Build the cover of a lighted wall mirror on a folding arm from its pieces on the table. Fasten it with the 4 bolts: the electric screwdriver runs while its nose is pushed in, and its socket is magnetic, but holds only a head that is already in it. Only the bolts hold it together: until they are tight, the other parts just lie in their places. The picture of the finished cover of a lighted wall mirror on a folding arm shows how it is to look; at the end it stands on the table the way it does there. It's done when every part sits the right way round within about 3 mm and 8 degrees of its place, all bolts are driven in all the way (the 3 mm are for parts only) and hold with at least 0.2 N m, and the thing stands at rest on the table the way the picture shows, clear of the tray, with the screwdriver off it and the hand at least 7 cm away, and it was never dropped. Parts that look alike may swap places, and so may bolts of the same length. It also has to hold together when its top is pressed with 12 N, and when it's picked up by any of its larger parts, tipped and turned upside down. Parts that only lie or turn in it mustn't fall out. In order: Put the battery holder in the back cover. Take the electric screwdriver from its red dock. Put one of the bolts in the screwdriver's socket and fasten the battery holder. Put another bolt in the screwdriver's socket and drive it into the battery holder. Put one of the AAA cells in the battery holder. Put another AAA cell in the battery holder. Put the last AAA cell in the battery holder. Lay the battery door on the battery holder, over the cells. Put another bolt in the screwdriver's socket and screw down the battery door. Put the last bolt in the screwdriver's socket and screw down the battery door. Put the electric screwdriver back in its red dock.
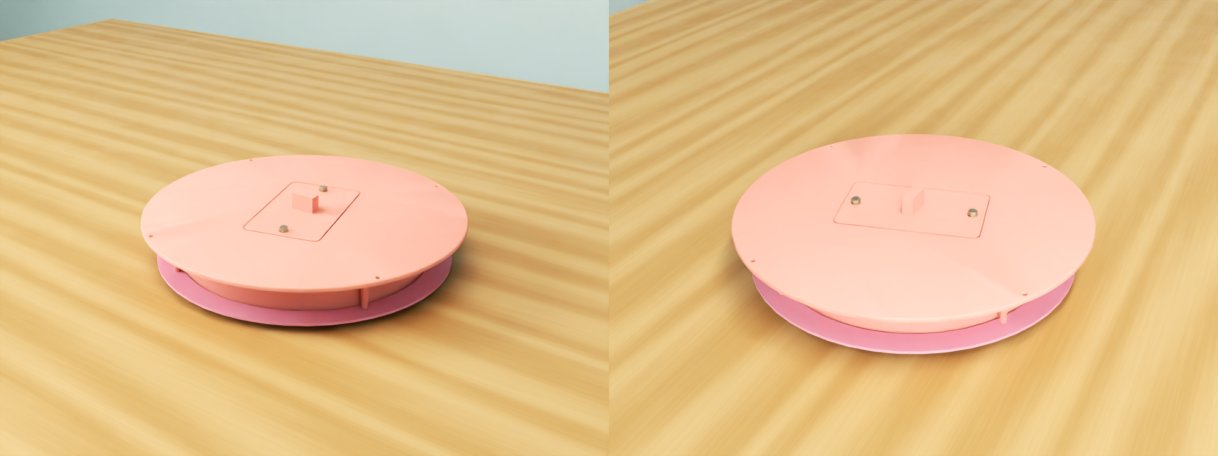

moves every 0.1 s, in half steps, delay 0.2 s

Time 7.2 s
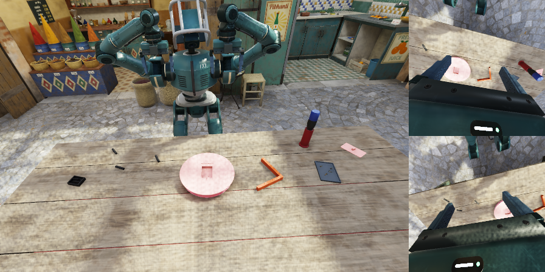C539 R444582472499600500600501505110e380561488 L520580460500600501600500505110e576559496

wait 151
L520500500e514500512
L548500501e530500529
L573500503e542500543
L584500503e543502549
L588500502e539500551
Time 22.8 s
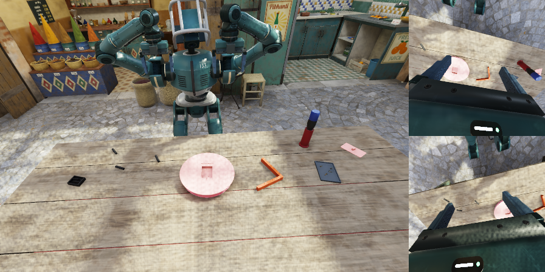C539 R444582472499600500600501505110e380561488 L527580460500600501600500505110e581559501

L587500500e535500550
L583500501e530500546
L577500502e524500542
L553500501
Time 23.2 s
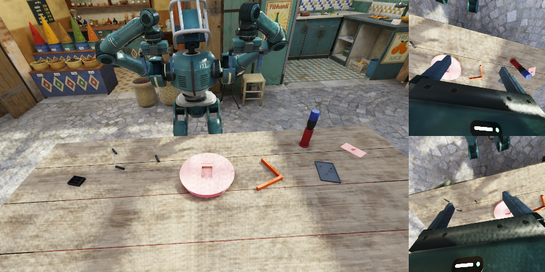C539 R444582472499600500600501505110e380561488 L545580460500600501600500504110e589559511

L522500501
hold
hold
hold
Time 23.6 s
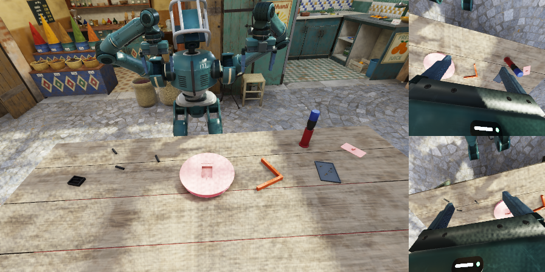C539 R444582472499600500600501505110e380561488 L554580460500600501600500505110e591560514

hold
hold
B506496500
B518489500
B532481500
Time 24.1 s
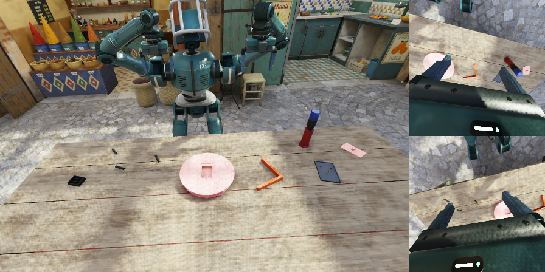C539 R444581472499600500600501505110e379561488 L553580460500600501600500505110e591560514

B542475500
L498500496 B546473500
B542475500
B533481500
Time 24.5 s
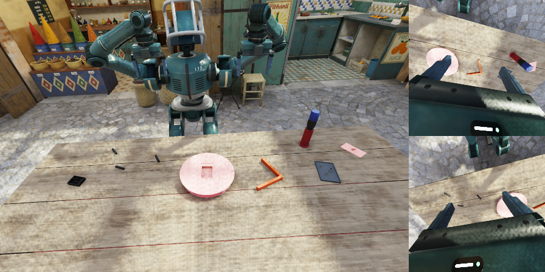C539 R435582455499600500600501505110e371561472 L544580443500600501600500505110e582560498

B519489500
hold
hold
hold
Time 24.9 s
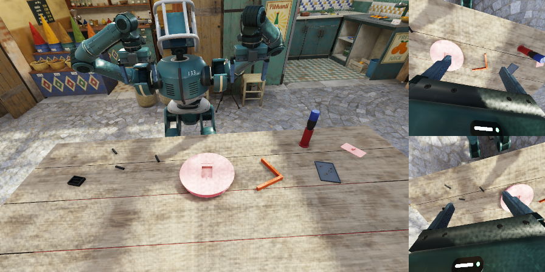C539 R430582445499600500600501505110e366561462 L539580434500600501600500505110e577560488

hold
hold
hold
hold
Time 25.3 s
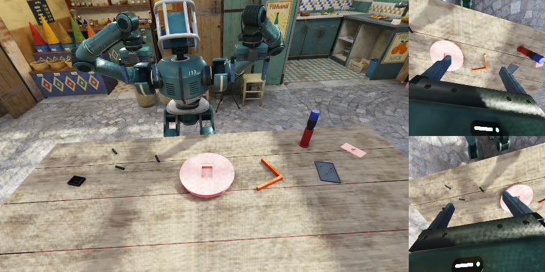C539 R430582446499600500600501505110e366561462 L540580434500600501600500505110e577560488

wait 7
R491508493500512500474e490498511
R472528480500536500500e470492532
R456542469500556500500e459488550
R448548466500562500500e458494549
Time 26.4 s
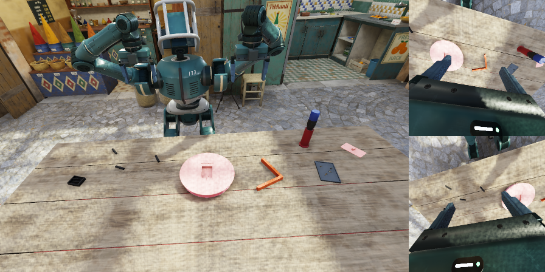C539 R428584444499600500600501493098e363560465 L540580434500600501600500505110e577560488

R447548464500564500500
R447550464500564500500
R447550462500564500500e468524516
R447548464498562501500
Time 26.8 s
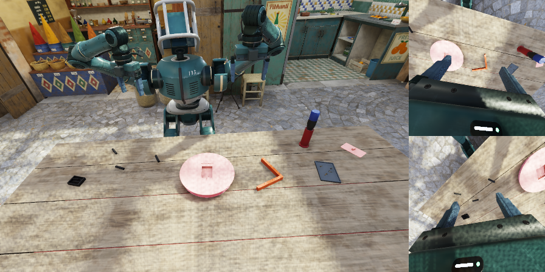C539 R417594437499600500586501450084e355562472 L540580434500600501600500505110e577560488

R449546463498562501500
R449548463500564500500
R447550462500564500500
R447550464500562500500e479522511
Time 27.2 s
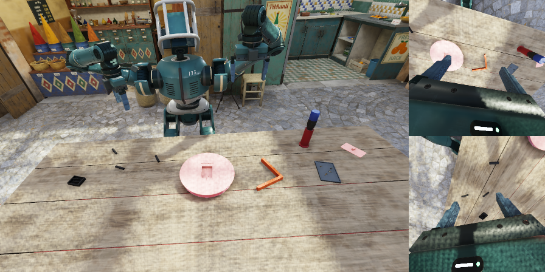C539 R406604429500600500555501416084e349567475 L540580434500600501600500505110e577560488

R450548465498562501500
R450546465498564501500
R447548464500564500500
R446550465500564500500
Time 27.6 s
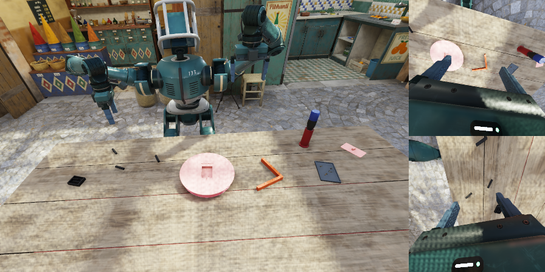C539 R395615421500600500512500401084e346572476 L540580434500600501600500505110e577560488

R447548464500562500500
R449546463498562501500
R448546461498562501500
R449548463500564500500
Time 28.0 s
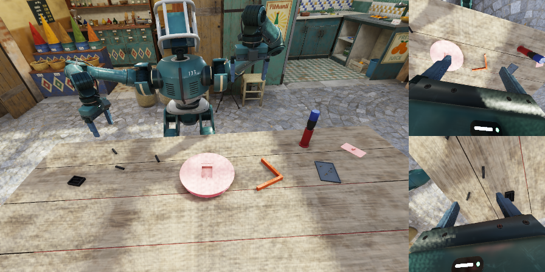C539 R384625414500600500467500406084e343577476 L540580434500600501600500505110e577560488

R448548466500564500500
R450548465500564500500
R449548463501562502500
R449548463499562503500
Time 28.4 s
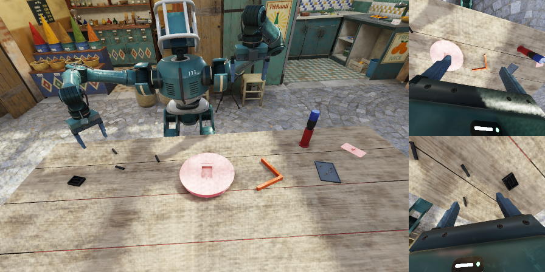C539 R373635406500600501428501431084e342581475 L540580434500600501600500505110e577560488

R447548464498564501500
R447548464498564501500
R447548464500562500500
R449548463500562500500e508532477
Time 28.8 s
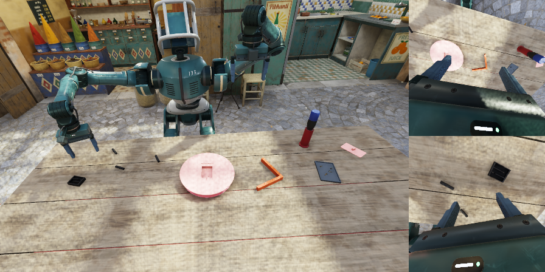C539 R362645399500600501404500470084e344585471 L540580434500600501600500505110e577560488

R450548465498560501500
R453546468498556501500
R464532476498542501500
R482516488500522500500
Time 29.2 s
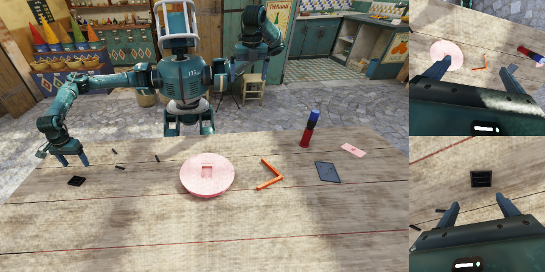C539 R352655391500600500401500513084e346590466 L540580434500600501600500505110e577560488

hold
hold
hold
hold
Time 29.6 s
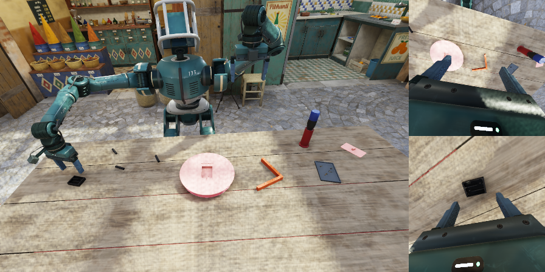C539 R349657390500600500403500523084e347591464 L540580434500600501600500505110e577560488

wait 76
R500508496500500500486
R498532486
R497552477500498500488
R497554482
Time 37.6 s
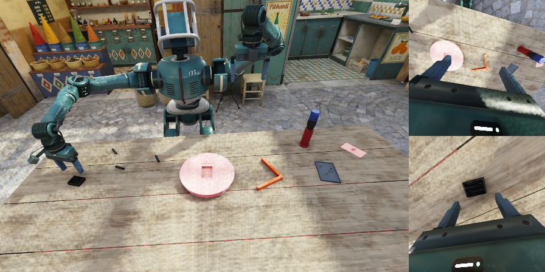C539 R349659389500600500403500523071e348592463 L540580434500600501600500505110e577560488

R501542491
R501526497
R500516500
R500508500
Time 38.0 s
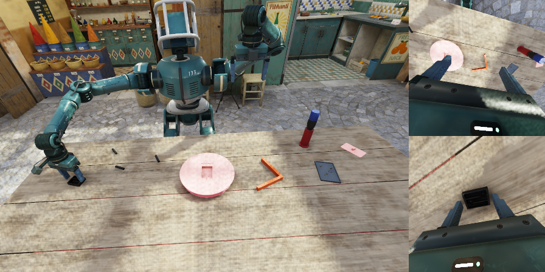C539 R349669386500600501402500522068e350597460 L540580434500600501600500505110e577560488

hold
hold
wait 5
R500500500500500500493
hold
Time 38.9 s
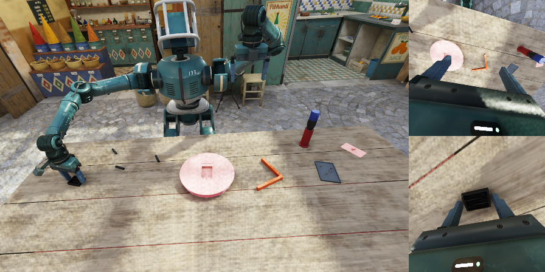C539 R349670386500600500402500522068e350597460 L540580434500600501600500505110e577560488

R500500500500500500493
hold
R500500500500500500493
hold
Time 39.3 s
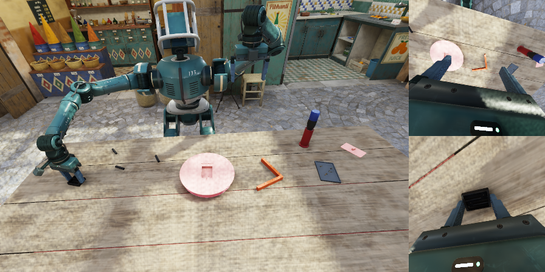C539 R349670386500600500402500522058e350597460 L540580434500600501600500505110e577560488

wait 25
R500486500
R500468500
R500444500
R500430500
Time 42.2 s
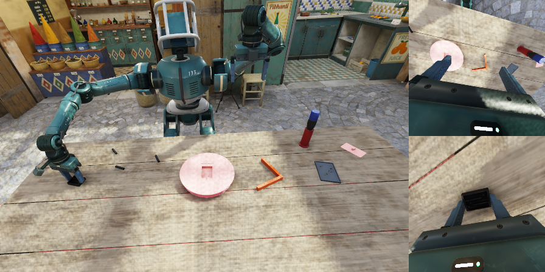C539 R349668386500600500402500522058e350596460 L540580434500600501600500505110e577560488

R501426497
R499430498
R500456500
R500482500
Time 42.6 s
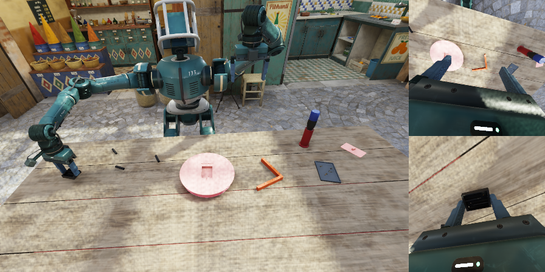C539 R349654386500600500402500522058e350591461 L540580434500600501600500505110e577560488

hold
hold
hold
hold
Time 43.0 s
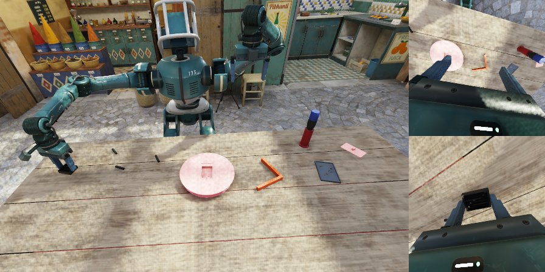C539 R349650386500600500402500522058e350590461 L540580434500600501600500505110e577560488

hold
B501503500
B502509500
B504516500
B506522500
B507527500
B508531500
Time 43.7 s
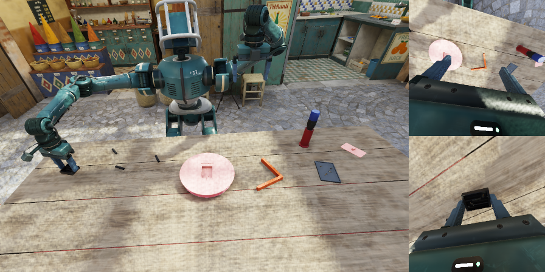C539 R354650385500600500402500522058e356590460 L544580433500600501600500505110e583560487

B509534500
B510536500
B510536500
B509534500
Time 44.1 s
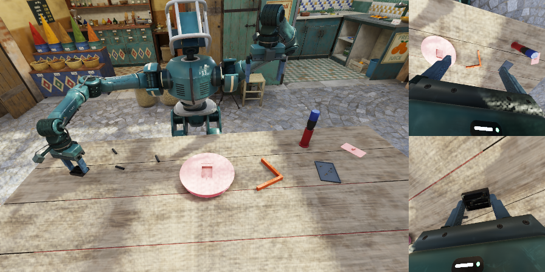C539 R367650382500600500402500522058e370590457 L557580430500600501600500505110e597560484

B508531500
B507527500
B506522500
B505516500
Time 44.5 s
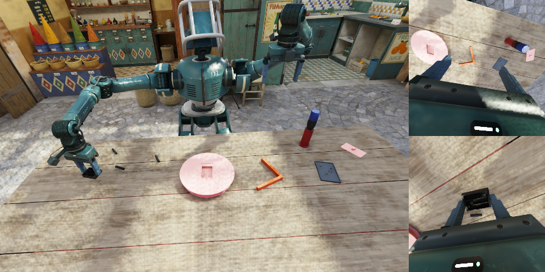C539 R381650379500600500402500522058e383590454 L572580427500600501600500505110e610560481

B503509500
hold
hold
hold
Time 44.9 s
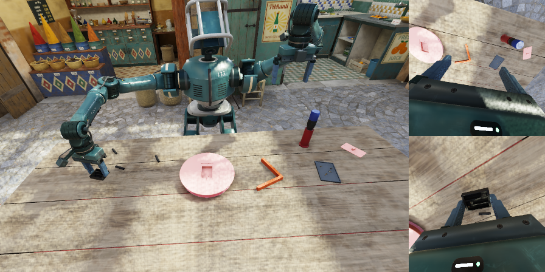C539 R387650377500600500402500522058e388590453 L578580426500600501600500505110e615560480

hold
hold
hold
hold
hold
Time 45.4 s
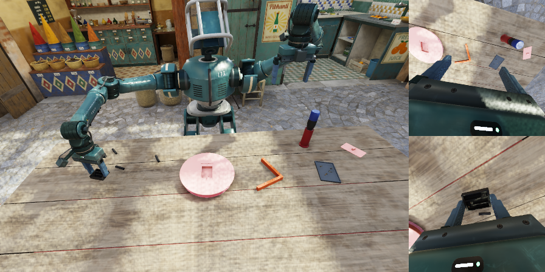C539 R387650378500600500402500522058e388590453 L577580426500600501600500505110e615560480

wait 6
R512500502500494500500
R545500504500478500500
R577498508500462500500
R598496510500452500500
R605498511500448500500
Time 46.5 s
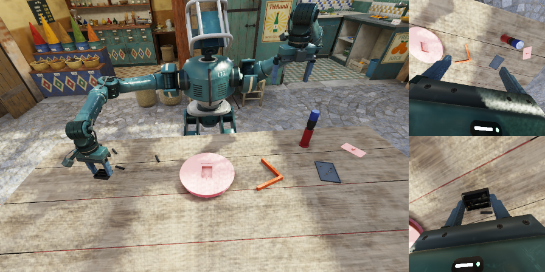C539 R395650378500600500400500508058e387589453 L577580426500600501600500505110e615560480

R607498511500448500500
R604500510502448499500
R604500510501448497500e527488477
R602500510499450498500
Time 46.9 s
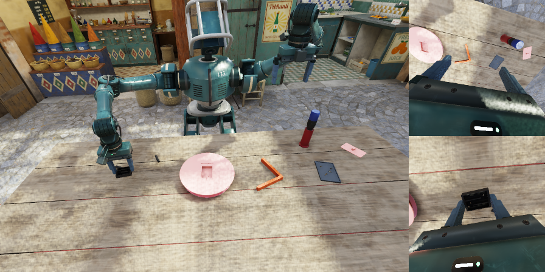C539 R417649380499600500404499471058e390588450 L577580426500600501600500505110e615560480

R602496510500450500500
R605496511500448500500
R605498511500448500500
R603498512500448500500
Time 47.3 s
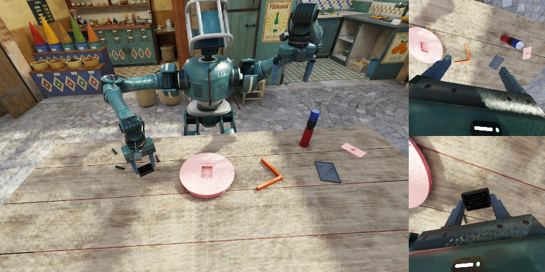C539 R439649382499600500422500438058e398586445 L577580426500600501600500505110e615560480

R603496512502448499500
R603496512502450499500e556490469
R605498511499450498500
R605500511499450498500
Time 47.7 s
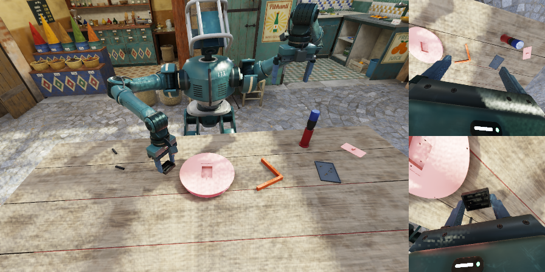C539 R461648385499600501450500413058e408584438 L577580426500600501600500504110e615560480

R602500510500450500500
R598498510500452500500
R580500509500460500500
R560500507499470498500
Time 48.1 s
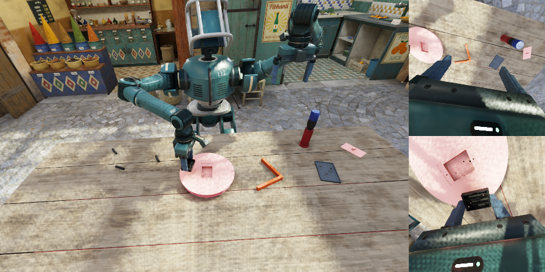C539 R482648387499600500484500401058e423585432 L577580426500600501600500505110e615560480

R529498503499484498500
R509498501
hold
hold
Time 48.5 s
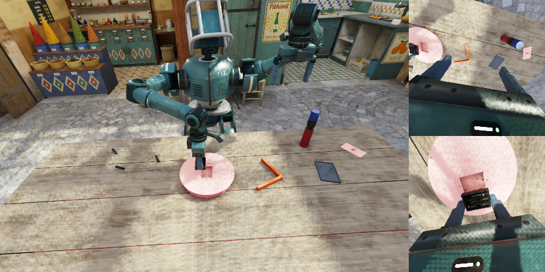C539 R490648388500600500498500400058e428585430 L577580426500600501600500505110e615560480

hold
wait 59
R508510503496500500500
R525532507485500500500
R534546509478498501500
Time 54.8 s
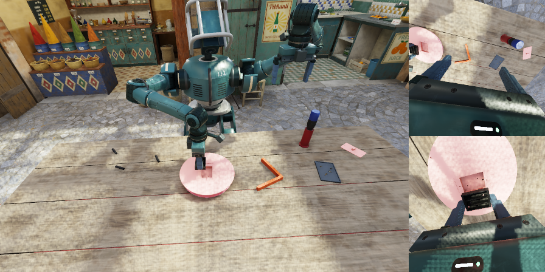C539 R490649388500600499498499400058e428585430 L577580426500600501600500505110e615560480

R530544509481498502500e514502498
R518534506489500500500
R507520501
R503512501
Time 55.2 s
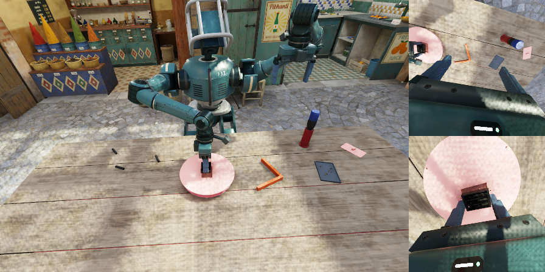C539 R496657390499599487499487401058e431586430 L578580426500600501600500505110e615560480

hold
R500504500
hold
hold
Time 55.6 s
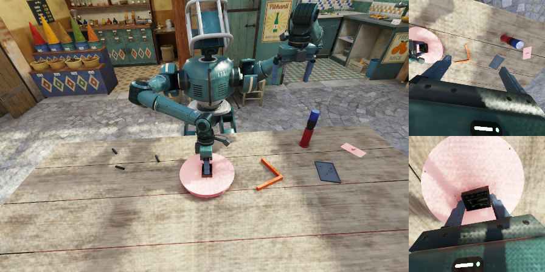C539 R496659390499599487499487401058e431587429 L577580426500600501600500505110e615560480

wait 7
R500504500
R500508500502500499500
R499510503506500499500
R500508504513500499500
R501508502515500500500
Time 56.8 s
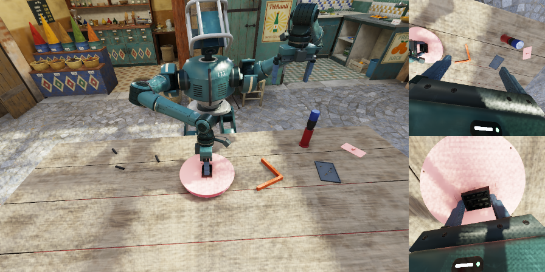C539 R496661390500599488499488401058e431588429 L577580426500600501600500505110e615560480

R499510498515500500500
R499512498511500500500
R500512500506500499500
R500510500
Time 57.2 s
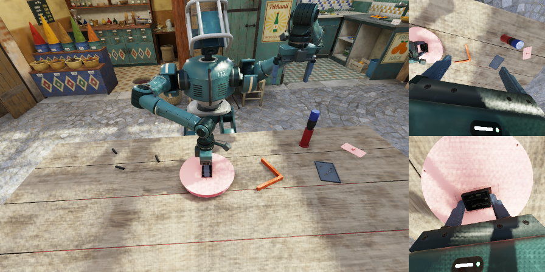C539 R496663390500600499499499400058e433591428 L577580426500600501600500505110e615560480

R500508500
R500506500
hold
R500500500
hold
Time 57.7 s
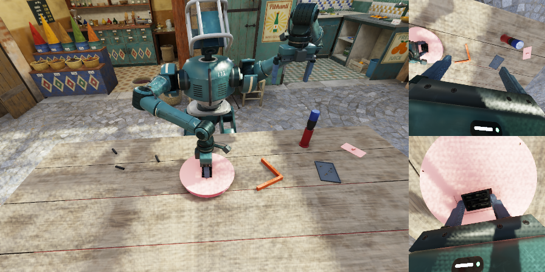C539 R496664390500600500499500400058e433592428 L577580426500600501600500505110e615560480

hold
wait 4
R500500500500500500490
hold
R497498499
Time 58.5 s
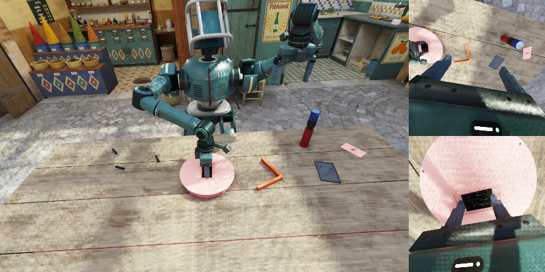C539 R496664390500600500499500400058e433592428 L577580426500600501600500505110e615560480

hold
R500498500500500500514
R502498499500500500508
hold
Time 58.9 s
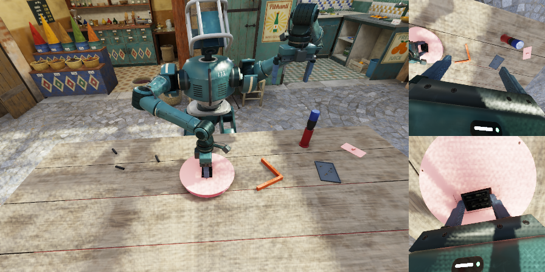C539 R496663390500600500499500400062e433592428 L577580426500600501600500505110e615560480

R500500500
hold
R500498500
R500496500500500500470
R500496500
hold
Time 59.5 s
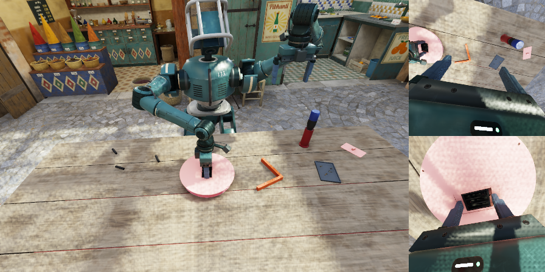C539 R496663390500600500499500400061e433592428 L577580426500600501600500505110e615560480

hold
hold
R500502500
R500504500
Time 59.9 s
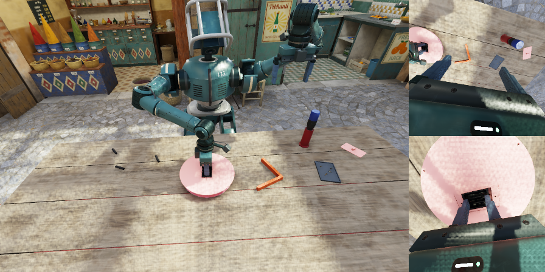C539 R496663390500600500499500400036e433592428 L577580426500600501600500505110e615560480

R500508500
R500508500
R500506500
R500504500
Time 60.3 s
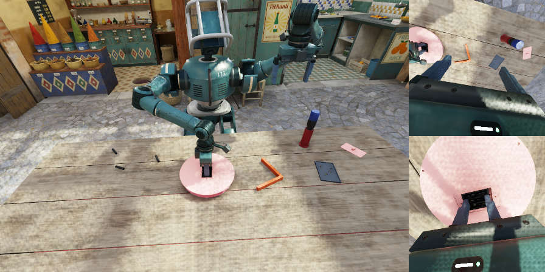C539 R496664390500600500499500400036e433592428 L577580426500600501600500505110e615560480

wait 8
R500502500
R500490500
R500476500500500500524
R500462500
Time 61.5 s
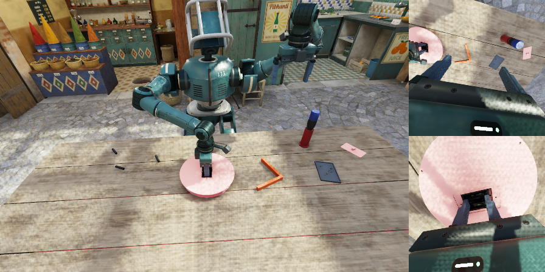C539 R496663390500600500499500400036e433592428 L577580426500600501600500505110e615560480

R500458500
R502460499
R500468500
R500482500
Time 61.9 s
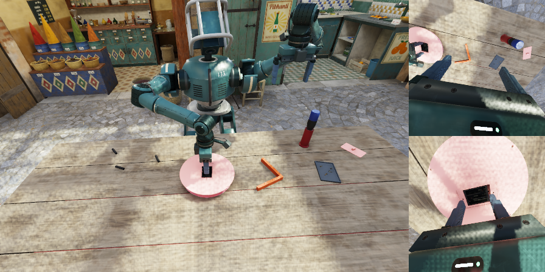C539 R496655390500600500498500400060e433589429 L577580426500600501600500505110e615560480

R500494500
hold
hold
hold
hold
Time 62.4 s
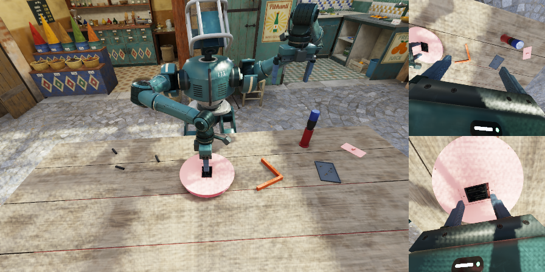C539 R496653390500600500498500400060e433588429 L577580426500600501600500505110e615560480

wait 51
B500502500
B499505500
B498508500
B497512500
B496516500
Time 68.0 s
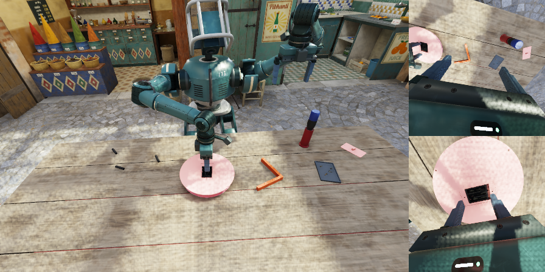C539 R498653390500600500499500400060e434588430 L579580426500600501600500505110e617560480

B496520500
B495523500
B494526499
B493528499
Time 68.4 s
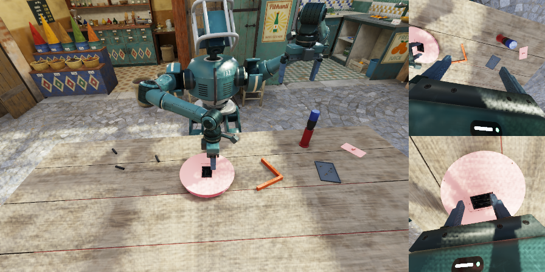C539 R506653392500600500499500400060e442588432 L587580428500600501600500505110e624560482

B493531499
B493533500
B492536500
B492537500
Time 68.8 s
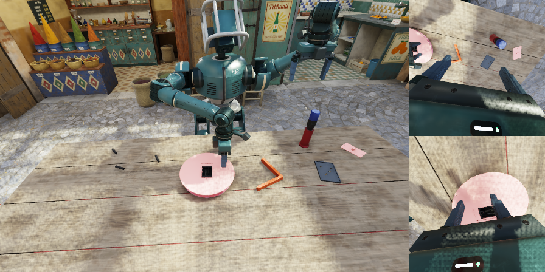C539 R518653396500600500498500400060e454588435 L599580431500600501600500504110e637560485

B491539499
B491539499
B491540500
B491540500
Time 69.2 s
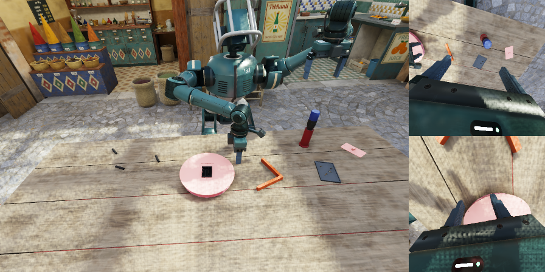C539 R534653400500600500498500400060e470588440 L615580436500600501600500504110e653560490

B491541500
B491540499
B491539499
B492538499
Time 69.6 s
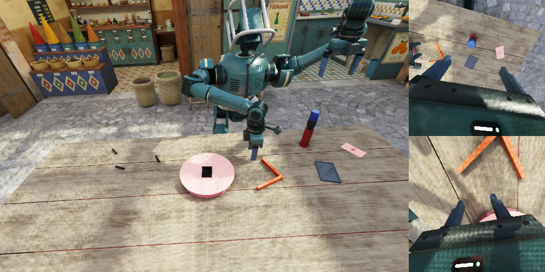C539 R550653405500600500498500400060e487588444 L632580440500600501600500504110e669560494

B492537500
R500500500 B492535500
B492533500
B493530500
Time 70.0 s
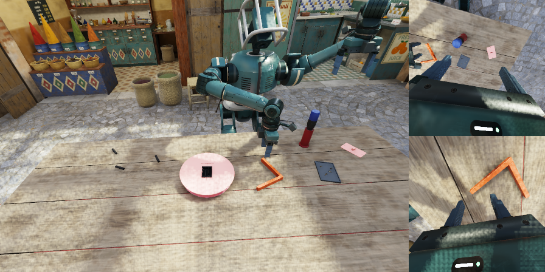C539 R566653409500600500498500400060e502588448 L647580444500600501600500504110e685560498

B494527500
B495524499
B496521499
B496518500
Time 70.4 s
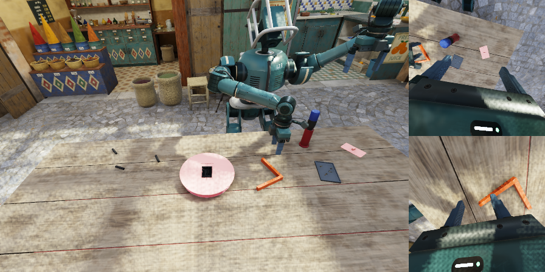C539 R577653412500600500498500400060e513588451 L658580447500600501600500504110e696560501

B496515500
B497512500
B499508500
hold
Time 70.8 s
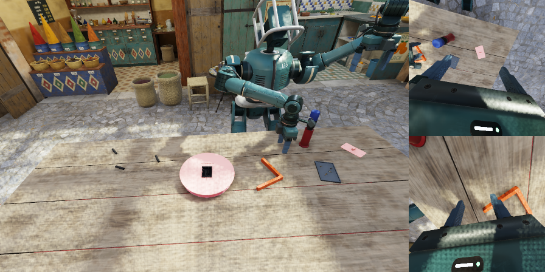C539 R583653414500600500498500400060e520588453 L665580449500600501600500504110e703560503

hold
hold
hold
hold
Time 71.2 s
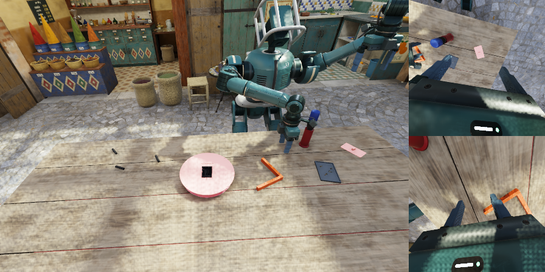C539 R584653414500600500498500400060e521588453 L665580449500600501600500504110e703560503

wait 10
R500488500
R500456500
R500426500
R500408500
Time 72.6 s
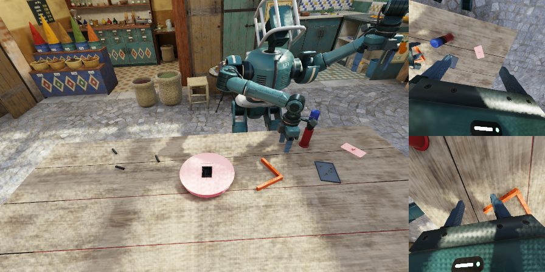C539 R584649414500600500498500400060e521586454 L666580449500600501600500504110e703560503

R502402499
R503400501
R512404508
R529414522500502500500
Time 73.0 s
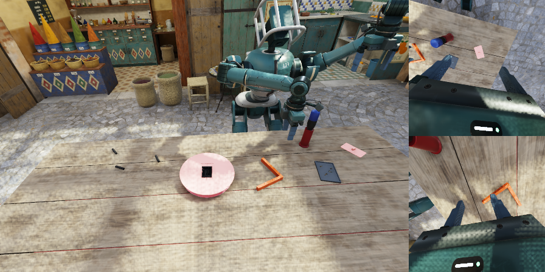C539 R584629414500600500498500400060e522578456 L666580449500600501600500504110e703560503

R551434537500504500521
R569460549500506500500
R578484556501508502500e554478509
R582498559501508502500
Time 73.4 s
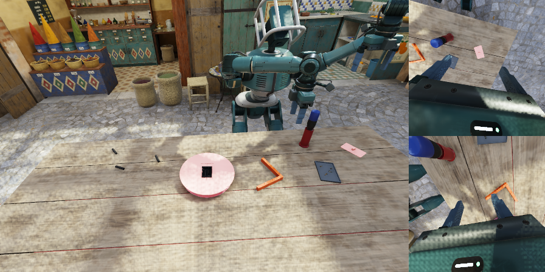C539 R594615420500600500495500400073e529571458 L666580449500600501600500504110e703560503

R579502557500506500500
R576504555501506497500
R567502550502506499500
R553502538500506500500
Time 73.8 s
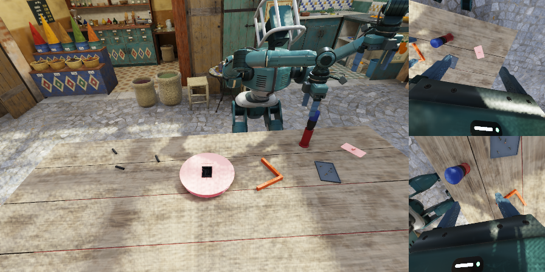C539 R610615432500600500490500400081e541568460 L666580449500600501600500504110e703560503

R535502526
R516502513
hold
hold
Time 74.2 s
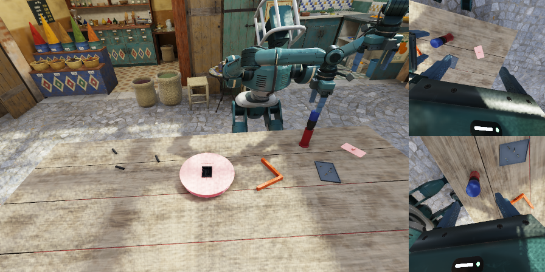C539 R618616438499600500487500401081e547568461 L666580449500600501600500504110e704560503

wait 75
R500500500500500500476
R509520501
R521552504
R522580506
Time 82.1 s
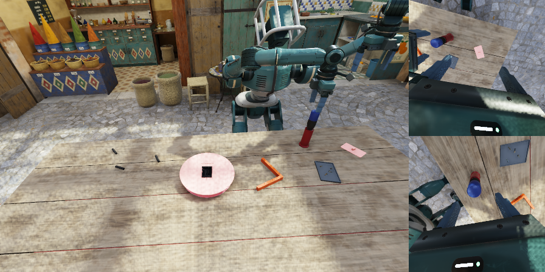C539 R619616438500600500488500401075e548568461 L666580449500600501600500504110e704560503

R512592502
R502584499500500500500
R499564498e501522491
R500538500
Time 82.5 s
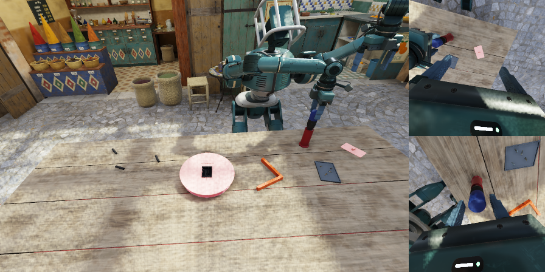C539 R622632439499600500488500401057e549576458 L666580449500600501600500504110e704560503

R502520499
R500510500
hold
hold
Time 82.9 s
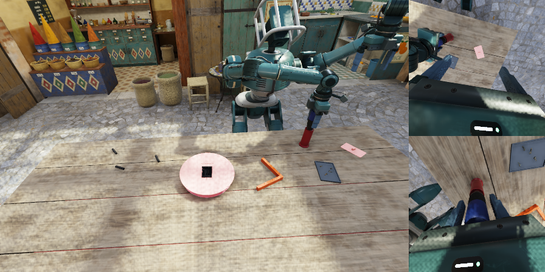C539 R622640438499600500488500401057e550578457 L666580449500600501600500504110e703560503

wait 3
R500500500500500500460
R500500500500500500460
R500500500500500500460
R500500500500500500460
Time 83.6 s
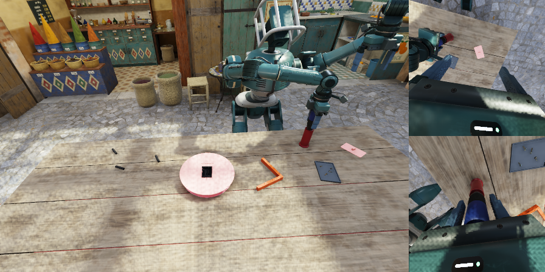C539 R622640438499600500488500401048e550578457 L666580449500600501600500504110e703560503

R500500500500500500463
hold
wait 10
R500488500
R500470500
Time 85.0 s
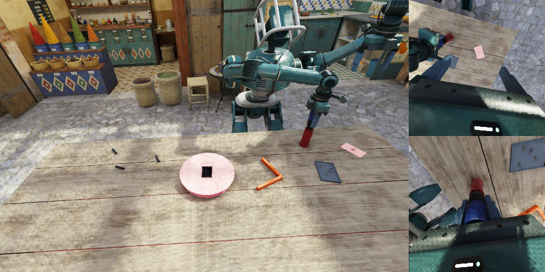C539 R622640438499600500488500401037e550578457 L666580449500600501600500504110e703560503

R500440500
R500418500
R502402499
R500396500
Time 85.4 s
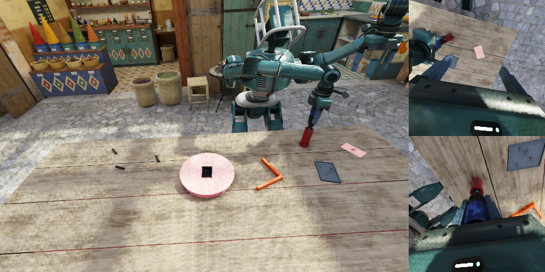C539 R622630438499600500488500401037e550573459 L666580449500600501600500504110e703560503

R494396501500502500500
R486402502500504500500
R452432501500514500500
R418468501500524500500
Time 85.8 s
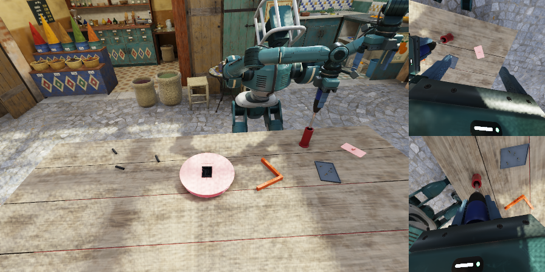C539 R620607439499600500485500401037e551565463 L666580449500600501600500504110e703560503

R393494500500532500500e393478498
R392500503500532500500
R393498505500532500500
R392498503501532502500
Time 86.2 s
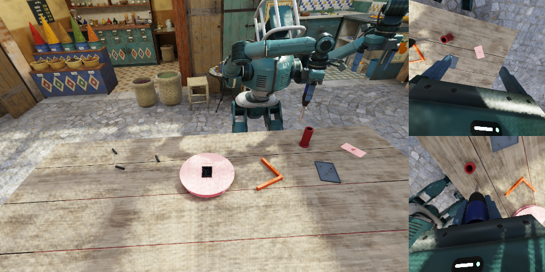C539 R601605439500600500467500406037e531561464 L666580449500600501600500504110e703560503

R392498503503534501500
R393498505502532499500
R392498503500532500500e406502534
R392498503501532502500
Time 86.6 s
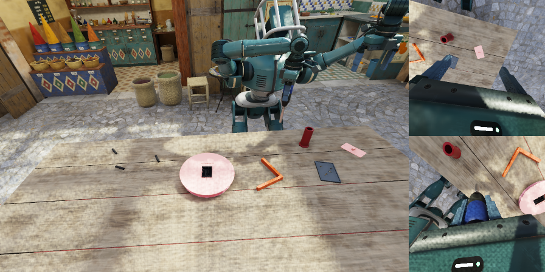C539 R579605440500600500446500416037e510561468 L666580449500600501600500504110e704560503

R395498504501532502500
R393498505501532502500
R392496503500532500500
R392496503500532500500e428520550
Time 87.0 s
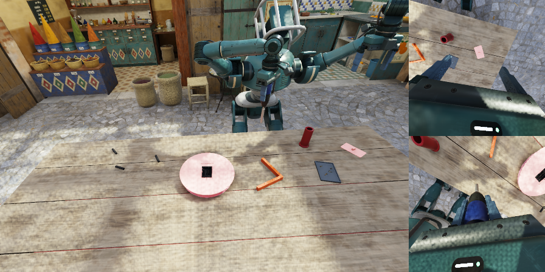C539 R557605440500600500428500431037e492564476 L666580449500600501600500504110e704560503

R394498502500532500500
R397498503501532502500
R403498502501530502500
R412498503500528500500
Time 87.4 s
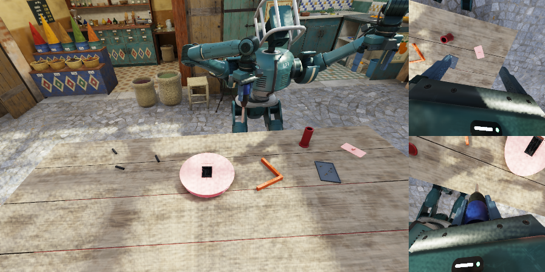C539 R534605441500600500414500449037e478569487 L666580449500600501600500504110e704560503

R440500502500518500500
hold
hold
hold
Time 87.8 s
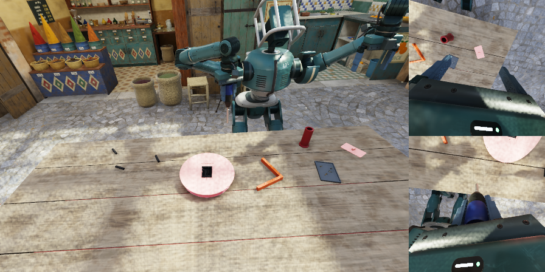C539 R521605442501600500408501461037e471574492 L665580449500600501600500504110e703560503

hold
hold
hold
hold
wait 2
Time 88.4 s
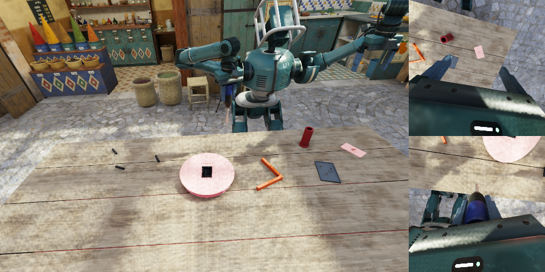C539 R522605442500600500408500461037e471573492 L666580449500600501600500504110e703560503

hold
B500498500
B501495500
B502490500
R498498501 B503486500
B504483500
B505480500
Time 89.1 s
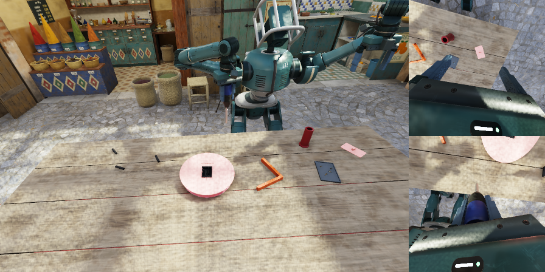C539 R519605441500600500408500461037e468573491 L663580448500600501600500504110e700560502

B506477500
B506474501
B506471501
B507468500
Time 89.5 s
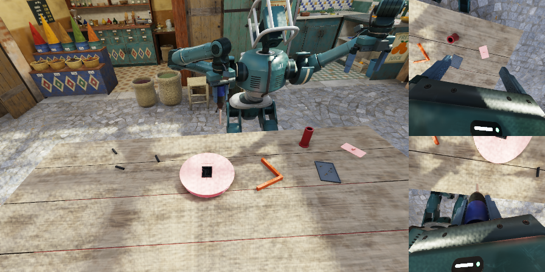C539 R510605439500600500408500461037e459573489 L654580446500600501600500504110e691560499

B508465500
B508464500
B508463501
B509461500
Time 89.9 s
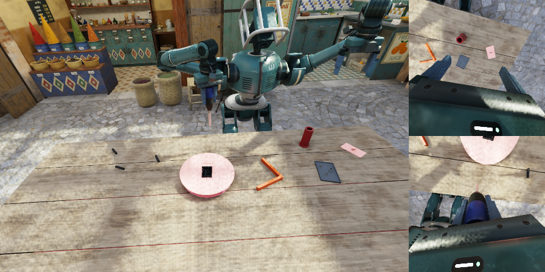C539 R497605435500600500408500461037e445573485 L641580442500600501600500504110e677560496

B509460500
B509460500
B509460501
B509460501
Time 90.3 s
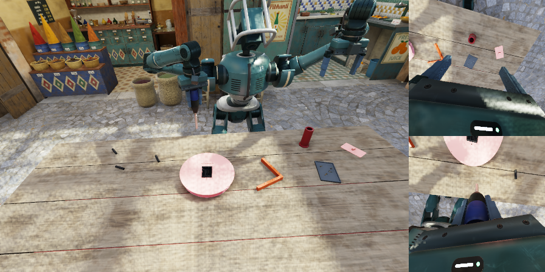C539 R481605431500600500408500461037e428573480 L625580438500600501600500504110e660560491

B509460500
B508461500
B508463500
B508464501
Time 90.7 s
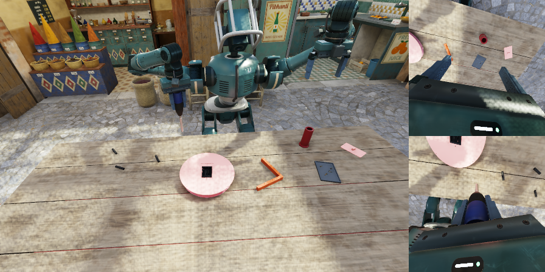C539 R464605426500600500408500461037e412573476 L608580434500600501600500504110e644560487

B508466500
B507468500
B507471500
B506474501
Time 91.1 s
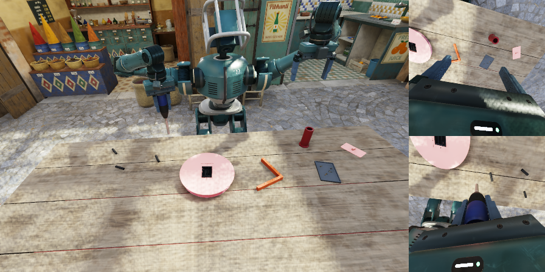C539 R450605422500600500408500461037e398573472 L594580430500600501600500504110e630560483

B505477500
B504480500
B504484500
B503488500
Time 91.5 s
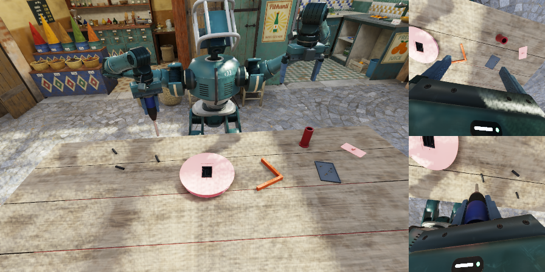C539 R439605419500600500408500461037e388573469 L583580427500600501600500504110e620560481

B502491500
B501495500
hold
hold
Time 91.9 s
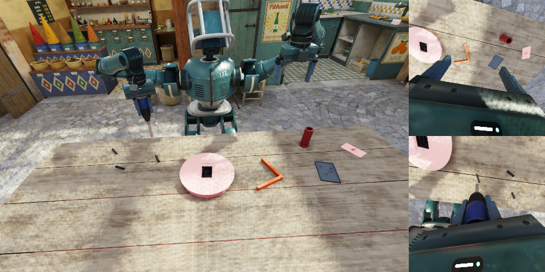C539 R435605418500600500408500461037e384573468 L578580426500600501600500504110e616560480

hold
hold
hold
hold
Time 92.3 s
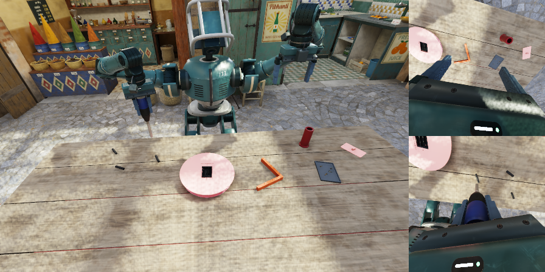C539 R435605418500600500408500461037e384573468 L578580426500600501600500504110e616560480

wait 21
L502502499500500500460
L518524490500488500460
L538552477500474500460
L554572468500464500460
L559576466500462500460
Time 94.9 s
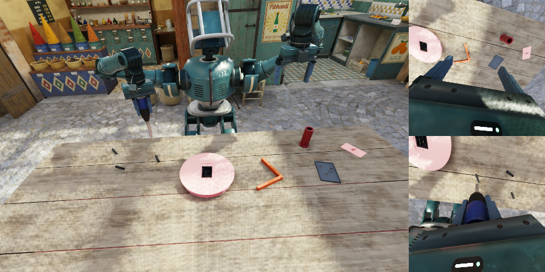C539 R434605418500600500408500461037e384573468 L581583424500600501600500510095e618563480

L559578466500462500460e522534506
L560578468500462500460
L560578468500462500460
L560578468500462500460
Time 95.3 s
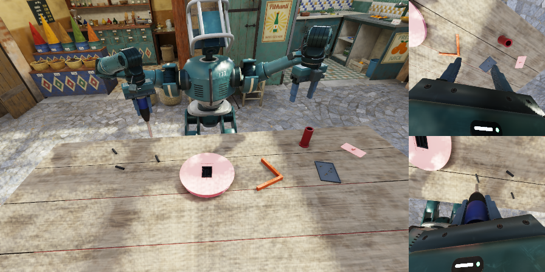C539 R435605418500600500408500461037e384574468 L592599417500600501593500536059e623570480

L561578465497462499463
L561576465497462499500e508522494
L561578465500462500500
L559576466500462500500
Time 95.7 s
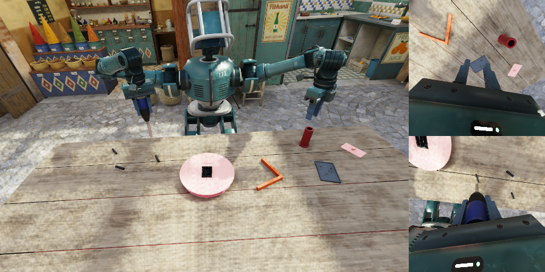C539 R435605418500600500408500461037e384574468 L605616410499600501580500560023e626577480

L559578466500462500500
L559576466499462498500
L557576467499462498500e500534474
L556578467497462499500
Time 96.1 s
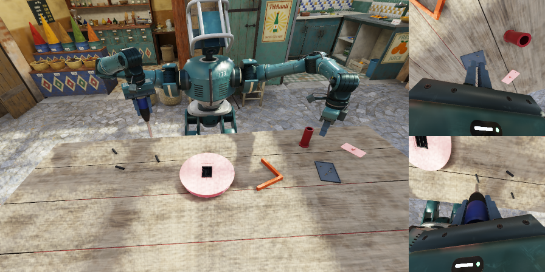C539 R435605418500600500408500461037e384574468 L617632402499600501560500580007e626582475

L558578468498462501500
L557578467500462500500
L550568470500466500500
L541556474497472499500
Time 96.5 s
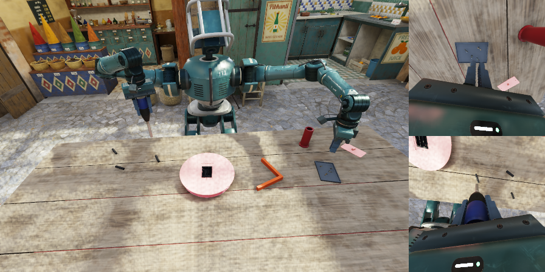C539 R435605418500600500408500461037e384573468 L631650394499600501533499595007e624589468

L523530483497484499500
L508510494
L501500497
hold
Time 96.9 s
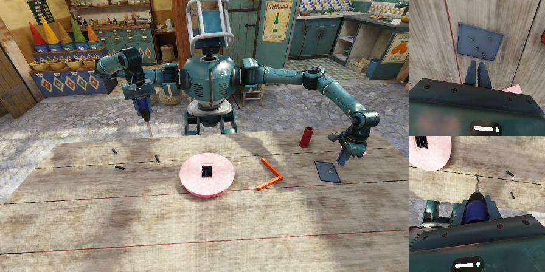C539 R435605418500600500408500461037e384573468 L636658391499600501520500598007e621593463

L500500500
hold
hold
hold
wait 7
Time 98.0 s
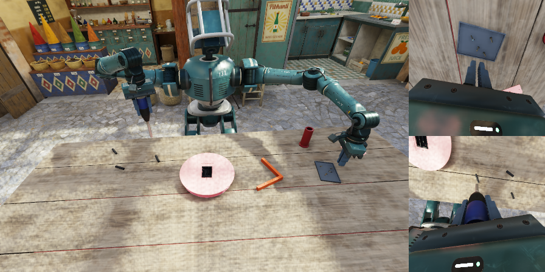C539 R435605418500600500408500461037e384573468 L636658391499600500520500598007e621593463

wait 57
L496510500500506500500
L489534500500518500500
L485548500500524500500
L487544499500520500500
L490528498500514500500
L495514498500510500500
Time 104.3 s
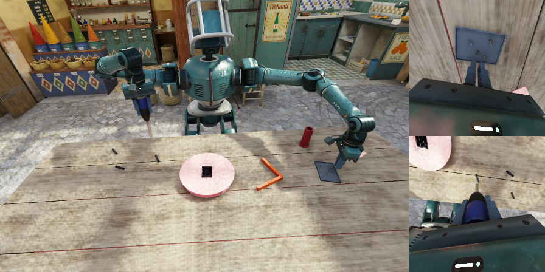C539 R435605418500600500408500461037e384573468 L634665391499600501532500595007e622596463

L497506499
hold
hold
hold
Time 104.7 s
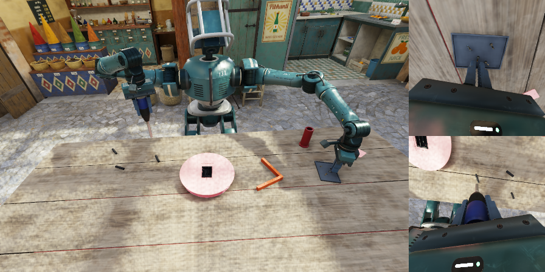C539 R435605418500600500408500461037e384573468 L633668390499600501537500593007e621597462

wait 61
L500504500500496500500
L501510502500492500500
L501512502500492500500
L500512500500494500500
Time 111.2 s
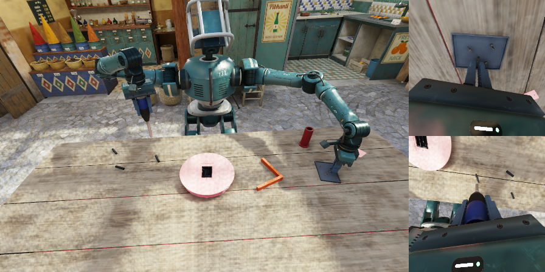C539 R435605418500600500408500461037e384573468 L633669391499600501534500594007e621597462

L500512500
L498512501500498500500
L500510500
L500508500
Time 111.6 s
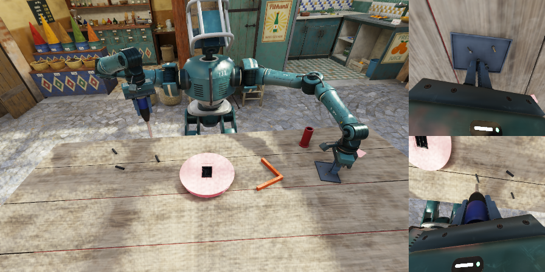C539 R435605418500600500408500461037e384573468 L633671391499600501532500595007e621598462

hold
L500500500
hold
hold
hold
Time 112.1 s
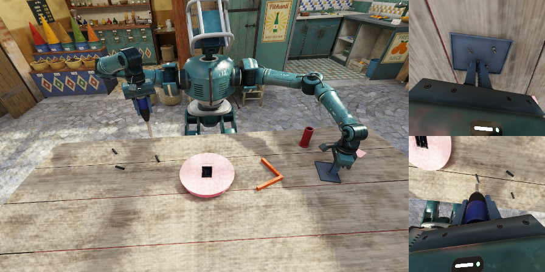C539 R435605418500600500408500461037e384573468 L633671391499600501531500595007e621598462

hold
hold
hold
L500500500500500500493
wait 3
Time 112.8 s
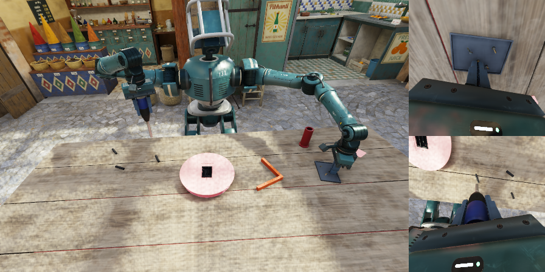C539 R435605418500600500408500461037e384573468 L633671390499600501531500595002e621598462

hold
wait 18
L501496502
L501474502
L498450501
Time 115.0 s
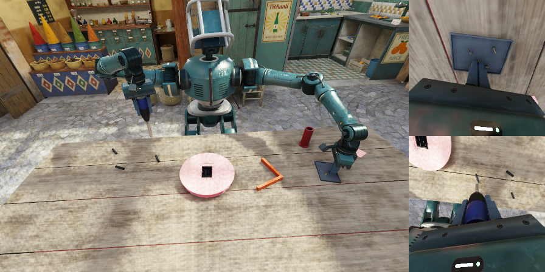C539 R435605418500600500408500461037e384573468 L633671391499600501531500595002e621598462

L488424503500498504500
L471418508500498511500
L440438517501496522500
L413470524500494530500
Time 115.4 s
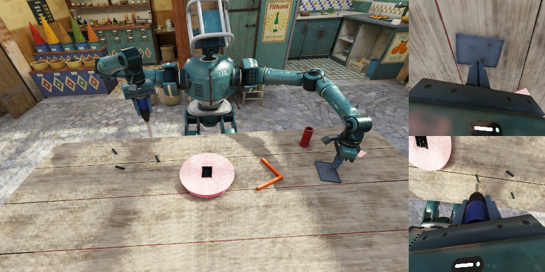C539 R435605418500600500408500461037e384573468 L630657391496600500530501595002e623593465

L399490528500492535500
L399494528501492537500e518504532
L397496529503492538500
L397498529503492538500
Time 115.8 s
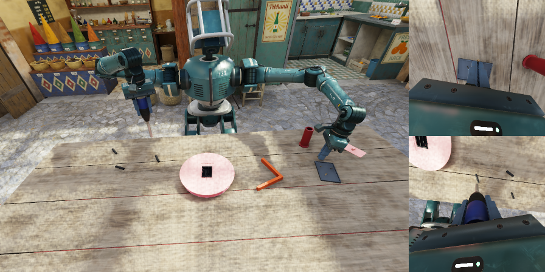C539 R435605418500600500408500461037e384573468 L611653397474596499525507597002e627593472

L397498529503492538500
L397496529503492538500
L397494529503494538500
L397496529504494540500e510512518
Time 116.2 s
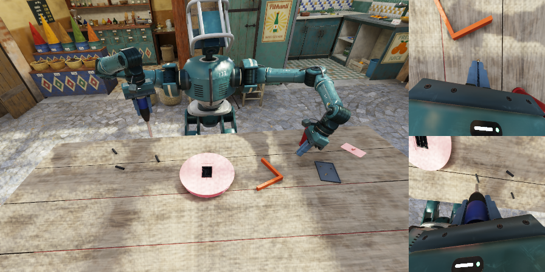C539 R435605418500600500408500461037e384573468 L590652403450586500517510598002e630596477

L398494531504494540500
L400492530503494538500
L402494529505494537500
L401494527505494537500
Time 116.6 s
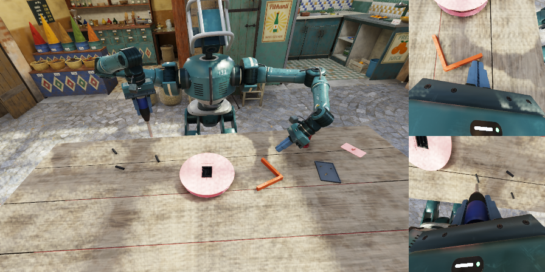C539 R435605418500600500408500461037e384572468 L569650409429570499510511599002e632599480

L401494527506494539500
R507498501 L401494527506494539500
R532498504500504500500 L401494527508496538500e494520485
R561500506500508500500e527484477 L401492527507496536500
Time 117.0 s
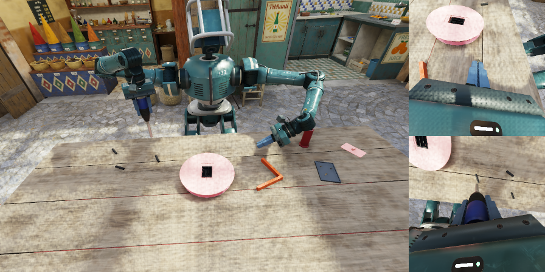C539 R435605418500600500408500461037e384572468 L548649415413549499504508600002e632604480

R587500510500510500500 L402492529507496536500e488530477
R604500514500510500500 L402492531508496538500
R611498515500512500500 L404488530505498537500
R610504514500512500500 L410498528506498534500
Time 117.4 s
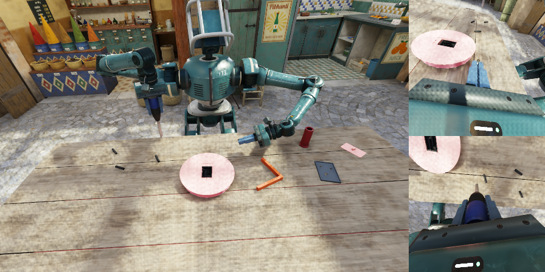C539 R451605420500600500406500467037e391566462 L528646421403524499500503600002e629610475

R610502512500512500500e575468466 L423502518504498524500e475548467
R610502514499512498500 L438506512502500514500
R608500514499512498500 L459506505
R608498514500512500500 L477504501
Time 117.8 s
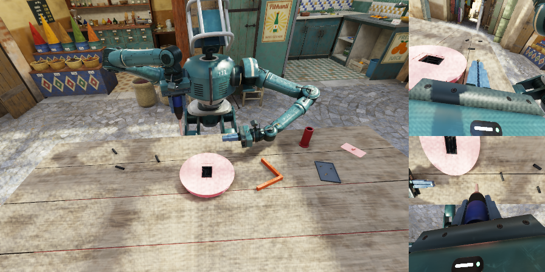C539 R474606422500600500403500475037e407560454 L511646426400507499499500600002e624620469

R610500514500512500500 L488506498
R607502511500512500500e592476482
R588508508499510498500
R566514507499506498500 L500500500
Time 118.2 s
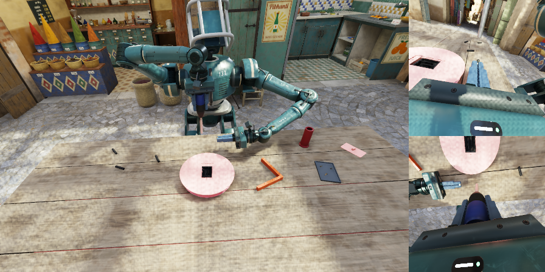C539 R497607425499600500401499484037e426554448 L508647426400506499499500600002e622621467

R541514504
R523510499
R510506498
R506502498
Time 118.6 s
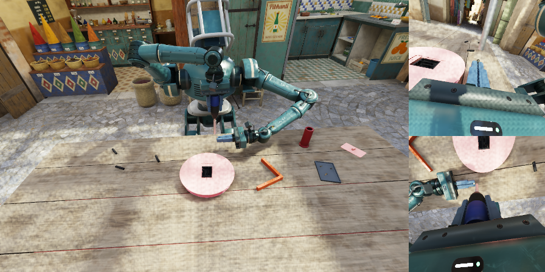C539 R507610426500600500401500486037e435554446 L508647426400506499499500600002e622621467

hold
hold
hold
hold
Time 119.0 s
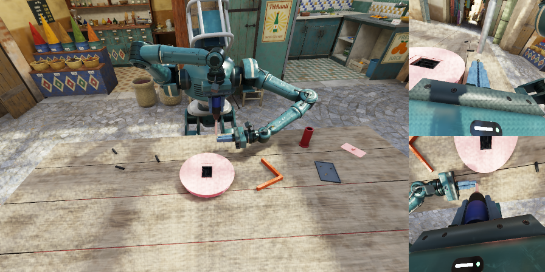C539 R508610425500600500401500486037e436554445 L508647426400506499499500600002e622621467

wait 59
R501500502
R502506504
R503508503
R503508501
hold
R501502502 L500498500
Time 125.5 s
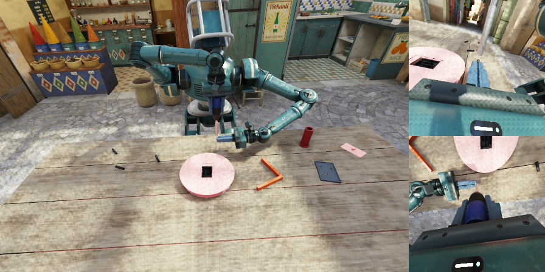C539 R508612426500600500401500486037e436555445 L508647426400506499499500600002e622621467

hold
hold
hold
hold
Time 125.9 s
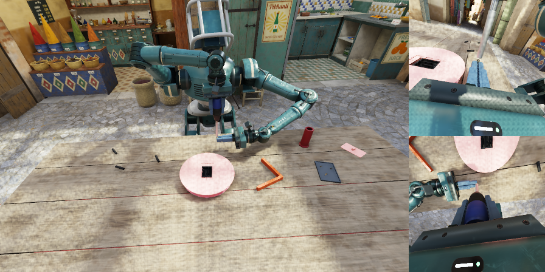C539 R509612426500600500401500486037e436555445 L508647426400506499499500600002e622621467

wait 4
R499500498
hold
R499502498
R500502500
hold
R500500500
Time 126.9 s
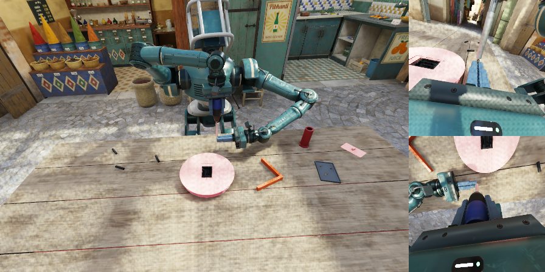C539 R508613426500600500401500486037e436555445 L508647426400506499499500600002e622621467

R500502500
hold
R500502500
hold
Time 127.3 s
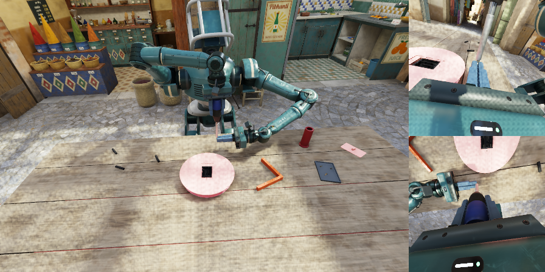C539 R508614426500600500401500486037e436555445 L508647426400506499499500600002e622621467

R500502500
R500498500
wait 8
R503500501
hold
R504500500
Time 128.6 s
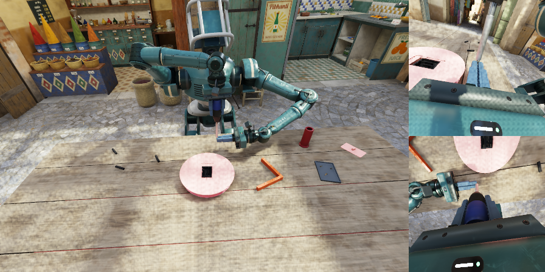C539 R509614426500600500401500486037e436555444 L508647426400506499499500600002e622621467

hold
R503498501
R503500501
R504500500
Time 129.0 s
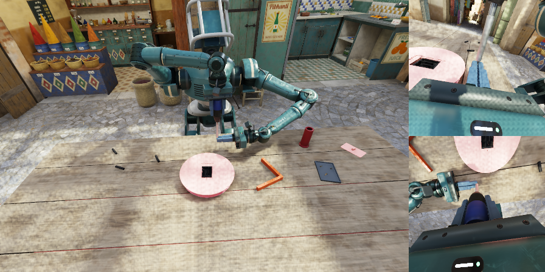C539 R509614426500600500401500486037e437555444 L508647426400506499499500600002e622621467

R504500500
hold
hold
hold
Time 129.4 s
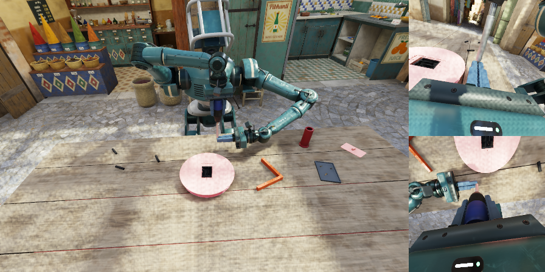C539 R510614426499600500401499486037e438555444 L508647426400506499499500600002e622621467

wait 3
Re491526480
hold
L500500500501500497500
L501498502499500494500
L503498501500500489500
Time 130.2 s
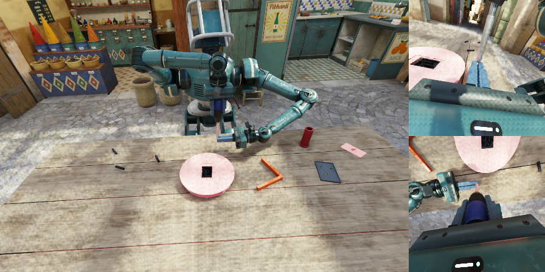C539 R510614426499600500401499486037e437558442 L508647426400506499499500600002e622621467

L503500501500500489500
L503500501500500489500
L503500501500500489500
L502498499501500493500
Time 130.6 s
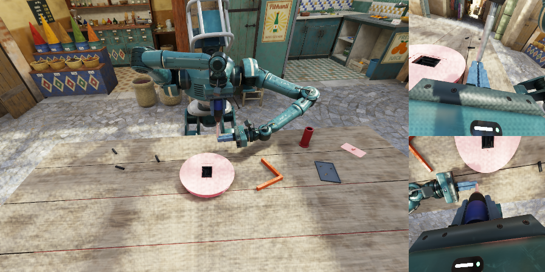C539 R510614426499600500401500486037e437558442 L509647426401514499499500600002e623616466

hold
hold
hold
hold
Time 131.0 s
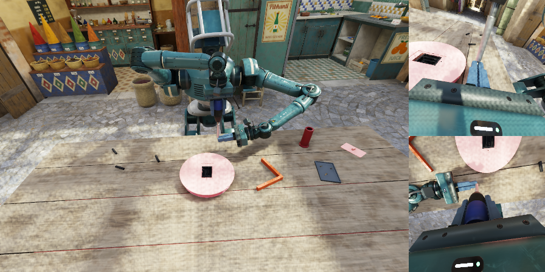C539 R510614426500600500401500486037e436558442 L509647426402518499499500600002e623614466

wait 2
R500500500500492500500
R500500500500478500500
R500500500500468500500
R500502500500466500500
R500502500500466500500
R500500500500466500500
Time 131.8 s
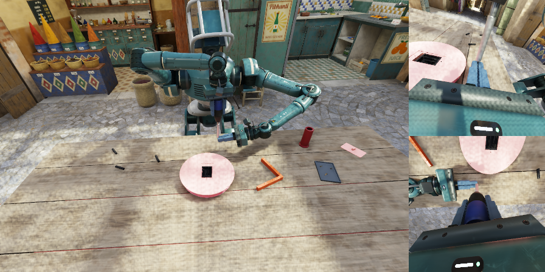C539 R510614426500600500405500470037e436560441 L509647426402518499499500600002e623614466

R500500500500468500500
R500500500500468500500
R500500500500466500500
R500500500500466500500
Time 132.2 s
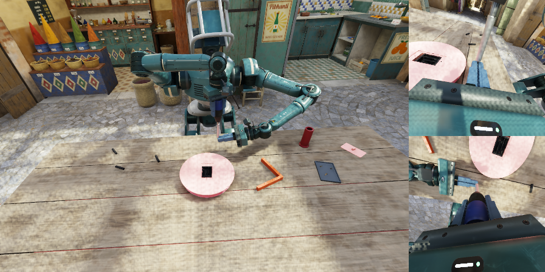C539 R510614426500600500414500449037e436562439 L509647426402518499499500600002e623614466

R500500500500466500500
R500500500500466500500
R500500500500466500500
R500500500500468500500
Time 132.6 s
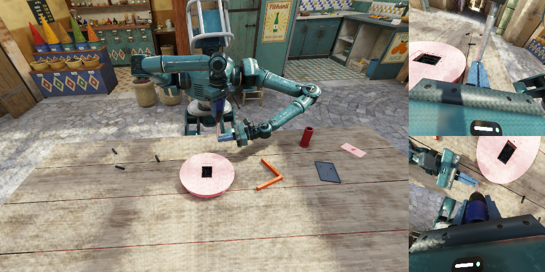C539 R510614426499600500430500429037e436564438 L509647426402518499499500600002e623614466

R500500500500468500500
R500500500500466500500
R500500500500466500500
R500500500500466500500
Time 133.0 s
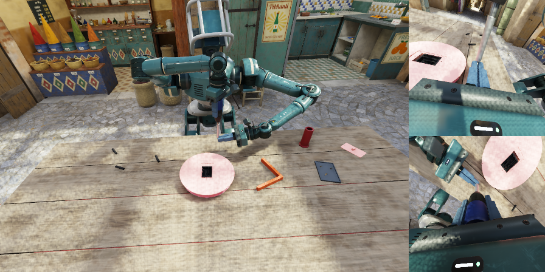C539 R510614426499600500449500414037e436566437 L509647426402518499499500600002e623614466

R500500500499468498500
R500500500499466498500
R500500500500476500500
R500500500500488500500
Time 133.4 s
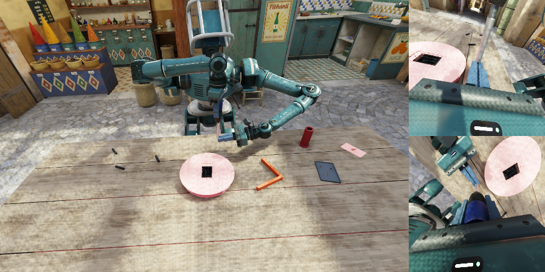C539 R510614426500600500474500403037e436568436 L509647426402518499499500600001e623614466

hold
hold
hold
hold
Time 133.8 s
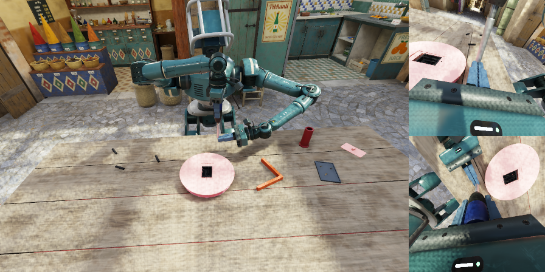C539 R510614426499600500479500402037e436569436 L509647426402518499499500600001e623614466

hold
Re506540482
hold
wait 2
L501500502
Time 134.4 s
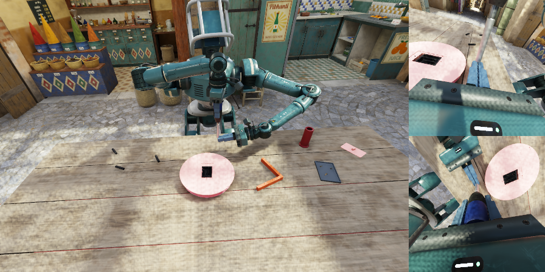C539 R510614426499600500479500402037e437574433 L509647426402518499499500600001e623614466

hold
hold
hold
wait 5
L500500500499500498514
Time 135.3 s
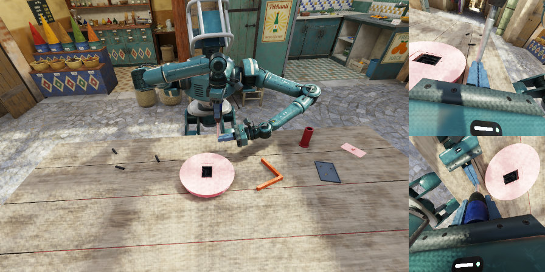C539 R510615426500600500479500402037e437574433 L509647426402518499499500600001e623614466

L500500500499500498509
L500500500500500500500
hold
hold
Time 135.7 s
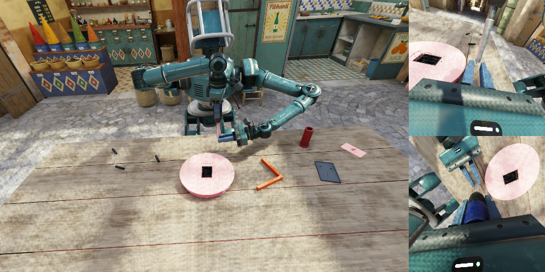C539 R510615426500600500479500402037e437574433 L509647426402518499499500600010e623614466

hold
hold
hold
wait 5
R500494500
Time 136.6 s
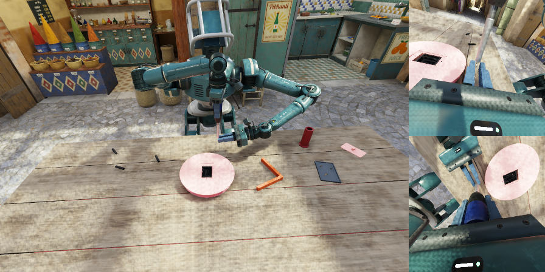C539 R510615426500600500479500402037e437574433 L509647426402518499499500600010e623614466

R501482502
R499470498500504500500 L502500499
R494468485500514500500 L511500500
R487478471500524500500e492476512 L519502498499500498500
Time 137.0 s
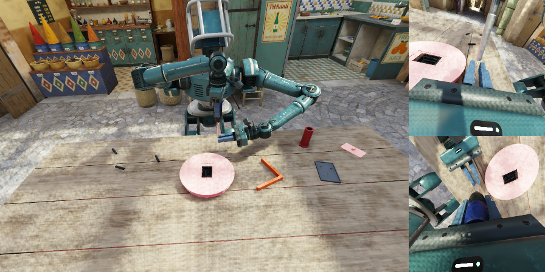C539 R510611426499600500478500402037e437573434 L509647426402518499499500600010e623614466

R481492460500532500500e486474513 L522504491501498493500
R479502457500536500500 L517506478502494488500
R478506455498536501500 L499508463504490483500
R478508455498536501500 L486510452506488478500
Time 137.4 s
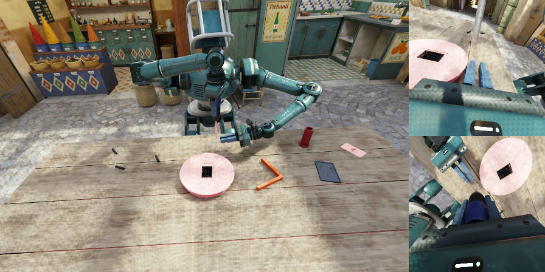C539 R506610417500600501455500411037e435569436 L513648423403524496496499600010e624611467

R478508455500538500500 L482510447505486476500
R478508455500538500500 L482510447505484476500
R479508457500538500500 L481510445503484477500
R477506457500538500500 L481508445502484475500
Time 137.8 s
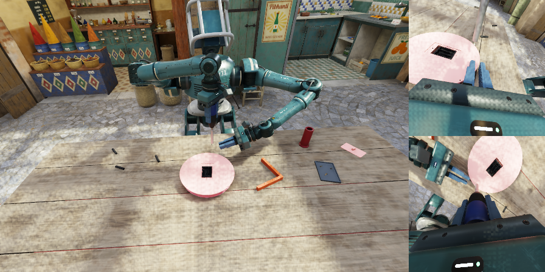C539 R502612409499600501435500424037e433570435 L510650413408538489487497599010e618602458

R477506456500538500500 L483510444503482477500
R478510455498536501500 L485512450502482480500
R481522456498536501500 L489522459501486482500
R482534462500532500500 L492526471499490487500
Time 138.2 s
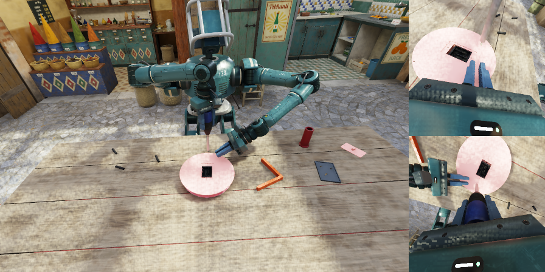C539 R497614399499600500415500447037e432571435 L505653401418554478474499596010e607589450

R488548477500520500500 L496528486499494494500
R496554491 L500522496
R500544500500502500500 L501516502
R500528500 L500510500
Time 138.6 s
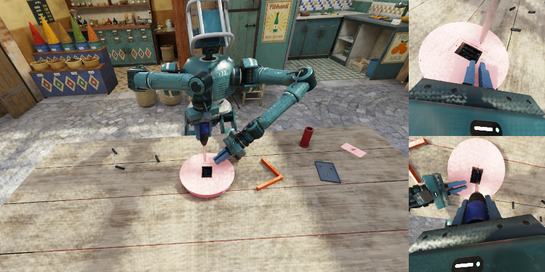C539 R495623394499600500409500458037e431576433 L505658398422557475470500595010e602588446

R500514500
L500502500
R501500502
hold
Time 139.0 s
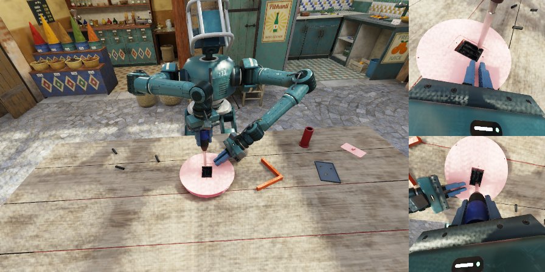C539 R495628394500600501409500458037e430578433 L505659398422557475470500595010e602589446

hold
hold
hold
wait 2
L500502500
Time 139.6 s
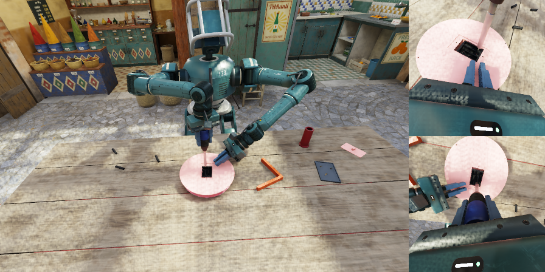C539 R495628394500600501409500458037e430578433 L505659398422557475470500595010e602589446

L500506500
L500508500
L498506501
L500508500
hold
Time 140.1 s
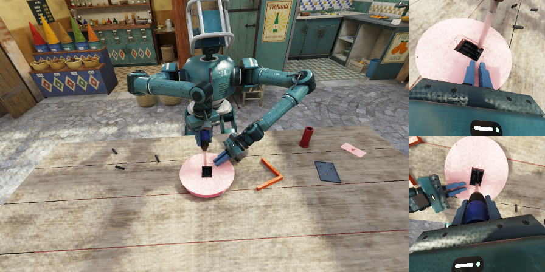C539 R495628394500600501409500458037e430578433 L505660398421557475470500595010e602590446

L501510502
hold
hold
hold
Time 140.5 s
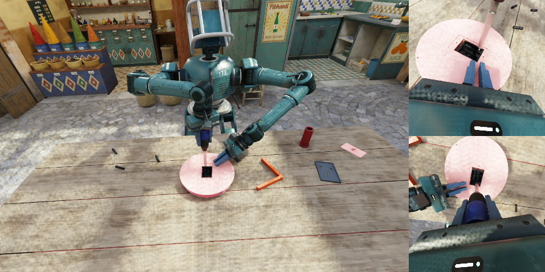C539 R495628395500600501409500458037e430578433 L504660398421556475470501595010e602590446

hold
hold
hold
hold
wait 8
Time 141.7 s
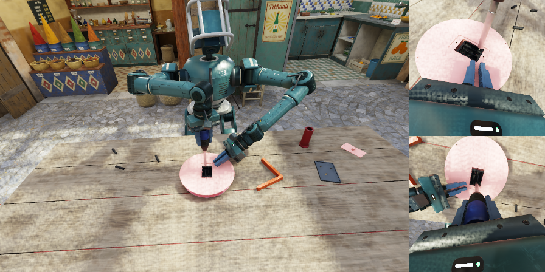C539 R495628395500600501409500458037e430578433 L504660398421556475470501595010e603590446

hold
hold
hold
hold
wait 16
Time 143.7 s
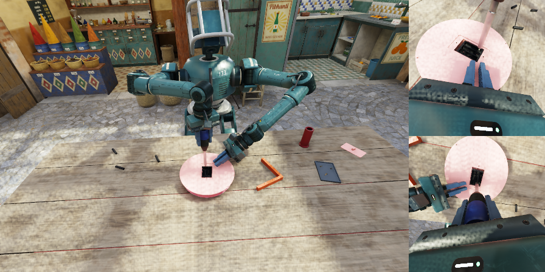C539 R495628395500600501409500458037e430578433 L504660398421556475470501595010e603590446

hold
hold
hold
hold
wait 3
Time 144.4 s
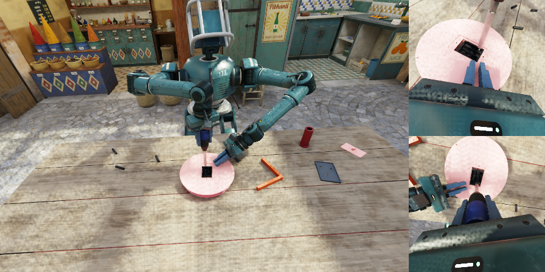C539 R495628395500600501409500458037e430578433 L504660398421556475470501595010e603590446

hold
hold
hold
hold
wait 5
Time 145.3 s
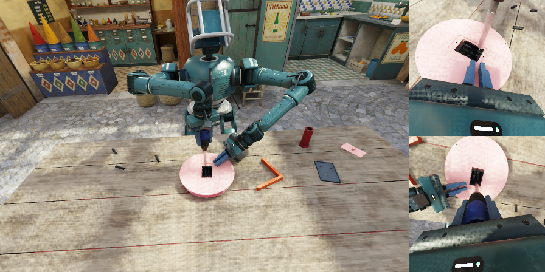C539 R495628395500600501409500458037e430578433 L504660398421556475470501595010e602590446

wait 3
R499500498
R499508498
R498516496e500500500
R499516498
R499510498
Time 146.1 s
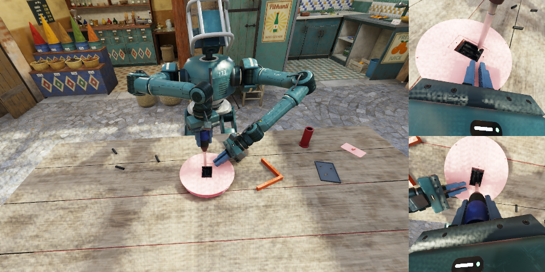C539 R494629394500600501409500458037e430578433 L504660398421556475470501595010e603590446

R500506500
R499504498
hold
hold
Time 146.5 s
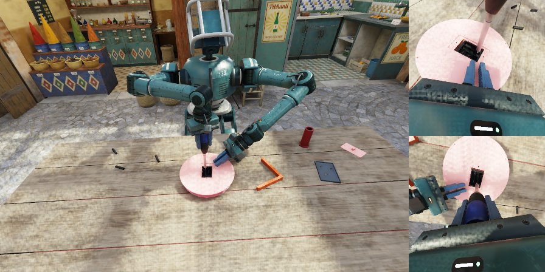C539 R494631394500600501409500458037e430579432 L504660398421556475470501595010e603590446

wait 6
R500500500
hold
R500502500
R500502500
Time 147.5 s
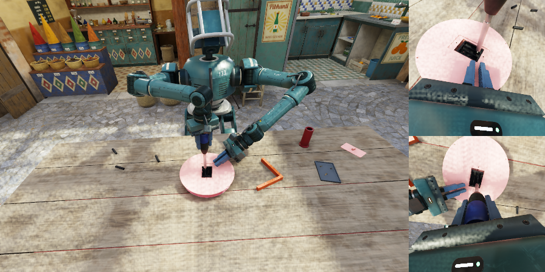C539 R494632394500600501409500458037e430579432 L504660398421556475470501595010e603590446

R500504500
hold
R500502500
R502502499
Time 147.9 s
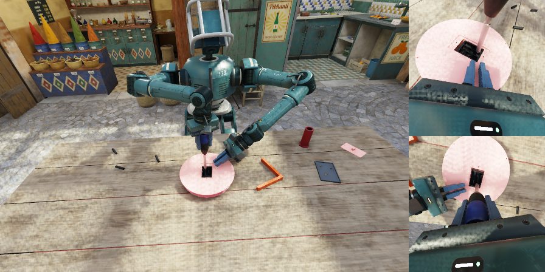C539 R494632394500600501409500458037e430579432 L504660398421556475470501595010e603590446

R502504499
hold
R499498498 L500500500500500500500
hold
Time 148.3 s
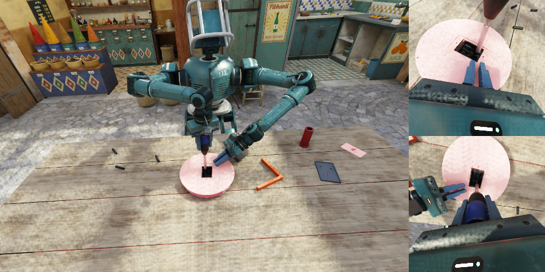C539 R495633394499600500409500458037e430580432 L504660398421556475470501595010e602590446

R500494500
hold
hold
hold
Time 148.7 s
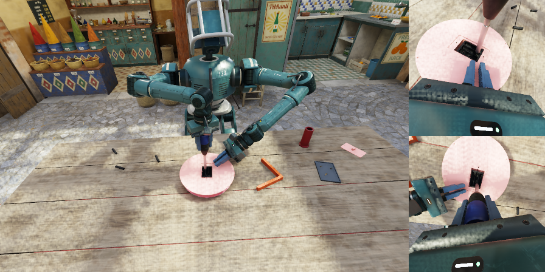C539 R494633394500600501409500458037e430579432 L504660398421556475470501595010e603590446

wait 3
R500500500
R498502501
R498502501
R498502501
hold
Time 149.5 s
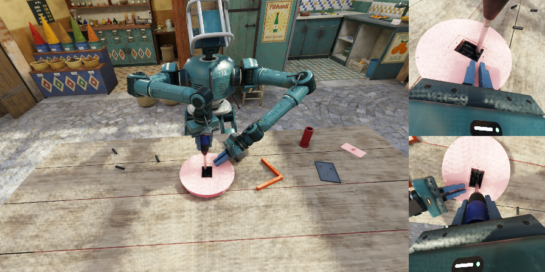C539 R494633394500600501409500458037e430580432 L504660398421556475470501595010e603590446

R500502500
hold
R500502500
hold
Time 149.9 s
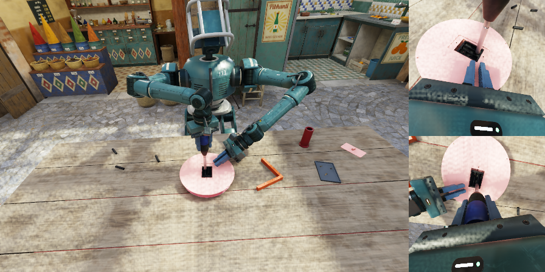C539 R494634394500600501409500458037e430580432 L504660398421556475470501595010e603590446

hold
hold
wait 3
Re498520494
hold
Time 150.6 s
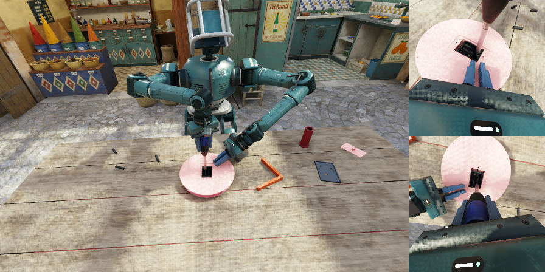C539 R494634394500600501409500458037e430580432 L504660398421556475470501595010e603590446

R500504500
R500508500
R498512501
R498514501
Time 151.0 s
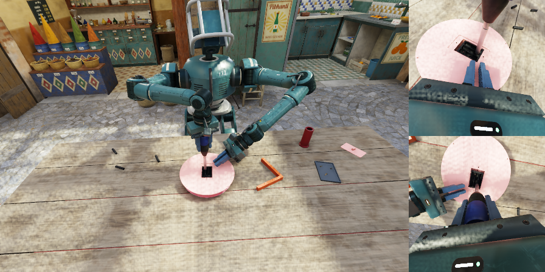C539 R494634394500600501409500458037e429583431 L504660398421556475470501595010e603590446

hold
R500510500
R500512500
hold
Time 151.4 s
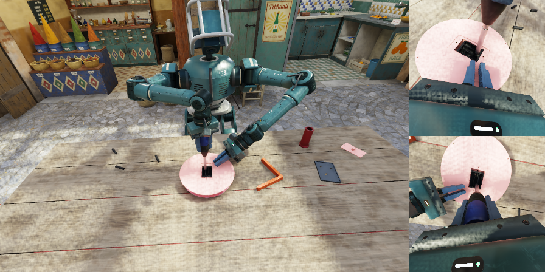C539 R494635394500600500409500458037e429583431 L504660398421556475470501595010e603590446

hold
hold
R498512501
hold
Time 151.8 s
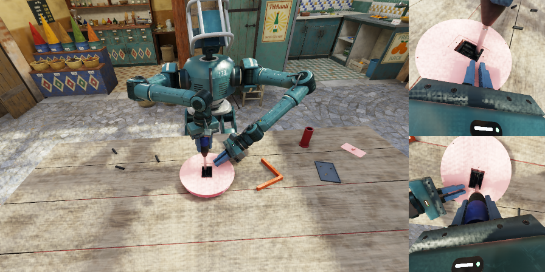C539 R494635394500600500409500458037e429583431 L504660398421556475470501595010e603590446

hold
R500512500
hold
hold
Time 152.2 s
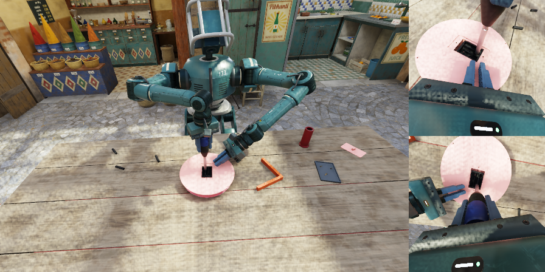C539 R494635394500600500409500458037e429583431 L504660398421556475470501595010e603590446

R498512501
hold
hold
R500514500
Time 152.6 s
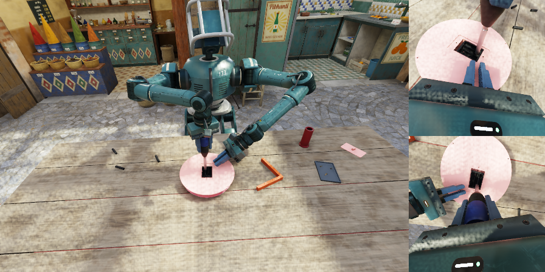C539 R494636394500600500409500458037e429584431 L504660398421556475470501595010e603590446

hold
R500512500
hold
hold
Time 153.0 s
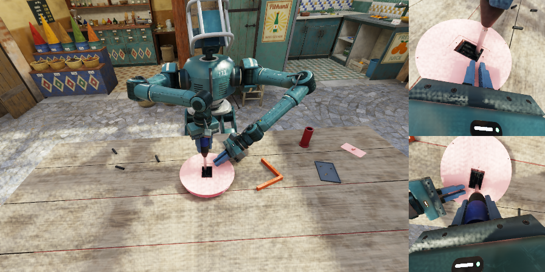C539 R494636394500600500409500458037e429584431 L504660398421556475470501595010e603590446

R498512501
hold
hold
R500512500
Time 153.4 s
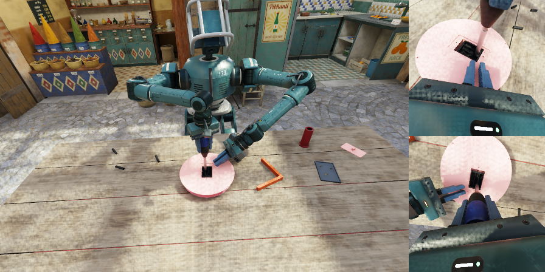C539 R494636394500600500409500458037e429584431 L504660398421556475470501595010e603590446

hold
R500512500
hold
R498512501
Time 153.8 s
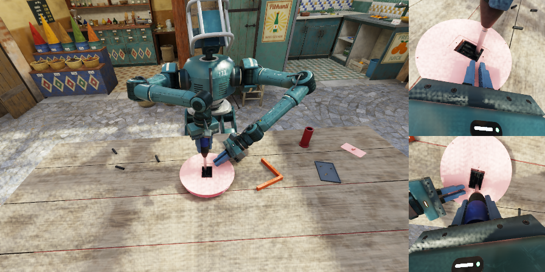C539 R494636394500600500409500458037e429584431 L504660398421556475470501595010e603590446

hold
hold
R500512500
hold
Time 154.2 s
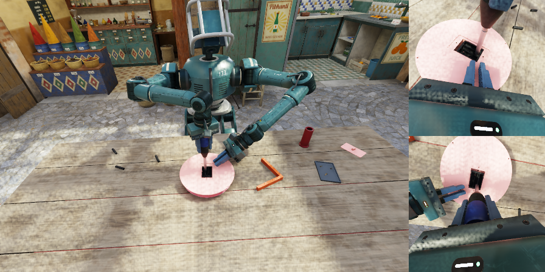C539 R494636394500600500409500458037e429584431 L504660398421556475470501595010e603590446

hold
hold
hold
R498512501e497558488
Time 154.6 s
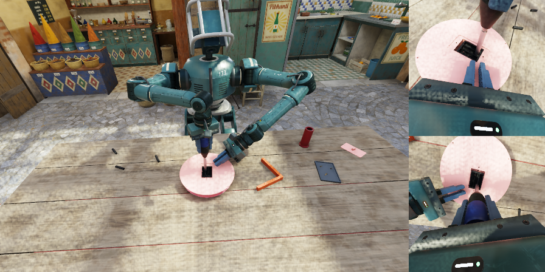C539 R494636394500600500410500457037e429584431 L504660398421556475470501595010e603590446

hold
R497510499 L499504498
R497504499 L499506498
R500500500 L500506500
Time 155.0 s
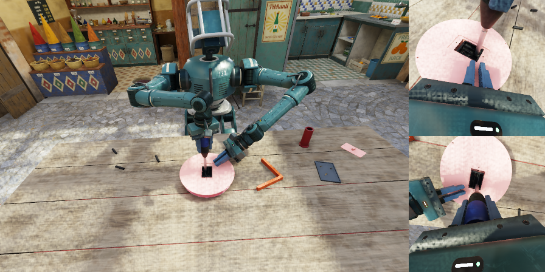C539 R494636394500600500409500458037e429590430 L504660398421556475470501595010e603590446

R500498500
R498494501
R498492501
R498486501
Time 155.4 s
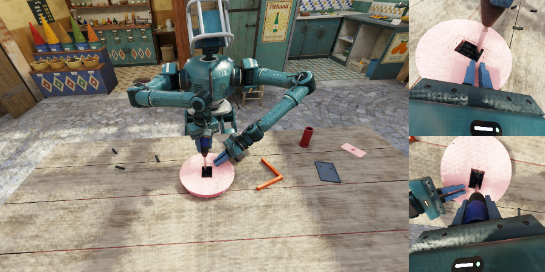C539 R494635394500600500409500458037e429590430 L504660398421556475470501595010e603591446

R500480500
R500478500
R502478499
R500476500
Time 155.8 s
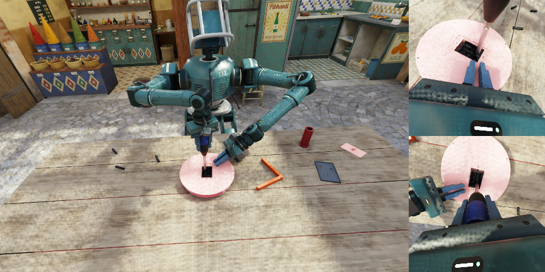C539 R494633394500600501409500458037e429589430 L504660398421556475470501595010e603591446

R501476502
R500482500
R500490500
hold
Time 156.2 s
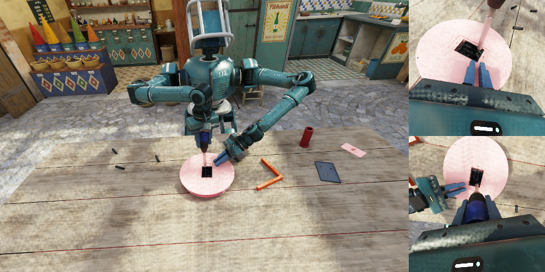C539 R494628394500600500409500458037e430587430 L504660398421556475470501595010e603591446

R500498500
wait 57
R500496500
R500488500
R500480500 L500498500
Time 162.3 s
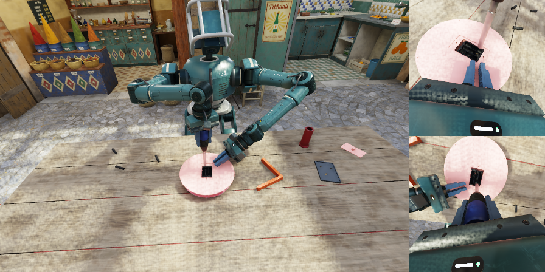C539 R494628394500600501409500458037e430586430 L504660398421556475470501595010e603591446

R500472500 L500480500
R498468501 L500462500504504498500
R494462502 L500456504510512498500
R485464506e490468511 L505466507515520496500
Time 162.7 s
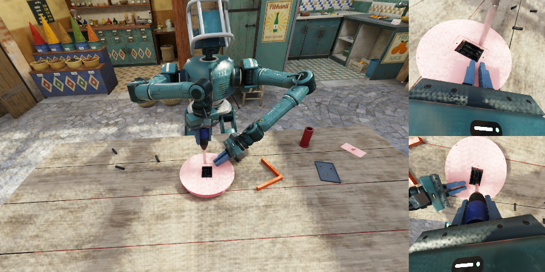C539 R494624394500600501409500458037e431584431 L504657398421556475470500595010e603588447

R472470510 L523484508520522491500
R459478516e460478517 L549496507520518487503
R453484518 L579502505515508480503
R453486518 L602502504510500478497e536482533
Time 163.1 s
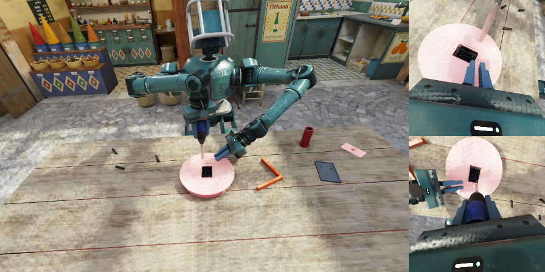C539 R490617396500600500409500458037e426579433 L508652399422562493483490598010e602583447

R453488518500502500500 L612504502508496477500e550496540
R453490518e456486523 L613506499507494475500e550510541
R454490520e457482527 L611506500507494475500e548516540
R454488520 L612504502507494475500e546520541
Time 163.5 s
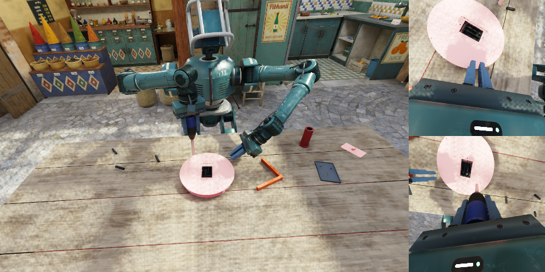C539 R480615400500600500409500459037e416577437 L529653399432573498481485597009e611582455

R454488520 L612504502504494474500e541518539
R451490519 L610506503504494474500e535518537
R451488519 L612504502505492476500
R453488518500502500500 L614504501507492475500e523508529
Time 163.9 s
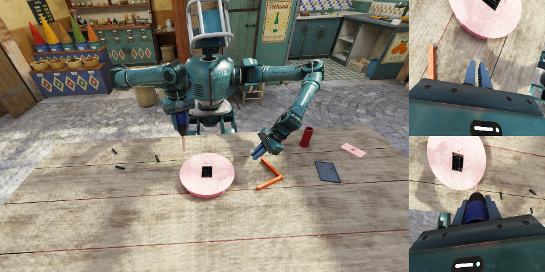C539 R469613404500600500409500459037e407576443 L554654400448585498473486595009e620586463

R455488517 L612502502504494474500
R453488518e464498528 L612504502504494474500
R452488521e463490535 L612504502504492474500e517510523
R452490521 L611502500504492474500
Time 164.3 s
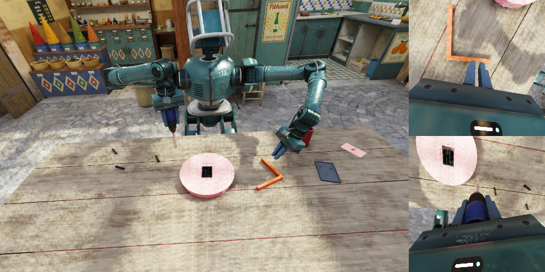C539 R461611407500600500408500460037e399577448 L575654400462592498466488593009e624587469

R453490518e467496534 L609502501502492475500
R453490518 L609502501502494475500
R451488519500502500500 L610502503502494475500
R453488518 L612504502502492475500e508516509
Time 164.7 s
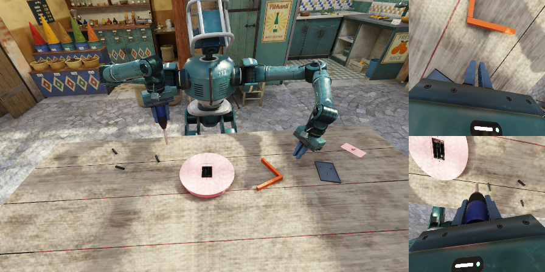C539 R451610412500600500408500460037e392576455 L598655400479598499459492591009e627588473

R455488517 L612510502502492475500
R461490517 L595524503502492480500
R467492514 L557548502501496487500
R472494512e484496524 L524560501
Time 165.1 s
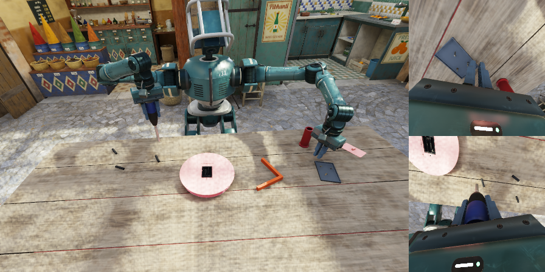C539 R441607415500600500408500461037e386578461 L622657400496600500453498588009e628591474

R480494509 L506550499
R483494507e492492517 L502530499
R487496506 L499516498
R491496504 L499508498
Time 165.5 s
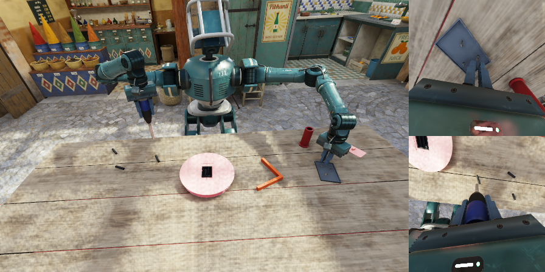C539 R436607418500600500408500461037e383578465 L627667400500600500452500588009e628594473

hold
hold
R500498500
hold
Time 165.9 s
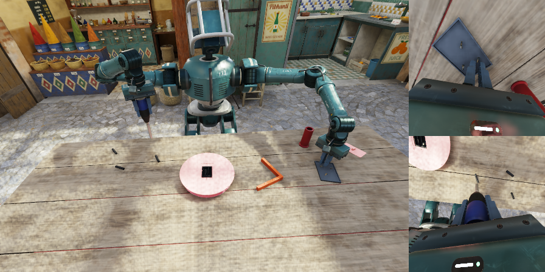C539 R434606418500600500408500461037e383578466 L627668400500600500452500588009e628595473

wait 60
L500504500500502500500
L501508502500506500500
L501512502498508501500
L500512500
L500512500
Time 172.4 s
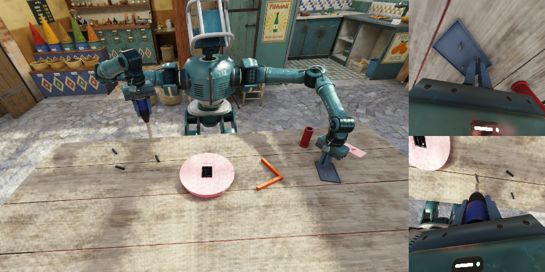C539 R434606418500600500408500461037e383578466 L627669400500600500455500589009e628595473

L500510500
L500508500500502500500
L500500500500500500500
hold
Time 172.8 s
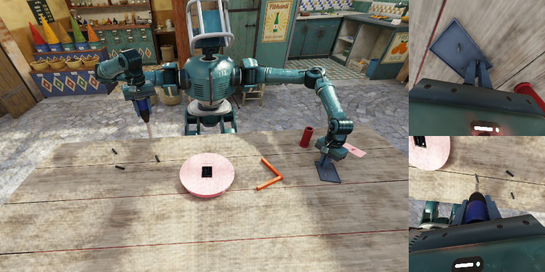C539 R434606418500600500408500461037e383578466 L627671400500600499456500590009e628596473

hold
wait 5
L500500500500500500492
hold
hold
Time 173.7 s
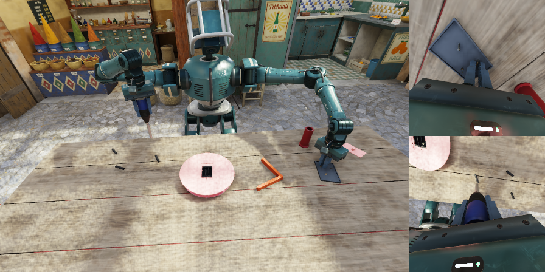C539 R434606418500600500408500461037e383578466 L627671400499600499456500590008e628596473

hold
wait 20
L501498502
L501480502
L500456500
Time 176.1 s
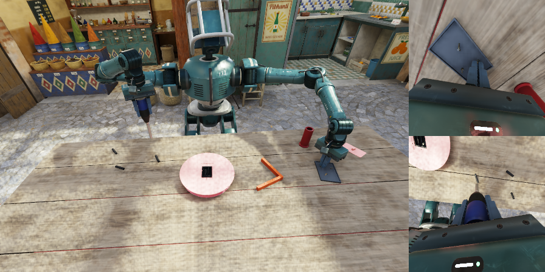C539 R434606418500600500408500461037e383578466 L627671400500600499456500590002e628596473

L489430500500502504500
L476416506501504508500
L449432513501506517500
L423462518499508529500
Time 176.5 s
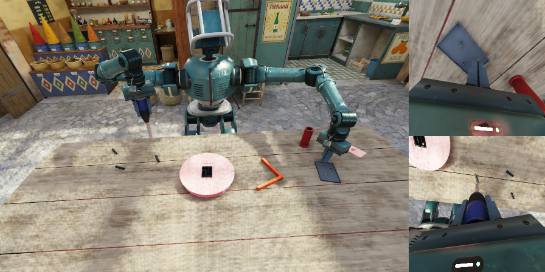C539 R434606418500600500408500461037e383578466 L625658401497600499457499590002e629592475

L407488522498510536500
L403496522499510538500e508506518
L403498522498510536500
L404496520496510537500
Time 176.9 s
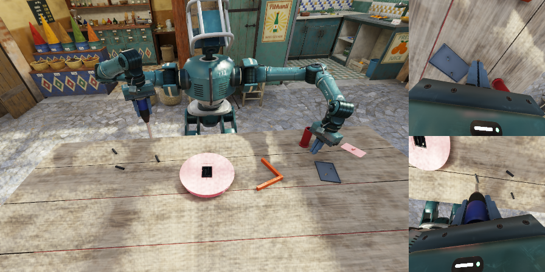C539 R434606418500600500408500461037e383578466 L607653405475597499464491593002e631593480

L404496520494510537500
L404496520494510537500
L404496520494510537500
L405494521494510537500
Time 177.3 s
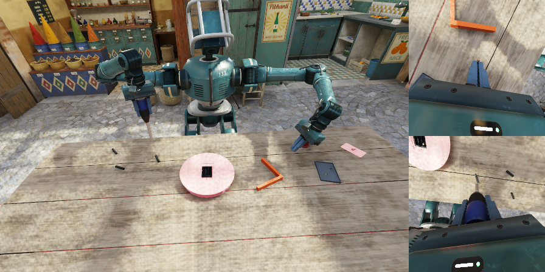C539 R434606418500600500408500461037e383578466 L587652409451587499474487596002e632596482

L407494521492508538500e502510506
L407494521492508538500
L407494521492506536500
L407494521492506536500
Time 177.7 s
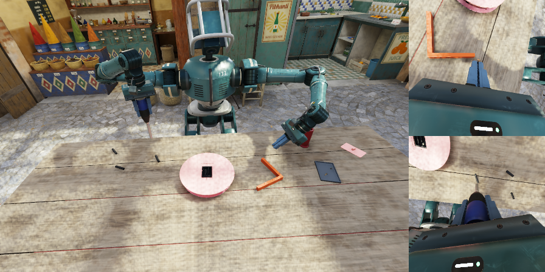C539 R434606418500600500408500461037e383578466 L565650414427569499486486598002e633599483

L408494520490506537500
R503498501 L408494520490506537500
R523498503500502500500 L407494521490506537500
R553498506500506500500 L406492519490504537500
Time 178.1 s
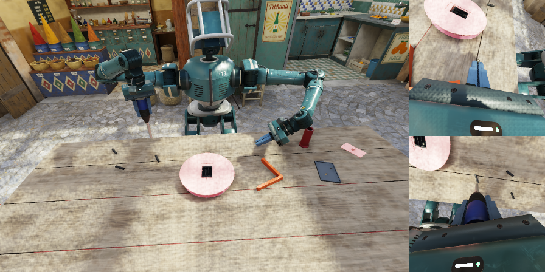C539 R434606418500600500408500461037e383578466 L548649418414551499492489599002e632603482

R584498508500510500500 L408492518490504537500e488528472
R602500510500510500500 L410492519489504535500
R608498513500512500500 L413490520489502535500
R608498514500512500500e564462457 L414492522489500535500
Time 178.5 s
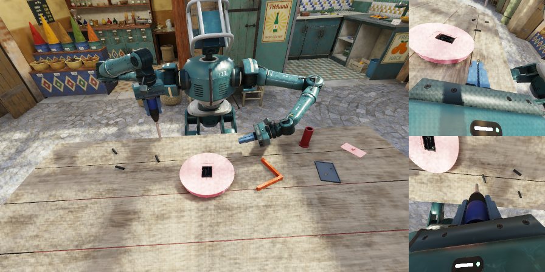C539 R449606420500600500406500466037e390573460 L528647422404527500498495600002e630609476

R610496514500512500500 L421496519490500528500
R608498514500512500500 L435502511494500518500
R610500514500512500500 L454506504
R611498515499512498500e586466472 L471508499499500503500
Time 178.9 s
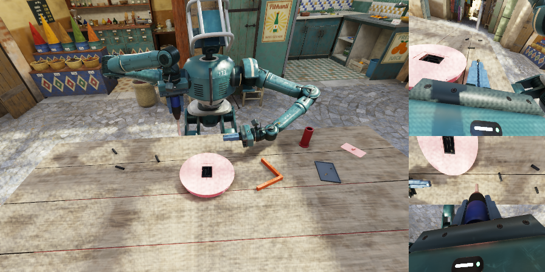C539 R472606422499600500403499474037e405566450 L512646426400507499499500600002e625620470

R610498514499512498500 L485506500
R610498512500512500500 L491504499
R598504510500510500500
R577512508499508498500 L500500500
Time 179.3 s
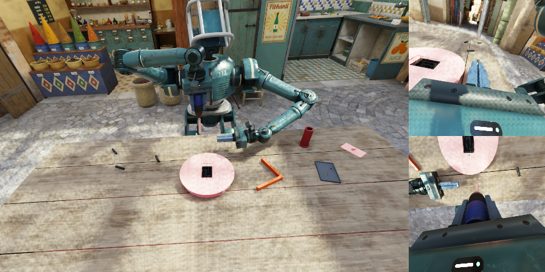C539 R495606425499600500401499483037e424560444 L508647426400506499499501600002e622623468

R550514505
R529512501
R515508500
R509504501
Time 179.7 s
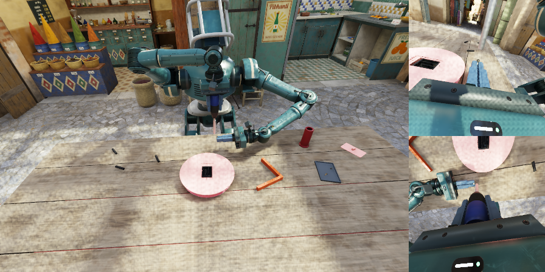C539 R507609426500600500401500486037e434559442 L508647426400506499499501600002e622623468

hold
hold
hold
hold
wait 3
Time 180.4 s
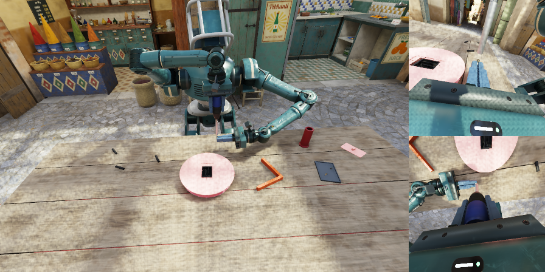C539 R508610426500600500401500486037e435559441 L508647426400506499499501600002e622623468

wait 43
R500502500
R500506500
R501508502
R501506502
hold
R500500500
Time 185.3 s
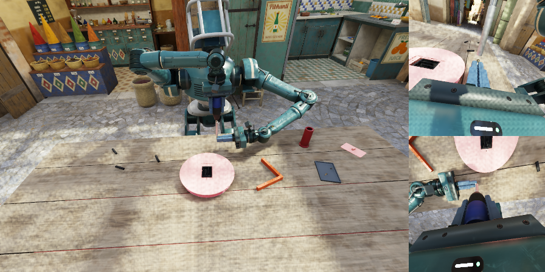C539 R508612426500600500401500486037e435560441 L508647426400506499499501600002e622623468

hold
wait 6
R500500500
hold
R500502500
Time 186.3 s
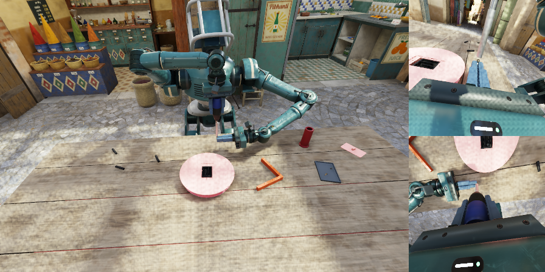C539 R509612426500600500401500486037e435560441 L508647426400506499499501600002e622623468

hold
R501502502
hold
R500502500
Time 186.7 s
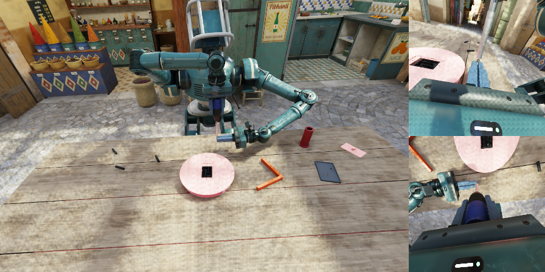C539 R509613426500600500401500486037e435560441 L508647426400506499499501600002e622623468

R500502500
R500502500
R500500500
R500500500
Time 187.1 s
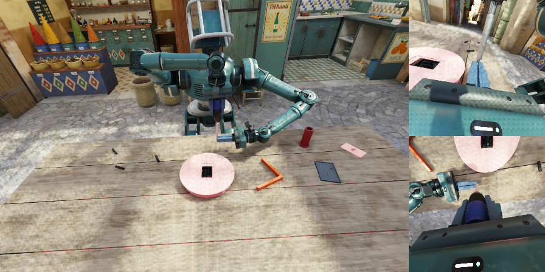C539 R509614426500600500401500486037e435561441 L508647426400506499499501600002e622623468

R500502500
hold
R500498500
hold
hold
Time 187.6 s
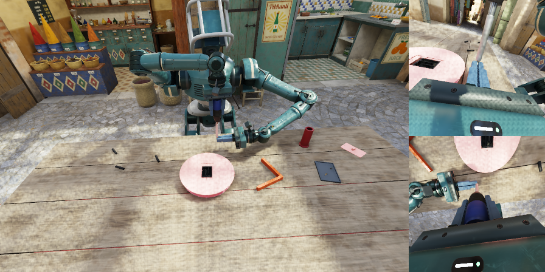C539 R509614426500600500401500486037e435561441 L508647426400506499499501600002e622623468

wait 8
R501500502
R503500501
hold
R502500499
hold
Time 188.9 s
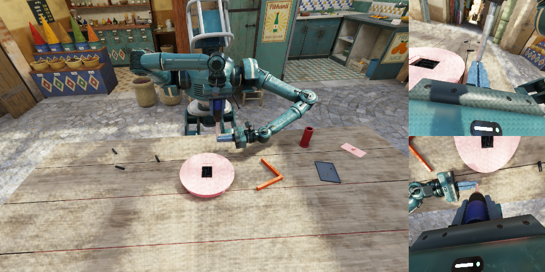C539 R509614426500600500401500486037e436561441 L508647426400506499499501600002e622623468

R503500501
hold
hold
hold
hold
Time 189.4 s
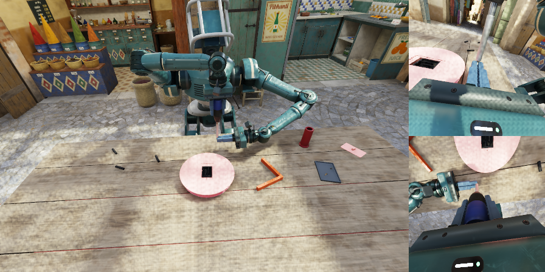C539 R509614426499600500401499486037e436561441 L508647426400506499499501600002e622623468

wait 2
Re498524486
hold
R500500500502500499500
L500498500500500496500
L503500501501500491500
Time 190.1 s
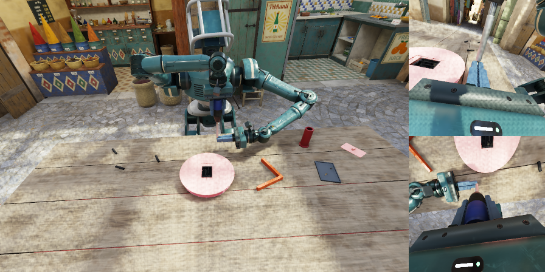C539 R509614426499600500401499486037e436563439 L508647426400506499499501600002e622623468

L504500500500500489500
L504500500500500489500
R500500500 L502498499500500489500
L502498499501498491500
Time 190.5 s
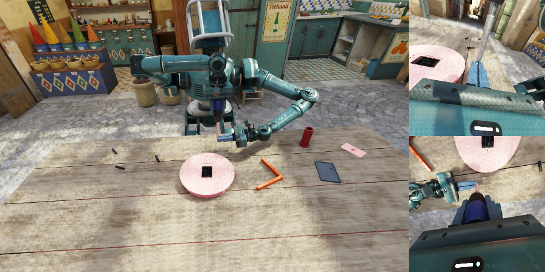C539 R509614426500600500401500486037e436564439 L509647426401513499499501600002e623619467

hold
L503498501499500498500
hold
hold
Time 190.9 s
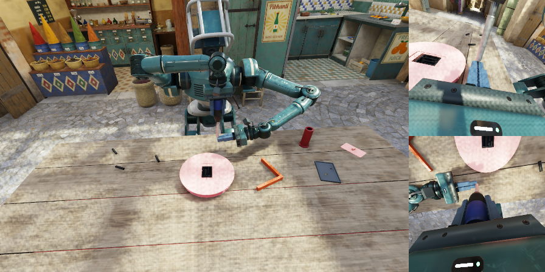C539 R510614426500600500401500486037e436564439 L509647426402518499499501600002e623616466

L500498500501500502500
hold
R498500501500498500500
R498500501500486500500
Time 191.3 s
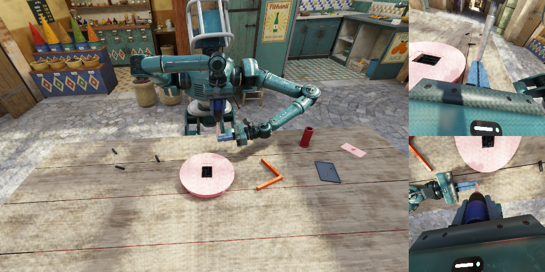C539 R510614426500600500401500486037e436564439 L509647426402518499499501600002e623616466

R500500500501474502500
R500500500501468502500
R500500500501466502500
R498500501500466500500
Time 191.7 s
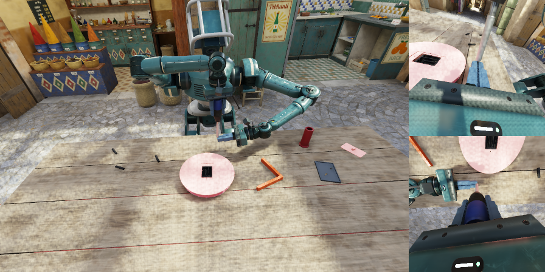C539 R510614426500600500404500471037e436565438 L509647426402518499499501600002e623616466

R498500501500466500500
R500500500500466500500
R500500500501466502500
R500500500501468502500
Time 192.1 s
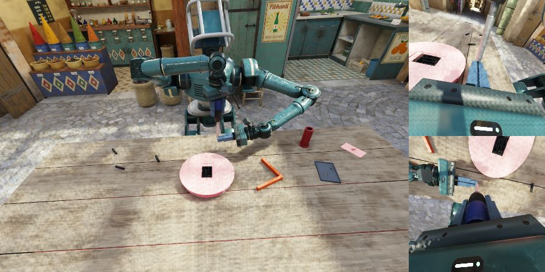C539 R509614426500600500416500446037e435567437 L509647426402518499499501600002e623616466

R500500500500468500500
R500500500500466500500
R500500500500466500500
R500500500500466500500
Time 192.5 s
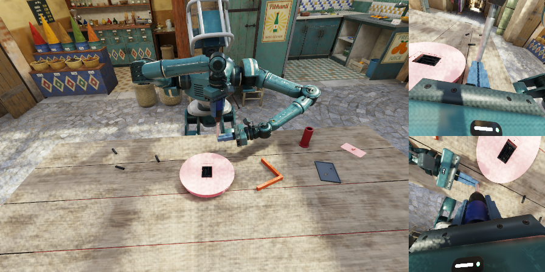C539 R510614426500600500429500429037e436569436 L509647426402518499499501600002e623616466

R500500500498466501500 L500500500
R500500500498468501500
R500500500500468500500
R500500500500466500500
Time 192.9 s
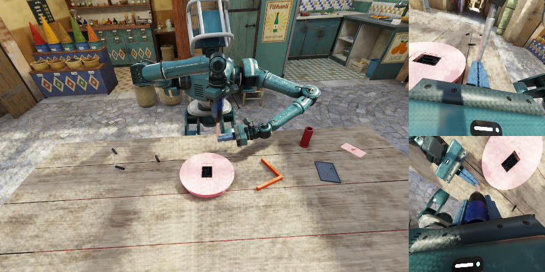C539 R510614426499600500448500414037e436571435 L509647426402518499499501600001e623616466

R500500500500466500500
R500500500500466500500
R500500500500470500500
R500500500500480500500
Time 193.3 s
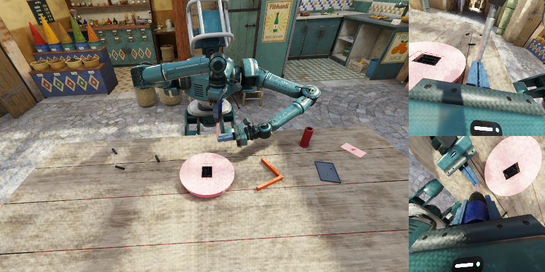C539 R510614426499600500471500404037e436573434 L509647426402518499499501600001e623616466

hold
hold
hold
hold
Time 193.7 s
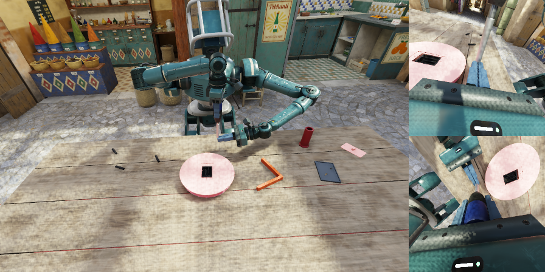C539 R510615426499600500479500402037e436573434 L509647426402518499499501600001e623616466

hold
R500500500e505530487
hold
hold
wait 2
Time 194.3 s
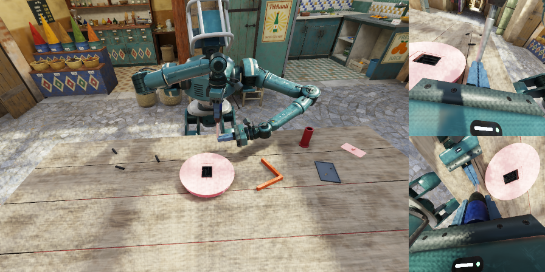C539 R510615426499600500479500402037e437577432 L509647426402518499499501600001e623616466

R500500500
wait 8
L500500500500500500514
L500500500500500500509
hold
hold
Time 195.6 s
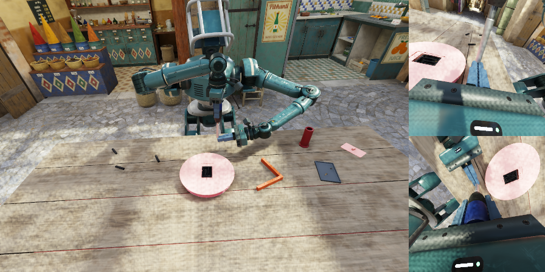C539 R510615426499600500479500402037e437577432 L509647426402518499499501600009e623616466

hold
hold
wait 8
R500486500e501484506
R500474500e499466513
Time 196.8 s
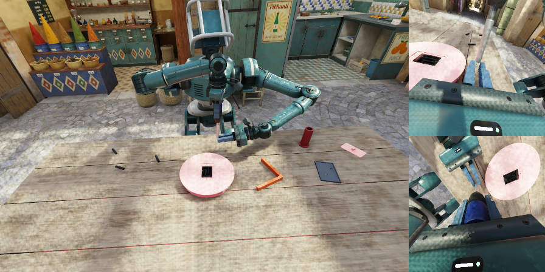C539 R510615426499600500479500402037e437577432 L509647426402518499499501600010e623616466

R497470488500508500500 L507498501
R492474471500520500500 L515500500
R487486454500530500500 L523502492500498496500
R483498446498534501500 L524504479501496493500
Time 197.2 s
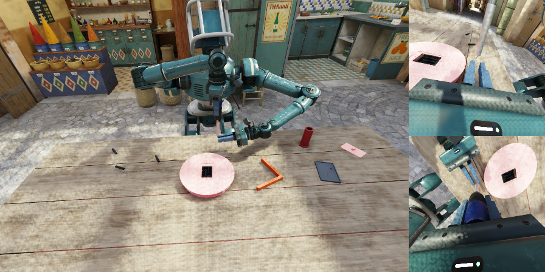C539 R509610424499600500473500404037e437572434 L510647426402518499499501600010e624616467

R483506444498538501500 L510506458503494486500
R483508444500538500500 L496512441504490479500
R484508442500538500500 L485512430505486476500
R484506442500538500500 L484510426505484476500
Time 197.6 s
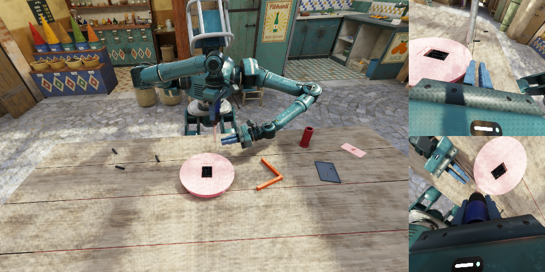C539 R505611412499600500449500414037e436573434 L512649418404527495494499600010e623611464

R484506444500536500500 L486510426505484476500e456438447
R484508444498536501500e506500499 L487510425504482474500
R484508444498538501500 L486510428502482475500
R484510444500538500500 L487514429503482477500
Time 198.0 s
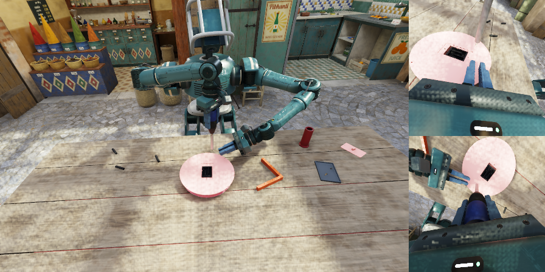C539 R502612400499600500428500431037e437573433 L509651403411544485483498598010e614599453

R484510444499538498500 L488512438501484482500
R483526446498536501500 L491524454500486485500
R490544461498524501500 L497528473
R497554482500512500500 L500526489
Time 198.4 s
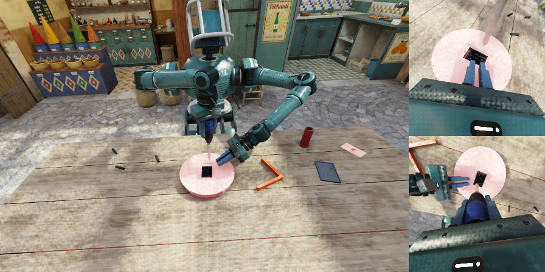C539 R498616388499600501412500453037e440576432 L506655390420556477471500596010e603591446

R498550496 L500520500
R500532500 L498510501
R501516502 L500506500
R501506502
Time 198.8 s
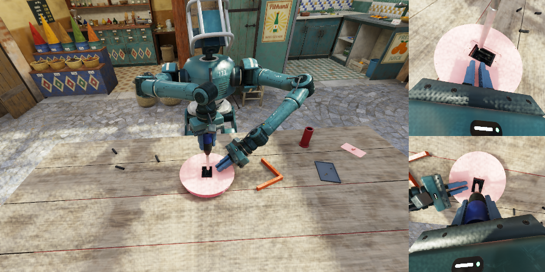C539 R498627386499600501409500458037e439581430 L506659389421557476470500596010e602593445

R500502500
hold
hold
hold
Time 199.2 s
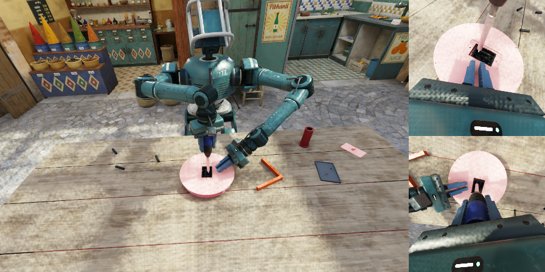C539 R498628386499600501409500458037e438581430 L506659389421556476470500596010e602594445

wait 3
L501504502
L501506502
L500508500
L500506500
L500508500
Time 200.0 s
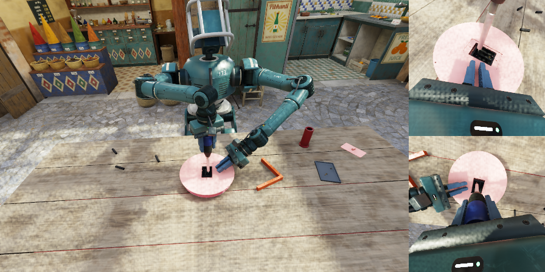C539 R498627386499600501409500458037e438581430 L506660389421556475470500596010e602595445

hold
hold
L499510503
hold
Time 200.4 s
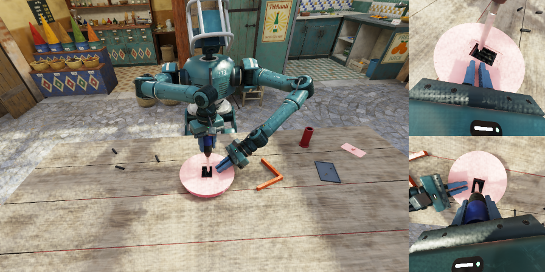C539 R498627386499600501409500458037e438581430 L506660388421556475470501596010e602595445

hold
hold
hold
hold
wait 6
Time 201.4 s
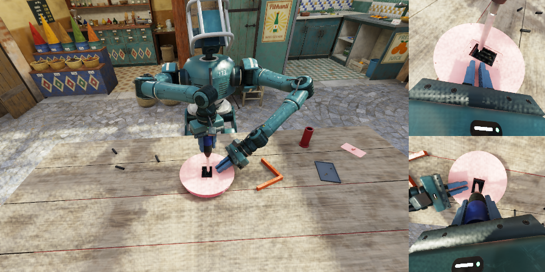C539 R498627386499600501409500458037e438581430 L506660388421556475470501595010e602595445

hold
hold
hold
hold
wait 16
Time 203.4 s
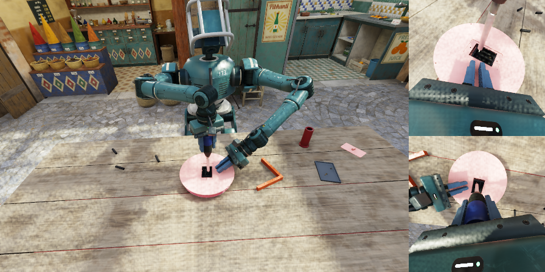C539 R498627386499600501409500458037e438581430 L506660388421556475470501595010e602595445

hold
hold
hold
hold
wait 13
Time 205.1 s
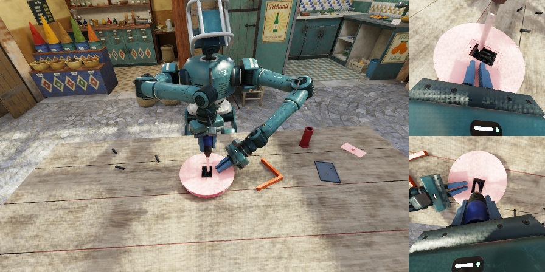C539 R498627386499600501409500458037e438581430 L506660388421556475470501595010e602595445

hold
hold
hold
hold
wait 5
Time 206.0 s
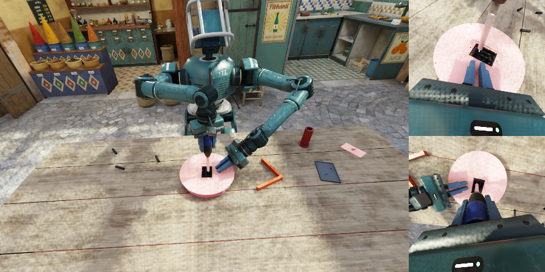C539 R498627386499600501409500458037e438581430 L506660388421556475470501595010e602595445

R500504500
R500512500
R499516498
R499516498
R499512498
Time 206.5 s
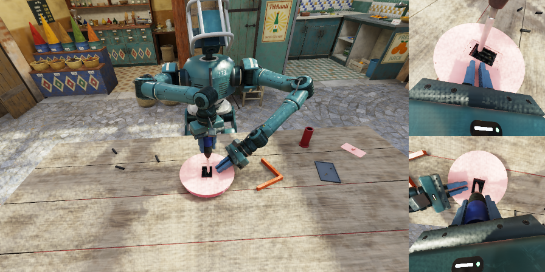C539 R498630386499600501409500458037e438582430 L506660388421556475470501595010e602595445

hold
R500500500
R502500499
hold
hold
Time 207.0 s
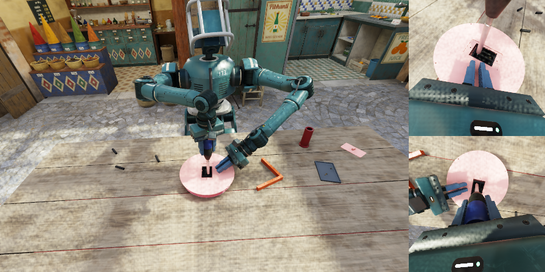C539 R498631386499600501409500458037e438583430 L506660388421556475470501595010e602595445

hold
hold
hold
hold
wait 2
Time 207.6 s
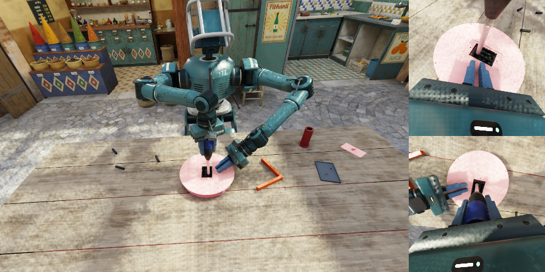C539 R498632386499600501409500458037e438583430 L506660388421556475470501595010e602595445

R498500501
R498502501
R499504498
hold
R500502500
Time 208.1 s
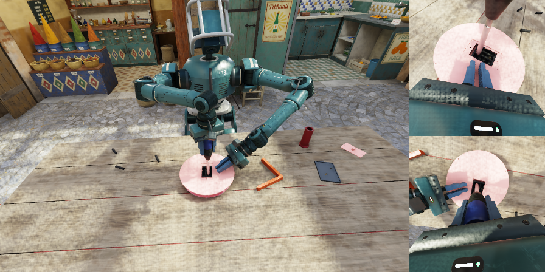C539 R498632386499600501409500458037e438584430 L506660388421556475470501595010e602595445

R500502500
R500504500
hold
R500502500
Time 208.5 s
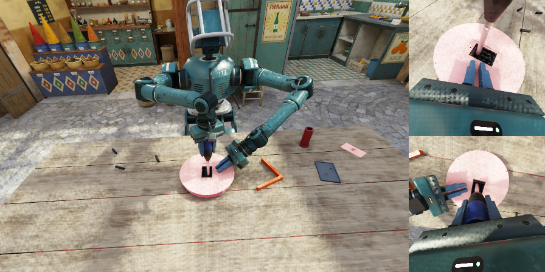C539 R498633386499600501409500458037e438584430 L506660388421556475470501595010e602595445

R500502500
R500504500
R500504500
hold
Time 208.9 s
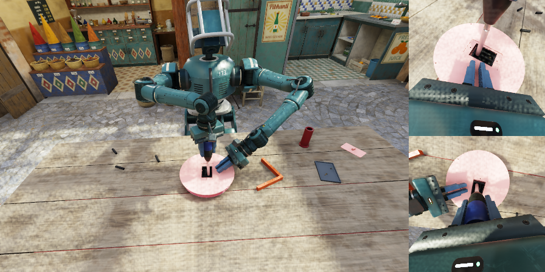C539 R498634386499600500409500458037e437584430 L506660388421556475470501596010e602595445

R500502500
R500502500
hold
R500498500 L500500500500500500500
hold
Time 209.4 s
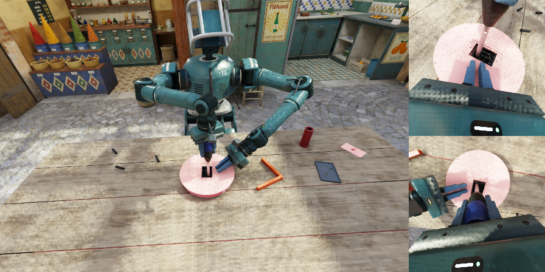C539 R498634386499600500409500458037e437585429 L506660388421556475470501595010e602595445

hold
hold
hold
hold
hold
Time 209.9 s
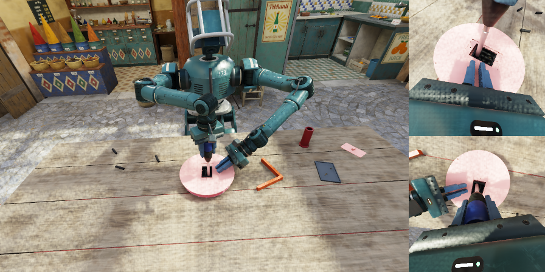C539 R498634386499600500409500458037e437585429 L506660388421556475470501595010e602595445

hold
R500502500
R500506500
R500512500
R500514500
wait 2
R498510501
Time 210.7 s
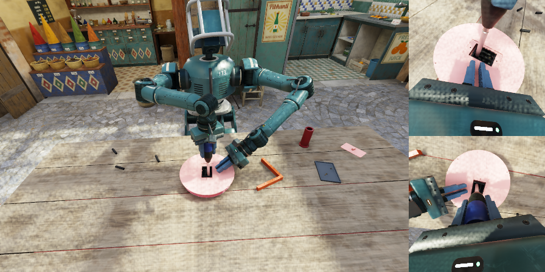C539 R498635386499600500409499458037e437585429 L506660388421556475470501595010e602595445

R498512501
hold
hold
R500512500
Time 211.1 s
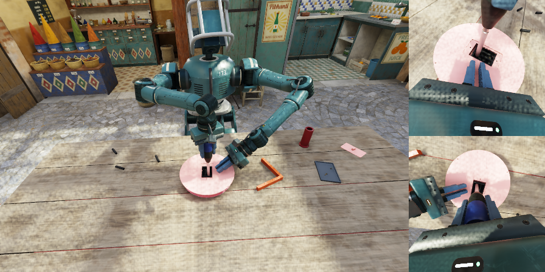C539 R498635386500600500409500458037e437585429 L506660388421556475470501596010e602595445

hold
hold
R500512500
hold
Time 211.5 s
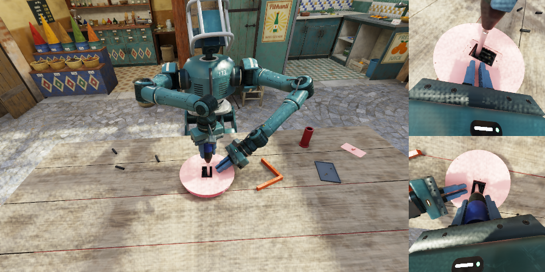C539 R498636386499600500409499458037e437585429 L506660388421556475470501596010e602595445

hold
hold
R500512500
hold
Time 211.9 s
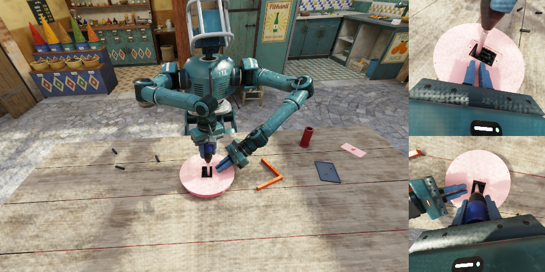C539 R498636386499600500409499458037e437585429 L506660388421556475470501595010e602595445

R500512500
hold
hold
R498512501
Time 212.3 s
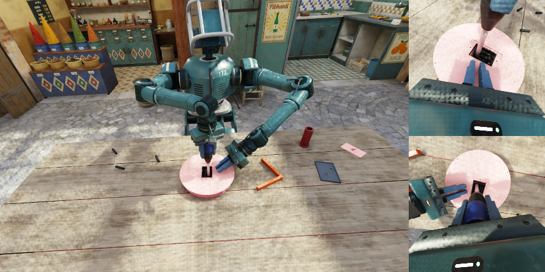C539 R498636386499600500409499458037e437585429 L506660388421556475470501595010e602595445

hold
R500512500
R500512500
hold
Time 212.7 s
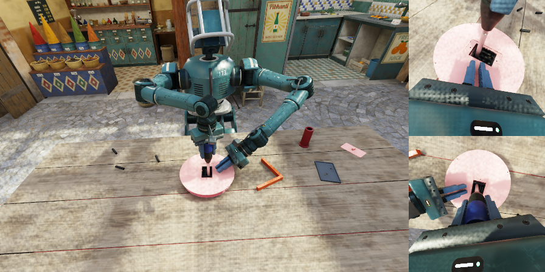C539 R498636386500600500409500458037e437585429 L506660388421556475470501595010e602595445

hold
R500514500
hold
R500512500
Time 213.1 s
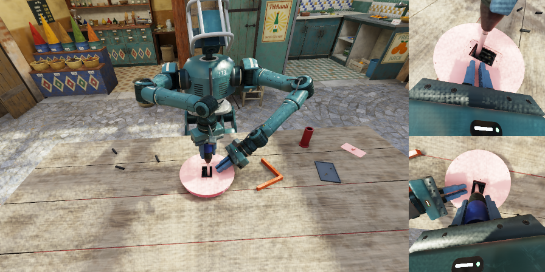C539 R498636386499600500409499458037e437586429 L506660388421556475470501595010e602595445

hold
hold
R500512500
hold
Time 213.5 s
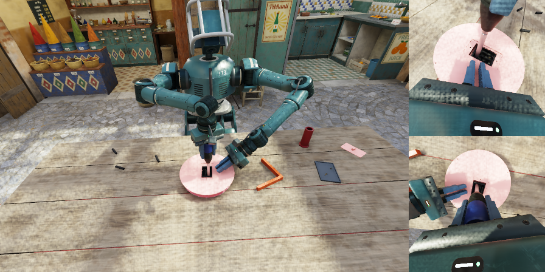C539 R498636386499600500409499458037e437586429 L506660388421556475470501595010e602595445

hold
hold
hold
hold
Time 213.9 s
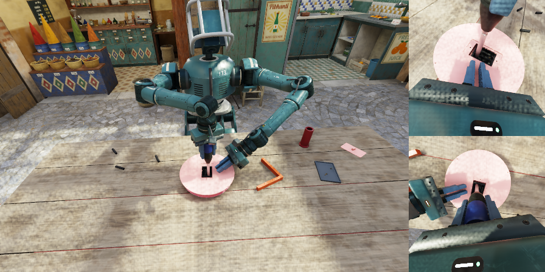C539 R498636386499600500409499458037e437586429 L506660388421556475470501595010e602595445

Re497540493
hold
R497510499 L499502498
R497506499 L500504500
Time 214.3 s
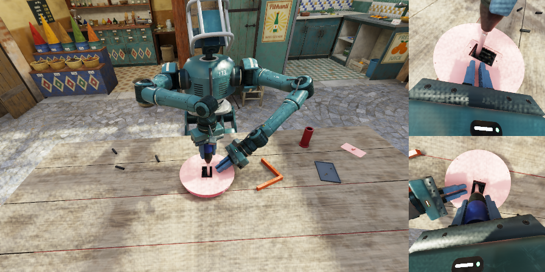C539 R498636386499600500409499458037e437590428 L506660388421556475470501595010e602595445

R500502500 L500506500
R500498500
R500494500
R500492500
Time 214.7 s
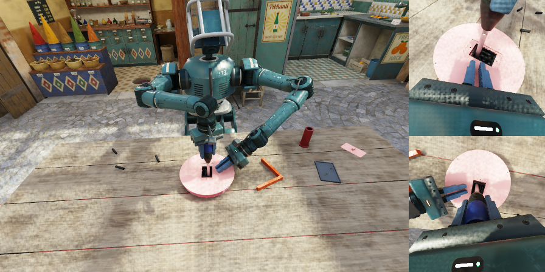C539 R498636386500600500409500458037e437590428 L506660388421555475470501595010e602596445

R500488500
R500482500
R500478500
R500480500 L500506500
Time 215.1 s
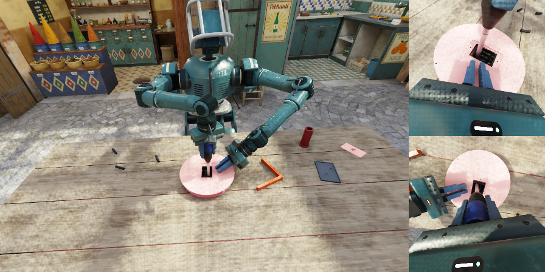C539 R498634386499600501409500458037e437589429 L506660388421555475470501595010e602596445

R500478500
R500474500
R500478500
R500488500
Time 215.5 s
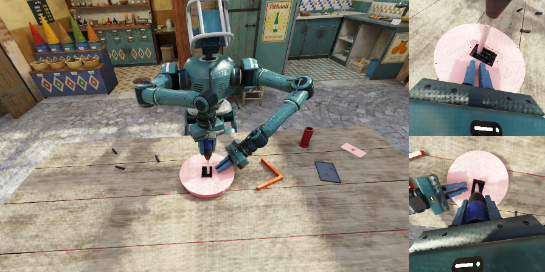C539 R498630386499600501409500458037e438587429 L506660388421555475470501595010e602596445

hold
hold
hold
hold
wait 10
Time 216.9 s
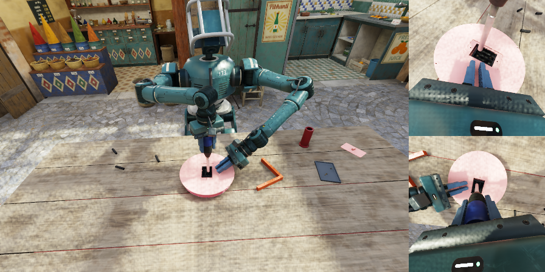C539 R498628386499600501409500458037e438586429 L506660388421555475470501595010e602596445

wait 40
R500496500
R500480500
R498462501
R481448511 L501504502
R457444521 L501500502
R430454534e425466523 L501496502
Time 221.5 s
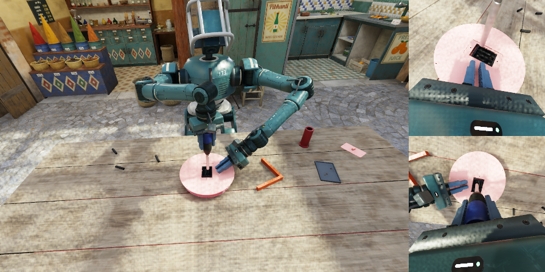C539 R497622386499600500409500458037e438583430 L506660388420555475470501595010e602596445

R416470543500502500500 L498492501
R408480548e399484534 L498488501
R405482547500502500500e403486542 L500486500
R405482547e407480551 L502486499
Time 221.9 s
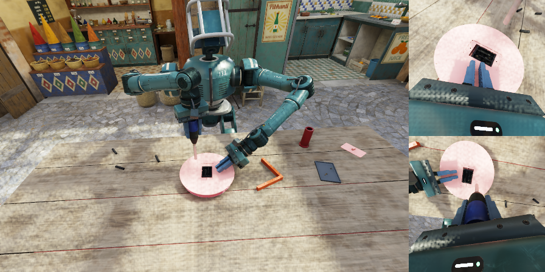C539 R480615395499600500409499459037e420578436 L506659388421556475470500595010e602594445

R404482550 L500484500
R406480549502502499500 L500482500
R405480547e421500560 L500482500
R403480548e426492571 L500482500
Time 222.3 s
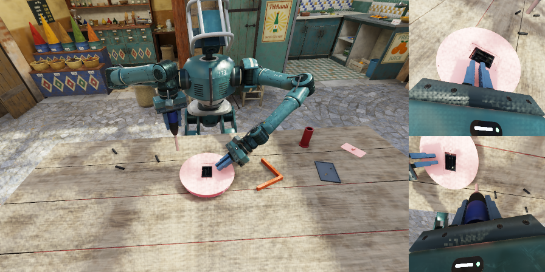C539 R461611405500600500409500460037e401576446 L506655388421556475470501595010e602592445

R403480548 L499482503
R409484546500502500500 L499482503
R417486540 L500484500
R444490526 L502490499
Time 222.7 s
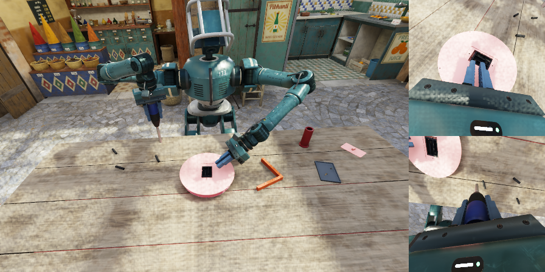C539 R441608415500600500408500460037e387577461 L506652388421556475470501595010e602589446

hold
R498498501501500502500
hold
R500498500
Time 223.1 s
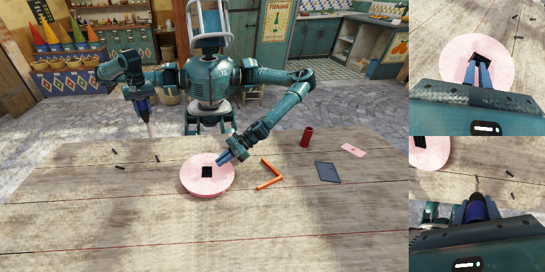C539 R434607418500600500408500461037e383580465 L506650388421556475470500595010e602588446

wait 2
B500498500
B499494500
B498489500
L498500501 B497483500
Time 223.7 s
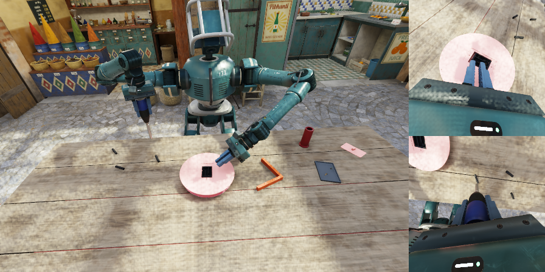C539 R434606418500600500408500461037e382580465 L506650388421556475470501595010e601588446

B496478500
B495474500
B494470500
B493466500
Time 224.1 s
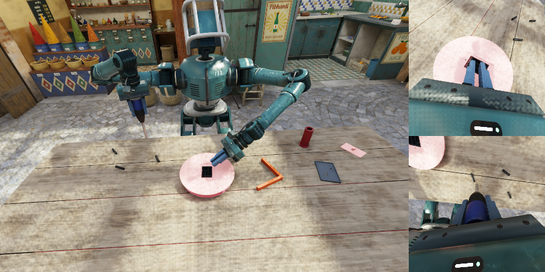C539 R426607419500600500408500461037e373580467 L498650389421556475470501595010e593588447

B493464500
B493463500
B493462500
B493462500
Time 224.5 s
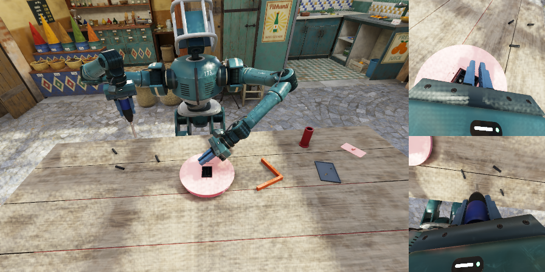C539 R412607421500600500408500461037e358580469 L484650392421556475470501595010e578588450

B493463500
B494465500
B494467500
B494471500
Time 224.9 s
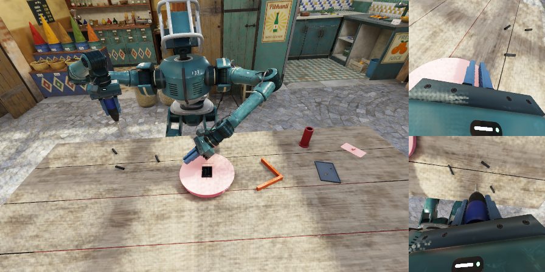C539 R396607424500600500408500461037e343580471 L468650394421556475470501595010e563588452

B495475500
B496479500
B497484500
B498489500
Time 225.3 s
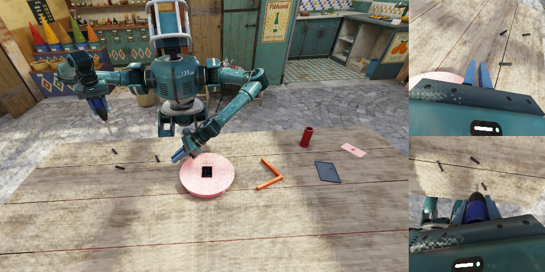C539 R384606425500600500408500461037e332580473 L456650396421556475470501595010e551588454

B499495500
hold
hold
hold
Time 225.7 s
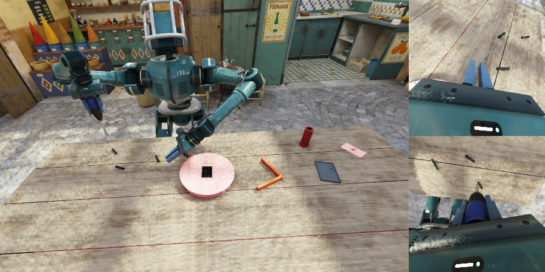C539 R380607426500600500408500461037e329580473 L452650396421556475470501595010e549588454

hold
hold
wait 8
L500500500500500500540
L492502512503500492540
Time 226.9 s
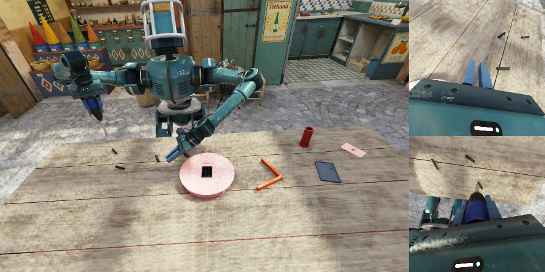C539 R380607426500600500408500461037e329580473 L453650396421556475470501595010e549588454

L482504529511498480540
L477506543516496471540
L478506546517494469540
L480508545517492469535
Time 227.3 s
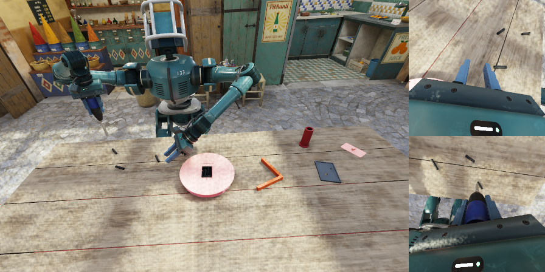C539 R380607426500600500408500461037e329580473 L449652402430568479469498595046e541577453

L480506545515492470500
L480506545514494468500
L481504547514494468500
L480504545514492468500
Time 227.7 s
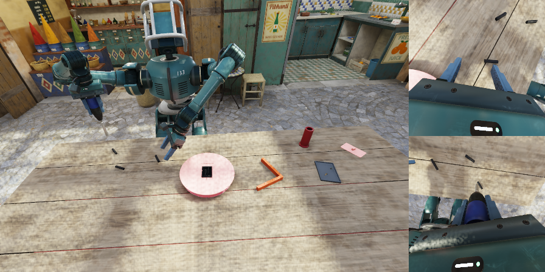C539 R380607426500600500408500461037e329580473 L445653411446582483463495593076e521559455

L481504547514492468500
L481504547514492468500
L478504546514492468500
L478504546513494468500e424490526
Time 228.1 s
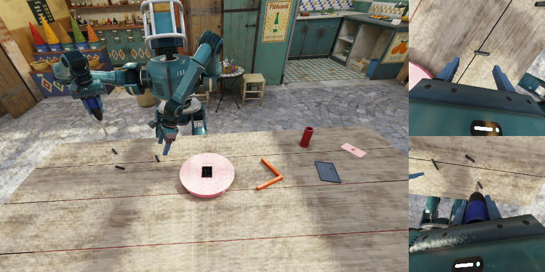C539 R380607426500600500408500461037e329580473 L442654420468594489457495590076e499549462

L481502547513494468500
L484508544511492469500e443506514
L483518542510492472500
L488528527507494482500e466524491
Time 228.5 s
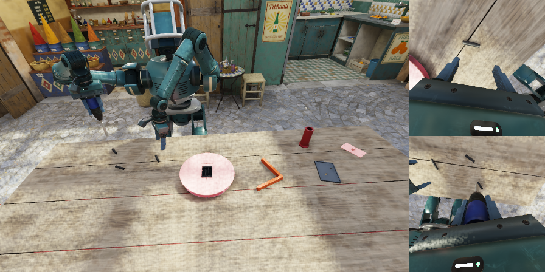C539 R380606426500600500408500461037e329580473 L438655430491600497451498587076e484548467

L495534513503498492500e491526478
L502530504
hold
L500502500
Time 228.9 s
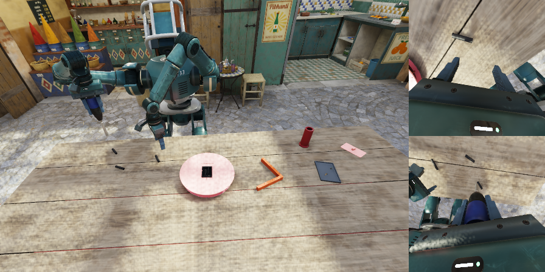C539 R380607426500600500408500461037e329580473 L437661433499600499449500586076e480552465

hold
hold
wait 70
L502500499501500497500
L509504492508500488500e500520480
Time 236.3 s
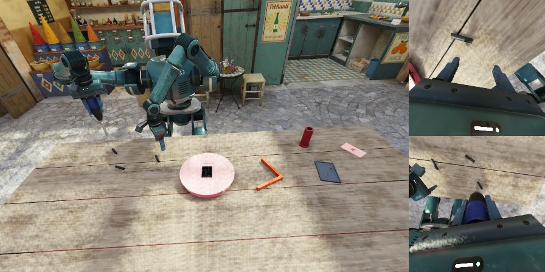C539 R380607426500600500408500461037e329580473 L437661433499600499449500586076e480553465

L520508485516502476500e498540466
L524510481519502468500e494552461
L527510482519502468500e489556464
L526510480517500469500e487560464
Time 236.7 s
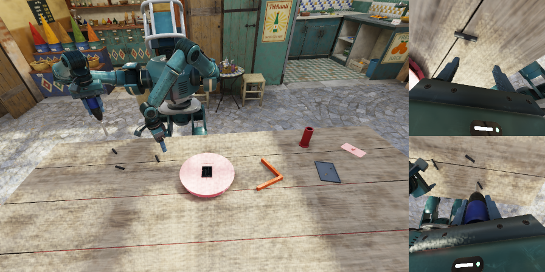C539 R380607426500600500408500461037e329580473 L440663431514599508450500587076e479559459

L526510480517500469500e486566467
L524508481517502469500e483570470
L523506482518502471500e483568475
L517504488511502480500
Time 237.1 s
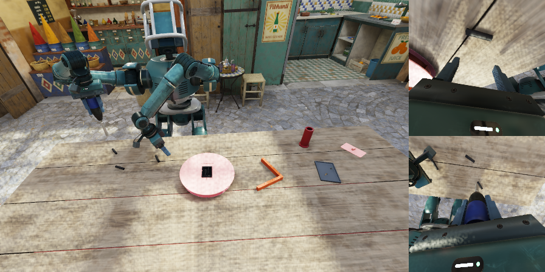C539 R380607426500600500408500461037e329580473 L445665427535591520450500587076e477573452

hold
hold
hold
hold
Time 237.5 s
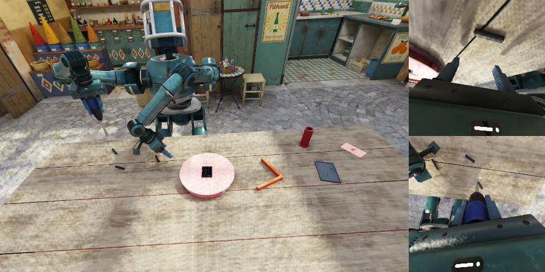C539 R380607426500600500408500461037e329579473 L447665425543587524451500587076e475578450

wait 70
L495498498500500500490
L487494495497500503500e506506498
L471496488495500509500
L455502480491500515500e508526488
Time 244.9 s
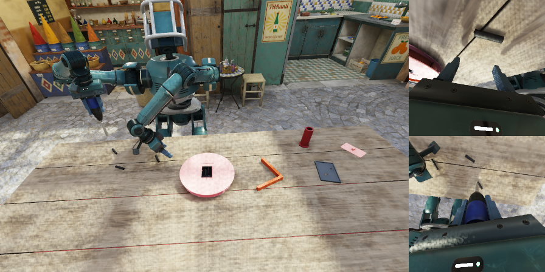C539 R380607426500600500408500461037e329579473 L446665425543587524451500587066e475579450

L445508478490500517500e506534484
L454508478491500515500e505532487
L467506484494500511500
L481504491e504518494
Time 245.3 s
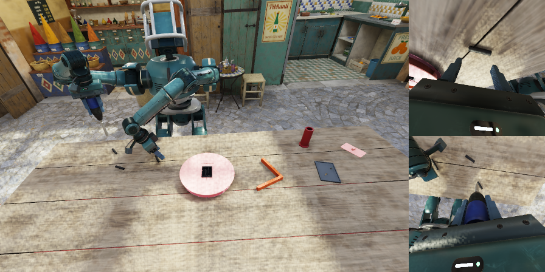C539 R380606426500600500408500461037e329579473 L436666420533593518451500587066e476584448

L491502495497500503500
hold
hold
hold
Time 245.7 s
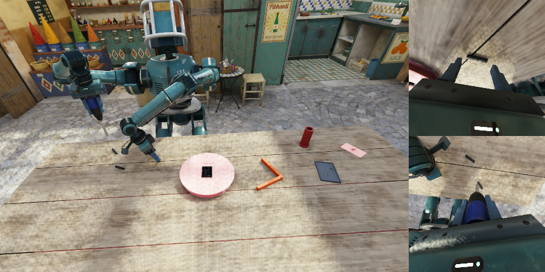C539 R380607426500600500408500461037e329579473 L434666419530594516451501587066e476587447

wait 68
L500500500500500500492
L500504500498500505500
L500512500494502511500e532502488
L500516500494502511500
L500516500497500508500e524516490
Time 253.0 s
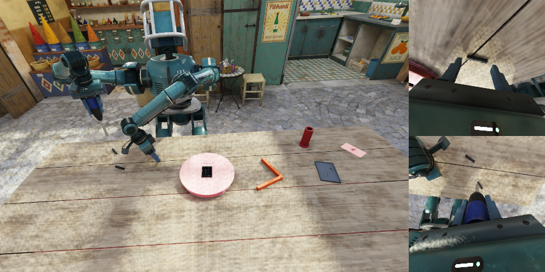C539 R380607426500600500408500461037e329579473 L434667419527595514451501587066e479586446

L499510498
L500508500500500500500e508516494
hold
L502502499e507514495
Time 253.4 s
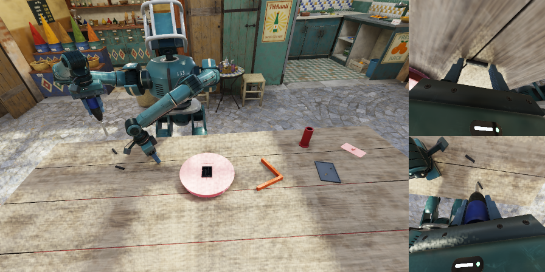C539 R380606426500600500408500461037e329580473 L433670419524596513452500587058e482589445

hold
hold
hold
hold
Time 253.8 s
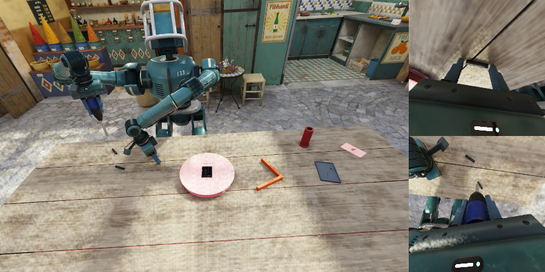C539 R380607426500600500408500461037e329580473 L434670419524596513452500587058e483591444

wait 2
L500500500500500500496
hold
L500500500500500500496
hold
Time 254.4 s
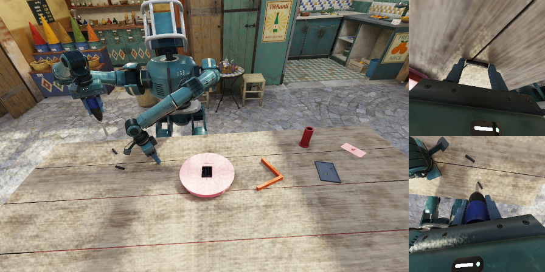C539 R380607426500600500408500461037e329580473 L434670419524596513452500587054e483591444

L501500502500500500496
hold
L500500500500500500496
hold
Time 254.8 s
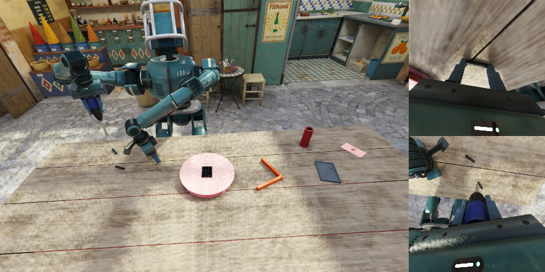C539 R380607426500600500408500461037e329580473 L434670419524596513452500587048e483591444

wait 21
L500498500498500501500
L498484501496500506500
L497464499493500514500
L497442497490500522500
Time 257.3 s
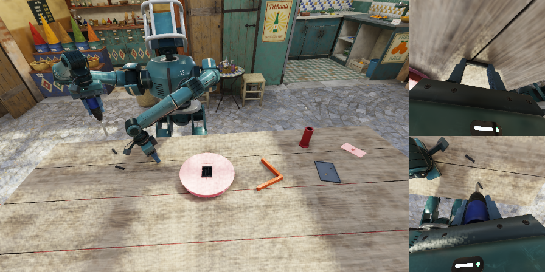C539 R380607426500600500408500461037e329580473 L433669419523597512452501588048e484590444

L499430494485500526500
L518426486485504526500
L544436477488510523500
L571462467496516515500
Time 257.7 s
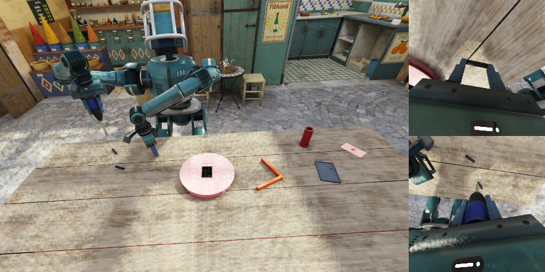C539 R380607426500600500408500461037e329580473 L434656417506600502453501588048e497578444

L588486462498520505500
L596500461500522500500
L596502461500520500500
L596502461502520499500
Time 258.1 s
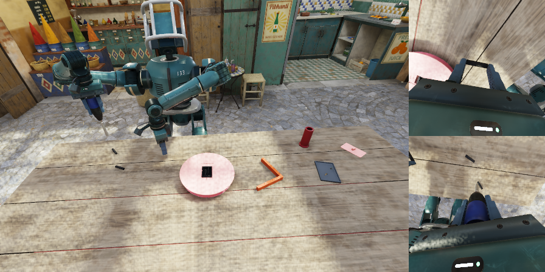C539 R380607426500600500408500461037e329580473 L451651410499600499465501594048e516577445

L596500461501520497500
L595498462499520498500e556506513
L595500463500520500500
L596500461500522500500
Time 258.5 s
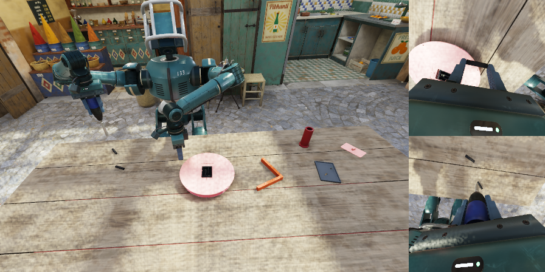C539 R380606426500600500408500461037e329580473 L471651402500600500479500598048e529579447

L595502462500520500500
L591500463500520500500
L585500464499518498500
L568498471499514498500
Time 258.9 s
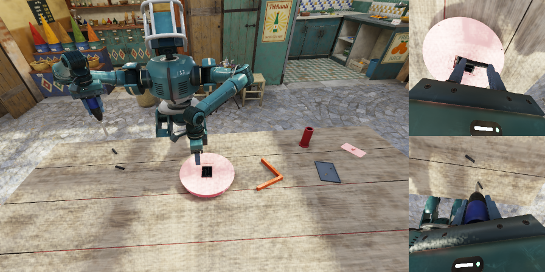C539 R380607426500600500408500461037e329580473 L490651394499600500494500600048e539582450

L549500481500510500500
L526498489500506500500
L509500496
hold
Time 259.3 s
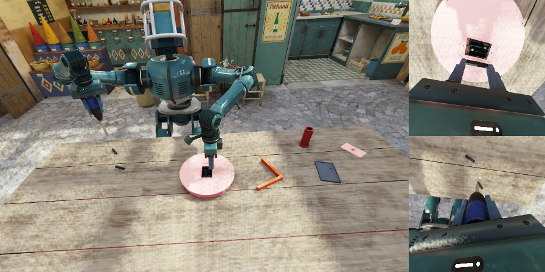C539 R380607426500600500408500461037e329580473 L501651389499600500502500600048e542584451

hold
hold
hold
hold
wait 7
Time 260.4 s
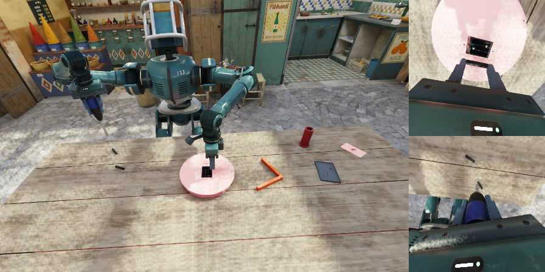C539 R380607426500600500408500461037e329580473 L501651389499600500502500600048e542584451

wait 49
L500502500498500501500e499492503
L494520501490500502500
L486538502481500506500
L486542504481500506500
L492532501487500506500
L498520501
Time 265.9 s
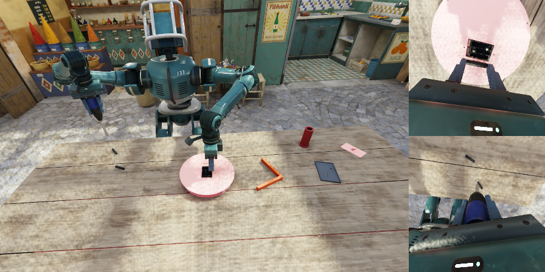C539 R380607426500600500408500461037e329580473 L499656389497600492502508600048e546585453

L500512500
L500506500
L500504500
hold
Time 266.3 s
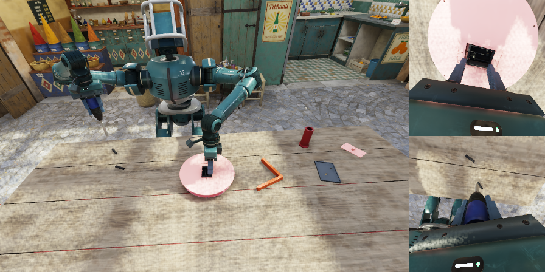C539 R380607426500600500408500461037e329580473 L499660389495599488501512599048e547586453

hold
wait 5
L500502500
L501504502499502498500
L501506502
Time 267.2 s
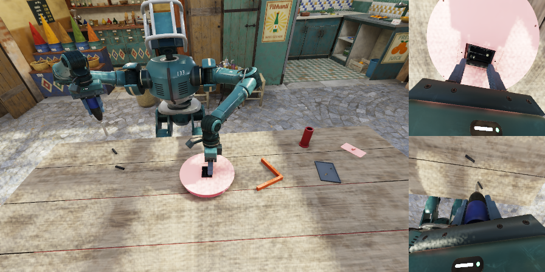C539 R380607426500600500408500461037e329580473 L499660389495599488502512599048e547587453

L499506503500500500500
L499504503
L500504504
hold
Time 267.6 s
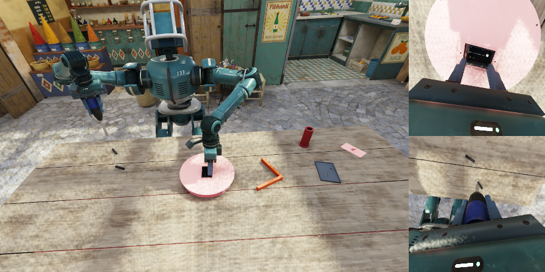C539 R380607426500600500408500461037e329580473 L499662390496599488502512599048e547587453

L502502504
L501502502504500500500
L501502502511500500500
L499504503514500498500
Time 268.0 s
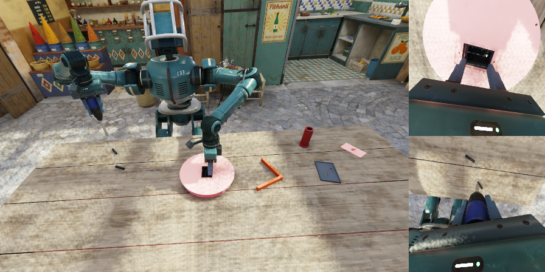C539 R380607426500600500408500461037e329580473 L499662390496599489502511599048e547587453

L498504501513500499500
L500506500511500500500
L500508500509500501500
L500506500
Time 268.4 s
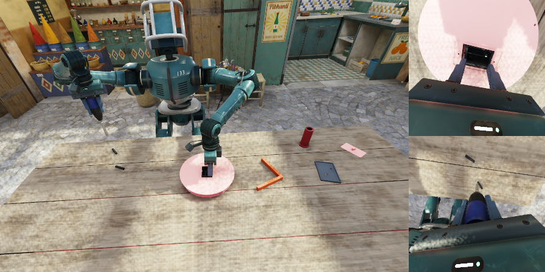C539 R380607426500600500408500461037e329580473 L499663390496600498502502600048e543589451

L500506500
hold
hold
hold
hold
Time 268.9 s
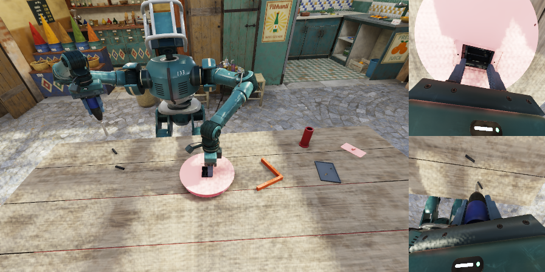C539 R380607426500600500408500461037e329580473 L499663390496600500502500600048e543589450

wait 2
L500506500500500500490
L500504500
L500502500
hold
L500502500501500502514
L500502500500500500508
hold
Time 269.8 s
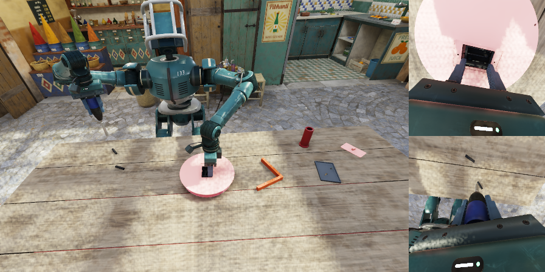C539 R380607426500600500408500461037e329580473 L499663390496600500502500600048e543589450

hold
hold
L496500500
L491498499501500502475
L491498499
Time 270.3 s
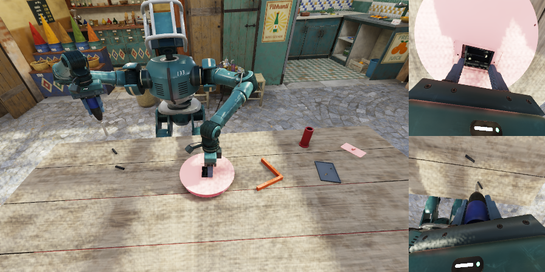C539 R380607426500600500408500461037e329580473 L499663390497600500502500600056e542589450

hold
hold
hold
L500502500
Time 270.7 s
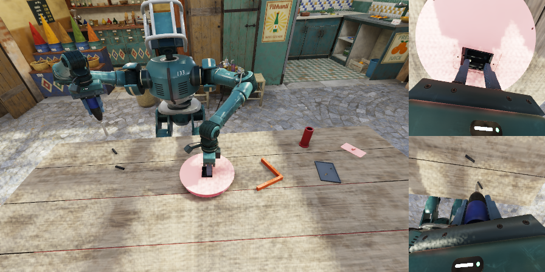C539 R380607426500600500408500461037e329580473 L498663390496600500502500600031e542589450

L500504500
L500506500
L500506500
L500508500
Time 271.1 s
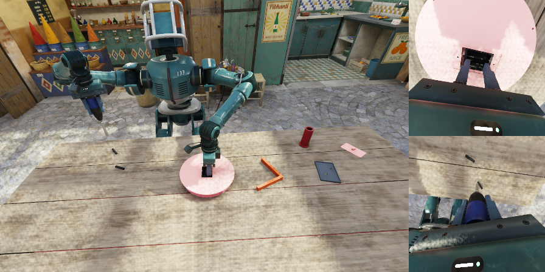C539 R380606426500600500408500461037e329580473 L498664390496600500502500600031e542590450

L500510500
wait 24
L500504500
L500486500499500498500
L500466500498500496500
L500450500498500494500
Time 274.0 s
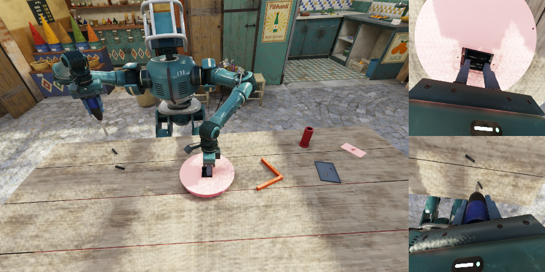C539 R380607426500600500408500461037e329580473 L498663390496600501502499600031e542589450

L502454499
L502476499
L502494499
L500500500
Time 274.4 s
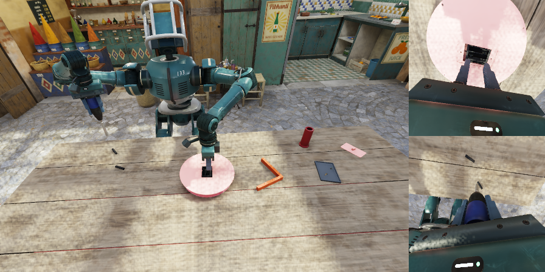C539 R380606426500600500408500461037e329580473 L498655390499600499502501600031e541585450

hold
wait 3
B501497500
B502492500
B503486500
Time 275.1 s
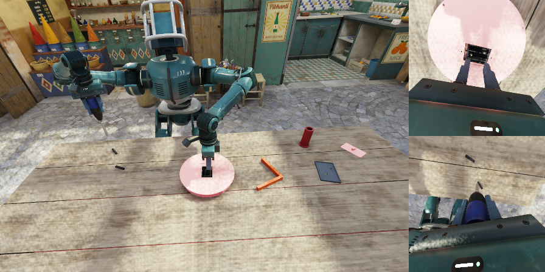C539 R380606426500600500408500461037e329580473 L498654390499600500502500600031e541585450

B504480500
B505475500
B507470500
B508467500
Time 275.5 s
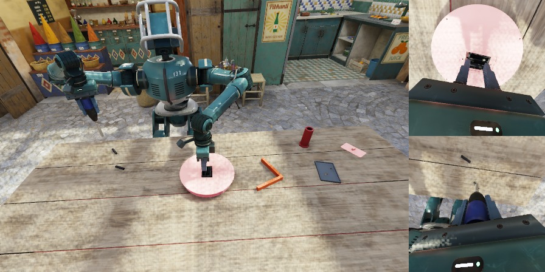C539 R373606424500600500408500461037e321580471 L490655388499600500502500600031e533585448

B508465500
B508463500
B508462500
B508463500
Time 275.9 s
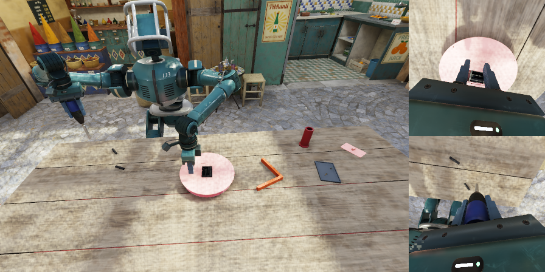C539 R356606419500600500408500461037e307580467 L474654384499600500502500600031e519585444

B508465500
B507467501
B507470501
B506474500
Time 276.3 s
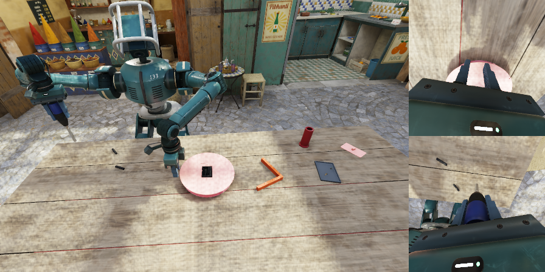C539 R343607416500600500408500461037e292580463 L461655380499600500502500600031e504585441

B505479500
B503485500
B502491500
hold
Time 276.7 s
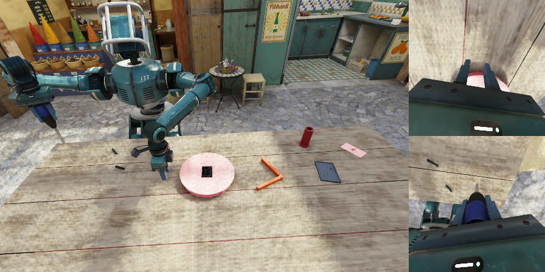C539 R334607413500600500408500461037e283580461 L452654378499600500502500600031e495585438

hold
hold
hold
hold
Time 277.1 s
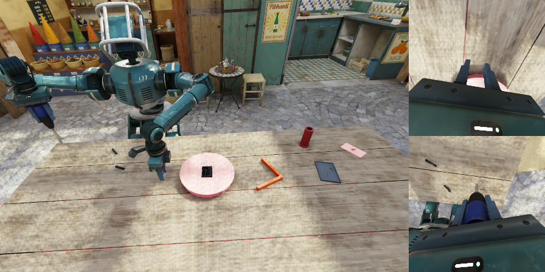C539 R334606413500600500408500461037e282580460 L451655377499600500502500600031e494585438

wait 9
L496500502500504500540
L475500508500524500540
L452500514500548500540
L440500517500560500532
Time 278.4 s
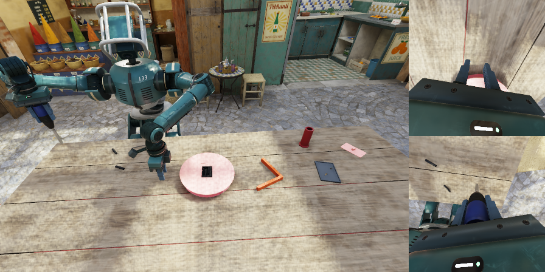C539 R333607413500600500408500461037e282580460 L450655378499600500504500600039e494585438

L438500518500562500500
L438500518500562500500
L437500516500562500500
L440502517500562500500
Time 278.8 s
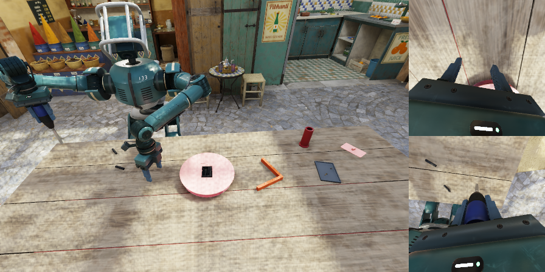C539 R333607413500600500408500461037e282580460 L438655382499600500545500589075e489586435

L440502517500562500500
L440500517500562500500e464498487
L438498518500560500500
L440498517500560500500
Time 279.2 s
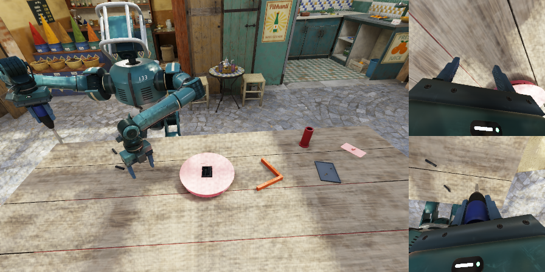C539 R333607413500600500408500461037e282580460 L426655385499600501580500560076e482587432

L440502517500562500500
L439502515500562500500
L437502516500560500500
L437500516500560500500
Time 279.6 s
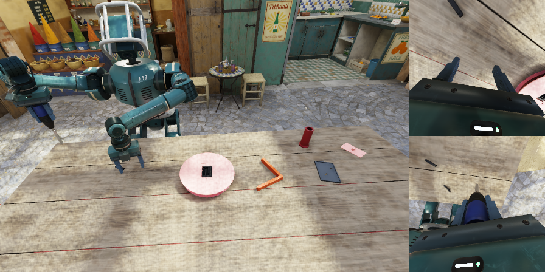C539 R333607413500600500408500461037e282580460 L412655390500600501599500515076e474588430

L440500517500560500500
L446510517500556500500
L454522513500548500500
L472532506500528500500
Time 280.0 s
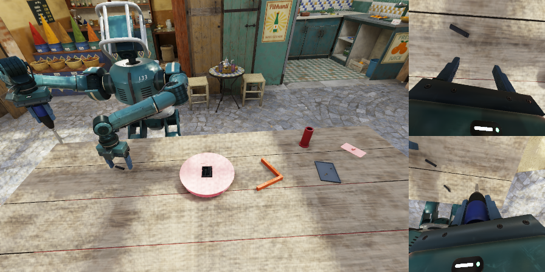C539 R333607413500600500408500461037e282580460 L401655393501600501597499477076e464590428

L490534502
L500524500
L500508500499500503500
L500500500
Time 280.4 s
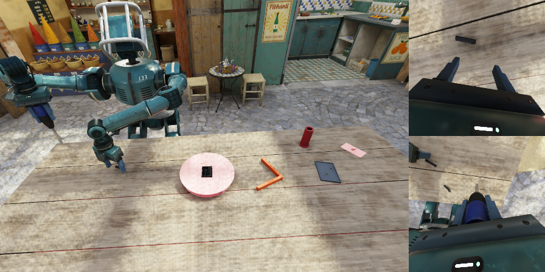C539 R333607413500600500408500461037e282580460 L396662394501600501592499460076e461594428

L502500499500500500500
hold
hold
hold
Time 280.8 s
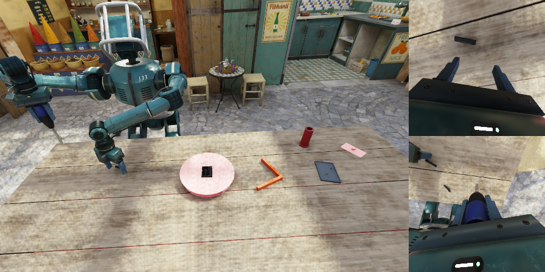C539 R333607413500600500408500461037e282580460 L396662394501600501592500460076e461594428

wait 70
L501500502500500500490
L499496503500490500500
L499492503500474500500e496486502
L497494503500458500500
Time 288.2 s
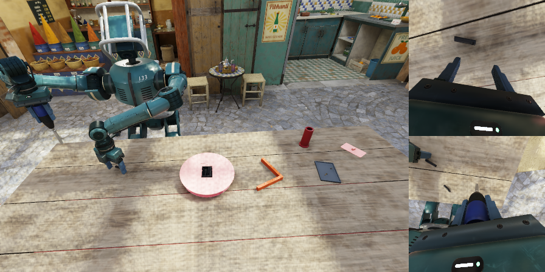C539 R333607413500600500408500461037e282580460 L396662394501600501593500463066e462594428

L496500506500444500500
L497504508500438500500
L497504508500436500500
L496502506500436500500
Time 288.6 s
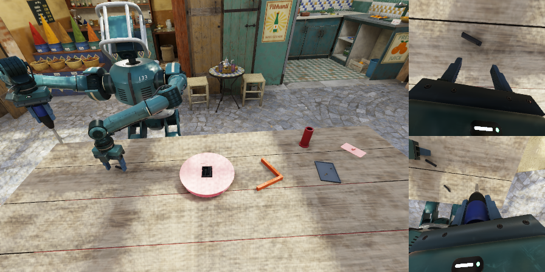C539 R333607413500600500408500461037e282580460 L395661395500600501600500499066e461592428

L494502507500436500500
L497504508500436500500
L497504508500436500500
L496504506500436500500
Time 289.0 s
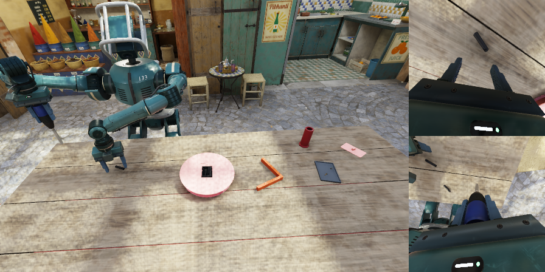C539 R333607413500600500408500461037e282580460 L394662397500600501590500543066e460591428

L494504507500436500500e493488503
L497504508500436500500
L497504508500436500500
L496504506500436500500
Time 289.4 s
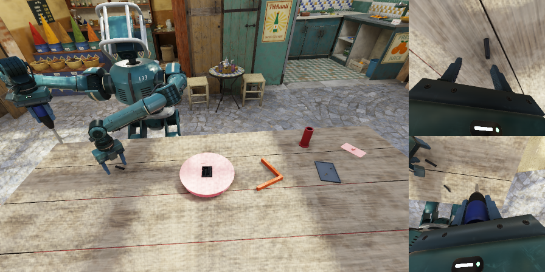C539 R333607413500600500408500461037e282580460 L393663398500600501561500579066e459589428

L496504506500436500500
L497504508500436500500
L497504508500436500500
L495504509500436500500
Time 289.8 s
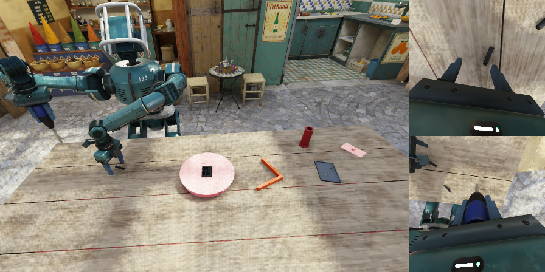C539 R333606413500600500408500461037e282580460 L392664399499600500519500598066e458588429

L495504509500436500500
L497504508500436500500e491486504
L497504508502436499500
L497502508507438495500
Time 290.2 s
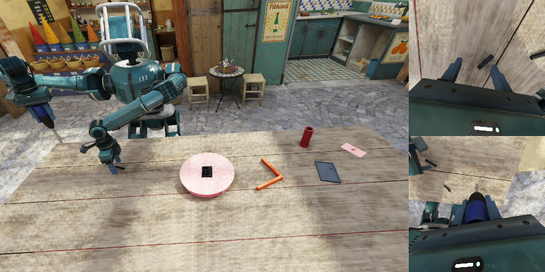C539 R333607413500600500408500461037e282580460 L391665400499600500473500596066e457586429

L498502510512438493500
L498504512519442488500
L499504513522444484500
L499504513524444481500
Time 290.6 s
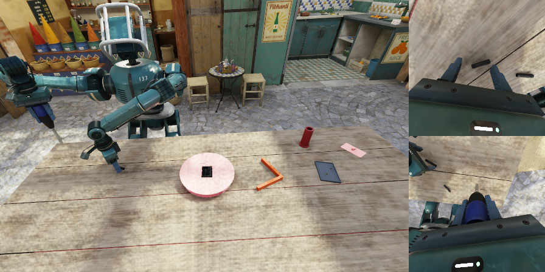C539 R333606413500600500408500461037e282580460 L391666402503600509434496575066e453586429

L499502513525446478500
L498502512522454480500
L499502509516466482500
L501500506509480490500
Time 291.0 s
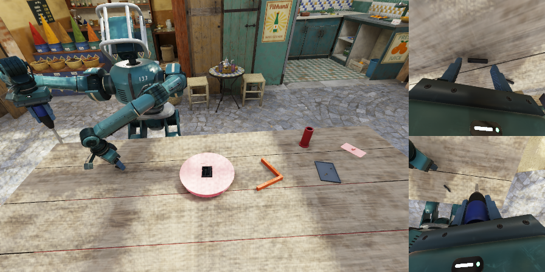C539 R333607413500600500408500461037e282580460 L391666404511595528410497544066e445591429

hold
hold
hold
hold
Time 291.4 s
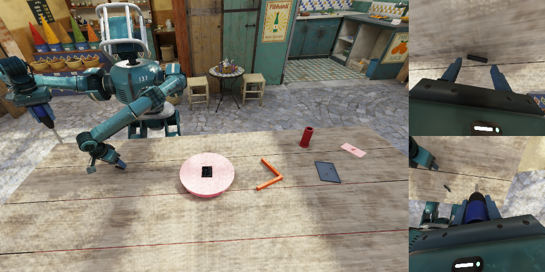C539 R333607413500600500408500461037e282580460 L391666405512594533407500536066e443593430

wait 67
L500500500497500499460
L499500498488500503460
L499500498477500508460
L500500496472500512460
L500500496472500512460
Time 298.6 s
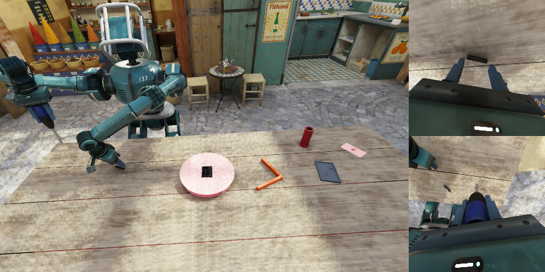C539 R333607413500600500408500461037e282580460 L391666405510596525407501536042e446590430

L500500496473500509467
L499502498475500508500e518462507
L499506498479500507500
L499508498485500506500
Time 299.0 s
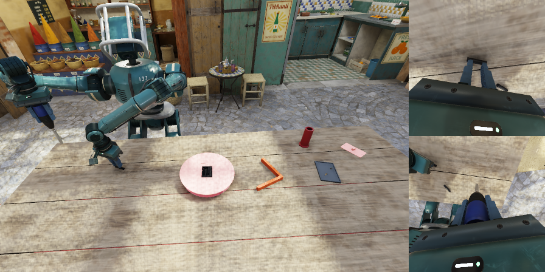C539 R333606413500600500408500461037e282580460 L391667404503600506407501536006e452582431

L499510498
L500508500
hold
L500504500
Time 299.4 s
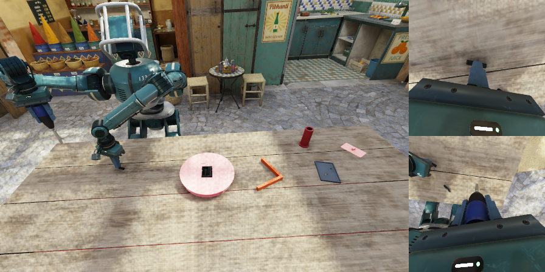C539 R333607413500600500408500461037e282580460 L391668404500600499407500536000e453580431

hold
L500502500
hold
hold
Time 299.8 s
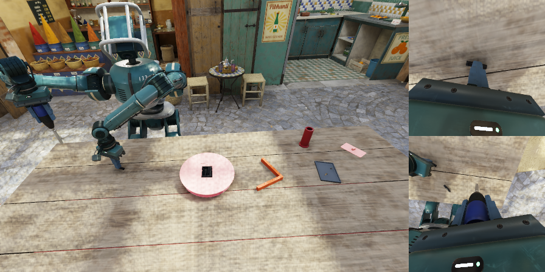C539 R333607413500600500408500461037e282580460 L391669404500600499407500536000e453581431

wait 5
L500502500
L500504500
L501506502
L501506502
L502506506
L504506509
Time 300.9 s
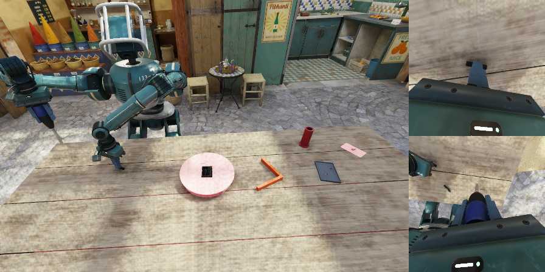C539 R333606413500600500408500461037e282580460 L391669404500600499407500536000e453581431

L505506511
L505504511
L506504513
L505504511
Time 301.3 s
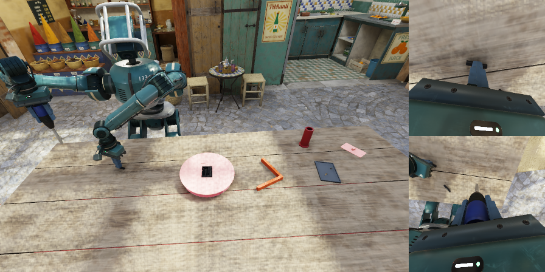C539 R333607413500600500408500461037e282580460 L391669405500600499407500536000e454580431

L505504511
L505504511
hold
hold
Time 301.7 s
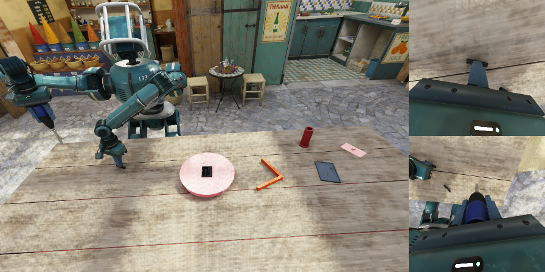C539 R333607413500600500408500461037e282580460 L392669407500600499407500536000e455579431

hold
hold
Le516528491
hold
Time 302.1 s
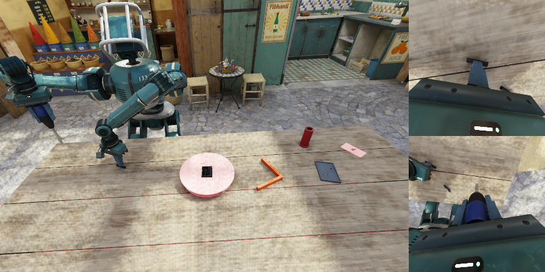C539 R333607413500600500408500461037e282580460 L392669408500600499407500536000e455579431

hold
hold
hold
L501502502
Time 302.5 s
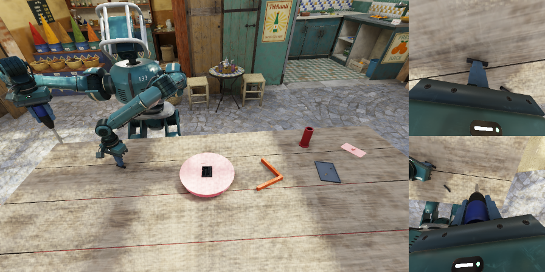C539 R333606413500600500408500461037e282580460 L392669408500600499407501536000e457582430

L501496502
L500490500
L500486500504500498540
L500486500511500495540
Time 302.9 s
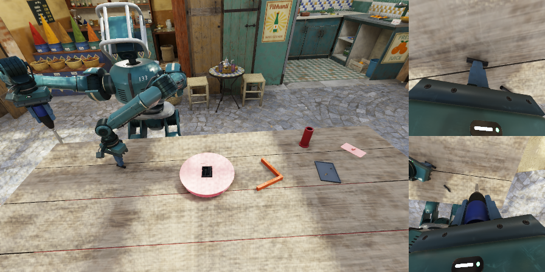C539 R333607413500600500408500461037e282580460 L392668408500600499407501536000e457581430

L499490498520500491540
L498496496528500490540
L497502499532500488540
L497502499532500488536
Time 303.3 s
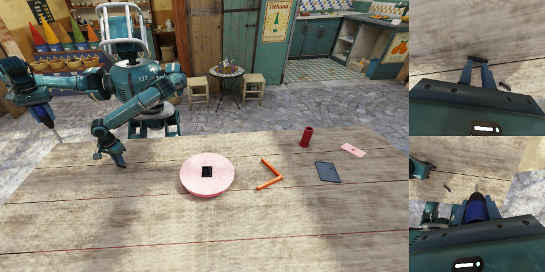C539 R333606413500600500408500461037e282580460 L392666408506599512407501536030e454585430

L497502499528500488500
L499500498520500491500
L502500499513500494500
L500500500
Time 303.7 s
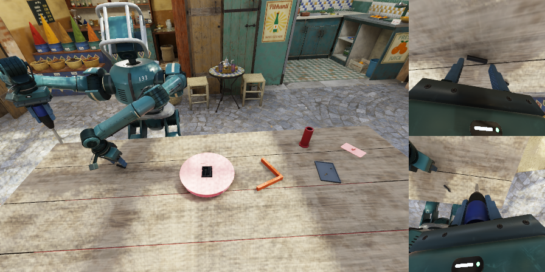C539 R333607413500600500408500461037e282580460 L392667407513594532407501536066e445593429

hold
hold
hold
hold
hold
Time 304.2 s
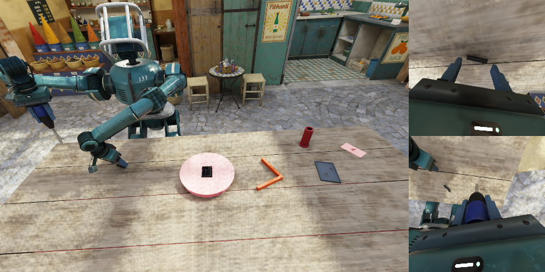C539 R333607413500600500408500461037e282580460 L392667407514593534407501536066e444594429

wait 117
L502502499496500502492
L502506499487502506500
L502510499485502506500
L502512499491502504500
L500512500
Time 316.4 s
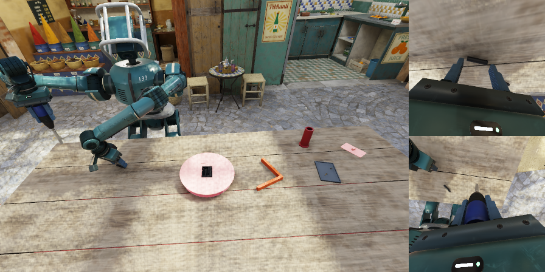C539 R333607413500600500408500461037e282580460 L392668407512595528407501537058e447592429

L500510500
hold
L500502500
hold
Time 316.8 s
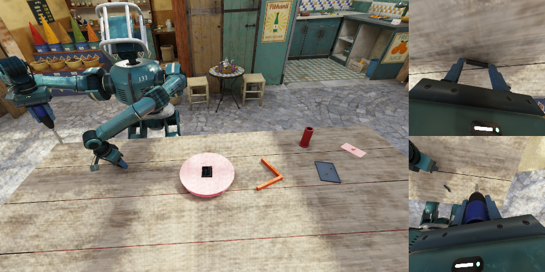C539 R333607413500600500408500461037e282580460 L392670407511596527407501538058e447593429

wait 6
L500500500500500500496
hold
L500500500500500500496
L500500500500500500496
hold
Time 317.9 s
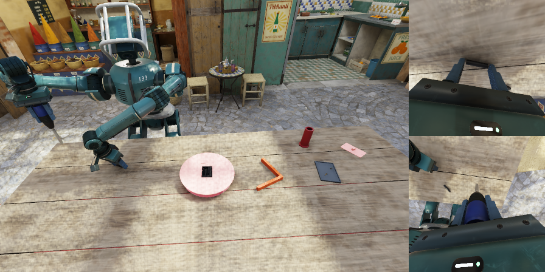C539 R333607413500600500408500461037e282580460 L392670407511596527407501538053e447593429

L500500500500500500496
hold
L502500499500500500496
hold
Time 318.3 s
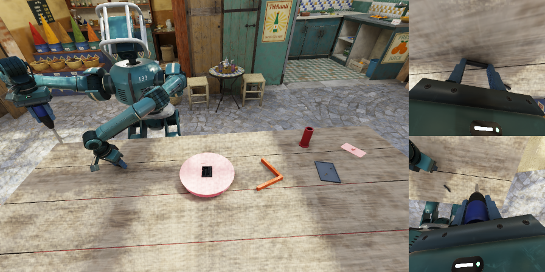C539 R333607413500600500408500461037e282580460 L392670407511596527407501538048e447593429

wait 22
L500496500498500501500
L499480498491500504500
L498462496483500507500
L499440494476500510500
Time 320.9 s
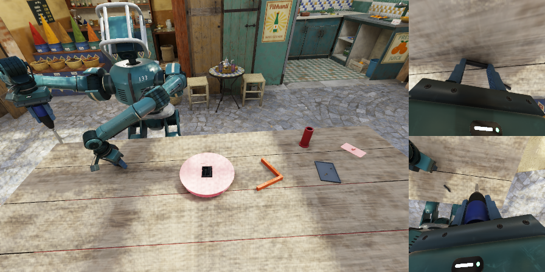C539 R333607413500600500408500461037e282580460 L392669407511596524407501538048e449591429

L505428491472502512500
L528428488471508513500
L553442486477516512500
L579466486488526507500e587466519
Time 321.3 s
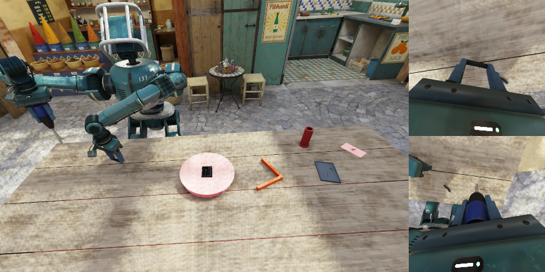C539 R333607413500600500408500461037e282580460 L394655405503600505408501540048e459578431

L596486485496532502500
L604498484500532500500
L607500485500532500500
L605502485500532500500
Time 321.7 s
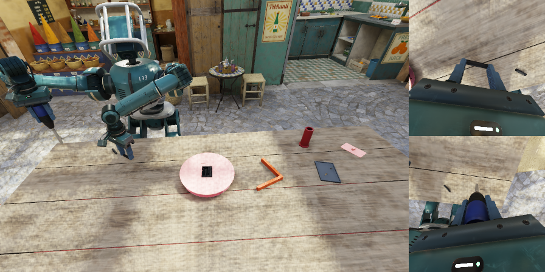C539 R333607413500600500408500461037e282580460 L413650402499600499418500558048e477574435

L605502485502534499500
L605500485502534499500
L603500486499532498500e568508536
L603500486499532498500
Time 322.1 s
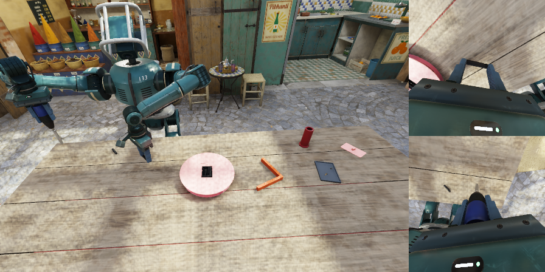C539 R333607413500600500408500461037e282580460 L434651398499600500435499576048e495577441

L602498484500532500500
L605500485500534500500
L605502485500534500500
L603502486500534500500e544514536
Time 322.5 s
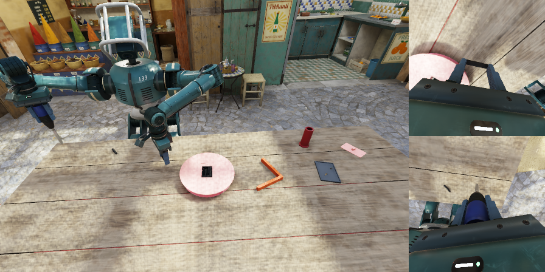C539 R333607413500600500408500461037e282580460 L456651395499600500454500589048e508580449

L602502484499532498500
L602500484499532498500
L602500484502532499500
L600500485500532500500
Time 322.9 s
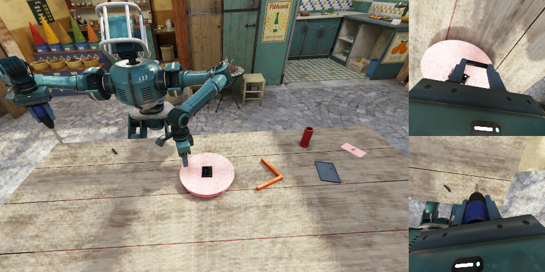C539 R333607413500600500408500461037e282580460 L477651392499600500476500597048e516584456

L595500488499532498500
L578500488499526498500e513506514
L557498491500518500500
L531500496500510500500
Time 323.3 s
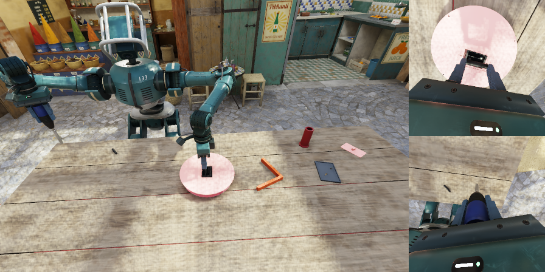C539 R333606413500600500408500461037e282580460 L496651390499600501498499600048e520587460

hold
L500500500
hold
hold
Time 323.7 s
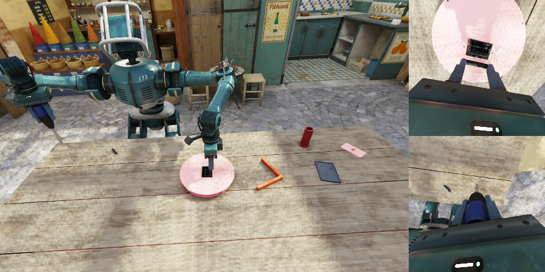C539 R333607413500600500408500461037e282580460 L500651389499600501502499600048e521587461

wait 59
L496508502504500498500
L483526505513500499500
L473540507520500500500
L478538505515500500500
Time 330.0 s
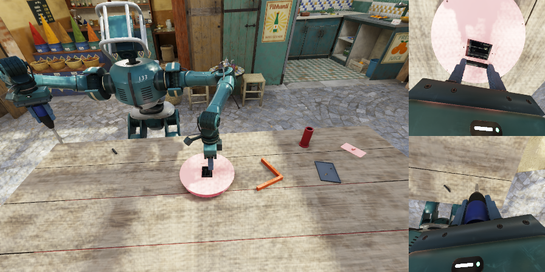C539 R333606413500600500408500461037e282580460 L499653390499600505502495600048e520588459

L489528505509500501500
L497518503
L498510501
hold
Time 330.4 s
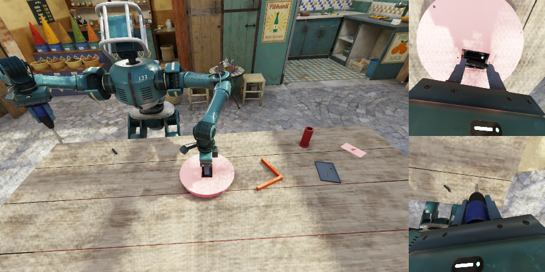C539 R333607413500600500408500461037e282580460 L496659390499599513502487599048e517590454

L500502500
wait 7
L500504500
L500506500
L500508500
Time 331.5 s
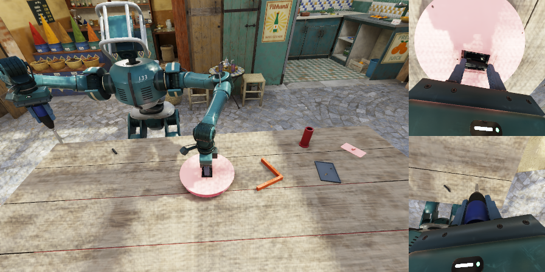C539 R333607413500600500408500461037e282580460 L495660390499599512502488599048e517590454

L499506498
hold
L500500496
hold
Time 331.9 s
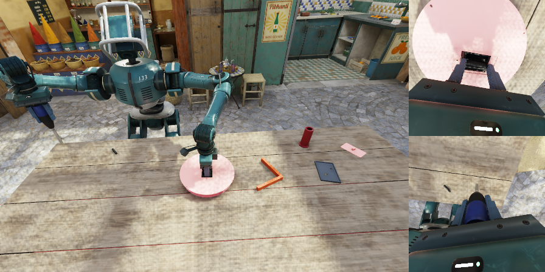C539 R333607413500600500408500461037e282580460 L495662390499599512502488599048e517591454

L501502497497500499500
L500504500491500499500
L500504500487498499500
L500504500485500500500
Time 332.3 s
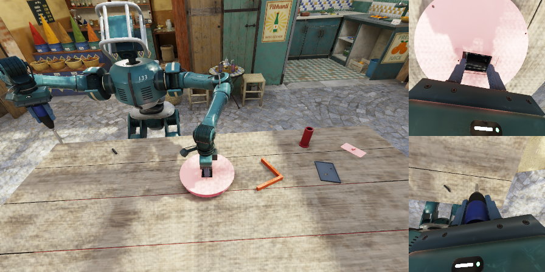C539 R333607413500600500408500461037e282580460 L495662390500599511502489599048e517591454

L500504500487500501500
L500506500492500501500
L500506500496500500500
L500506500
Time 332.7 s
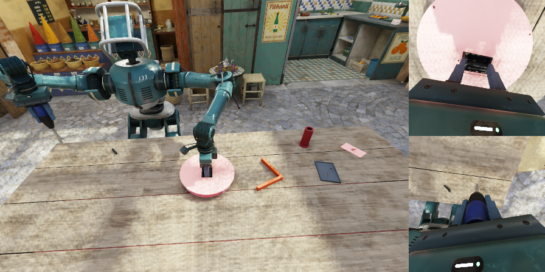C539 R333607413500600500408500461037e282580460 L495663390499600501502499600048e520591458

L500506500
hold
hold
hold
hold
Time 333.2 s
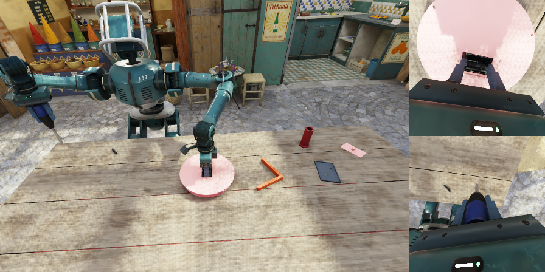C539 R333607413500600500408500461037e282580460 L495663390500600500502500600048e520591459

hold
hold
L500504500500500500490
L500502500
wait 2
L500502500500500500515
L500502500500500500509
L502502499
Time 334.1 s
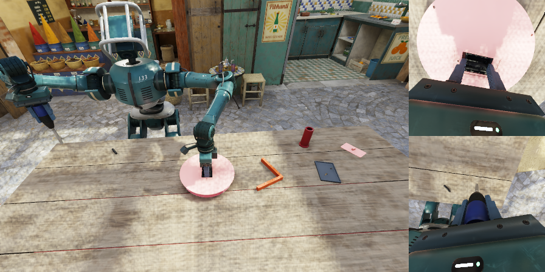C539 R333607413500600500408500461037e282580460 L495663390500600500502500600047e521591459

L502502499
L502500499
L500498500
L500496500500500500474
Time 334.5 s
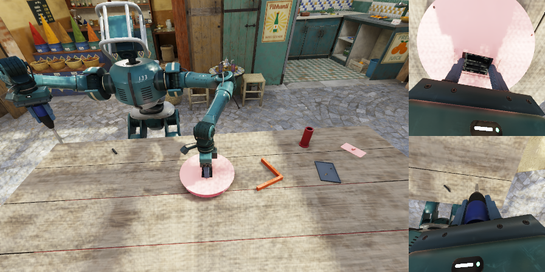C539 R333607413500600500408500461037e282580460 L495663390500600500502500600056e521591459

hold
hold
hold
hold
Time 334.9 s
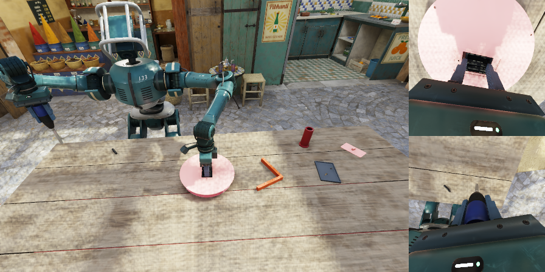C539 R333607413500600500408500461037e282580460 L495663390500600500502500600034e521591459

hold
L500502500
L500504500
L500506500
L500506500
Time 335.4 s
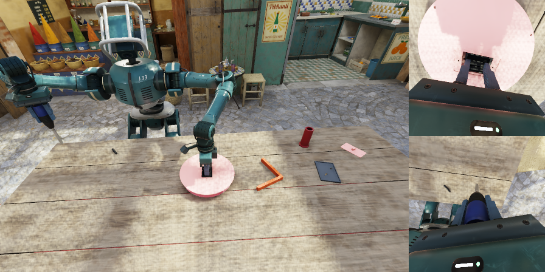C539 R333607413500600500408500461037e282580460 L495663390500600500502500600030e521591459

L500506500
L500508500e497496499
hold
hold
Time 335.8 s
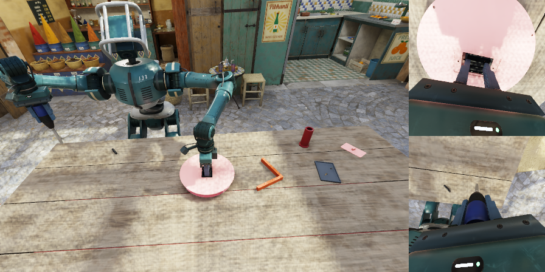C539 R333607413500600500408500461037e282580460 L495664390500600500502500600030e520591458

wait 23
L500498500
L498480501
L498460501
L499450503
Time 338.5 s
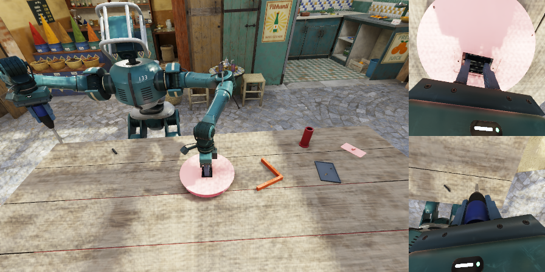C539 R333607413500600500408500461037e282580460 L495663390500600500502500600030e520590459

L501460502501500502500
L501480502
hold
hold
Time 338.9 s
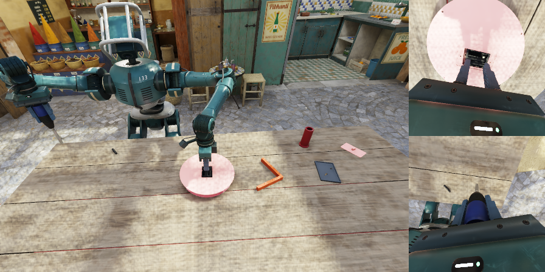C539 R333606413500600500408500461037e282580460 L495655390499600500502500600030e521588460

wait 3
B497498500
B489491500
B478483500
B468475500
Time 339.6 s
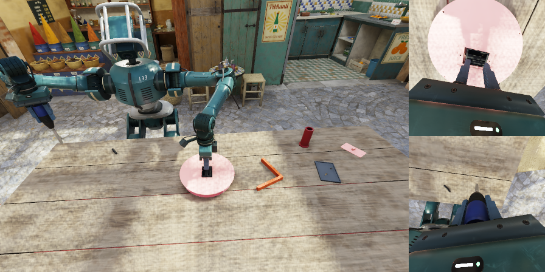C539 R333607414500600500408500461037e281580462 L495655391499600501502499600030e519588461

B464472500
B465472500
B471477500
B481485500
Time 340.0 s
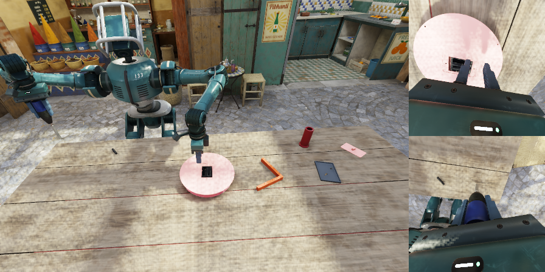C539 R322606427500600500408500461037e269580475 L484654403499600500502500600030e508588475

hold
hold
hold
L500500500
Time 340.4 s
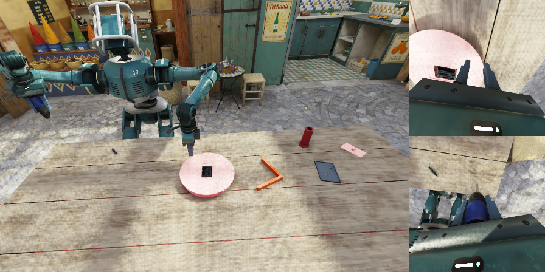C539 R316606433500600500408500461037e265580480 L478654410499600500502500600030e504588480

hold
hold
hold
hold
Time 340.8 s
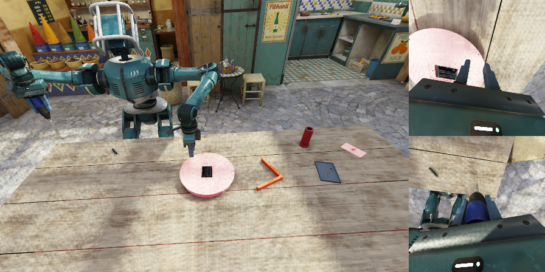C539 R317607433500600500408500461037e266580480 L479654409499600500502500600030e504588479

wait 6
L485500506500498500540
L450500519500490500540
L417500529500482500540
L400500536500480500536
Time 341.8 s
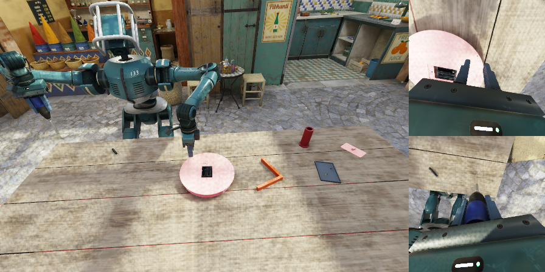C539 R317607433500600500408500461037e266580480 L474655411499600500499500600040e504588479

L397500538500478500500
L396498541500478500500e475478478
L396498541500478500500
L396500541500478500500
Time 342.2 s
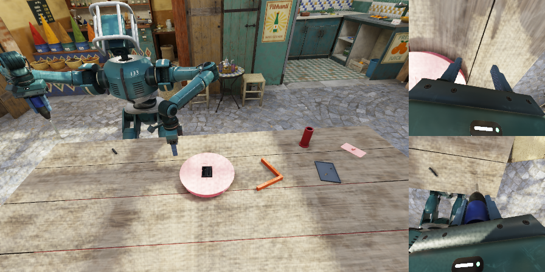C539 R317607433500600500408500461037e266580480 L453655419499600500484500599076e500585476

L397502538501478502500
L397500538501478502500
L397500538501478502500e444476461
L397500538500480500500
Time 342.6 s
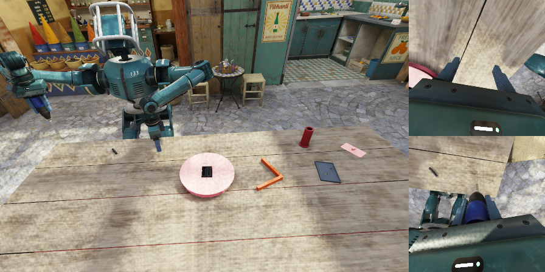C539 R317607433500600500408500461037e266580480 L431655427499600500468500595076e492581469

L397498538500480500500
L395500539501478502500
L397500538501478502500
L395500539500478500500
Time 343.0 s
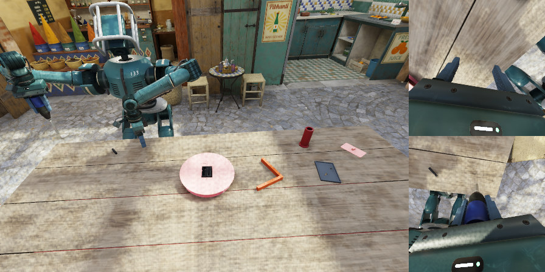C539 R317607433500600500408500461037e266580480 L410654435500600500454500589076e477577460

L395500539498478501500e408482472
L395502539498478501500
L399504539501478502500
L407510536501480502500
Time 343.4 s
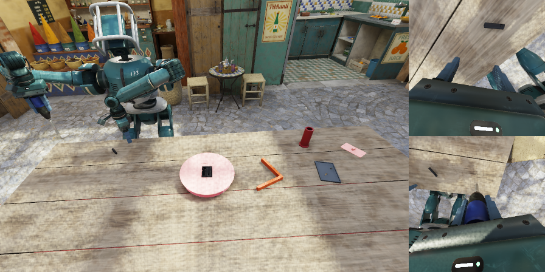C539 R317606433500600500408500461037e266580480 L388655443500600499441501581076e458573454

L423520529500484500500
L457534516
L487536506
L502522499
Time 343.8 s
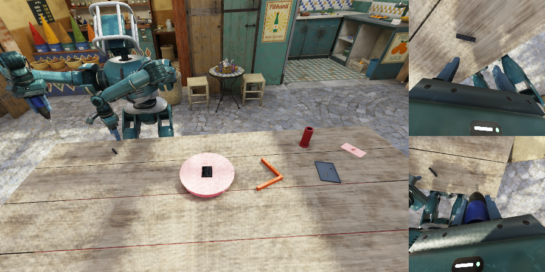C539 R317607433500600500408500461037e266580480 L373659449500600499432501574076e442575452

hold
hold
hold
hold
hold
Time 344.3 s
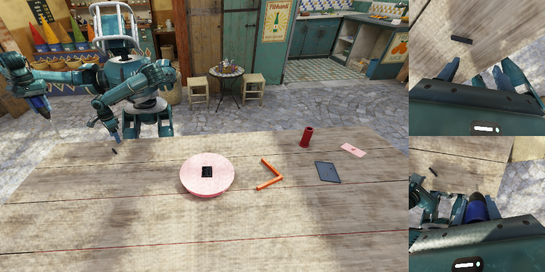C539 R317607433500600500408500461037e266580480 L373662449500600499432501574076e442577451

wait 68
L500500500500500500460
L499504492500500500460
L498508479500500500460
L497510462500500500460
L498512449500500500460
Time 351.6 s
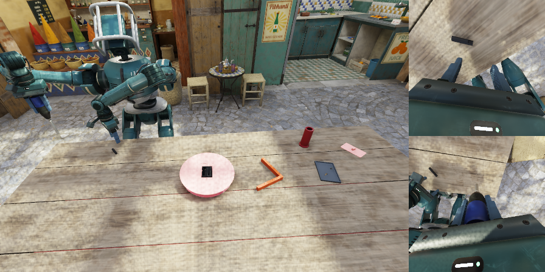C539 R317607433500600500408500461037e266580480 L372662447500600499432501574056e442578451

L499514446500500500460
L499514452500500500462
L498514466
L499514477
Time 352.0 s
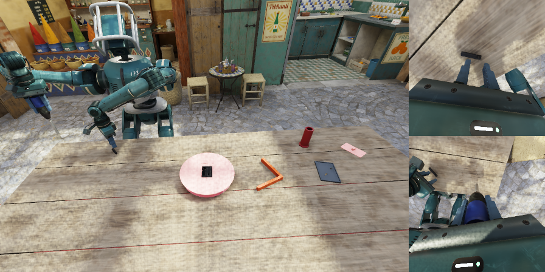C539 R317607433500600500408500461037e266580480 L372665437500600500432500574020e441582450

L499514487
L500512496
L500510500
hold
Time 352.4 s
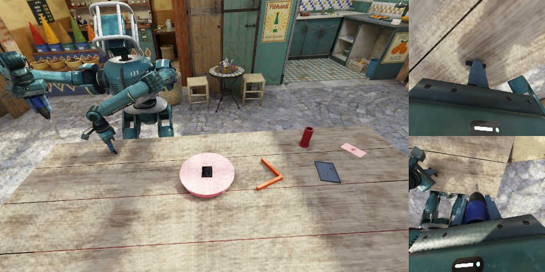C539 R317607433500600500408500461037e266580480 L372668434500600499432500574000e440585449

L500502500
hold
hold
L500500500
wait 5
L500502500
L500504500
L500504500
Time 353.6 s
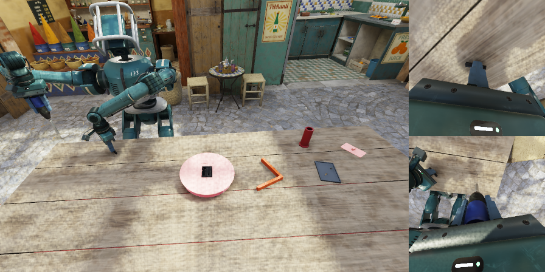C539 R317607433500600500408500461037e266580480 L372669434500600499432500574000e440585449

L502504499
L503504503
L507504506
L510504509
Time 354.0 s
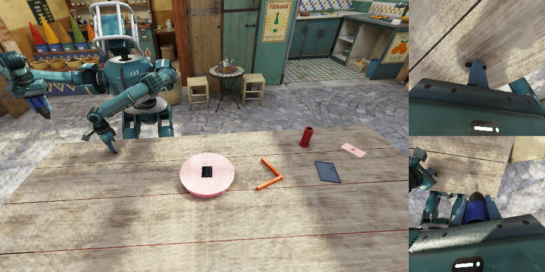C539 R317606433500600500408500461037e266580480 L372669434500600499432500574000e440585449

L510504509
L510504509
L510504509
L510504509
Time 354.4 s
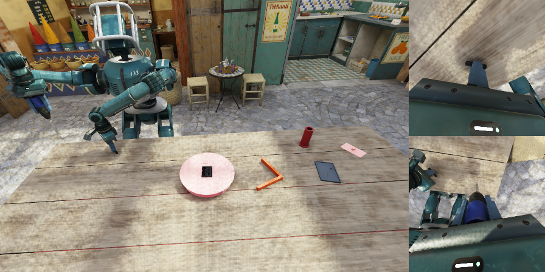C539 R317607433500600500408500461037e266580480 L373669435500600499432500574000e442585449

L509504507
L509504507
L510504509
L510504509
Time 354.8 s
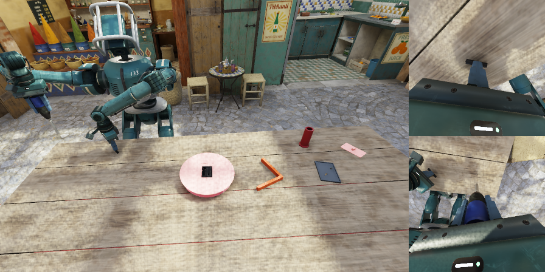C539 R317607433500600500408500461037e266580480 L375669437500600499432500574000e443584449

L509504507
L507504506
hold
hold
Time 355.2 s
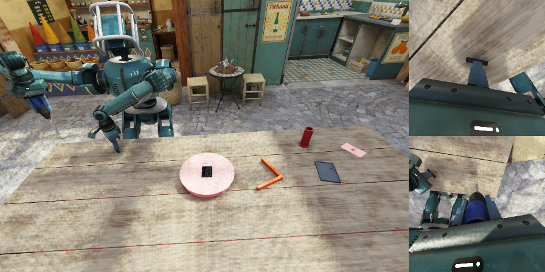C539 R317607433500600500408500461037e266580480 L377669438499600499432500574000e445583449

hold
Le516536491
hold
hold
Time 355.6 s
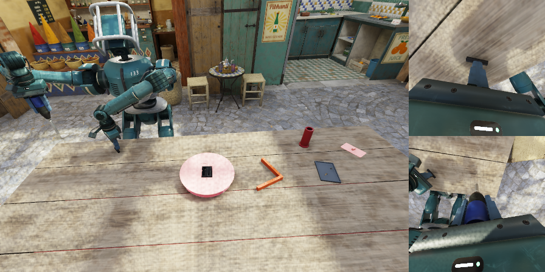C539 R317606433500600500408500461037e266580480 L377669438500600499432501574000e446585449

hold
hold
L500502500
L500498500
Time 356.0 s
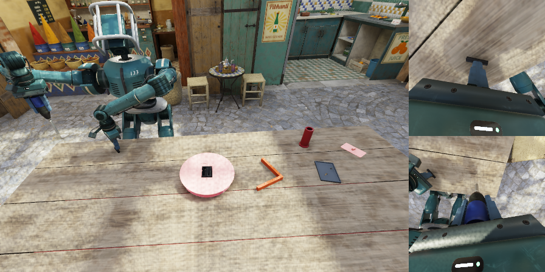C539 R317607433500600500408500461037e265580480 L377669438500600499432500574000e447587448

L502494499
L500490500
L500486500
L500484500503500497540
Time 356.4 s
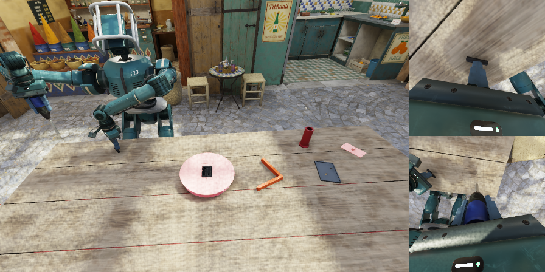C539 R317607433500600500408500461037e265580480 L377669438500600499432500574000e447587448

L498490496510500489540
L496498495516500482540
L494504496516500482540
L497502497513500486540
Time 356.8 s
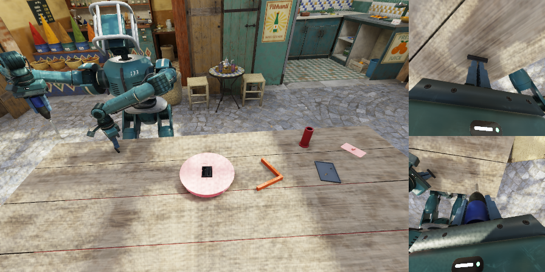C539 R317606433500600500408500461037e265580480 L377666438505600504432500574013e443587448

L499502498509500490540
L499502498504500494500
hold
L500500500502500499500
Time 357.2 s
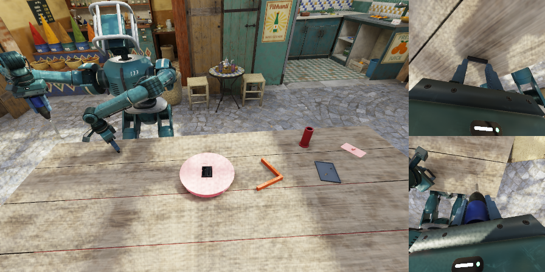C539 R317607433500600500408500461037e265580480 L376667437514598512432501574049e437589448

hold
hold
hold
hold
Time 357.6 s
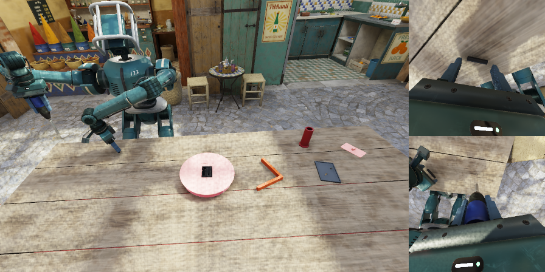C539 R317607433500600500408500461037e265580480 L376667437515598513432500574066e437590448

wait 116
L500500500498500501492
L500500500491500508500
L502500499484498518500
L502500499478498525500
L499502498476500525500
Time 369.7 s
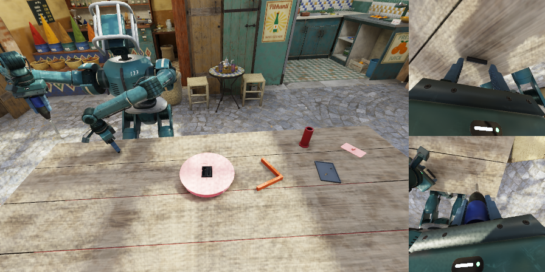C539 R317607433500600500408500461037e265580480 L376667437511599509432501574058e441588448

L497502499475500524500
L499500498477500523500
L500500500478500525500
L500502500478500525500
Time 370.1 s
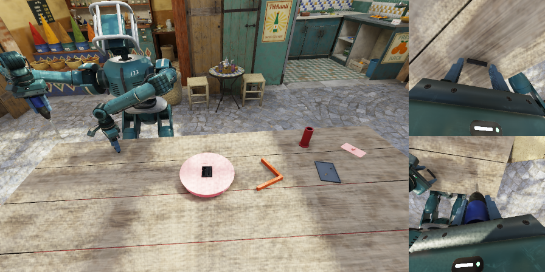C539 R317607433500600500408500461037e265580480 L376667437493599492432501573058e450585449

L500506500486500517500
L500510500493500509500
L501512502
L501510502e496498500
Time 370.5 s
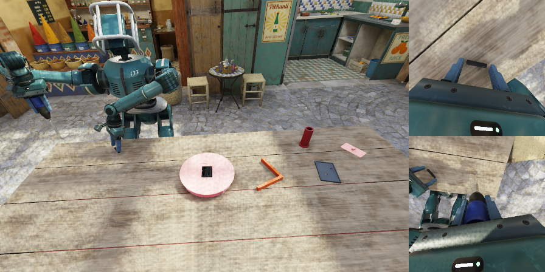C539 R317607433500600500408500461037e265580480 L376668437479596480432500573058e456585450

L500506500
hold
hold
hold
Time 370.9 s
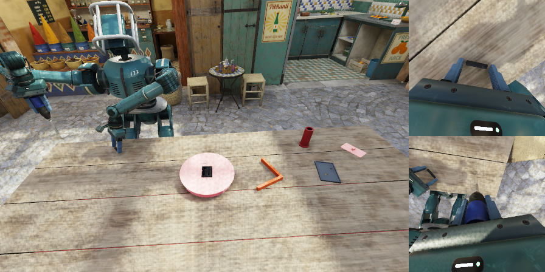C539 R317607433500600500408500461037e265580480 L376669437478595479432500573058e456585450

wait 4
L500500500500500500496
hold
L500500500500500500496
hold
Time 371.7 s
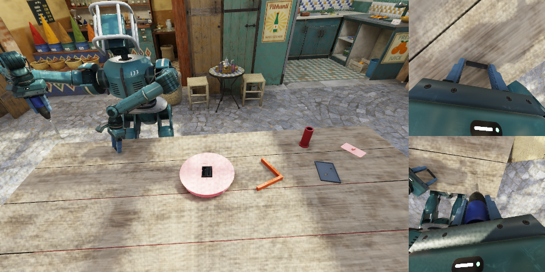C539 R317607433500600500408500461037e265580480 L376670437478595480432500573054e456585450

L500500500500500500496
hold
L500500500500500500496
hold
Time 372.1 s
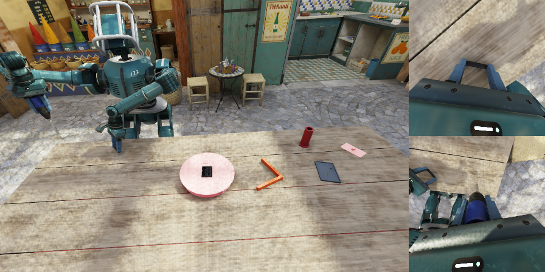C539 R317607433500600500408500461037e265580480 L376670437478595480432500573048e456585450

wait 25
L500496500501500497500
L501482502504500494500
L503464503510500489500
L505444502516500482500
L506430504519500479500
L505424507521500478500
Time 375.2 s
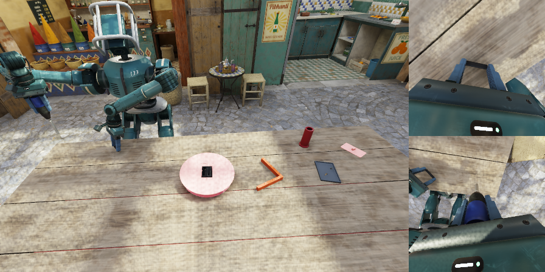C539 R317607433500600500408500461037e265580480 L376665437484597484432501573048e454582450

L505432507520500481500
L504458505513500486500
hold
hold
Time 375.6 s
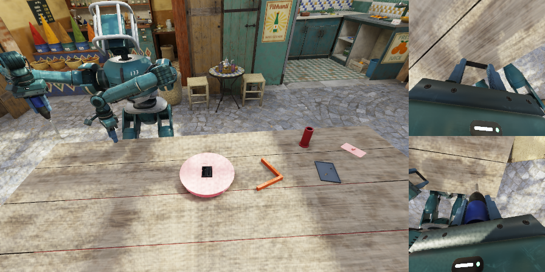C539 R317607433500600500408500461037e265580480 L377650438498600498432500573048e450577452

hold
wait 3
B500502500
B501505500
L500500500 B502508500
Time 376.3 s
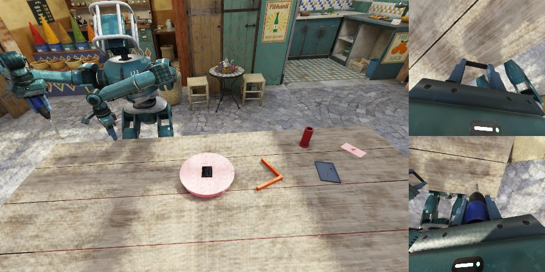C539 R317607433500600500408500461037e266580480 L377650438500600499432501573048e450577452

B502511500
B502514500
B503517500
B503520500
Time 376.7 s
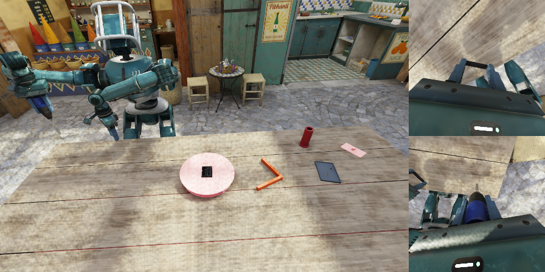C539 R320607432500600500408500461037e270580479 L381650438500600499432501573048e454577451

B504522500
B504525500
B505527500
B505530500
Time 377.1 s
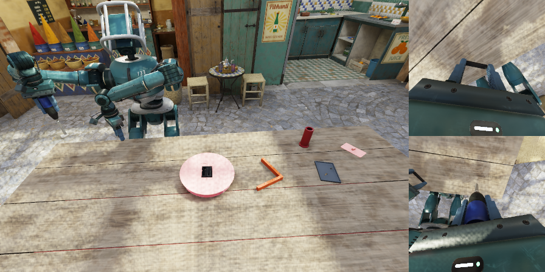C539 R329606431500600500408500461037e279580478 L390650437500600499432501573048e463577450

B505532500
B505534500
B506535500
B507537500
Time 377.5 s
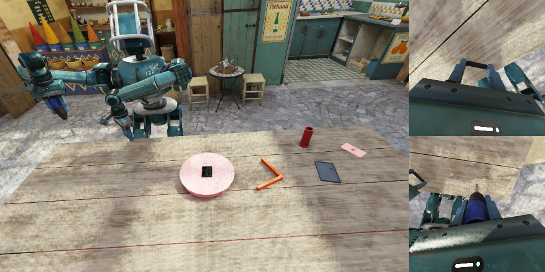C539 R342607430500600500408500461037e292580477 L402650435500600499432501573048e476577448

B507538500
B506539500
B506540500
B507541500
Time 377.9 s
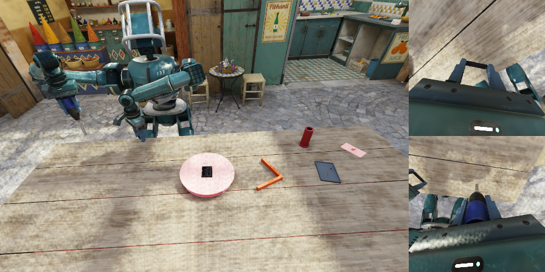C539 R359607427500600500408500461037e308580474 L420650433500600499432501573048e492577446

B507541500
B507541500
B507541500
B507541500
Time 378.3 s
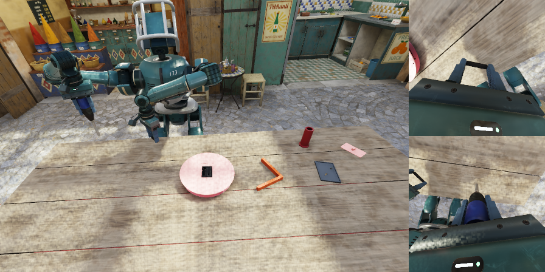C539 R375607425500600500408500461037e326580472 L435650431500600499432501573048e509577444

B507541500
B507540500
B507539500
B506538500
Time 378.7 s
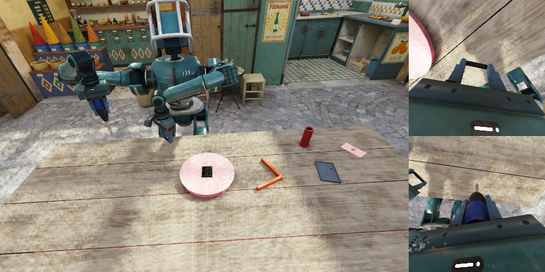C539 R392607423500600500408500461037e343580470 L452650429500600499432501573048e526577442

B506536500
B506535500
B506533500
B505531500
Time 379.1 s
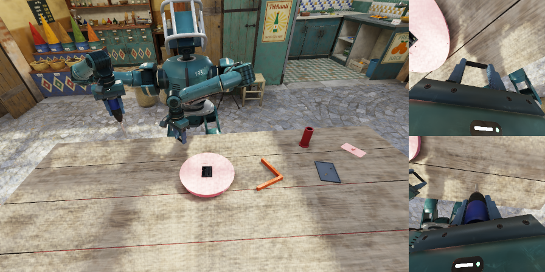C539 R409607421500600500408500461037e358580468 L470650427500600499432501573048e542577440

B505529500
B505526499
B504524499
B503522500
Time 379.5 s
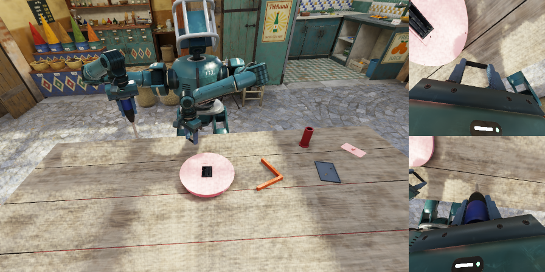C539 R420607420500600500408500461037e370580467 L481650425500600499432501573048e554577438

B503519501
B503516500
B502513500
B502510500
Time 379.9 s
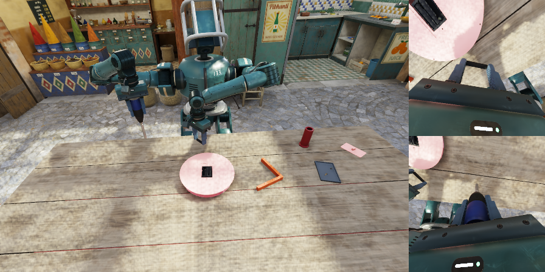C539 R429606419500600500408500461037e379580466 L490650424500600499432501573048e562577437

B501507500
hold
hold
hold
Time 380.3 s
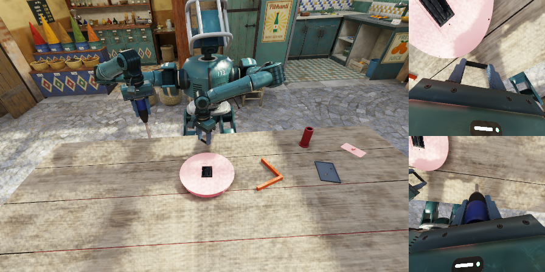C539 R433607418500600500408500461037e382580465 L494650424500600499432501573048e565577437

hold
hold
hold
hold
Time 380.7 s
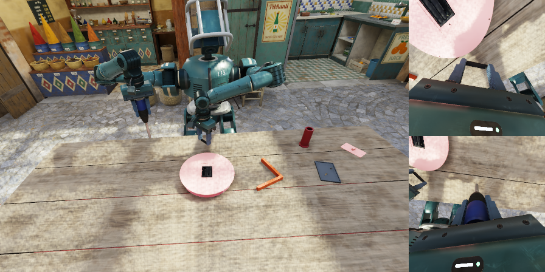C539 R433607418500600500408500461037e381580466 L493650424500600499432501573048e565577437

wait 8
L503500492500506500500
L509500470500520500500
L513502449500532500500
L516502441500536500500
L518502440500536500500
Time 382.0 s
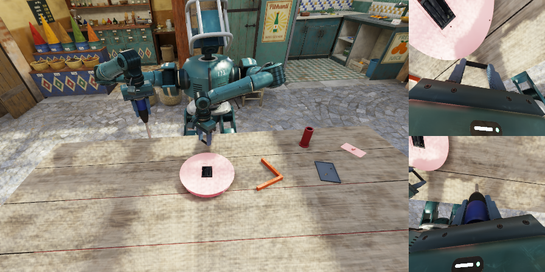C539 R433607418500600500408500461037e382580466 L494650420500600499439501579048e566579436

L518500440500536500500
L516502441500538500500
L516502441498538501500
L516502441498538501500
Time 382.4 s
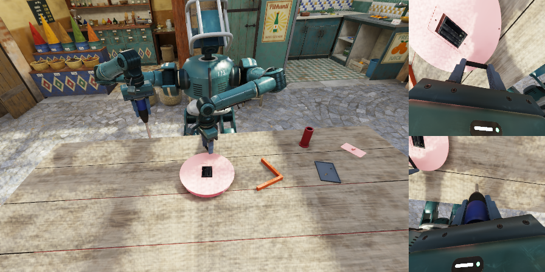C539 R433607418500600500408500461037e382580466 L498650407500600500462500592048e567583435

L516502441500536500500
L514502446500536500500
L513500453498530501500
L511500465498524501500
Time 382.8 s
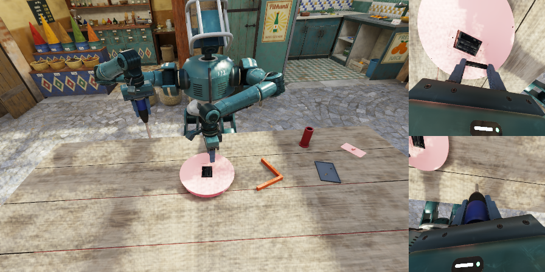C539 R433607418500600500408500461037e382580466 L501651395500600500487500599048e565587434

L507500480
L501500493500504500500
hold
hold
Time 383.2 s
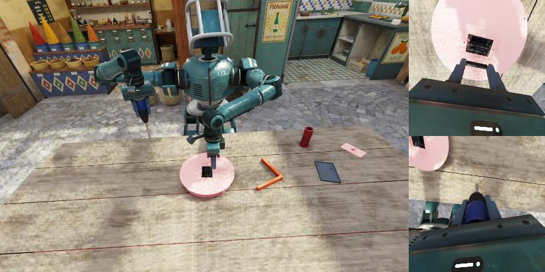C539 R433607418500600500408500461037e382580466 L503651389499600500501500600048e564589433

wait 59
L498502501
L478514501493500499500
L455528502485500496500
L446532506484500494500
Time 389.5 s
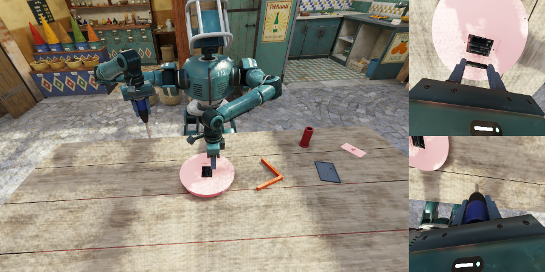C539 R433607418500600500408500461037e382580466 L502651389499600499501501600048e563589433

L453528503486500497500
L472524501491500499500
L487520501496500500500
L494514501497500499500
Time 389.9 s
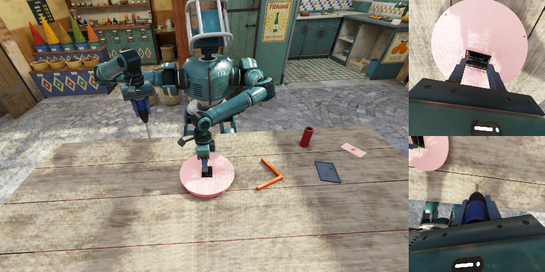C539 R433607418500600500408500461037e382580466 L492657390502599489502511599048e555591433

L497510499
hold
L502502499
hold
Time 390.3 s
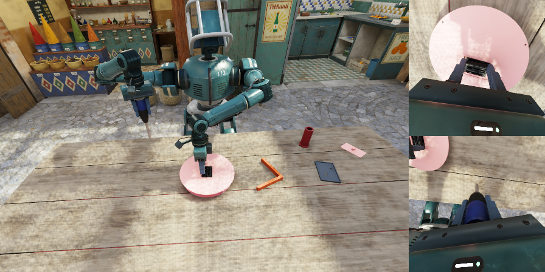C539 R433607418500600500408500461037e382580466 L491660390503599487502512599048e554592433

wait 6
L501502502
L501504502
L501506502
L498506501
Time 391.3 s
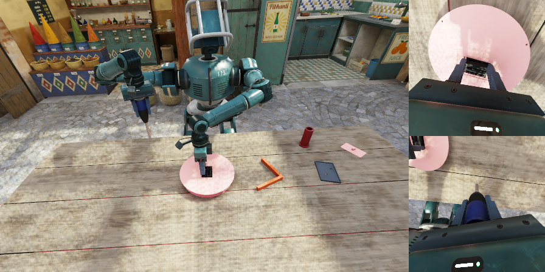C539 R433607418500600500408500461037e382580466 L491661390503599487502512599048e554592433

L499504503
L499502503
L502500504
hold
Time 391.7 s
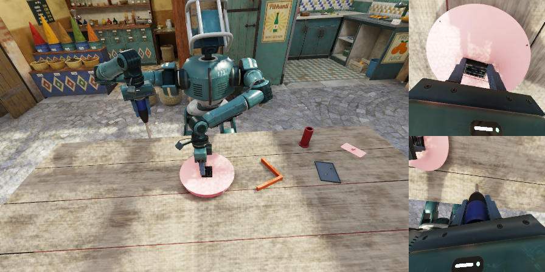C539 R433607418500600500408500461037e382580466 L491662390503599487502512599048e554592433

L501502502504500500500
L499504503511500500500
L498506501515500500500
L498506501515500500500
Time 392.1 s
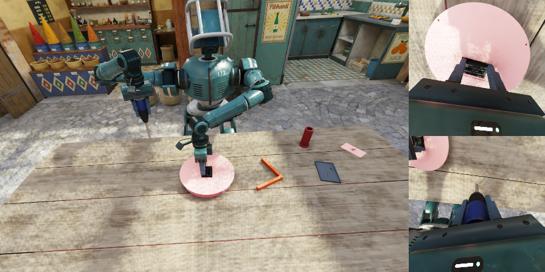C539 R433607418500600500408500461037e382580466 L491662390503600491502509600048e554593433

L500506500511500500500
L500506500506500499500
L500506500
L500506500
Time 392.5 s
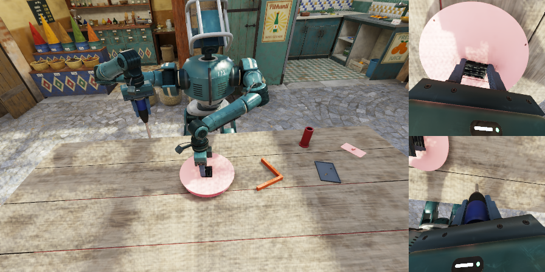C539 R433607418500600500408500461037e382580466 L491663390503600499502501600048e551596433

hold
hold
L500506500500500500500
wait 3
L500506500500500500490
L500504500
hold
L500502500
L500502500500500500515
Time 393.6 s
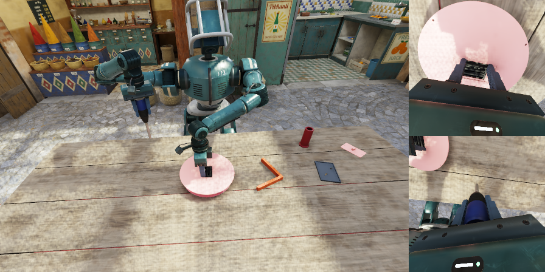C539 R433607418500600500408500461037e382580466 L491663390503600500502500600048e551596433

L500502500500500500508
hold
L501502497
hold
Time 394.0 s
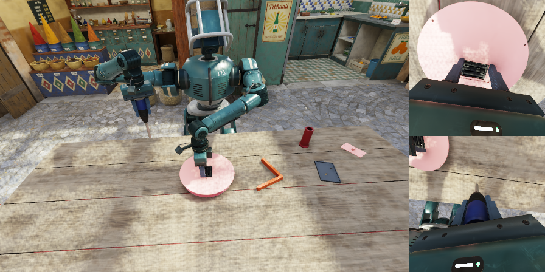C539 R433606418500600500408500461037e382580466 L491663391503600500502500600055e551596433

L506500498
L513498499500500500475
L513498499
hold
hold
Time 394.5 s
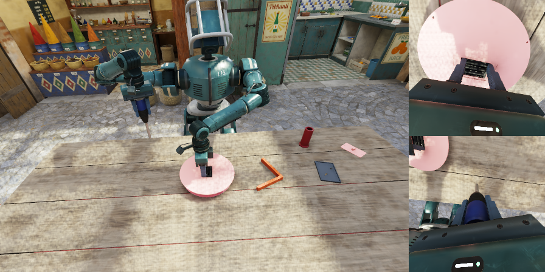C539 R433607418500600500408500461037e382580466 L493663390503600500502500600038e553596432

hold
L500502500
L500504500
L500506500
L500506500
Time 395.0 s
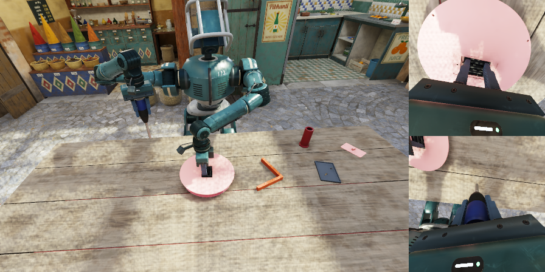C539 R433607418500600500408500461037e382580466 L493663390503600500502500600030e552596432

L501508502
hold
L501510502
hold
hold
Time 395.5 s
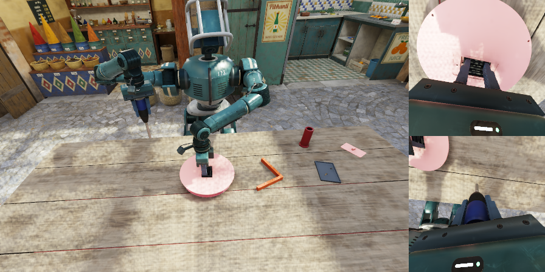C539 R433606418500600500408500461037e382580466 L493664390502600500502500600030e553596432

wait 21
L501506502
L500490500500500500500
L500470500499500503500
L499452498498500505500
L500454500
L500472500501500502500
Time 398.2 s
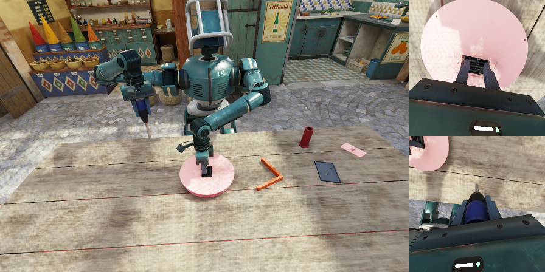C539 R433607418500600500408500461037e382580466 L493658390501600500502500600030e554593433

hold
L500498500
hold
hold
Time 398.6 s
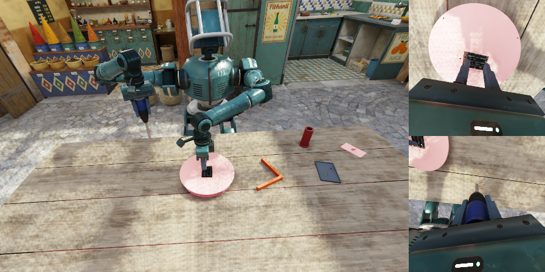C539 R433606418500600500408500461037e382580466 L493654390500600500502500600030e554592433

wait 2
B498503500
B495508500
B491515500
L503500501 B488520500
B486525500
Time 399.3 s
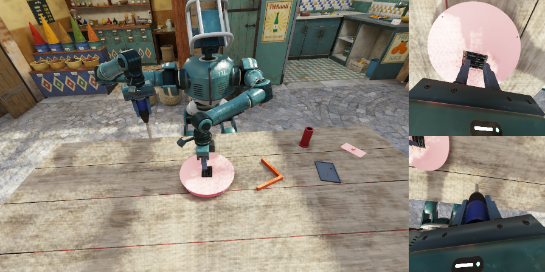C539 R435607420500600500408500461037e385580468 L494654392500600500502500600030e557592435

B483529500
B481532500
B479534500
B478536500
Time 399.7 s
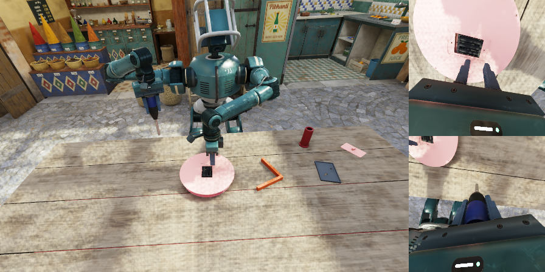C539 R445607426500600500408500461037e396580475 L505655398500600500502500600030e569592442

B478538500
B478538501
B478537501
B479534500
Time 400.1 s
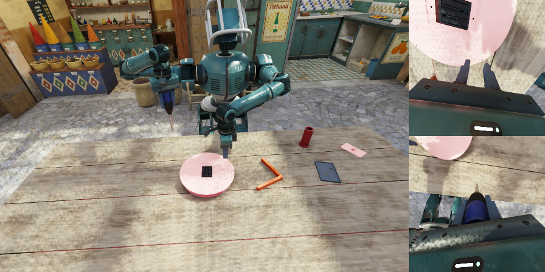C539 R462607437500600500408500461037e411580485 L522655409500600500502500600030e584592452

B481531500
B483528500
B486525500
B489520500
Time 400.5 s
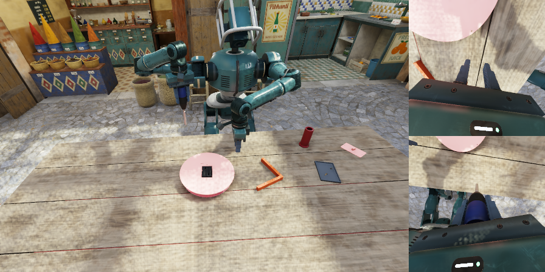C539 R474607445500600500408500461037e424580493 L534655417500600500502500600030e597592461

B492514500
B495508500
hold
hold
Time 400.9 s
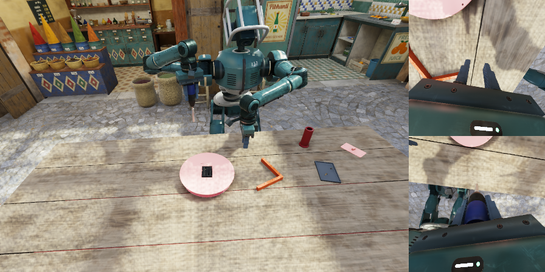C539 R482606450500600500408500461037e430580497 L542654422500600500502500600030e603592465

hold
hold
hold
hold
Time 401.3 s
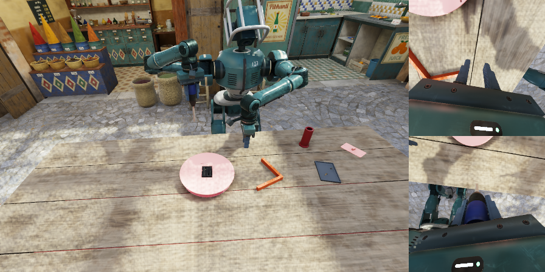C539 R482607450500600500408500461037e430580497 L542655422500600500502500600030e603592465

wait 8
L500492500
L500462500
L507432501500500500520
L533426501500498500500
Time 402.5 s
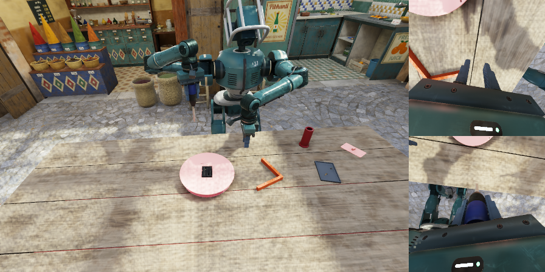C539 R482607450500600500408500461037e430580497 L542652422500600500502500600030e603590465

L564442501500494500500
L589470503500492500500
L602490504500492500500
L606500504500492500500
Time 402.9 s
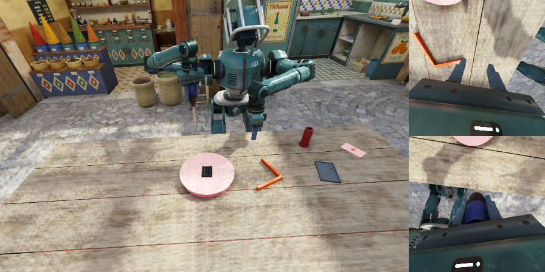C539 R482607450500600500408500461037e430580497 L556640423500600500498500600050e614584467

L606500504502492499500
L606498504502492499500
L608498504500492500500
L608500504500494500500e577498537
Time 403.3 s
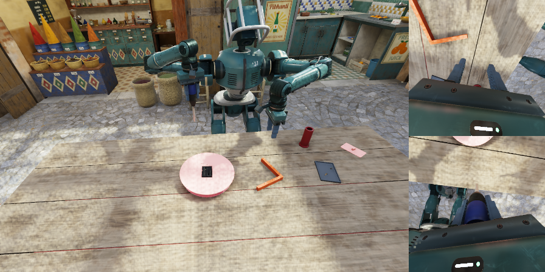C539 R482607450500600500408500461037e430580497 L575640423500600500493500600050e633584471

L606500504502494499500
L606500503502492499500
L606502503500492500500
L606502504500492500500
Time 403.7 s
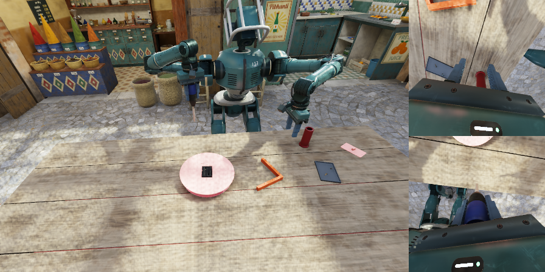C539 R482607450500600500408500461037e430580497 L597639424499600500488500599050e649584479

L605500505500492500500
L606498504499492498500
L606498504499492498500e542502541
L606498504500492500500
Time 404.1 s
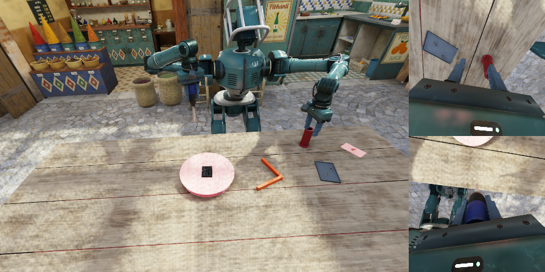C539 R482607450500600500408500461037e430580497 L620640424499600499482500598050e661587488

L607498506500492500500
L605500507502492499500
L605500505502492499500
L606500504500492500500
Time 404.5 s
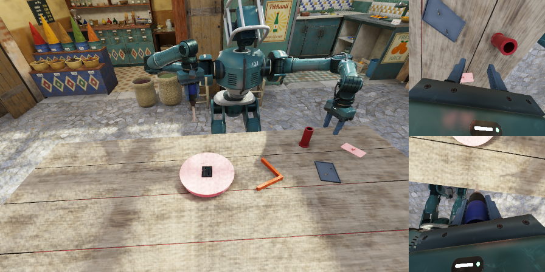C539 R482607450500600500408500461037e430580497 L642639425499600500476500597050e668588496

L605500505499492498500
L607500506499492498500
L606504503500492500500e507502512
L601516502500492500500
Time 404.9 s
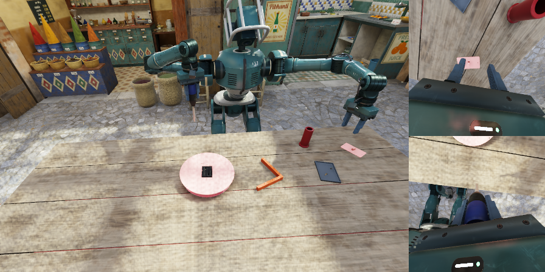C539 R482607450500600500408500461037e430580497 L664639426499600500471500596050e672590501

L588532502499494498500
L555560502499496498500
L524576501
L507570501
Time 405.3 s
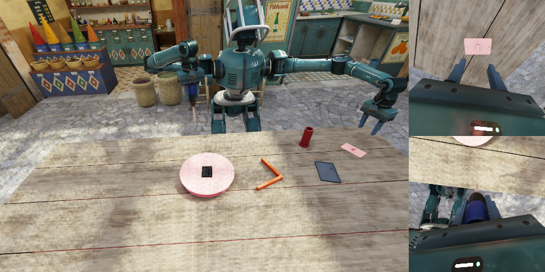C539 R482607450500600500408500461037e430579497 L681646426499600500466500594050e673593501

L502552499
L497526499
L498508501
hold
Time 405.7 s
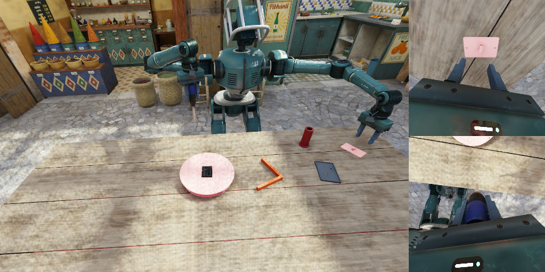C539 R482607450500600500408500461037e430579497 L682658426499600500466500594050e673597501

hold
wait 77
L497504499500500500474
L483524496
L465548495500500500474
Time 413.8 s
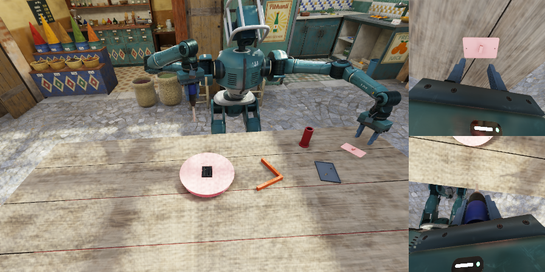C539 R482607450500600500408500461037e430579497 L682657426499600499466500594050e673597501

L468556496
L483550496
L496536500
L498524501
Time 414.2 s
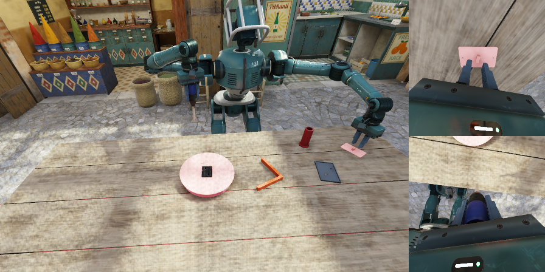C539 R482607450500600500408500461037e430579497 L677666426500600500466500594020e673600500

L501512502
hold
L500502500
hold
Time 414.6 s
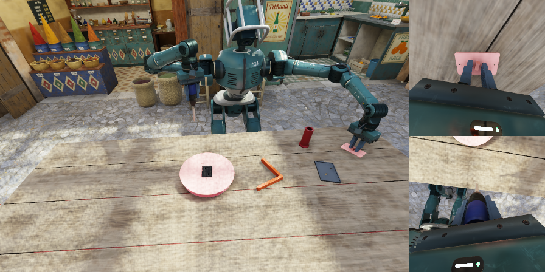C539 R482607450500600500408500461037e430579497 L676671426500600500466500594020e673602500

L500500500
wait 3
L500500500500500500492
hold
hold
L500500500500500500495
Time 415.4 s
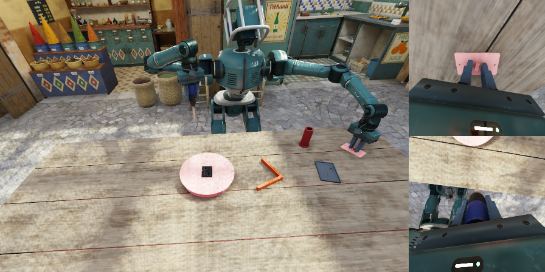C539 R482607450500600500408500461037e430579497 L676671426500600499466500594013e673602500

hold
L500500500500500500497
hold
hold
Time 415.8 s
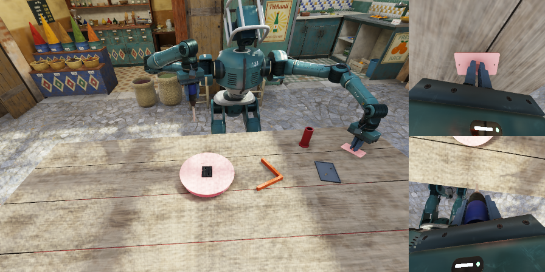C539 R482607450500600500408500461037e430579497 L676671426500600500466500594007e673602500

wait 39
L500488500
L500470500
L500446500e502474504
L501426502
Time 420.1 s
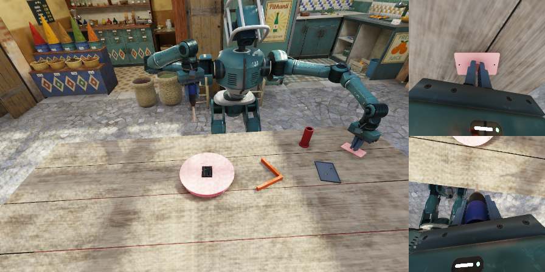C539 R482607450500600500408500461037e430579497 L676668426500600500466500594007e673601500

L501418502
L501420502
L500444500
L500476500
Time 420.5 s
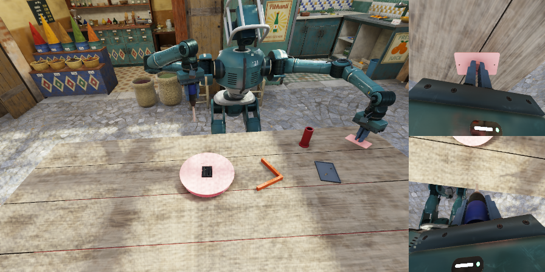C539 R482607450500600500408500461037e430579497 L676653426499600499466500594007e673595501

hold
hold
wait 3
B502497500
B504493500
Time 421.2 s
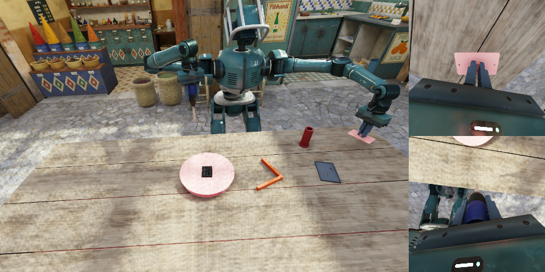C539 R482607450500600500408500461037e430579497 L676650426500600500466500594007e673594501

B508487500
B511481500
B515476500
B517471500
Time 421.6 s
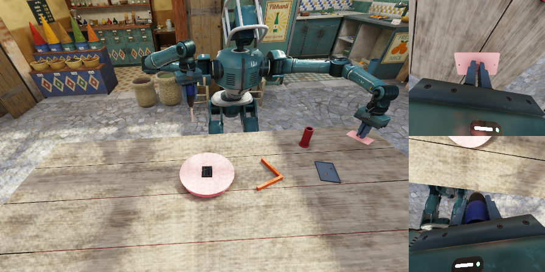C539 R477606447500600500408500461037e426579494 L672650423499600499466500594007e668594498

B519468500
B521465500
B522463500
B523462500
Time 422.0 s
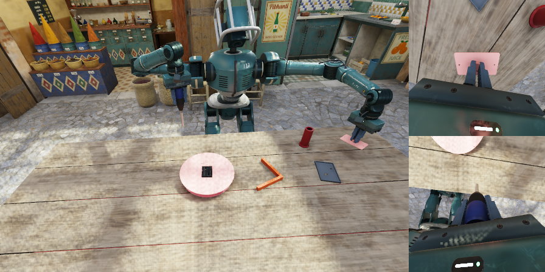C539 R465606439500600500408500461037e413579486 L659650414499600499466500594007e656594490

B522463500
B522464500
B521466500
B519468500
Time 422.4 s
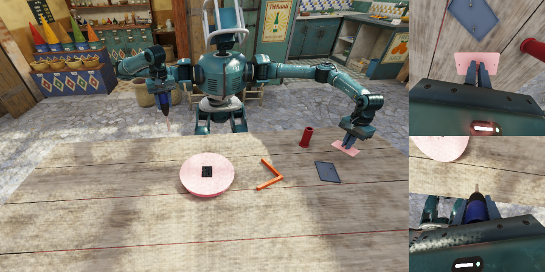C539 R449607429500600500408500461037e398579476 L644650404500600500466500594007e641594480

B517471500
B514475500
B512481500
B508486500
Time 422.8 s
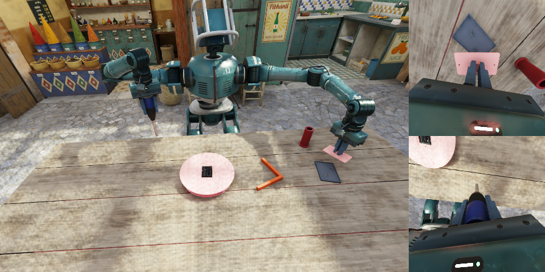C539 R437607421500600500408500461037e386579468 L632650396500600500466500594007e629594472

B505492500
hold
hold
hold
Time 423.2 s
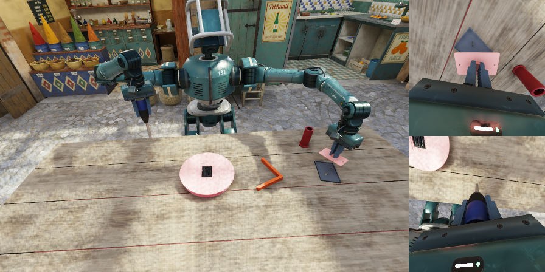C539 R433607418500600500408500461037e382579465 L628650394500600500466500594007e625594469

hold
hold
hold
hold
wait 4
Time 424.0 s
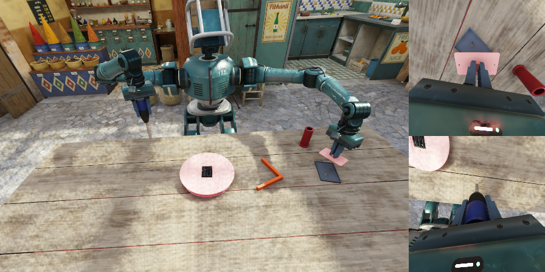C539 R433607418500600500408500461037e382579465 L628650394500600500466500594007e625594469

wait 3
L487500501500494500500
L450498500500476500500
L412498498500456500500
L392498496500446500500
L388498498500444500500
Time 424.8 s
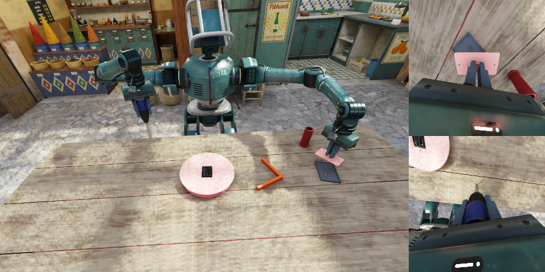C539 R433607418500600500408500461037e382579465 L619650394500600499451500587007e625593469

L386496499500444500500
L386496499499444503500e479484472
L388498498499442503500
L391498499500442500500
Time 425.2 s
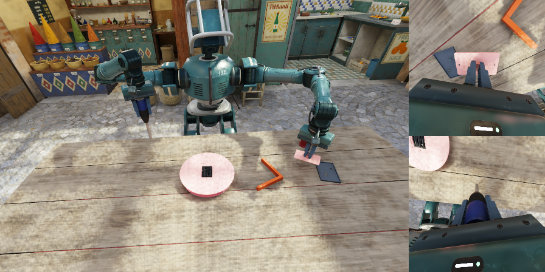C539 R433606418500600500408500461037e382579465 L595649393500600499421501562007e621591464

L388500498500444500500
L388498498501444502500
L390498497501444502500
L390498497500442500500e446484456
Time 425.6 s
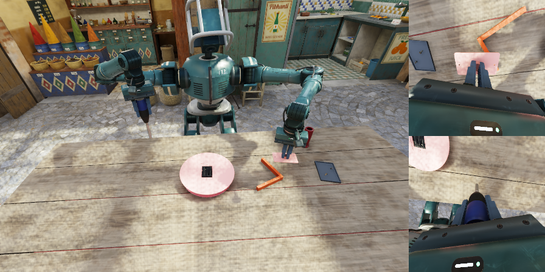C539 R433607418500600500408500461037e382579465 L572649393501600499403501525007e614589456

L391500499500442500500
L391498499498444501500
L390498497498444501500
L388498498501442502500
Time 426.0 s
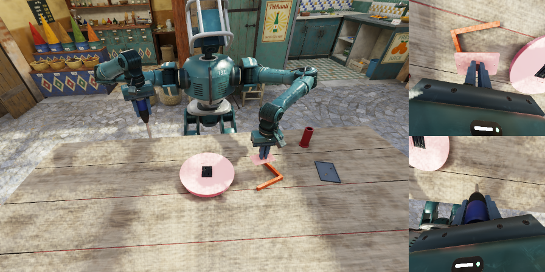C539 R433607418500600500408500461037e382579465 L550648393501600499401501485007e602586447

L388498498501442502500e419486463
L388498498500444500500
L390496497498444501500
L390496497498444501500
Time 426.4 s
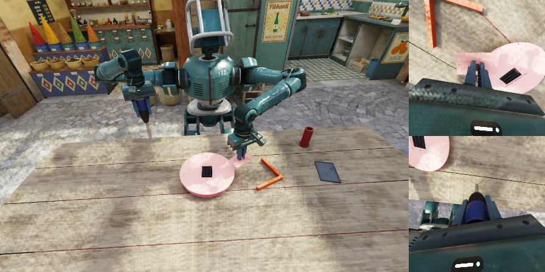C539 R433607418500600500408500461037e382579465 L527648392502600499416501446007e584584439

L391496499500444500500
L387498501500444500500
L389498500498444501500
L395500499498446501500
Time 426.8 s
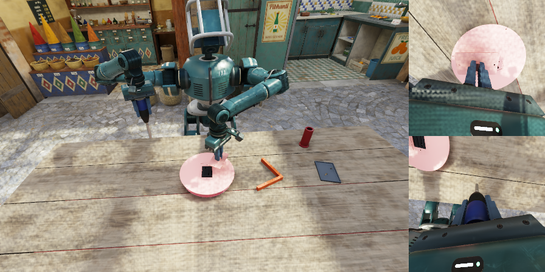C539 R433607418500600500408500461037e382579465 L504647393502600500444501417007e564584435

L413500500501454502500
L437500501501468502500
L467500499498484501500
L489500500498494501500
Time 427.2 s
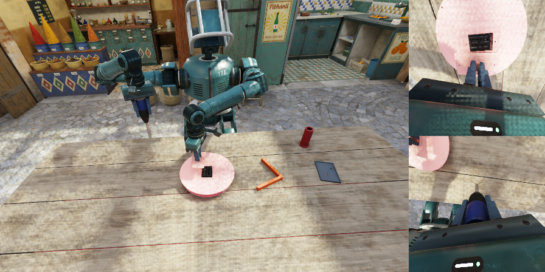C539 R433607418500600500408500461037e382579465 L485647393502600501473501404007e546586435

hold
L502498499
hold
hold
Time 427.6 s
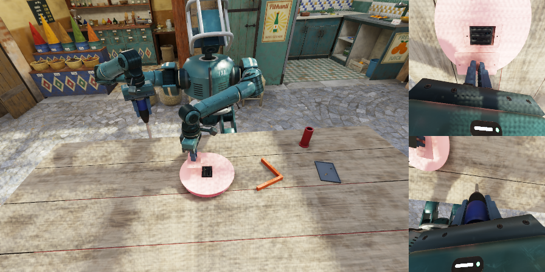C539 R433607418500600500408500461037e382579465 L484647393501600500476500403007e545586435

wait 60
L502502499
L522518495503500497500
L548538490505500491500
L560546487504500489500
L554542490505500491500
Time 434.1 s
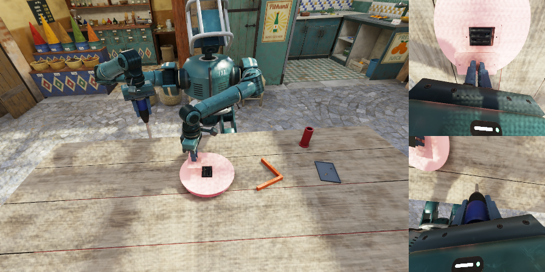C539 R433607418500600500408500461037e382579465 L487650392503600501476502403007e547587435

L536534493504500494500
L520526496
L506518499
L503512501
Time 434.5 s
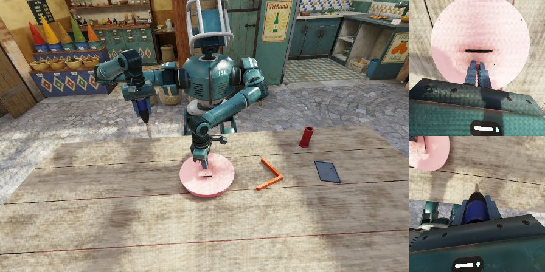C539 R433607418500600500408500461037e382579465 L496658390508600504476506403007e550591433

L500506500
hold
L498500501
hold
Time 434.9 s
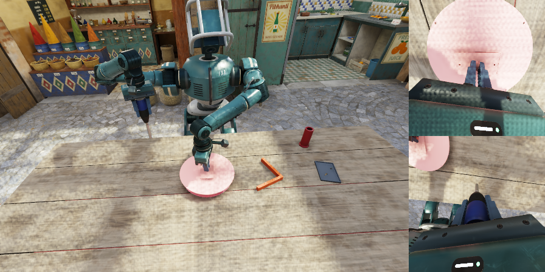C539 R433607418500600500408500461037e382579465 L497660390508600504476506403007e550592433

hold
L500500500
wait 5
L500502500
L500504500
L500506500
L502506499
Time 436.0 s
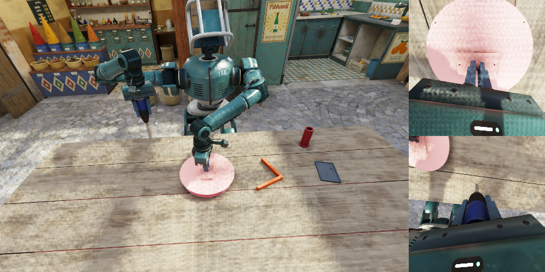C539 R433607418500600500408500461037e382579465 L497661390509600504476506403007e550592433

L502506499
L500500500
hold
hold
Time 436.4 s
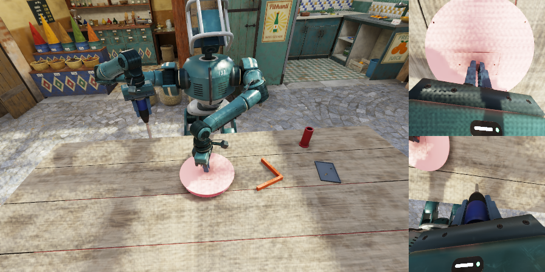C539 R433606418500600500408500461037e382579465 L497661390508600504476506403007e550592433

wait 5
L501500502500500500508
hold
L500500500498500501500
hold
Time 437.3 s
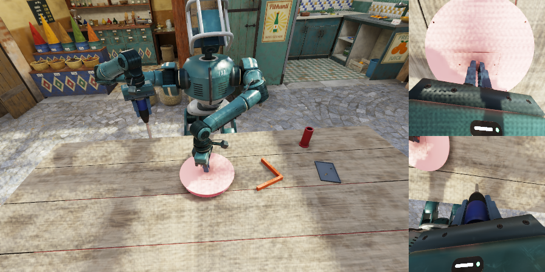C539 R433607418500600500408500461037e382579465 L497661390509600504476506403012e550592433

hold
L502502499
hold
L502504499
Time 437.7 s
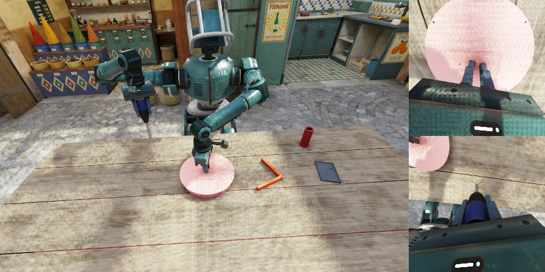C539 R433607418500600500408500461037e382579465 L497661390508600503476505403015e551592433

L501504497
L500504496
L500504496
L500504496
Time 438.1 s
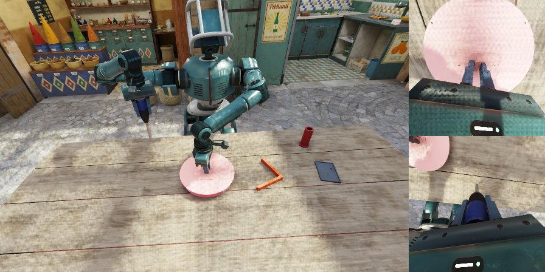C539 R433607418500600500408500461037e382579465 L497662389508600503476505403015e550593433

hold
L501504497
hold
L499502498
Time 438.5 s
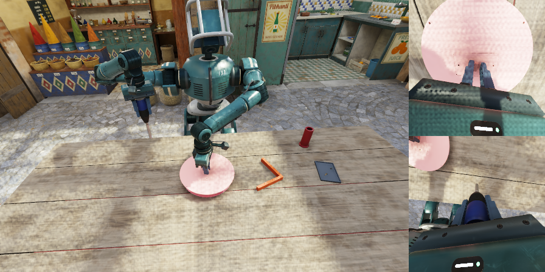C539 R433607418500600500408500461037e382579465 L497662389508600503476505403015e550593433

L497502499
L495502498
hold
L493504499
L493504499499500503500
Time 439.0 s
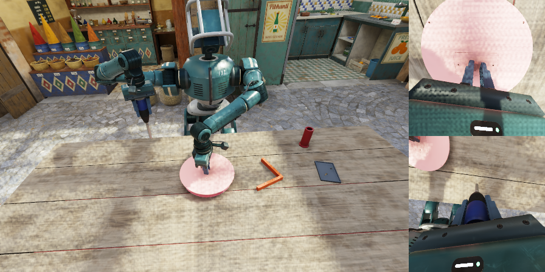C539 R434606418500600500408500461037e382579465 L497662389508600503476505403015e549593433

L493504499498500505500
L494504501497500508500
L496504500495500509500
L497502499495500509500
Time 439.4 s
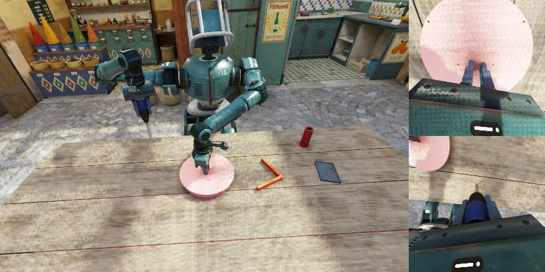C539 R434606418500600500408500461037e382579465 L496663389506600502476503403015e551593433

L498502501
L498502501500500504500
hold
hold
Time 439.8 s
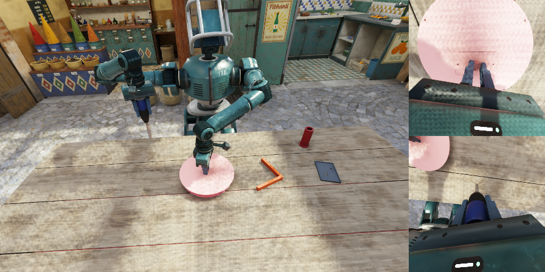C539 R433607418500600500408500461037e382579465 L496663389502600500476500403015e554593433

hold
hold
Le506518498
hold
hold
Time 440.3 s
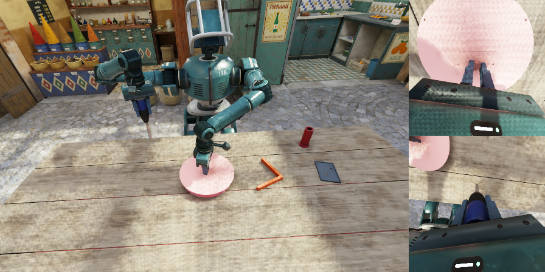C539 R433607418500600500408500461037e382579465 L496663389501600500476500403015e554594433

L500498500
L502494499
hold
L502496499500500500511
L500500500
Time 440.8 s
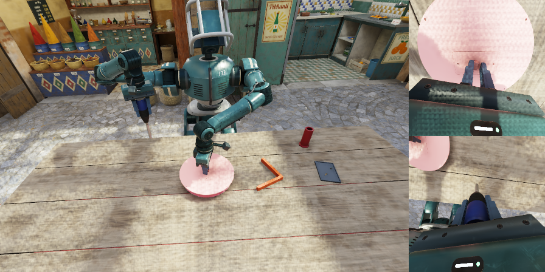C539 R433607418500600500408500461037e382579465 L496662389501600500476500403015e555594433

hold
hold
hold
hold
hold
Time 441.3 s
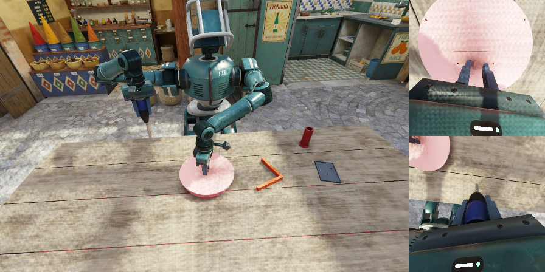C539 R433607418500600500408500461037e382579465 L496662389501600500476500403026e555594433

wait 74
L500498500
L509478501
L522452501500500500483
L552454504
L583478506
L605498507500498500500
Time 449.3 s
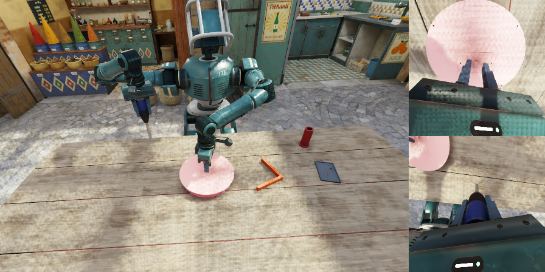C539 R433607418500600500408500461037e382579465 L501655389501600500476500403016e560590433

L610502507
L612502506
L611502505
L612504506
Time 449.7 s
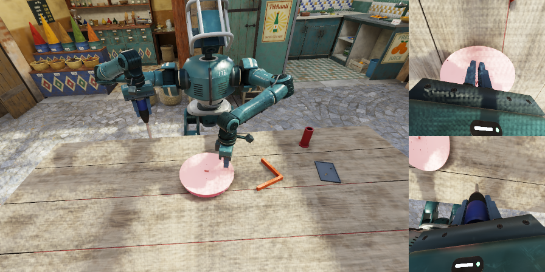C539 R433607418500600500408500461037e382579465 L523655390501600499477500403008e581588436

L612504506502498499500
L611504505
L611504505
L612504506499498498500
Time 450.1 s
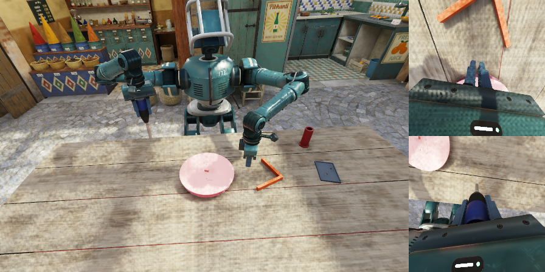C539 R433607418500600500408500461037e382579465 L546656391501600500477500403008e598589444

L612502506
L611502505e554502544
L608502504
L610502503500498500500
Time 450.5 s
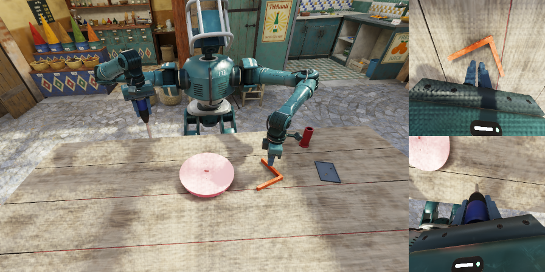C539 R433606418500600500408500461037e382579465 L570657392502600500478500402008e611590453

L611504505
L609504505
L607502506
L607502506500498500500
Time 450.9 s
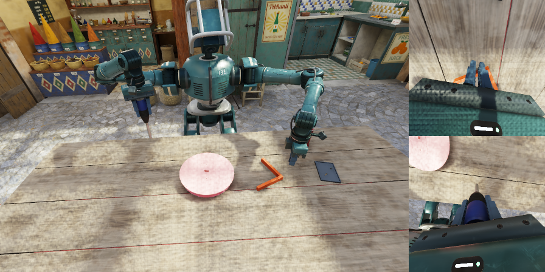C539 R433607418500600500408500461037e382579465 L593657393501600500479500402008e620592462

L609502505
L598502506
L582500504
L551500502e503496507
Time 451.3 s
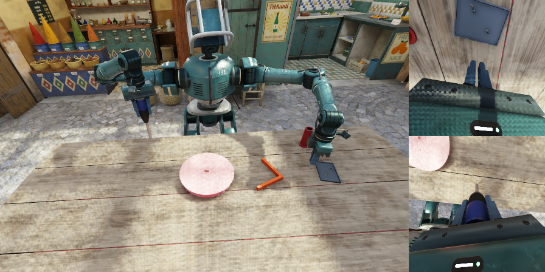C539 R433607418500600500408500461037e382579465 L615658394501600500480500402008e624595468

L522500501
hold
hold
hold
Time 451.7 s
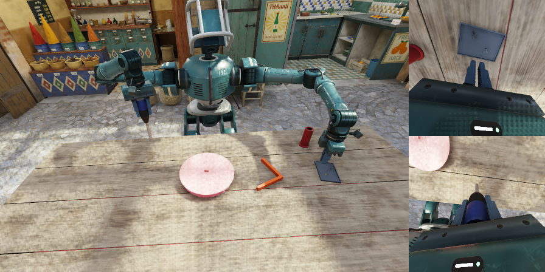C539 R433606418500600500408500461037e382579465 L621658394501600500480500402008e624594469

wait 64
L500500500500498500500
L501504497500488500500
L504512489500476500500
L505518487500466500500
L503518486500464500500
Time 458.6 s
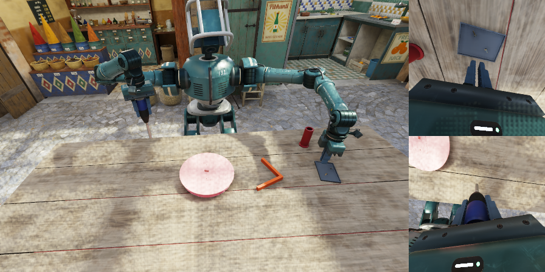C539 R433607418500600500408500461037e382579465 L621658394501600500485500401008e624594468

L503518488500464500500
L503518488500464500500
L503520488500462500500
L505518487500462500500
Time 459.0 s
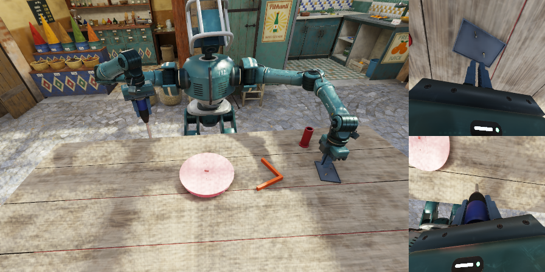C539 R433607418500600500408500461037e382579465 L622662391501600500511500401008e622596465

L504516485500464500500
L503516486500466500500
L502514490500472500500
L502510495500480500500
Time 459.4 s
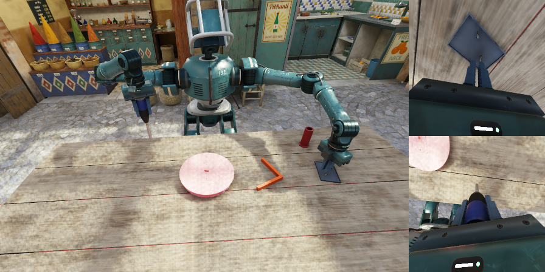C539 R433607418500600500408500461037e382579465 L623666388501600501540501408008e620598461

L503506497500488500500
hold
hold
hold
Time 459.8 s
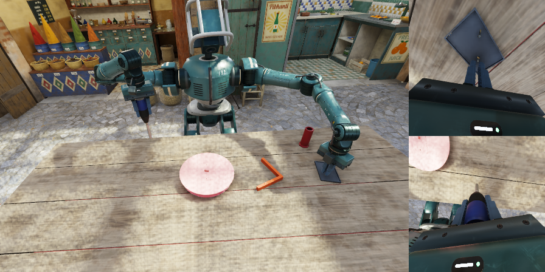C539 R433607418500600500408500461037e382579465 L623668387501600501549501413008e619599460

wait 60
L500502500
L500506500
L500510500499498498500
L502512499
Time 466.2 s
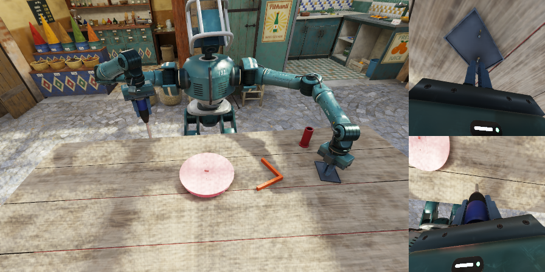C539 R433607418500600500408500461037e382579465 L623668387501600501549501413008e619599460

L502512499
L500512500
L498510501
L500510500
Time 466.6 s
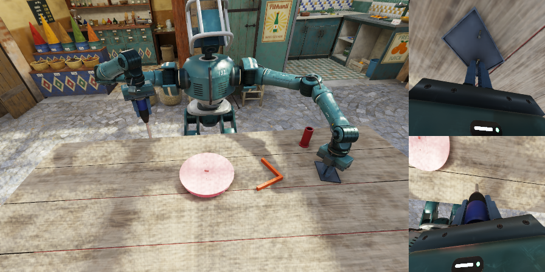C539 R433607418500600500408500461037e382579465 L624670387502600501550500413008e619600460

L500508500
L500500500
hold
hold
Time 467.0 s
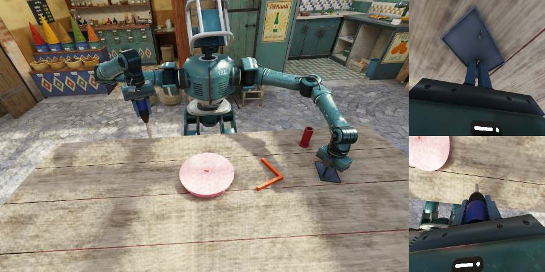C539 R433606418500600500408500461037e382579465 L623671387502600501550500413008e618600460

hold
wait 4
L500500500500500500493
hold
hold
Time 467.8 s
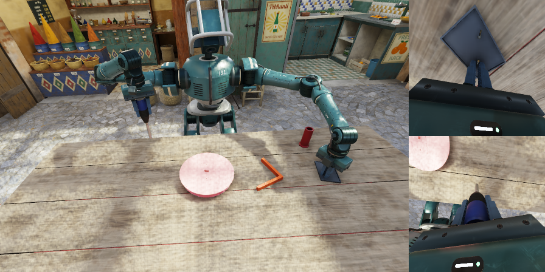C539 R433607418500600500408500461037e382579465 L623671387502600501550500413005e619600460

hold
hold
hold
hold
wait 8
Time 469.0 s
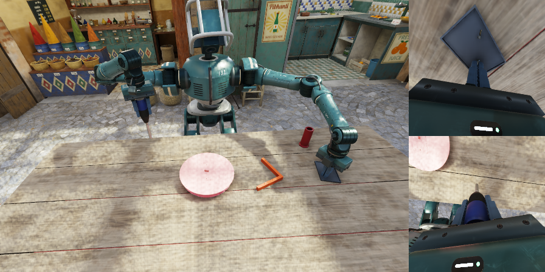C539 R433607418500600500408500461037e382579465 L623671387502600501550500413002e618600460

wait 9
L500492500
L500472500
L498444501499502503500
L491420504500508504500
L480416509499520509500
L459444516498538516500
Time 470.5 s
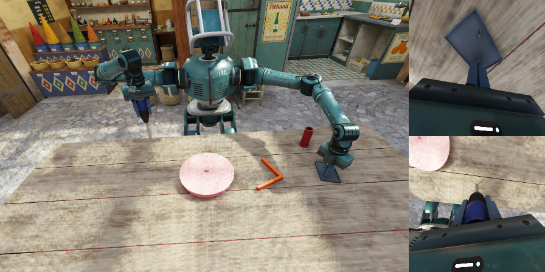C539 R433607418500600500408500461037e382579465 L623663387501600500549500413002e620596461

L443478520496552521500
L437496521493560525500
L435500521491560525500
L433500522489558524500
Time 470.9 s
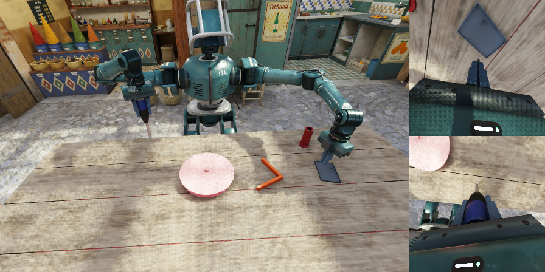C539 R433607418500600500408500461037e382579465 L614654390489599500521502402002e623595466

L433500522485558526500
L435498521482558525500
L436498523480558524500
L435496521478556525500
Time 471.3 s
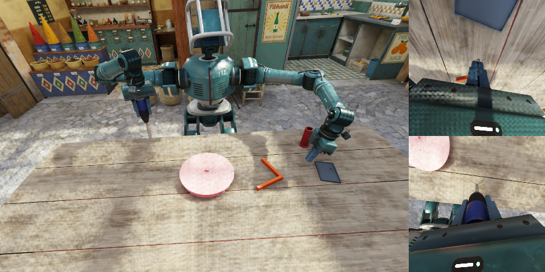C539 R433607418500600500408500461037e382579465 L600654394471596499479493403002e625598470

L436496523476554525500e510508518
L435496521472552525500
L438496522469552524500
L438498522469552524500
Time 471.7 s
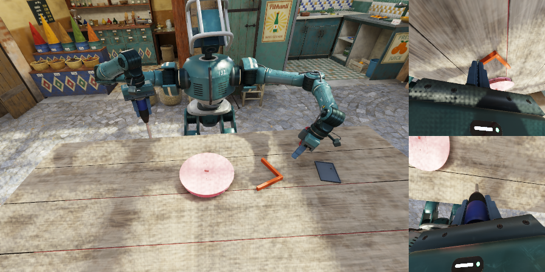C539 R433606418500600500408500461037e382579465 L587653399454589499446471421002e628600473

L438496522467550525500
L437496521463548525500
L438496522460546524500
L440496522458544524500
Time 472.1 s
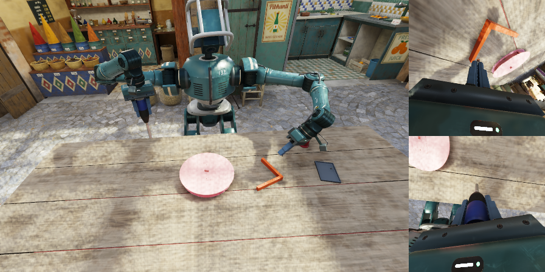C539 R433607418500600500408500461037e382579465 L573652403439579499430445455002e629604476

L440496522456542525500
L438494522454540524500
L438494522454538524500
L438494522451538523500
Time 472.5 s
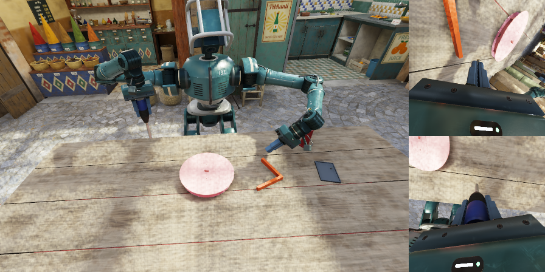C539 R433607418500600500408500461037e382579465 L560651408425567498433425497002e630608478

L438494522449536524500
L438494522447532525500
L438494522447530525500
L440494522447526523500e497522497
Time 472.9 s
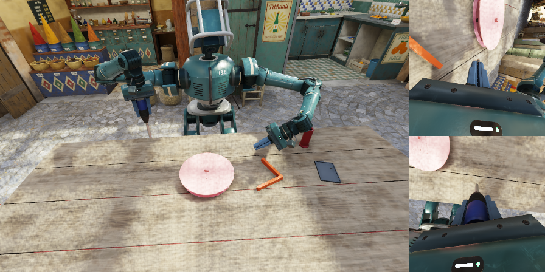C539 R433607418500600500408500461037e382579465 L547650412415552498452422540002e630613479

R509498501 L440494522445524524500
R535498505500504500500 L441492521443522524500
R566496507500508500500 L441492521443520524500
R592498511500510500500e540466461 L440494522440518523500
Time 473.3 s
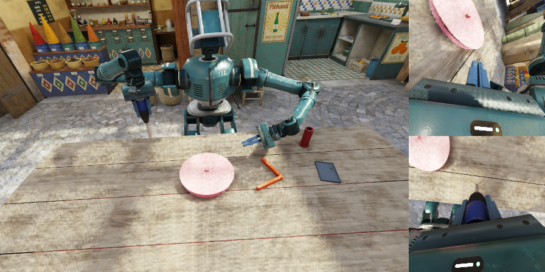C539 R435607418500600500408500461037e383579464 L534648417407536498475439575002e629619478

R605500511500510500500 L440492522440514523500
R610500512500512500500 L441492521440512523500
R612500513500512500500 L441496521444508522500
R613496510500512500500e578462458 L442500516457506516500
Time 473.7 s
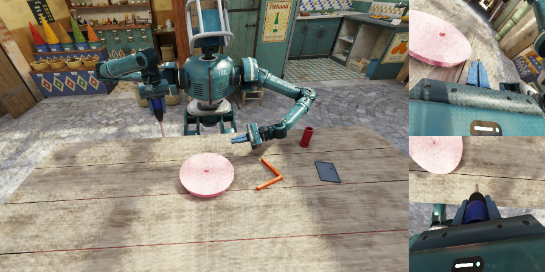C539 R454607420499600500405499468037e394572455 L521646422402518498493473596002e625627478

R611496511502512499500 L447504509472502510500
R610496512499512498500 L462506503487502506500
R610498512499512498500 L477506501496500502500
R610498512499512498500 L487506501
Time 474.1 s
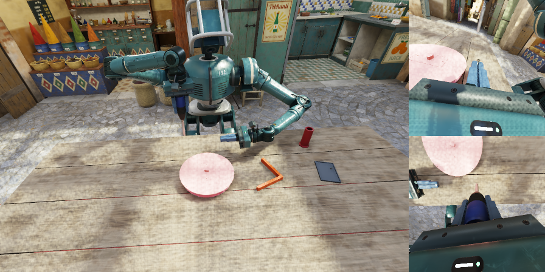C539 R477607422499600501403499476037e411565446 L510646425400507499499500600002e620636475

R604500510500512500500
R589506510500508500500
R568512506500506500500e561490491 L500500500
R542514502
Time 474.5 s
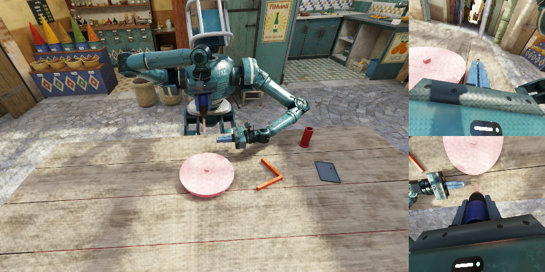C539 R500607425499600500401499485037e429561441 L507647425400506499499500600002e620637474

R522510499
R511506500
hold
hold
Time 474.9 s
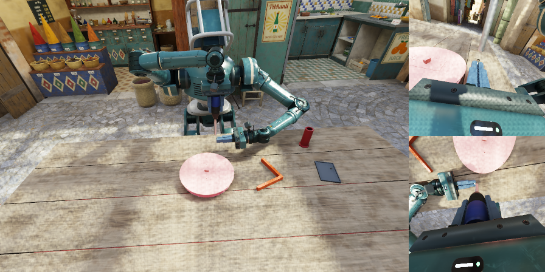C539 R508610425499600500401499487037e435561440 L507647425400507499499500600002e619637474

R500498500
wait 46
R500502500
R501506502
R501508502
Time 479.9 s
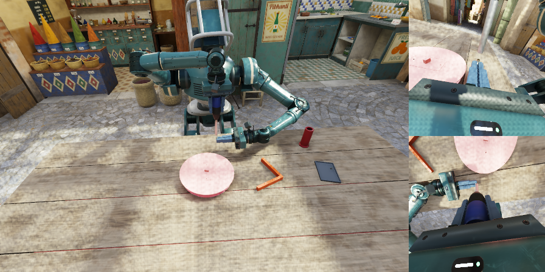C539 R508610425499600500401499486037e435561440 L507647425400507499499500600002e619637474

R501506502
R500504500 L500498500
R500502500
hold
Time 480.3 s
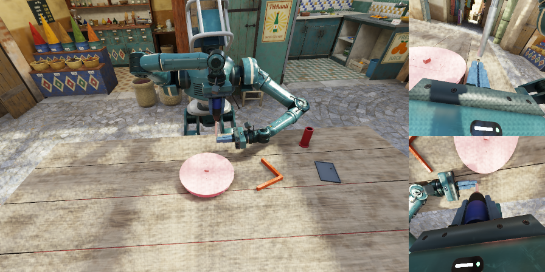C539 R508612425499600500401499486037e435562439 L507647425400507499499500600002e619637474

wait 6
R500500500
hold
R499502498
hold
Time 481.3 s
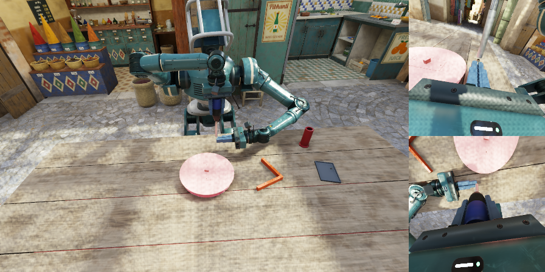C539 R508613425499600500401499486037e435562439 L507647425400507499499500600002e620637474

R500502500
hold
R498502501
hold
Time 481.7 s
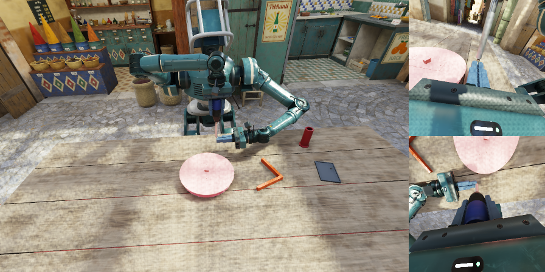C539 R508613425499600500401499486037e435562439 L507647425400507499499500600002e620637474

R500500500
R500500500
R500502500
hold
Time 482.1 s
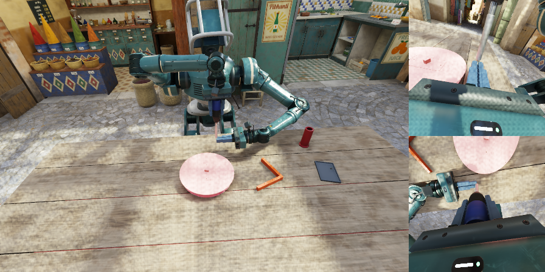C539 R508614425499600500401499486037e435563439 L507647425400507499499500600002e620637474

R500498500
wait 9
R501500502
R503500501
hold
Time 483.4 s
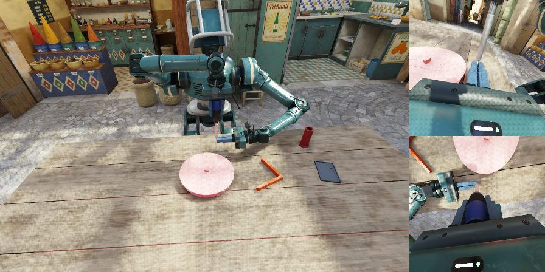C539 R508614425499600500401499486037e435563439 L507647425400507499499500600002e620637474

R503500501
R503500501
hold
R503500501
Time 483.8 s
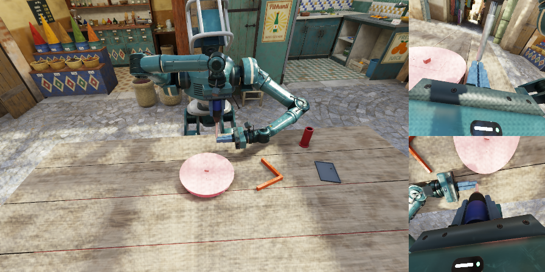C539 R509614425499600500401499486037e435563439 L507647425400507499499500600002e620637474

hold
hold
hold
hold
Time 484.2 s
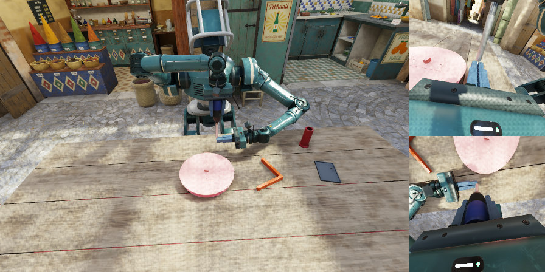C539 R509614425499600500401499486037e436562439 L507647425400507499499500600002e620637474

hold
hold
Re497522488
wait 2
L500498500500500496500
R503498501 L503498501501500491500
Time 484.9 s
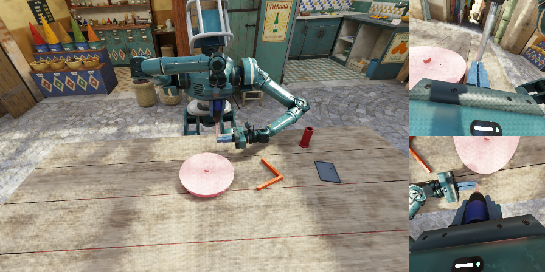C539 R509614425499600500401499486037e436565437 L507647425400507499499500600002e620637474

L504498500500500489500
L504500500500500489500
R500500500 L503500501500500489500
L502500499501500491500
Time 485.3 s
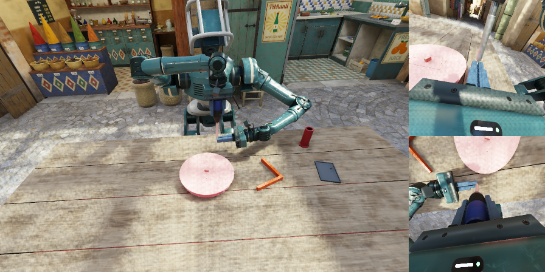C539 R509614425499600500401499486037e436565437 L508647425401514499499500600002e621633473

hold
hold
hold
R498500501
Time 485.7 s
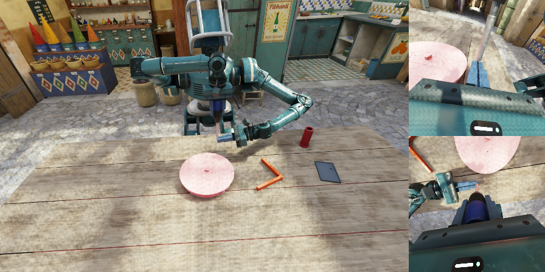C539 R509614425500600500401500486037e436565437 L508647425402518499499500600002e621630472

hold
hold
R500500500500496500500
R500500500500484500500
R500502500500472500500
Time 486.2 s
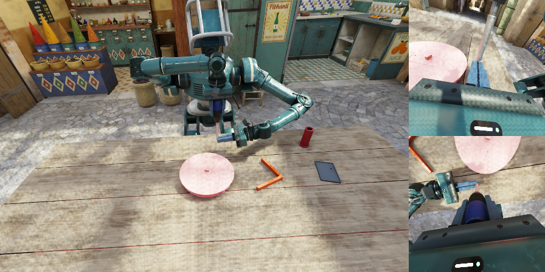C539 R509614425500600500401500486037e435565437 L508647425402518499499500600002e621630472

R500502500500466500500 L501498502500500500500
R500500500500466500500
R500500500500466500500
R500500500500466500500
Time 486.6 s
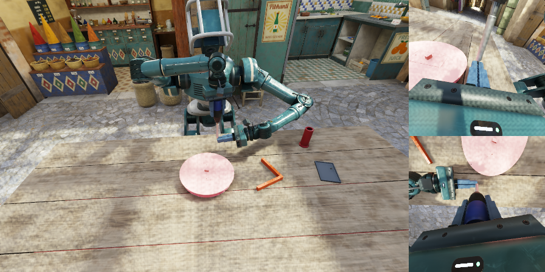C539 R509614425500600500407500464037e435567436 L508648425402519499498500600002e622630472

R500502500500466500500
R500500500500466500500
R500500500500466500500
R500500500500468500500
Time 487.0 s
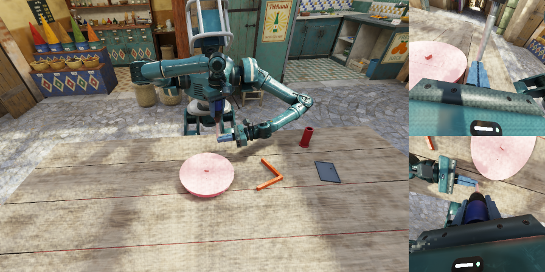C539 R509614425500600500418500442037e435569435 L508647425402519499499500600002e622630472

R500500500500468500500
R498500501500466500500
R498500501500466500500
R500500500498466501500 L500500500
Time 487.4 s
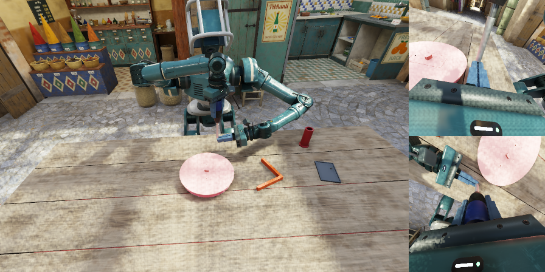C539 R509614425500600500435500424037e436571434 L508647425402518499499500600001e622630472

R500500500498466501500
R500500500500466500500
R500500500500468500500
R500500500500468500500
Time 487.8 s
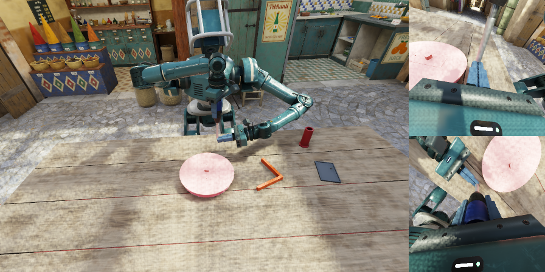C539 R509614425500600500455500411037e436573434 L508647425402519499499500600002e621630472

R500500500500466500500
R500500500500470500500
R500500500500484500500
hold
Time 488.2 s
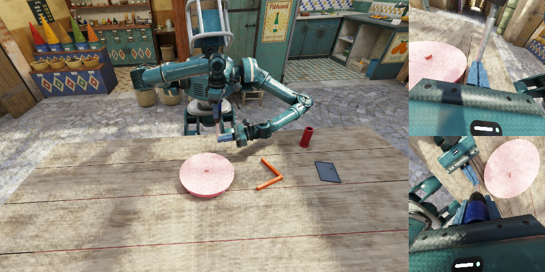C539 R509614425500600500477500403037e436574433 L508647425402519499499500600001e622630472

hold
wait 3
Re506526489
hold
hold
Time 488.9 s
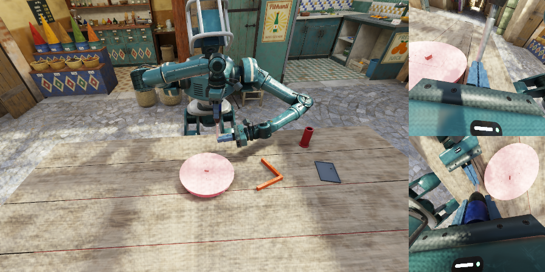C539 R509614425500600500479500402037e436576432 L508647425402519499499500600001e621630472

hold
hold
hold
hold
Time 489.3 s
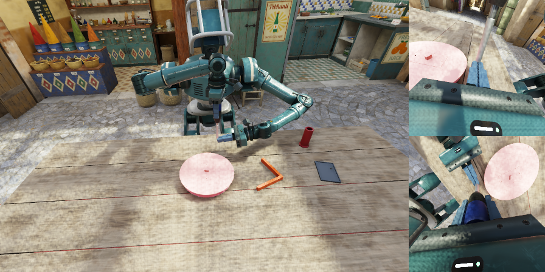C539 R509615425500600500479500402037e437578431 L508647425402518499499500600001e621630472

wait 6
L500500500500500500514
L500500500500500500509
hold
hold
hold
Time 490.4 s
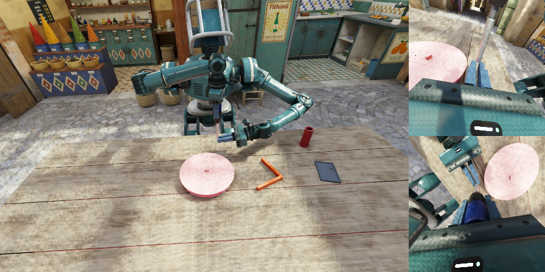C539 R509615425500600500479500402037e437578431 L508647425402518499499500600010e621630472

hold
hold
hold
hold
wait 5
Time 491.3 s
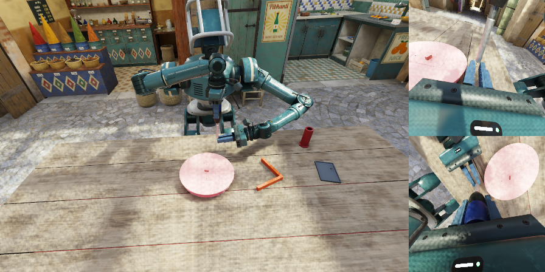C539 R509615425500600500479500402037e437578431 L508647425402518499499500600010e621630472

R501486502e499482507
R500474500e497462514
R494468492500508500500e495454519 L507500501
R489474481500520500500e491458519 L516500502
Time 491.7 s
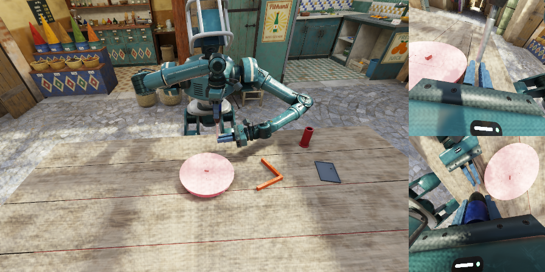C539 R509613425500600500479500402037e436574433 L508647425402518499499500600010e621630472

R485486470500530500500 L521502493500498496500
R483498466498534501500 L520504485502496490500
R480508463498538501500 L507508471504492483500
R482508462500538500500 L492510462504488479500
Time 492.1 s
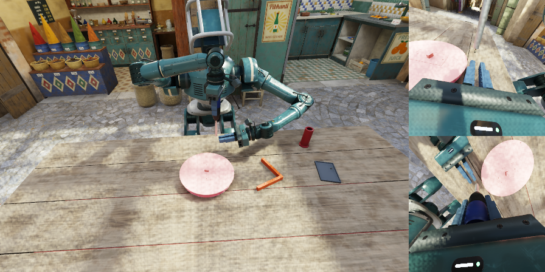C539 R507609421500600500464500407037e434569435 L512648424402520498498500600010e623628473

R482508462500538500500 L481510456503486477500
R482508464500536500500 L481512456505484476500
R482508464500536500500 L483512455505484476500
R481506465500538500500 L484510457503484477500
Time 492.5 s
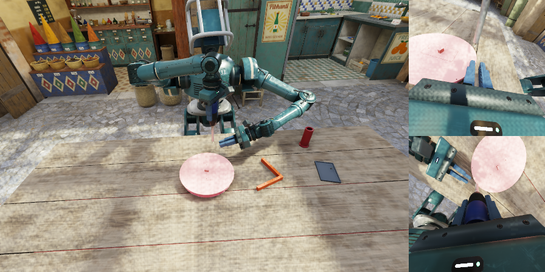C539 R503611413499600500440500420037e432570435 L510650416407535491489498599010e620621465

R481506465498538501500 L484510457503482477500
R481506465498538501500 L484510457501482478500e469432452
R481514465500536500500e496502502 L489516464501484482500
R482526464500534500500 L492524471501488487500
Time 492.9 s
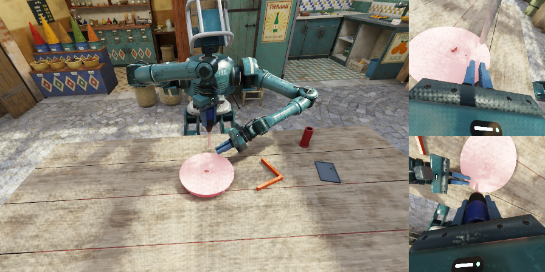C539 R499613406499600500421499439037e431571435 L506652407416550481477498597010e615609455

R490542476500524500500 L496526485
R496556491 L498526494500496496500
R499546498500502500500 L500520500
R498530501 L499510503
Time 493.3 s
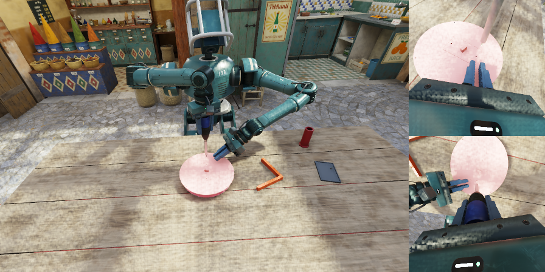C539 R496621400499600501410500457037e430574434 L504657402421557475470500595010e610605451

R500516500 L501506502
R500508500
L500502500
hold
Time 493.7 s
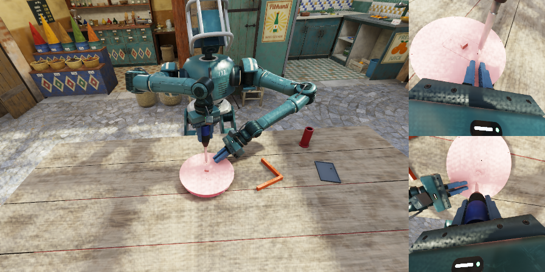C539 R496627399499600500410500457037e429577433 L504659402422557475469500595010e610605451

hold
hold
hold
hold
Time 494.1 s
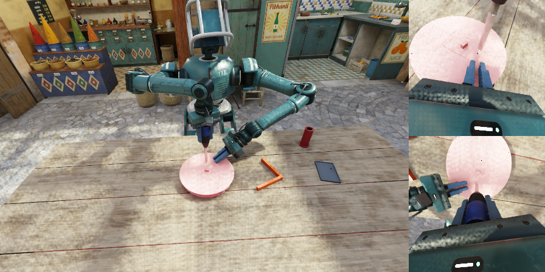C539 R496627399499600501410500457037e429577433 L504660402422557475469500595010e610605451

hold
L500502500
L500504500
L500506500
L500508500
hold
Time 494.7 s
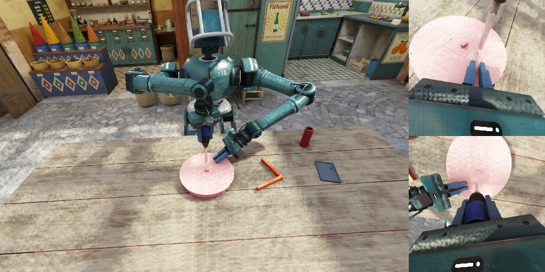C539 R496627399499600500410500457037e429576433 L504660402422557475469500595010e610606451

L501510502
R500500500
hold
hold
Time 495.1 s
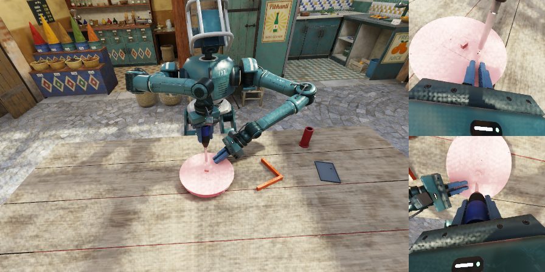C539 R496627400499600500410500457037e429577433 L504660402422556474469501595010e610606451

hold
hold
hold
hold
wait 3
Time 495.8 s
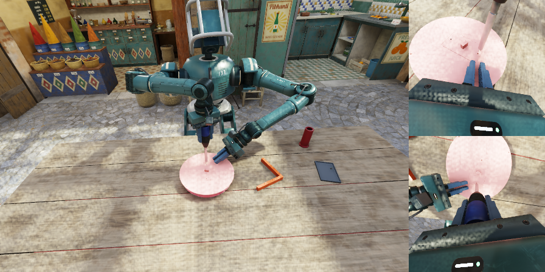C539 R496627400499600500410500457037e429577433 L504660402422556474469501595010e610606451

hold
hold
hold
hold
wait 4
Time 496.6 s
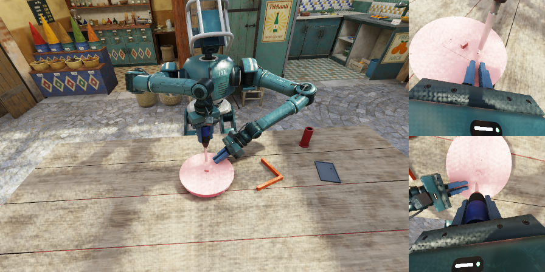C539 R496627400499600500410500457037e429577433 L504660402421556474469501595010e610606451

hold
hold
hold
hold
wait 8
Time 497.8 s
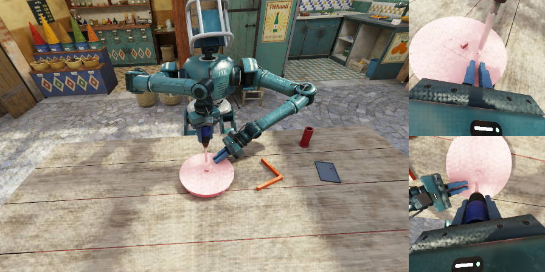C539 R496627400499600500410500457037e429577433 L504660402421556474469501595010e610606451

hold
hold
hold
hold
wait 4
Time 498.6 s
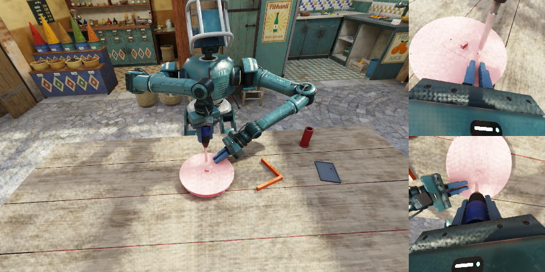C539 R496627400499600500410500457037e429577433 L504660402422556474469501595010e610606451

hold
hold
hold
hold
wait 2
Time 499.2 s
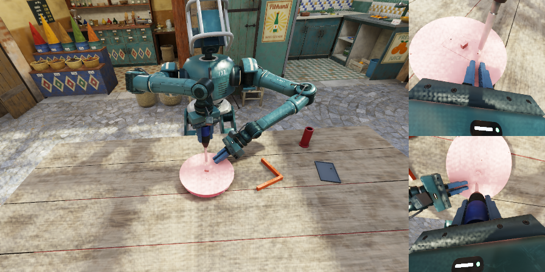C539 R496627400499600500410500457037e429577433 L504660402422556474469501595010e610606451

hold
hold
hold
hold
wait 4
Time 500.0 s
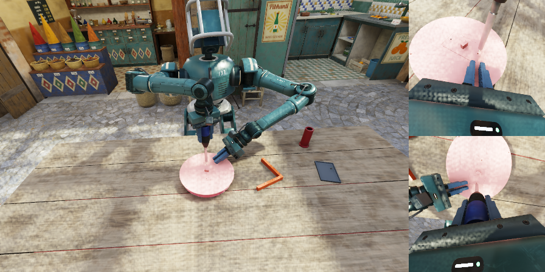C539 R496627400499600500410500457037e429577433 L504660402422556474469501595010e610606451

hold
hold
hold
hold
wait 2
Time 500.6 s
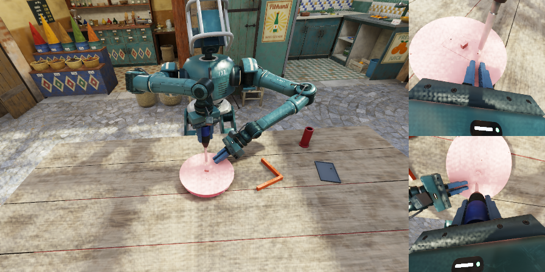C539 R496627400499600500410500457037e429577433 L504660402422556474469501595010e610606451

hold
hold
hold
hold
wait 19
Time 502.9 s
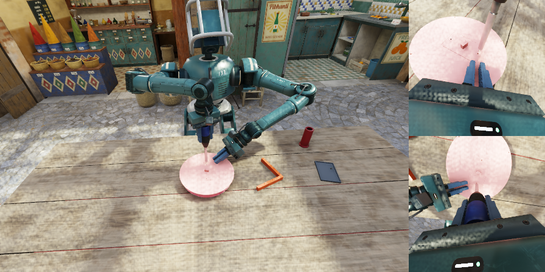C539 R496627400499600500410500457037e429577433 L504660402422556474469501595010e610606451

hold
hold
hold
hold
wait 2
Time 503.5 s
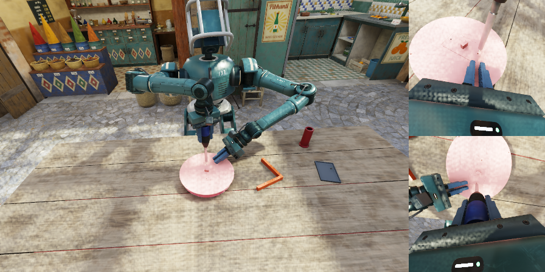C539 R496627400499600500410500457037e429577433 L504660402422556474469501595010e610606451

hold
hold
hold
hold
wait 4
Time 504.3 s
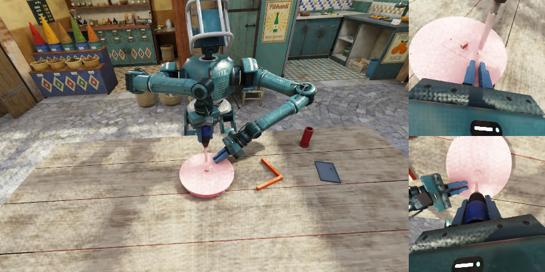C539 R496627400499600500410500457037e429577433 L504660402422556474469501595010e610606451

hold
hold
hold
hold
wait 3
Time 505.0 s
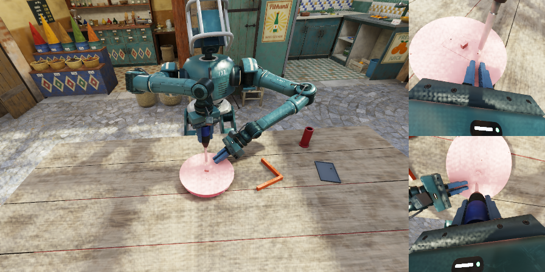C539 R496627400499600500410500457037e429577433 L504660402422556474469501595010e610606451

hold
hold
hold
hold
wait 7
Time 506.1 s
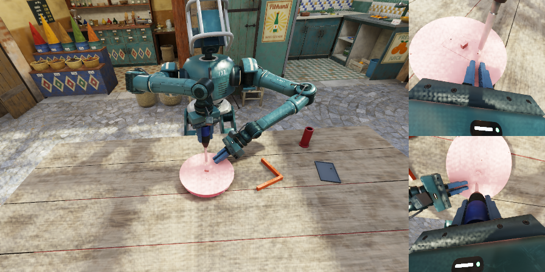C539 R496627400499600500410500457037e429577433 L504660402422556474469501595010e610606451

hold
hold
hold
hold
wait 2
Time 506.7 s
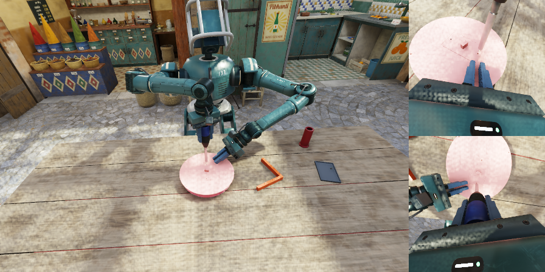C539 R496627400499600500410500457037e429577433 L504660402422556474469501595010e610606451

hold
hold
hold
hold
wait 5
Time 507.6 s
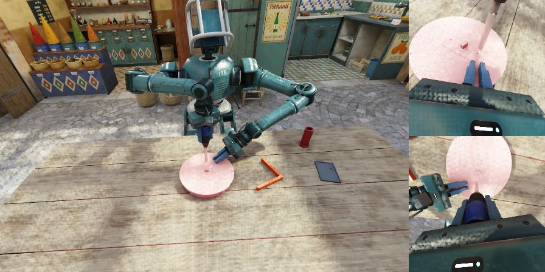C539 R496627400499600500410500457037e429577433 L504660402422556474469501595010e610606451

hold
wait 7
R502502499
R501504497
R501504497
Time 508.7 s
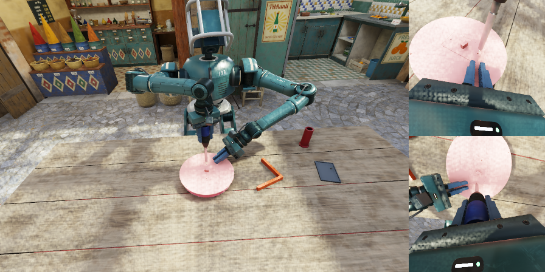C539 R496627400499600500410500457037e429577433 L504660402422556474469501595010e610606451

R502502499
hold
R502500499
hold
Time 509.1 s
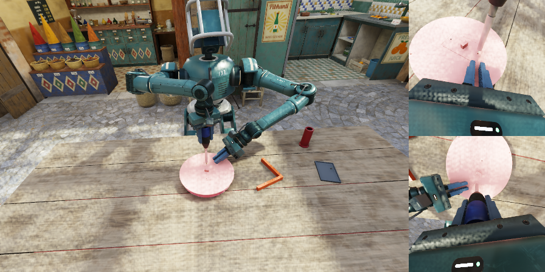C539 R496628399499600500410500457037e429577433 L504660402422556474469501595010e610606451

hold
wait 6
R497502499
hold
R500504500
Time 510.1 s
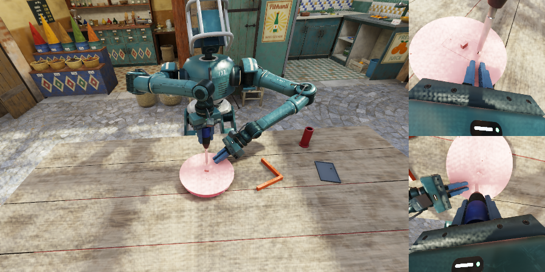C539 R496628399499600500410500457037e429577433 L504660402422556474469501595010e610606451

hold
R500502500
R500502500
R500504500
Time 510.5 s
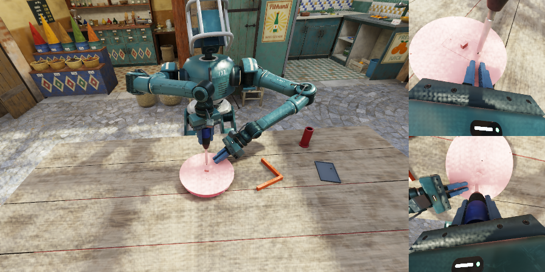C539 R496629399499600500410500457037e429578433 L504660402421556474469501595010e610606451

R500504500
hold
R500502500
R500502500
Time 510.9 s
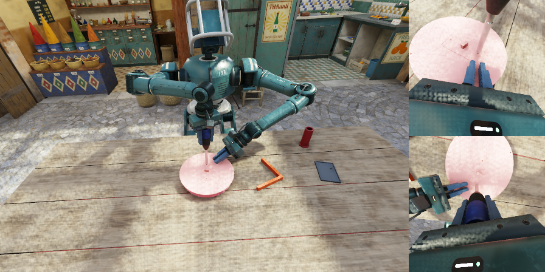C539 R496630399499600500410500457037e429578433 L504660402421556474469501595010e610606451

R500502500
R500502500
R500502500
R500502500
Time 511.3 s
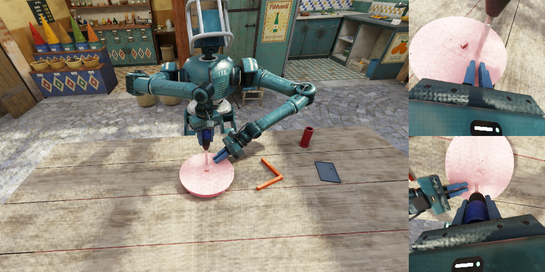C539 R496631399499600500410500457037e429578433 L504660402422556474469501595010e610606451

hold
R500498500 L500500500500500500500
hold
hold
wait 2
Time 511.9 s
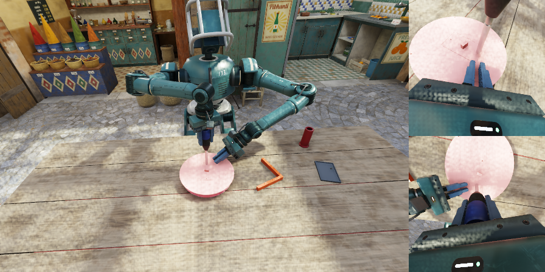C539 R496631399499600500410500457037e429578433 L504660402421556474469501595010e610606451

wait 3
R500500500
R498504501
R498510501
R500514500
hold
hold
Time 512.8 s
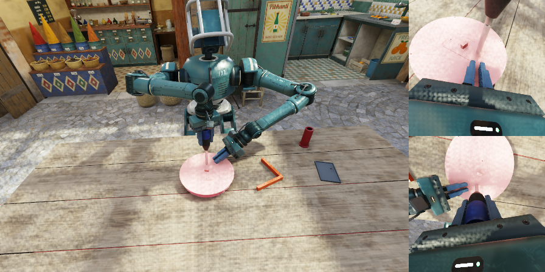C539 R496631399500600500410500457037e429579433 L504660402422556474469501595010e610606451

R498510501
hold
hold
R500510500
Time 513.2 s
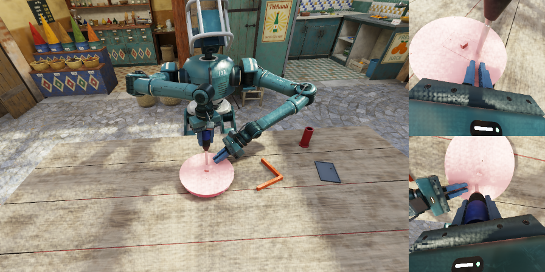C539 R496632399500600500410500457037e429579433 L504660402422556474469501595010e610606451

R500512500
hold
hold
hold
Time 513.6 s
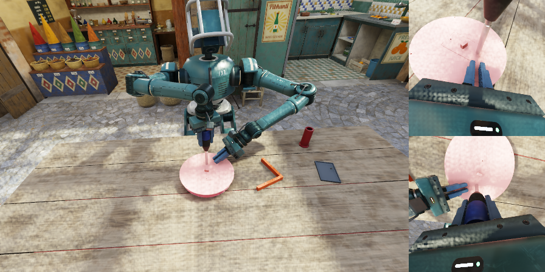C539 R496632399500600500410500457037e429579432 L504660402422556474469501595010e610606451

R500512500
hold
hold
hold
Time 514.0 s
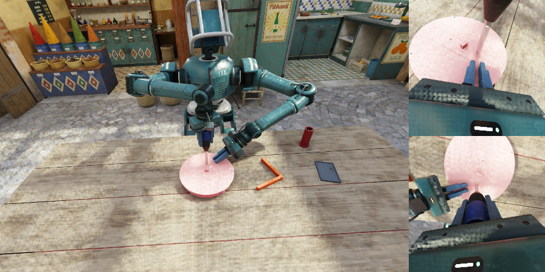C539 R496632399499600500410500457037e429579432 L504660402422556474469501595010e610606451

hold
R500512500
hold
hold
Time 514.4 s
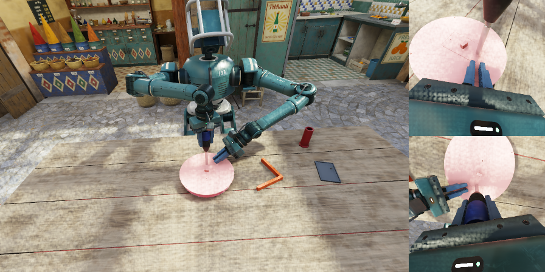C539 R496633399499600500410499457037e429579432 L504660402422556474469501595010e610606451

hold
R498512501
hold
hold
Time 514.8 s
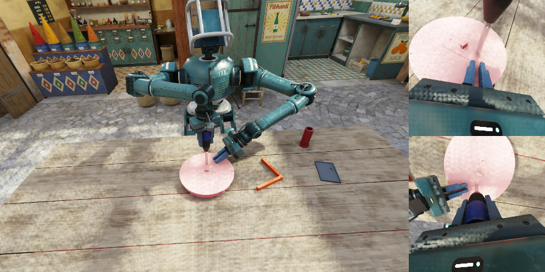C539 R496633399499600500410499457037e429579432 L504660402422556474469501595010e610606451

hold
R500512500
hold
hold
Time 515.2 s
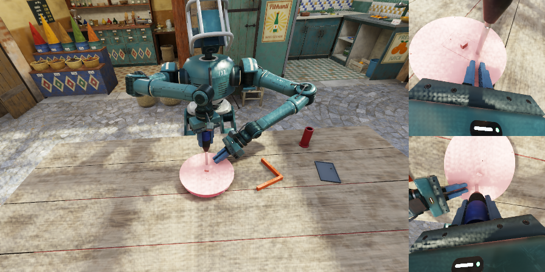C539 R496633399500600500410500457037e429579432 L504660402422556474469501595010e610606451

hold
hold
R500512500
hold
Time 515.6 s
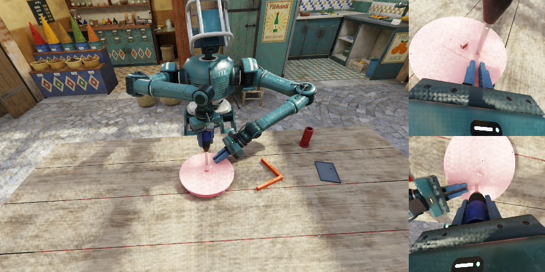C539 R496633399500600500410500457037e429579432 L504660402422556474469501595010e610606451

hold
hold
hold
hold
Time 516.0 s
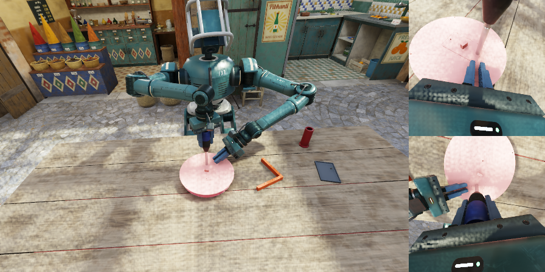C539 R496633399499600500410499457037e429579432 L504660402422556474469501595010e610606451

hold
Re497566482
hold
R497512499502502499500
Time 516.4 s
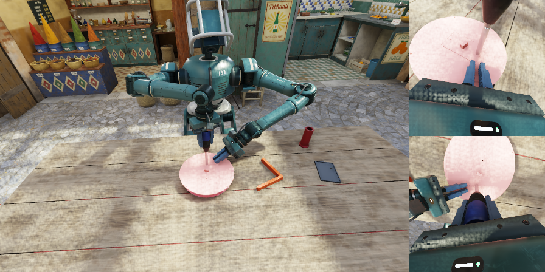C539 R496633399499600499410499456037e429583431 L504660402421556474469501595010e610606451

R497508499 L500504500
R500502500 L500506500
R500498500
R500496500
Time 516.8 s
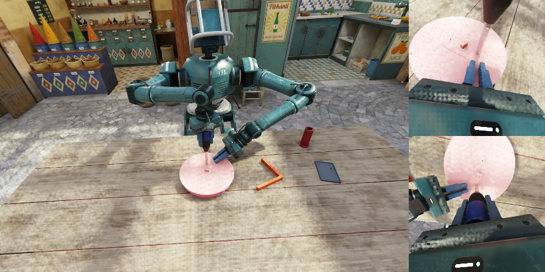C539 R496633399500600500410500457037e428587430 L504660402421556474469501595010e610606451

R498494501 L502506499
R498490501
R498484501
R500478500
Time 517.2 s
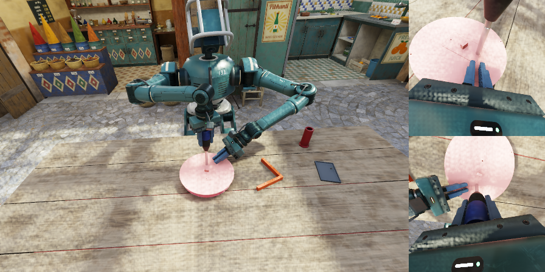C539 R496632399500600500410500457037e428586430 L504660402421556474469501595010e610606451

R502478499
R502478499
R500476500
R500476500
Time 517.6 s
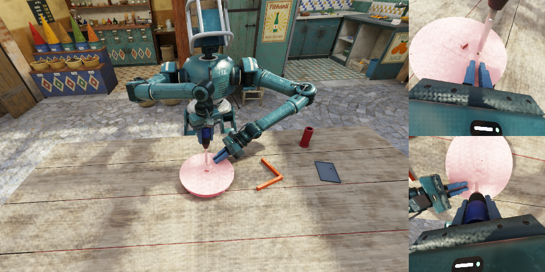C539 R496628399499600500410499457037e429584431 L504660402421556474469501595010e610606451

R500484500
hold
R499498498
hold
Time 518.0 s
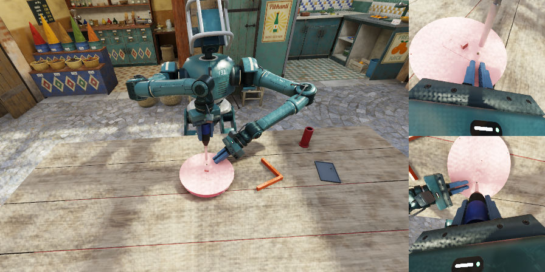C539 R496625399499600500410499457037e430583431 L504660402421556474469501595010e610606451

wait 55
R500496500
R500488500
R500480500 L500500500
R500472500 L500480500
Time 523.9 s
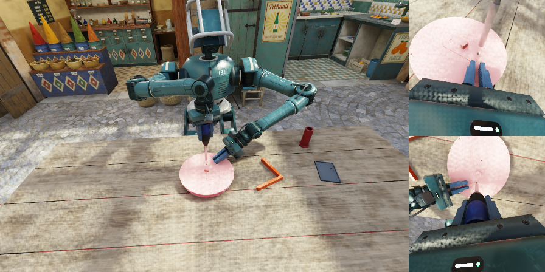C539 R496624399499600500410499457037e430583431 L504660402421556474469501595010e610606451

R498466501 L511462500501500497490
R491460504 L543456499503498492500
R482462508e487470514 L577468497506498484500
R465472511e467468521 L601484496509498481500
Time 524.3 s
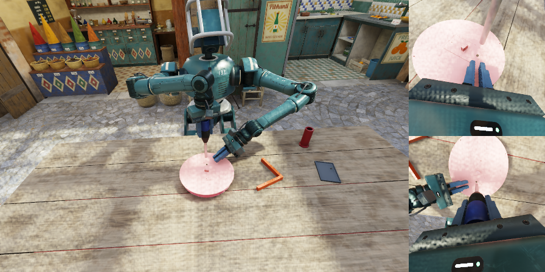C539 R496618399499600500410499457037e430580432 L506655402422557474469501595005e613603453

R454482513500502500500 L610496497511498480500
R448488516 L613504495512498477500
R448492516 L616506496511498476500
R448492516 L618506497511498476500
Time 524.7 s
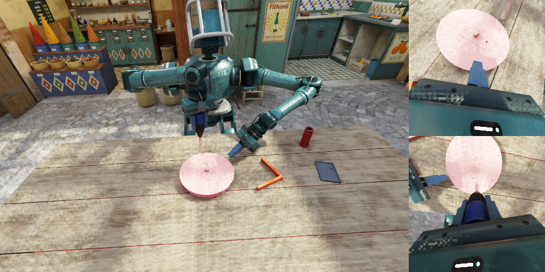C539 R488614402499600500409499458037e422576436 L526652401431569477467499594000e621601463

R448490516 L616504496510496478500e522484536
R450490515500502500500e455486526 L614504497510496478500
R448490516e455480532 L616502496511496476500
R448490516 L616504496511496476500
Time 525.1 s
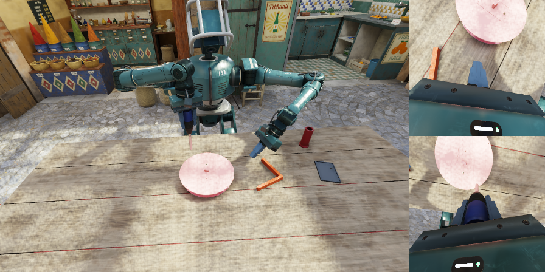C539 R477612405499600500409500458037e412575440 L551653400444580481465497593000e626598471

R448490516 L616504496509496476500
R447490514 L617504498509496476500
R447490514 L617502498509496476500
R448492516500502500500 L616502496509496476500e502488504
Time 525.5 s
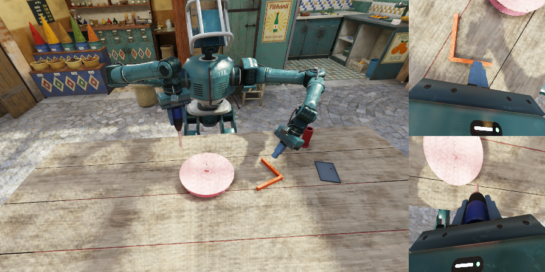C539 R466611408499600500409500459037e403575446 L575654399458590486462497592000e629597476

R450492515 L616504496509496476500
R450492515 L616502496509496476500
R448492516e466500537 L616504496509496476500
R448490516e468494542 L618500495509496475500e493492488
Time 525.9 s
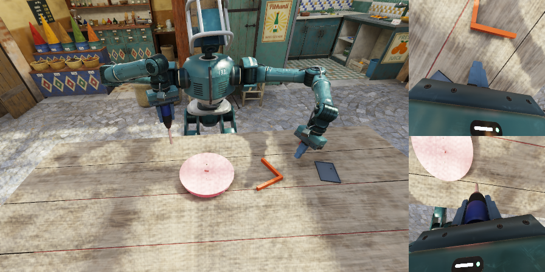C539 R455609411500600500409500460037e394576452 L599655398474596491458497591000e629596476

R448490516500502500500 L618502495509496475500
R450490515 L616502496507496475500
R454492513 L603518497508496477500
R462492512 L571544498504498485500
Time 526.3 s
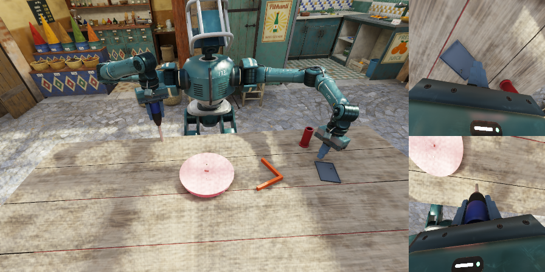C539 R444608415500600500408500460037e387576460 L624655397491600497455498589000e627595473

R467492510 L536564498503500492500
R475494507 L514558498500500496500
R479496507500502500500 L504538498
R485496506 L500520500
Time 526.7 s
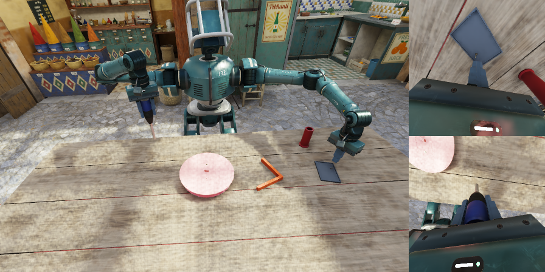C539 R437606417500600500408500460037e384579464 L636664397499600501454499589000e626598470

R489496505 L500510500
L500504500
hold
hold
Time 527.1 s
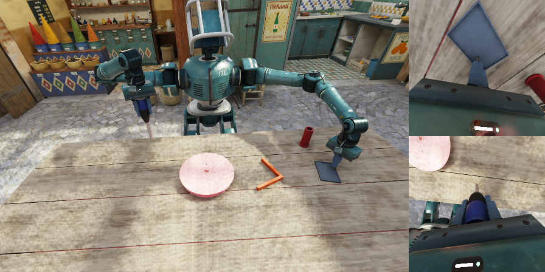C539 R434606418500600500408500461037e382579465 L637668397500600500454500589000e626599470

hold
hold
hold
hold
hold
hold
R500498500
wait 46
L497500497
L489498494
L485500491499500503500
L487502490
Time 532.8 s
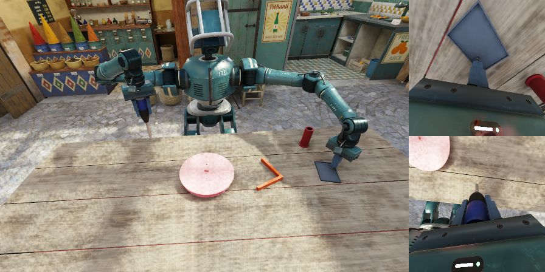C539 R434606418500600500408500461037e382579465 L636668397500600500454500589000e626599470

L492506492
L497506497
hold
L501502502
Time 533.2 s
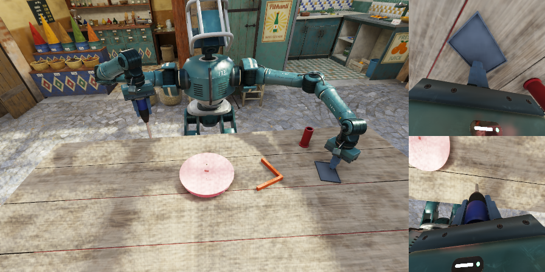C539 R434606418500600500408500461037e382579465 L634669395499600500454500589000e625600468

hold
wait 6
L500502500
hold
L500502500
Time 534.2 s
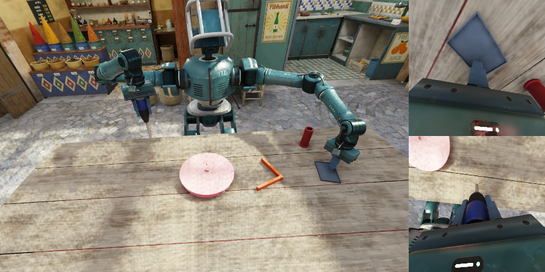C539 R434606418500600500408500461037e382579465 L634669395499600500454500589000e625600468

L500502500
L498504501
L494504501
L492504501
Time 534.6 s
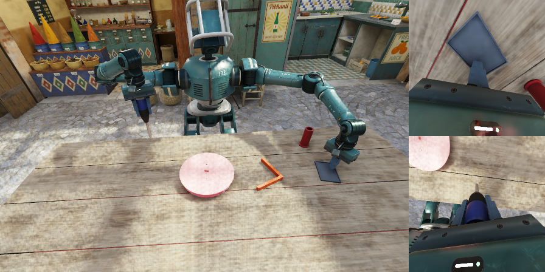C539 R434606418500600500408500461037e382579465 L634670395499600499454500589000e625600468

L492504501
L492504501
L489504500
L489502500
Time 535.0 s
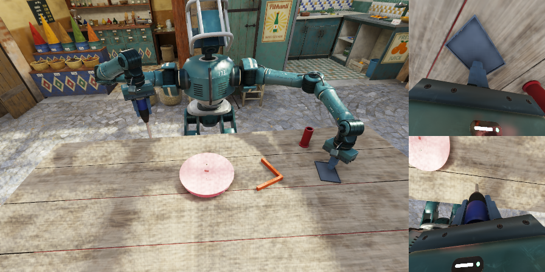C539 R434606418500600500408500461037e382579465 L632670395499600499454500589000e625600469

L489502500
L490504502
L490504502
L492502501
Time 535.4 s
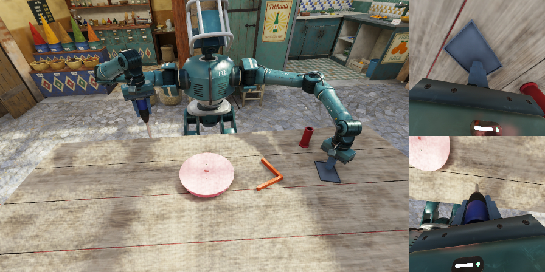C539 R434606418500600500408500461037e382579465 L629670395499600499454500589000e625600469

hold
hold
hold
hold
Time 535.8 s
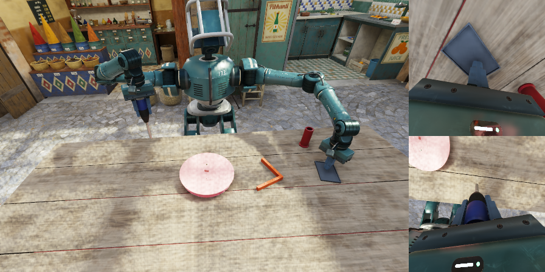C539 R434606418500600500408500461037e382579465 L629670395499600500454500589000e625600469

Le504532505
Re499494503
Le502516504
Re496488502
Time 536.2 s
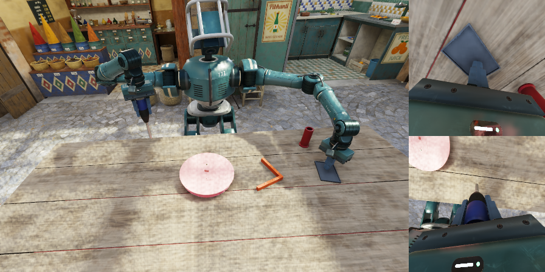C539 R433606418500600500408500461037e383580465 L629670395499600500454500589000e626603470

L500502500e501508502
Re498492501 L502494499
L506490504500500500514
L513486505500500500509
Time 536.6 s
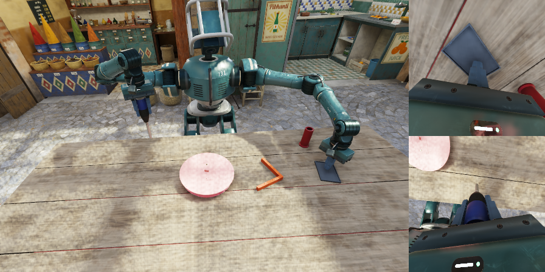C539 R434606418500600500408500461037e382579466 L629669395499600500454500589000e626603470

L518494507
L518496506
L511498504
L505498502
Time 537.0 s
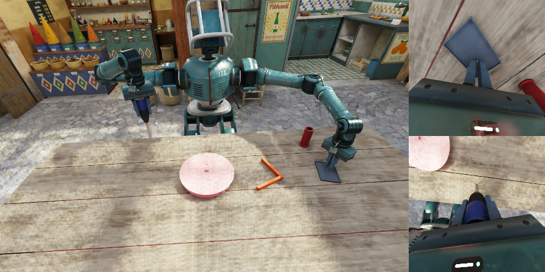C539 R434606418500600500408500461037e382579466 L632668396499600500454500589008e626602471

L503500501
hold
hold
hold
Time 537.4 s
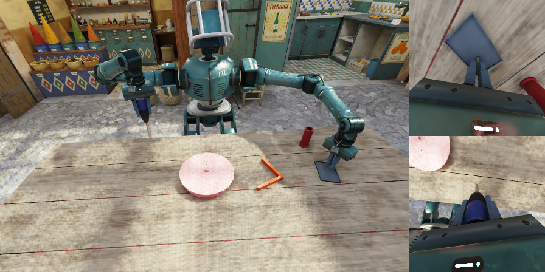C539 R434606418500600500408500461037e382579466 L633668397499600500454500589008e627602471

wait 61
L500500500500492500500
L499502503500478500500
L497504503500470500500
L499506503500470500500
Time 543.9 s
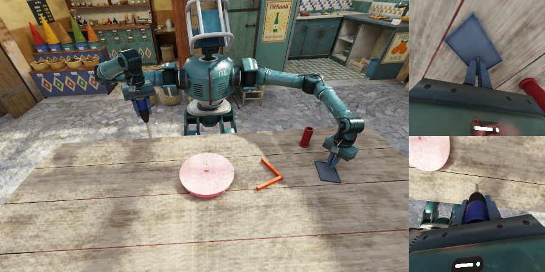C539 R434606418500600500408500461037e382579466 L632668397499600500448500585008e627602471

L499504503500476500500
L499502503500484500500
L501500502500492500500
L500500500500496500500
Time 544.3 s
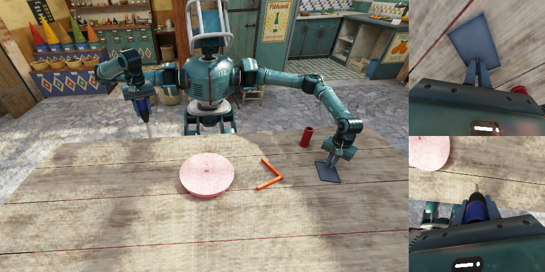C539 R434606418500600500408500461037e382579466 L632669397499600500434500575008e627602472

hold
hold
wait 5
L500504500
L500508500
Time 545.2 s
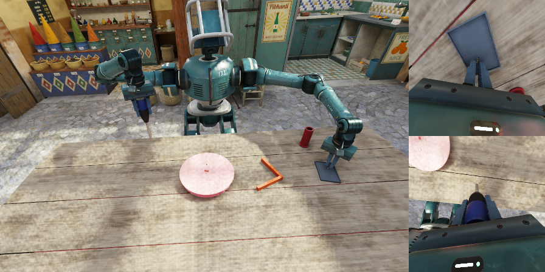C539 R434606418500600500408500461037e382579466 L632669397499600500433500574008e627602472

L500510500
L500510500
L500512500
L500510500
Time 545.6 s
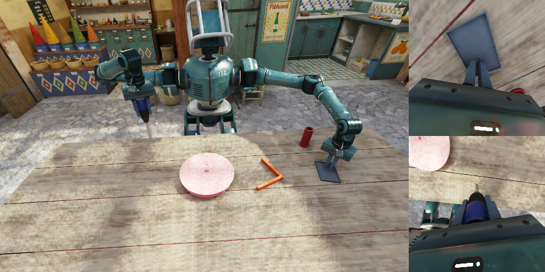C539 R434606418500600500408500461037e382579466 L632670397499600500433500574008e627603471

L500508500
L500500500
hold
hold
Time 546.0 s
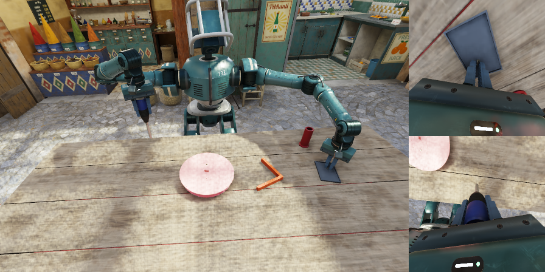C539 R434606418500600500408500461037e382579466 L632671397499600500433500574008e627603471

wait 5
L500500500500500500492
hold
hold
hold
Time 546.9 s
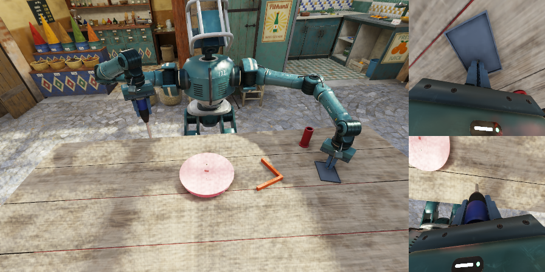C539 R434606418500600500408500461037e382579466 L632671397499600500433500574002e627603471

hold
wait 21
L501488502
L501464502
L492436501499502503500
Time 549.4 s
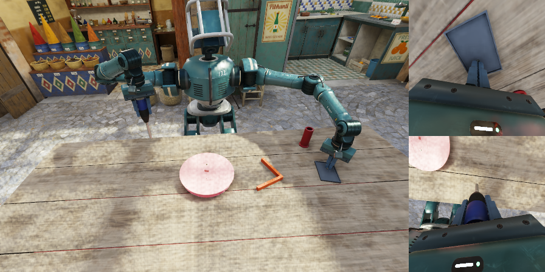C539 R434606418500600500408500461037e382579466 L632671397499600500433500574002e627603471

L480416504499504507500
L456422510500508515500
L429450517499512524500
L409482522498516531500
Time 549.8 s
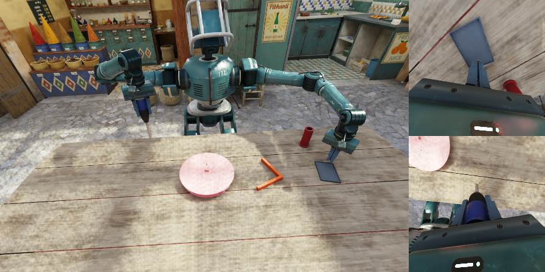C539 R434606418500600500408500461037e382579466 L628656398494600499435497576002e628599474

L401494523496516537500
L398498522496516537500
L399498524494516537500
L401498523494516537500e509506520
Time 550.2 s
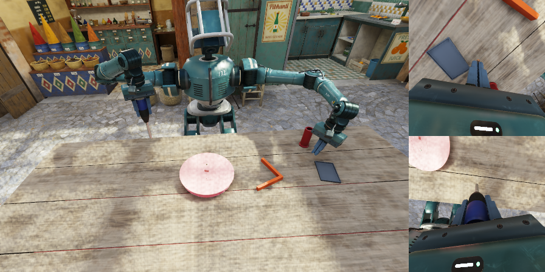C539 R434606418500600500408500461037e382579466 L608653403471596499446485583002e630601479

L401498523492516538500
L399498524492516536500
L401498523490514537500
L400494521490512537500
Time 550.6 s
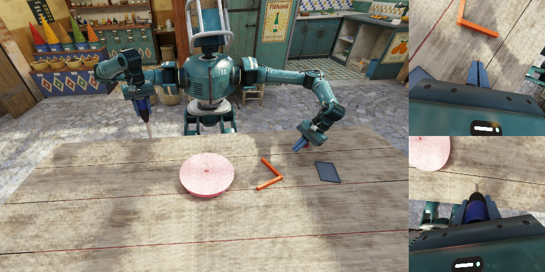C539 R434606418500600500408500461037e382578466 L587652408448585499461477589002e632602482

L403494522487512536500
L403494522487512536500
L403494522487512536500
L403494522487512536500
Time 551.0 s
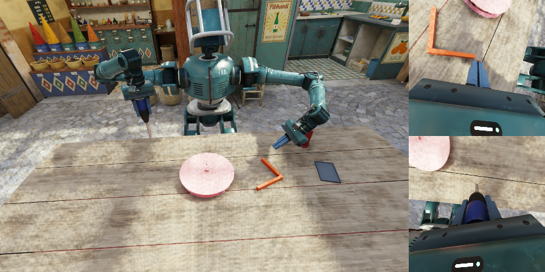C539 R434606418500600500408500461037e382578466 L567650413428569498476477594002e632606484

L403492522485510537500e498516494
R514498503500502500500 L405492521485508535500
R541498504500504500500 L405492523483508536500
R573496508500506500500 L405490523483506536500
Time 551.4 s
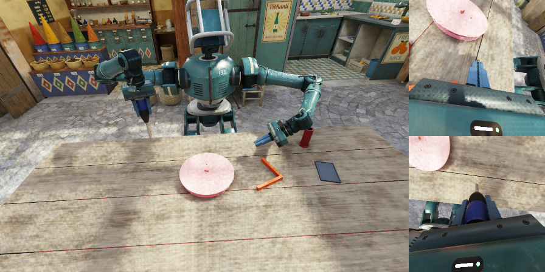C539 R434606418500600500408500462037e382578465 L546649418412548499488482598002e632610483

R594498512500510500500 L407492522483506536500
R606498513500512500500 L407490522483506536500e483542475
R610498514500512500500 L408490524483504536500
R612496513500512500500e571462458 L414494522485502530500
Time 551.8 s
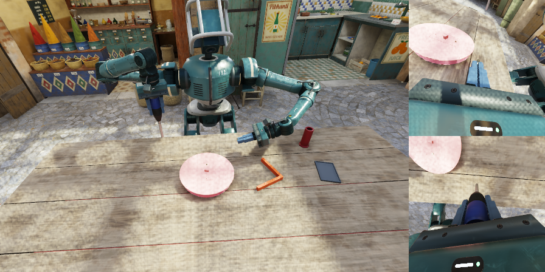C539 R452606420499600500405499468037e391573457 L527647423403524499497492600002e629617479

R613498515499512498500 L422500516490500522500
R610498514499512498500 L439506509493500514500
R610498514500512500500 L460506502
R610498512502512499500 L478506499
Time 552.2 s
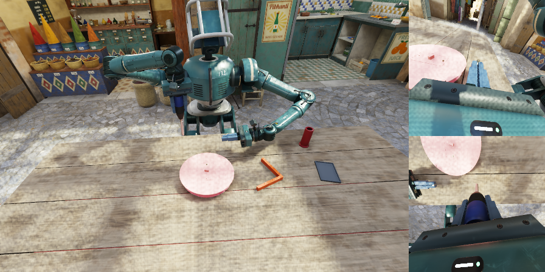C539 R476606423499600500403499476037e407566448 L511646426400507498498500600002e623628473

R610498514502512499500e593472478 L489504500
R601502511499510498500 L494502501
R585510509497508499500
R561514506
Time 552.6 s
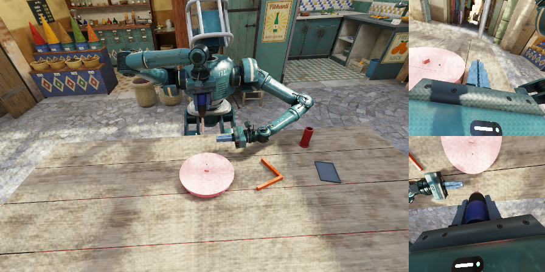C539 R498607425499600501401499484037e426560443 L507647426400506498498501600002e622630472

R538514501
R520508500
R509504501
hold
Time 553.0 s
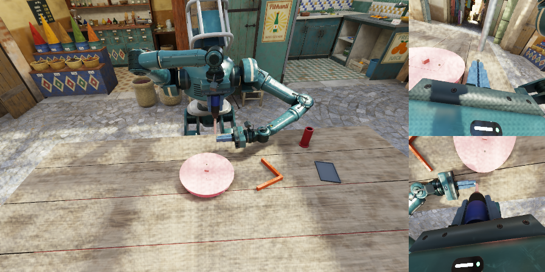C539 R508610426500600500401500486037e434560441 L507647426400506498498501600002e621630471

hold
R499498498
hold
hold
hold
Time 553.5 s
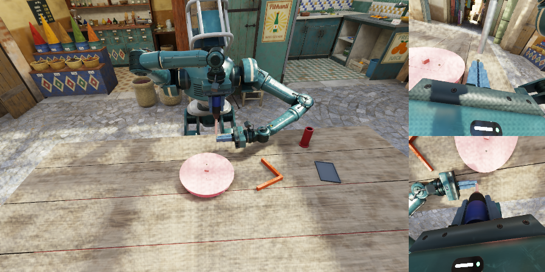C539 R508610426500600500401500486037e435561441 L507647426400506498498501600002e621630471

hold
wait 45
R501502502
R499506503
R499508503
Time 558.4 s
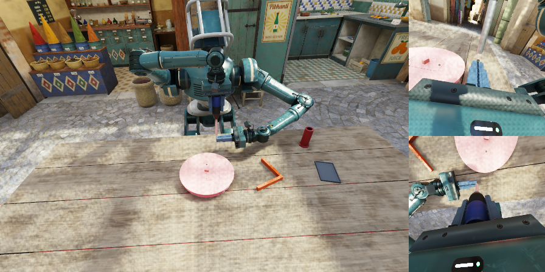C539 R508610426500600500401500486037e435561441 L507647426400506498498501600002e621630471

R499508503
L500498500
R498502501
R500500500
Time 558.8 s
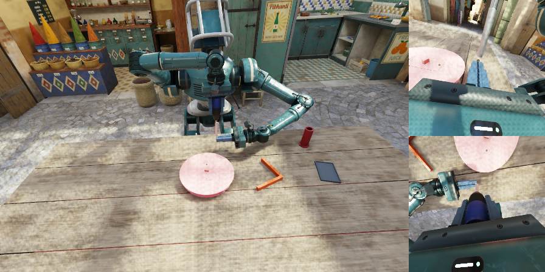C539 R508612427500600500401500486037e434561440 L507647426400506498498501600002e622630471

hold
hold
hold
hold
hold
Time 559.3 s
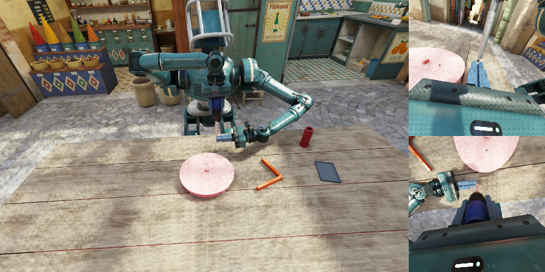C539 R508612427500600500401500486037e434561440 L507647426400506498498501600002e622630471

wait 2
R500500500
hold
R498502501
hold
R500502500
hold
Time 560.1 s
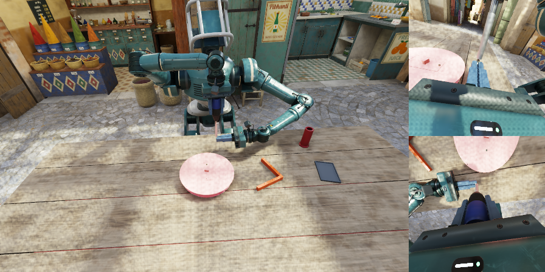C539 R508613427500600500401500486037e434562440 L507647426400506498498501600002e622630471

R500502500
hold
R500502500
R500502500
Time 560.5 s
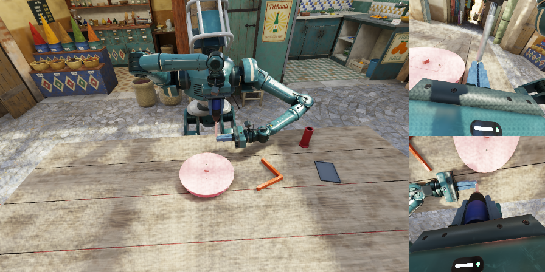C539 R508614427500600500401500486037e434562440 L507647426400506498498501600002e622630471

R500498500
hold
hold
hold
hold
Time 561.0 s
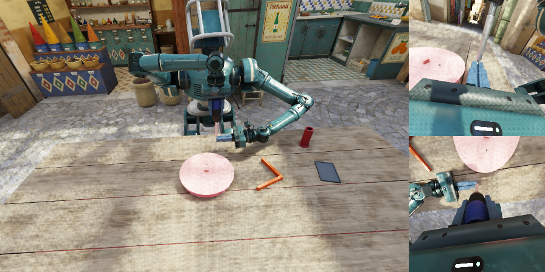C539 R508614426500600500401500486037e434562440 L507647426400506498498501600002e622630471

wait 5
R503500501
hold
R503500501
R503500501
hold
R503498501
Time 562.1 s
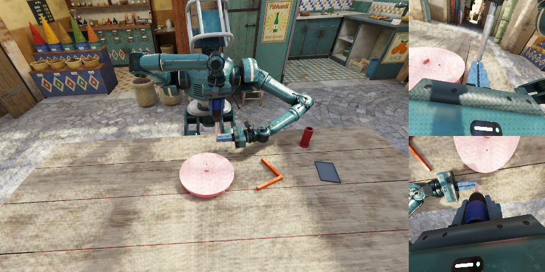C539 R508614427500600500401500486037e435562440 L507647426400506498498501600002e622630471

R503500501
R503500501502500499500
hold
hold
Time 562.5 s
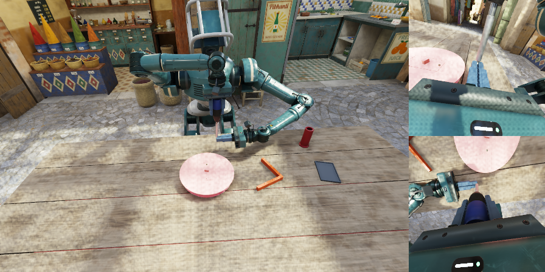C539 R509614427499600500401499486037e435562440 L507647426400506498498501600002e622630472

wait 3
Re499522487
hold
hold
L500498500500500496500
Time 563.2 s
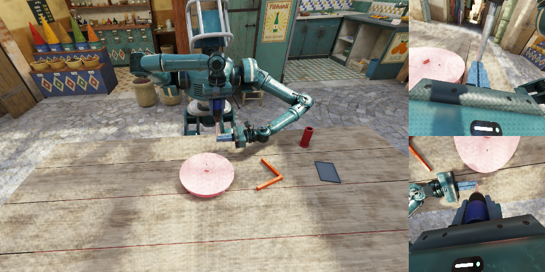C539 R509614427499600499401499486037e435564438 L507647426400506499499501600002e622630471

L503500501501500491500
L503500501500500489500
L503500501500500489500
L503498501500500489500
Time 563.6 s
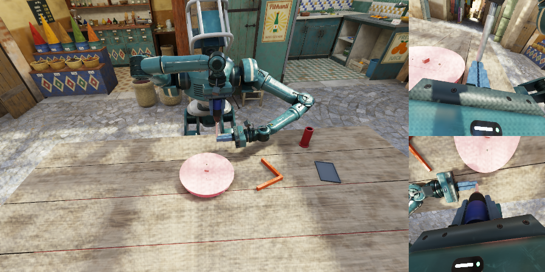C539 R509614427500600500401500486037e435564438 L508647426401511499499501600002e622627471

L503498501501498491500
hold
L502500499501500497500
hold
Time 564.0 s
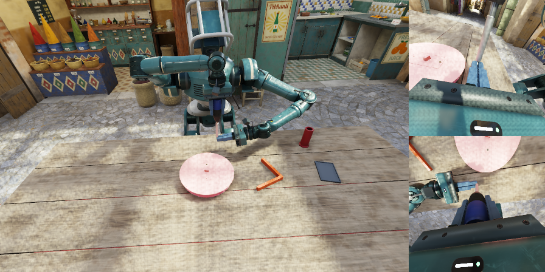C539 R509614427500600500401500486037e435565438 L508647427402518498498501600002e623623470

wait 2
R500500500
R500500500501498502500
R500500500501488502500
R498500501500474500500 L500498500
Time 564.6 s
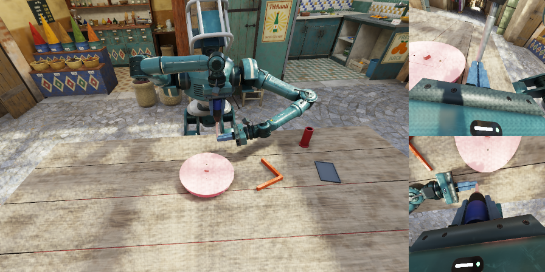C539 R509614427500600500401500486037e435565438 L508647426402519498498500600002e623623470

R498500501500468500500
R498500501500466500500
R500500500501466502500
R500500500501466502500
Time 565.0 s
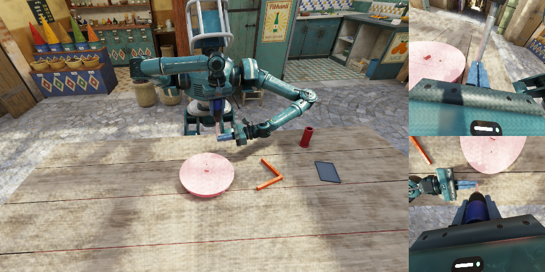C539 R509614427500600500405500468037e435566437 L508647426402519498498500600002e623623470

R500500500500466500500
R500500500500466500500
R500500500500466500500
R500500500500468500500
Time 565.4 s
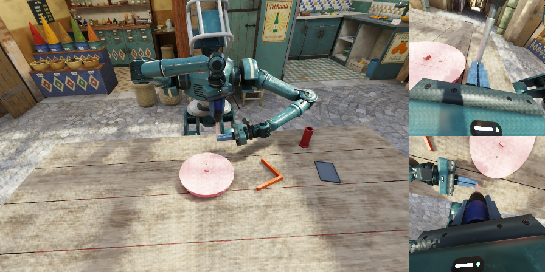C539 R509614427500600500416500446037e435568436 L508647426402519498498500600002e623623470

R500500500500468500500
R500500500500466500500
R500500500500466500500
R500500500500466500500
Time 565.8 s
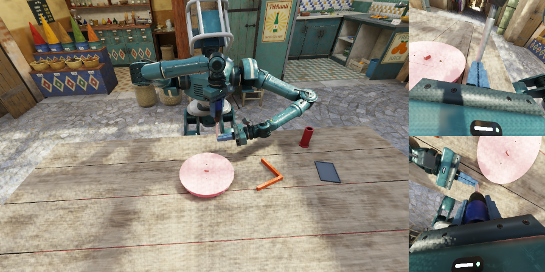C539 R509614427500600500431500427037e435570435 L508647426402519498498500600001e623623470

R500500500500466500500
R500500500500466500500
R500500500500468500500
R500500500500468500500
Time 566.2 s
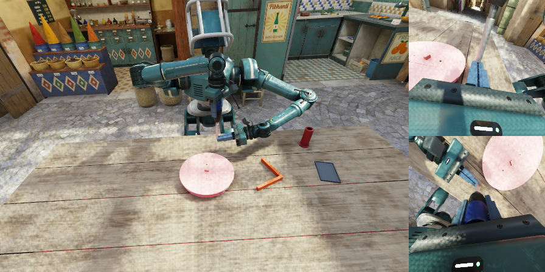C539 R509614427500600500454500411037e435572434 L508647426402519498498500600001e623623470

R500500500498466501500
R500500500498468501500
R500500500500480500500
hold
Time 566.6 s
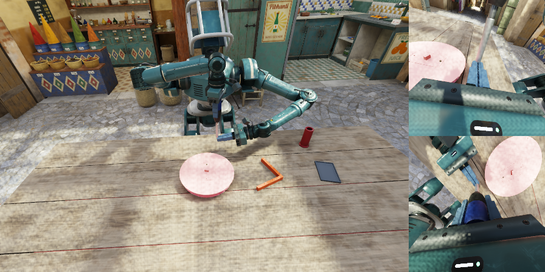C539 R509614427499600500474500404037e436574433 L508647426402519498498500600001e623623470

hold
hold
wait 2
Re506528489
hold
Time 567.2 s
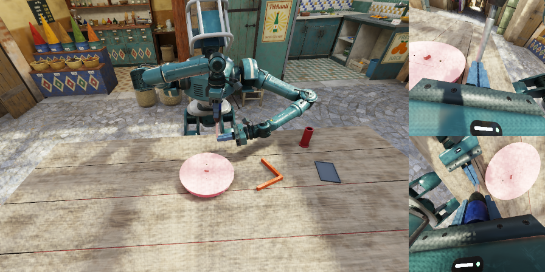C539 R509614427499600500479500402037e436574433 L508647426402519498498500600002e623623470

hold
L500498500499500503500
hold
hold
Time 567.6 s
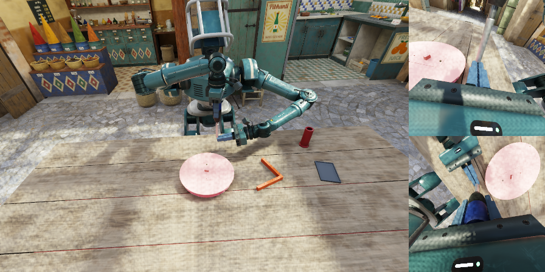C539 R509614427499600500479500402037e437578432 L508647426402519498498501600002e623623470

hold
R500500500
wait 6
L500500500500500500514
L500500500500500500508
L500500500
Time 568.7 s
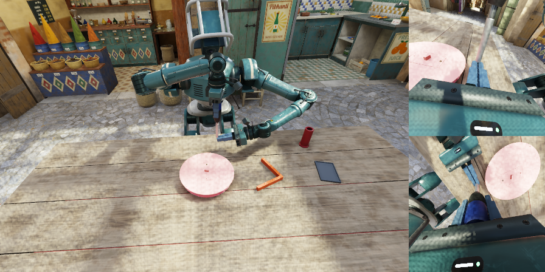C539 R509615427499600500479500402037e437578432 L508647426402518498498501600002e623623470

hold
hold
hold
hold
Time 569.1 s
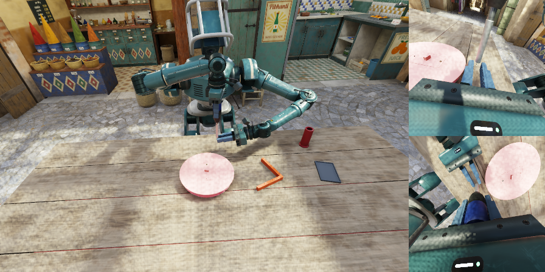C539 R509615427499600500479500402037e437578432 L508647426402518498498501600016e623623470

hold
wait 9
R500496500
R500486500e501482506
R500474500e499464513
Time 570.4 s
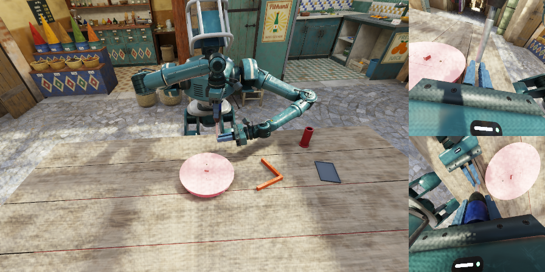C539 R509615426499600500479500402037e436578432 L508647426402518498498501600009e623623470

R496470485500510500500e496456517 L509500501
R489474465500520500500e494460518 L517500499
R486486447500530500500 L523502488501498497500
R483500440498534501500 L520504476501496493500
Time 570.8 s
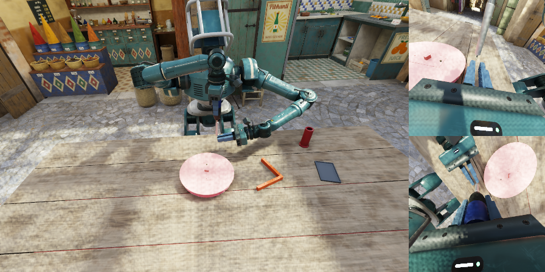C539 R508610423499600501472500404037e436570435 L510647426402518498498501600009e624622471

R480506433498538501500 L507506451503492486500
R480508433500538500500 L492508431504490479500
R481508434500538500500 L482510418505488476500
R482508434500536500500 L483512414505484476500
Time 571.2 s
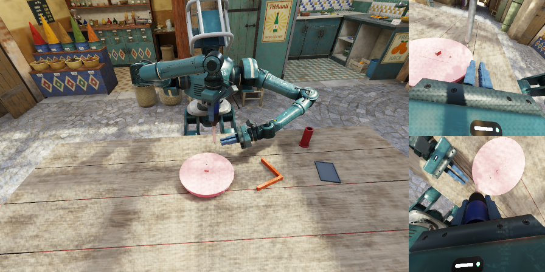C539 R504610410499600500448500414037e435571435 L512648417404527494493499600009e622619467

R482506434498536501500 L483512414505484476500e456446438
R482506434498538501500 L484510413503482477500
R482508434498538501500 L484510413502482475500
R482510434500538500500 L485512415503482477500
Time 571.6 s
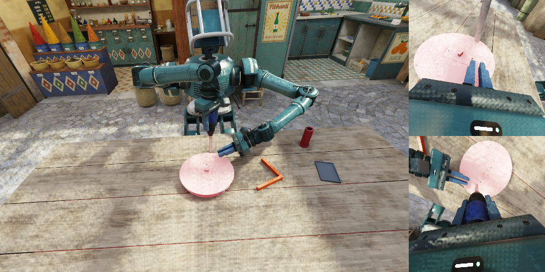C539 R500612396499600501427500431037e438572434 L508651399411543485482498598009e613609454

R482516434500536500500 L486516428501484482500
R482524438498534501500 L491524447501486487500
R489542459498524501500 L494526472501492491500
R494554481 L498526490
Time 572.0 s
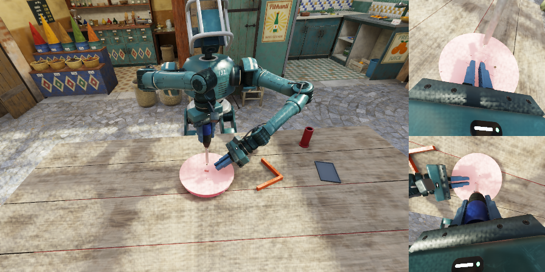C539 R496616382499600501412500453037e443575432 L505655384420555476471500596009e602601445

R498548496500502500500 L500520500
R500530500 L500514500
R501514502 L500506500
R501506502 L500504500
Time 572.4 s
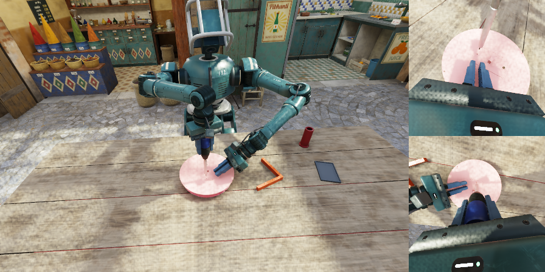C539 R496626379499600501410499457037e442580430 L504659382421557475470500595009e600603444

R500500500
R500498500
hold
hold
hold
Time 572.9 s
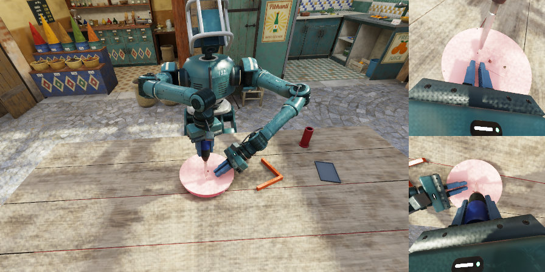C539 R496627380499600501410499457037e441581430 L504659382421557475470500595009e600603444

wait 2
L500502500
L500506500
L500508500
L500506500
L501508502
L501510502
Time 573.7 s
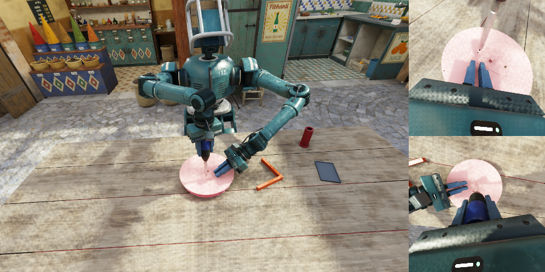C539 R496627380499600501410499457037e441580430 L504660382421556475470500595009e600604444

hold
hold
hold
hold
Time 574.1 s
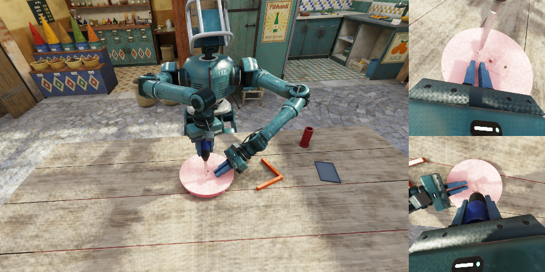C539 R496627380499600501410499457037e441580430 L504660382421556475470500595009e600605444

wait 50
R500500500
R501504497
R501506497
R501506497
hold
hold
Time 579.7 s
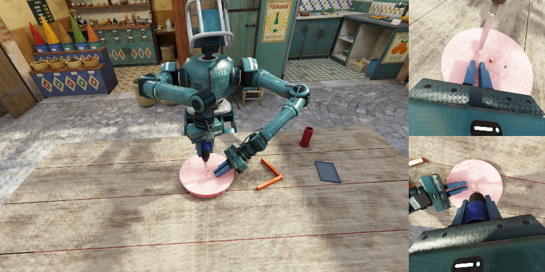C539 R496628379499600501410499457037e442581430 L504660382421556475470500595009e601605444

R502500499
hold
hold
hold
hold
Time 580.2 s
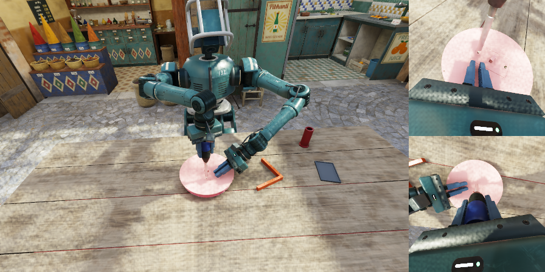C539 R496628379499600501410499457037e442581430 L504660382421556475470500595009e601605444

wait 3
R497500499
R497502499
R500502500
R502502499
R500502500
R500504500
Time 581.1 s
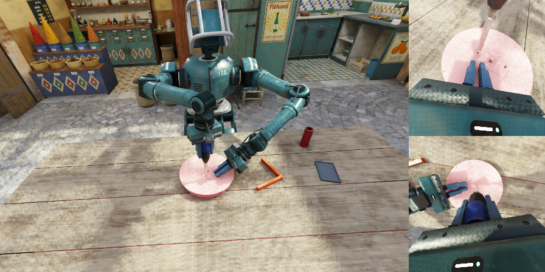C539 R496629379499600501410499457037e442582430 L504660382421556475470500595009e601605444

hold
R500504500
hold
R500502500
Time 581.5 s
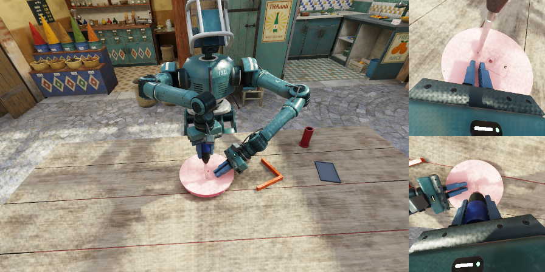C539 R496630379499600501410499457037e441582430 L504660382421556475470500595009e601605444

R500502500
hold
R500502500
R500502500
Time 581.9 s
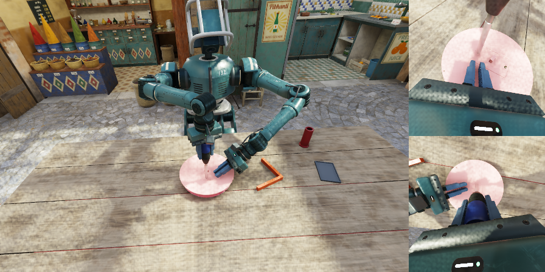C539 R496631379499600500410499457037e441582430 L504660382421556475470500595009e601605444

hold
hold
hold
R500498500 L500500500500500500500
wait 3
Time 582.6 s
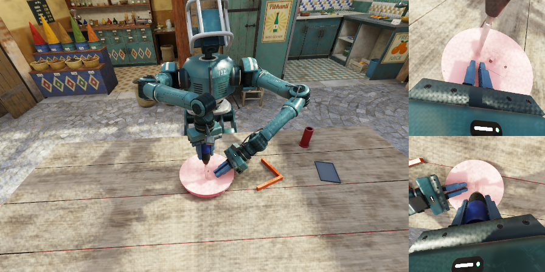C539 R496631379499600501410499457037e441582430 L504660382421555475470500595009e601605444

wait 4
R500500500
R500504500
R500508500
R498512501
R498512501
hold
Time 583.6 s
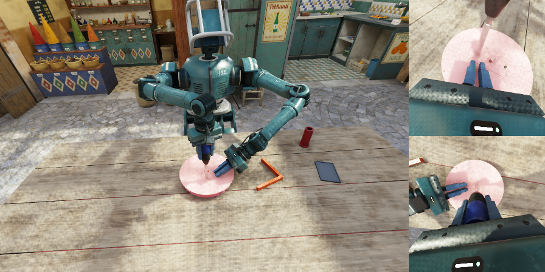C539 R496631379499600500410499457037e441583430 L504660382421556475470500595009e601605444

R499510498
R499512498
hold
R500512500
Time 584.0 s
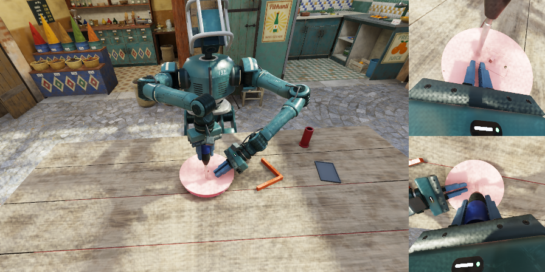C539 R496632379499600500410500457037e441583430 L504660382421556475470500595009e601605444

hold
hold
R500512500
hold
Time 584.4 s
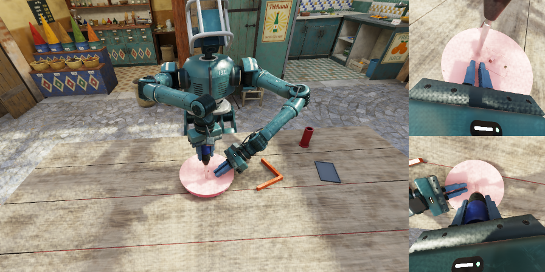C539 R496632379499600500410499457037e441583430 L504660382421556475470500595009e601605444

hold
R499512498
hold
hold
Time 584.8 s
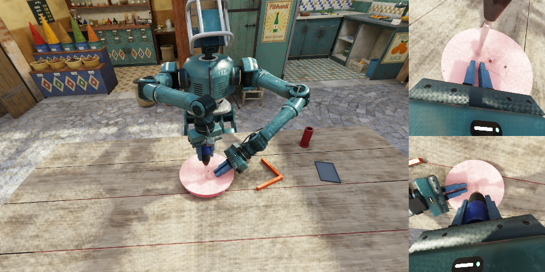C539 R496632379499600500410499457037e441583430 L504660382421556475470500595009e601605444

R500512500
hold
R500514500
hold
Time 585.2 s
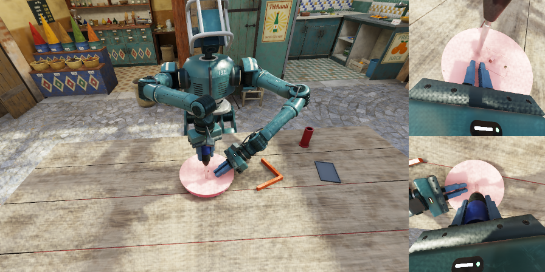C539 R496633379499600500410499457037e441583430 L504660382421556475470500595009e601605444

hold
hold
hold
hold
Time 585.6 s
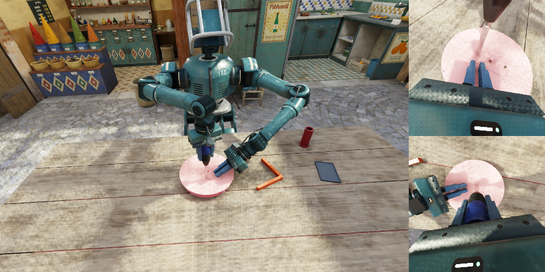C539 R496633379499600500410499457037e441583429 L504660382421556475470500595009e601605444

hold
hold
hold
R497512499
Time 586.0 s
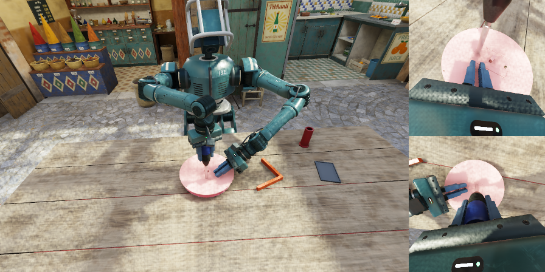C539 R496633379499600500410499457037e441583429 L504660382421556475470500595009e601605444

hold
hold
R500514500
hold
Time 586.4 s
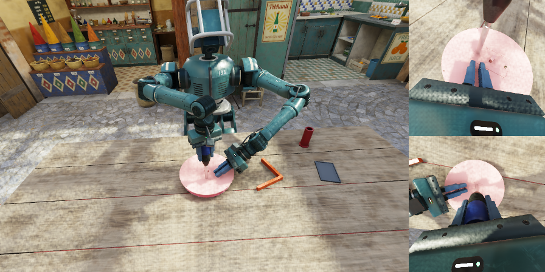C539 R496633379499600500410500457037e441583429 L504660382421556475470500595009e601605444

hold
hold
hold
hold
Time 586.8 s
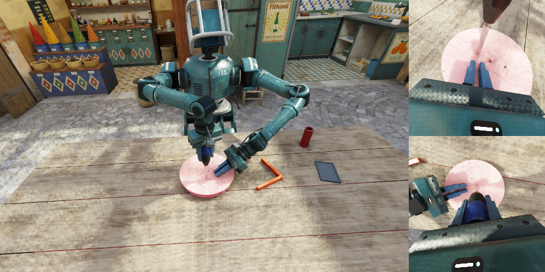C539 R496633379499600500410499456037e441583429 L504660382421556475470501595009e601605444

hold
Re494536492
hold
R499512498502502499500 L499502498
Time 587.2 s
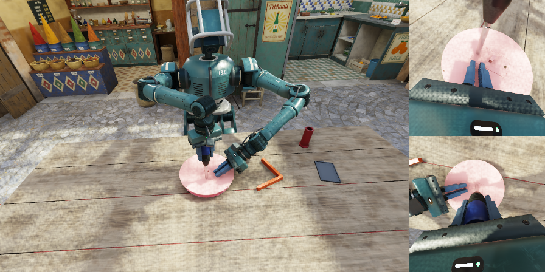C539 R496633379499600500410499457037e440585429 L504660382421556475470500595009e601604444

R499508498 L500504500
R499502498 L500506500
R500498500
R500496500
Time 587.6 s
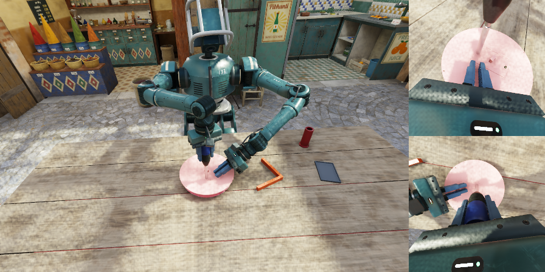C539 R496633379499600501409499458037e440587428 L504660382421556475470501595009e600605444

R500494500
R498490501
R500484500
R500478500
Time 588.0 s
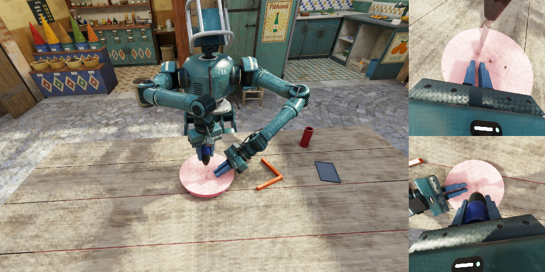C539 R496632379499600501409500458037e440587429 L504660382421555474470501595009e601605444

R500478500
R500478500
R500476500
R502476499
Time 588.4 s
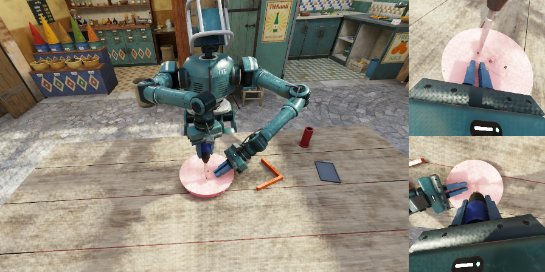C539 R496628379499600501409500458037e441585429 L504660382421555474470501595009e601605444

R500484500
hold
hold
hold
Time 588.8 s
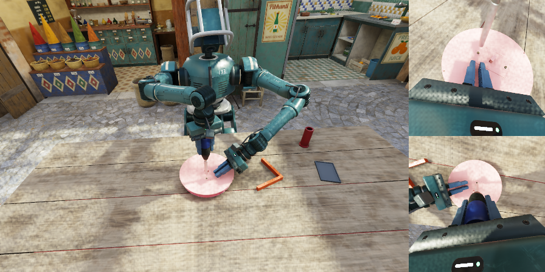C539 R496625379499600501409500458037e442583429 L504660382421555474470501595009e601605444

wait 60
R500496500
R500484500
R500466500 L500504500
R493446505 L500490500
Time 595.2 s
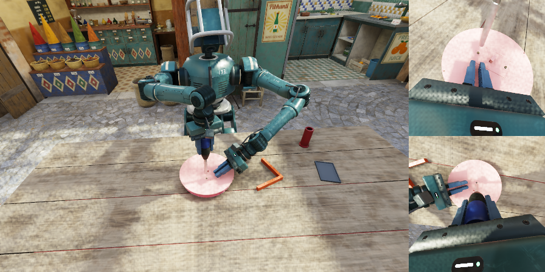C539 R496624379499600501409500458037e442583429 L504660382421555474470501595009e601605444

R481436512 L503468501502500499540
R458442524 L523450514508494494540
R438460538e424470522 L549450529520488485540
R424474546 L572462545530482478540
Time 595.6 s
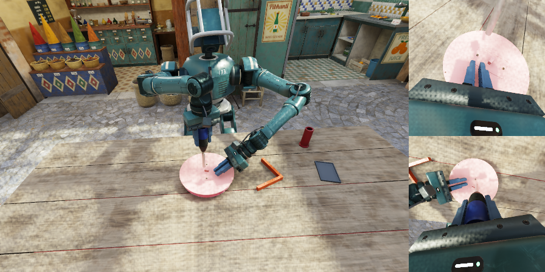C539 R492612382499600501409499458037e439577431 L506655383422557475468498595009e602599445

R421476549500500500500e408476533 L587474556535478476540
R423478548e410472539 L598482560536474473540
R423482548 L598484560536474472540e532438554
R421486549502502499500 L598484560535472470535e536466554
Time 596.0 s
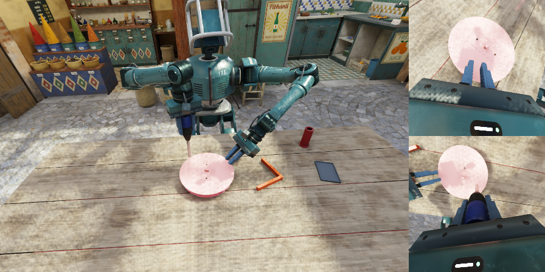C539 R476608392499600500409499458037e420572438 L523649393436574479453484587025e608580454

R419490550 L600486560534468468500e543488554
R419494550500502500500e424498550 L601482557530468468500e542500552
R421496549500502500500e427492558 L601480557528468468500e541510550
R422498551 L601482559525466467500e538512549
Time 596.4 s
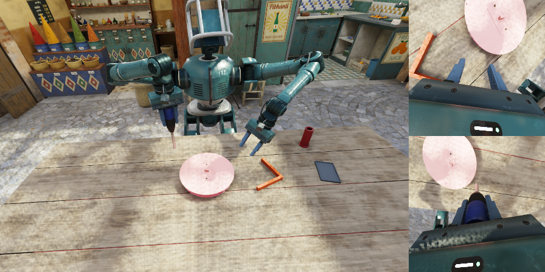C539 R459606402500600500409500459037e403572447 L544645405458590486431479570060e617576465

R420498552500502500500 L601480559524464466500e534508549
R423500548 L598480560522464465500
R429498542500502500500 L598480560520464465500e523506544
R443498533 L585482551515470470500
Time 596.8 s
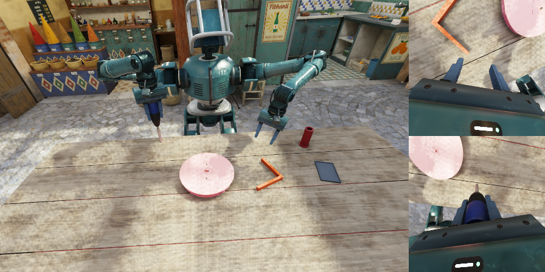C539 R443606413500600499408500460037e389574459 L564641417482598494413487547060e624577476

R457498527 L567486539511476476500e517516525
R474498516 L538490523506486484500
R492498506500502500500
R500500500
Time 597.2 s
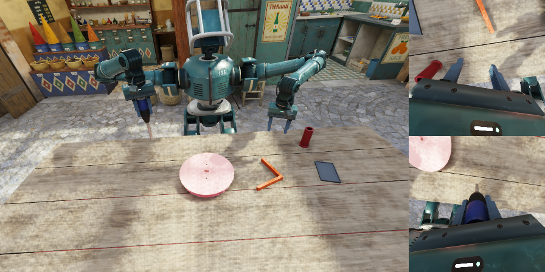C539 R433606418500600499408500460037e382578466 L578638425499600499405500530060e628580482

L502500499
R500498500
hold
hold
B500502500
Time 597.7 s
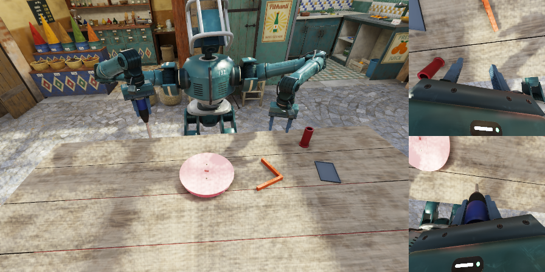C539 R433606418500600499408500461037e382578466 L579638425500600500405500530060e628580482

B499505500
B498508500
B497512500
B496516500
B495520500
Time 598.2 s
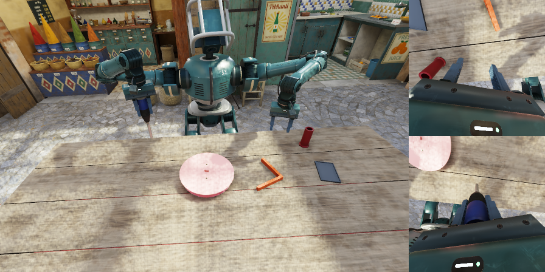C539 R436606419500600499408500461037e385578467 L581638426500600500405500530060e631580483

B495523500
B494526500
B493529500
B493531501
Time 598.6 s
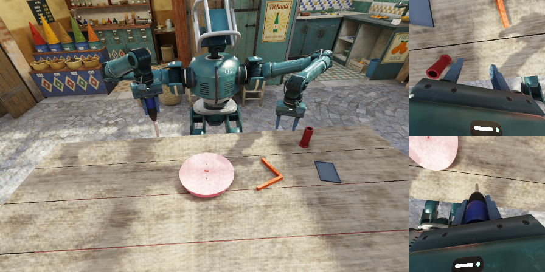C539 R444606421500600499408500461037e394578470 L589638428500600500405501530060e640580485

B493533501
B492536500
B491537500
B491539500
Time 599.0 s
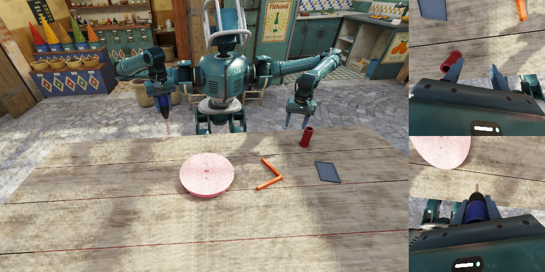C539 R459606425500600499408500461037e408578473 L604638432500600500405501530060e654580489

B491540500
B491540500
B491540501
B490540501
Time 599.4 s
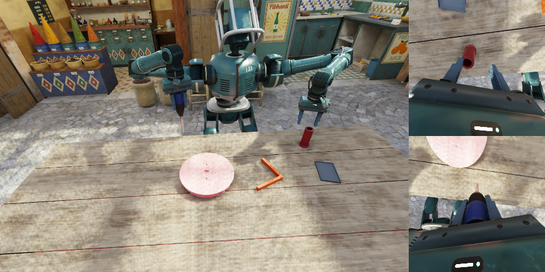C539 R474606429500600499408500461037e424578478 L619638436500600500405500530060e670580494

B490540500
B491539500
B492538500
B492536500
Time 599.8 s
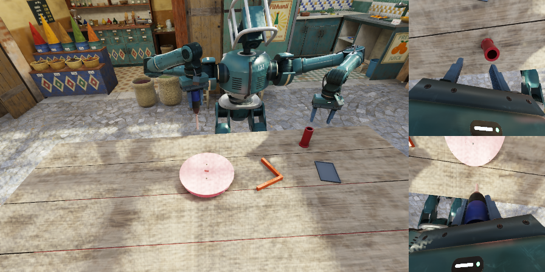C539 R490606434500600499408500461037e441578483 L636638441500600500405500530060e687580499

B492535500
B492533500
B493530500
B494527500
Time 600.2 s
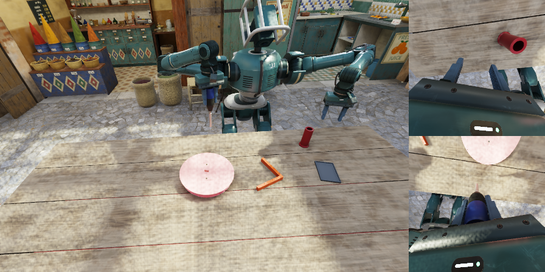C539 R505606438500600499408500461037e455578487 L650638445500600500405500530060e701580503

B495524501
B495521501
B496518500
B496514500
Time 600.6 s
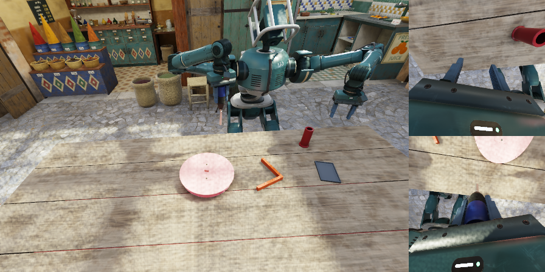C539 R516606441500600499408500461037e466578489 L662638448500600500404500530060e712580506

B497510500
B498507500
hold
hold
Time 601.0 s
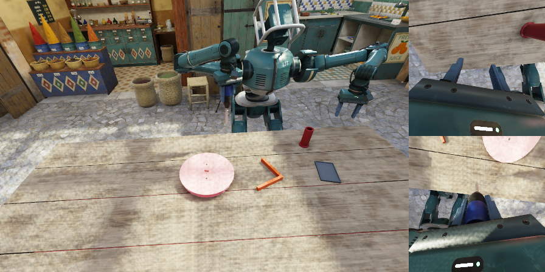C539 R522606443500600499408500461037e470578491 L667638450500600500404500530060e716580507

hold
hold
hold
hold
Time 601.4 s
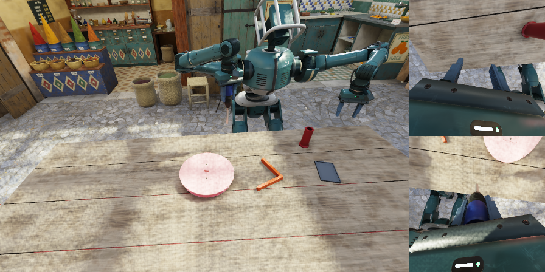C539 R522606443500600499408500461037e470578491 L667638450500600500404500530060e716580507

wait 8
R503498501
R530498500500496500500
R567498499500490500500
R595498498500484500500
R604498499500484500500
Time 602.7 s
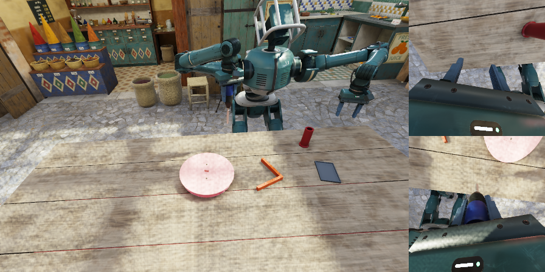C539 R526606443500600499409500459037e473576487 L667638450501600500405501530060e716580507

R606498498500484500500e564468451
R607498500500484500500
R607496500500484500500
R607496500500484500500
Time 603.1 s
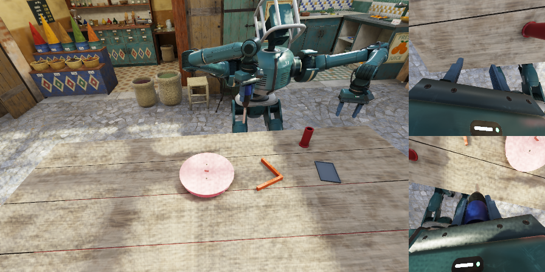C539 R548606442499600500414499448037e486570477 L667638450501600500404501530060e716580507

R607498500500484500500
R606498498499484498500e585478466
R606498498499484498500
R604496499500482500500
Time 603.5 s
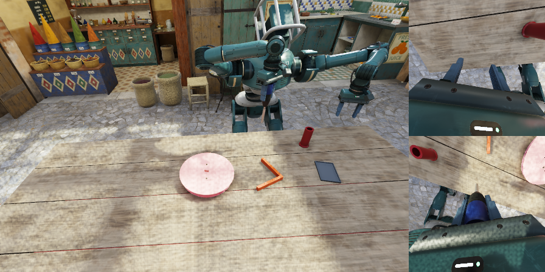C539 R570606442499600500421499439037e504566468 L667638450500600500404501530060e716580507

R605498501500482500500
R607498500500484500500
R608500499499484498500
R606500498499484498500
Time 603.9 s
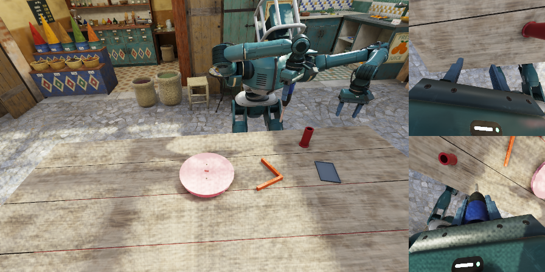C539 R592606442499600500429500430037e524564463 L667638450500600500404501530060e716580507

R600500499500484500500
R593502499500486500500
R563516499499490498500
R528528499
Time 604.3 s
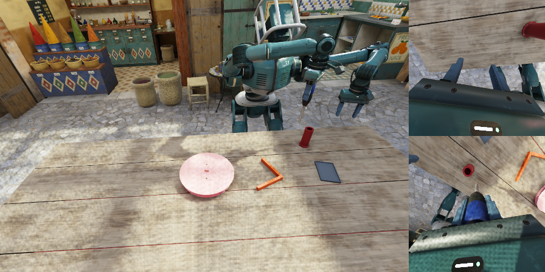C539 R614606441499600501438500422037e546565462 L667638450501600500404501530060e716580507

R504524498
hold
hold
hold
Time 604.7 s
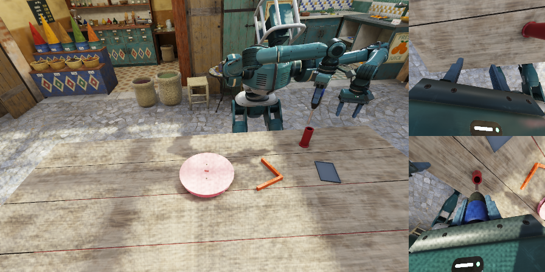C539 R620611441500600500440500420037e548567462 L667638450500600500405501530060e716580507

hold
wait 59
R505502496
R510508489
R513526486
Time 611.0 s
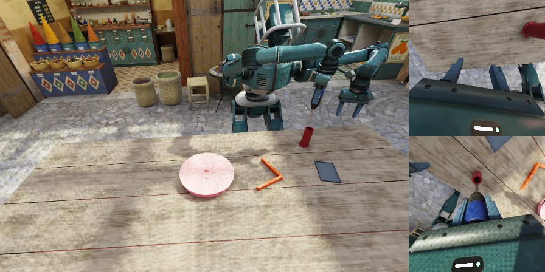C539 R620611441500600500440500420037e549567462 L667638450500600500404500530060e716580507

R510546489
R506564493
R502578499e494526487
R498576501
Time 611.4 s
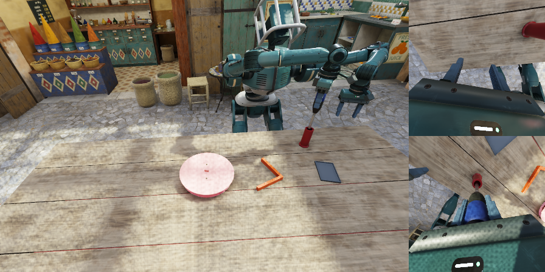C539 R622620439500600500440500420037e550572460 L667638450500600500404500530060e716580507

R499564503
R498546501
R500532500
R500520500
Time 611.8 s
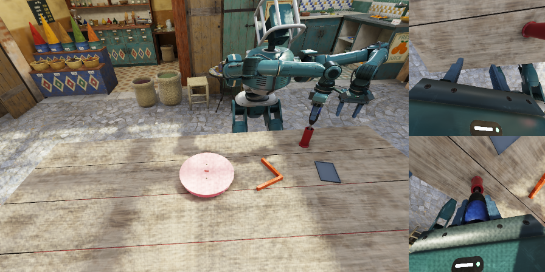C539 R622633439500600500440500420037e549577458 L667638450500600500404500530060e716580507

R500510500
R500502500
hold
R500498500
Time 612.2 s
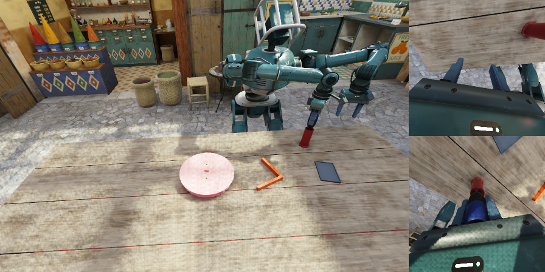C539 R622638439500600500440500420037e549579457 L667638450500600500404500530060e716580507

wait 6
R500502500
R500506500
R501510502
R500510500
R501510502
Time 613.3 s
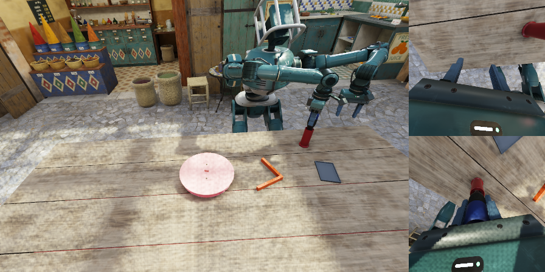C539 R622639439500600500440500420037e549579457 L667638450500600500404500530060e716580507

R501506502
R501504502
R501498502
hold
R501498502500500500500
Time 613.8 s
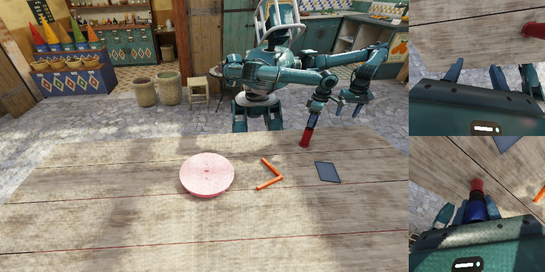C539 R622640438500600500440500420037e549580457 L667638450500600500404500530060e716580507

hold
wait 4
R502500504502500499525
hold
hold
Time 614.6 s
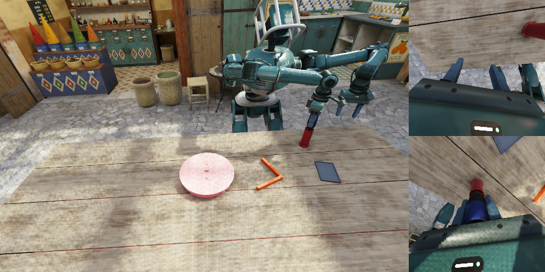C539 R622640438499600499440499420037e549580457 L667638450500600500404500530060e716580507

hold
hold
hold
hold
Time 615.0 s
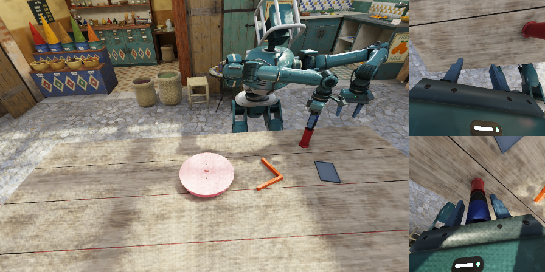C539 R622640439500600500440500420062e549580457 L667638450500600500404500530060e716580507

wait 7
R500498500
R500482500
R499458498
R499430498
R500408500500500500518
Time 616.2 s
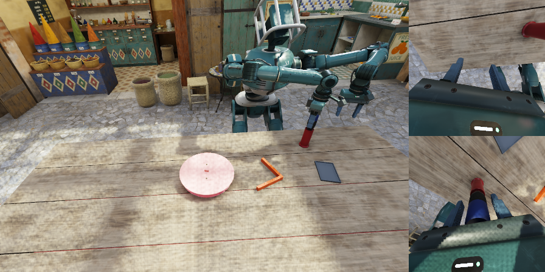C539 R622638439500600500440500420062e549578457 L667638450500600500404500530060e716580507

R499400518
R498406540
R495424554
R495444559
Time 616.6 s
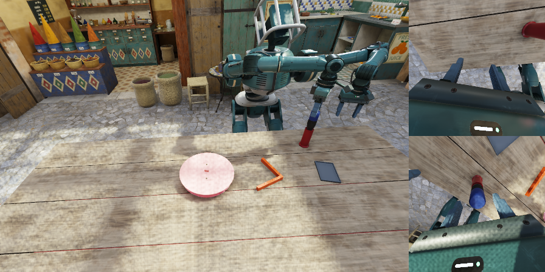C539 R622619441500600500440500420079e549569461 L667638450500600500404500530060e716580507

R497468543
hold
R501500502501500502500
R500502500
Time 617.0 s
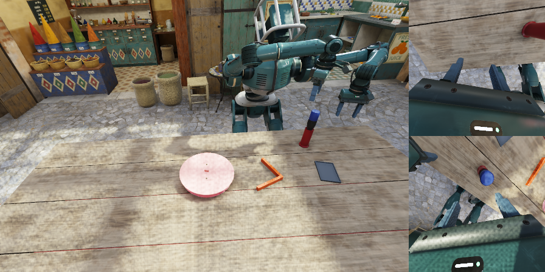C539 R621609451500600500440500420080e548564463 L667638450500600500404500530060e716580507

hold
hold
hold
hold
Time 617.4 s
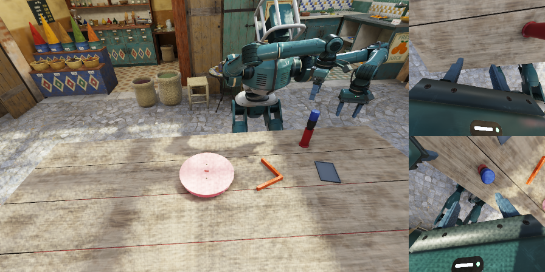C539 R621609451499600500440500420080e548564463 L667638450500600500404500530060e716580507

hold
hold
hold
hold
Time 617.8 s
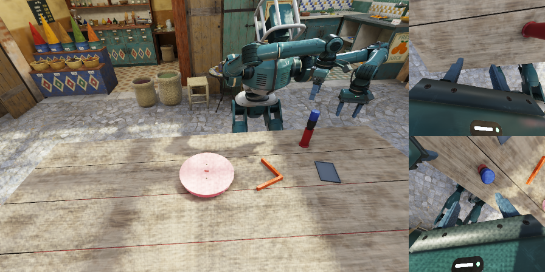C539 R621609451499600500440500420080e548564463 L667638450500600500404500530060e716580507

hold
hold
hold
hold
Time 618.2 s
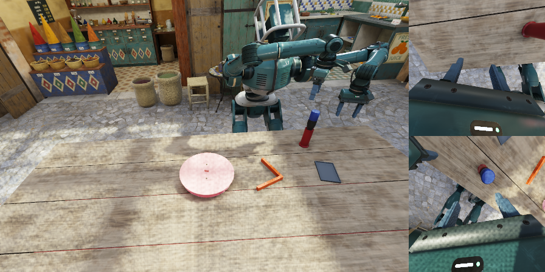C539 R621609451499600500440500420080e548564463 L667638450500600500404500530060e716580507

done
